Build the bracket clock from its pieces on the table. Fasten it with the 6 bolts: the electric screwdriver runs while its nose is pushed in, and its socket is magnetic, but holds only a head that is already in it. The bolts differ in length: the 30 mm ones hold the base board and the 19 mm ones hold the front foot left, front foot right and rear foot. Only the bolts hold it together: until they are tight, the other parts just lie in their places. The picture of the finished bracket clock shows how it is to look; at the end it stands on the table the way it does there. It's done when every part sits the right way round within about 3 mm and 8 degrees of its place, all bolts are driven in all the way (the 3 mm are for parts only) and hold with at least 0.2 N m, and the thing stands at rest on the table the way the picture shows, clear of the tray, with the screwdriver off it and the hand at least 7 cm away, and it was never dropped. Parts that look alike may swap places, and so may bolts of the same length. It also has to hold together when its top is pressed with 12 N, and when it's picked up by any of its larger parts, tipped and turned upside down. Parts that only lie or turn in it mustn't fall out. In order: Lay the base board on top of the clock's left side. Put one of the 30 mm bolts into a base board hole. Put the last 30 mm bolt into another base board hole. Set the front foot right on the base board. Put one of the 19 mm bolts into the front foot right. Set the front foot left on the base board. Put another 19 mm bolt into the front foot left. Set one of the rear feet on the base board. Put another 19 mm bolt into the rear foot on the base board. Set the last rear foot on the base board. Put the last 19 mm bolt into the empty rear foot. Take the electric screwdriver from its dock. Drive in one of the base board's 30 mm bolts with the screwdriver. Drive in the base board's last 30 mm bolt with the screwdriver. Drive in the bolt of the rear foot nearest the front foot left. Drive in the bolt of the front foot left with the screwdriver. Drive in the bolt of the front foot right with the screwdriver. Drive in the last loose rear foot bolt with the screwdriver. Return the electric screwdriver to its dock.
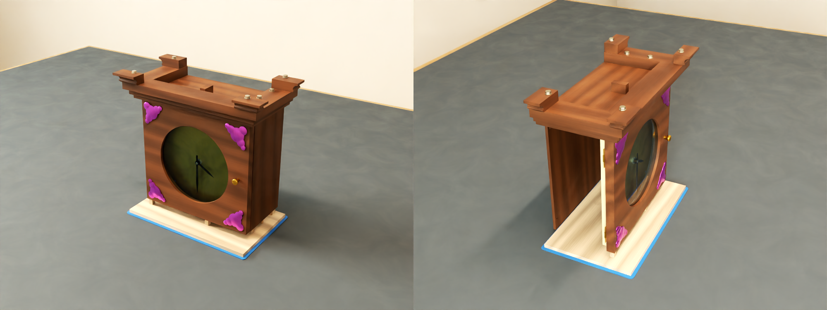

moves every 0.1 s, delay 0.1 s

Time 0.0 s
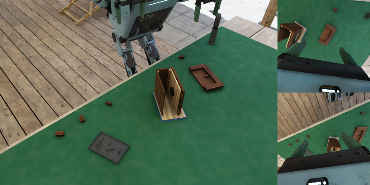C545 R491621488500600500585500553110e417569508 L578619491500600499584501553110e618595550

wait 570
R500499500 L500499500
R500494500e500494502 L500494500
R500486501e500485504 L499485501e498493498
R500479501499500500500e499477505 L499478501499500500500
R499474501e499471506 L500474501
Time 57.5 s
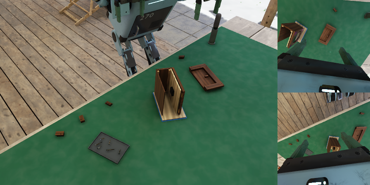C545 R491618489500600500585500553110e417566509 L578616491500600499585501553110e617593550

R499470501e500466506 L500469501
R500469501500500499500e500462505 L500468501500500499500e493473501
R500470500e499460504 L500469500e493472502
R499473500e499460501 L499473499e494472504
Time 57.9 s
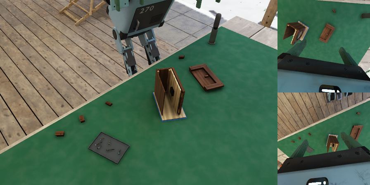C545 R491604489501600499585500553110e417553513 L578602492500600498584501554110e615581551

R500478500500500500500e499462498 L500479499e495476504
R501486499e500469495 L501487499
R501495498501500500500e500479492 L501496498501500501500
R500501498 L501503498e499504498
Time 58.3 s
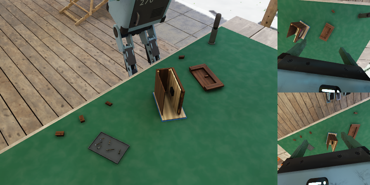C545 R491594489501600499585500553110e418540515 L578592492501600498584501553110e612570553

hold
R500501500500500501500
R500497501
hold
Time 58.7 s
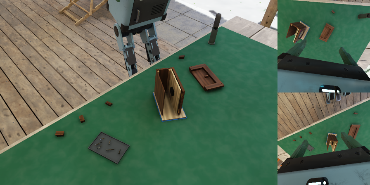C545 R491595488500600501585500553110e419537513 L578594491499600499584501554110e612572552

hold
hold
hold
hold
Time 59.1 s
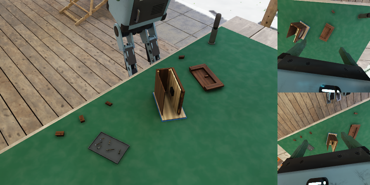C545 R491595488500600500585500553110e419537513 L578593491500600499584501553110e612571553

hold
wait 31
B501498501
B501495502
L500500499 B502491502
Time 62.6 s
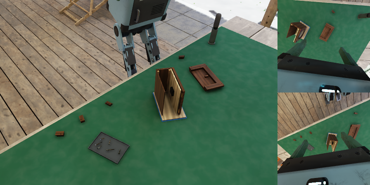C545 R491595488500600500585500553110e418537513 L578593491500600499584501554110e612571552

B503487503
B505483505
B506480506
B506477507
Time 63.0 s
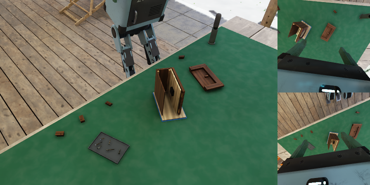C545 R488595483500600500584500554110e415537508 L575593487500600499584501555110e609571549

B507474507
B508471508
B508469509
B508468510
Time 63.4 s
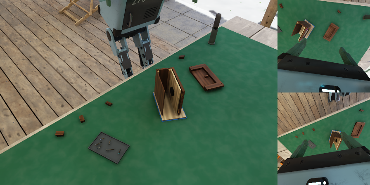C545 R482595474500600500583500556110e409537497 L569593480500600499582501557110e602571543

B509466510
B510464510
B510463510
B510462511
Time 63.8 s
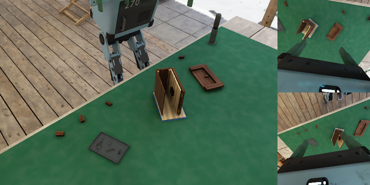C545 R475595461500600500581500559110e402537483 L562593470500600499581501559110e593571534

B510462511
B511463511
B510463511
B510464510
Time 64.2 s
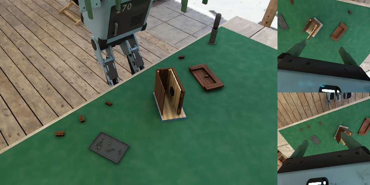C545 R468595447500600500579500562110e394537466 L554593459500600499579501562110e583571524

B510465510
B509467510
B508468509
B508471508
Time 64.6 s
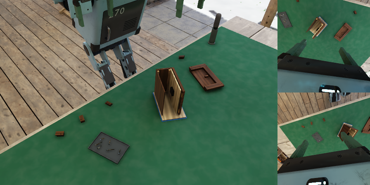C545 R462595434500600500577500564110e387537451 L548593448500600499577501564110e574571515

B507474508
B506476507
B505479506
B505483505
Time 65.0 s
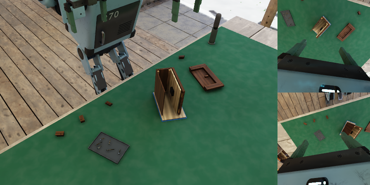C545 R457595424500600500575500566110e382537439 L543593441500600499575501566110e568571507

B504487504
B503490503
B501494502
hold
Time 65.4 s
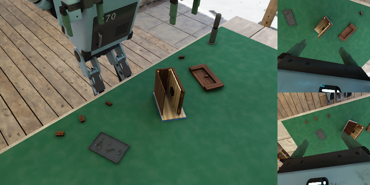C545 R456595419500600500575500567110e380537432 L541593437500600499574501567110e564571503

hold
hold
hold
hold
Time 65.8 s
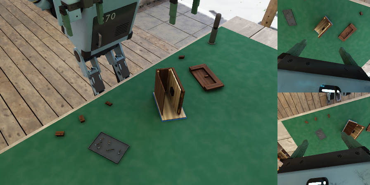C545 R456595420500600500575500567110e380537432 L541593437500600499574501567110e564571503

hold
hold
hold
hold
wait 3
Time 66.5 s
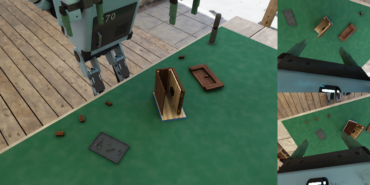C545 R455595420500600500575500567110e380537432 L541593437500600499574501567110e564571503

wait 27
R499500499500501499500
R498499496501504498500
R496499492501508496500
R494499488502512494500
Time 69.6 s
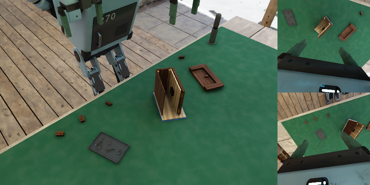C545 R455595418502600501577498563110e379538432 L541593437500600499574501567110e564571503

R492499485503515492500
R491500482504518490500
R490501480505520489500
R490503478507522488500
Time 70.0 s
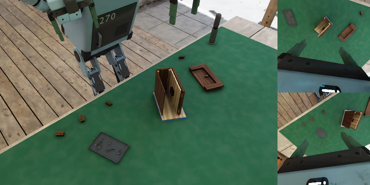C545 R451594411516599504589484542110e370545431 L541593437500600499574501567110e564571503

R490507477510524488500
R491511477512524487500
R494514477513524487500e480543491
R499517479516524488500e485545489
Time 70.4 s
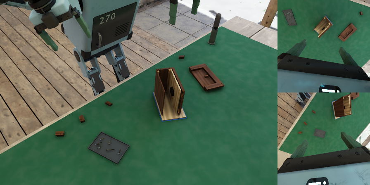C545 R447598401538592510592462504110e359559429 L541593437500600499574501567110e564571503

R504520481518523488500e490547487
R510522483519521489500e495548485
R516525486520519491500e502549483
R523527491522516493500e509548481
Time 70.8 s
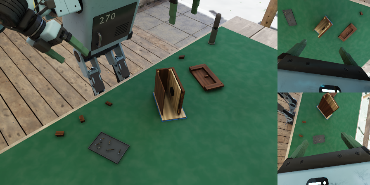C545 R450607393558580519579452461110e355580423 L541593437500600499574501567110e564571503

R530526495522514494500e515545480
R534522499521512495500e520539481
R538521504520509497500e525535481
R541520507518506499500e529531481
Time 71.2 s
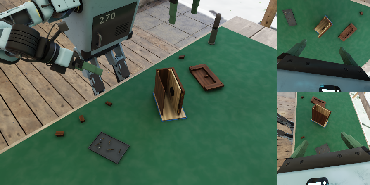C545 R464618392569566531564465432110e361600414 L541593437500600499574501567110e564571503

R541514510516505500500e530523482
R540514513515504502500e530520483
R538511515513502503500e530516486
R535507515511501503500
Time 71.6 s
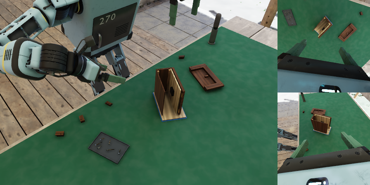C545 R482625397570558542560484422110e374612406 L541594437500600499574501567110e564572503

R530507515509501503500e524507491
R524507514507501503500
R519502511505500502500
R514502508503500502500e512501496
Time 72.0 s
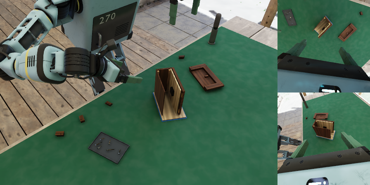C545 R494627403567556548560497420110e386616402 L541593437500600499574501567110e564571503

R508502505
hold
R500500501501500500500
R500500500
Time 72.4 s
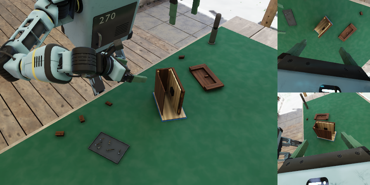C545 R497628405567556550560500420110e390616401 L541593437500600499574501567110e564571503

hold
hold
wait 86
L500500500500500500460
L504501502500498500460
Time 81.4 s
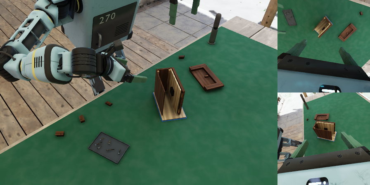C545 R497628405567555550560500420110e390617401 L541593437500600499574501567110e564571503

L509503504499496500460e508499508
L518509508499492501460e515497517
L525515512499488502460e521495525
Re500501499 L531522514498486502464e524495530
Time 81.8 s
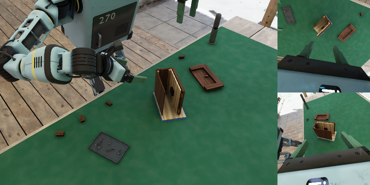C545 R497628405567555550560500420110e390616401 L545595439500600498570502572059e568571507

L534528516499484501500
R500495499499500499500 L531527516498484501500
L528541516499484502500e523521525
L527539516499486501500
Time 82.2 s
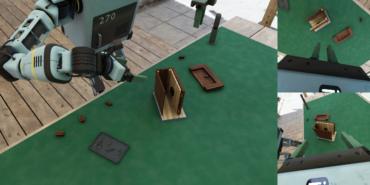C545 R497628405567555550560500420110e390617400 L559607446498600495551505586023e578573520

L527538517500486500500
L525540518500486500500
L524542518500486501500
L524541519500487501500
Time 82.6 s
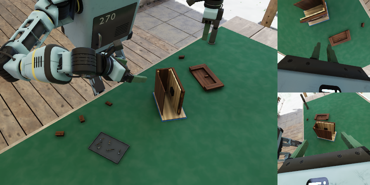C545 R497628405567555550560500420110e390617400 L570625453498600494531506595023e586582531

L524539520501487500500
L521538520501487500500
L519540521501487500500
L518541522501487500500
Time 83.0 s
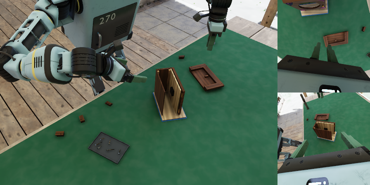C545 R497628405567555550560500420110e390617400 L580642462498600495511506599023e591591541

L518542522501488500500
L519543523501488500500
L517543522501488500500
L514544521501488499500
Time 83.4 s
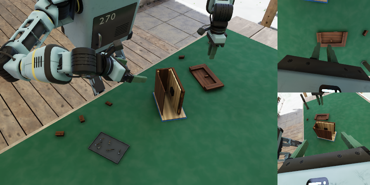C545 R497628405567555550560500420110e390617400 L589661471499600496492504600023e593600550

L511543520501489499500
L508539518502490500500
L506535516502491500500
L504524512501494500500
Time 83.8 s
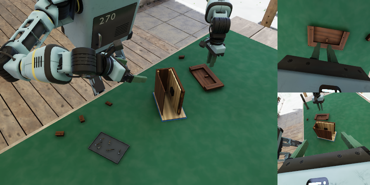C545 R497628405567556550560500420110e390617400 L594680480500600498475502597023e593607556

L502514508500496500500
L501507504
hold
hold
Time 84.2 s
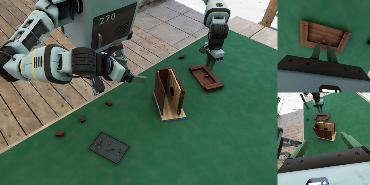C545 R497628405567556550560500420110e390617400 L595687484500600499468501595023e592611559

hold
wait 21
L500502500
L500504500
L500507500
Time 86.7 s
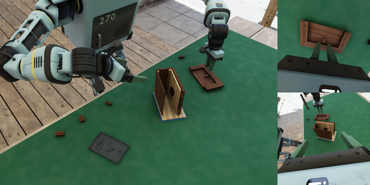C545 R497628405567556550560500420110e390617400 L595688484500600499468501595023e592611558

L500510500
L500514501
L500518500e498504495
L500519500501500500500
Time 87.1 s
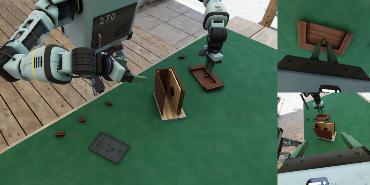C545 R497628405567556550560500420110e390617400 L595693484500600499468501595023e592613558

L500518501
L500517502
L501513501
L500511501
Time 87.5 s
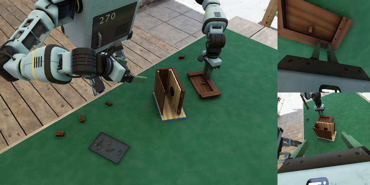C545 R497628405567555550560500420110e390616401 L595700485500600500468500595023e591615555

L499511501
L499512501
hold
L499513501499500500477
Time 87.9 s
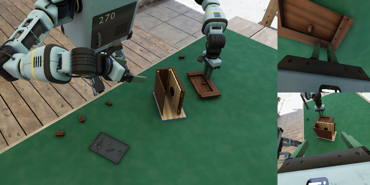C545 R497628405567555550560500420110e390616401 L595701485500600501468499595023e591616555

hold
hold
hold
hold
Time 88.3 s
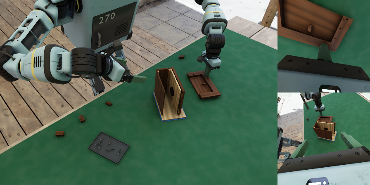C545 R497628405567555550560500420110e390616401 L595701485500600500468500595000e591616555

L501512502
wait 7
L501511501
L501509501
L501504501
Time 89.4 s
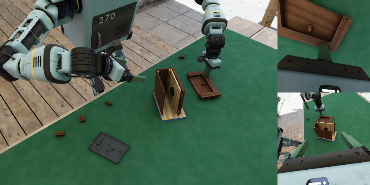C545 R497628405567555550560500420110e390616401 L595701485500600500468500595000e591616555

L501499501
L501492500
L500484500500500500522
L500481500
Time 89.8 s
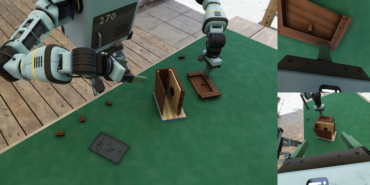C545 R497628405567556550560500420110e390616400 L595698484500600500468500595000e591615556

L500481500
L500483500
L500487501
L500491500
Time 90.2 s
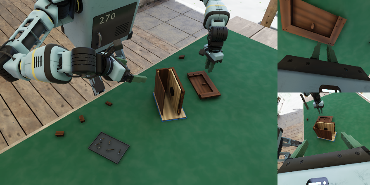C545 R497628405567555550560500420110e390616401 L595690485500600500468500595022e592612558

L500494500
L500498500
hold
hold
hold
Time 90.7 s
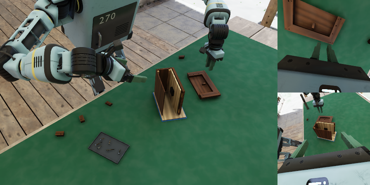C545 R497628405567555550560500420110e390616401 L595688485500600500468500595022e592610558

hold
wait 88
L499499498500501500500
L498497494
L495495488500502500500
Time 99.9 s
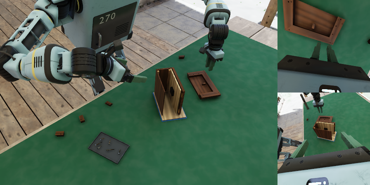C545 R497628405567556550560500420110e390616401 L595688484500600500469500595022e592610558

L491494480500504500500
L488495474500505500500
L487500472499505499500
L489504475499505499500
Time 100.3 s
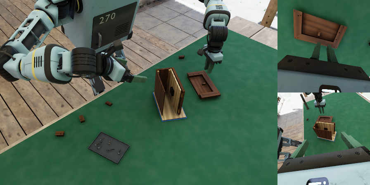C545 R497628405567556550560500420110e390616401 L591686475500600500474500597022e591611550

L493505484500503500500
L496504492
hold
hold
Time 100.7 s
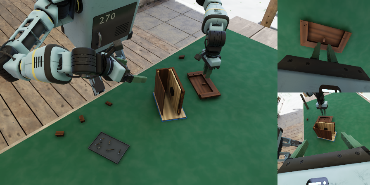C545 R497628405567556550560500420110e390616400 L588688468501600500478500598022e590612543

hold
L500500500500501500500
hold
hold
hold
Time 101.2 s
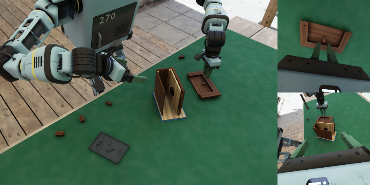C545 R497628405567555550560500420110e390616401 L588688468501600500479500598022e590612543

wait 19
L500501500
L500504500e501498499
L500508500
L500512501
L500516501
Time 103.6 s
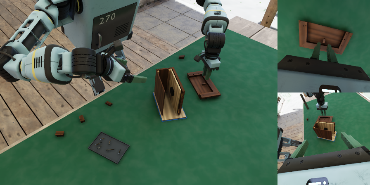C545 R497628405567556550560500420110e390617400 L588690468501600500479500598022e590612542

L500521502
L500521501
L501519501
L502516500
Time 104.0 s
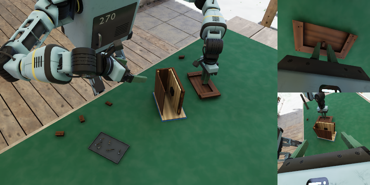C545 R497628405567556550560500420110e390617400 L588699469500600500479500598022e589616541

L501511500500500501500
L500507500
hold
L500501500
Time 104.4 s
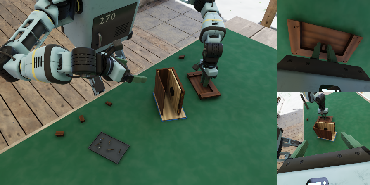C545 R497628405567556550560500420110e390617400 L588703469500600500479500598022e588619540

L500500500500500500478
hold
hold
hold
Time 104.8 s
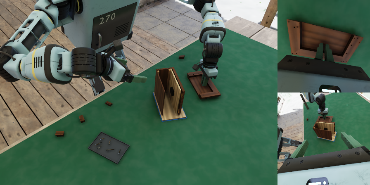C545 R497628405567556550560500420110e390617400 L588703469500600500479500598008e588619540

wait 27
L500498500
L500495500
L500489499
L499481497
L499473495
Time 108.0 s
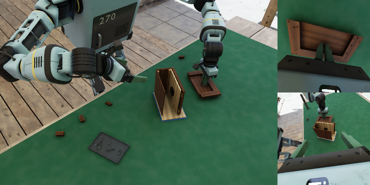C545 R497628405567556550560500420110e390617400 L588701469500600500479500598008e588618541

L500467494500499500500
L498461490
L495457485499500501500
L490456482
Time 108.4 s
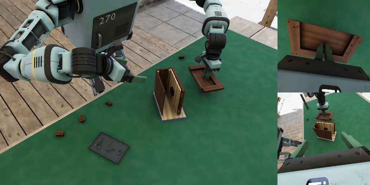C545 R497628405567555550560500420110e390617400 L588687466500600500478500598008e589612541

L485459482499500501500
L478461480e497481484
L474463480500500501500
L470466479500501501500
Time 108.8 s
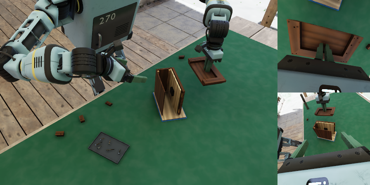C545 R497628405567556550560500420110e390617400 L581669458498600498478502598008e589604535

L468470478
L466474476
L464478475500501500500
L461481476
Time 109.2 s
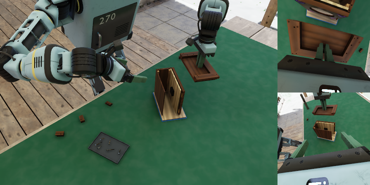C545 R497628405567556550560500420110e390617400 L567655448497600498479501598008e585598524

L459485478500501499500
L460494481500501499500
L462504485500501499500
L469513490500501499500e485502481
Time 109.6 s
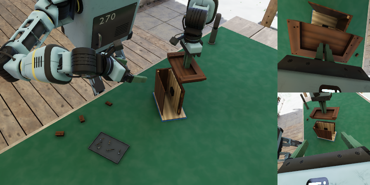C545 R497628405567556550560500420110e390617400 L550649438498600498480501598008e577595512

L478519494500501499500
L487518497
L494514499500501500500
L498508500
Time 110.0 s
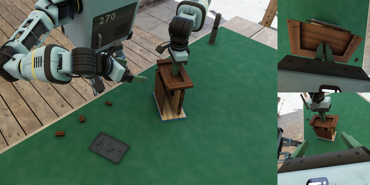C545 R497628405567556550560500420110e390617400 L539657435500600499482501598008e572598506

L499504500
hold
hold
hold
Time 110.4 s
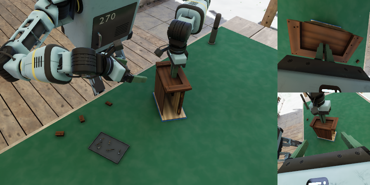C545 R497628405567556550560500420110e390617400 L538659435500600499482501598008e572599505

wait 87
L500500500501500500500
L500502501
L499504501
L499504501
L500502501
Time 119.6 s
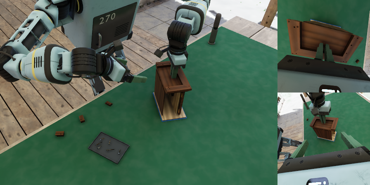C545 R497628405567556550560500420110e390617400 L538660435500600500482500598008e572600505

L500502501
hold
L500502500
hold
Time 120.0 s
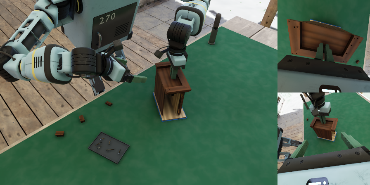C545 R497628405567556550560500420110e390617400 L538661435500600500482500598008e572600505

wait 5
L500501500
hold
hold
hold
hold
Le500510501
hold
hold
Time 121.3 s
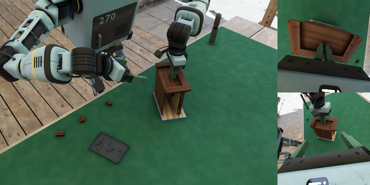C545 R497628405567555550560500420110e390617400 L538661435500600500482500598008e572602505

hold
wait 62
L501501500501500500515
L501501500501500500513
L501501500500500500500
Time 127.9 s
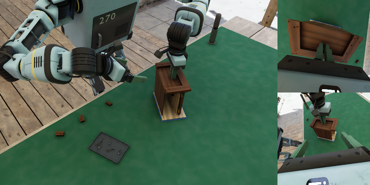C545 R497628405567555550560500420110e390617400 L538661435500600500482500598014e571603505

hold
hold
L499500500
hold
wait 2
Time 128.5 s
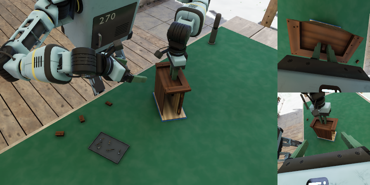C545 R497628405567555550560500420110e390617400 L538661435500600500482500598021e571603505

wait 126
R500500500500500500460
R499502496499501502460 L500498501
R498505492499502504460 L500494501
R496511486498504507460 L501488500
R494519480497505510460 L501482500500499501500
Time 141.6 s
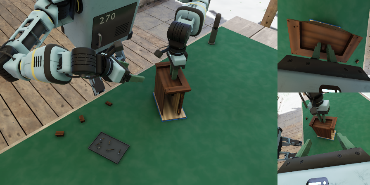C545 R497629403566558548559501419079e390616400 L538660435500600500482500598021e572602505

R490528476497506513460 L502476502499498505500
R488536475496507514463 L505472506498496510500
R488540476495507514500 L511471513497492516500
R487543477495507514500 L516472520495489522500
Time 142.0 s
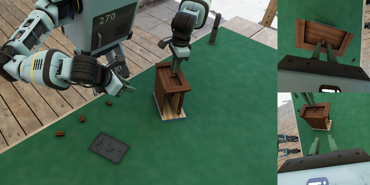C545 R493641393558571540550507414021e391616400 L539650436492600498479500598021e575599508

R486545479495507514500 L521475525493487525500
R483545480494507515500 L526477528491485525500
R482544481494507515500 L529481530490485523500
R483542482494507515500 L531483532489485521500
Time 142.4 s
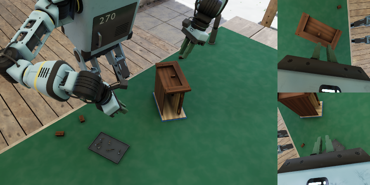C545 R487660384544585528539510409013e392618400 L548638447460590483460500592021e587603530

R482541483493506515500e506503499 L531484533489484519500
R479540483493506515500 L532484533488484517500
R477540483492507515500 L531487531489485514500
R476542486492506515500 L528491527491487512500e496501553
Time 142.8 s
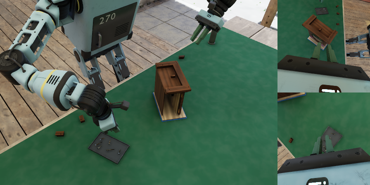C545 R478679376526595516528509404013e395620400 L563631461444570456439501579021e592610561

R479538488492505514500 L521495518493490509500
R483532490493505512500 L513497511495494505500
R488523493495504509500 L506499505498497502500
R492514496497502506500
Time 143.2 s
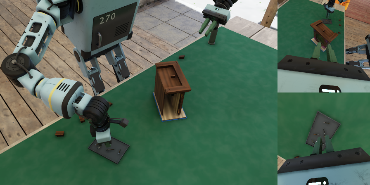C545 R469696370506600503518502402013e398624400 L572628470444557440427500569021e591610578

R496506499498501503500
hold
hold
hold
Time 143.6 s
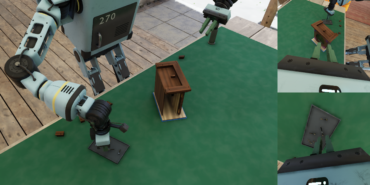C545 R467700369500600500516500401013e399625401 L573628471444556439427500568021e590610579

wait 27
R500502500
R500503500
R499506501
R498508501
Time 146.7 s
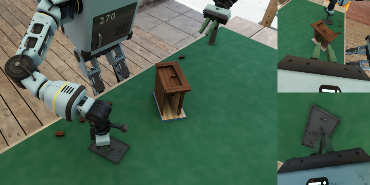C545 R467700369501600500516500401013e399626401 L573628471444556439427500568021e590610579

R498510501
R499509501
R499507501
R499505500
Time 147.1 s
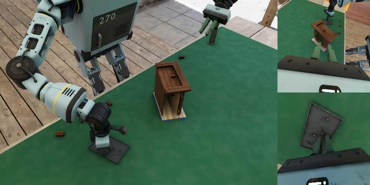C545 R466704370500600500516500401013e399627401 L573628471444556439427500568021e590610579

R500504500
R500502500
hold
R500500500500500500487
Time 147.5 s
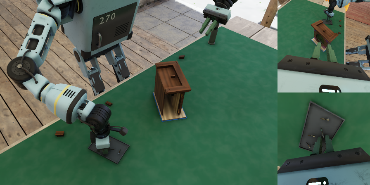C545 R466706370501600500516500401013e399628401 L573628471444556439427500568021e590610579

R500500500
hold
hold
hold
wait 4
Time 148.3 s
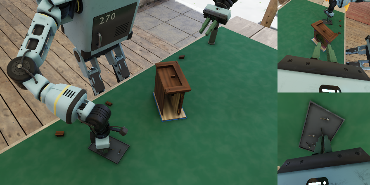C545 R466706370501600500516500401006e399628401 L573628471444556439427500568021e590610579

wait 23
R500498500
R500495500
R500487499499499500500e498491497
R502480497498497500500
R505476493496492499500
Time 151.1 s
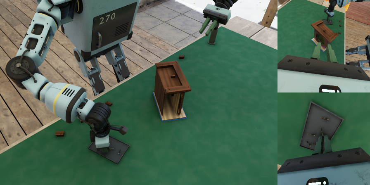C545 R466703370500600499517499401006e398626401 L573628471444556439427500568021e590610579

R508474490492485499500
R512472487488479499500
R518471486485474499500
R523472490483471498500
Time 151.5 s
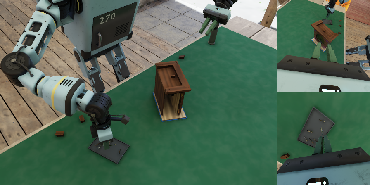C545 R470691366503599488537488408006e397622400 L573628471444556439427500568021e590610579

R526472497483471498500
R531473503483471498500e501491497
R537473509483471497500
R539474516483472497500
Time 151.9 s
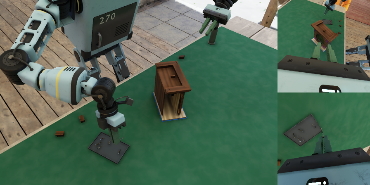C545 R481679364517593467571465439006e398618399 L573628471444556439427500568021e590610579

R540475521483472497500
R540477525482472496500
R540479528483473496500e510499498
R538480531483475496500
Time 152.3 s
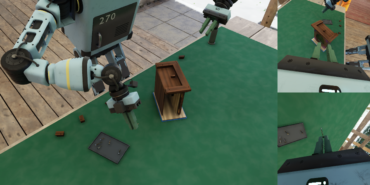C545 R499668372538581455586451486006e401617398 L573628471444556439427500568021e590610579

R535480533483475495500
R533481535483476495500e509502499
R531480537483477495500
R531480541483478494500
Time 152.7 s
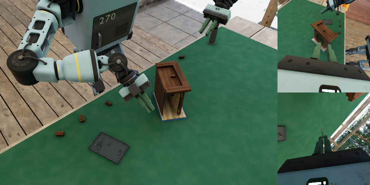C545 R515659387561565455579448532006e406618397 L573628471444556439427500568021e590610579

R529481543483479494500e515504500
R527483546483479493500
R523484547483479493500
R519486549483480493500e514508502
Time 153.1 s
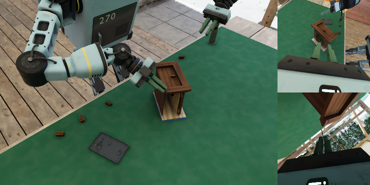C545 R528650406580547463558455568006e412620397 L573628471444556439427500568021e590610579

R517484552483481492500
R514487553483481491500e516510504
R510492552482482490500
R506498552482482489500
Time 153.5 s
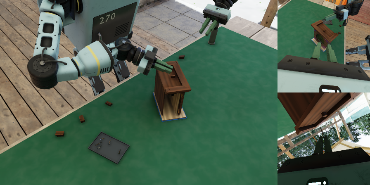C545 R535644429593529479529472591006e419624398 L573628471444556439427500568021e590610579

R503502549483483489500e508518508
R500506540486486491500
R500509529490489494500
R500510517494494496500
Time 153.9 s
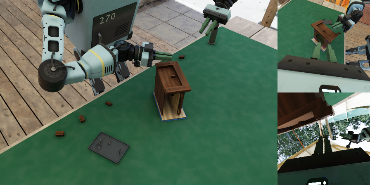C545 R537644449599511498503494600006e423632402 L573628471444556439427500568021e590610579

R500508507497498498500
R499505502
hold
hold
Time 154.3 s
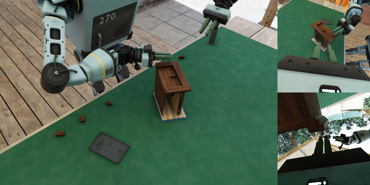C545 R537648454600507503497500600006e423636404 L573628471444556439427500568021e590610579

hold
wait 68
R500501500
R500503500
R501504500
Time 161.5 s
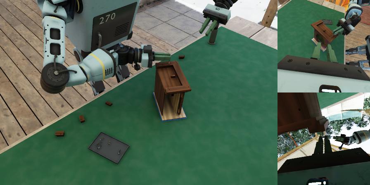C545 R536648454600507503497500600006e422636404 L573628471444556439427500568021e590610579

R501503500
R500502501
R499502501
R500502500
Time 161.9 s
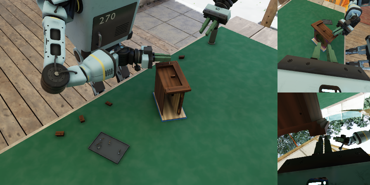C545 R537649454600507503497500600006e422637404 L573628471444556439427500568021e590610579

R500502500
R500502500
R500502500
R500502500
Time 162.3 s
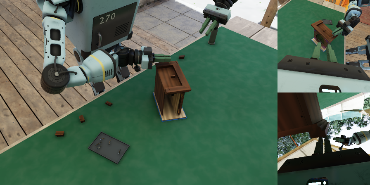C545 R537650454600507503497500600006e422638405 L573628471444556439427500568021e590610579

R500502500
R500502500
hold
R500501500
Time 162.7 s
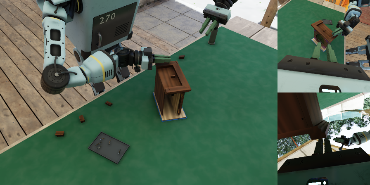C545 R537651454600507503497500600006e422638405 L573628471444556439427500568021e590610579

hold
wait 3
Re472557539
hold
hold
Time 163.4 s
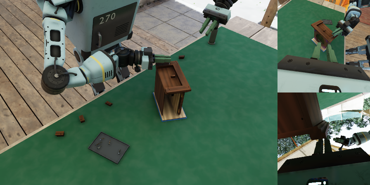C545 R537651455600508503497500600006e419644408 L573628471444556439427500568021e590610579

R499499499500500499500
R500500499
L500501500
hold
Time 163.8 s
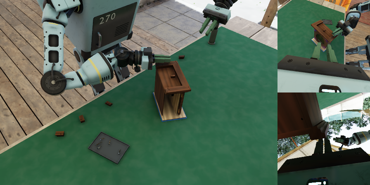C545 R537651454600507504496500600006e415653415 L573628471444556439427500568021e590610579

hold
hold
hold
hold
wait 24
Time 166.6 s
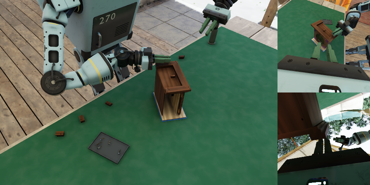C545 R537651454600507504496500600006e415653415 L573628471444556439427500568021e590610579

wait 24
R500501499
R500503499
R500505499
R500505499
R500506499
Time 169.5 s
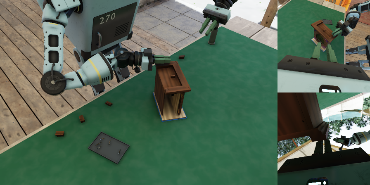C545 R537652454600507504496500600006e414653415 L573628471444556439427500568021e590610579

R500506499
R500504499
R500502499500500500514
R500501499500500500508
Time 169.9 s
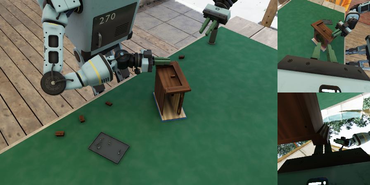C545 R537654454600507504496500600006e414654416 L573628471444556439427500568021e590610579

hold
R500500501
hold
hold
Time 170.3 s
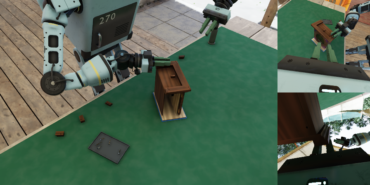C545 R537654454600507504496500600014e414654416 L573628471444556439427500568021e590610579

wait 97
R500499500
R500496499
R500492498
R500487496501501501500
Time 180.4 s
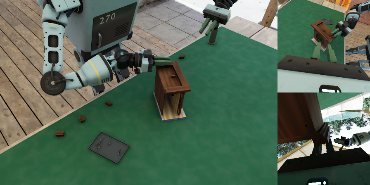C545 R537653454600507504496500600014e414654416 L573628471444556439427500568021e590610579

R500484490504504503496
R498484481507507505500
R495489470510510507500
R493497457514514510500e494481486
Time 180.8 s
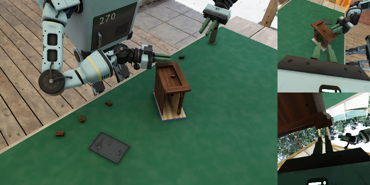C545 R536647447599513497504492600010e415649412 L573628471444556439427500568021e590610579

R490504451516516511500
R486508450516517510500
R482512451516517510500e485486492
R479515453516517510500
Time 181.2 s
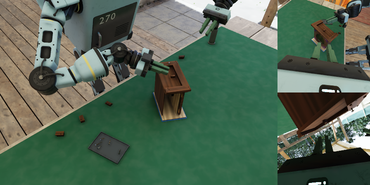C545 R531649426593531479530471591010e411642407 L573628471444556439427500568021e590610579

R476517455515517509500
R473517457515517508500e481488496
R472517458515517508500
R471517459515518508500
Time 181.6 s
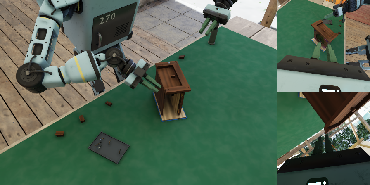C545 R519656406580549466557458571010e403637405 L573628471444556439427500568021e590610579

R470519461515519508500
R468519462515520508500e487489498
R465519464515520507500
R462520465515520507500
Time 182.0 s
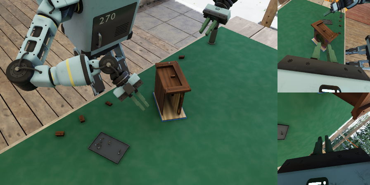C545 R506664389562567459578452540010e396632404 L573628471444556439427500568021e590610579

R460523468515521507500
R458523469516522507500
R456524473516523507500e487491501
R455524477516524507500
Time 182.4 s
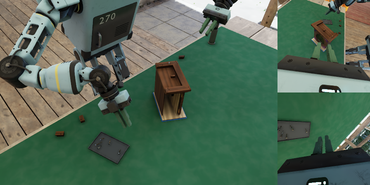C545 R488675375540582460590456500010e390629405 L573628471444556439427500568021e590610579

R456523483517525507500
R458524490518525507500
R461525498518526507500
R465526504518526507500
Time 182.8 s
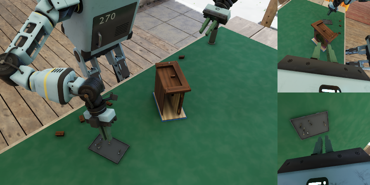C545 R468685369518595473585472456010e385627406 L573628471444556439427500568021e590610579

R471526509517525506500
R479525513516522505500
R486520513512518505500
R492513510508512503500
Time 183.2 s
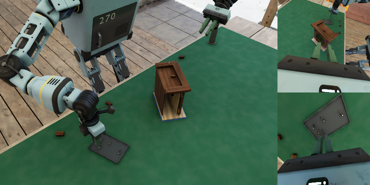C545 R457696373503600495565494424010e385630407 L573628471444556439427500568021e590610579

R496507505505506502500
R498503502502502501500
hold
hold
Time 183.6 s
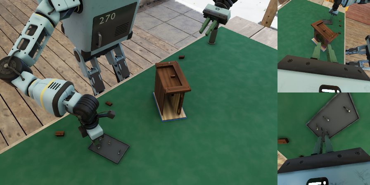C545 R455699376500600501558500418010e386632407 L573628471444556439427500568021e590610579

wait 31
R500501500
R500504501e500498499
R500508501
R500509500
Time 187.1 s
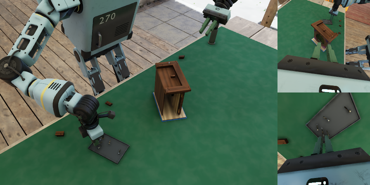C545 R455700376500600500558500419010e386631407 L573628471444556439427500568021e590610579

R500510501
R499510501
R499508500
R500506500
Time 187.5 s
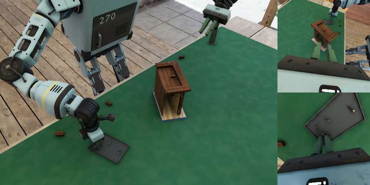C545 R455705376500600500558500419010e387633408 L573628471444556439427500568021e590610579

R500504500
hold
R500501500500501500490
hold
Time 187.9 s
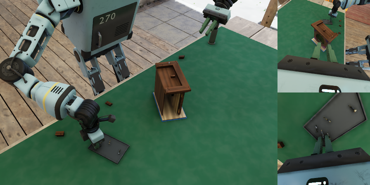C545 R455706376500600500558500418009e387633408 L573628471444556439427500568021e590610579

hold
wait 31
R500499500
R500496499
R502489499500499499500
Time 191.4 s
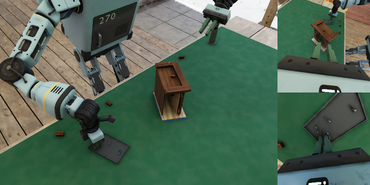C545 R455706376500600500557500418006e387633408 L573628471444556439427500568021e590610579

R503482501500497498500
R507478504501492497500
R512476509502485495500
R517478514502479491500
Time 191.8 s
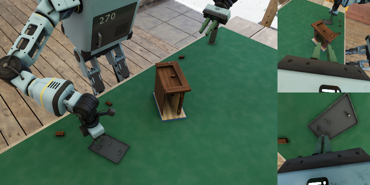C545 R458697377504600501565498424006e386631407 L573628471444556439427500568021e590610579

R521481517502474488500
R524482521502470487500
R526480523502469486500
R527480525501470485500
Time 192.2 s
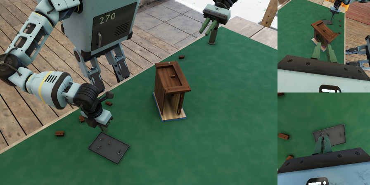C545 R467688385520598509589486456006e384629407 L573628471444556439427500568021e590610579

R529480528499471483500e500498499
R530482529498471483500
R530483528497471482500
R530483529496472481500
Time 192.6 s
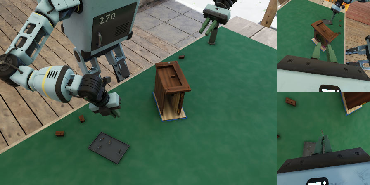C545 R480680398537591520593462499006e385629406 L573628471444556439427500568021e590610579

R529482529495473481500
R528480530494474480500
R528479531493475478500
R528479530491476477500
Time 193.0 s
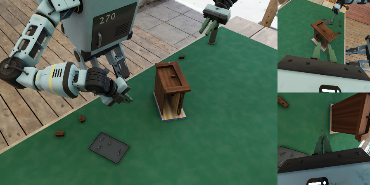C545 R493671411553579531569439538006e388632407 L573628471444556439427500568021e590610579

R528478529491478477500
R528477529490479476500
R527479529489480475500e512512503
R527480529488481474500
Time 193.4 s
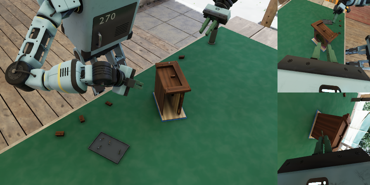C545 R505662424566562541527429565006e392638408 L573628471444556439427500568021e590610579

R525480529487483474500
R524479529486485473500
R524478529486487472500
R523480527485489472500
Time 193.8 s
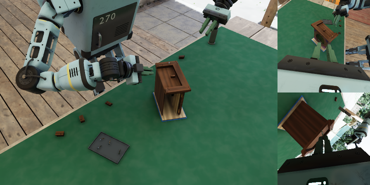C545 R516652437577542548482442580006e398644411 L573628471444556439427500568021e590610579

R521483525484490472500
R519488524485492472500
R516493523485495473500
R512499519487497477500
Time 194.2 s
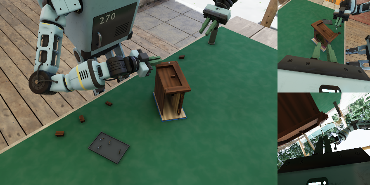C545 R525646448583519552452477585006e405654417 L573628471444556439427500568021e590610579

R508505514490498483500
R505508508494498489500
R502508503497499495500
R501506501
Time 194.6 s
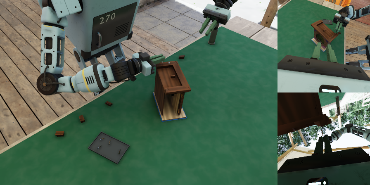C545 R529648453584507553447499585006e407662425 L573628471444556439427500568021e590610579

R501504500
hold
hold
hold
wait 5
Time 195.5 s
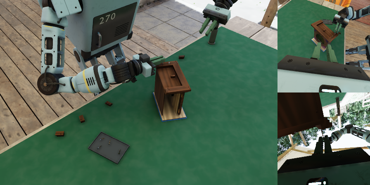C545 R529649453585507553447500585006e407663426 L573628471444556439427500568021e590610579

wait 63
R500502500
R500504501
R500504501
R500503500
R500502500
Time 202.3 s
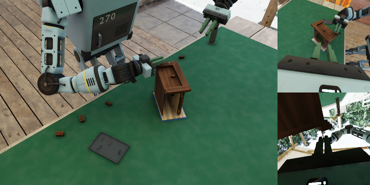C545 R529650453585507553447500585006e407663427 L573628471444556439427500568021e590610579

R500502500
hold
R500502500
R500502500
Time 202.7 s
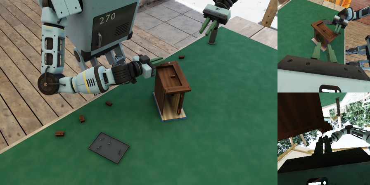C545 R529651453585507553447500585006e407664427 L573628471444556439427500568021e590610579

hold
R500501500
R500502500
R500502500
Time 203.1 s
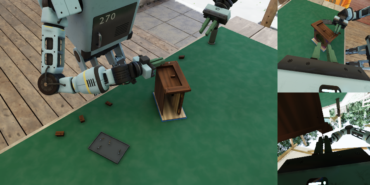C545 R529652453585507553447500585006e407664428 L573628471444556439427500568021e590610579

R500502500
hold
hold
hold
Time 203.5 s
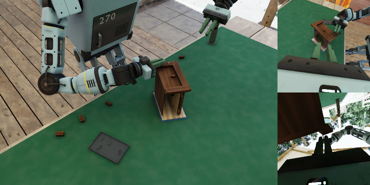C545 R529653453585507553447500585006e407664428 L573628471444556439427500568021e590610579

hold
Re503511515
hold
hold
hold
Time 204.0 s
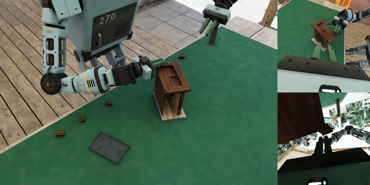C545 R529653453585507553447500585006e408667432 L573628471444556439427500568021e590610579

hold
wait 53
R500501500
R500503500
R500505500
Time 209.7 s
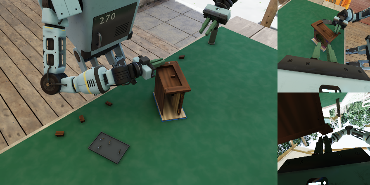C545 R529653453585507553447500585006e408667432 L573628471444556439427500568021e590610579

R500505500
R500504500
R500502500500500500515
R500501500500500500508
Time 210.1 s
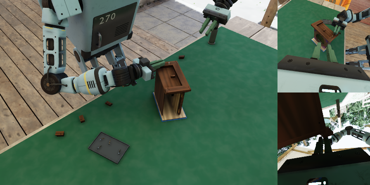C545 R529655453585507553447500585006e408668433 L573628471444556439427500568021e590610579

hold
hold
hold
hold
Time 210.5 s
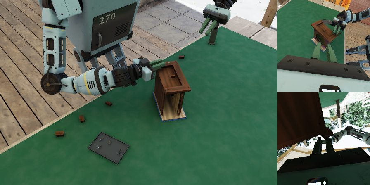C545 R529655453585507553447500585014e408668433 L573628471444556439427500568021e590610579

hold
hold
hold
hold
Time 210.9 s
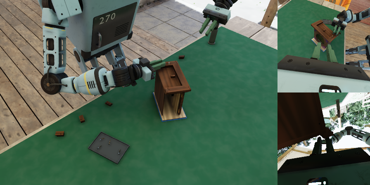C545 R529655453585507553447500585014e408668433 L573628471444556439427500568021e590610579

hold
hold
hold
hold
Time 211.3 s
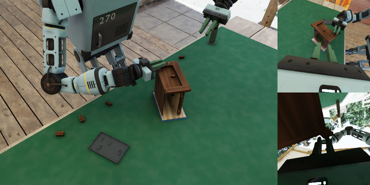C545 R529655453585507553447500585014e408668433 L573628471444556439427500568021e590610579

hold
hold
hold
hold
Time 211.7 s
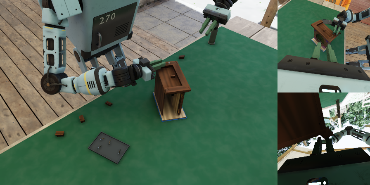C545 R529655453585507553447500585014e408668433 L573628471444556439427500568021e590610579

hold
hold
hold
hold
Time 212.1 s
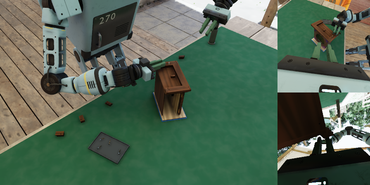C545 R529655453585507553447500585014e408668433 L573628471444556439427500568021e590610579

hold
hold
hold
hold
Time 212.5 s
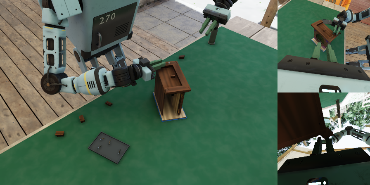C545 R529655453585507553447500585014e408668433 L573628471444556439427500568021e590610579

hold
hold
hold
hold
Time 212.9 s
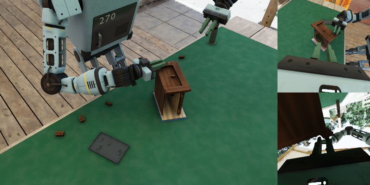C545 R529655453585507553447500585014e408668433 L573628471444556439427500568021e590610579

hold
hold
hold
hold
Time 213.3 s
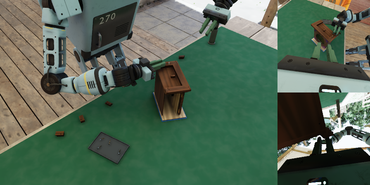C545 R529655453585507553447500585014e408668433 L573628471444556439427500568021e590610579

hold
hold
hold
hold
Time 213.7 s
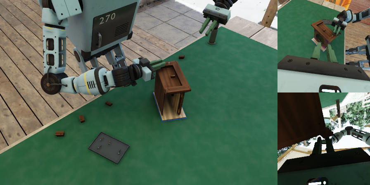C545 R529655453585507553447500585014e408668433 L573628471444556439427500568021e590610579

hold
hold
hold
hold
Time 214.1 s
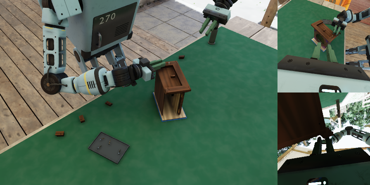C545 R529655453585507553447500585014e408668433 L573628471444556439427500568021e590610579

hold
hold
hold
hold
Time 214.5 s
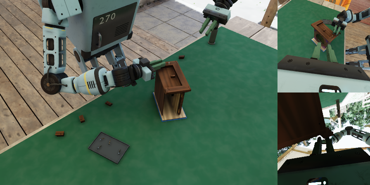C545 R529655453585507553447500585014e408668433 L573628471444556439427500568021e590610579

hold
hold
hold
hold
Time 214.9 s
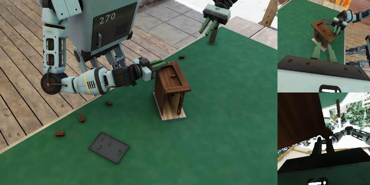C545 R529655453585507553447500585014e408668433 L573628471444556439427500568021e590610579

hold
hold
hold
hold
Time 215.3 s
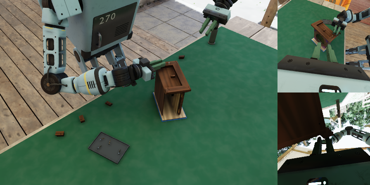C545 R529655453585507553447500585014e408668433 L573628471444556439427500568021e590610579

hold
hold
hold
hold
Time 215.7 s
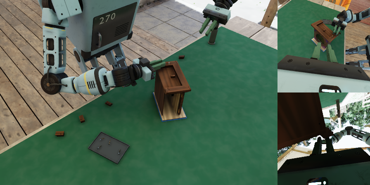C545 R529655453585507553447500585014e408668433 L573628471444556439427500568021e590610579

hold
hold
hold
hold
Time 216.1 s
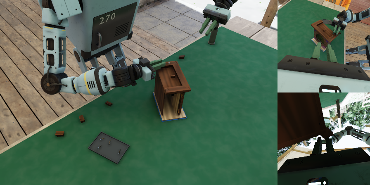C545 R529655453585507553447500585014e408668433 L573628471444556439427500568021e590610579

hold
hold
hold
hold
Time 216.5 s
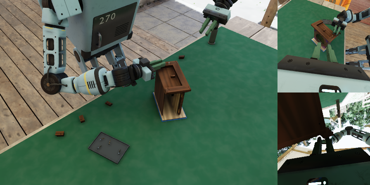C545 R529655453585507553447500585014e408668433 L573628471444556439427500568021e590610579

hold
hold
hold
hold
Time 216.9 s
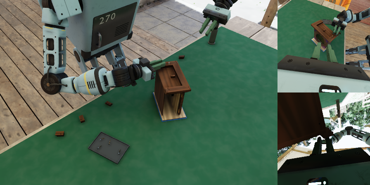C545 R529655453585507553447500585014e408668433 L573628471444556439427500568021e590610579

hold
hold
hold
hold
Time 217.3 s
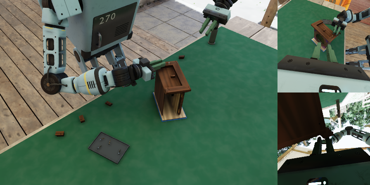C545 R529655453585507553447500585014e408668433 L573628471444556439427500568021e590610579

hold
hold
hold
hold
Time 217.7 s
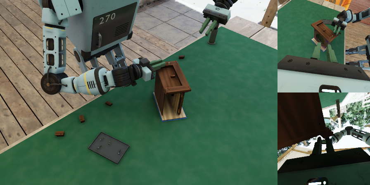C545 R529655453585507553447500585014e408668433 L573628471444556439427500568021e590610579

hold
hold
hold
hold
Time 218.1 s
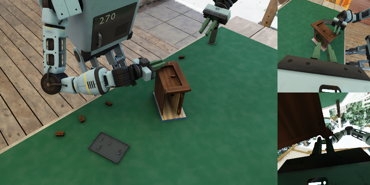C545 R529655453585507553447500585014e408668433 L573628471444556439427500568021e590610579

hold
hold
hold
hold
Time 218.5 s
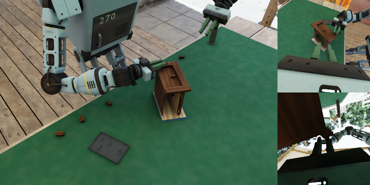C545 R529655453585507553447500585014e408668433 L573628471444556439427500568021e590610579

hold
hold
hold
hold
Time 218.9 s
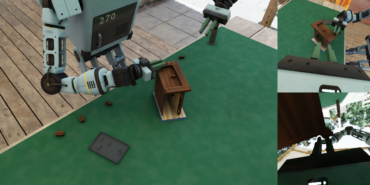C545 R529655453585507553447500585014e408668433 L573628471444556439427500568021e590610579

hold
hold
hold
hold
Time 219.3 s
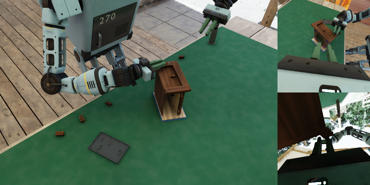C545 R529655453585507553447500585014e408668433 L573628471444556439427500568021e590610579

hold
R500499500
R500496500
R499491500499500500500
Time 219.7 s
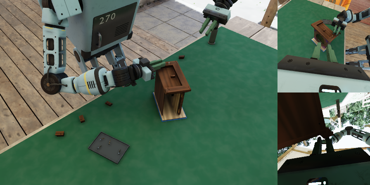C545 R529655453585507553447500585014e408668433 L573628471444556439427500568021e590610579

R498486501499499500500
R494485503497497502530
R486487504493494506500
R476493503488492510500
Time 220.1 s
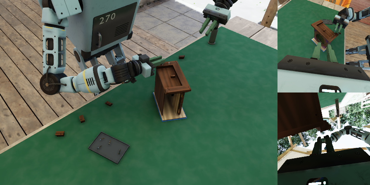C545 R528650454583509554445501584021e408665429 L573628471444556439427500568021e590610579

R466504502484489513500
R460515501483488515500
R458525498482488516500
R457531496481489517500
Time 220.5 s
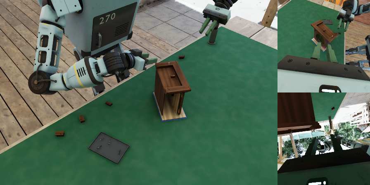C545 R514651455570537561433507574044e402654418 L573628471444556439427500568021e590610579

R457533493481491517500
R458534491482492517500
R460533488482493518500
R461533485481495518500
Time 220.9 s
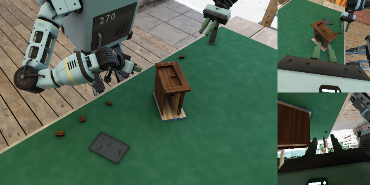C545 R495665452549568554421508561044e394645412 L573628471444556439427500568021e590610579

R461534482480497517500
R461535481480498517500
R463536481480499518500
R467534482480500517500
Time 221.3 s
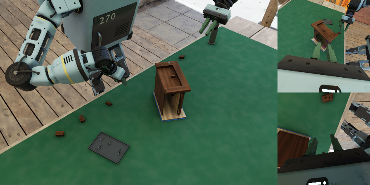C545 R478680445525591532417503555044e389640411 L573628471444556439427500568021e590610579

R472530483481501514500
R479524486485501511500
R487515491490500508500
R493508495494500505500
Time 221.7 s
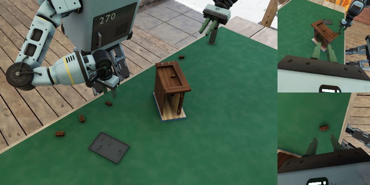C545 R465693437505600506417501555044e389641411 L573628471444556439427500568021e590610579

R497503498
R499501500
hold
hold
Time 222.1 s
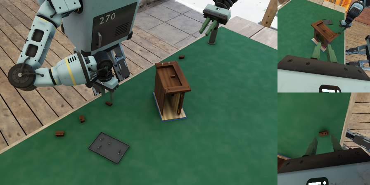C545 R463696436500600500417500555044e390642412 L573628471444556439427500568021e590610579

hold
hold
hold
hold
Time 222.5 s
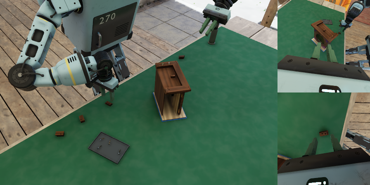C545 R463696436500600500417500555044e390642412 L573628471444556439427500568021e590610579

hold
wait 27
R500501500
R500503500
R501505500
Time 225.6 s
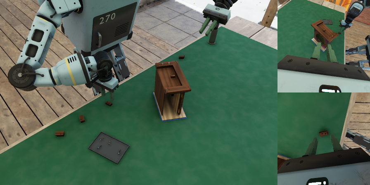C545 R463696436500600500417500555044e390642412 L573628471444556439427500568021e590610579

R501509500499500500500
R500513500
R500515501
R500515500
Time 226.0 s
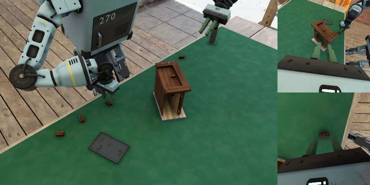C545 R464700436500600500417500555044e390643413 L573628471444556439427500568021e590610579

R500511500
R500507499
hold
R500501499
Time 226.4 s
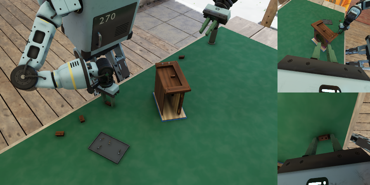C545 R464705436500600500417500555044e390645414 L573628471444556439427500568021e590610579

R500501500500500500475
hold
R500500500
hold
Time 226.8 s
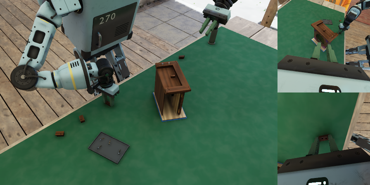C545 R464705436500600500417500555030e390645414 L573628471444556439427500568021e590610579

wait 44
R500498500
R501494500
R502489501501501500500
R503484503502502499500
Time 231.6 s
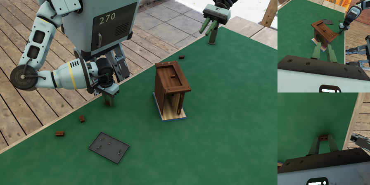C545 R464704436500600500417500555029e390645414 L573628471444556439427500568021e590610579

R508481508506504497500
R515480514511508496500
R526479522516512494500
R535479527520515492500
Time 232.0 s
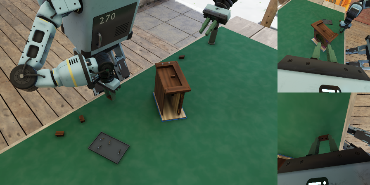C545 R468696439504600509421498561029e391644413 L573628471444556439427500568021e590610579

R539478529523516492500
R540476529524516492500
R539472526524515493500
R537469522524515494500
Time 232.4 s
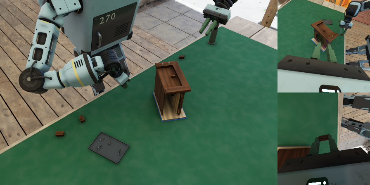C545 R484686452521590538436483575029e398650415 L573628471444556439427500568021e590610579

R537467520525515495500
R538466518525514495500
R539464516526513496500
R538462514527513497500
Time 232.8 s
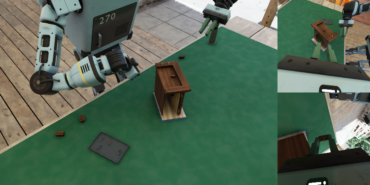C545 R501671461538569562451458577029e406656418 L573628471444556439427500568021e590610579

R536460510528512498500
R534458506529511498500
R532458504530510498500
R531457503531510499500
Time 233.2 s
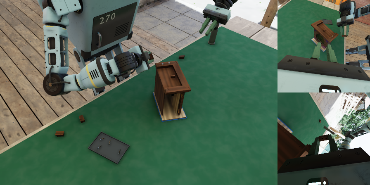C545 R517654465552538576463429560029e416661424 L573628471444556439427500568021e590610579

R528459498531509499500
R526460493531507499500 L500499500500500500514
R523461489531506500500 L497496499499500501500
R520462487531505500500 L494491498
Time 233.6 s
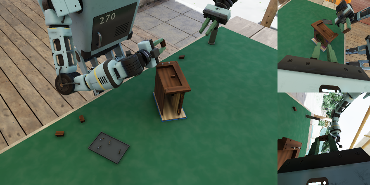C545 R529635465563499578468409525029e425667432 L573628471444556439427500568029e590610579

R516467487530504500500 L487484496498502502500
R513471488527503500500 L479477493496503503500
R511477491521502500500e511504514 L471475489496503504500
R510483496514501500500 L464474487496503504500
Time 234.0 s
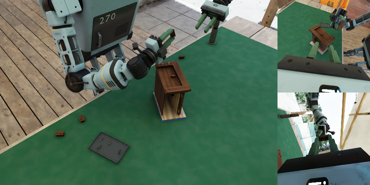C545 R537620459567467566469406484029e433671441 L567621469441552439428500570035e591610577

R508490499508501499500 L462478486495503505500
R505495502 L464486487496503504500
L472493491497503503500
R501499501 L481497494498502502500
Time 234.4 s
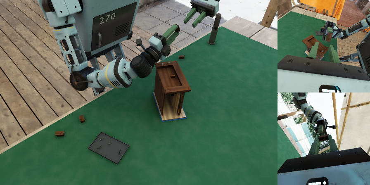C545 R540615458567457560468410471029e436671445 L551612463435545439432500573035e592610570

L490500497
hold
hold
hold
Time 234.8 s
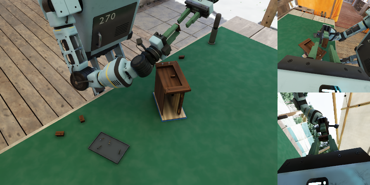C545 R541615458567457560468410472029e437671445 L546611461433542439433500574035e592611568

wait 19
L499501500
L497502499
L494503497501501500500
L492504495502501499500
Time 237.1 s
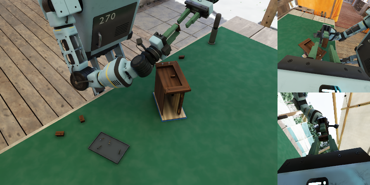C545 R541615458567457560468410472029e436671445 L545612461433542439433500574035e592611568

L491505494502501499500
L490505495
L492504496501501500500
L494503498
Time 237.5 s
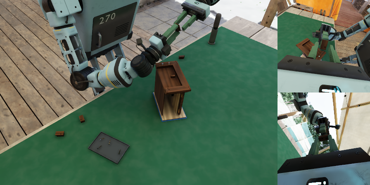C545 R541615458567457560468410472029e436671445 L541614459432544441434499575035e592612564

L497502498
hold
hold
L500500500500500499475
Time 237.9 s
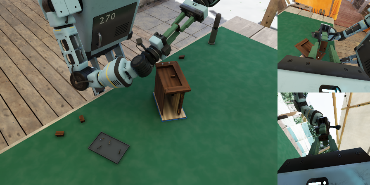C545 R541615458567457560468410472029e436671445 L540614458432545442435498576035e592612563

hold
L499500500500500500500
hold
hold
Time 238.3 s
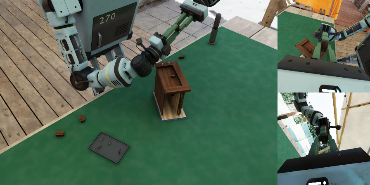C545 R540615459567457560468410472029e436671445 L540614458432545442434499575020e592612562

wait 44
R500500499500500500515
R500500499500500500511
hold
hold
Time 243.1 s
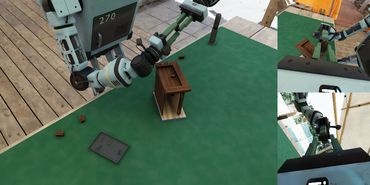C545 R540615458567457561468410472040e436671444 L540614458432545442434499576020e592612562

R499500499
R497502497
R493504493 L501500501
R488506488 L502499502
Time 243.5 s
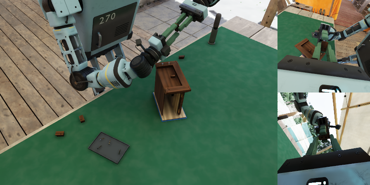C545 R540615457567457560468410472040e436671444 L540614458432545442435499576020e592612562

R484508485499500501500 L504497503e501495504
R482507481496499503500 L508495504501499500500
R481504478492498506500 L512496501505498499500
R480501474486497511500 L515500494510496498500
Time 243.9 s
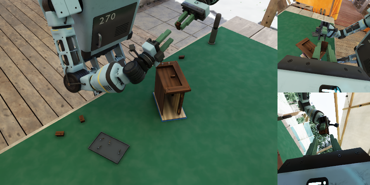C545 R532618450568462563471407475040e430671441 L542613460433546442434498575020e592610564

R479501468482496515500 L516507484516493496500
R477502461480497518500 L514514474522490495500
R475505456480499520500 L511520466526487494500
R475507453481501520500 L508525461527485492500
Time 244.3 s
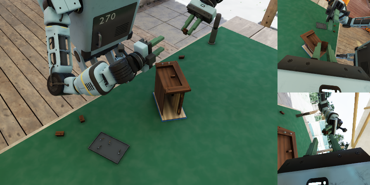C545 R523619435570498571495400502040e421658420 L549617451442564450425482564020e593604555

R474507453483504520500 L506527458526483490500
R472506455484506520500 L504527457525481489500
R472506458486507518500e476463480 L504527459524480488500
R474505462488508516500 L505528463522479487500
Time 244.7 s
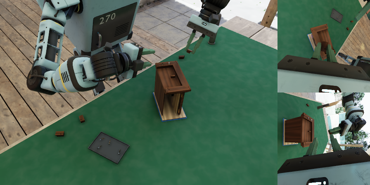C545 R511622414569537562526407526040e411641406 L551629433463588469409474532020e587595528

R479504470491507513500 L505531468520479486500
R486503481494505509500 L503535472519479485500
R492503489497503505500 L502535477516481486500
L502533483511485489500
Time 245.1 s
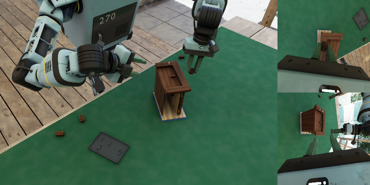C545 R502624403567555551544416533040e403630402 L553643419489599490401489496020e570591504

L503528490507490492500
L502522495504495495500
L500513498
L499507500
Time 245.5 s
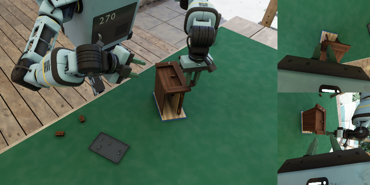C545 R502624402566556550545417533040e403629401 L554654415500600500402500482020e558595493

hold
R500500500
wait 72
L500501500
L500502500501499501500
L499502500
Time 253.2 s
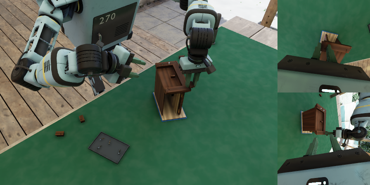C545 R502624402566555550545417533040e403629401 L554655415500600499402500482020e558596493

L499502500501500500500
L500503500
L500503500
L500502500
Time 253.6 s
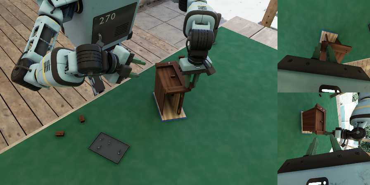C545 R502624402566555550545417533040e403629401 L553657415499600501402500482020e556597492

L500502499
hold
L500501500
hold
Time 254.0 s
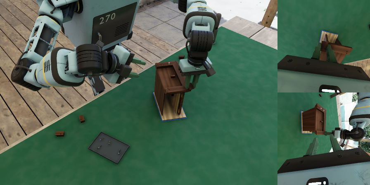C545 R502624402566555550545417533040e403629401 L553657415499600501402500482020e556597492

hold
hold
hold
hold
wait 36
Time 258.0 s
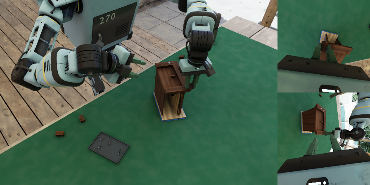C545 R502624402566555550545417533040e403629401 L553657415499600501402500482020e556597492

hold
hold
hold
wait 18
L500501500500500501514
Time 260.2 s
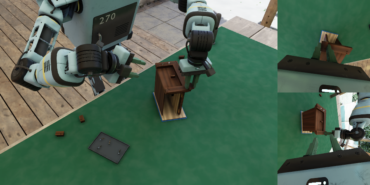C545 R502624402566555550545417533040e403629401 L553657415499600501402500482020e556597492

L500501500500500501507
hold
hold
hold
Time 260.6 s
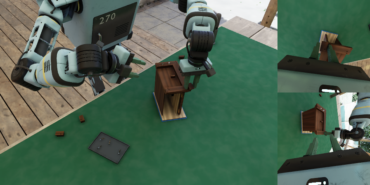C545 R502624402566555550545417533040e403629401 L553658415499600501402499482027e556597492

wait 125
R499500500499500500473 L500499500
R499502497499501502500 L500497500
R498506494500503504500 L499494500
R496514490500506509500 L499489500
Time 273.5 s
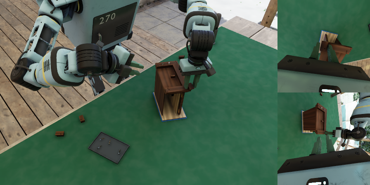C545 R502625401566557549547418533013e403629401 L553657415499600501402499482027e556597492

R493522485500508513500 L500484500
R490530481500510515500 L502478503500499503500
R488538479499512517500 L503475506499497507500
R487542481498512517500 L506473513498495513500
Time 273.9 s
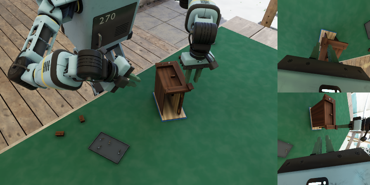C545 R498636394559570540566429525013e401628401 L554649416495600500402496481027e557594492

R486543483498512516500 L507474520497494518500
R485546485498512516500 L511477528495493522500
R484546486497511516500 L513482534494491524500
R483546486496511516500 L516484537493491523500e542511554
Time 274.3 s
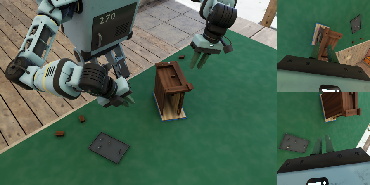C545 R492656387546584529585449513013e399628402 L557638425468595492410467472027e571592504

R481545486496511516500 L518483536492491522500
R477546486496511516500 L519483537492491520500
R475544486495511516500 L519485538492492518500
R475543488494511516500 L518487538492493517500
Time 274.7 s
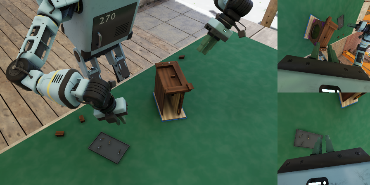C545 R483676381528594517596472500013e398631403 L566630442444579475429438467027e587598528

R474542489493511516500 L517489537492493516500
R477538492493510514500 L516490533493493513500
R481533494494509512500e502505502 L514492529494494510500
R487525496495506509500 L510494521495497507500
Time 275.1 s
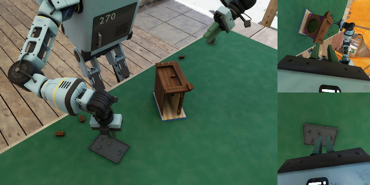C545 R472694377508600505599493486013e397634405 L573625457432562460447421468027e592604551

R493514498496504505500 L507497514497498504500
R497507500498502503500 L503499507499499502500
hold
hold
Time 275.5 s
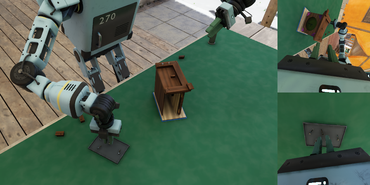C545 R469699376500600500598500481013e398635405 L576624463430556456453417470027e593606561

hold
R500500500
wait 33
R500501500
R500503500
R500507500500499500500
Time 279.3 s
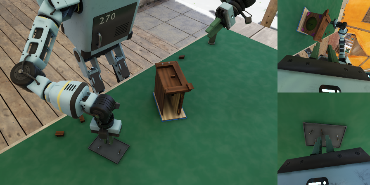C545 R469700376500600500598500481013e399636405 L576624463430556456452417470027e593606560

R499510500500498500500
R499511500
R499511500500499500500
R499508500500499500500
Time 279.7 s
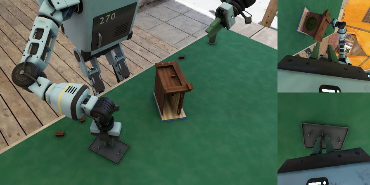C545 R469704376500600500599500483013e399637406 L576624463430556456452417470027e593606560

R499505499
R500503500
hold
R500500500
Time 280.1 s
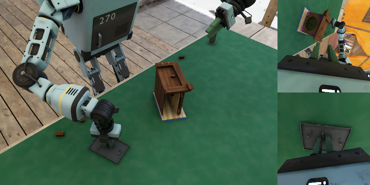C545 R469706376500600500599500484013e399638406 L576624463430556456452417470027e593606560

R500500500500500500487
hold
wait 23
R500499500
R500496500
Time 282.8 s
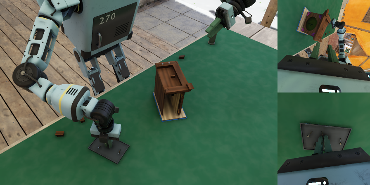C545 R469706376500600500599500484006e399638406 L576624463430556456452417470027e593606560

R501490500500499499500
R503483500499498499500
R507477500497496497500
R516472500493492494500
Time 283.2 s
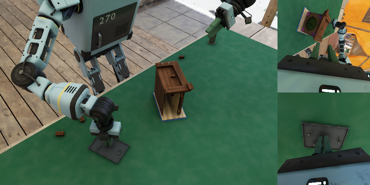C545 R469702376501600499599499485006e398636406 L576624463430556456452417470027e593606560

R525469501489487491500
R534468503485483488500
R541468504483481486500e500494497
R544469506483481486500
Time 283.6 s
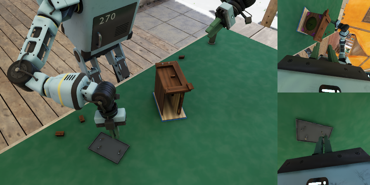C545 R480688376516598485599485505006e397634405 L576624463430556456452417470027e593606560

R545469508483481486500
R546470511483481486500
R545471514483482486500
R544471518484482487500
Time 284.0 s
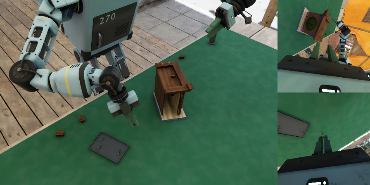C545 R500675380542585469587471539006e400633404 L576624463430556456452417470027e593606560

R543470520484482487500e512503500
R542471520483483486500
R542471523483483486500
R541472527483483487500
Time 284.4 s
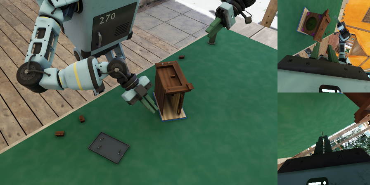C545 R519661388567565464566469568006e406635404 L576624463430556456452417470027e593606560

R540472529483483486500e518508502
R539474529483484486500
R537478531482484485500
R535484533482484485500
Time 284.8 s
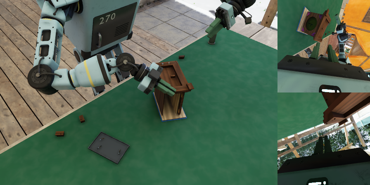C545 R537649400587540470540479589006e414639405 L576625463430556456452417470027e593606560

R532492532483485486500
R524499525487489489500e514514511
R516505516491493492500
R508508508495496496500
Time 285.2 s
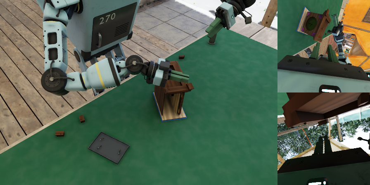C545 R551645414597516483518496598006e422646410 L576624463430556456452417470027e593606560

R502508502
R500504500
hold
R501501500
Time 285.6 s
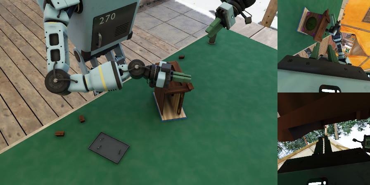C545 R553648416598511486514500599006e423649412 L576624463430556456452417470027e593606560

hold
hold
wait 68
R500501500
R500502499
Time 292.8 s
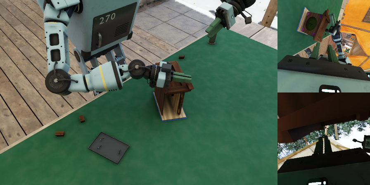C545 R553648416598512486514500599006e423649412 L576624463430556456452417470027e593606560

R500502499
R500502500
R500502500
R500502500
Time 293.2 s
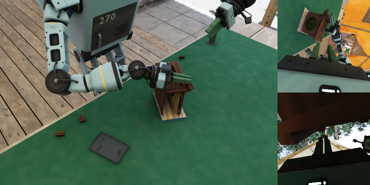C545 R553649415598512486514500599006e423650413 L576624463430556456452417470027e593606560

hold
R500502500
hold
hold
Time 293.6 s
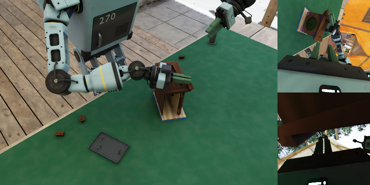C545 R553649415598511486514500599006e423650413 L576624463430556456452417470027e593606560

R500501500
hold
hold
hold
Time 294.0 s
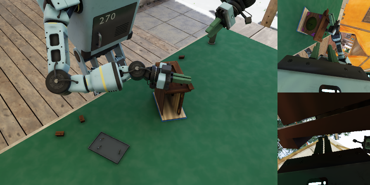C545 R553649415598511486514500599006e423650413 L576624463430556456452417470027e593606560

hold
hold
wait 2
Re500520518
hold
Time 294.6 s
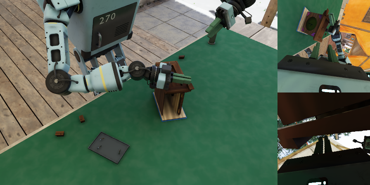C545 R553649415598511486514500599006e423650413 L576624463430556456452417470027e593606560

hold
R500501500500500500500
R500501500
hold
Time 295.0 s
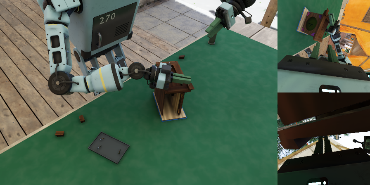C545 R553649416598511486514500599006e423655418 L576624463430556456452417470027e593606560

hold
hold
hold
hold
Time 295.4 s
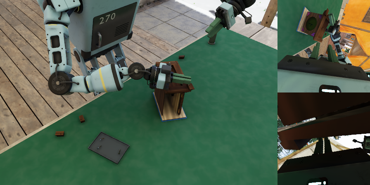C545 R553649416598511486514500599006e423655418 L576624463430556456452417470027e593606560

hold
hold
hold
hold
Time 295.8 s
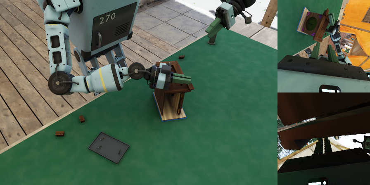C545 R553649416598511486514500599006e423655418 L576624463430556456452417470027e593606560

hold
hold
hold
hold
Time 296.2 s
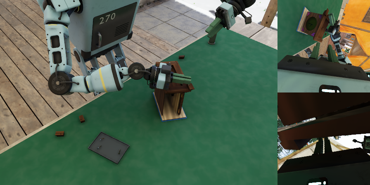C545 R553649416598511486514500599006e423655418 L576624463430556456452417470027e593606560

hold
hold
hold
hold
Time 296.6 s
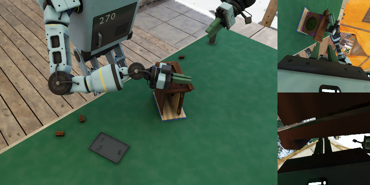C545 R553649416598511486514500599006e423655418 L576624463430556456452417470027e593606560

hold
hold
hold
hold
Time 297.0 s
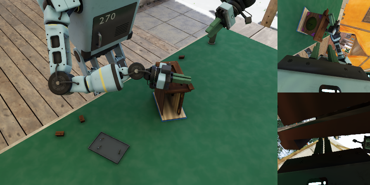C545 R553649416598511486514500599006e423655418 L576624463430556456452417470027e593606560

hold
hold
hold
hold
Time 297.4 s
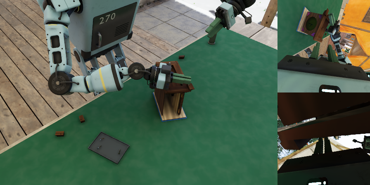C545 R553649416598511486514500599006e423655418 L576624463430556456452417470027e593606560

hold
hold
hold
hold
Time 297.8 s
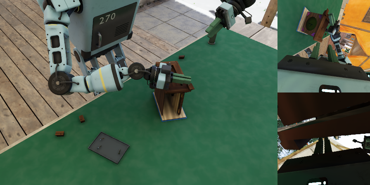C545 R553649416598511486514500599006e423655418 L576624463430556456452417470027e593606560

hold
hold
hold
hold
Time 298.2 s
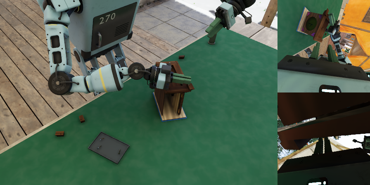C545 R553649416598511486514500599006e423655418 L576624463430556456452417470027e593606560

hold
hold
hold
hold
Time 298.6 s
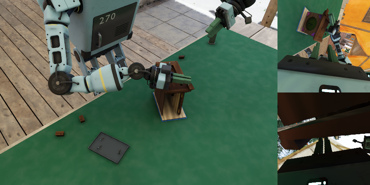C545 R553649416598511486514500599006e423655418 L576624463430556456452417470027e593606560

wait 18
R500500500
hold
R500499500
R500498500
R501497500
hold
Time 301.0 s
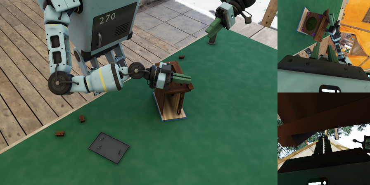C545 R553649416598511486514500599006e423655418 L576624463430556456452417470027e593606560

hold
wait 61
R500501500
hold
R500501500
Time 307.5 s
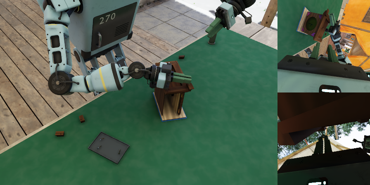C545 R553649416598511486514500599006e423655417 L576624463430556456452417470027e593606560

R500501500
R500502500
R500502500
hold
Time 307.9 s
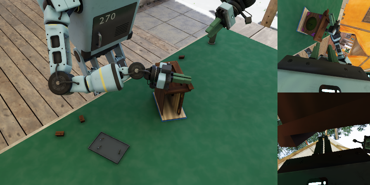C545 R553649415598511486514500599006e423655418 L576624463430556456452417470027e593606560

R500501500
hold
R500502500
hold
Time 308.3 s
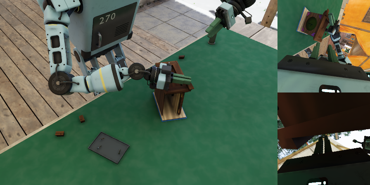C545 R553650415598511486514500599006e423655418 L576624463430556456452417470027e593606560

R500502500
hold
R500501500
hold
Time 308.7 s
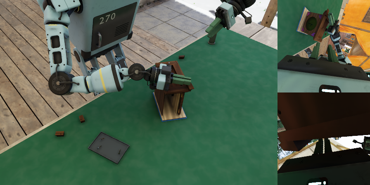C545 R553650415598511486514500599006e423656418 L576624463430556456452417470027e593606560

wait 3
Re501513514
hold
hold
R500500500
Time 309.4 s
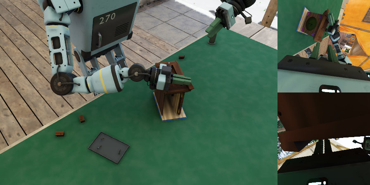C545 R553651416598512486514500599006e423659422 L576624463430556456452417470027e593606560

hold
hold
hold
hold
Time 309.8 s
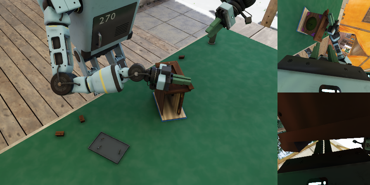C545 R553651416598511486514500599006e423659422 L576624463430556456452417470027e593606560

hold
hold
hold
hold
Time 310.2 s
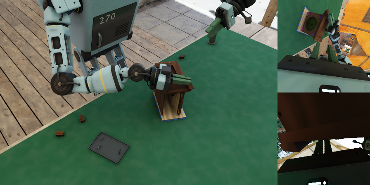C545 R553651416598511486514500599006e423659422 L576624463430556456452417470027e593606560

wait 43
R501501500
R501502500
R500503500
R499503500500500500515
R499502500500500500508
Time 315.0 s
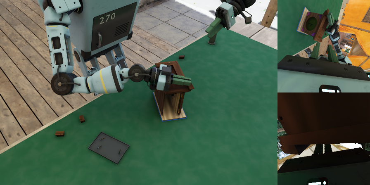C545 R553652416598511486514500599006e423659422 L576624463430556456452417470027e593606560

hold
hold
hold
hold
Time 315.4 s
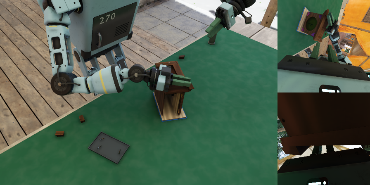C545 R553652416598511486514500599014e423660422 L576624463430556456452417470027e593606560

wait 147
R500499500
R500496500
R499491498
R496486497499500501500
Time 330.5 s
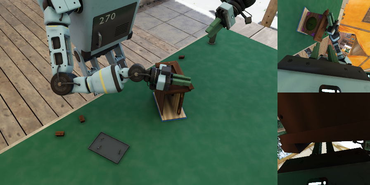C545 R553651416598511486514500599014e423659422 L576624463430556456452417470027e593606560

R491485494496500505536
R483488488493501510500
R474493482491502515500
R465500476488502519500
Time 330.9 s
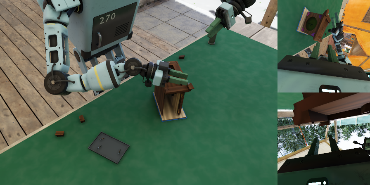C545 R547645412597521484515509599039e420653415 L576624463430556456452417470027e593606560

R459507474487500521500
R456513475488499521500
R454515478489498521500
R453515481490496521500
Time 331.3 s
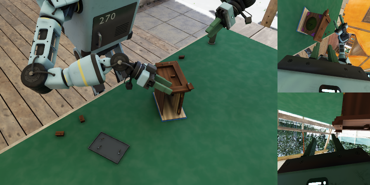C545 R529649401586545477509531595050e408637404 L576624463430556456452417470027e593606560

R453514482491494521500
R453515482493493520500
R453516482494492519500
R452516484494491519500
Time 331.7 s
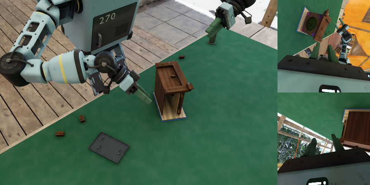C545 R508655393571567477489543590050e394623401 L576624463430556456452417470027e593606560

R451516485495490519500
R453517488497489518500
R453517489498488517500
R450517490499487517500
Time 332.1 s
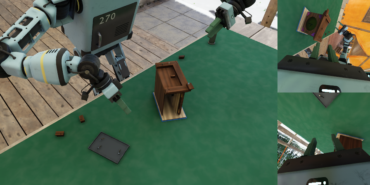C545 R487663387553583482463542583050e382614403 L576624463430556456452417470027e593606560

R449516491500486516500
R449515493501484515500
R448515495502483514500
R448515495503483513500
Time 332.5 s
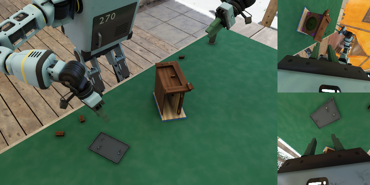C545 R464670383536593492436530571050e372609407 L576624463430556456452417470027e593606560

R448515496505482512500
R448514497506481511500
R449516498507480509500
R451520500508479508500
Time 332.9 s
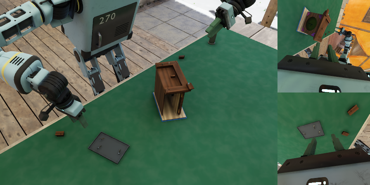C545 R441676381519598507415513551050e364605412 L576624463430556456452417470027e593606560

R454524502510478506500
R458527506512476504500
R465528508512476502500
R473529510512478500500
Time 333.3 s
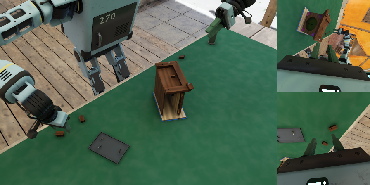C545 R421687383506596527402500520050e362605413 L576624463430556456452417470027e593606560

R482525509510483499500
R489516506506489499500
R495508503503494499500e505501497
hold
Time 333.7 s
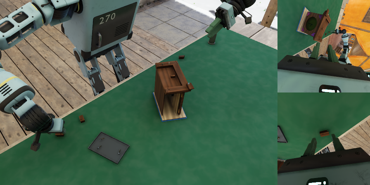C545 R414696386500592540400501498050e365609412 L576624463430556456452417470027e593606560

R500500500500499500500
hold
hold
hold
hold
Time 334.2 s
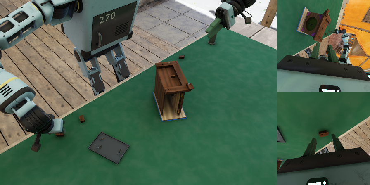C545 R414697387499591541400501496050e366609411 L576624463430556456452417470027e593605560

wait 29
R501501500
R501503501
R500505502
R499509504
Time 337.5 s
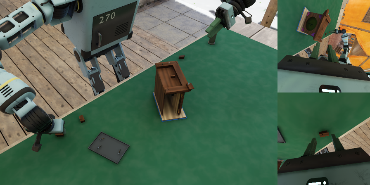C545 R414697387499591541400501496050e366609411 L576624463430556456452417470027e593605560

R499513506500500501500
R499514507
R499513506
R499509504
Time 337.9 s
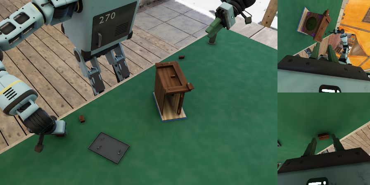C545 R414703389498591541400500496050e367611411 L576624463430556456452417470027e593605560

R499506503
R500503501
hold
R501500500
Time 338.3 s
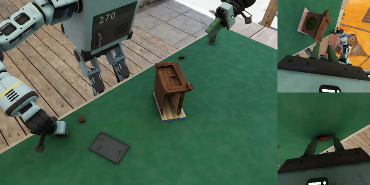C545 R414705390498591541400500496050e367612411 L576624463430556456452417470027e593605560

R500500500500500500474
hold
hold
R500500500
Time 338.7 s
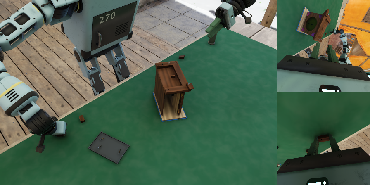C545 R414705390498591541400500496034e367612411 L576624463430556456452417470027e593605560

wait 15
R500498500
R500495500
R501490500
R504484501500501500500
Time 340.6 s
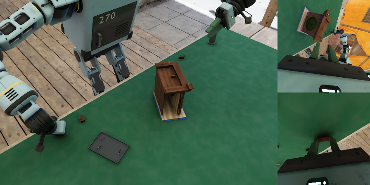C545 R414704390498591541400500496034e367611411 L576624463430556456452417470027e593605560

R508478504499503500500
R514472509499506501500
R522469513499509501500
R529469515498511501500
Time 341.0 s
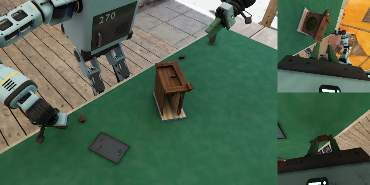C545 R419693393500592539400499503034e364607413 L576624463430556456452417470027e593605560

R534472518498512501500
R537475519498512500500
R539477520498513500500
R540479521498513500500
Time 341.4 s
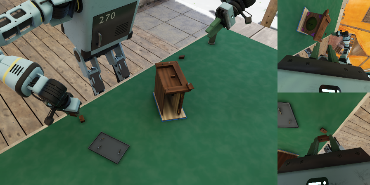C545 R434681401506593535402498521034e364605413 L576624463430556456452417470027e593605560

R540480521499513500500
R540481521499513500500
R541481521499513500500e520506487
R543481522499513500500
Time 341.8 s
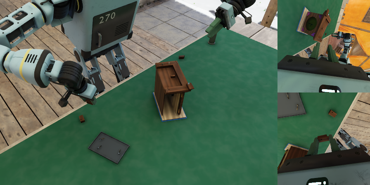C545 R452672411512594531409499540034e369608409 L576624463430556456452417470027e593605560

R545482522499513500500
R545482522499513500500
R544483523500513500500
R544483523500514499500e541506486
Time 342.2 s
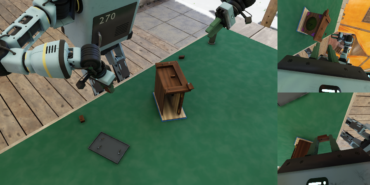C545 R471664420518595526418499558034e382612402 L576624463430556456452417470027e593606560

R545483523500513499500
R546483523500513499500
R546485523500513499500
R544488521500513498500
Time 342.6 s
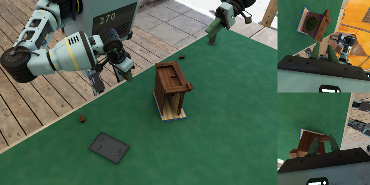C545 R491656431523595522431500573034e402615397 L576624463430556456452417470027e593606560

R544489520500513498500e548499499
R543488521500513498500
R544487522501513498500
R544488522501513498500
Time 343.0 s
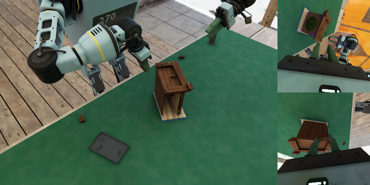C545 R510651440529594517447501585034e424615396 L576624463430556456452417470027e593606560

R544491522501513498500
R545494523501513498500
R544499524501513497500
R542502524501513497500
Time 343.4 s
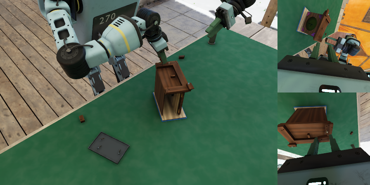C545 R530648450535593512465501594034e446614402 L576624463430556456452417470027e593606560

R537507521501512497500e533501519
R530512516501509498500
R519514510501506498500
R509514504
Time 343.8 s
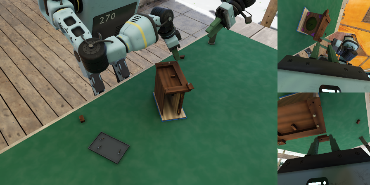C545 R545651459539592508481500598034e461615410 L576624463430556456452417470027e593606560

R503510501
R500505501500500500500
R499502501
hold
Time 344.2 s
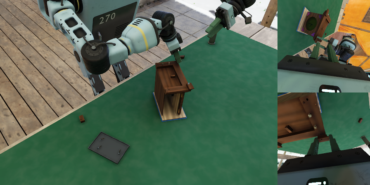C545 R547655459540591507482500598034e463618412 L576624463430556456452417470027e593606560

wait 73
R500501500
hold
hold
R500501499
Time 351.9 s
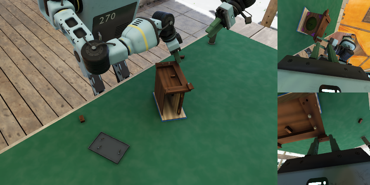C545 R547655460540591507482500598034e463618412 L576624463430556456452417470027e593606560

R499502499
hold
R499502500
hold
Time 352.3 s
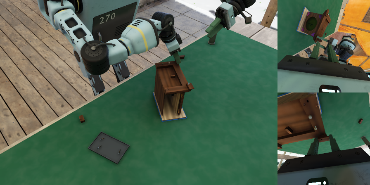C545 R546656459540591507482500598034e462618412 L576624463430556456452417470027e593606560

R500502499
hold
R500502500
hold
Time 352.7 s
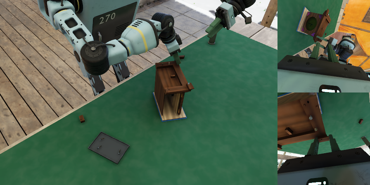C545 R546657459540591507482500598034e462619412 L576624463430556456452417470027e593606560

hold
hold
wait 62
R500500500500500500514
R500500500500500500507
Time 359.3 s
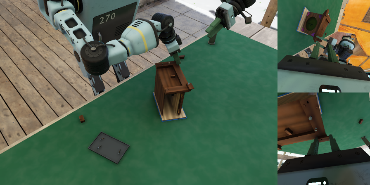C545 R546657459540591507482500598035e462619412 L576624463430556456452417470027e593606560

hold
hold
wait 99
R500496500
R500492500
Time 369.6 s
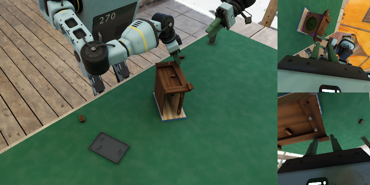C545 R546657459540592507482500598041e462619412 L576624463430556456452417470027e593606560

R500486500
R499481499500501500470
R494479493502505501500
R488481485503509503500
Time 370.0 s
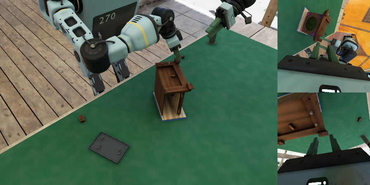C545 R546650459540591507484499599030e463616411 L576624463430556456452417470027e593606560

R482487474505513504500
R478494465506517505500
R475502460507520506500e471500483
R473508460507521506500
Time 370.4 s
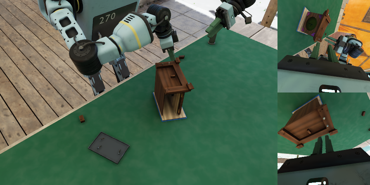C545 R537645446535593506506491599011e455614406 L576624463430556456452417470027e593606560

R472513460506521506500
R473515460506521506500
R472517459506521506500
R471518459505521506500
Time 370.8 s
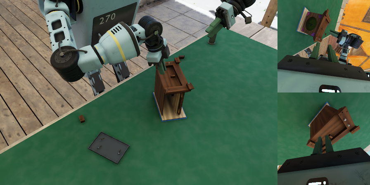C545 R525651428528596505539483591011e441617400 L576624463430556456452417470027e593606560

R470519460504521506500
R470520461504521506500e469502496
R472521460504521506500
R474523460503521505500
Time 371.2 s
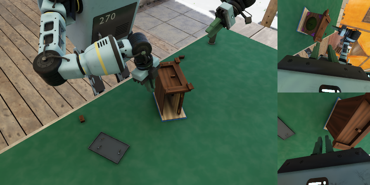C545 R512659410521598504567482572011e427619398 L576624463430556456452417470027e593606560

R474526462503521505500
R474526463503521505500
R474527463502522505500
R475527463501522505500
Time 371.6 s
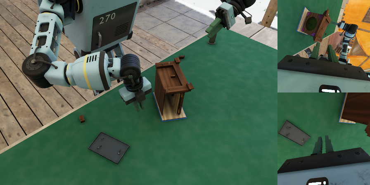C545 R500671393515599503588486545011e417622398 L576624463430556456452417470027e593606560

R476528462501522505500e491503501
R476528462501521505500
R476531465501522505500
R478534470500522505500
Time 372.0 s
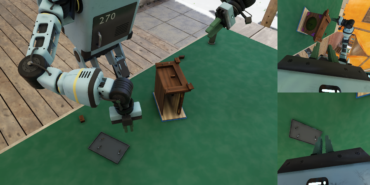C545 R489684377507600502599492513011e412624398 L576624463430556456452417470027e593606560

R481533474500520505500
R485528478499516504500
R489520484499512502500
R493512491499507501500
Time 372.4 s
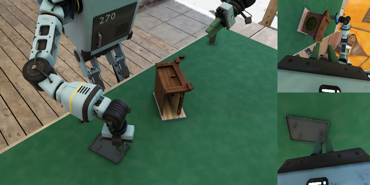C545 R482697366501600501599499485011e413628400 L576624463430556456452417470027e593606560

R496505496499503501500
hold
R500500500500500500500
hold
hold
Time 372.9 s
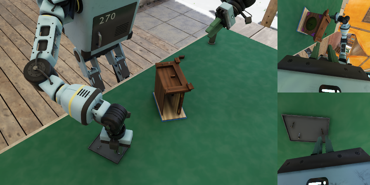C545 R480699364500600500598500480011e414629400 L576624463430556456452417470027e593606560

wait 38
R500501500
R499503500
R498506501500501500500
R498509501
R498510501500501500500
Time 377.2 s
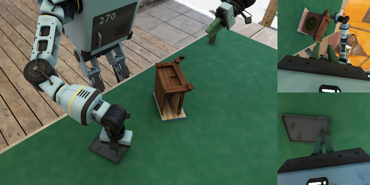C545 R480701364500600500598500480011e414630401 L576624463430556456452417470027e593606560

R499509501
R500506500
R501504500
R500502500500501500500
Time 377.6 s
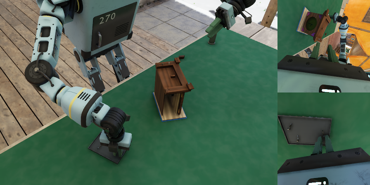C545 R479704364500600500598500479011e414631401 L576624463430556456452417470027e593606560

hold
R499499500500502500500
R499499501500503500500
R499500501500504500500
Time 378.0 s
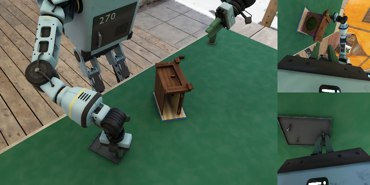C545 R479705364500600500597500477011e414632401 L576624463430556456452417470027e593606560

R498501501500504500500e498497498
R498500501500504500500
hold
R500500500500501500500
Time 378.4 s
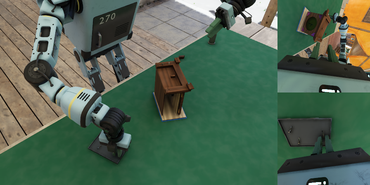C545 R479705365500600500596500471011e413631401 L576624463430556456452417470027e593606560

R499501500
R499502500
R500502500
R500502500
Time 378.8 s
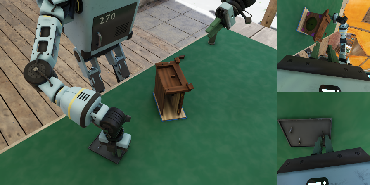C545 R478705365500600500595500470011e413631401 L576624463430556456452417470027e593606560

R500502500
hold
hold
R500500500500500500489
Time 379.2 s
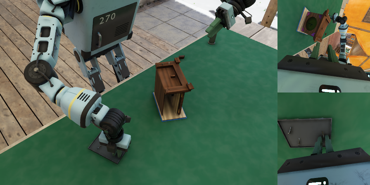C545 R478706365500600500595500470011e413631401 L576624463430556456452417470027e593606560

hold
hold
hold
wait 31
R500498500
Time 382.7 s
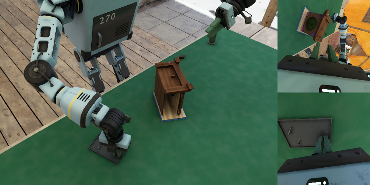C545 R478706365500600500595500470006e413631401 L576624463430556456452417470027e593606560

R500495500
R501488501500499499500
R502481503500498498500
R505473507500495496500
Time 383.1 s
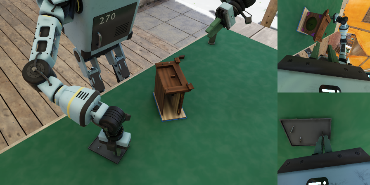C545 R479702365501600500596499471006e412630401 L576624463430556456452417470027e593606560

R509468513500490492500
R516465520499484488500
R521464526498480485500 L500500500
R525465530496479484500
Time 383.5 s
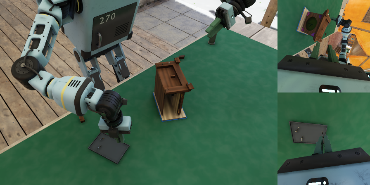C545 R484688372515599500598485490006e405626400 L576624463430556456452417470027e593606560

R527467533495479483500e485493500
R528470535494479483500
R529472537493479483500
R528475537492480483500
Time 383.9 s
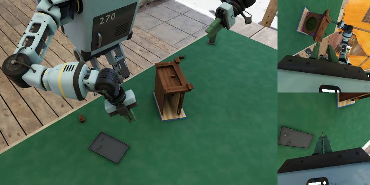C545 R496673387540592500589461523006e398624400 L576624463430556456452417470027e593606560

R527476537490481483500
R527477536489482483500
R529477536488482482500e502503501
R529478537487483482500
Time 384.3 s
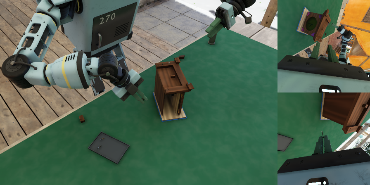C545 R508663403562578501566447554006e397625401 L576624463430556456452417470027e593606560

R530478538485484483500
R530479540484485483500
R530478542484487482500
R529478542483488482500
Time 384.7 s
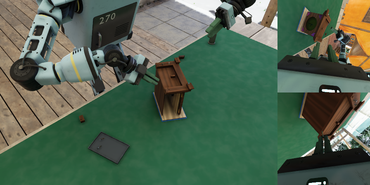C545 R521653421580560502536449578006e402630402 L576624463430556456452417470027e593606560

R527478542481489483500
R528481542480490483500e528523510
R529486542480491482500
R528492540480493482500
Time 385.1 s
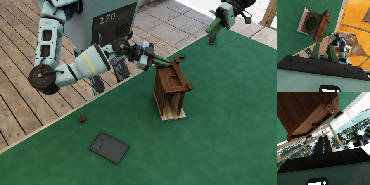C545 R534644439593537503510469595006e413639405 L576624463430556456452417470027e593606560

R526497538481494483500
R522502532484496486500
R516508523487497489500e512522521
R509510513492498493500
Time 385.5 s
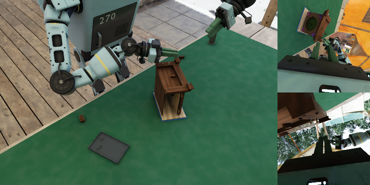C545 R545644455599515503497494600006e424653416 L576624463430556456452417470027e593606560

R503510506497499497500
R500506502
R499503500
R500501499
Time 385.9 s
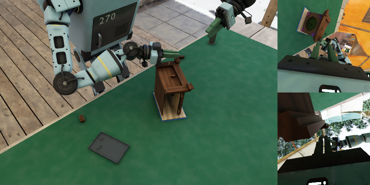C545 R546647458599511504496499600006e425658420 L576624463430556456452417470027e593606560

hold
hold
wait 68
R500501500
R500503499
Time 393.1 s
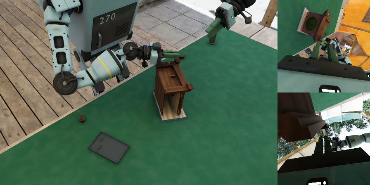C545 R546647457599511504496499600006e425658420 L576624463430556456452417470027e593606560

R500504499
R500503499
R500503500
hold
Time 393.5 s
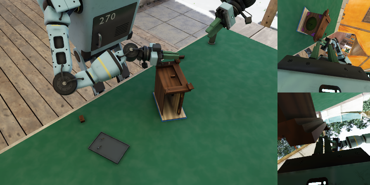C545 R546649457599511504496499600006e424658421 L576624463430556456452417470027e593606560

R500502500
R500502500
R500502500
hold
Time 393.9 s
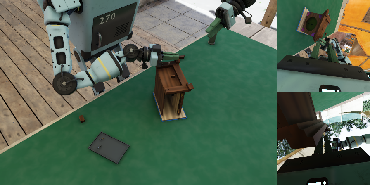C545 R546649457599511504496499600006e424659421 L576624463430556456452417470027e593606560

R500501500
R500502500
hold
R500501500
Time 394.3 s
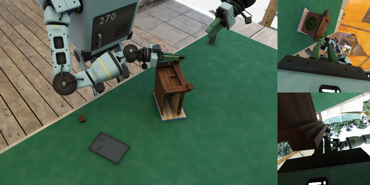C545 R546650457599511504496499600006e424659421 L576624463430556456452417470027e593606560

R500501500
hold
hold
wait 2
Re493525531
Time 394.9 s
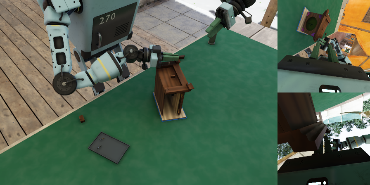C545 R546651457599511504496499600006e423659422 L576624463430556456452417470027e593606560

hold
R499501500
hold
hold
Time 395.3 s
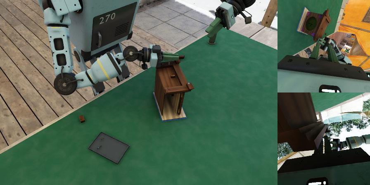C545 R546650457599511504496499600006e422665429 L576624463430556456452417470027e593606560

hold
hold
hold
hold
hold
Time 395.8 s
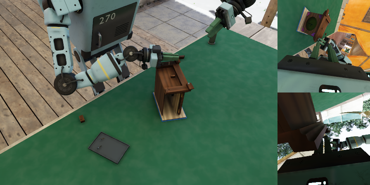C545 R546651457599511504496499600006e422665430 L576624463430556456452417470027e593606560

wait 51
R500501500
R500503500
R500503500
R500502500500500500514
R500502500500500500508
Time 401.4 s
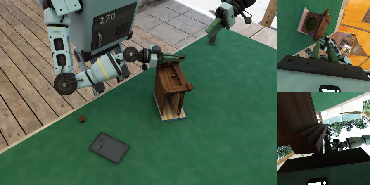C545 R546651457599511504496499600006e421666430 L576624463430556456452417470027e593606560

hold
hold
hold
hold
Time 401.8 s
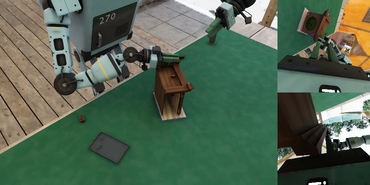C545 R546652457599511504496499600014e421666430 L576624463430556456452417470027e593606560

hold
hold
hold
hold
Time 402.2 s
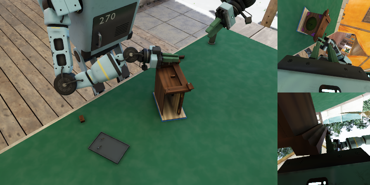C545 R546652457599511504496499600014e421666430 L576624463430556456452417470027e593606560

hold
hold
hold
hold
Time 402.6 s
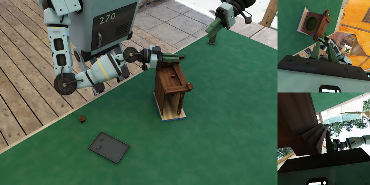C545 R546652457599511504496499600014e421666430 L576624463430556456452417470027e593606560

hold
hold
hold
hold
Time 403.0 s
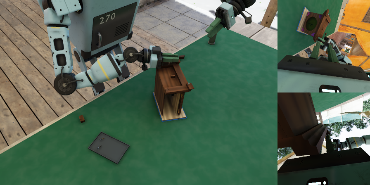C545 R546652457599511504496499600014e421666430 L576624463430556456452417470027e593606560

hold
hold
hold
hold
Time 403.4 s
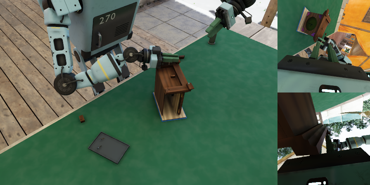C545 R546652457599511504496499600014e421666430 L576624463430556456452417470027e593606560

hold
hold
hold
hold
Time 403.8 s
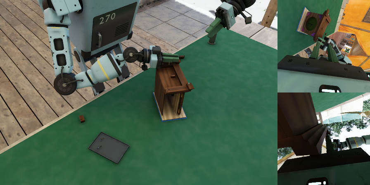C545 R546652457599511504496499600014e421666430 L576624463430556456452417470027e593606560

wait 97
R500499500
R500497500
R500494499
R500488498499500501500
R499482495497500502519
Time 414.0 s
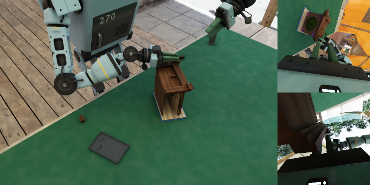C545 R546650457599511504496499600014e422665429 L576624463430556456452417470027e593606560

R497480490493500506500
R495480484488501511500
R490483476483500515500e509453456
R484489469480498518500
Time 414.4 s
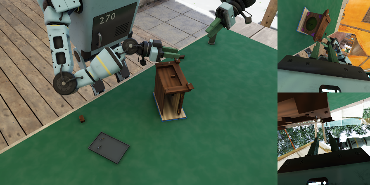C545 R545642453598520502496510599033e426656419 L576624463430556456452417470027e593606560

R476496465480497520500
R468502464481496520500
R463508464483494519500
R461511465485493518500
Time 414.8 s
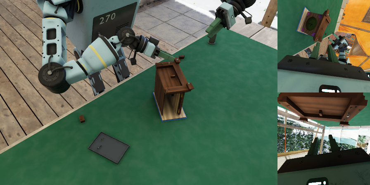C545 R534640438588547495485537592033e422633402 L576624463430556456452417470027e593606560

R459513467486492518500
R457514471487491517500
R457515473489490517500
R457516473490489517500
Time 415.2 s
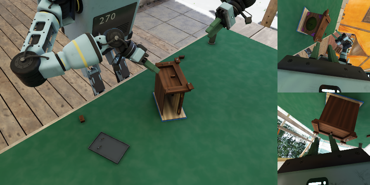C545 R516645424574567492463549579033e405619397 L576624463430556456452417470027e593606560

R458518474491489516500e468480503
R458519475492488516500
R456520477494487515500
R454521479495486515500
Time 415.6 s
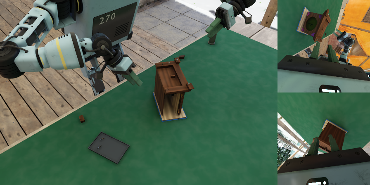C545 R497653412557582493439547563033e391610399 L576624463430556456452417470027e593606560

R454521480496485515500
R455520481497484515500
R455522484498483515500
R455525487499482514500
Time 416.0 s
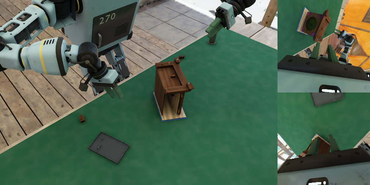C545 R477662403538592499417535544033e379607403 L576624463430556456452417470027e593606560

R455527490501481513500
R455527492503480513500
R457529497505478513500
R460531502507476512500
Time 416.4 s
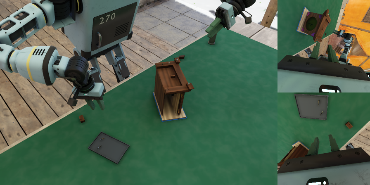C545 R457674398518598508403516518033e372606407 L576624463430556456452417470027e593606560

R464532509510474510500
R469532514512473509500e508507496
R476529517513475507500
R484523517512479505500
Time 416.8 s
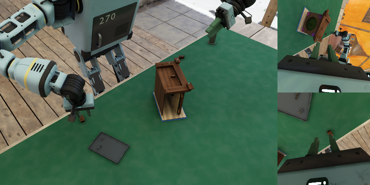C545 R441688402495597525402500481033e373609406 L576624463430556456452417470027e593606560

R490517514510485503500
R494510508506491501500
R498504504503496500500
hold
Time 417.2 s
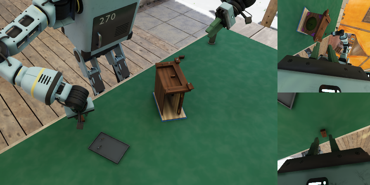C545 R436696408484592536409501458033e377613405 L576624463430556456452417470027e593606560

R500500500
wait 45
R500501500
R500504501
R500507502
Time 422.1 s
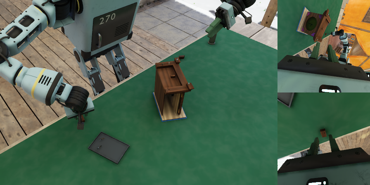C545 R436696408483591537410501457033e377613405 L576624463430556456452417470027e593606560

R499510504500500501500
R498513506
R498514506
R497512505
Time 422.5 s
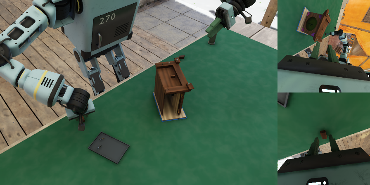C545 R435700410483591537410500457033e378615405 L576624463430556456452417470027e593606560

R498509504
R499507503
hold
R499501500
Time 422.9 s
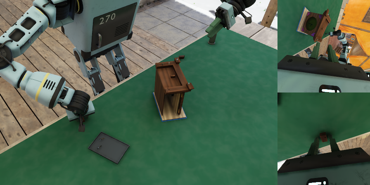C545 R434705412483591537410500457033e378616405 L576624463430556456452417470027e593606560

R500500500500500500475
R500500500
hold
hold
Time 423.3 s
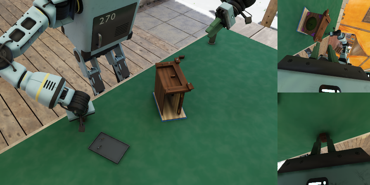C545 R434705412482591537410500457018e378616405 L576624463430556456452417470027e593606560

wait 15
R500498500
R499495500
R500490500499501500500
R501483499499502501500
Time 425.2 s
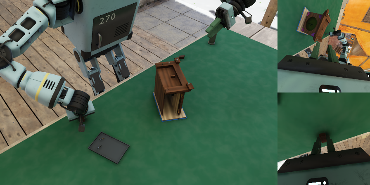C545 R434704412483591537410500457018e378616405 L576624463430556456452417470027e593606560

R505479498498506503500
R510478496495512504500
R516479494493519506500
R521480491491525508500
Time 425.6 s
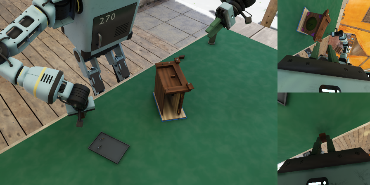C545 R436696411483592534406495466018e377613405 L576624463430556456452417470027e593606560

R526482491489527509500e517497491
R530483491488529509500
R531484492488530508500
R532486493489530506500
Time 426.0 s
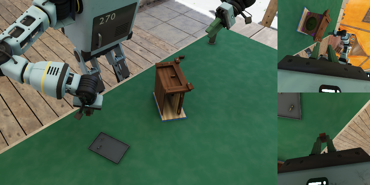C545 R447687407483595526402481508018e383612402 L576624463430556456452417470027e593606560

R533486494489529505500
R536485495488530505500
R536483495488531504500
R534482494488531502500e527495494
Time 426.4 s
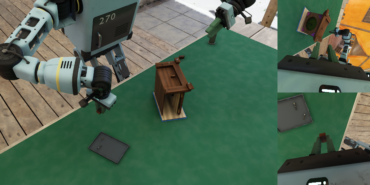C545 R462681404485597517419478554018e395613398 L576624463430556456452417470027e593606560

R533483495488531501500
R534485497489530500500
R535485498489531499500
R536482498489531498500
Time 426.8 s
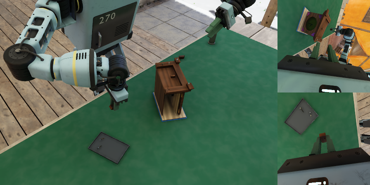C545 R477673402488599506453489588018e407612396 L576624463430556456452417470027e593606560

R534482499489531497500e531493498
R533484501490531496500
R532483501490531495500
R533482502490531494500
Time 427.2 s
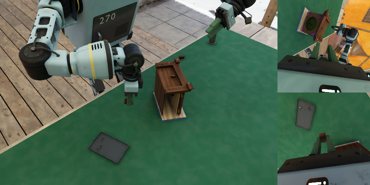C545 R492666402492599494499506600018e420610395 L576624463430556456452417470027e593606560

R534482503491530493500
R533483505491530492500
R533483506491531491500
R532483507492530490500e529493507
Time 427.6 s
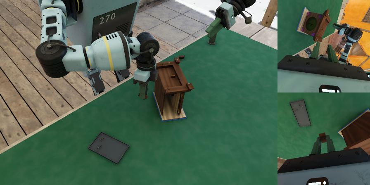C545 R507658403496598483545517588018e434608397 L576624463430556456452417470027e593606560

R530485508492529488500
R528487508492529487500
R526492509493529487500
R524497510494528487500
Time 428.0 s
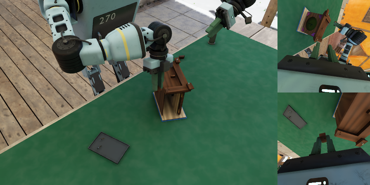C545 R520651406502596471581515556018e446606400 L576624463430556456452417470027e593606560

R520502509495523488500
R515506506496517490500e512505507
R509510503498511494500
R505511502499506497500
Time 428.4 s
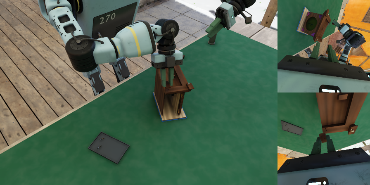C545 R529651410507592462597502523018e454609404 L576624463430556456452417470027e593606560

R502508501
R501503501
R500501501500500500500
hold
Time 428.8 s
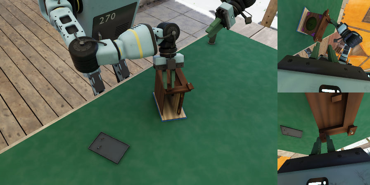C545 R531655411507592461598500518018e455611405 L576624463430556456452417470027e593606560

R500500500
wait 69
R500502499
R500504498
R500504499
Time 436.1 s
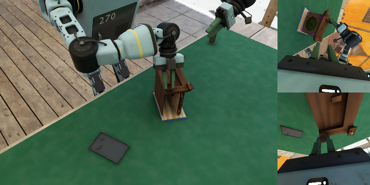C545 R531655411507592461598500518018e455611405 L576624463430556456452417470027e593606560

R500503499
R500503500
hold
R500502500
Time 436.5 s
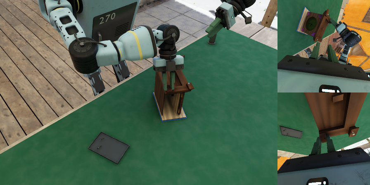C545 R531657410507592461598500518018e455612405 L576624463430556456452417470027e593606560

hold
hold
hold
hold
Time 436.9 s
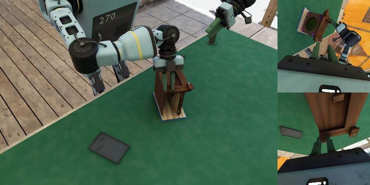C545 R531657410507592461598500518018e455612405 L576624463430556456452417470027e593606560

hold
hold
hold
hold
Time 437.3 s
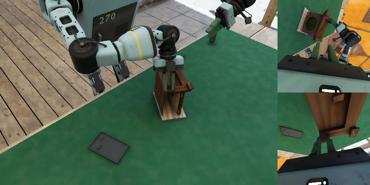C545 R531657410507592461598500518018e455612405 L576624463430556456452417470027e593606560

hold
hold
hold
Re501543512
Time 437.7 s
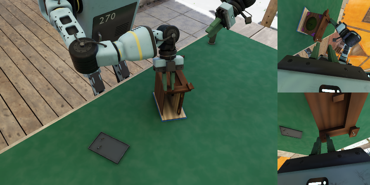C545 R531657410507592461598500518018e455612405 L576624463430556456452417470027e593606560

hold
hold
hold
hold
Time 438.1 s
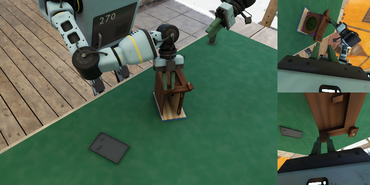C545 R531656410508592461598500518018e455622408 L576624463430556456452417470027e593606560

hold
hold
hold
hold
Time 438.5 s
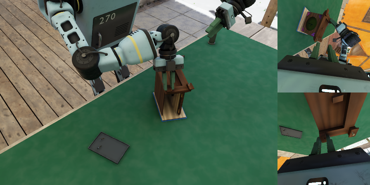C545 R531656410508592461598500518018e455622408 L576624463430556456452417470027e593606560

hold
hold
hold
hold
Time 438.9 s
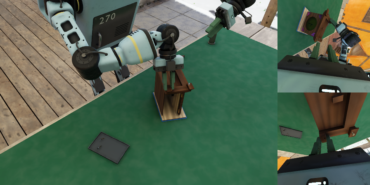C545 R531656410508592461598500518018e455622408 L576624463430556456452417470027e593606560

hold
hold
hold
hold
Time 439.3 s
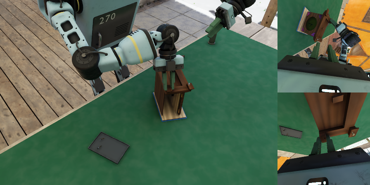C545 R531656410508592461598500518018e455622408 L576624463430556456452417470027e593606560

hold
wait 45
R499502499
R499501498
hold
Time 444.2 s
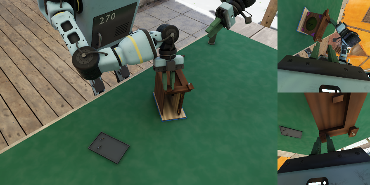C545 R531656410508592461598500518018e455622408 L576624463430556456452417470027e593606560

hold
R500501499
hold
hold
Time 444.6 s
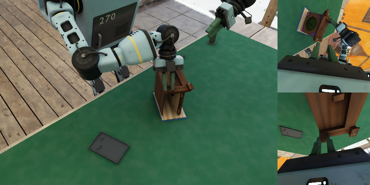C545 R531657410507592461598500518018e455622408 L576624463430556456452417470027e593606560

hold
R500502499
hold
hold
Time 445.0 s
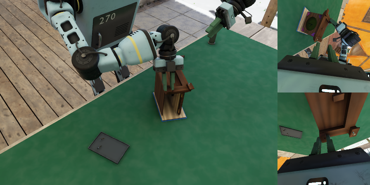C545 R531657410507592461598500518018e455622408 L576624463430556456452417470027e593606560

hold
hold
hold
Re503527513
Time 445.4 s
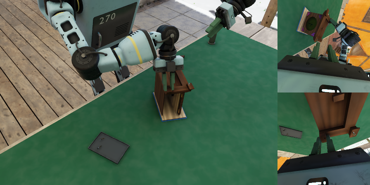C545 R531657410507592461598500518018e455622408 L576624463430556456452417470027e593606560

hold
hold
hold
hold
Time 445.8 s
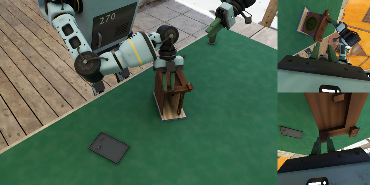C545 R531657410507592461598500518018e456629411 L576624463430556456452417470027e593606560

hold
hold
hold
hold
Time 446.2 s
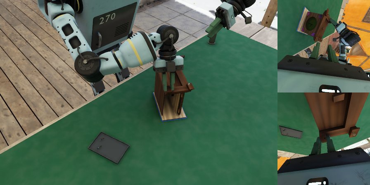C545 R531657410507592461598500518018e456629411 L576624463430556456452417470027e593606560

hold
hold
hold
hold
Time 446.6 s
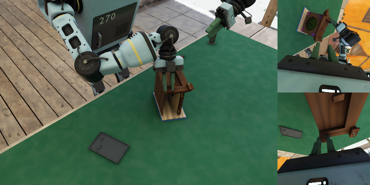C545 R531657410507592461598500518018e456629411 L576624463430556456452417470027e593606560

hold
hold
hold
hold
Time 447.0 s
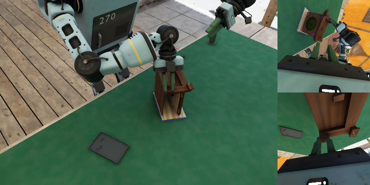C545 R531657410507592461598500518018e456629411 L576624463430556456452417470027e593606560

hold
hold
hold
hold
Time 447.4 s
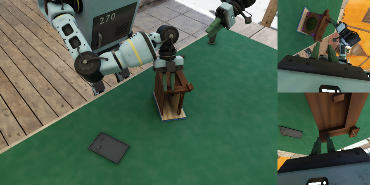C545 R531657410507592461598500518018e456629411 L576624463430556456452417470027e593606560

hold
hold
hold
hold
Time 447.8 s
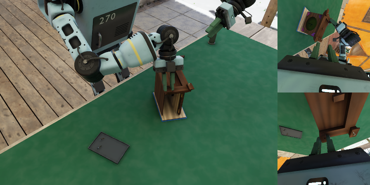C545 R531657410507592461598500518018e456629411 L576624463430556456452417470027e593606560

hold
hold
hold
hold
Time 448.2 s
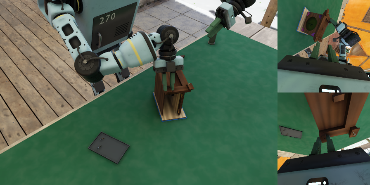C545 R531657410507592461598500518018e456629411 L576624463430556456452417470027e593606560

hold
hold
hold
hold
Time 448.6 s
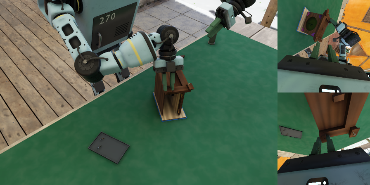C545 R531657410507592461598500518018e456629411 L576624463430556456452417470027e593606560

hold
hold
hold
hold
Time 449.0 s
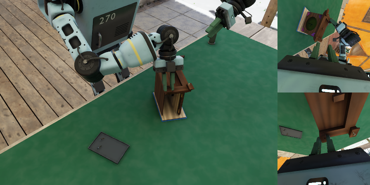C545 R531657410507592461598500518018e456629411 L576624463430556456452417470027e593606560

hold
hold
hold
hold
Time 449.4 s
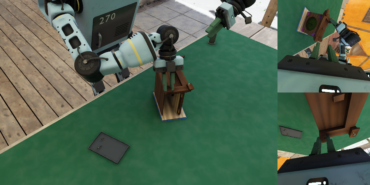C545 R531657410507592461598500518018e456629411 L576624463430556456452417470027e593606560

hold
hold
hold
hold
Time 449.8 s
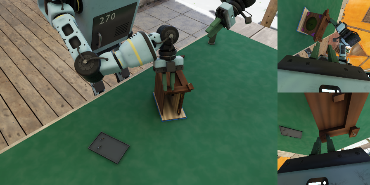C545 R531657410507592461598500518018e456629411 L576624463430556456452417470027e593606560

hold
hold
hold
hold
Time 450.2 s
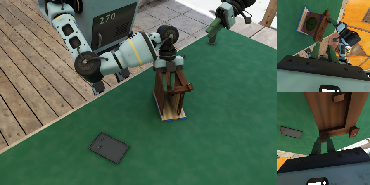C545 R531657410507592461598500518018e456629411 L576624463430556456452417470027e593606560

hold
hold
hold
hold
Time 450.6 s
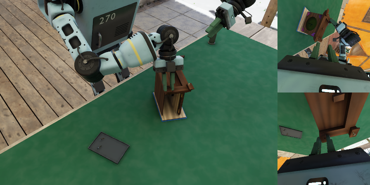C545 R531657410507592461598500518018e456629411 L576624463430556456452417470027e593606560

hold
hold
hold
hold
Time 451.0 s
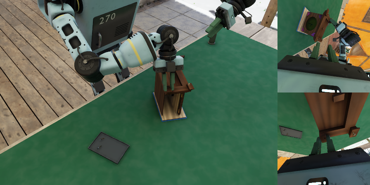C545 R531657410507592461598500518018e456629411 L576624463430556456452417470027e593606560

R500501500500500500515
R500501500500500500507
R500500500
hold
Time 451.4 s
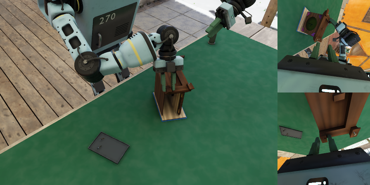C545 R531657410507592461598500518025e456629411 L576624463430556456452417470027e593606560

hold
hold
hold
hold
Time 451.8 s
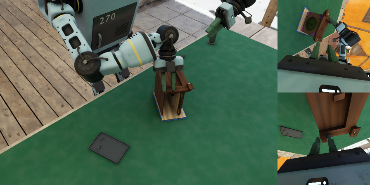C545 R531657410507592461598500518025e456629411 L576624463430556456452417470027e593606560

hold
hold
hold
hold
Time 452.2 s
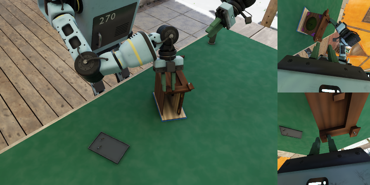C545 R531657410507592461598500518025e456629411 L576624463430556456452417470027e593606560

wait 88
R500499500
R500496500e500494497
R500490499e500487495
R500484499e500481493
R496482497501502500486e498479491
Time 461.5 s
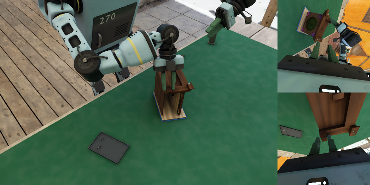C545 R531655410507592461598500518025e456626410 L576624463430556456452417470027e593606560

R490482493503504500500e492480488
R483488487505506499500e483482485
R477498481508509499500e474485483
R471509477509511499500e467487482
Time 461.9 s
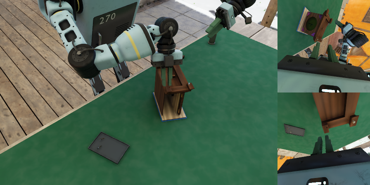C545 R527648407506593464599498512011e452618405 L576624463430556456452417470027e593606560

R467519475509512499500e461490483
R466525476509512499500
R467528478508512499500e463509493
R467529480508512499500
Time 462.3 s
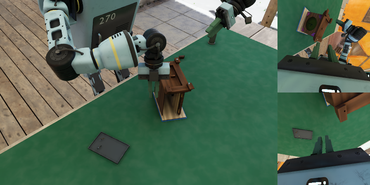C545 R513655396502597476600496494011e436615398 L576624463430556456452417470027e593606560

R466528481507512499500
R465528481506513499500
R464526481506513499500
R463527482505513499500
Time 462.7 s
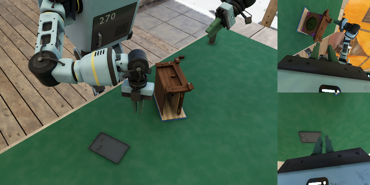C545 R498668387500599487597496475011e421620397 L576624463430556456452417470027e593606560

R464529483505513499500
R464529484504513499500
R464527484503513499500
R463527485503513499500
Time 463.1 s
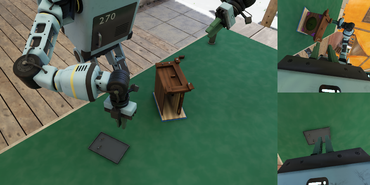C545 R482680380500600494590498456011e406624399 L576624463430556456452417470027e593606560

R464528487503514500500
R466528489503514500500
R470526491502512499500
R477522494501509500500
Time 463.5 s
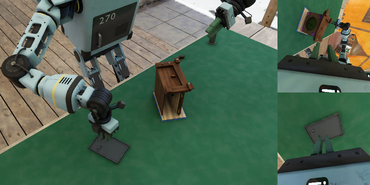C545 R466692374500600499578500438011e395626402 L576624463430556456452417470027e593606560

R486514497500506500500
R492507499500503500500
R497502500500501500500
hold
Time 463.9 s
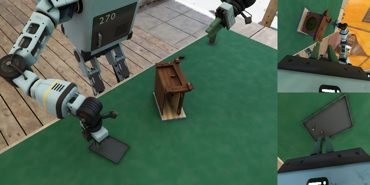C545 R459699372501600500572500430011e390627404 L576624463430556456452417470027e593606560

R500500500
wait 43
R500502500
R500503500
R499506501500498500500
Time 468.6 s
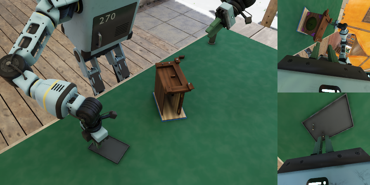C545 R459700372500600500571500430011e390627404 L576624463430556456452417470027e593606560

R499508501
R499510501500498500500
R499510500500497500500
R499509500
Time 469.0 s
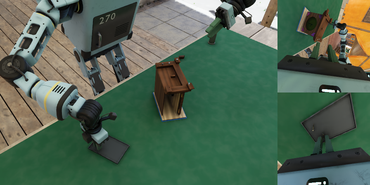C545 R458703372500600500573500432011e391628404 L576624463430556456452417470027e593606560

R500506500
R500503500
R500502500
hold
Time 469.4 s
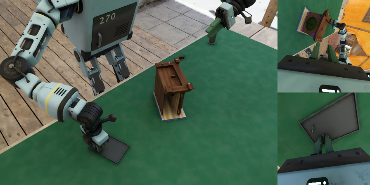C545 R458706372500600500574500433011e391629404 L576624463430556456452417470027e593606560

R500501500500500500489
hold
hold
hold
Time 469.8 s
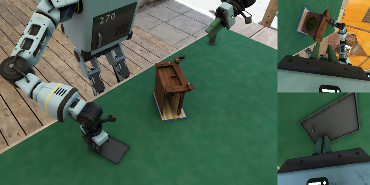C545 R458706372500600500574500433006e391629404 L576624463430556456452417470027e593606560

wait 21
R500499500
R499496500
R500490500500499500500
R502484500499498500500
R504479500496495501500
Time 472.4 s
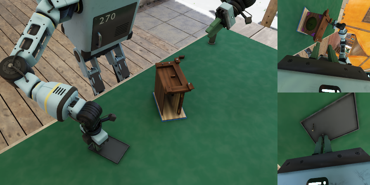C545 R458704372500600500575500434006e391629404 L576624463430556456452417470027e593606560

R508474500492489501500e498488496
R514470502487483502500
R522467504483479502500
R530468506481476502500
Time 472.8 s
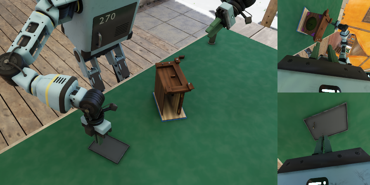C545 R462693373500599488585494447006e390624403 L576624463430556456452417470027e593606560

R536470508479475502500
R539471510479475501500
R540470512479476499500
R541471514479477498500e518499495
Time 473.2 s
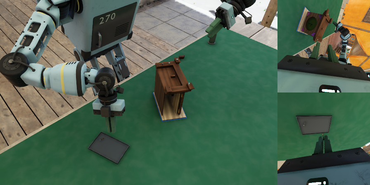C545 R477679376508591459598485486006e396624401 L576624463430556456452417470027e593606560

R541472516479478497500
R542473519479479497500
R543472522480480496500
R542471524480481495500e524501498
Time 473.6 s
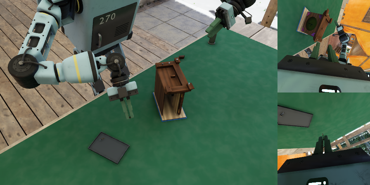C545 R495666383529573438596483524006e404624399 L576624463430556456452417470027e593606560

R540472525480482494500
R540473526480483493500
R540477527481483492500e523504502
R539480528480483491500
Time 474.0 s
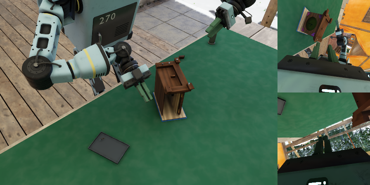C545 R513654394552549430583488554006e415626399 L576624463430556456452417470027e593606560

R535484529480484490500
R529491529483486491500e517510505
R521498524487489493500
R514504517491493495500
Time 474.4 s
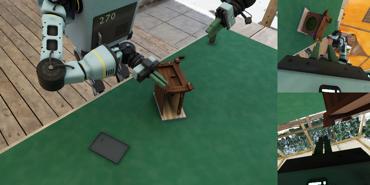C545 R528647407573521435567496574006e424629401 L576624463430556456452417470027e593606560

R506508509495497497500
R502507503
R501504500
hold
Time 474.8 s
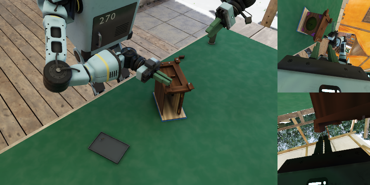C545 R532649412578511439562500579006e426633403 L576624463430556456452417470027e593606560

hold
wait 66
R500501500
R500503500
R499504500
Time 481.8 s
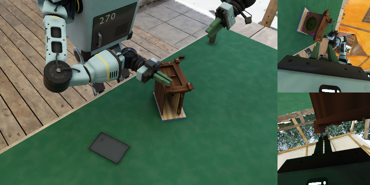C545 R532650412578512439562500579006e426633403 L576624463430556456452417470027e593606560

R499503500
R500502500
R500502500
R500503500
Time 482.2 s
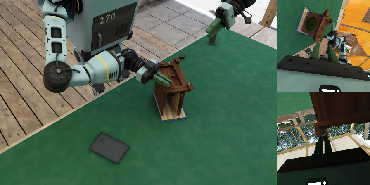C545 R532651412578512439562500579006e426634403 L576624463430556456452417470027e593606560

hold
R500502500
R500502500500499500500
R500502500
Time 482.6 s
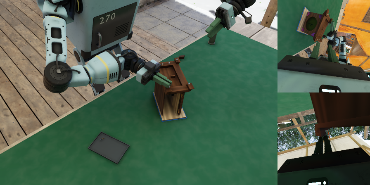C545 R532652412578511439562500579006e426634403 L576624463430556456452417470027e593606560

R500502500
hold
R500502500
hold
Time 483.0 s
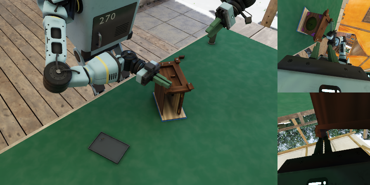C545 R532653412579511439561500579006e425635403 L576624463430556456452417470027e593606560

hold
hold
hold
Re473572546
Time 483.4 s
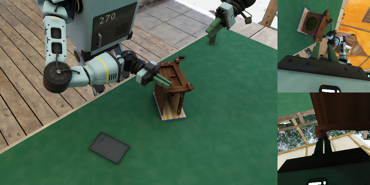C545 R532653412579511439561500579006e425635403 L576624463430556456452417470027e593606560

hold
hold
hold
hold
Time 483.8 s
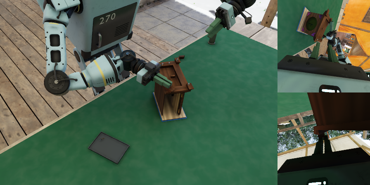C545 R532653412579512440561499579006e419652415 L576624463430556456452417470027e593606560

hold
hold
hold
hold
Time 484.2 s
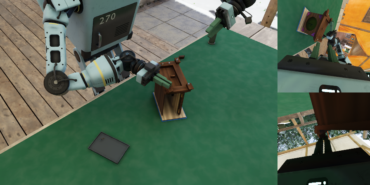C545 R532653412579511439561500579006e418653415 L576624463430556456452417470027e593606560

hold
hold
hold
hold
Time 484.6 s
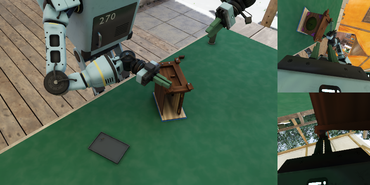C545 R532653412579511439561500579006e418653415 L576624463430556456452417470027e593606560

hold
hold
hold
hold
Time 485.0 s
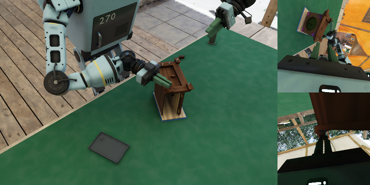C545 R532653412579511439561500579006e418653415 L576624463430556456452417470027e593606560

hold
hold
hold
hold
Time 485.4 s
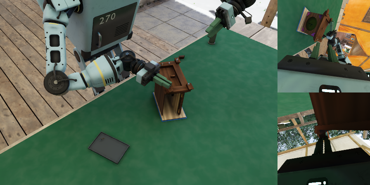C545 R532653412579511439561500579006e418653415 L576624463430556456452417470027e593606560

hold
hold
hold
hold
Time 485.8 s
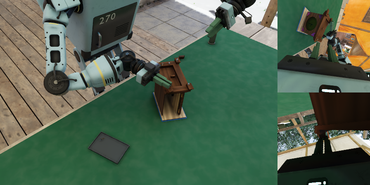C545 R532653412579511439561500579006e418653415 L576624463430556456452417470027e593606560

hold
hold
hold
hold
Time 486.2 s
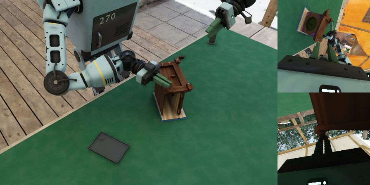C545 R532653412579511439561500579006e418653415 L576624463430556456452417470027e593606560

hold
hold
hold
hold
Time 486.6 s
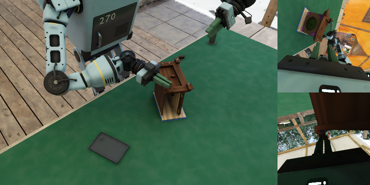C545 R532653412579511439561500579006e418653415 L576624463430556456452417470027e593606560

hold
hold
hold
hold
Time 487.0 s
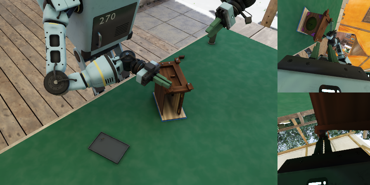C545 R532653412579511439561500579006e418653415 L576624463430556456452417470027e593606560

hold
hold
hold
hold
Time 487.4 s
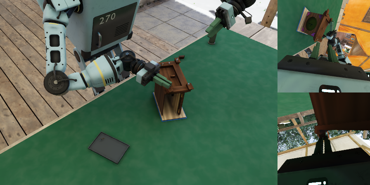C545 R532653412579511439561500579006e418653415 L576624463430556456452417470027e593606560

hold
hold
hold
hold
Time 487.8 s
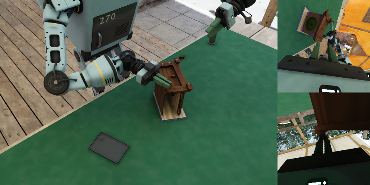C545 R532653412579511439561500579006e418653415 L576624463430556456452417470027e593606560

hold
hold
hold
hold
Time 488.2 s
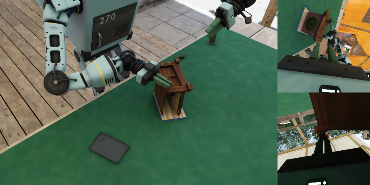C545 R532653412579511439561500579006e418653415 L576624463430556456452417470027e593606560

hold
hold
hold
hold
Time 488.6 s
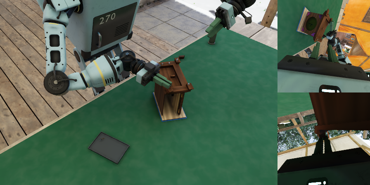C545 R532653412579511439561500579006e418653415 L576624463430556456452417470027e593606560

hold
hold
hold
hold
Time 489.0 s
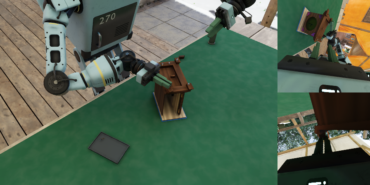C545 R532653412579511439561500579006e418653415 L576624463430556456452417470027e593606560

hold
hold
hold
hold
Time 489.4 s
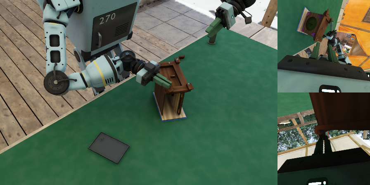C545 R532653412579511439561500579006e418653415 L576624463430556456452417470027e593606560

hold
hold
R499499499500501500514
R499499499500501500508
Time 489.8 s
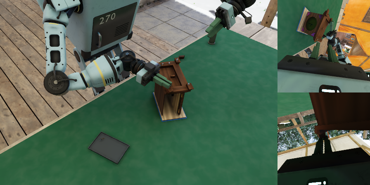C545 R532653412579511439561500579006e418653415 L576624463430556456452417470027e593606560

hold
R501499501
hold
hold
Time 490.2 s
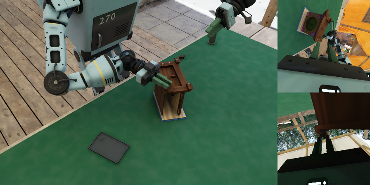C545 R532652411578511439562500579014e419653415 L576624463430556456452417470027e593606560

hold
hold
hold
hold
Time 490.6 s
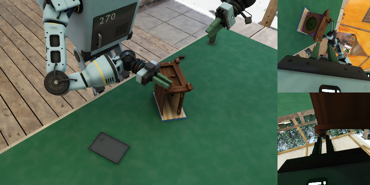C545 R532652412578511439562500579014e419653415 L576624463430556456452417470027e593606560

hold
hold
hold
hold
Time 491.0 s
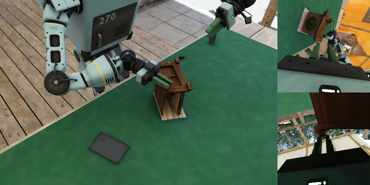C545 R532652412578511439562500579014e419653415 L576624463430556456452417470027e593606560

hold
hold
hold
hold
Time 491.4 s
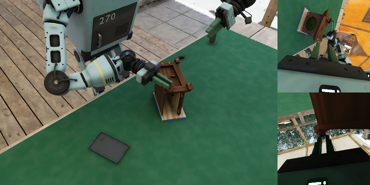C545 R532652412578511439562500579014e419653415 L576624463430556456452417470027e593606560

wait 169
R500500501
hold
hold
R500500500500500500486
hold
hold
hold
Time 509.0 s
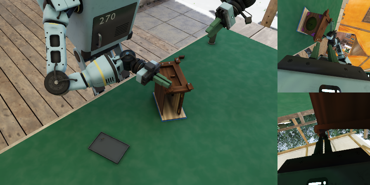C545 R532652412578511439562500579006e419653415 L576624463430556456452417470027e593606560

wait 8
R501499500
hold
R501499500
R500498501
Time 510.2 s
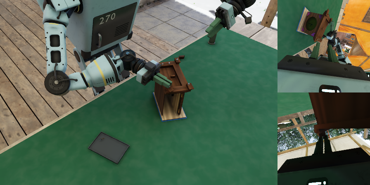C545 R532652412578511439562500579006e419653415 L576624463430556456452417470027e593606560

hold
R500499500
R501499500
hold
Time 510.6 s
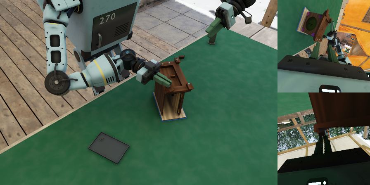C545 R532651412578511439562500579006e419653415 L576624463430556456452417470027e593606560

hold
hold
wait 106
R500499500
hold
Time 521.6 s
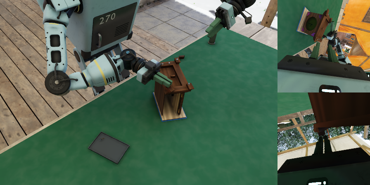C545 R533651412578511439562500579006e420653415 L576624463430556456452417470027e593606560

R500498499
R500498499
R500498500
R499498500
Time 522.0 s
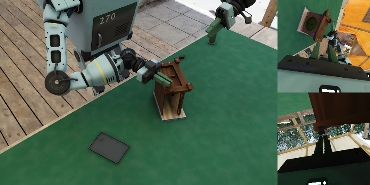C545 R533651412578511439562500579006e420653415 L576624463430556456452417470027e593606560

R500498500
R500498500
R500498500
R500498500
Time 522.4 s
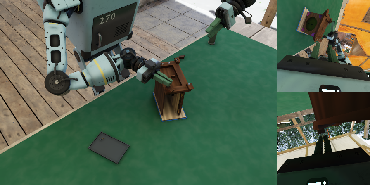C545 R532650412578511439562500579006e420652415 L576624463430556456452417470027e593606560

R500498500
R500498500
R500498500
R500498500
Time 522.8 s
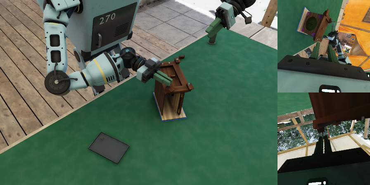C545 R532649412578511439562500579006e420652414 L576624463430556456452417470027e593606560

hold
hold
R499500501
hold
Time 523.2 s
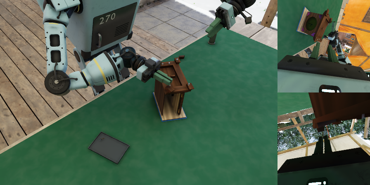C545 R532648412578511439562500579006e420652414 L576624463430556456452417470027e593606560

R500500500
hold
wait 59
R500499500 L498499498501500500507
R500497500 L496498495503500498500
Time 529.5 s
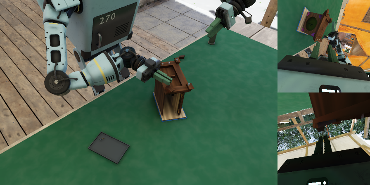C545 R532648412578511439562500579006e420652414 L576624463430556456452417470027e593606560

R499494500 L490499490506500495500
R498490501e501494496 L481501484510501492500
R495487504499500501500 L474504478513501489500
R490486508499500502500 L469508473514500486500
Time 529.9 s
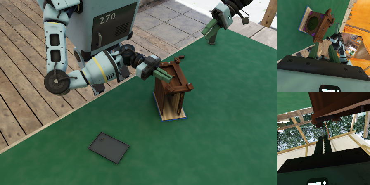C545 R532645412578511439562500579006e420651413 L569624457435567464445426461034e593603554

R484487512498500502500 L466513470513499484500
R479488516497500502500 L467516469511498483500e488480455
R476490520498500503500e493499498 L468518470509497482500
R475489521498500504500 L469518471507496481500
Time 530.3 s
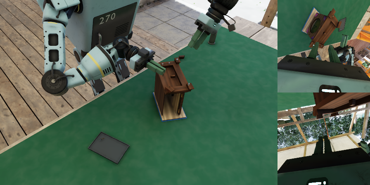C545 R524639419578512439561505579006e418650413 L555631444454586477431450448034e589595535

R477489519497500503500 L470517470505496480500
R480492516497500503500 L472517467502496479500
R485494512 L472516465499496477500
R492497508499501501500 L473514465496495477500
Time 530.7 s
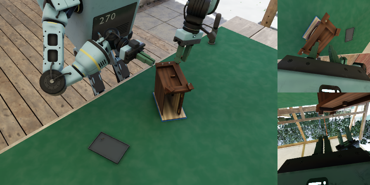C545 R514635427578513438561511579006e416650413 L542638429484597481423476441034e579588515

R496499504 L476515467493495478500
Re501497498 L481516470492496479500
R500500500 L487514477492498484500
L492509485494499489500
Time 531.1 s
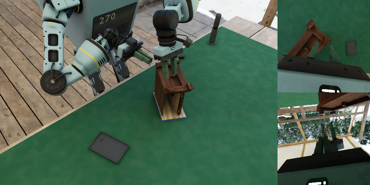C545 R512635428577513437561512578006e416651413 L531645416517595472422496438034e563583498

L497506492496499494500
hold
hold
hold
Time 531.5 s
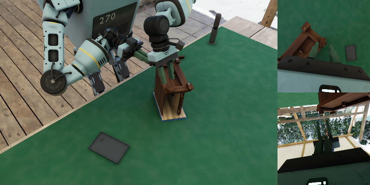C545 R513635428577513438561512578006e416650413 L530647413525591468423499437034e558583494

hold
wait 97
R499500499
R497500496500502500500
R493501492500505500500 L500501500
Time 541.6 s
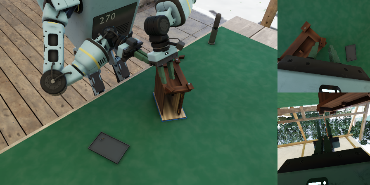C545 R512635428577513438561512578006e416650413 L530647413525592468423499437034e558583494

R488502488500509500500 L501504500
R484502483500512500500 L502508499
R482503480500514500500 L503512497500500499500
R482503480500514500500e498502501 L503514496
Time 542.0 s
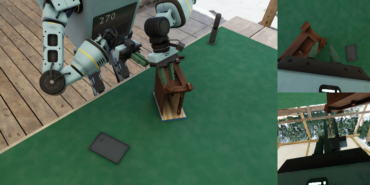C545 R508635423569514429571511570006e415652414 L530649413525592468423499437034e558584494

R483503483500513500500 L504514496
R487502487500510500500 L504512497
R493501491500507500500 L503509498
R496500495500504500500 L501505499
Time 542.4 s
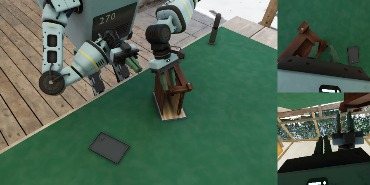C545 R500637415554514417582511556006e414653415 L532655411525591468422499437034e557588493

R498501498 L500503500
L500501500
hold
L500500500501500500475
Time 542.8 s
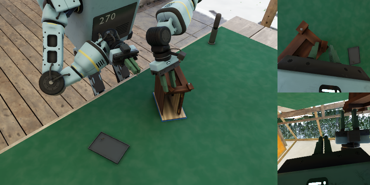C545 R499637414551514415584511553006e414653415 L532656411525591468422500437034e557589493

hold
hold
hold
hold
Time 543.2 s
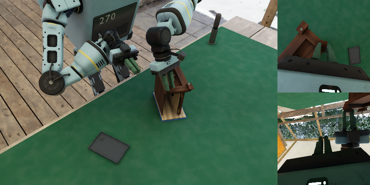C545 R499637414551514415584511553006e414653415 L532656411525592469422500437019e557589493

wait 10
L501499500
L501498500
L500497500
L499496500500503500500
L499496500500507500500
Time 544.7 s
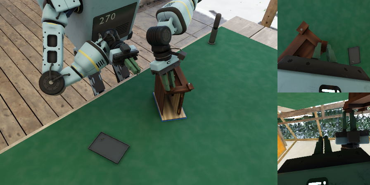C545 R499637414551514415584511553006e414653415 L533656411525592469422500437019e557588493

L499498500500510500500
L499500499499512500500
L498501499499514500500
L498501500500516500500
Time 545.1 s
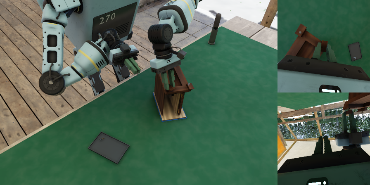C545 R499637414551514415584511553006e414653415 L532655411521591465414500448019e560588495

L498500500500516500500
L498500500500515501500e507499506
L498501500500514501500
L499500500500511500500
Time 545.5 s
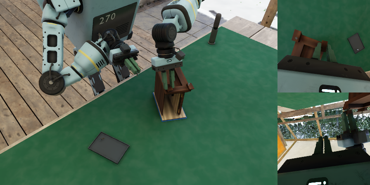C545 R499637414551514415584511553006e414653415 L531655410512591461404500470019e563589497

L499500501500507500500
L499500500500504500500
hold
L500500500
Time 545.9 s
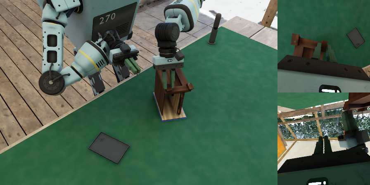C545 R499637414551514415584511553006e414653415 L531655411507591460402500482019e565589499

hold
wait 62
L500501500
L500502500
hold
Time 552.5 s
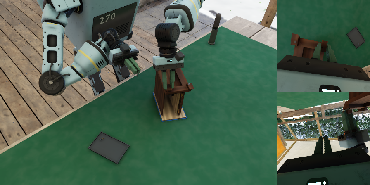C545 R499637414551514415584511553006e414653415 L531655411507591460402500482019e565589499

L500501499
hold
L500501500
hold
hold
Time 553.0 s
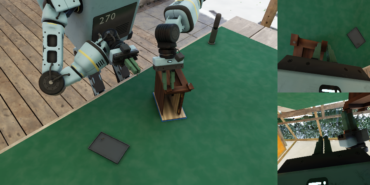C545 R499637414551514415584511553006e414653415 L531656410507591460402500482019e564589499

L500501500
hold
hold
hold
L500501500
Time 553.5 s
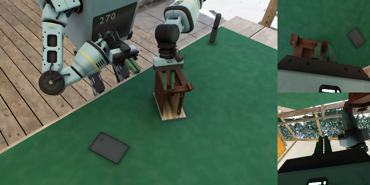C545 R499637414551514415584511553006e414653415 L531656410507591460402500482019e564590499

hold
hold
hold
hold
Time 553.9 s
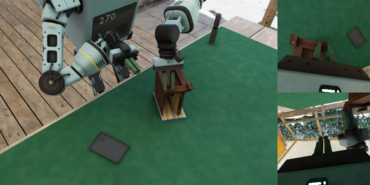C545 R499637414551514415584511553006e414653415 L531656410507591460402500482019e564590498

hold
Le504524502
hold
R501500500
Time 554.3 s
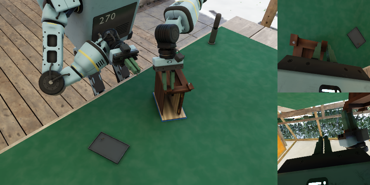C545 R499637414551514415584511553006e414653415 L530656410507591460402500483019e565594499

hold
hold
hold
hold
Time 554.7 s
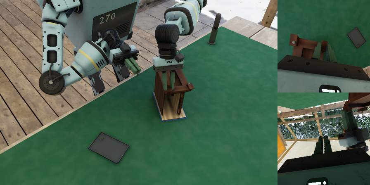C545 R499637414551514415584511553006e414653415 L531656410507591460402500482019e566596499

hold
hold
hold
hold
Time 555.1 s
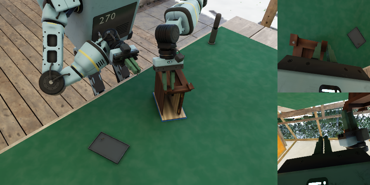C545 R499637414551514415584511553006e414653415 L531656410507591460402500482019e566596499

hold
hold
hold
hold
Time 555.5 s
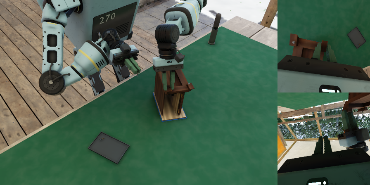C545 R499637414551514415584511553006e414653415 L531656410507591460402500482019e566596499

hold
hold
hold
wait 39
L500500500500500500515
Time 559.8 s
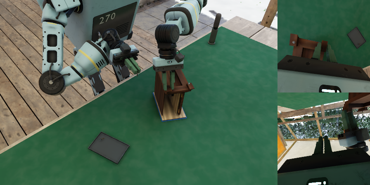C545 R499637414551514415584511553006e414653415 L531656410507591460402500482019e566596499

L500500500500500500507
hold
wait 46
L500498500
L500495501
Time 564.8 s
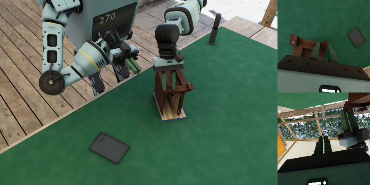C545 R499637414551514415584511553006e414653415 L531656410507591460402500482026e566596499

R504498499499498501500 L500488501
R510495499499495501500 L500482500
R521493498498490501500 L502478503501499504500
R531494498497485501500e499485487 L507475507502497508500
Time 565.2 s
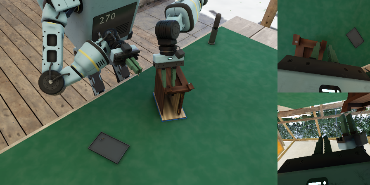C545 R502636414554513417582513556006e414652414 L531651411507591460402500482026e566593499

R542498498498479501500 L513475516503495513500
R548506499499474501500 L517479524503493519500
R546514499500472501500 L522483530503492522500
R539522498502472500500 L524486534502492522500
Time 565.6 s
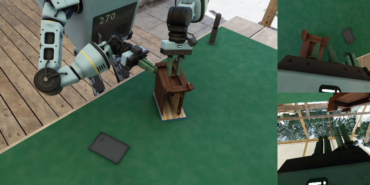C545 R519635413576512436562516577006e413645409 L536641417492592463405482475026e574592508

R527525498503476500500e486486492 L525486538501492521500
R516524499503482500500 L524487540500493521500
R508518500503489500500 L524488541499493520500
R502513500 L524490541498492518500
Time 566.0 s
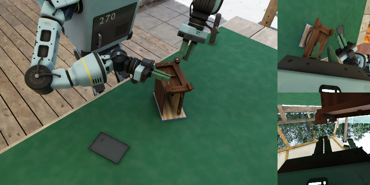C545 R532645412593513466533513594006e408640406 L547634433467586461419453464026e587597529

R500507500500499500500 L522490541497492517500
R500502499 L520489541496493516500e509509557
L521488541495493515500
L522488540495493514500
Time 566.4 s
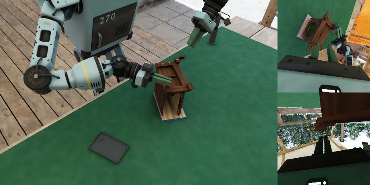C545 R532648412594514470529512595006e407641407 L557629452451573452439432459026e593603554

L520489537495493513500
L517492532496494511500
L512495523497496507500
L506498514498498504500
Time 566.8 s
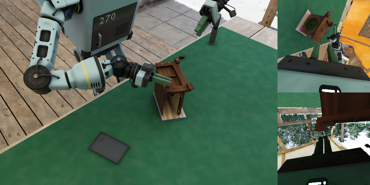C545 R532648412594514470529512595006e407641406 L566625468444559442458419459026e592605576

L502499506499499502500
hold
L500500500
hold
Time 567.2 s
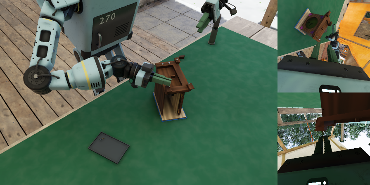C545 R532648412594514470529512595006e407641406 L567624472444556439461417460026e590605582

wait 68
R501501501
R501502501
R500503501
R500503501
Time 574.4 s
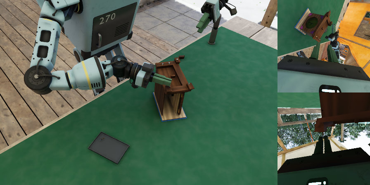C545 R533649412594514470529512595006e407641407 L567624472444556439461417459026e590605581

hold
R500502500
R500502499
R500502500
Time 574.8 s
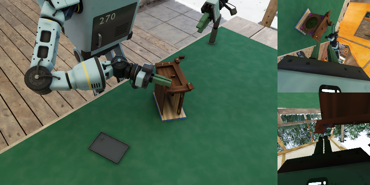C545 R533650412594514470529512595006e407642407 L567624472444556439461417459026e590605581

R500502500
R500502500
R500502500
R500502500
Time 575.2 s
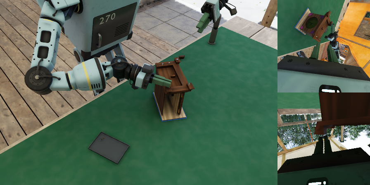C545 R533651412594514470529512595006e407642407 L567624472444556439461417459026e590605581

R500502500
R500502500
hold
hold
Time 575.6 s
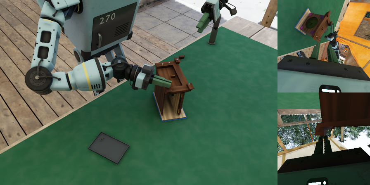C545 R533652412594514470529512595006e407643408 L567624472444556439461417459026e590605581

hold
hold
Re494541533
hold
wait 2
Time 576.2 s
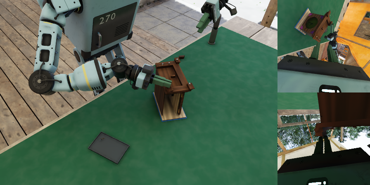C545 R533652412594514470528512595006e406652415 L567624472444556439461417459026e590605582

hold
hold
hold
hold
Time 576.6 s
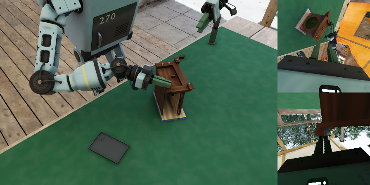C545 R533652412594514470529512595006e405653416 L567624472444556439461417459026e590605581

hold
hold
hold
hold
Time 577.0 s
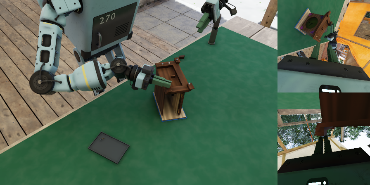C545 R533652412594514470529512595006e405653416 L567624472444556439461417459026e590605581

hold
hold
hold
hold
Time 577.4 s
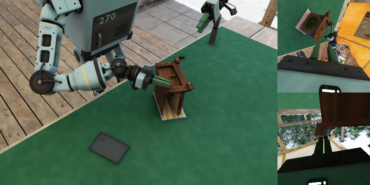C545 R533652412594514470529512595006e405653416 L567624472444556439461417459026e590605581

hold
hold
hold
hold
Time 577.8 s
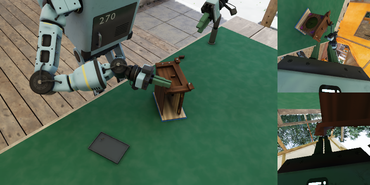C545 R533652412594514470529512595006e405653416 L567624472444556439461417459026e590605581

hold
hold
hold
hold
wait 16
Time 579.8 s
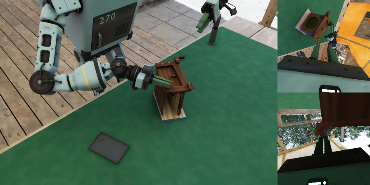C545 R533652412594514470529512595006e405653416 L567624472444556439461417459026e590605581

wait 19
R500501500
R500502500
R499502500500500500514
R499501500500500500508
hold
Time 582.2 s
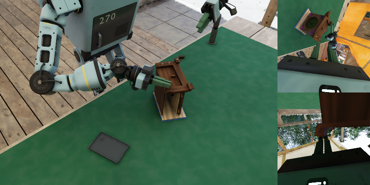C545 R533652412594514470529512595006e405653416 L567624472444556439461417459026e590605581

hold
hold
hold
hold
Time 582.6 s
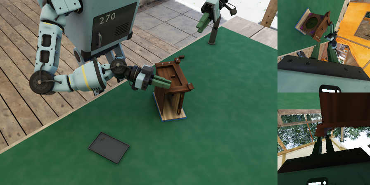C545 R532652412594514470529512595014e405653416 L567624472444556439461417459026e590605581

hold
hold
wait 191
L500500500500500501524
R500498500 L497497500499500503500
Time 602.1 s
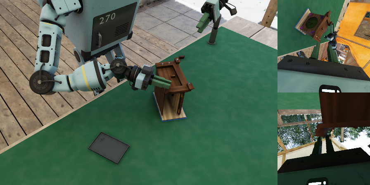C545 R532652412594514470529512595014e405653416 L567624472444556439462417459026e590605581

R500495500 L494493499497500506500
R499489499500500501500 L487487498493499512500
R499483496501501503500 L481480498490499518500
R497481489502503508500 L480477499488497523500
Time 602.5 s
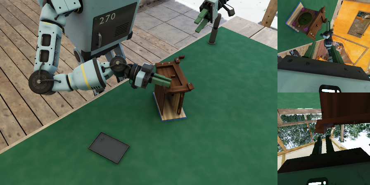C545 R532649412594515469529512595014e405652415 L563620471437543435474410466050e590607583

R494483482503504514500 L483477499486495527500
R488487480504502520500 L491483501487492527500
R483490480506499524500 L499490502490489526500
R480490484507494523500 L506496504493487525500
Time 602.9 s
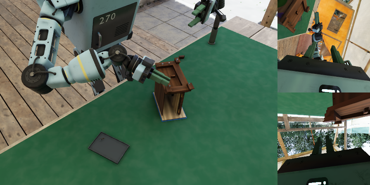C545 R528642404587538467529514595014e407638405 L558611472435504424513402483050e587613589

R478490492508488519500 L513502505495486523500
R477489497509485516500 L516506506497486521500e489508519
R479485502509481511500e485477496 L519512508499485520500
R480481506508477507500e488493500 L523518510502484520500
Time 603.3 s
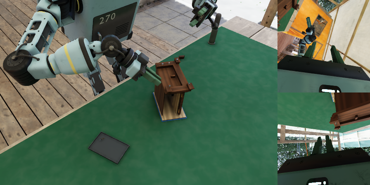C545 R519637401577563488508509599014e402619398 L563613474455480413547412496050e582618598

R480480508507474503500e491501502 L525524512504483519500
R480480510506472499500 L525529515506483518500e488497520
R479480510506473496500 L524534517507484518500
R479480509505474494500 L523539520509484518500
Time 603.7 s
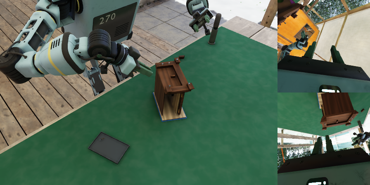C545 R510628404572565524469500595014e397617398 L574625480485479404570429505050e576618607

R482481509504476492500 L522541524511484517500e495477514
R487487507503483494500 L518542526513486516500
R492494504501490496500 L515544527513488515500
R496499502 L509547529513489514500
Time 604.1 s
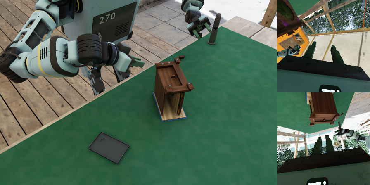C545 R502621407567556548442500581014e395617399 L582643491510495401584447511050e574609613

L505547531514490513500
L501545532514492512500
L499542534514493512500
L496540536514494513500
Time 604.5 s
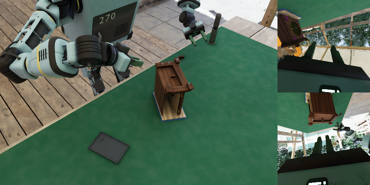C545 R502621408567556549440501580014e395617399 L584663506522519404591462514050e576599612

L492540537515495513500
L489539537515496512500
L485538538515497513500
L481537537515498514500
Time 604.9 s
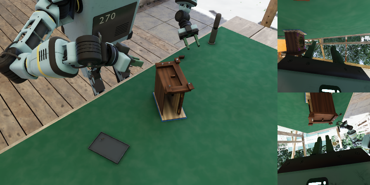C545 R502621408567556549440500580014e395617399 L579680522523544413596477513050e578591609

L477535535516498514500
L477529531514499513500
L481522527512500512500
L488514518509500508500
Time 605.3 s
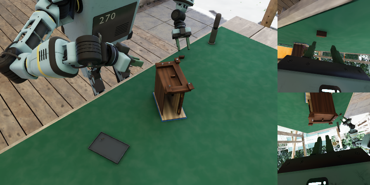C545 R502621408567556549440500580014e395617399 L570695537513565425599495513050e578589608

L492509510505500505500
hold
L499501502
hold
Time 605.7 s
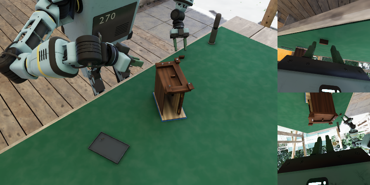C545 R502621408567556549440500580014e395617399 L567698541509571430599500513050e579589608

L500500500501500500500
hold
hold
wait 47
L500501499
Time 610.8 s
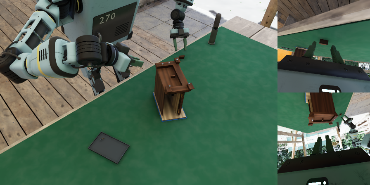C545 R502621408567556549440500580014e395617399 L567698541509571430599500513050e579589607

L501502497
L502505494
L502509492499500500500
L502511490
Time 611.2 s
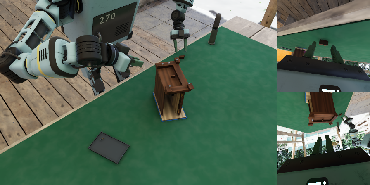C545 R502621408567556549440500580014e395617399 L567699539509571430599500512050e578591608

L503511490
L502508490
L501506491
L501504494
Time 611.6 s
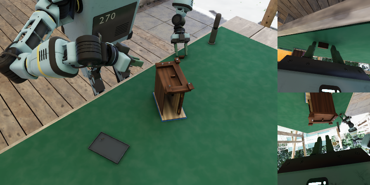C545 R502621408567556549440500580014e395617399 L568704535508570430599500512050e576599612

L501502497
L500501499
L500501499
hold
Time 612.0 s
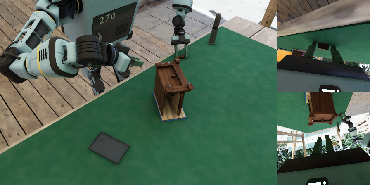C545 R502621408567556549440500580014e395617399 L568705534508570430599500512050e575602613

hold
L500500500500500500474
hold
hold
hold
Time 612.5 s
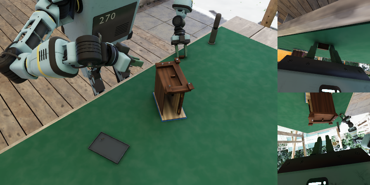C545 R502621408567556549440500580014e395617399 L568705534508570430599500512035e575602614

hold
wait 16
L500498500
L500495500
L500489499499500499500
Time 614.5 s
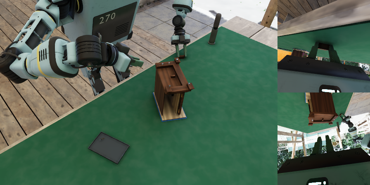C545 R502621408567556549440500580014e395617399 L568704534509570430599500512035e575601613

L501483497498501498500
L505476492495503494500
L510470484491505489500
L514465475487508484500
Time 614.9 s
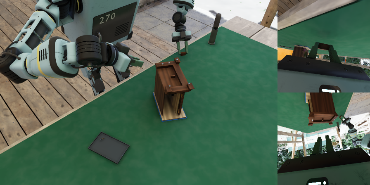C545 R502621408567556549440500580014e395617399 L570695531511566425599494510035e577594610

L515462469484510479500
L512460465481511477500
L507459464480512477500
L502459463481512476500
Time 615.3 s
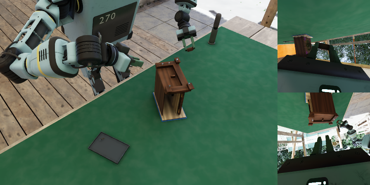C545 R502621408567556549440500580014e395617399 L576679517515540410593464499035e578593610

L497459461481511476500
L493459462481511477500
L490459464481512477500
L485461465481513477500
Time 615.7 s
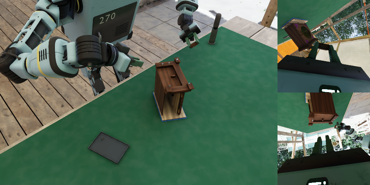C545 R502621408567556549440500580014e395617399 L574660500507509401574433499035e574604614

L479463465481513477500
L475464467481513476500
L473465470482514476500
L470467474482514476500
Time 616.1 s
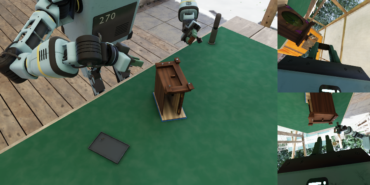C545 R502621408567556549440501580014e395617399 L565644485485481403546412510035e571625611

L467470479482514475500
L465473481482515475500
L464476482482515475500
L463481484483515475500
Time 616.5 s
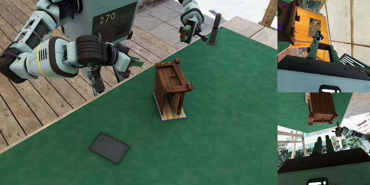C545 R502621408567556549440501580014e395617399 L550630475455467417515406530035e575634598

L463485486484514475500
L464489488484514474500
L466495491484515474500
L469500492484515473500e513493460
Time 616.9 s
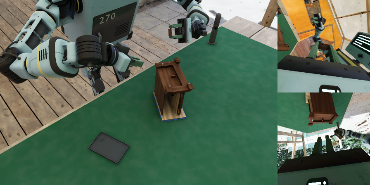C545 R502621408567556549440500580014e395617399 L534624469426472439488416553035e580638581

L472504492485515473500
L476508492486514473500
L479511492487514473500
L483514492487514472500
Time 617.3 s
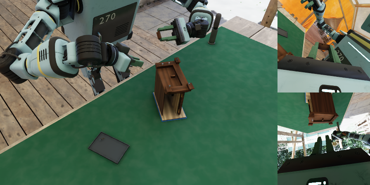C545 R502621408567556549440500580014e395618399 L522626465408495462473439575035e585634564

L488517492487513471500
L494521491487513471500
L500524490488513471500e503479469
L505527489489512471500
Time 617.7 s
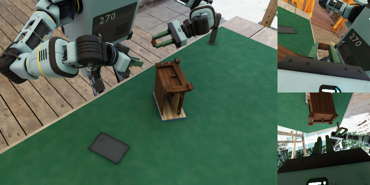C545 R502621408567556549440500580014e395618399 L518635461407531479470469590035e587628549

L510529488489511471500
L511529489490510474500
L510526490493508479500
L507522493495505486500
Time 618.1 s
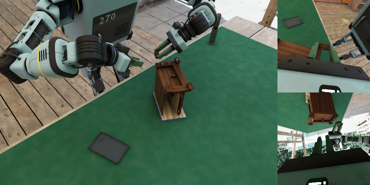C545 R502621408567556549440500580014e395618399 L521647456424563486478495597035e587620538

L503517497497503493500
L501511500499501497500
L500505501
hold
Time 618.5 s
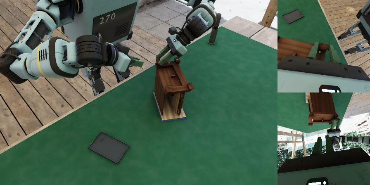C545 R502621408567556549440500580014e395618399 L523654455431571487482501598035e586620535

hold
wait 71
L500502500
L499504501
L499504501
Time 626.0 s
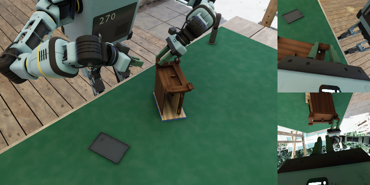C545 R502621408567556549440500580014e395618399 L523654455431571487481500598035e586620535

L499503501
L500503500
hold
L500501500
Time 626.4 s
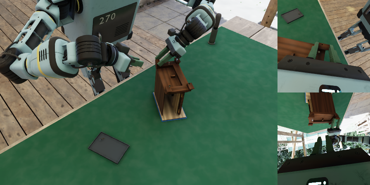C545 R502621408567556549440500580014e395618399 L522656455431571487481500598035e586621535

L500501500
L500502500
hold
hold
L500501500
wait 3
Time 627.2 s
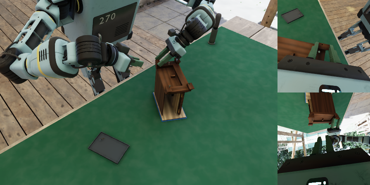C545 R502621408567556549440500580014e395618399 L522656455430571486481501598035e586621536

hold
hold
hold
Le493520501
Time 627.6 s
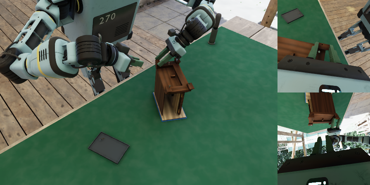C545 R502621408567556549440500580014e395618399 L522656455430571486481501598035e586621536

hold
hold
hold
hold
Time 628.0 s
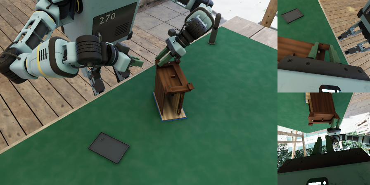C545 R502621408567556549440501580014e395617399 L522656455430571486481501598035e584626536

hold
hold
hold
hold
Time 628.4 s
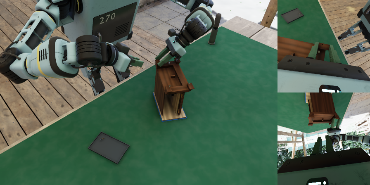C545 R502621408567556549440500580014e395617399 L522656455430571486481501598035e584626536

hold
hold
hold
hold
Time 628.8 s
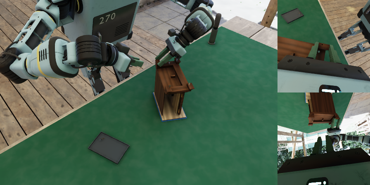C545 R502621408567556549440500580014e395617399 L522656455430571486481501598035e584626536

hold
hold
hold
hold
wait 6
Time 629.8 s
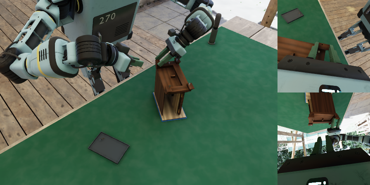C545 R502621408567556549440500580014e395617399 L522656455430571486481501598035e584626536

hold
hold
hold
hold
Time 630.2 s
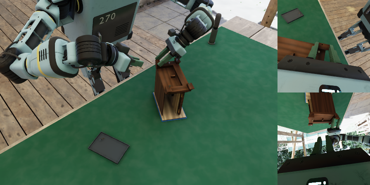C545 R502621408567556549440500580014e395617399 L522656455430571486481501598035e584626536

hold
hold
hold
hold
hold
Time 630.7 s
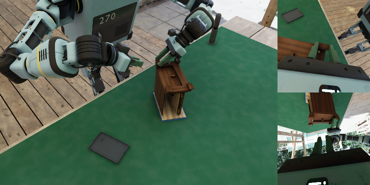C545 R502621408567556549440500580014e395617399 L522656455431571486481501598035e584626536

hold
hold
hold
hold
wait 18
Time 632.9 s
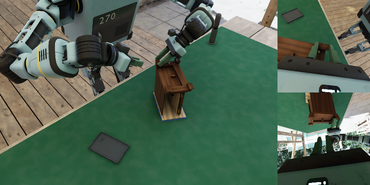C545 R502621408567556549440500580014e395617399 L522656455430571486481501598035e584626536

hold
hold
hold
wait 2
L500501500500500500514
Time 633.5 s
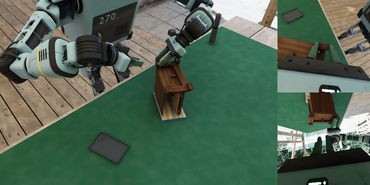C545 R502621408567556549440500580014e395617399 L522656455430571486481501598035e584626536

L500501500500500500507
hold
hold
hold
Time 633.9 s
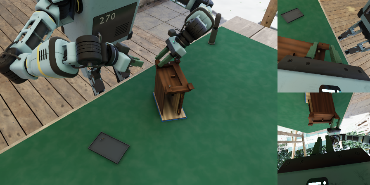C545 R502621408567556549440500580014e395618399 L523656455431571486481501598042e584626536

hold
hold
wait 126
R500500500500500500497
R498502497500500501500 L499498500
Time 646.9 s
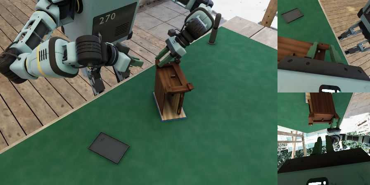C545 R502621408567556549440500580014e395617399 L522656455430571486481501598042e584626536

R495506493499501504500 L499496499
R491514488497503507500 L500490499
R488524484495504510500 L501484500
R485535482493504512500 L504477500500498501500
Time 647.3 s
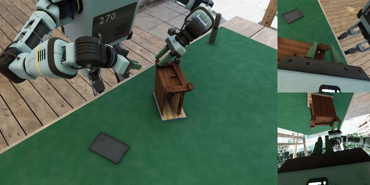C545 R500624405565560547442499581011e394617399 L522654455430571486481500598042e584625535

R482543482493504513500 L509471499500495502500
R481548482493504514500 L517469501500492503500
R480549483493504514500 L526470504499488504500
R479548484492504513500 L534475506499486504500
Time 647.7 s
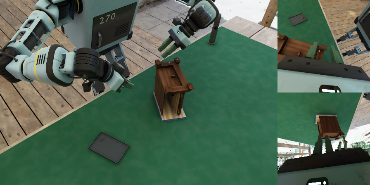C545 R492642397554576536448497585011e391617400 L526642455430569481474500597042e587620538

R478547486492503513500e492501503 L541480508499485505500
R477545487493503513500 L545485510498484505500
R476542486493502513500 L546489513498484504500
R473542487492502514500 L546490516498485504500
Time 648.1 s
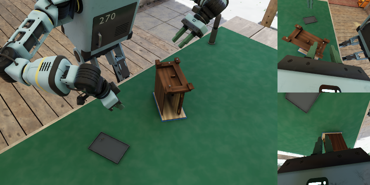C545 R483663390539589525453496588011e388619402 L544633459432563464453500588042e590617553

R471542489492502513500 L544491518497485504500
R470543491492501513500 L540494518497486503500e499492539
R470544491491501514500 L535495517498488502500
R473540492492501514500 L526496513498491501500
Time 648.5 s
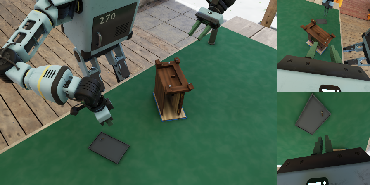C545 R470682385520597513455498589011e386621403 L563629466439558446434500575042e591615571

R477534494493500512500 L517499509499494501500
R482525496494500509500 L508500505
R488516498496500506500 L503500501500499500500
R493508499498500503500
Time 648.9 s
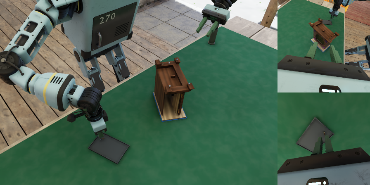C545 R460697382503600502456499590011e386624404 L572628471443556439427500568042e590613578

R498503500 L500500500
hold
hold
hold
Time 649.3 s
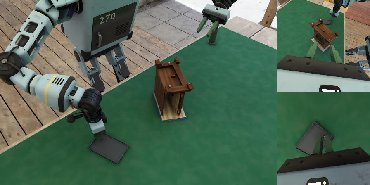C545 R458699382500600500456500590011e386625404 L572628471444556439427500568042e590613578

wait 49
R499503500
R499506499
R500509498500499500500
R500510498
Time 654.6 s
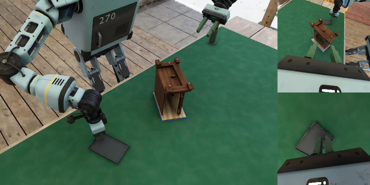C545 R458700382500600500456500590011e386626405 L572628471444556439427500568042e590613578

R500509499
R501507500
R501504500
R500502500
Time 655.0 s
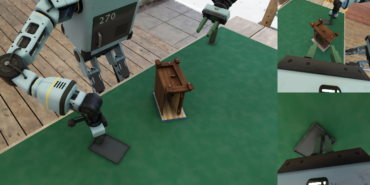C545 R458704381500600500456500590011e387627405 L572628471444556439427500568042e590613578

R500501500500499500500
R500500500500498500500
R500500498500497500500
R500500497500496500500
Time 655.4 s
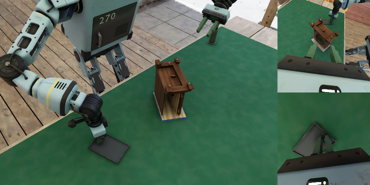C545 R458705381500600500454500589011e388627405 L572628471444556439427500568042e590613578

R501500497500495500500
R501500498500495500500e503497497
R501500499500496500500
R501499498500497500500
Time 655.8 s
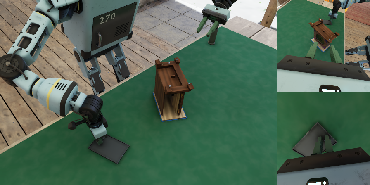C545 R458705380500600500448500585011e388627404 L572628471444556439427500568042e590613578

R501500499500497500500
hold
R499501500
R499501500
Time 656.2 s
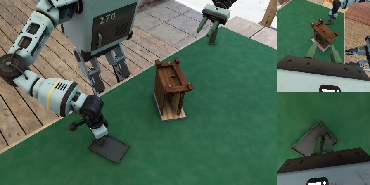C545 R459705380500600500445500583011e389627404 L572628471444556439427500568042e590613578

R500502500
R500503500
hold
R500501500
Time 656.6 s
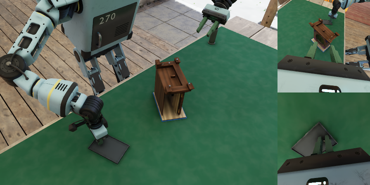C545 R459706380500600500445500583011e389627404 L572628471444556439427500568042e590613578

R500500500500500500489
R500500500
hold
hold
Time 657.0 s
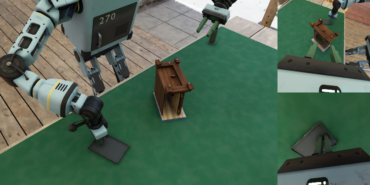C545 R459706380500600500445500583006e389627404 L572628471444556439427500568042e590613578

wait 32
R500499500
R500496500
R501491501500501500500
R502485503501502500500
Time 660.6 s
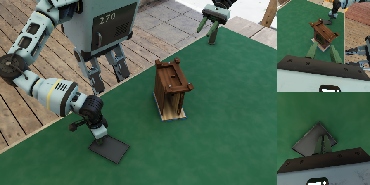C545 R459705380500600500445500583006e389627404 L572628471444556439427500568042e590613578

R504477506504505500500
R507470509507510500500
R512466513511517501500
R517466519515522502500
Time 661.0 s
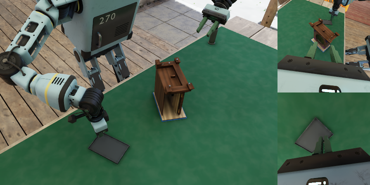C545 R461693383501600508455493589006e388624403 L572628471444556439427500568042e590613578

R521466525517525503500
R523468530518526504500
R524470531518526506500
R523471530519525508500e518499495
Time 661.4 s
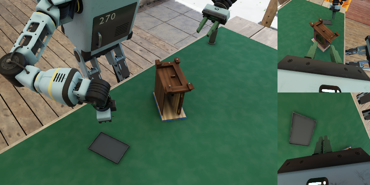C545 R470679395503595532492468594006e394623401 L572628471444556439427500568042e590613578

R524471529519525509500
R525473531519524510500
R526474532519523512500
R527475532519522514500
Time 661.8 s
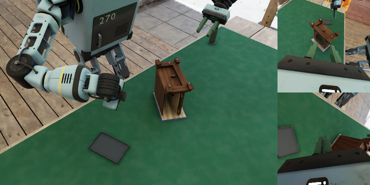C545 R481666408507582556532445577006e402624399 L572628471444556439427500568042e590613578

R528475533519521515500
R529475534520520516500
R530476533520518518500e524503500
R531478533520517519500
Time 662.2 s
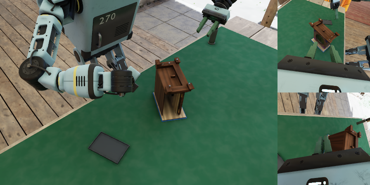C545 R493655423509565576566439544006e412626399 L572628471444556439427500568042e590613578

R531479532520516520500
R531479532521515521500
R530482531521513522500
R528486531520510522500
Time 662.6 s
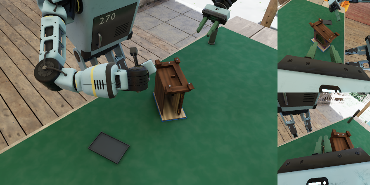C545 R507645438511542590589456509006e424629400 L572628471444556439427500568042e590613578

R527492530520509522500e523509509
R525498528519508521500
R520504524516506518500
R515509518511503513500
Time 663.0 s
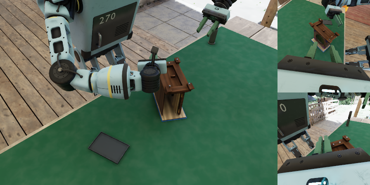C545 R518643450513518598599488489006e434633404 L572628471444556439427500568042e590613578

R509510509507502508500
R503509503
R500506500
R500503500
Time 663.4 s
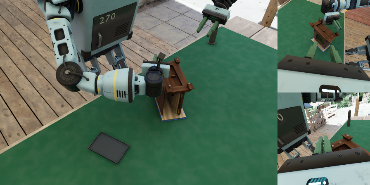C545 R522647454514510598599500486006e437638408 L572628471444556439427500568042e590613578

hold
hold
hold
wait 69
R500501501501500502500
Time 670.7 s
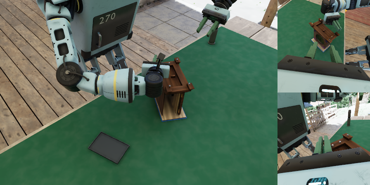C545 R522647454514511598599500486006e438638408 L572628471444556439427500568042e590613578

R500503501502500504500
R500503501502500505500
R500502500501500505500
R500502500
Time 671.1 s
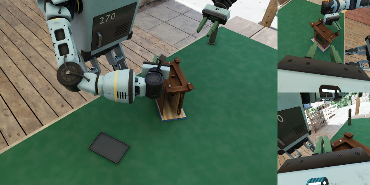C545 R522648454513509599599506486006e438638408 L572628471444556439427500568042e590613578

R500502500
hold
R500501500
R500502500
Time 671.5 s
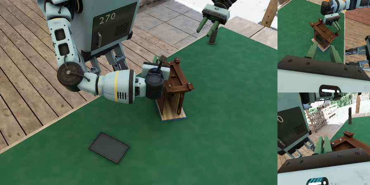C545 R522649454513509599599507486006e438638408 L572628471444556439427500568042e590613578

R500502500
R500502500
hold
R500501500
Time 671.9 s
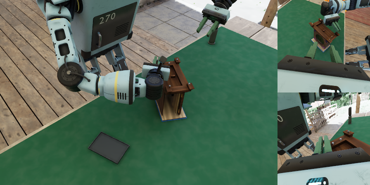C545 R522650454513509599599507486006e438639409 L572628471444556439427500568042e590613578

R500502500
hold
hold
hold
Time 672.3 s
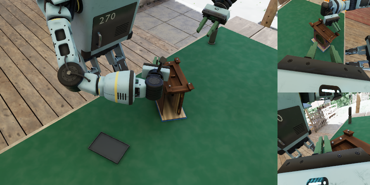C545 R522650454513509599599507486006e438639409 L572628471444556439427500568042e590613578

hold
Re502526517
hold
hold
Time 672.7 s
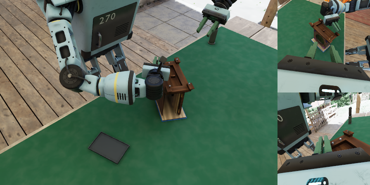C545 R522650454513509599599507486006e439643412 L572628471444556439427500568042e590613578

hold
hold
hold
hold
hold
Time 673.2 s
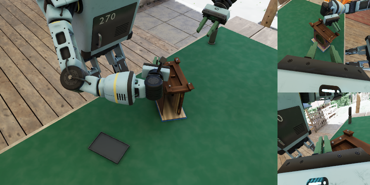C545 R522650454513509599599507486006e439646413 L572628471444556439427500568042e590613578

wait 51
R500501500
R500502500
R500503500
R500503500500500500514
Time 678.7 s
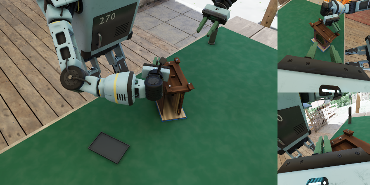C545 R522651454513509599599507486006e439646413 L572628471444556439427500568042e590613578

R500502500500500500508
hold
hold
hold
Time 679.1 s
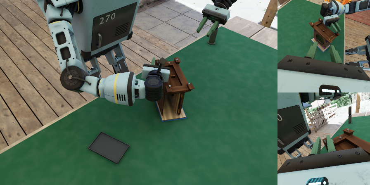C545 R522651454513509599599507486020e439646413 L572628471444556439427500568042e590613578

hold
hold
hold
hold
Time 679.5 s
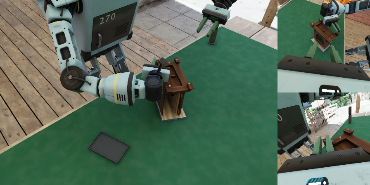C545 R522651454513509599599507486014e439646413 L572628471444556439427500568042e590613578

hold
hold
hold
hold
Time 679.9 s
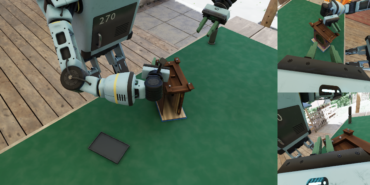C545 R522651454513509599599507486014e439646413 L572628471444556439427500568042e590613578

hold
hold
hold
hold
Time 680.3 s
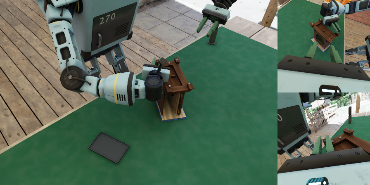C545 R522651454513509599599507486014e439646413 L572628471444556439427500568042e590613578

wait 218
R500499500 L501499502500500499509
R500497500 L503497505500501498500
R500492499 L506495512501501495500
R500485499499501499500 L510493522502502491500
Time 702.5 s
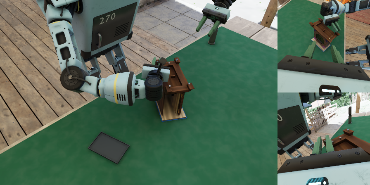C545 R522651454513509599599507486014e439646413 L572627472444557440427501568051e590613579

R499480496498502498500 L513491531502503488500
R498477488494504496500 L516491539503505485500
R496476479491507494500 L518493544504505484500
R493478470487510491500 L519496545505505484500
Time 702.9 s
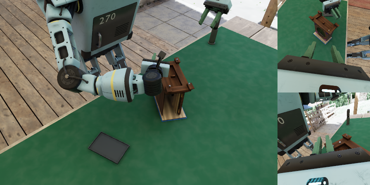C545 R521643452517513598598503482014e436642410 L578624485453568444431512572051e588607588

R490482463484511490500 L520499545505506484500
R487485459483511489500 L520503546505507485500
R484488458483511490500 L520507547506506486500
R482488456482511490500e464480489 L521509548506506485500
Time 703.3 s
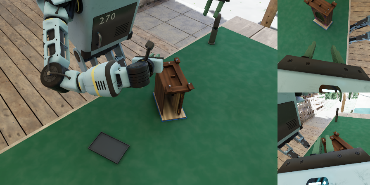C545 R517634436535531588593483468014e424635403 L587623505467581453442522578051e583600601

R480488455481510490500 L521510548507507485500
R478489455480510490500 L521510547507507486500
R478490457480509491500 L522510546507508486500
R479491464482508492500 L522511545508508486500e481489520
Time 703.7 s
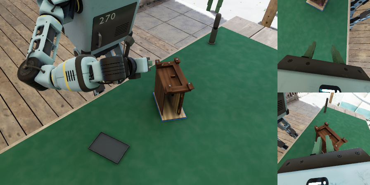C545 R508629416555547569583459462014e408627400 L596627526482591463455526586051e574593614

R483494474485506494500 L523512544509507487500
R489497483489504496500 L524513546509507487500
R494499490494502498500 L523515548509508487500
R497500496498501499500 L521517547509508488500
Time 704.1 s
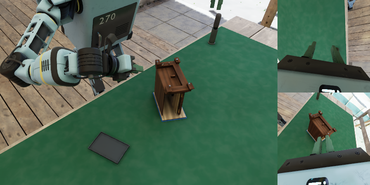C545 R501626404566555551575443466014e397622400 L606633547498597477471522593051e565588623

L521518544509508488500e481491513
L521520541510508488500
L520522537510507488500
L517522531509506490500
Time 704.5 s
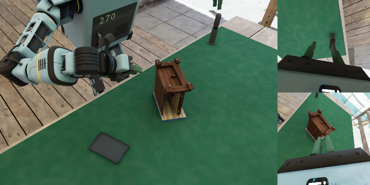C545 R500626403567555550574441467014e395622400 L616641567514598490487512598051e557583629

L514520522508505492500
L509515514506504495500
L504510507503502497500
L502504503
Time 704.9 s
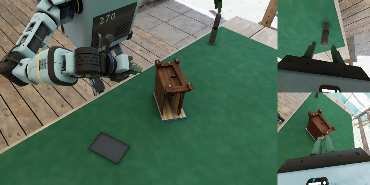C545 R500626403567556550574441467014e395622400 L622649577525597500496501600051e554581630

hold
hold
hold
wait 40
L500502500
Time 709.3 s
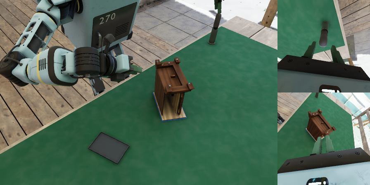C545 R500626403567555550574441467014e395622400 L622650578527596500496501600051e554581630

L500505500
L502510500
L505516499
L506521499e509509496
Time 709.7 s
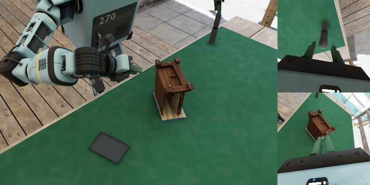C545 R500626403567555550574441467014e395622400 L623654578527596500496501600051e555581630

L505525500501500500500
L504526500
L504524500
L504518500
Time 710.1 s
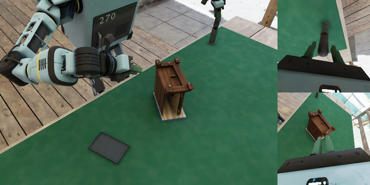C545 R500627403567556550574441467014e395622400 L625665578527596501496500600051e559584628

L503513500
L502508500
L502504500500500501500
hold
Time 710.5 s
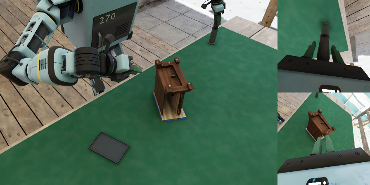C545 R500626403567556550574441467014e395622400 L626670578526596501496500600051e561586626

hold
L500500500
L500500500500500499472
hold
hold
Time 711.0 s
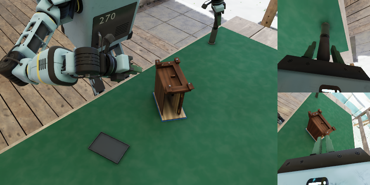C545 R500626403567555550574441467014e395622400 L626670577526596501496500600051e562586626

hold
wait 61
L500499500
L500496500
L501490500
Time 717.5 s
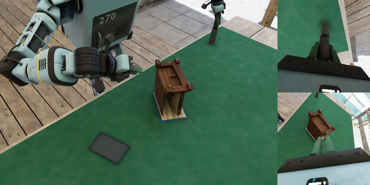C545 R500626403567556550574441467014e395622400 L626670578526596501496500600034e562586626

L500479500
L499468501
L499461501e490496506
L500457501
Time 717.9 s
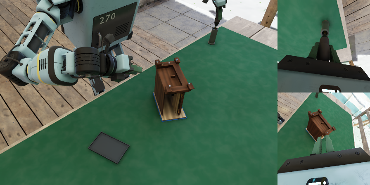C545 R500626403567555550574441467014e395622400 L626659578527596501496500600034e559584627

L500456501
L500457499500501500500
L500463491499502501500
L501468482498502502500
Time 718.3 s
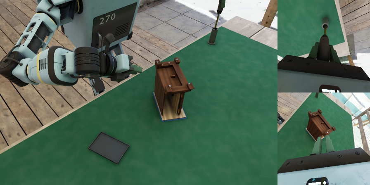C545 R500626403567556550574441467014e395622400 L626641577526597501497500600034e556582629

L501477470496504503500
L499484460495506503500
L496490453495507503500
L493494450494508503500
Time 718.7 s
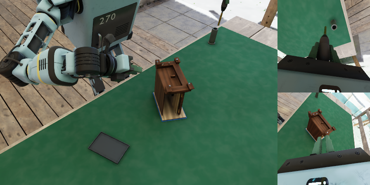C545 R500626403566556550574441467014e395622400 L626631563522597493504506600034e562585625

L490497447494508504500
L489497447495508504500
L488497449495509503500
L487496450495509502500
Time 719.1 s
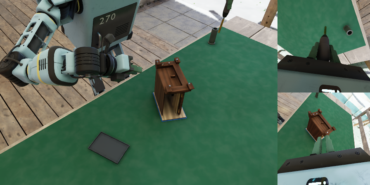C545 R500626403566556550574441467014e395622400 L622630540514597483516515598034e574593614

L484495451496509502500e520514469
L481494451496509502500
L480491452496509502500e518510466
L479492453497510502500
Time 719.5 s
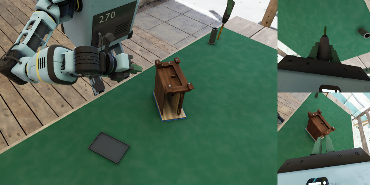C545 R500626403567555550574441467014e395620401 L614628518508597475529521593034e583600601

L478487455497511501500
L477486455497511501500
L475489455498511501500
L473487456498511500500
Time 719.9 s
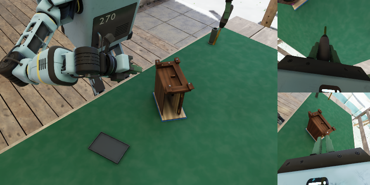C545 R500626403566556550574441467014e396622400 L604623498502596471543525587034e590604584

L470487460498511499500
L467488464498511499500
L467487466498512498500
L467487468499512498500e500487467
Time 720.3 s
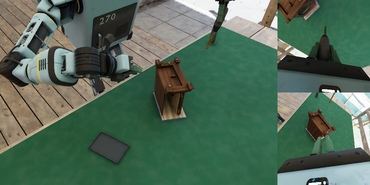C545 R500626403566556550574441467014e396622400 L591618480498595469558527577034e593605566

L464487468500512498500e499482468
L461486469500513497500
L459488472500513496500e496481466
L459486474500513495500
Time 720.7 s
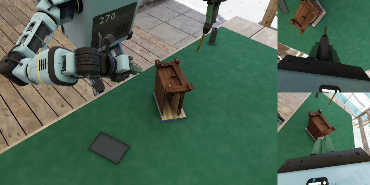C545 R500627403566556550574441467014e395622400 L575613466496595469573524564034e592599550

L459487476501513494500e491481465
L458491478501514494500e489476468
L457496484501514493500
L457502490502513492500
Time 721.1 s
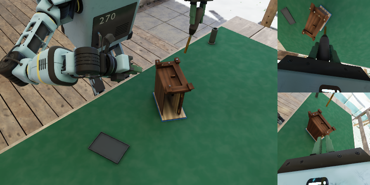C545 R500626403567556550574441467014e395622400 L556608456499596471586515548034e589589535

L460507493502512492500e487488475
L465512495502511493500e489484482
L474516499502508495500
L484518502501505497500
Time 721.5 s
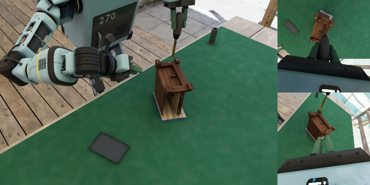C545 R500627403566555550574441467014e395621400 L539613453506596474594503533034e583583524

L493513500
L499510499500501500500
L500505500
L500502500
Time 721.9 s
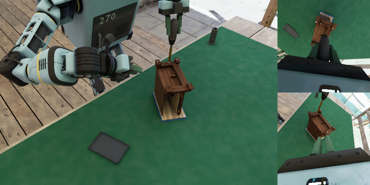C545 R500626403567556550574441467014e395622400 L537618453507596474596501529034e583586522

hold
hold
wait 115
L501502502
L501504503
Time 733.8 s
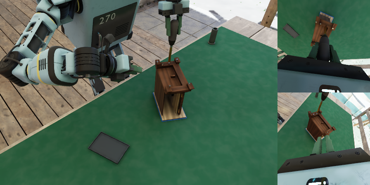C545 R500626403567555550574441467014e395622400 L537619453507596474596501529034e583586522

L501503502
L500501501
hold
L500500500
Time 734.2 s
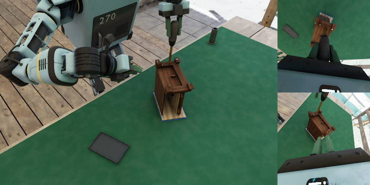C545 R500626403567556550574441467014e395622400 L537620454507596474596501529034e583587523

L500501500
L500501500
L500501500
hold
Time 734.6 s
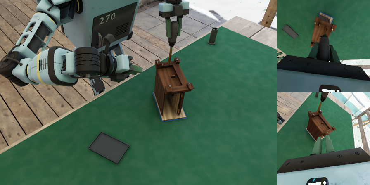C545 R500626403567556550574441467014e395622400 L537621454507596474596501529034e583587523

L500500500
L500500500
L500501500
hold
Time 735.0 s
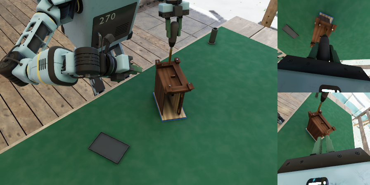C545 R500626403567555550574441467014e395622400 L537621454507596474596501529034e583588523

hold
hold
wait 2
Le499511496
hold
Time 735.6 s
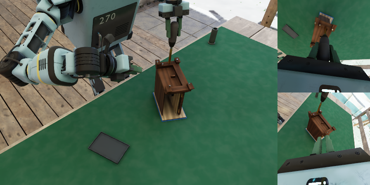C545 R500626403567555550574441467014e395622400 L537621454507596474596501529034e583588523

hold
hold
hold
hold
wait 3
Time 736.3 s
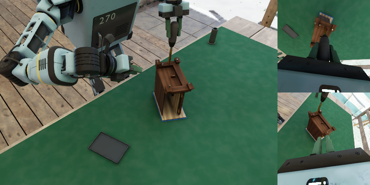C545 R500626403567555550574441467014e395622400 L537621454507596474596501529034e583590522

hold
hold
hold
hold
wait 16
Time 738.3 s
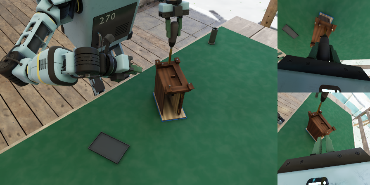C545 R500626403567555550574441467014e395622400 L537621454507596474596501529034e583590522

hold
hold
hold
hold
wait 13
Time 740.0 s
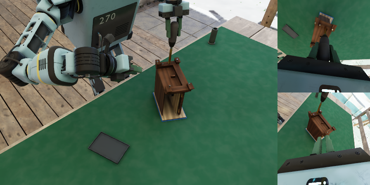C545 R500626403567555550574441467014e395622400 L537621454507596474596501529034e583590522

hold
hold
hold
hold
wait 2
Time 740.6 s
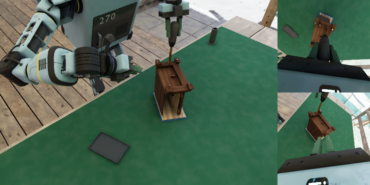C545 R500626403567555550574441467014e395622400 L537621454507596474596501529034e583590522

hold
hold
hold
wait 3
L500502500
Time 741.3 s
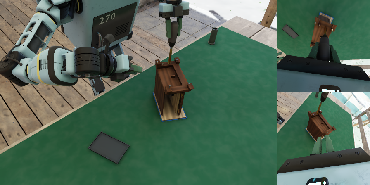C545 R500626403567555550574441467014e395622400 L537621454507596474596501529034e583590522

L500503500
L500503500
L500503500
L500504500
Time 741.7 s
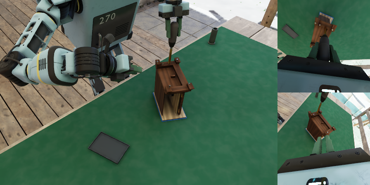C545 R500626403567555550574441467014e395622400 L537622454507596474596501529034e583590522

hold
hold
L500504500
hold
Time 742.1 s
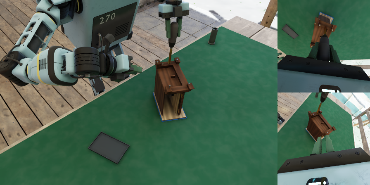C545 R500626403567555550574441467014e395622400 L537622454507596474596501529034e583591522

hold
hold
L500504500
hold
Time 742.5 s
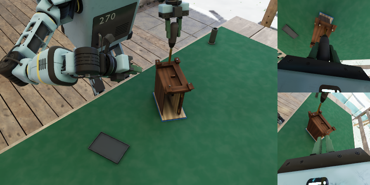C545 R500626403567555550574441467014e395622400 L537622454507596474596501529034e583591522

hold
hold
hold
hold
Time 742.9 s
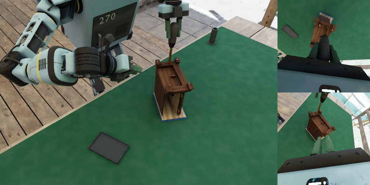C545 R500626403567555550574441467014e395622400 L537622454507596474596501529034e583591522

hold
hold
Le499510497
L500504500
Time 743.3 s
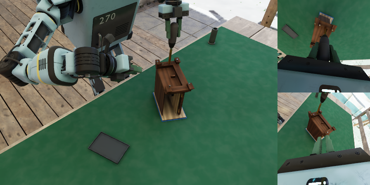C545 R500626403567555550574441467014e395622400 L537622454507596474596501529034e583591522

L500504500501500500500
hold
L500504500
hold
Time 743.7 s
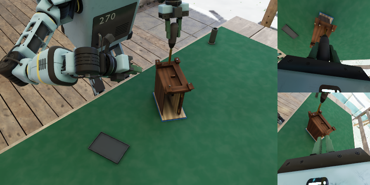C545 R500626403567555550574441467014e395622400 L537623454507596474596501530034e583593522

hold
hold
L500504500
hold
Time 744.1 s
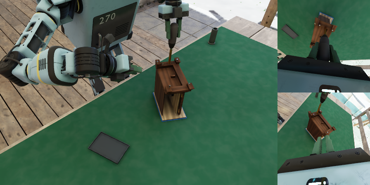C545 R500626403567555550574441467014e395622400 L537623454507596474596501530034e583593522

hold
L500504500
hold
hold
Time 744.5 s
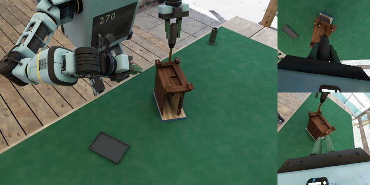C545 R500626403567555550574441467014e395622400 L537623454507596474596501530034e583593521

L500504500
hold
hold
L500504500
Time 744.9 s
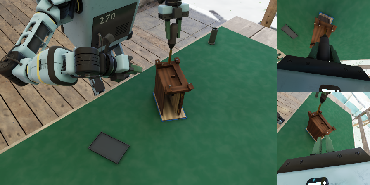C545 R500626403567555550574441467014e395622400 L537623454507596474596501530034e583593521

hold
hold
hold
hold
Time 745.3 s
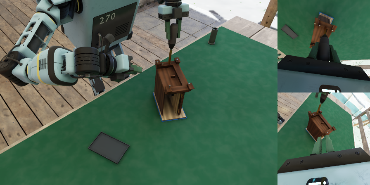C545 R500626403567555550574441467014e395622400 L537623454507596474596501530034e583594521

Le500507499
L500504501
hold
hold
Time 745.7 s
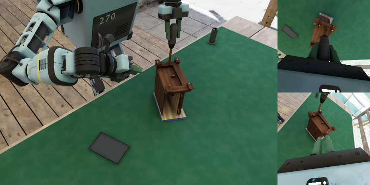C545 R500626403567555550574441467014e395622400 L537623454507596474596501529034e583595521

L500504500
hold
hold
hold
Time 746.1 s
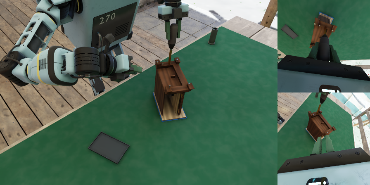C545 R500626403567555550574441467014e395622400 L537624454507596474596501530034e583595521

hold
hold
hold
L501504500
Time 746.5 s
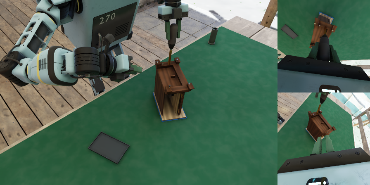C545 R500626403567555550574441467014e395622400 L537624454507596474595501530034e583595521

hold
hold
L500504501
hold
hold
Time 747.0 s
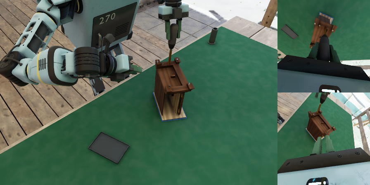C545 R500626403567555550574441467014e395622400 L537624454507596474596501530034e583595521

hold
hold
hold
hold
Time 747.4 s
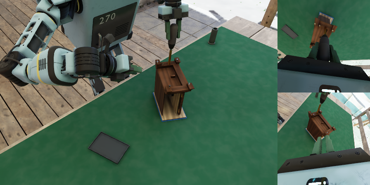C545 R500626403567555550574441467014e395622400 L537624454507596474596501530034e583595521

hold
hold
hold
hold
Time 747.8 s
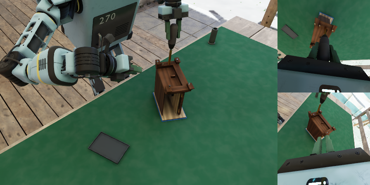C545 R500626403567555550574441467014e395622400 L537624454507596474596501529034e583595521

hold
hold
hold
hold
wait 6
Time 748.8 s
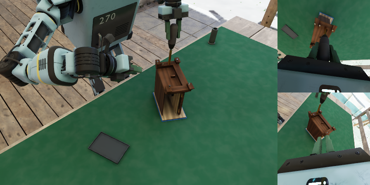C545 R500626403567555550574441467014e395622400 L537624454507596474596501529034e583595521

hold
hold
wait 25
L500503500e500497501
L501500500
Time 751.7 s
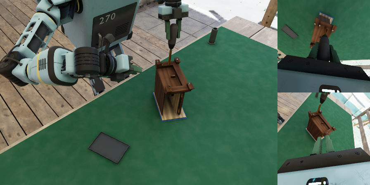C545 R500626403567555550574441467014e395622400 L537624454507596474596501529034e583595521

L501496500e501489502
L501491501
L500483501
L497477501e496481499
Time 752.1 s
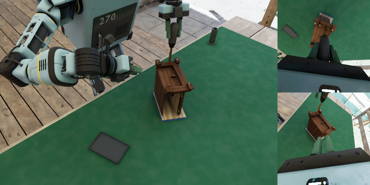C545 R500627403566555550574441467014e395622400 L537621454507597475596501530034e583592522

L490481499e494476497
L485486497e493477494
L484496496
L486502496
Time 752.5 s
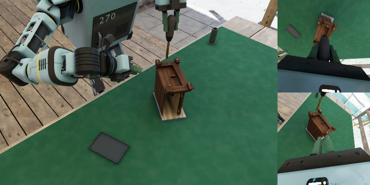C545 R500627403566556550574442467014e395622400 L532614453507597475596501529034e581583520

L490507498
L495511499
L499511500
L500508501
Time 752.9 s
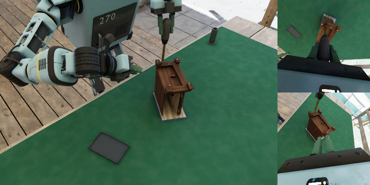C545 R500626403567556550574441467014e395622400 L529618452507596475596501529034e579583517

L500504501
hold
hold
hold
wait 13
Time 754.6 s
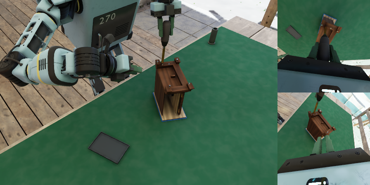C545 R500626403567555550574441467014e395622400 L529620452507597475596501529034e580585517

hold
hold
hold
hold
hold
hold
hold
hold
hold
hold
hold
hold
hold
hold
hold
hold
hold
hold
hold
hold
hold
hold
hold
hold
L500499500
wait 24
L501501500
L501502499
L501502499
L500501499
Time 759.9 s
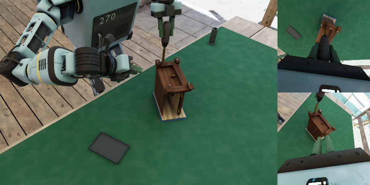C545 R500626403567556550574441467014e395622400 L529620452507597475596501529034e580585517

L500501500
hold
hold
L500501500
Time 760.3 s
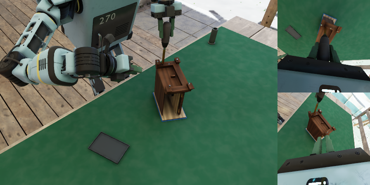C545 R500626403567555550574441467014e395622400 L529621452507597475596501529034e580585517

hold
L500500500
hold
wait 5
Le500510497
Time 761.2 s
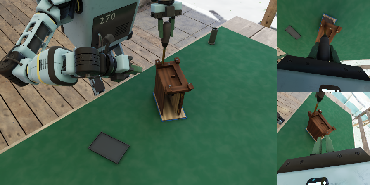C545 R500626403567555550574441467014e395622400 L529621452507597475596501529034e580585517

hold
hold
hold
hold
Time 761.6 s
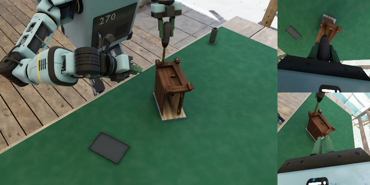C545 R500626403567555550574441467014e395622400 L529621452507597475596501529034e580588517

hold
hold
hold
hold
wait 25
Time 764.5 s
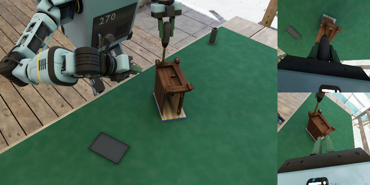C545 R500626403567555550574441467014e395622400 L529621452507597475596501529034e580588517

hold
hold
hold
hold
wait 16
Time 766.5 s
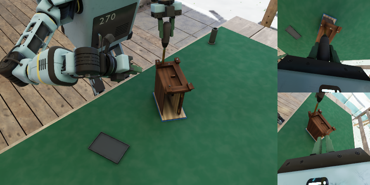C545 R500626403567555550574441467014e395622400 L529621452507597475596501529034e580588517

hold
hold
hold
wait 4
L499500501
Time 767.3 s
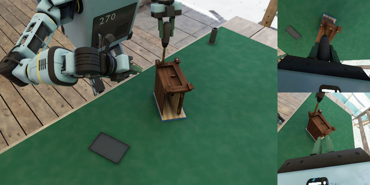C545 R500626403567555550574441467014e395622400 L529621452507597475596501529034e580588517

L498500502
hold
L499499501
hold
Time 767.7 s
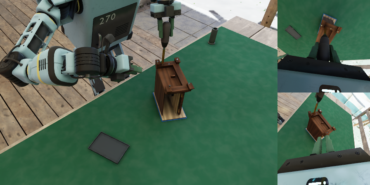C545 R500626403567555550574441467014e395622400 L529621452507596474596501529034e580588517

hold
L500500501
L500500500
hold
L500500500
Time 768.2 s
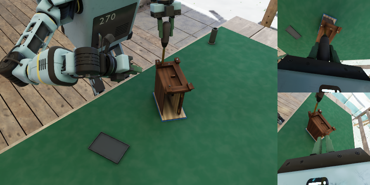C545 R500626403567555550574441467014e395622400 L529621452507596474596501529034e580588517

L500500500
hold
L500500500
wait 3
Le499507498
hold
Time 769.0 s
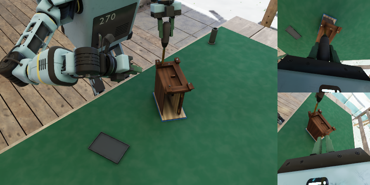C545 R500626403567555550574441467014e395622400 L529621452507596475596501529034e580588517

hold
hold
hold
hold
hold
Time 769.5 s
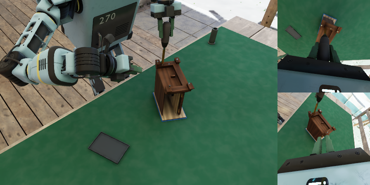C545 R500627403567555550574441467014e395622400 L529621452507596475596501529034e580590516

hold
hold
hold
hold
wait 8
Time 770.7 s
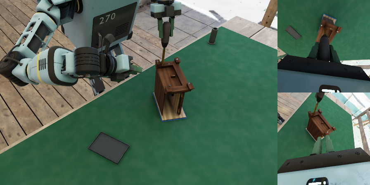C545 R500626403567555550574441467014e395622400 L529621452507596475596501529034e580590516

hold
hold
hold
hold
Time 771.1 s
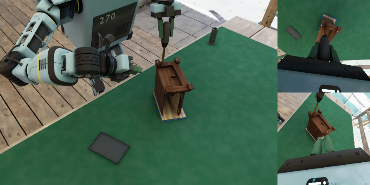C545 R500626403567555550574441467014e395622400 L529621452507596475596501529034e580590516

hold
hold
hold
hold
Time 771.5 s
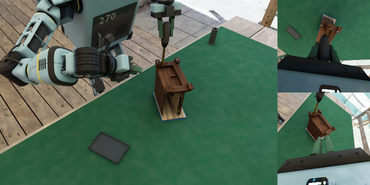C545 R500626403567555550574441467014e395622400 L529621452507596475596501529034e580590516

hold
hold
hold
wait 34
L500500499
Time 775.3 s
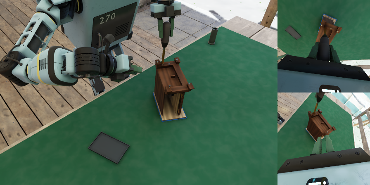C545 R500626403567555550574441467014e395622400 L529621452507596475596501529034e580590516

hold
L501500499
hold
L500499499
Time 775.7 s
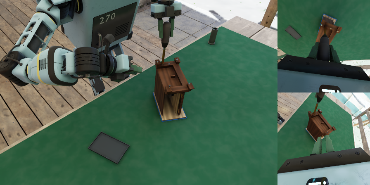C545 R500626403567555550574441467014e395622400 L529621452507597475596501529034e580590516

hold
L500500500
hold
L500500501
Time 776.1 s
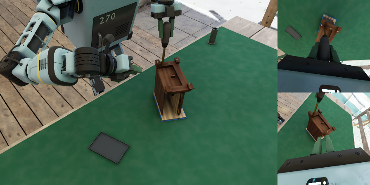C545 R500626403567555550574441467014e395622400 L529621452507597475596501529034e580590516

hold
hold
hold
hold
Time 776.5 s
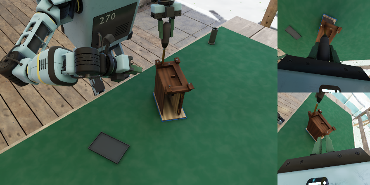C545 R500626403567555550574441467014e395622400 L529621452507597475596501529034e580590516

hold
hold
hold
Le499504499
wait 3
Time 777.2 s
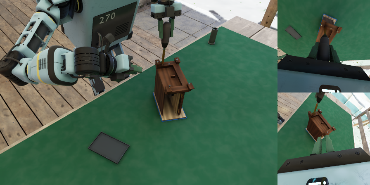C545 R500626403567555550574441467014e395621400 L529621452507597475596501529034e579591516

hold
hold
hold
hold
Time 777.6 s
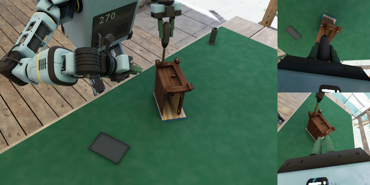C545 R500627403567555550574441467014e395621400 L529621452507597475596501529034e579591516

hold
hold
hold
hold
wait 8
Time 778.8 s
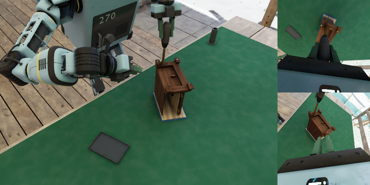C545 R500626403567555550574441467014e395621400 L529621452507597475596501529034e579591516

hold
hold
hold
hold
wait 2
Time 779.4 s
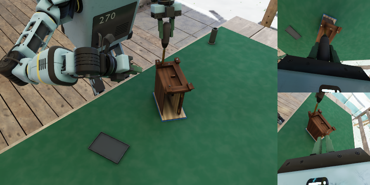C545 R500626403567555550574441467014e395621400 L529621452507597475596501529034e579591516

hold
hold
hold
hold
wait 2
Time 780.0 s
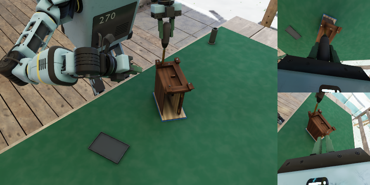C545 R500626403567555550574441467014e395621400 L529621452507597475596501529034e579591516

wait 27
L500499500
L501500499
L501501499
L501502500
hold
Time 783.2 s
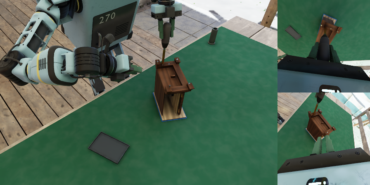C545 R500626403567555550574441467014e395621400 L529621452506597475596501529034e579591516

hold
L500500500
hold
hold
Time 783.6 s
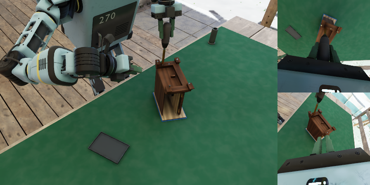C545 R500627403567555550574441467014e395621400 L529621452506597475596501529034e580591516

L500500500
hold
hold
hold
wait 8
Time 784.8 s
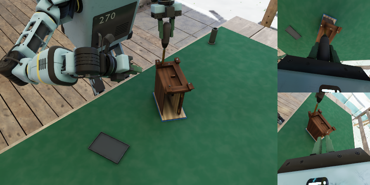C545 R500626403567555550574441467014e395621400 L529621452507597475596501529034e580591516

hold
hold
hold
hold
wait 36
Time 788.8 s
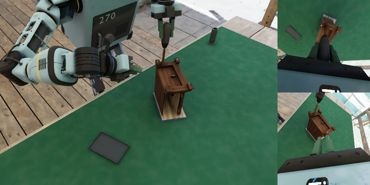C545 R500626403567555550574441467014e395621400 L529621452507597475596501529034e579591516

hold
hold
hold
hold
hold
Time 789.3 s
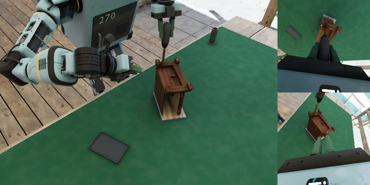C545 R500626403567555550574441467014e395621400 L529621452507597475596501529034e579591516

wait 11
L500499500
hold
L499497500e501491501
L499496499
L499495499e500491502
L500494500
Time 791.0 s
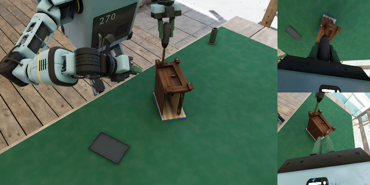C545 R500627403566556550574442467014e396622400 L529621452507597475596501530034e580589516

hold
hold
hold
hold
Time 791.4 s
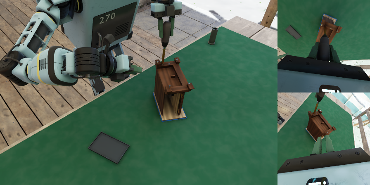C545 R500627403567556550574441467014e395622400 L529620452507597475596501529034e580588517

hold
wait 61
L500500501
hold
L500501501
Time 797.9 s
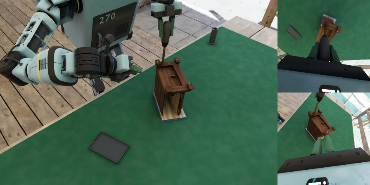C545 R500626403567555550574441467014e395622400 L529620452507597475596501529034e580588517

hold
L500500500
L500500500
hold
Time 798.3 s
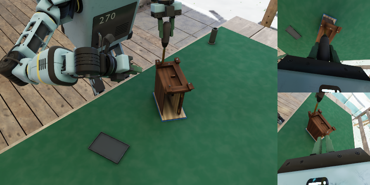C545 R500626403567555550574441467014e395622400 L529621452507597475596501529034e580588517

L500500500
L500501500
hold
hold
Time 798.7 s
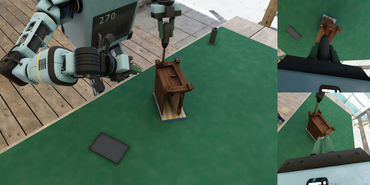C545 R500626403567555550574441467014e395622400 L529621452507597475596501529034e580588517

L500500500
hold
hold
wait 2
Le500507498
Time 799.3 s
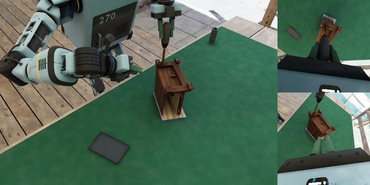C545 R500626403567555550574441467014e395622400 L529621452507597475596501529034e580588517

hold
hold
hold
hold
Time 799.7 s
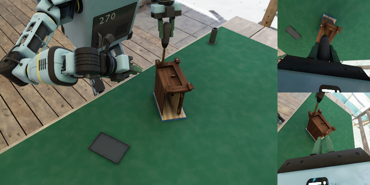C545 R500626403567555550574441467014e395622400 L529621452507597475596501529034e580590516

hold
hold
hold
hold
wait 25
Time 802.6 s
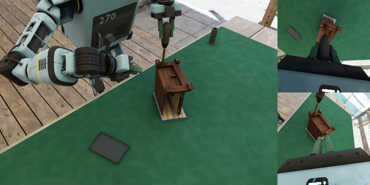C545 R500626403567555550574441467014e395622400 L529621452507597475596501529034e580590516

hold
hold
hold
hold
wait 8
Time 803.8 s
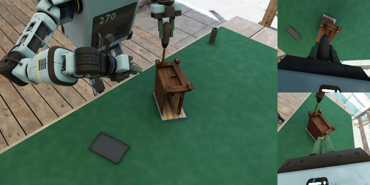C545 R500626403567555550574441467014e395622400 L529621452507597475596501529034e580590516

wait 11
L500501500
L500502500
L500503500
L500504500
hold
L500503500
L500503500
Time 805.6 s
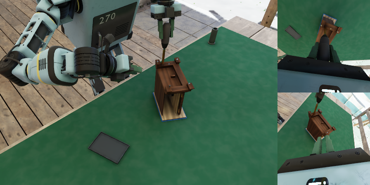C545 R500626403567555550574441467014e395622400 L529622452507596475596501529034e580590516

L500504500
hold
hold
hold
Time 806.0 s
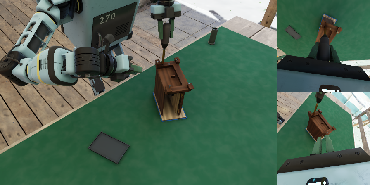C545 R500626403567555550574441467014e395622400 L529622452507596474596501530034e580590516

hold
L500504500
hold
hold
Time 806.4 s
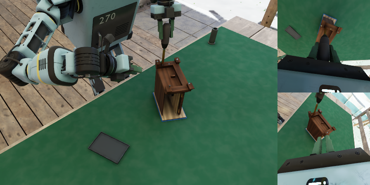C545 R500626403567555550574441467014e395622400 L529622452507596474596501530034e580591516

hold
hold
hold
hold
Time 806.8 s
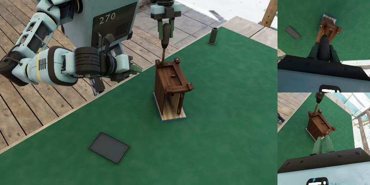C545 R500626403567555550574441467014e395622400 L529622452507596474596501530034e580591516

Le500507499
hold
L500504500
hold
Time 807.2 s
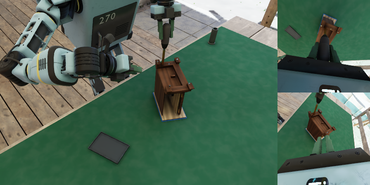C545 R500626403567555550574441467014e395622400 L529622452507596474596501530034e580592516

hold
L500504500
hold
L500504500
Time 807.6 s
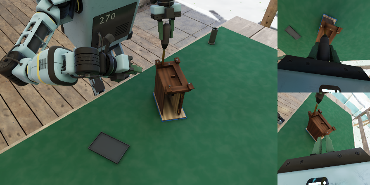C545 R500626403567555550574441467014e395622400 L529623452507596474596501530034e580592516

hold
L500504500
hold
L500504500
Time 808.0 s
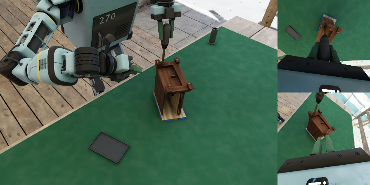C545 R500626403567555550574441467014e395622400 L529623452507596474596501530034e580592516

hold
L500505500
hold
hold
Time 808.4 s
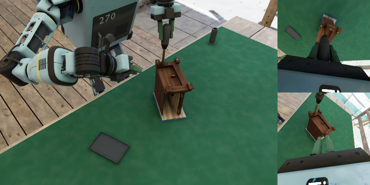C545 R500626403567555550574441467014e395622400 L529623452507596474596501530034e580592516

hold
hold
hold
hold
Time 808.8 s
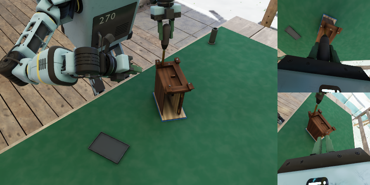C545 R500626403567555550574441467014e395622400 L529623452507596474596501530034e580592516

hold
hold
hold
hold
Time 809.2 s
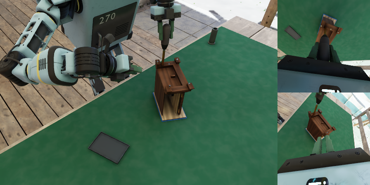C545 R500626403567555550574441467014e395622400 L529623452507596474596501530034e580592516

hold
L500504500
hold
hold
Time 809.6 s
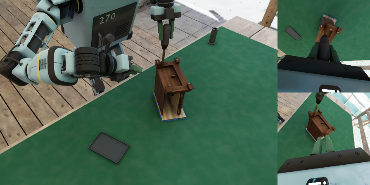C545 R500626403567555550574441467014e395622400 L529623452507596474596501530034e580592516

hold
hold
hold
L500504500
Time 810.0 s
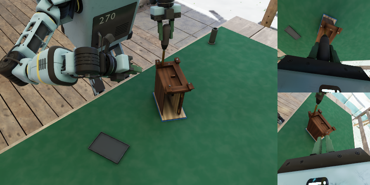C545 R500626403567555550574441467014e395622400 L529624452507596474595501530034e580593516

hold
hold
hold
L500504500
hold
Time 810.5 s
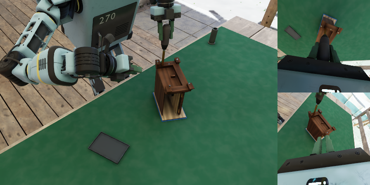C545 R500626403567555550574441467014e395622400 L529624452507596474595501530034e580593516

hold
hold
hold
hold
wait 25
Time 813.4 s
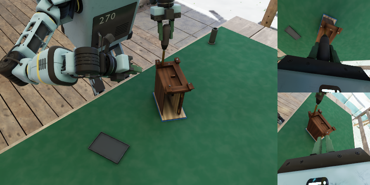C545 R500626403567555550574441467014e395622400 L529624452507596474596501530034e580593516

hold
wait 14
L500502500
L500498500e501492502
L500493500
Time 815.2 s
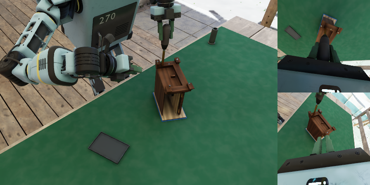C545 R500626403567555550574441467014e395622400 L529623452507596474596501530034e580593516

L499486501e499486501
L499476501
L497475500e497479500
L494477500e495474501
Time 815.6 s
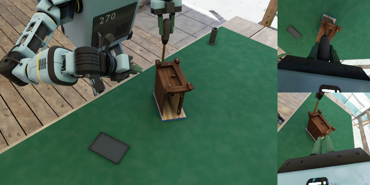C545 R500626403567555550574441467014e395622400 L529616452507597475596501529034e579586516

L491483500
L489492500
L489505500500500500500
L492509501
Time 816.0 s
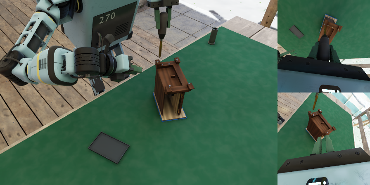C545 R500627403567555550574441467014e395621400 L525611452507597475596501529034e577579515

L495512501
L499510500
L500506500
L500503500
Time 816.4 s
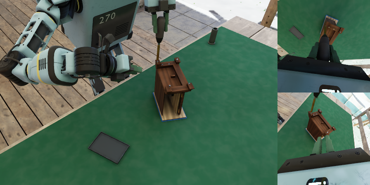C545 R500626403567555550574441467014e395621400 L523616452507596474596501529034e577581514

hold
hold
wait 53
L500501500
L501502500
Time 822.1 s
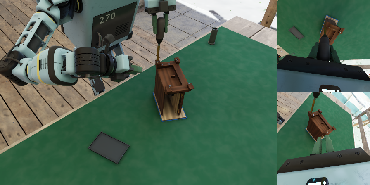C545 R500626403567555550574441467014e395621400 L523616452507596474596501529034e577582514

L501502500
hold
L500500500
L500500500
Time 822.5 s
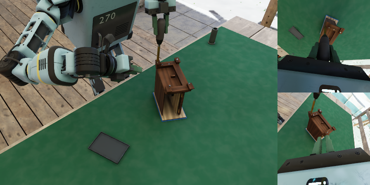C545 R500626403567556550574441467014e395621400 L523617452507596474596501529034e577582514

L500501500
hold
L500501501
hold
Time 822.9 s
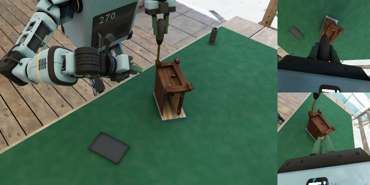C545 R500626403567555550574441467014e395621400 L523618452507596474596501529034e577583514

L500500500
hold
hold
hold
hold
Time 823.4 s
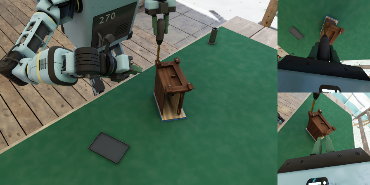C545 R500626403567555550574441467014e395621400 L523618452507596475596501529034e577583514

hold
Le500508497
hold
hold
hold
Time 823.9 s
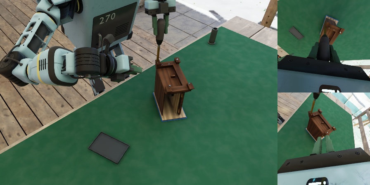C545 R500627403566556550574441467014e395622400 L523618452507596475596501529034e577585513

hold
hold
hold
hold
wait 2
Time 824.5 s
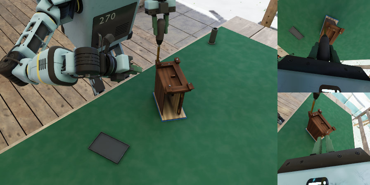C545 R500626403567555550574441467014e395622400 L523618452507596475596501529034e577585513

hold
hold
hold
hold
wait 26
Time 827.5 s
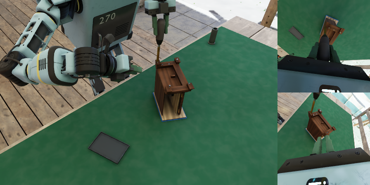C545 R500626403567555550574441467014e395622400 L523618452507596475596501529034e577585513

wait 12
L500500501
L499500502
hold
hold
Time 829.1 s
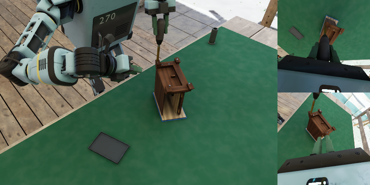C545 R500626403567555550574441467014e395622400 L523618453507596474596501529034e577585514

hold
L500500501
hold
L500500500
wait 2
L500500500
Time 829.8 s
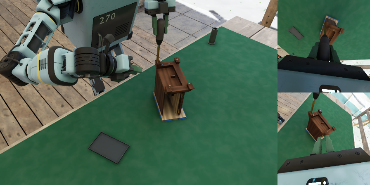C545 R500626403567555550574441467014e395622400 L523618453507596474596501529034e577585514

hold
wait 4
Le499507497
hold
hold
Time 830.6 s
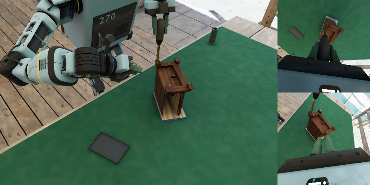C545 R500626403567555550574441467014e395622400 L523618453507596474596501529034e577586513

hold
hold
hold
hold
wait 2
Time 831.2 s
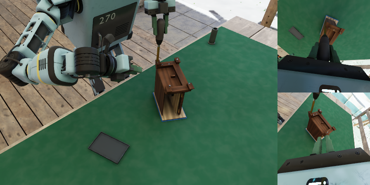C545 R500626403567555550574441467014e395622400 L523618453507596474596501529034e577586513

hold
hold
hold
hold
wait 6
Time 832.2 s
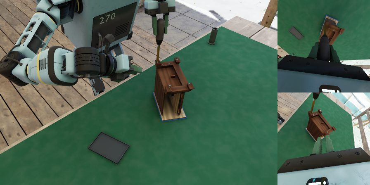C545 R500626403567555550574441467014e395622400 L523618453507596474596501529034e577586513

hold
hold
hold
hold
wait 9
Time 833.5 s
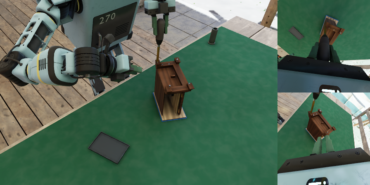C545 R500626403567555550574441467014e395622400 L523618453507596474596501529034e577586513

hold
hold
hold
hold
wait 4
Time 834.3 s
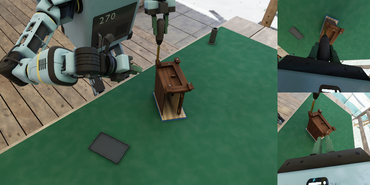C545 R500626403567555550574441467014e395622400 L523618453507596474596501529034e577586513

hold
hold
hold
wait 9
L501500501
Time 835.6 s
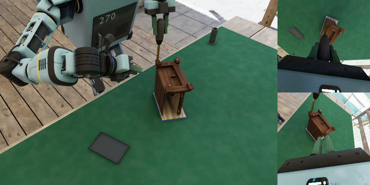C545 R500626403567555550574441467014e395622400 L523618453507596474596501529034e577586513

L501500502
hold
hold
hold
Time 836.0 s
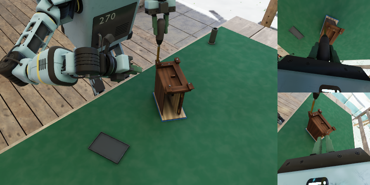C545 R500626403567555550574441467014e395622400 L523618453506596474596502529034e578587513

hold
hold
L500499500
L500500500
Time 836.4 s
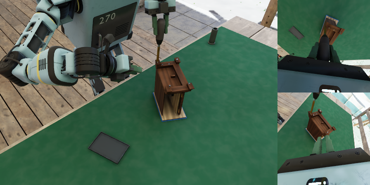C545 R500626403567555550574441467014e395622400 L523618453507596474596502529034e577587513

L500500500
hold
hold
hold
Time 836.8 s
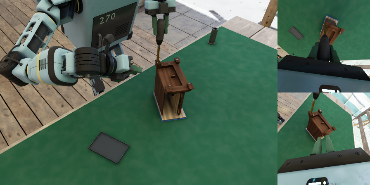C545 R500627403567555550574441467014e395622400 L523618453507596474596501529034e577587513

hold
hold
hold
Le499505498
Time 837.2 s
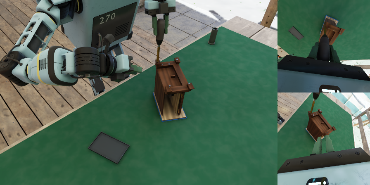C545 R500626403567555550574441467014e395622400 L523618453507596474596501529034e577587513

hold
hold
hold
hold
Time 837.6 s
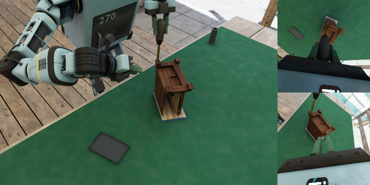C545 R500626403567555550574441467014e395622400 L523618453507596474596501529034e577588513

hold
hold
hold
hold
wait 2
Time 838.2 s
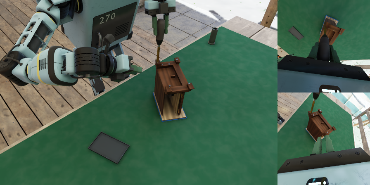C545 R500626403567555550574441467014e395622400 L523618453507596474596501529034e577588513

hold
hold
hold
hold
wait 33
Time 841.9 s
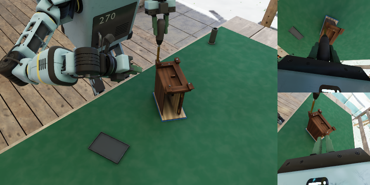C545 R500626403567555550574441467014e395622400 L523618453507596474596501529034e577588513

hold
L500500500
L500502500
L500504500
L500506500
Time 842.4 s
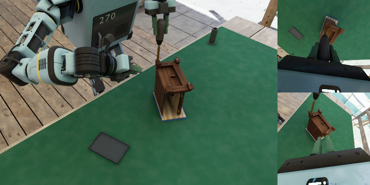C545 R500626403567555550574441467014e395622400 L523618453507596474596501529034e577588513

hold
L500503500
L500503500
L500504500
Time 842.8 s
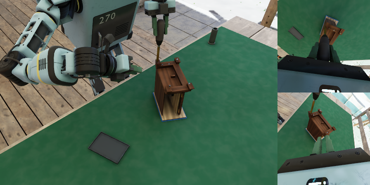C545 R500627403567555550574441467014e395622400 L523619453507596474596501529034e577588513

hold
hold
L501505499
hold
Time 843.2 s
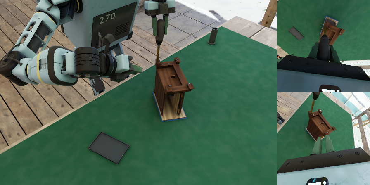C545 R500626403567555550574441467014e395622400 L523619453507596474596501529034e577589513

L501504500
hold
hold
hold
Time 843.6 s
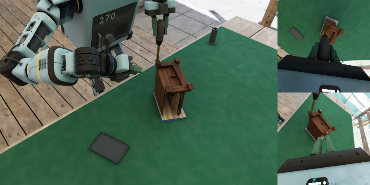C545 R500626403567555550574441467014e395622400 L523619453506596474596501529034e577589513

hold
hold
hold
hold
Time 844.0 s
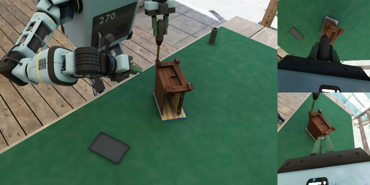C545 R500626403567555550574441467014e395622400 L523619453506596474596502529034e577589513

hold
hold
hold
hold
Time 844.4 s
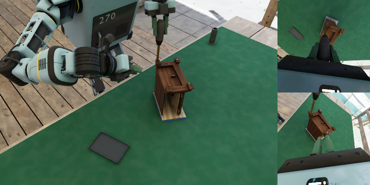C545 R500626403567555550574441467014e395622400 L523619453506596474596502529034e577589513

L501505499
hold
hold
L500504500
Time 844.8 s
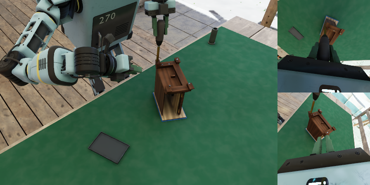C545 R500626403567555550574441467014e395622400 L523619453506596474596501529034e577589513

hold
L501505500
hold
hold
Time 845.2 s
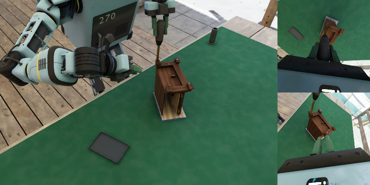C545 R500626403567555550574441467014e395622400 L523619453506596474596501529034e577589513

hold
hold
hold
hold
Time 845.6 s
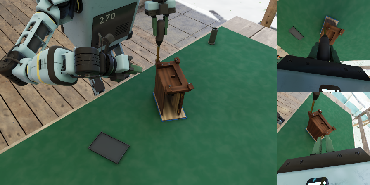C545 R500626403567555550574441467014e395622400 L523619453506596474596502529034e577589513

hold
hold
hold
hold
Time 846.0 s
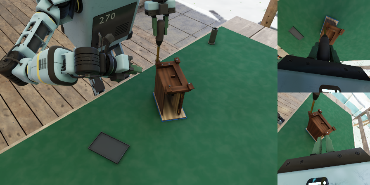C545 R500626403567555550574441467014e395622400 L523619453506596474596502529034e577589513

hold
hold
hold
hold
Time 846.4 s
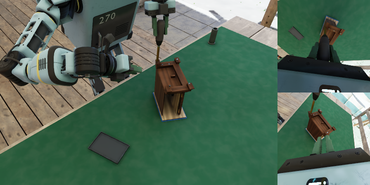C545 R500626403567555550574441467014e395622400 L523619453506596474596502529034e577589513

hold
hold
hold
Le499508497
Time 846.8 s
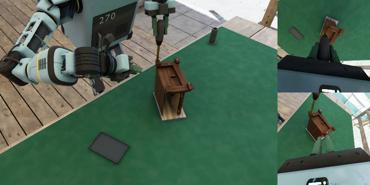C545 R500626403567555550574441467014e395622400 L523619453506596474596502529034e577589513

hold
hold
hold
L500504499
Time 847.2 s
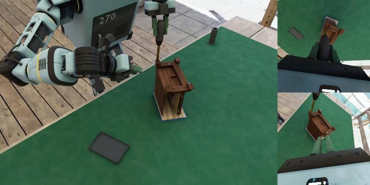C545 R500626403567555550574441467014e395622400 L523619453506596474596502529034e577590512

hold
hold
L501505500
hold
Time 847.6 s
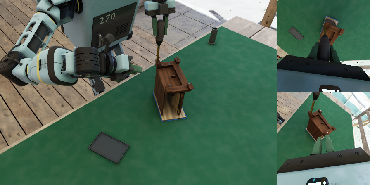C545 R500626403567555550574441467014e395622400 L523619453507596475596501529034e577590512

hold
hold
hold
hold
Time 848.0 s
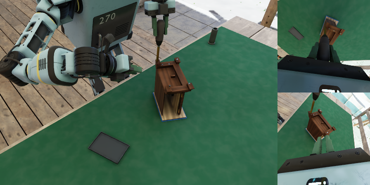C545 R500626403567555550574441467014e395622400 L523619453506596474596501529034e577590512

hold
hold
hold
hold
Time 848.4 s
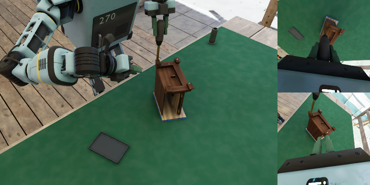C545 R500626403567555550574441467014e395622400 L523619453506596474596501529034e577590512

hold
hold
L501504499
hold
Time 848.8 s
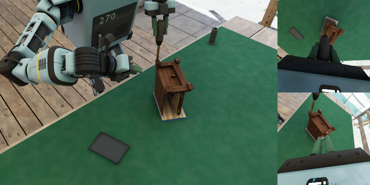C545 R500626403567555550574441467014e395622400 L523619453506596474596501529034e577590512

hold
hold
hold
hold
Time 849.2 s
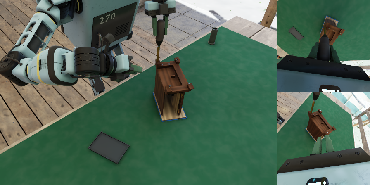C545 R500626403567555550574441467014e395622400 L523619453506596475596501529034e577590512

hold
hold
hold
hold
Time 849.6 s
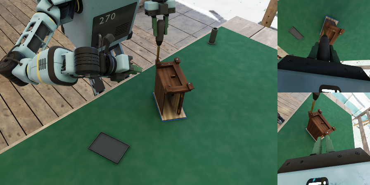C545 R500626403567555550574441467014e395622400 L523619453507596475596501529034e577590512

hold
hold
hold
hold
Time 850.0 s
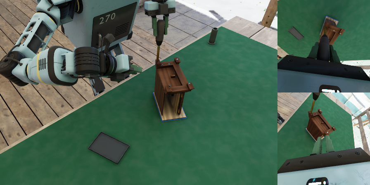C545 R500626403567555550574441467014e395622400 L523619453507596475596501529034e577590512

L500505500
hold
hold
L501504500
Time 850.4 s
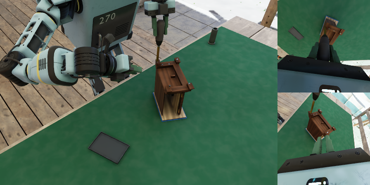C545 R500626403567555550574441467014e395622400 L523619453507596474596501529034e577590512

hold
hold
L501505499
hold
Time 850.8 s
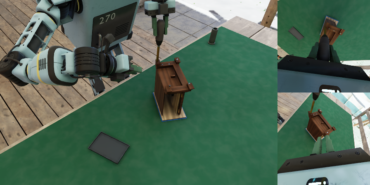C545 R500626403567555550574441467014e395622400 L523619453506596474596501529034e577590512

hold
hold
hold
hold
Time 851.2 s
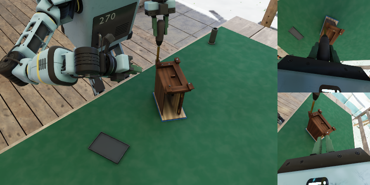C545 R500626403567555550574441467014e395622400 L523619453506596474596501529034e577590512

hold
hold
hold
hold
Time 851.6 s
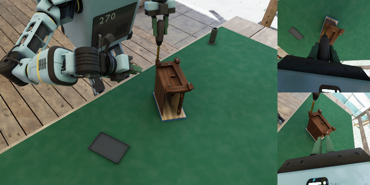C545 R500626403567555550574441467014e395622400 L523619453507596474596501529034e577590512

hold
hold
hold
L501504500e501498502
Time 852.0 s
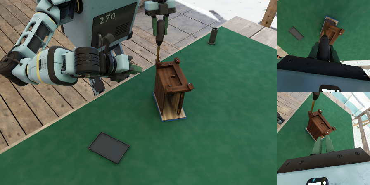C545 R500626403567555550574441467014e395622400 L523619453507596475596501529034e577590512

L501503500e502494503
L501502500e501491503
L500500500
L500497500e500489503
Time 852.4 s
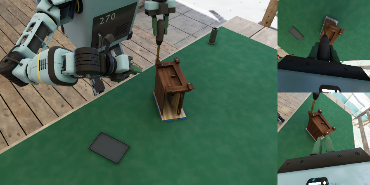C545 R500626403567555550574441467014e395622400 L523618453506596474596501529034e577588513

L500497500e500487503
L500495501e500487504
L500495501
hold
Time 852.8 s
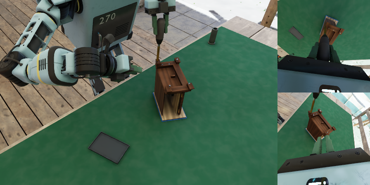C545 R500626403567555550574441467014e395622400 L523617453507596474596501529034e577583514

L500499500
hold
hold
hold
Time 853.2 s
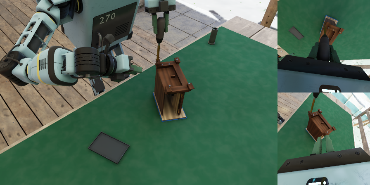C545 R500626403567555550574441467014e395622400 L523616453507596474596501529034e577582514

hold
hold
hold
hold
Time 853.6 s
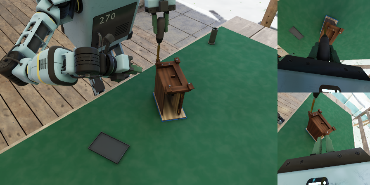C545 R500626403567555550574441467014e395622400 L523616453507596474596501529034e577582514

hold
hold
hold
hold
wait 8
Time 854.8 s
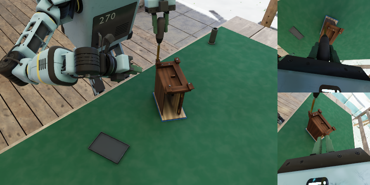C545 R500626403567555550574441467014e395622400 L523616453507596474596501529034e577582514

hold
hold
hold
hold
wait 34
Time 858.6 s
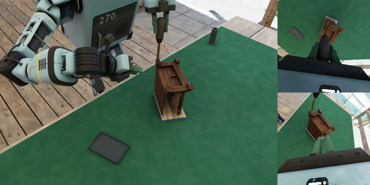C545 R500626403567555550574441467014e395622400 L523616453507596474596501529034e577582514

hold
hold
hold
hold
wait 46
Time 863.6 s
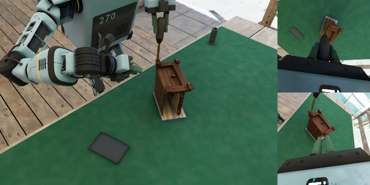C545 R500626403567555550574441467014e395622400 L523616453507596474596501529034e577582514

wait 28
L500500500
hold
L499500499
L499500499
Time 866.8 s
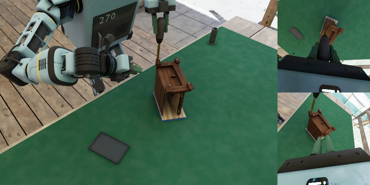C545 R500626403567555550574441467014e395622400 L523617453507596474596501529034e577582514

L500500499
L500500500
L500500500
hold
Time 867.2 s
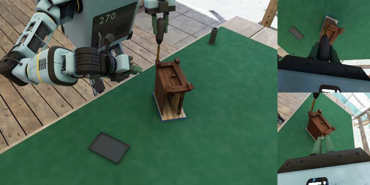C545 R500626403567555550574441467014e395622400 L523617452507596474596501529034e577582514

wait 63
L500500500
L500501500
L499502500
hold
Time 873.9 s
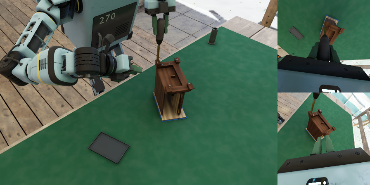C545 R500626403567555550574441467014e395622400 L523618452507596474596501529034e577583514

L500500500
L500500500
L500501500
hold
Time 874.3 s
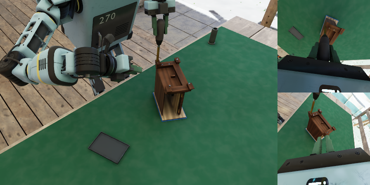C545 R500626403567555550574441467014e395622400 L523618452507596475596501529034e577583514

L500501500
hold
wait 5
Le500507498
hold
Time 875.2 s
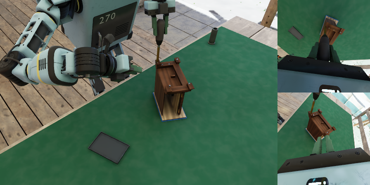C545 R500627403567555550574441467014e395622400 L523618452507596474596501529034e577583514

hold
hold
hold
hold
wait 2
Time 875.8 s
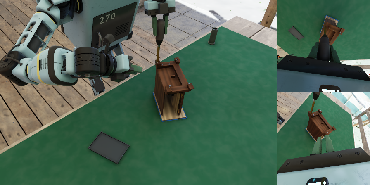C545 R500626403567555550574441467014e395622400 L523618452507596474596501529034e577585513

hold
hold
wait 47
L500502500
L500503500
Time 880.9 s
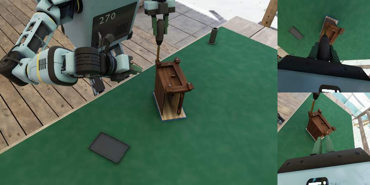C545 R500626403567555550574441467014e395622400 L523618452507596474596501529034e577585513

hold
L500503500
hold
L500504500
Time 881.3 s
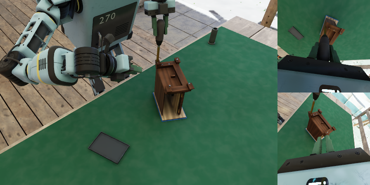C545 R500626403567555550574441467014e395622400 L523619452507596474596501529034e577585513

hold
hold
hold
hold
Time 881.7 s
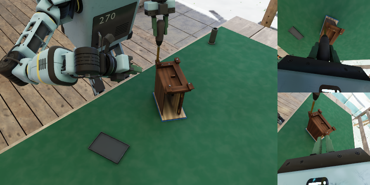C545 R500626403567555550574441467014e395622400 L523619452507596474596501529034e577585513

L500504499500500500500
hold
L500503500
hold
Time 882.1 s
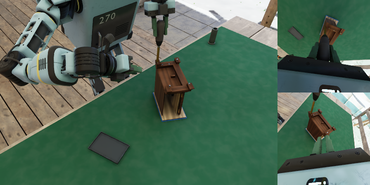C545 R500626403567556550574441467014e395622400 L523619452507596474596501530034e577585513

hold
hold
hold
hold
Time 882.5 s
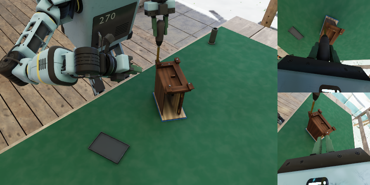C545 R500626403567555550574441467014e395622400 L523619453507596474596501530034e577585513

Le500510497
L500503499
L500504499
hold
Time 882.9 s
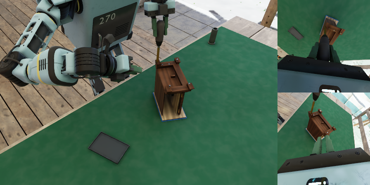C545 R500627403567556550574441467014e395622400 L523619452507596474596501530034e577588513

hold
hold
hold
L500504500
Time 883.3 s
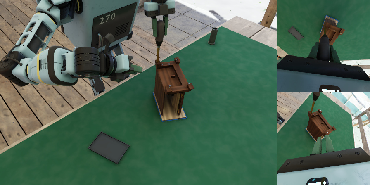C545 R500626403567556550574441467014e395622400 L523619452507596474596501530034e577588513

hold
hold
hold
hold
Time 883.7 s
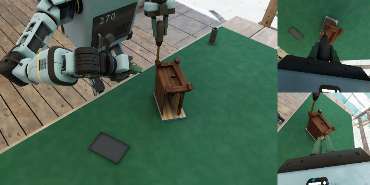C545 R500626403567556550574441467014e395622400 L523620452507596474596501530034e577588513

hold
L500504499
hold
hold
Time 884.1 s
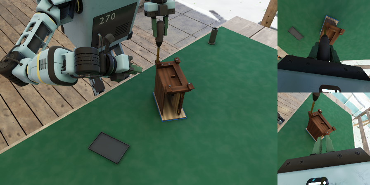C545 R500626403567556550574441467014e395622400 L523620452507596474596501530034e577588513

hold
hold
L500503500
hold
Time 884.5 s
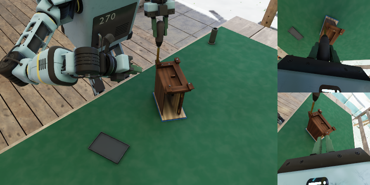C545 R500626403567555550574441467014e395622400 L523620452507596474596501530034e577588512

hold
hold
Le500507499
L500504500
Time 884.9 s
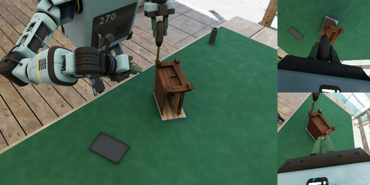C545 R500626403567555550574441467014e395622400 L523620452507596474596501530034e577588513

hold
hold
hold
hold
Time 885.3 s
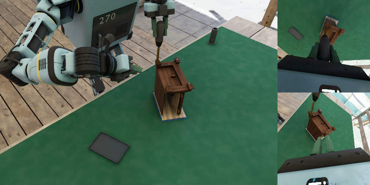C545 R500626403567556550574441467014e395622400 L523620453507596474596501530034e577589512

hold
hold
hold
hold
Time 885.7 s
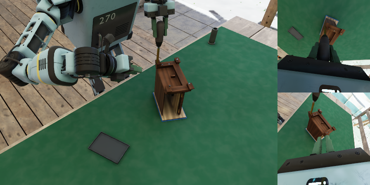C545 R500626403567555550574441467014e395622400 L523620453507596474596501530034e577589512

L500504499
hold
hold
hold
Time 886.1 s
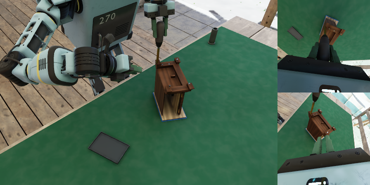C545 R500626403567555550574441467014e395622400 L523621452508596474595500530034e577589512

hold
hold
hold
hold
L500504500
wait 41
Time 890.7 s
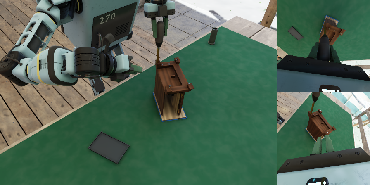C545 R500626403567555550574441467014e395622400 L523621452507596474596501530034e577589512

hold
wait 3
L501502500
L501500500e501493503
L500495500e501486504
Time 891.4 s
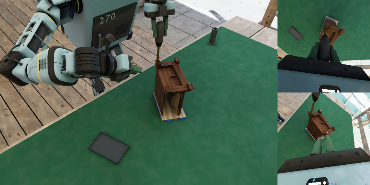C545 R500626403567555550574441467014e395622400 L523620452507596474596501530034e577589512

L500488500
L502480501
L505476502e500482506
L513479504e504479513
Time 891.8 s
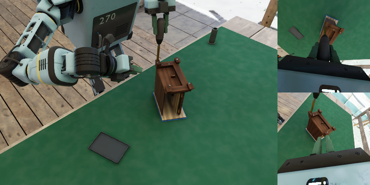C545 R500626403567555550574441467014e395622400 L523616453507596474596501529034e577584513

Re499498500 L521484505e508483520
L532492506
L538496506
L537504506
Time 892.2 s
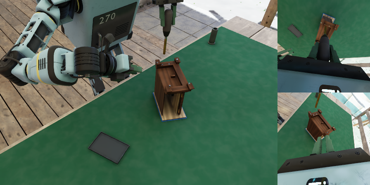C545 R500626403567555550574441467014e395621400 L532608455507596474596501529034e580578521

L530504505
L519509503500500499500
L510513502
L503512500
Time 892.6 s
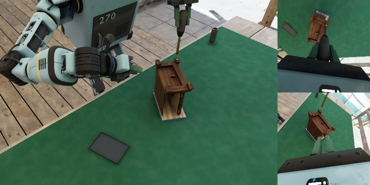C545 R500626403567555550574441467014e395621400 L545611457507596474596501529034e585582530

L499509500
L498505500
L499502500
hold
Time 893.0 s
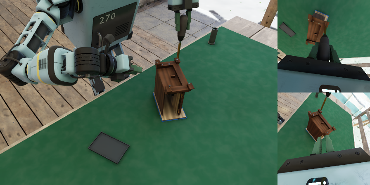C545 R500626403567556550574441467014e395621400 L546616457508596474596500529034e586584530

hold
hold
hold
L500499500
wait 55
L499500500
L499503500
L498504500
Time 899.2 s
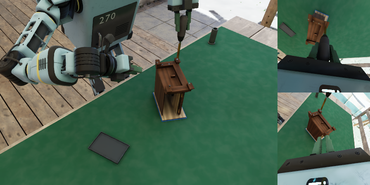C545 R500626403567556550574441467014e395621400 L546616457508596474596500530034e586585530

L499502500
L500501500
L500501500
hold
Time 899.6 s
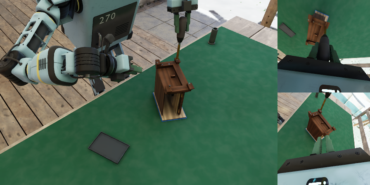C545 R500626403567555550574441467014e395621400 L546618457508596474596500529034e586585530

L500501500
hold
hold
L500500500
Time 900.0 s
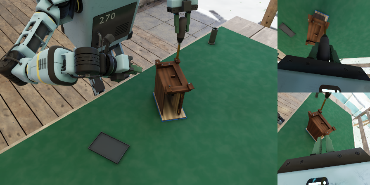C545 R500626403567555550574441467014e395621400 L546618457508596474596500529034e586585530

hold
hold
hold
hold
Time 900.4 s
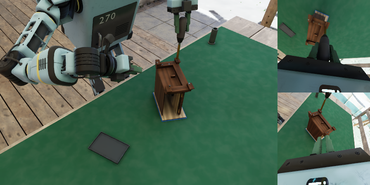C545 R500626403567555550574441467014e395621400 L546618457508596474596500530034e586585530

hold
hold
Le500513496
hold
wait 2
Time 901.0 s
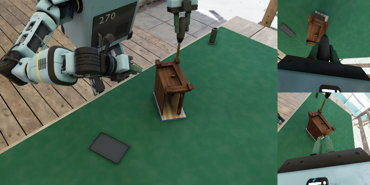C545 R500626403567556550574441467014e395621400 L546618456508596474596500529034e586589529

hold
hold
hold
hold
hold
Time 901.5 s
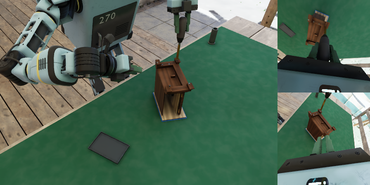C545 R500626403567555550574441467014e395621400 L546618457508596474596500529034e586589529

hold
hold
hold
hold
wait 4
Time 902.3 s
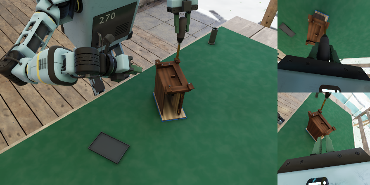C545 R500626403567555550574441467014e395621400 L546618457508596474596500529034e586589529

hold
hold
hold
hold
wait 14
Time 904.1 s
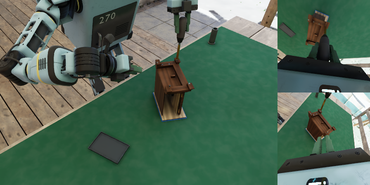C545 R500626403567555550574441467014e395621400 L546618457508596474596500529034e586589529

hold
hold
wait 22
L500499500
hold
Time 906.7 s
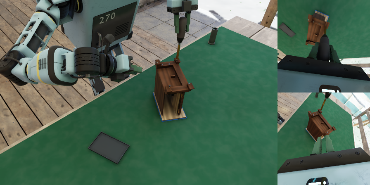C545 R500626403567555550574441467014e395621400 L546618457508596474596500529034e586589529

L500498500
L500498501
hold
hold
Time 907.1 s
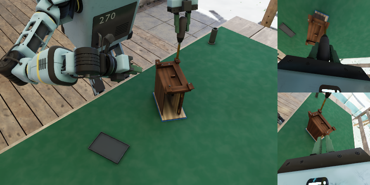C545 R500626403567555550574441467014e395621400 L546618457508596474596500529034e586589529

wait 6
L500500500
L500501500
hold
L500501501
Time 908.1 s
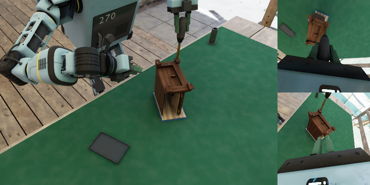C545 R500626403567555550574441467014e395621400 L546618457508596474596500529034e586589529

hold
hold
hold
L500500500
hold
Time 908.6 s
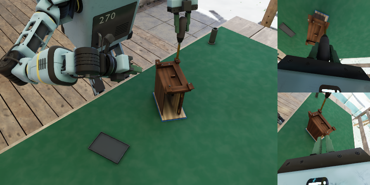C545 R500626403567555550574441467014e395621400 L546618457508596474596500530034e586589529

hold
hold
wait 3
Le500509496
hold
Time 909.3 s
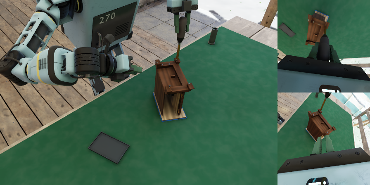C545 R500626403567555550574441467014e395621400 L546618457508596474596500529034e586589529

L500500500
hold
hold
hold
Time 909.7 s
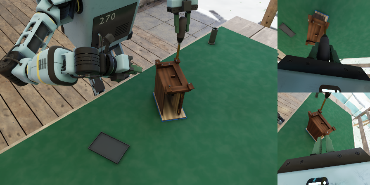C545 R500626403567555550574441467014e395621400 L546618457508596474596500529034e586591528

hold
hold
hold
hold
hold
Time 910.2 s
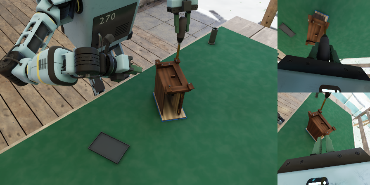C545 R500626403567555550574441467014e395621400 L546618457508596474596500529034e586591528

hold
hold
hold
hold
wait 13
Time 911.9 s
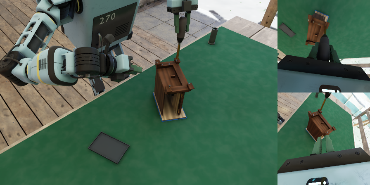C545 R500626403567555550574441467014e395621400 L546618457508596474596500530034e586591528

hold
hold
hold
hold
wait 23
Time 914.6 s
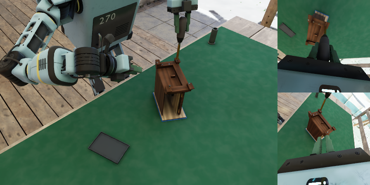C545 R500626403567555550574441467014e395621400 L546618457508596474596500529034e586591528

hold
L500499500e500493503
Le500489504
L500498500
hold
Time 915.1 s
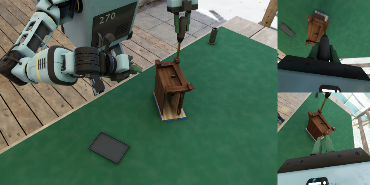C545 R500626403567555550574441467014e395621400 L546618457508596474596500530034e586588529

hold
hold
hold
hold
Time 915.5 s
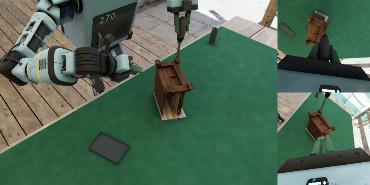C545 R500626403567555550574441467014e395621400 L546618457508596474596500530034e586588529

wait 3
L500500500
L500501500
hold
L500501501
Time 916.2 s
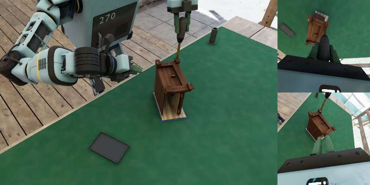C545 R500626403567555550574441467014e395621400 L546618457508596474596500529034e586588529

hold
L500500500
L500501500
hold
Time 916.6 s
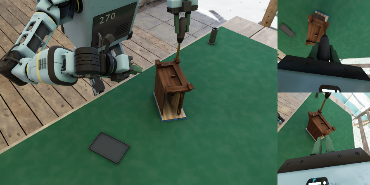C545 R500626403567555550574441467014e395621400 L546618457508596474596500529034e586589529

L500502500
hold
hold
L500501500
hold
hold
Le500508497
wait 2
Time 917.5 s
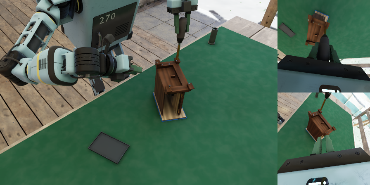C545 R500627403566556550574441467014e395621400 L546618457508596474596500529034e586590529

hold
hold
hold
hold
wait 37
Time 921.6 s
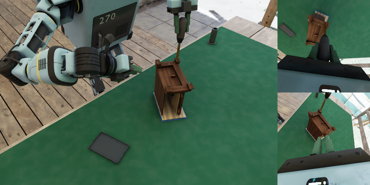C545 R500626403567555550574441467014e395621400 L546618457508596474596500529034e586591528

hold
hold
hold
hold
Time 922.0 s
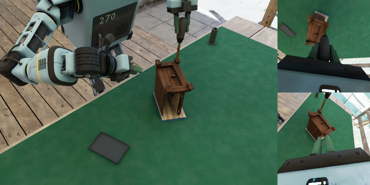C545 R500626403567555550574441467014e395621400 L546618457508596474596500529034e586591528

hold
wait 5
L500502500
L500503500
L500504500
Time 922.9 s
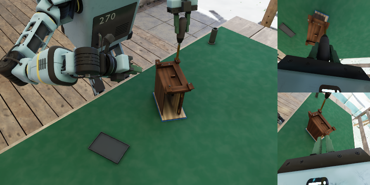C545 R500626403567555550574441467014e395621400 L546618457508596474596500529034e586591528

hold
L500504500
hold
hold
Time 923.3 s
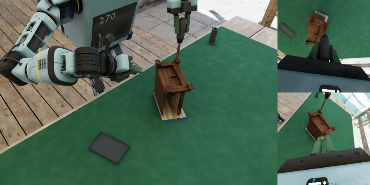C545 R500626403567555550574441467014e395621400 L546619457508596474596500530034e586591528

L500504500
hold
hold
hold
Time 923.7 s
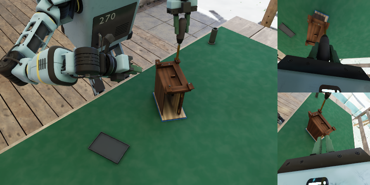C545 R500626403567555550574441467014e395621400 L545619457508596474596500530034e586591528

L500504500
hold
hold
L500504500
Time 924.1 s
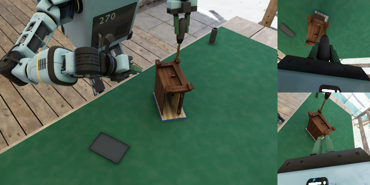C545 R500626403567555550574441467014e395621400 L545619457508596474596500530034e586591528

hold
hold
hold
hold
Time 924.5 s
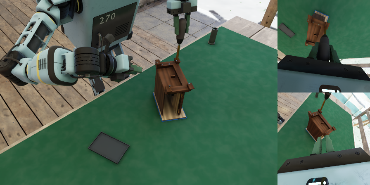C545 R500626403567555550574441467014e395621400 L545619457508596474596500530034e586591528

Le500511497
L500504500
hold
hold
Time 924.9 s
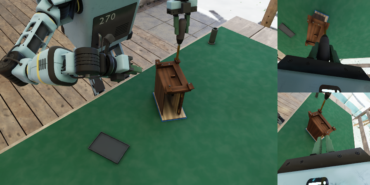C545 R500627403566556550574441467014e395622400 L545620457508596474596500530034e586594528

L500504500
hold
L500504500
L500505500
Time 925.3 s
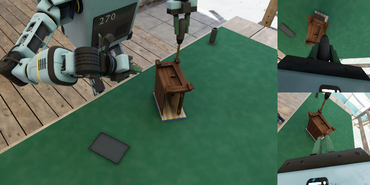C545 R500626403567555550574441467014e395622400 L545620457508596474596500530034e586594528

hold
hold
hold
hold
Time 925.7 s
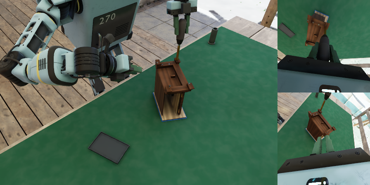C545 R500626403567555550574441467014e395622400 L545620457508596474596500530034e586594528

hold
hold
L500504500
hold
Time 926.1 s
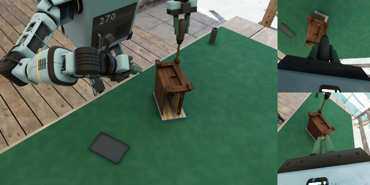C545 R500626403567555550574441467014e395622400 L545620457508596474596500530034e586594528

hold
L500504500
hold
hold
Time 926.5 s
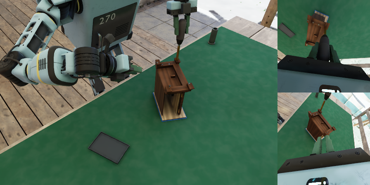C545 R500626403567555550574441467014e395622400 L545620457508596474596500530034e586594528

Le499508499
L500504500
hold
L500505500
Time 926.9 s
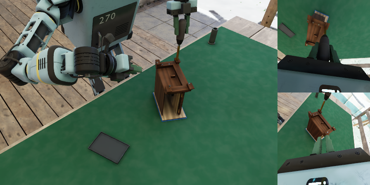C545 R500626403567555550574441467014e395621400 L545620457508596474596500530034e586595527

hold
hold
hold
hold
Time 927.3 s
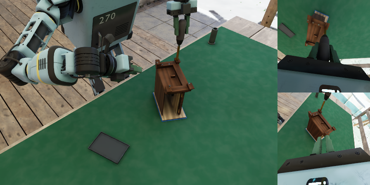C545 R500626403567555550574441467014e395621400 L545621457508596474596500530034e586596527

hold
L500504500
hold
hold
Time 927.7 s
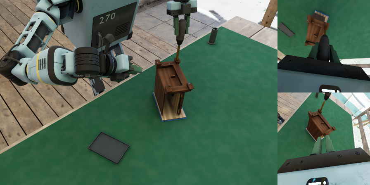C545 R500626403567555550574441467014e395621400 L546621457508596474595500530034e586596527

hold
hold
hold
hold
hold
L500505500
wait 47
L500503500
L500502500
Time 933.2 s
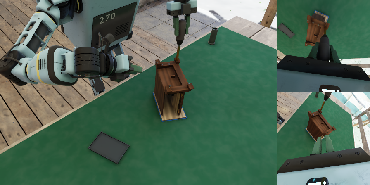C545 R500626403567555550574441467014e395621400 L546621457508596474596500530034e586596527

L500500500e501493502
L500495500
L500489500e500484503
L501481499e499476503
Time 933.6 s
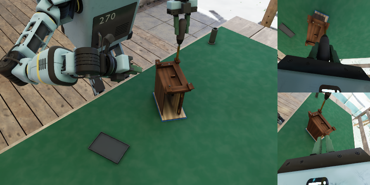C545 R500627403567555550574441467014e395621400 L546620457508596474596500530034e586594528

L501475496e497473501
L501480488
L503482478
L506491468
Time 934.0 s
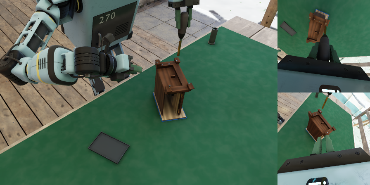C545 R500626403567555550574441467014e395621400 L546611454508596474596500529034e585584527

L508495461
L507497459
L506497459499499500500
L506498458
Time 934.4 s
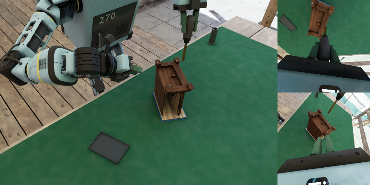C545 R500626403567556550574441467014e395621400 L549608438508596475596500530034e578582516

L506501458
L506504463
L506507471
L504511482
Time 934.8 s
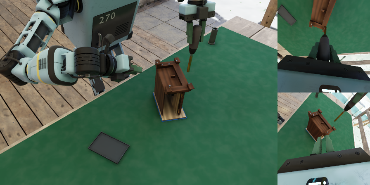C545 R500626403567556550574441467014e395621400 L552609421508596475595501530034e569581505

L502514491
L501513497
L501509499
L501505500
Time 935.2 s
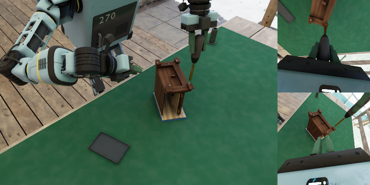C545 R500626403567556550574441467014e395621400 L553614415508596474595500530034e566583501

hold
L500500500
hold
hold
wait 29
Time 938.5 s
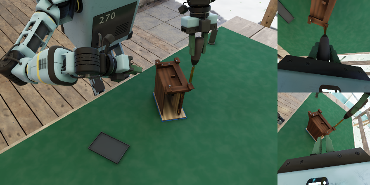C545 R500626403567555550574441467014e395621400 L554616415508596474595500530034e566584501

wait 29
L499502500
L498504500
hold
L500501501
hold
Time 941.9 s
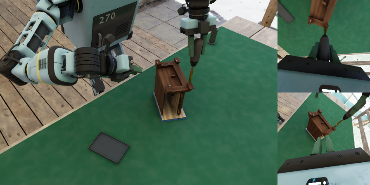C545 R500627403567555550574441467014e395621400 L553617415508596474595500530034e567585501

L500501500
hold
hold
hold
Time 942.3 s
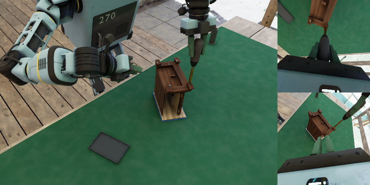C545 R500626403567555550574441467014e395621400 L553618415508596474595500530034e567585502

hold
hold
hold
hold
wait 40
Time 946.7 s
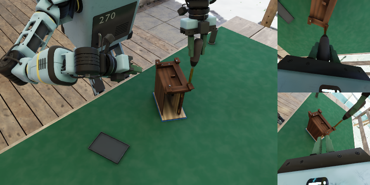C545 R500626403567555550574441467014e395621400 L553618415508596474595500530034e567585502

hold
hold
hold
hold
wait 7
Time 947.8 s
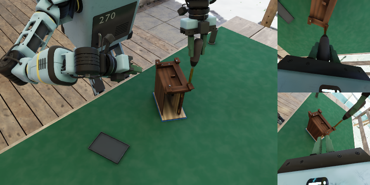C545 R500626403567555550574441467014e395621400 L553618415508596474595500530034e567585502

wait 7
L500500500
hold
L500499500
L499499499
hold
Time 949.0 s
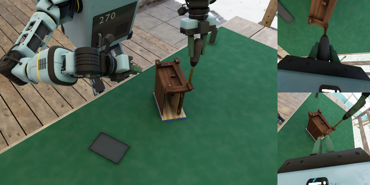C545 R500626403567555550574441467014e395621400 L553618415508596474595500530034e567585502

hold
L500498500
hold
hold
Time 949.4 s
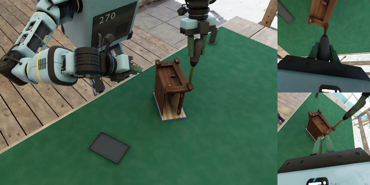C545 R500626403567555550574441467014e395621400 L553618415508596474595500530034e566585501

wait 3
L500500501
L500501500
L500501500
hold
L500501500
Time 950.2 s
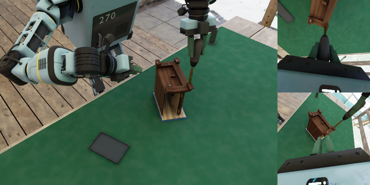C545 R500626403567556550574441467014e395621400 L553618415508596474595500530034e566585501

hold
L500500500
L500501500
hold
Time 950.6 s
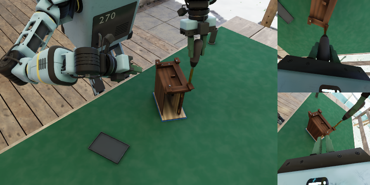C545 R500626403567556550574441467014e395621400 L553618415508596474595500530034e567585501

hold
hold
hold
hold
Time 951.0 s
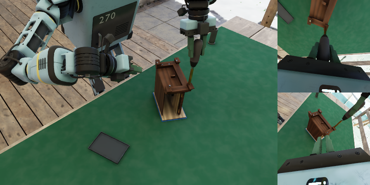C545 R500626403567556550574441467014e395621400 L553618415508596474595500530034e567585501

hold
Le501496501
hold
hold
hold
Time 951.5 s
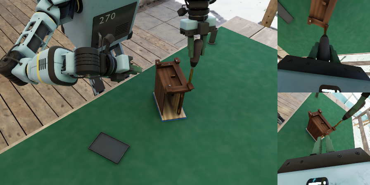C545 R500627403567556550574441467014e395621400 L553618415508596474595500530034e567584502

hold
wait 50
L499503500
L499504500
L500504499
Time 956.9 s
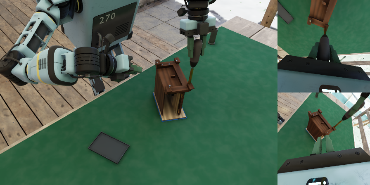C545 R500626403567555550574441467014e395621400 L553619415509596474595500530034e567584502

hold
L500504499
hold
hold
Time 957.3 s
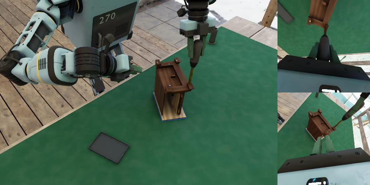C545 R500626403567556550574441467014e395621400 L553619415508596474595500530034e567584502

L500504499
hold
L500504499
L500504499
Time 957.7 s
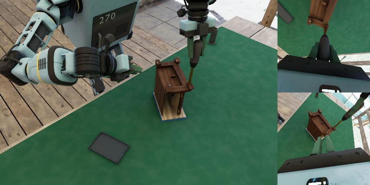C545 R500626403567556550574441467014e395621400 L553619415508596474595500530034e567584502

L500505499
hold
hold
hold
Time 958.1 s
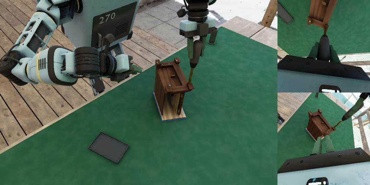C545 R500626403567556550574441467014e395621400 L553619415508596474595500530034e567585502

hold
hold
hold
hold
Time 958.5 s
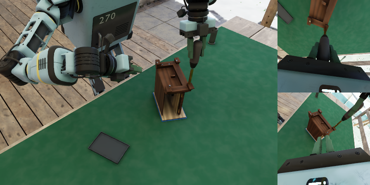C545 R500626403567556550574441467014e395621400 L553619415508596474595500530034e567585502

L500504499
hold
hold
L500505499
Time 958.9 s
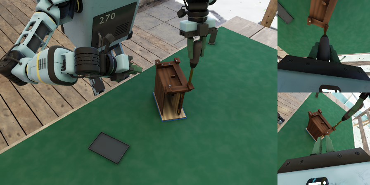C545 R500626403567556550574441467014e395621400 L553620415508596474595500530034e567585502

hold
hold
hold
hold
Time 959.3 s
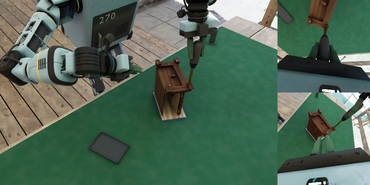C545 R500626403567556550574441467014e395621400 L553620415508596474595500530034e567585502

hold
L500505499
hold
hold
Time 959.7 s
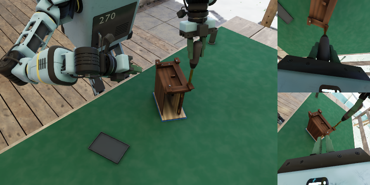C545 R500626403567556550574441467014e395621400 L553620415508596474595500530034e567585502

hold
hold
hold
hold
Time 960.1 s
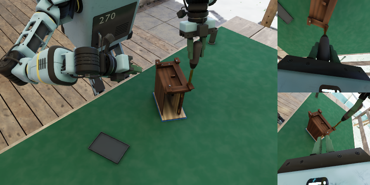C545 R500626403567556550574441467014e395621400 L553620415508596474595500530034e567585502

L500505499
hold
hold
hold
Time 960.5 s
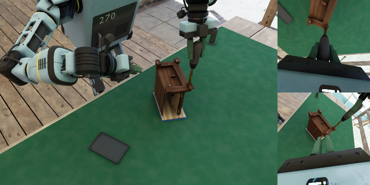C545 R500626403567556550574441467014e395621400 L553620415508596474595500530034e567585502

hold
hold
hold
hold
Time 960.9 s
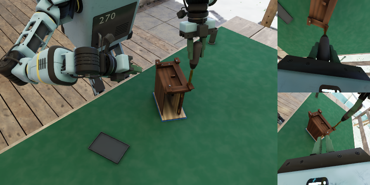C545 R500626403567555550574441467014e395621400 L553620415508596474595500530034e567585502

hold
hold
L500504499
hold
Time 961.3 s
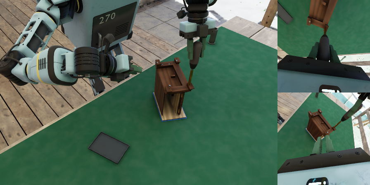C545 R500626403567555550574441467014e395621400 L553621415508596474595500530034e567585502

hold
hold
L499504499
L500504499500501501500
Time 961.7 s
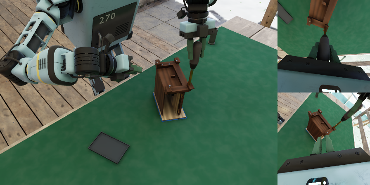C545 R500626403567555550574441467014e395621400 L553621415508596474595500531034e567585502

hold
hold
hold
L499504500
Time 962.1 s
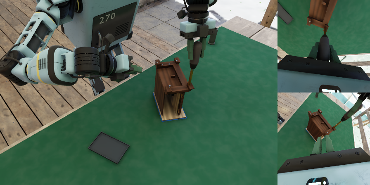C545 R500626403567556550574441467014e395621400 L553621415508596474595500530034e567585502

hold
hold
hold
hold
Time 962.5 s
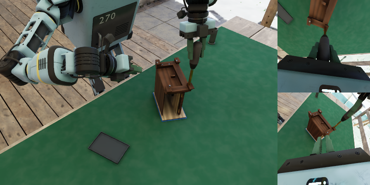C545 R500626403567555550574441467014e395621400 L553621415508596474595500530034e567585502

hold
hold
hold
hold
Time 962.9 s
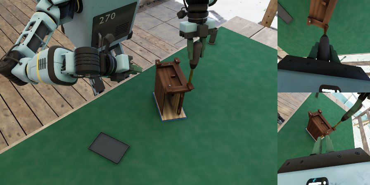C545 R500626403567556550574441467014e395621400 L553621415508596474595500530034e567585502

hold
hold
hold
hold
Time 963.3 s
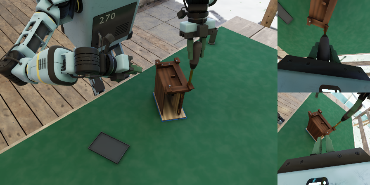C545 R500626403567555550574441467014e395621400 L553621415508596474595500530034e567585502

hold
hold
hold
hold
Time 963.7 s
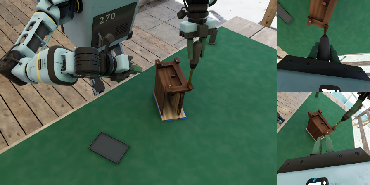C545 R500626403567555550574441467014e395621400 L553621415508596474595500530034e567585502

hold
hold
hold
hold
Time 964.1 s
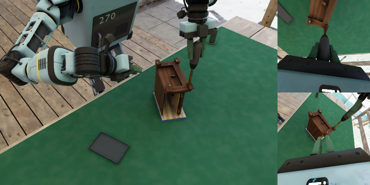C545 R500626403567556550574441467014e395621400 L553621415508596474595500530034e567585502

hold
hold
hold
hold
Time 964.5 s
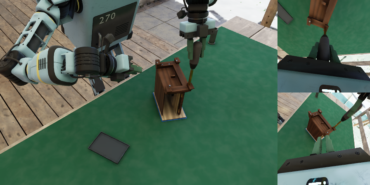C545 R500626403567556550574441467014e395621400 L553621415508596474595500530034e567585502

hold
hold
hold
hold
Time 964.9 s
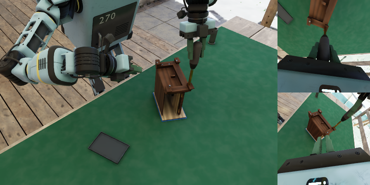C545 R500626403567555550574441467014e395621400 L553621415508596474595500530034e567585502

hold
hold
hold
hold
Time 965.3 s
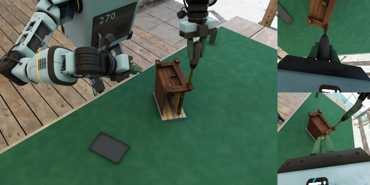C545 R500626403567556550574441467014e395621400 L553621415508596474595500530034e567585502

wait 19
L500503499
L500501500
L500497500
L500492500
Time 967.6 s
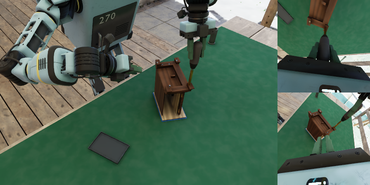C545 R500626403567555550574441467014e395621400 L553620415508596474595500530034e567585502

L499485499
L496475499
L490477499
L485481497
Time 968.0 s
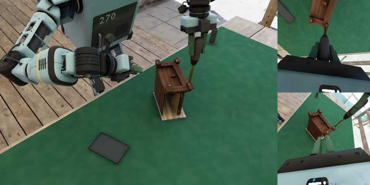C545 R500626403567556550574441467014e395621400 L552614415507596474595501530034e566582501

L476487495
L468493493
L466501493
L471506495
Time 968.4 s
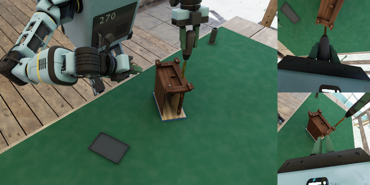C545 R500626403567556550574441467014e395621400 L542609413507596474595501530034e560578497

L481512497
L490514498
L496513499500501501500
L498509500
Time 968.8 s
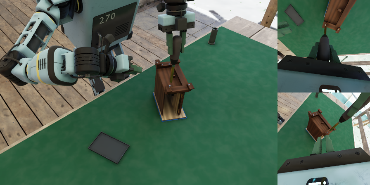C545 R500626403567555550574441467014e395621400 L533613411507596474595501530034e557580494

L499505501500500500500
hold
hold
hold
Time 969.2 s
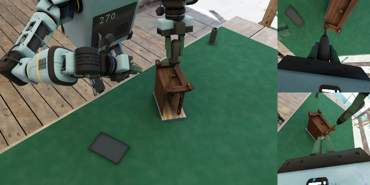C545 R500626403567555550574441467014e395621400 L532616411507596474596501529034e557582494

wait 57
L500500500
L500501501
L501502502
L501502501
hold
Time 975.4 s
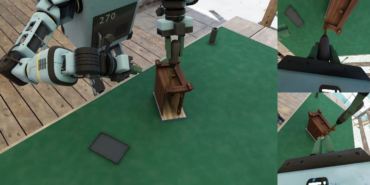C545 R500626403567555550574441467014e395621400 L533617411507596474596501529034e558582495

L500500500
L500500500
L500501500
L500501501
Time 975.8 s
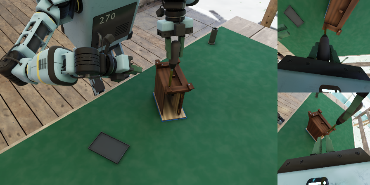C545 R500626403567555550574441467014e395621400 L533618411507596474596501529034e558582495

hold
hold
hold
hold
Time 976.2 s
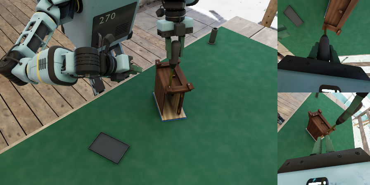C545 R500626403567556550574441467014e395621400 L533618412507596474596501529034e558582495

L499500499
hold
hold
L500500500
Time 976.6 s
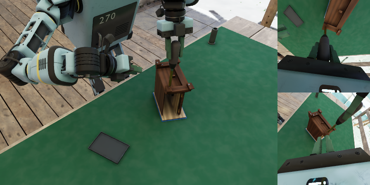C545 R500627403567556550574441467014e395621400 L533618411507596474596501529034e558582495

hold
hold
Le501495501
hold
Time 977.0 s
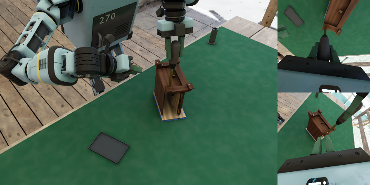C545 R500626403567556550574441467014e395621400 L533618411507596474596501529034e558582495

hold
hold
hold
hold
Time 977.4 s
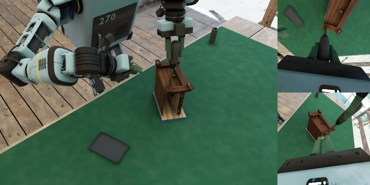C545 R500626403567555550574441467014e395622400 L533618411507596474596501529034e558581495

hold
hold
hold
hold
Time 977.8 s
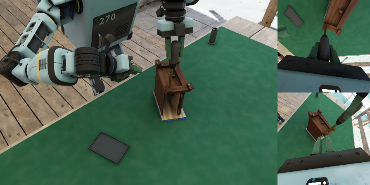C545 R500626403567556550574441467014e395622400 L533618411507596474596501529034e558581495

hold
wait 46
L500499500
hold
hold
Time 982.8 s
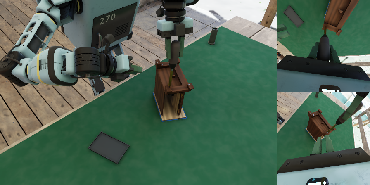C545 R500626403567555550574441467014e395622400 L533618411507596474596501529034e558581495

hold
hold
hold
hold
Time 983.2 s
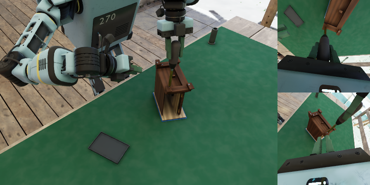C545 R500626403567555550574441467014e395622400 L533618411507596474596501529034e558581495

hold
hold
hold
L500500500
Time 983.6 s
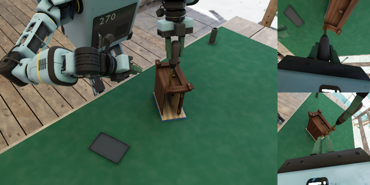C545 R500626403567555550574441467014e395622400 L533618411507596474596501529034e558581495

hold
L500501500
hold
hold
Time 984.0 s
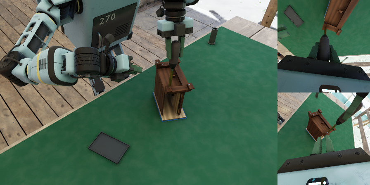C545 R500626403567556550574441467014e395622400 L533618411507596474596501529034e558581495

hold
hold
hold
L500500500
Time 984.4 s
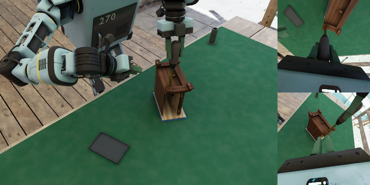C545 R500626403567556550574441467014e395622400 L533618412507596474596501529034e558581495

hold
hold
hold
hold
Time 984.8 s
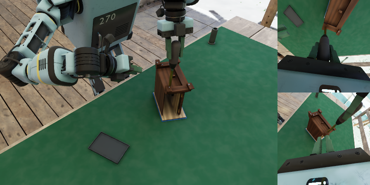C545 R500626403567555550574441467014e395622400 L533618412507596474596501529034e558581495

hold
hold
hold
hold
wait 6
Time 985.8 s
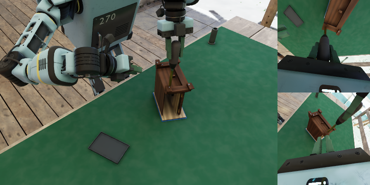C545 R500626403567556550574441467014e395622400 L533618412507596474596501529034e558581495

hold
hold
hold
hold
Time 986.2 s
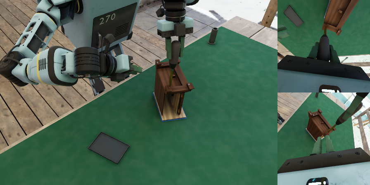C545 R500626403567556550574441467014e395622400 L533618412507596474596501529034e558581495

hold
hold
hold
hold
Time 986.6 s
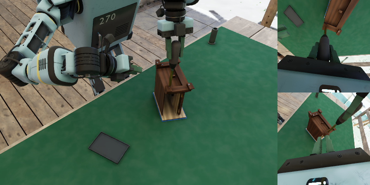C545 R500626403567556550574441467014e395622400 L533618412507596474596501529034e558581495

hold
hold
hold
hold
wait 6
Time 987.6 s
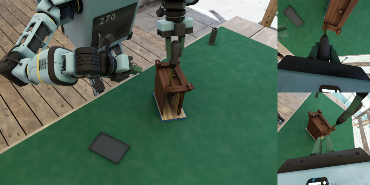C545 R500626403567556550574441467014e395622400 L533618412507596474596501529034e558581495

hold
hold
hold
hold
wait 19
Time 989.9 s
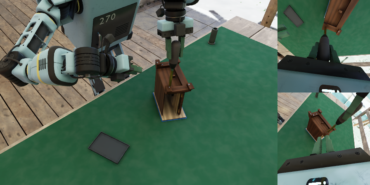C545 R500626403567556550574441467014e395622400 L533618412507596474596501529034e558581495

hold
hold
hold
hold
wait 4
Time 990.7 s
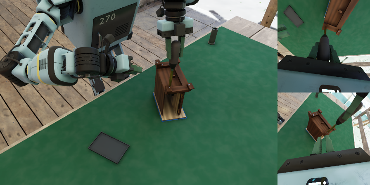C545 R500626403567556550574441467014e395622400 L533618412507596474596501529034e558581495

hold
hold
hold
hold
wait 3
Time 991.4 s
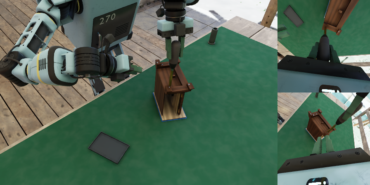C545 R500626403567556550574441467014e395622400 L533618412507596474596501529034e558581495

hold
hold
hold
hold
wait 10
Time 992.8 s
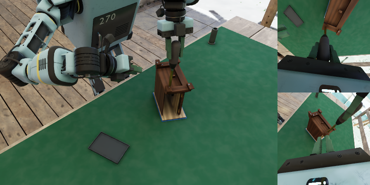C545 R500626403567556550574441467014e395622400 L533618412507596474596501529034e558581495

hold
hold
hold
hold
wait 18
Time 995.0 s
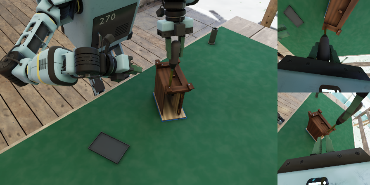C545 R500626403567556550574441467014e395622400 L533618412507596474596501529034e558581495

hold
hold
hold
hold
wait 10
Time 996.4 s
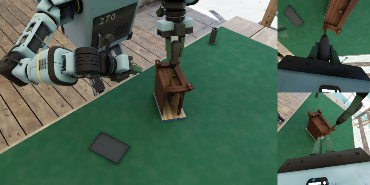C545 R500626403567556550574441467014e395622400 L533618412507596474596501529034e558581495

hold
hold
hold
hold
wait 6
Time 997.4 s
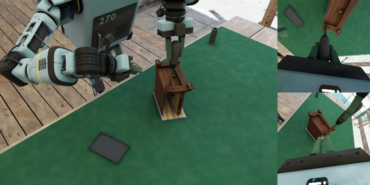C545 R500626403567556550574441467014e395622400 L533618412507596474596501529034e558581495

hold
hold
hold
hold
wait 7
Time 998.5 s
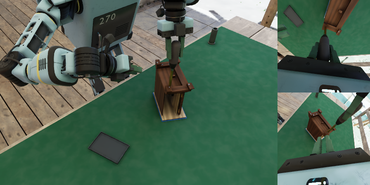C545 R500626403567556550574441467014e395622400 L533618412507596474596501529034e558581495

hold
hold
hold
hold
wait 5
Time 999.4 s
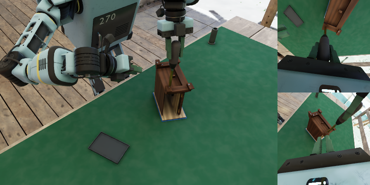C545 R500626403567556550574441467014e395622400 L533618412507596474596501529034e558581495

hold
hold
hold
hold
hold
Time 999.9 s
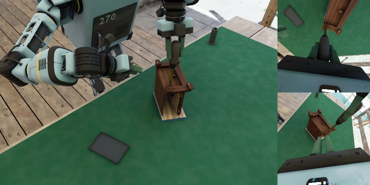C545 R500626403567556550574441467014e395622400 L533618412507596474596501529034e558581495

hold
hold
hold
hold
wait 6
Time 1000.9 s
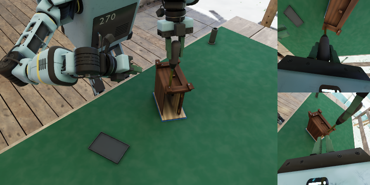C545 R500626403567556550574441467014e395622400 L533618412507596474596501529034e558581495

hold
hold
hold
hold
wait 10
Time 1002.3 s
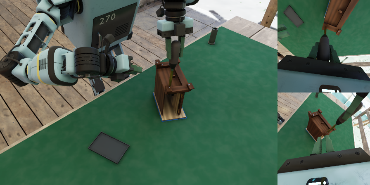C545 R500626403567555550574441467014e395622400 L533618412507596474596501529034e558581495

hold
hold
hold
hold
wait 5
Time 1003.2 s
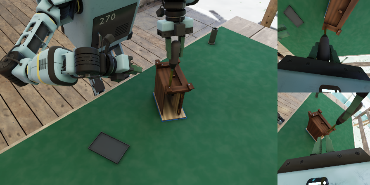C545 R500626403567556550574441467014e395622400 L533618412507596474596501529034e558581495

hold
hold
hold
hold
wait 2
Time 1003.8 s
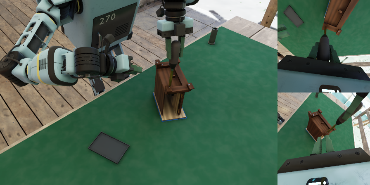C545 R500626403567556550574441467014e395622400 L533618412507596474596501529034e558581495

hold
hold
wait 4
L499499500
L499498500
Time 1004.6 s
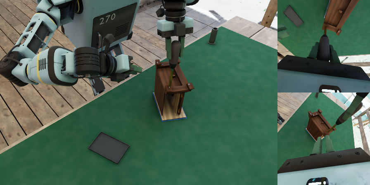C545 R500626403567556550574441467014e395622400 L533618412507596474596501529034e558581495

hold
L500497500
hold
hold
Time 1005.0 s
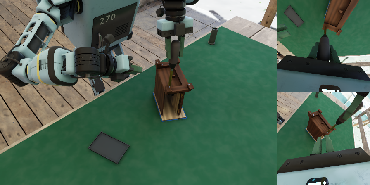C545 R500626403567555550574441467014e395622400 L533617411507596474596501529034e558581495

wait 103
L501500500
L501500499
hold
L500499500
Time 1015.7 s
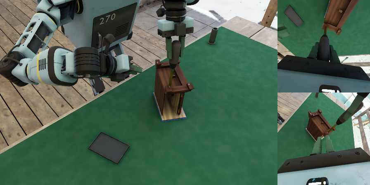C545 R500626403567556550574441467014e395622400 L533617411507596474596501529034e558581495

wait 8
L500500501
hold
L500500500
L500501500
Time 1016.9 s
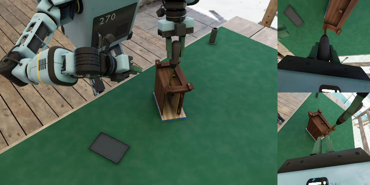C545 R500626403567555550574441467014e395622400 L533617411507596474596501529034e558581495

hold
L500501500
hold
L500501501
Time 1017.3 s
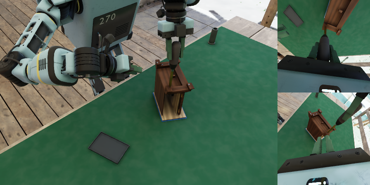C545 R500626403567555550574441467014e395622400 L533618411507596474596501529034e558581495

hold
L500501500
hold
hold
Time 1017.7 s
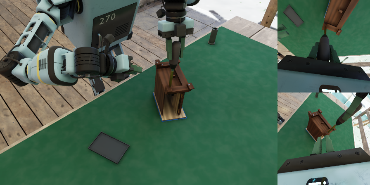C545 R500626403567556550574441467014e395622400 L533618411507596474596501529034e559582495

hold
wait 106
L499501500
L499500500
hold
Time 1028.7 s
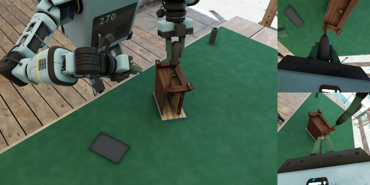C545 R500626403567555550574441467014e395622400 L533618411507596474596501529034e558581495

hold
hold
hold
hold
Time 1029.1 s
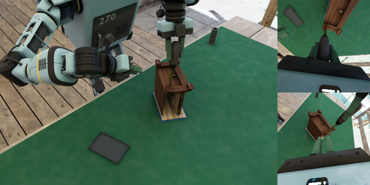C545 R500626403567555550574441467014e395622400 L533618411507596474596501529034e558581495

hold
hold
hold
hold
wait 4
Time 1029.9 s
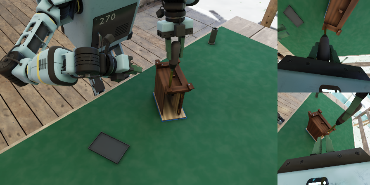C545 R500626403567555550574441467014e395622400 L533618411507596474596501529034e558581495

hold
hold
hold
hold
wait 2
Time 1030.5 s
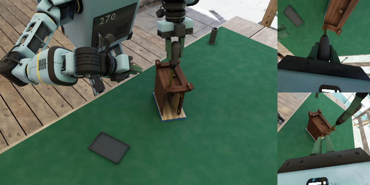C545 R500626403567555550574441467014e395622400 L533618411507596474596501529034e558581495

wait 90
L500500500
L500502500
L500505500
L500506500
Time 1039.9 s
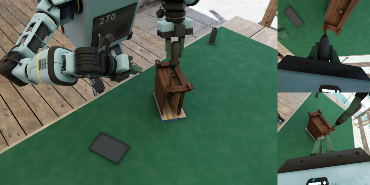C545 R500626403567555550574441467014e395622400 L533618411507596474596501529034e558582495

hold
hold
L500505500
hold
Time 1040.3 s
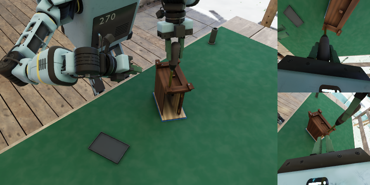C545 R500627403567556550574441467014e395622400 L533619412507596474596501529034e559582495

hold
hold
hold
L500505499
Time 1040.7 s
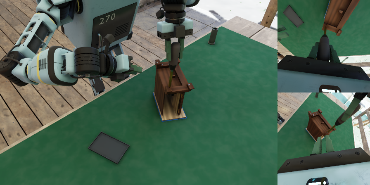C545 R500627403567556550574441467014e395622400 L533619412507596474596501529034e559582495

hold
hold
hold
hold
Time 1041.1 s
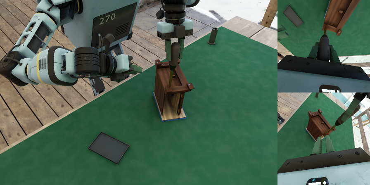C545 R500626403567556550574441467014e395622400 L533619411507596474596501529034e559582495

L500504500
hold
hold
hold
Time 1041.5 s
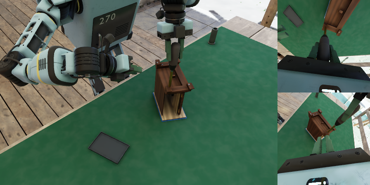C545 R500626403567555550574441467014e395622400 L533619412507596474596501529034e559582495

hold
L500505500
hold
hold
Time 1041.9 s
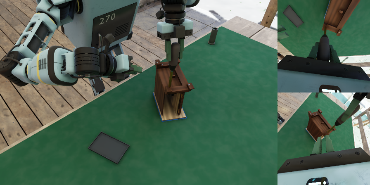C545 R500626403567555550574441467014e395622400 L533620412507596474596501529034e559582495

L500505499
hold
hold
L500505500
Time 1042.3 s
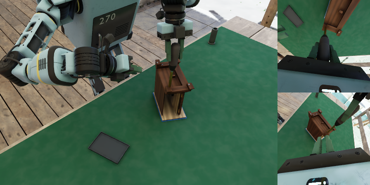C545 R500626403567556550574441467014e395622400 L533620411507596474596501529034e559582495

hold
hold
hold
L500505499
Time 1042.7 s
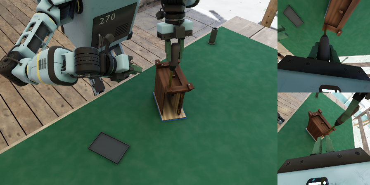C545 R500626403567556550574441467014e395622400 L533620412507596474596501529034e559582495

hold
L500506500
hold
hold
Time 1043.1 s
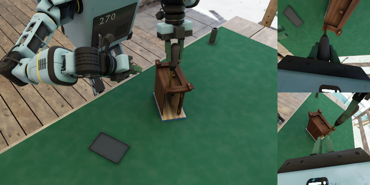C545 R500626403567556550574441467014e395622400 L533620412507596474596501529034e559583495

hold
hold
hold
hold
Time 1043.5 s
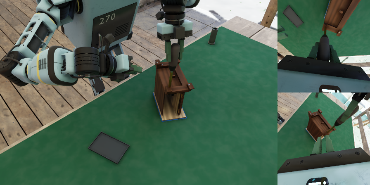C545 R500626403567555550574441467014e395622400 L533620412507596474596501529034e559583495

hold
hold
hold
hold
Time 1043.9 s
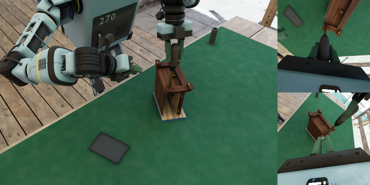C545 R500626403567556550574441467014e395622400 L533620412507596474596501529034e559583495

hold
L500505499
hold
hold
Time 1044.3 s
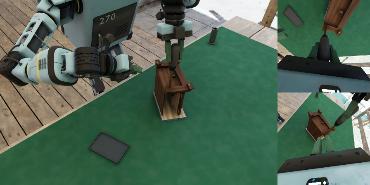C545 R500626403567556550574441467014e395622400 L533621412507596474596501529034e559583495

L500505500
hold
hold
hold
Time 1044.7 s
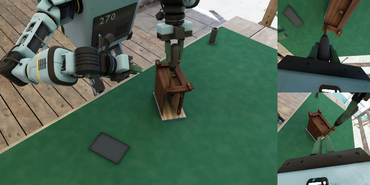C545 R500626403567555550574441467014e395622400 L533621412507596474595501530034e559583495

L500505500
hold
hold
hold
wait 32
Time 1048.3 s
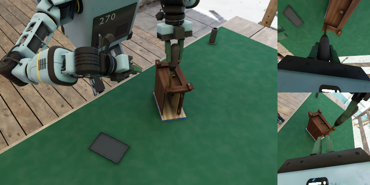C545 R500626403567555550574441467014e395622400 L533621412507596474596501529034e559583495

hold
hold
hold
hold
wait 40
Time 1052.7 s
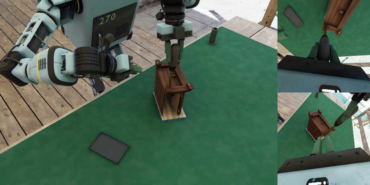C545 R500626403567555550574441467014e395622400 L533621412507596474596501529034e559583495

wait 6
L500504499
L500502499
L500497500
L500492500
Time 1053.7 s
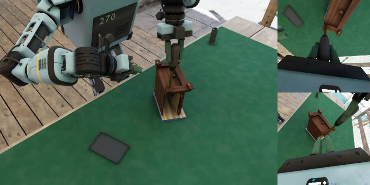C545 R500626403567555550574441467014e395622400 L533620411507596474596501529034e559583495

L500485501500500501500
L501476503500499503500
L503478508500498508500
L506483514500497514500
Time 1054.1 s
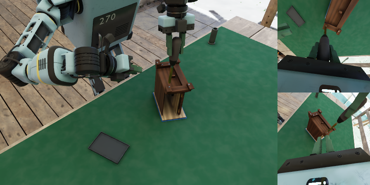C545 R500626403567555550574441467014e395622400 L533613412503597474595505530034e558580495

L511490521500495522500
L515496527500493527500
L519501533499492528500e540527539
L521505536499490527500
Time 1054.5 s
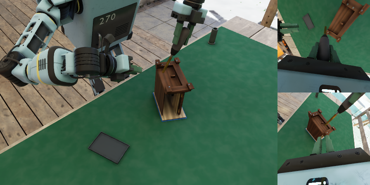C545 R500626403567555550574441467014e395622400 L538610422473592473585536538034e570585504

L523510535500489524500
L524517533501488522500
L526515533500487519500
L529515535501486517500
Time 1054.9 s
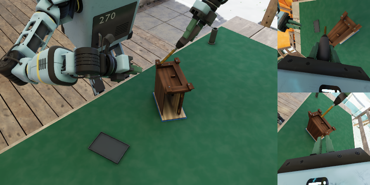C545 R500627403567555550574441467014e395621400 L549615437448578464559563551033e585599525

L528516537502486514500
L526517538502486511500
L526518537502486510500e507512555
L526517536502487509500
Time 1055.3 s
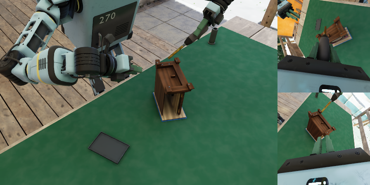C545 R500626403567555550574441467014e395621400 L561622454443568453533571562034e591610549

L529516537503487508500
L530514539504487506500
L528514540504487504500
L525513541504487503500
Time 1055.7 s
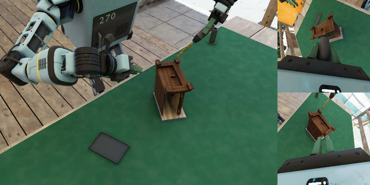C545 R500626403567555550574441467014e395621400 L574629471446564445512570570034e591612572

L523512542505487503500
L522512544505488502500
L521511544506488501500
L520510544506488500500
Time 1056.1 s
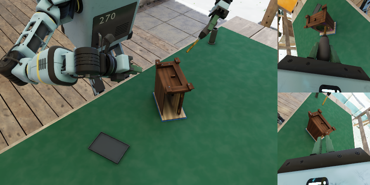C545 R500626403567555550574441467014e395621400 L584635490456567440495565576034e586608593

L519509545507489499500
L519509547508490497500
L519507548508490497500
L519504548508490497500
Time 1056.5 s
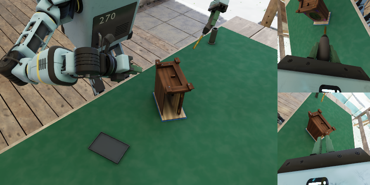C545 R500626403567555550574441467014e395621400 L592639510468574441484557581034e578598610

L519503547509491496500e479482523
L518502546510492495500
L518499547510493493500
L518498550511494493500
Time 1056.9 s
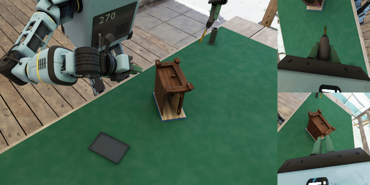C545 R500626403567555550574441467014e395621400 L601640531481584449476547585034e568589621

L520494550512495492500
L521492549513496491500
L522489549514497490500
L522488548515499489500
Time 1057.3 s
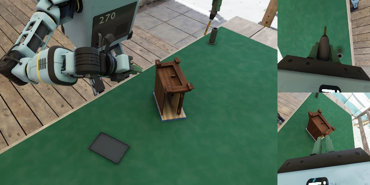C545 R500626403567555550574441467014e395621400 L610638554496594465475533591034e559581627

L524488543516503487500
L527490538517506485500
L526496529517508486500
L522502522515509487500
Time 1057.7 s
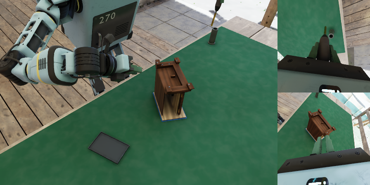C545 R500626403567555550574441467014e395621400 L620633572515598489485514598033e555576629

L515511514511508491500
L509518508507505494500e503504498
L505524503503503497500
L502527499501501499500
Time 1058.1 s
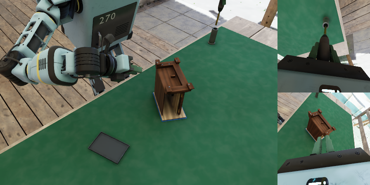C545 R500627403566556550574441467014e395621400 L626640578527596501495500600034e555575628

L499529499
L498532499
L499533500
L500532500
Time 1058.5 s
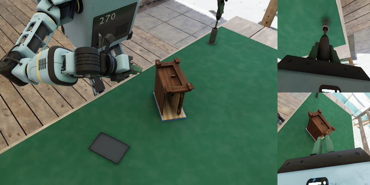C545 R500626403567556550574441467014e395621400 L626653577527596502496499600034e558577626

L500526500
L500520499
L499512500
L499505500
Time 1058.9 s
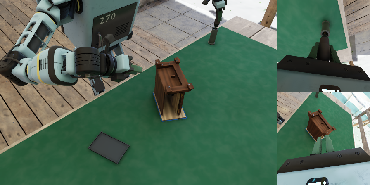C545 R500626403567556550574441467014e395621400 L627665577527596502496499600034e561580625

hold
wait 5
L500500500
hold
L500503500
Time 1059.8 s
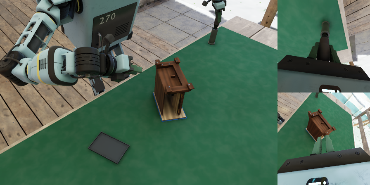C545 R500626403567556550574441467014e395621400 L627666577527596502496499600034e562580624

L500505501
L500506501
L500506501
L499505500
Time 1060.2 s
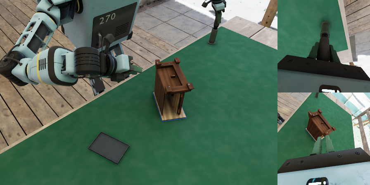C545 R500626403567556550574441467014e395621400 L627668578527596502496499600034e562581624

L499503500
hold
hold
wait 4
L500500500500500500517
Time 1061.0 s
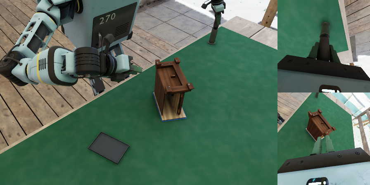C545 R500626403567556550574441467014e395621400 L627670578527596501496500600034e563581624

hold
hold
hold
L500500500
L499497500
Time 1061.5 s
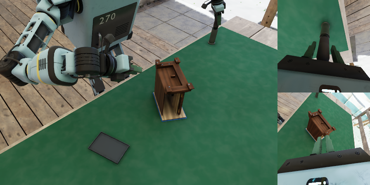C545 R500626403567555550574441467014e395621400 L627670578527596501496500600051e563581624

L498492500
L496483500e493496505
L493475500
L491468499
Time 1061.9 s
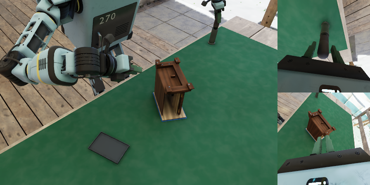C545 R500626403567555550574441467014e395621400 L625664578527596502496500600051e561580625

L490464498
L490464498
L491468500
L493477500e491496504
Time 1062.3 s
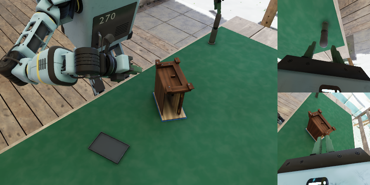C545 R500627403567555550574441467014e395621400 L621649577527596502496500600051e555574628

L496487499
L498494499
hold
hold
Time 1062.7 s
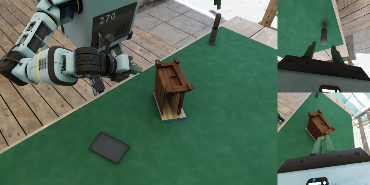C545 R500626403567555550574441467014e395621400 L619643577527596501496500600051e552573629

hold
hold
hold
hold
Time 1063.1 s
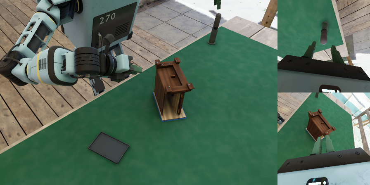C545 R500626403567555550574441467014e395621400 L619643577527596501496500600051e552573629

hold
hold
hold
hold
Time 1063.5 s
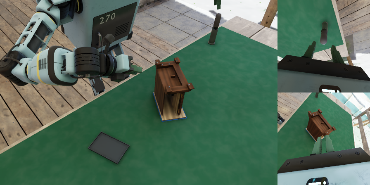C545 R500626403567555550574441467014e395621400 L619643577527596501496500600051e552573629

done
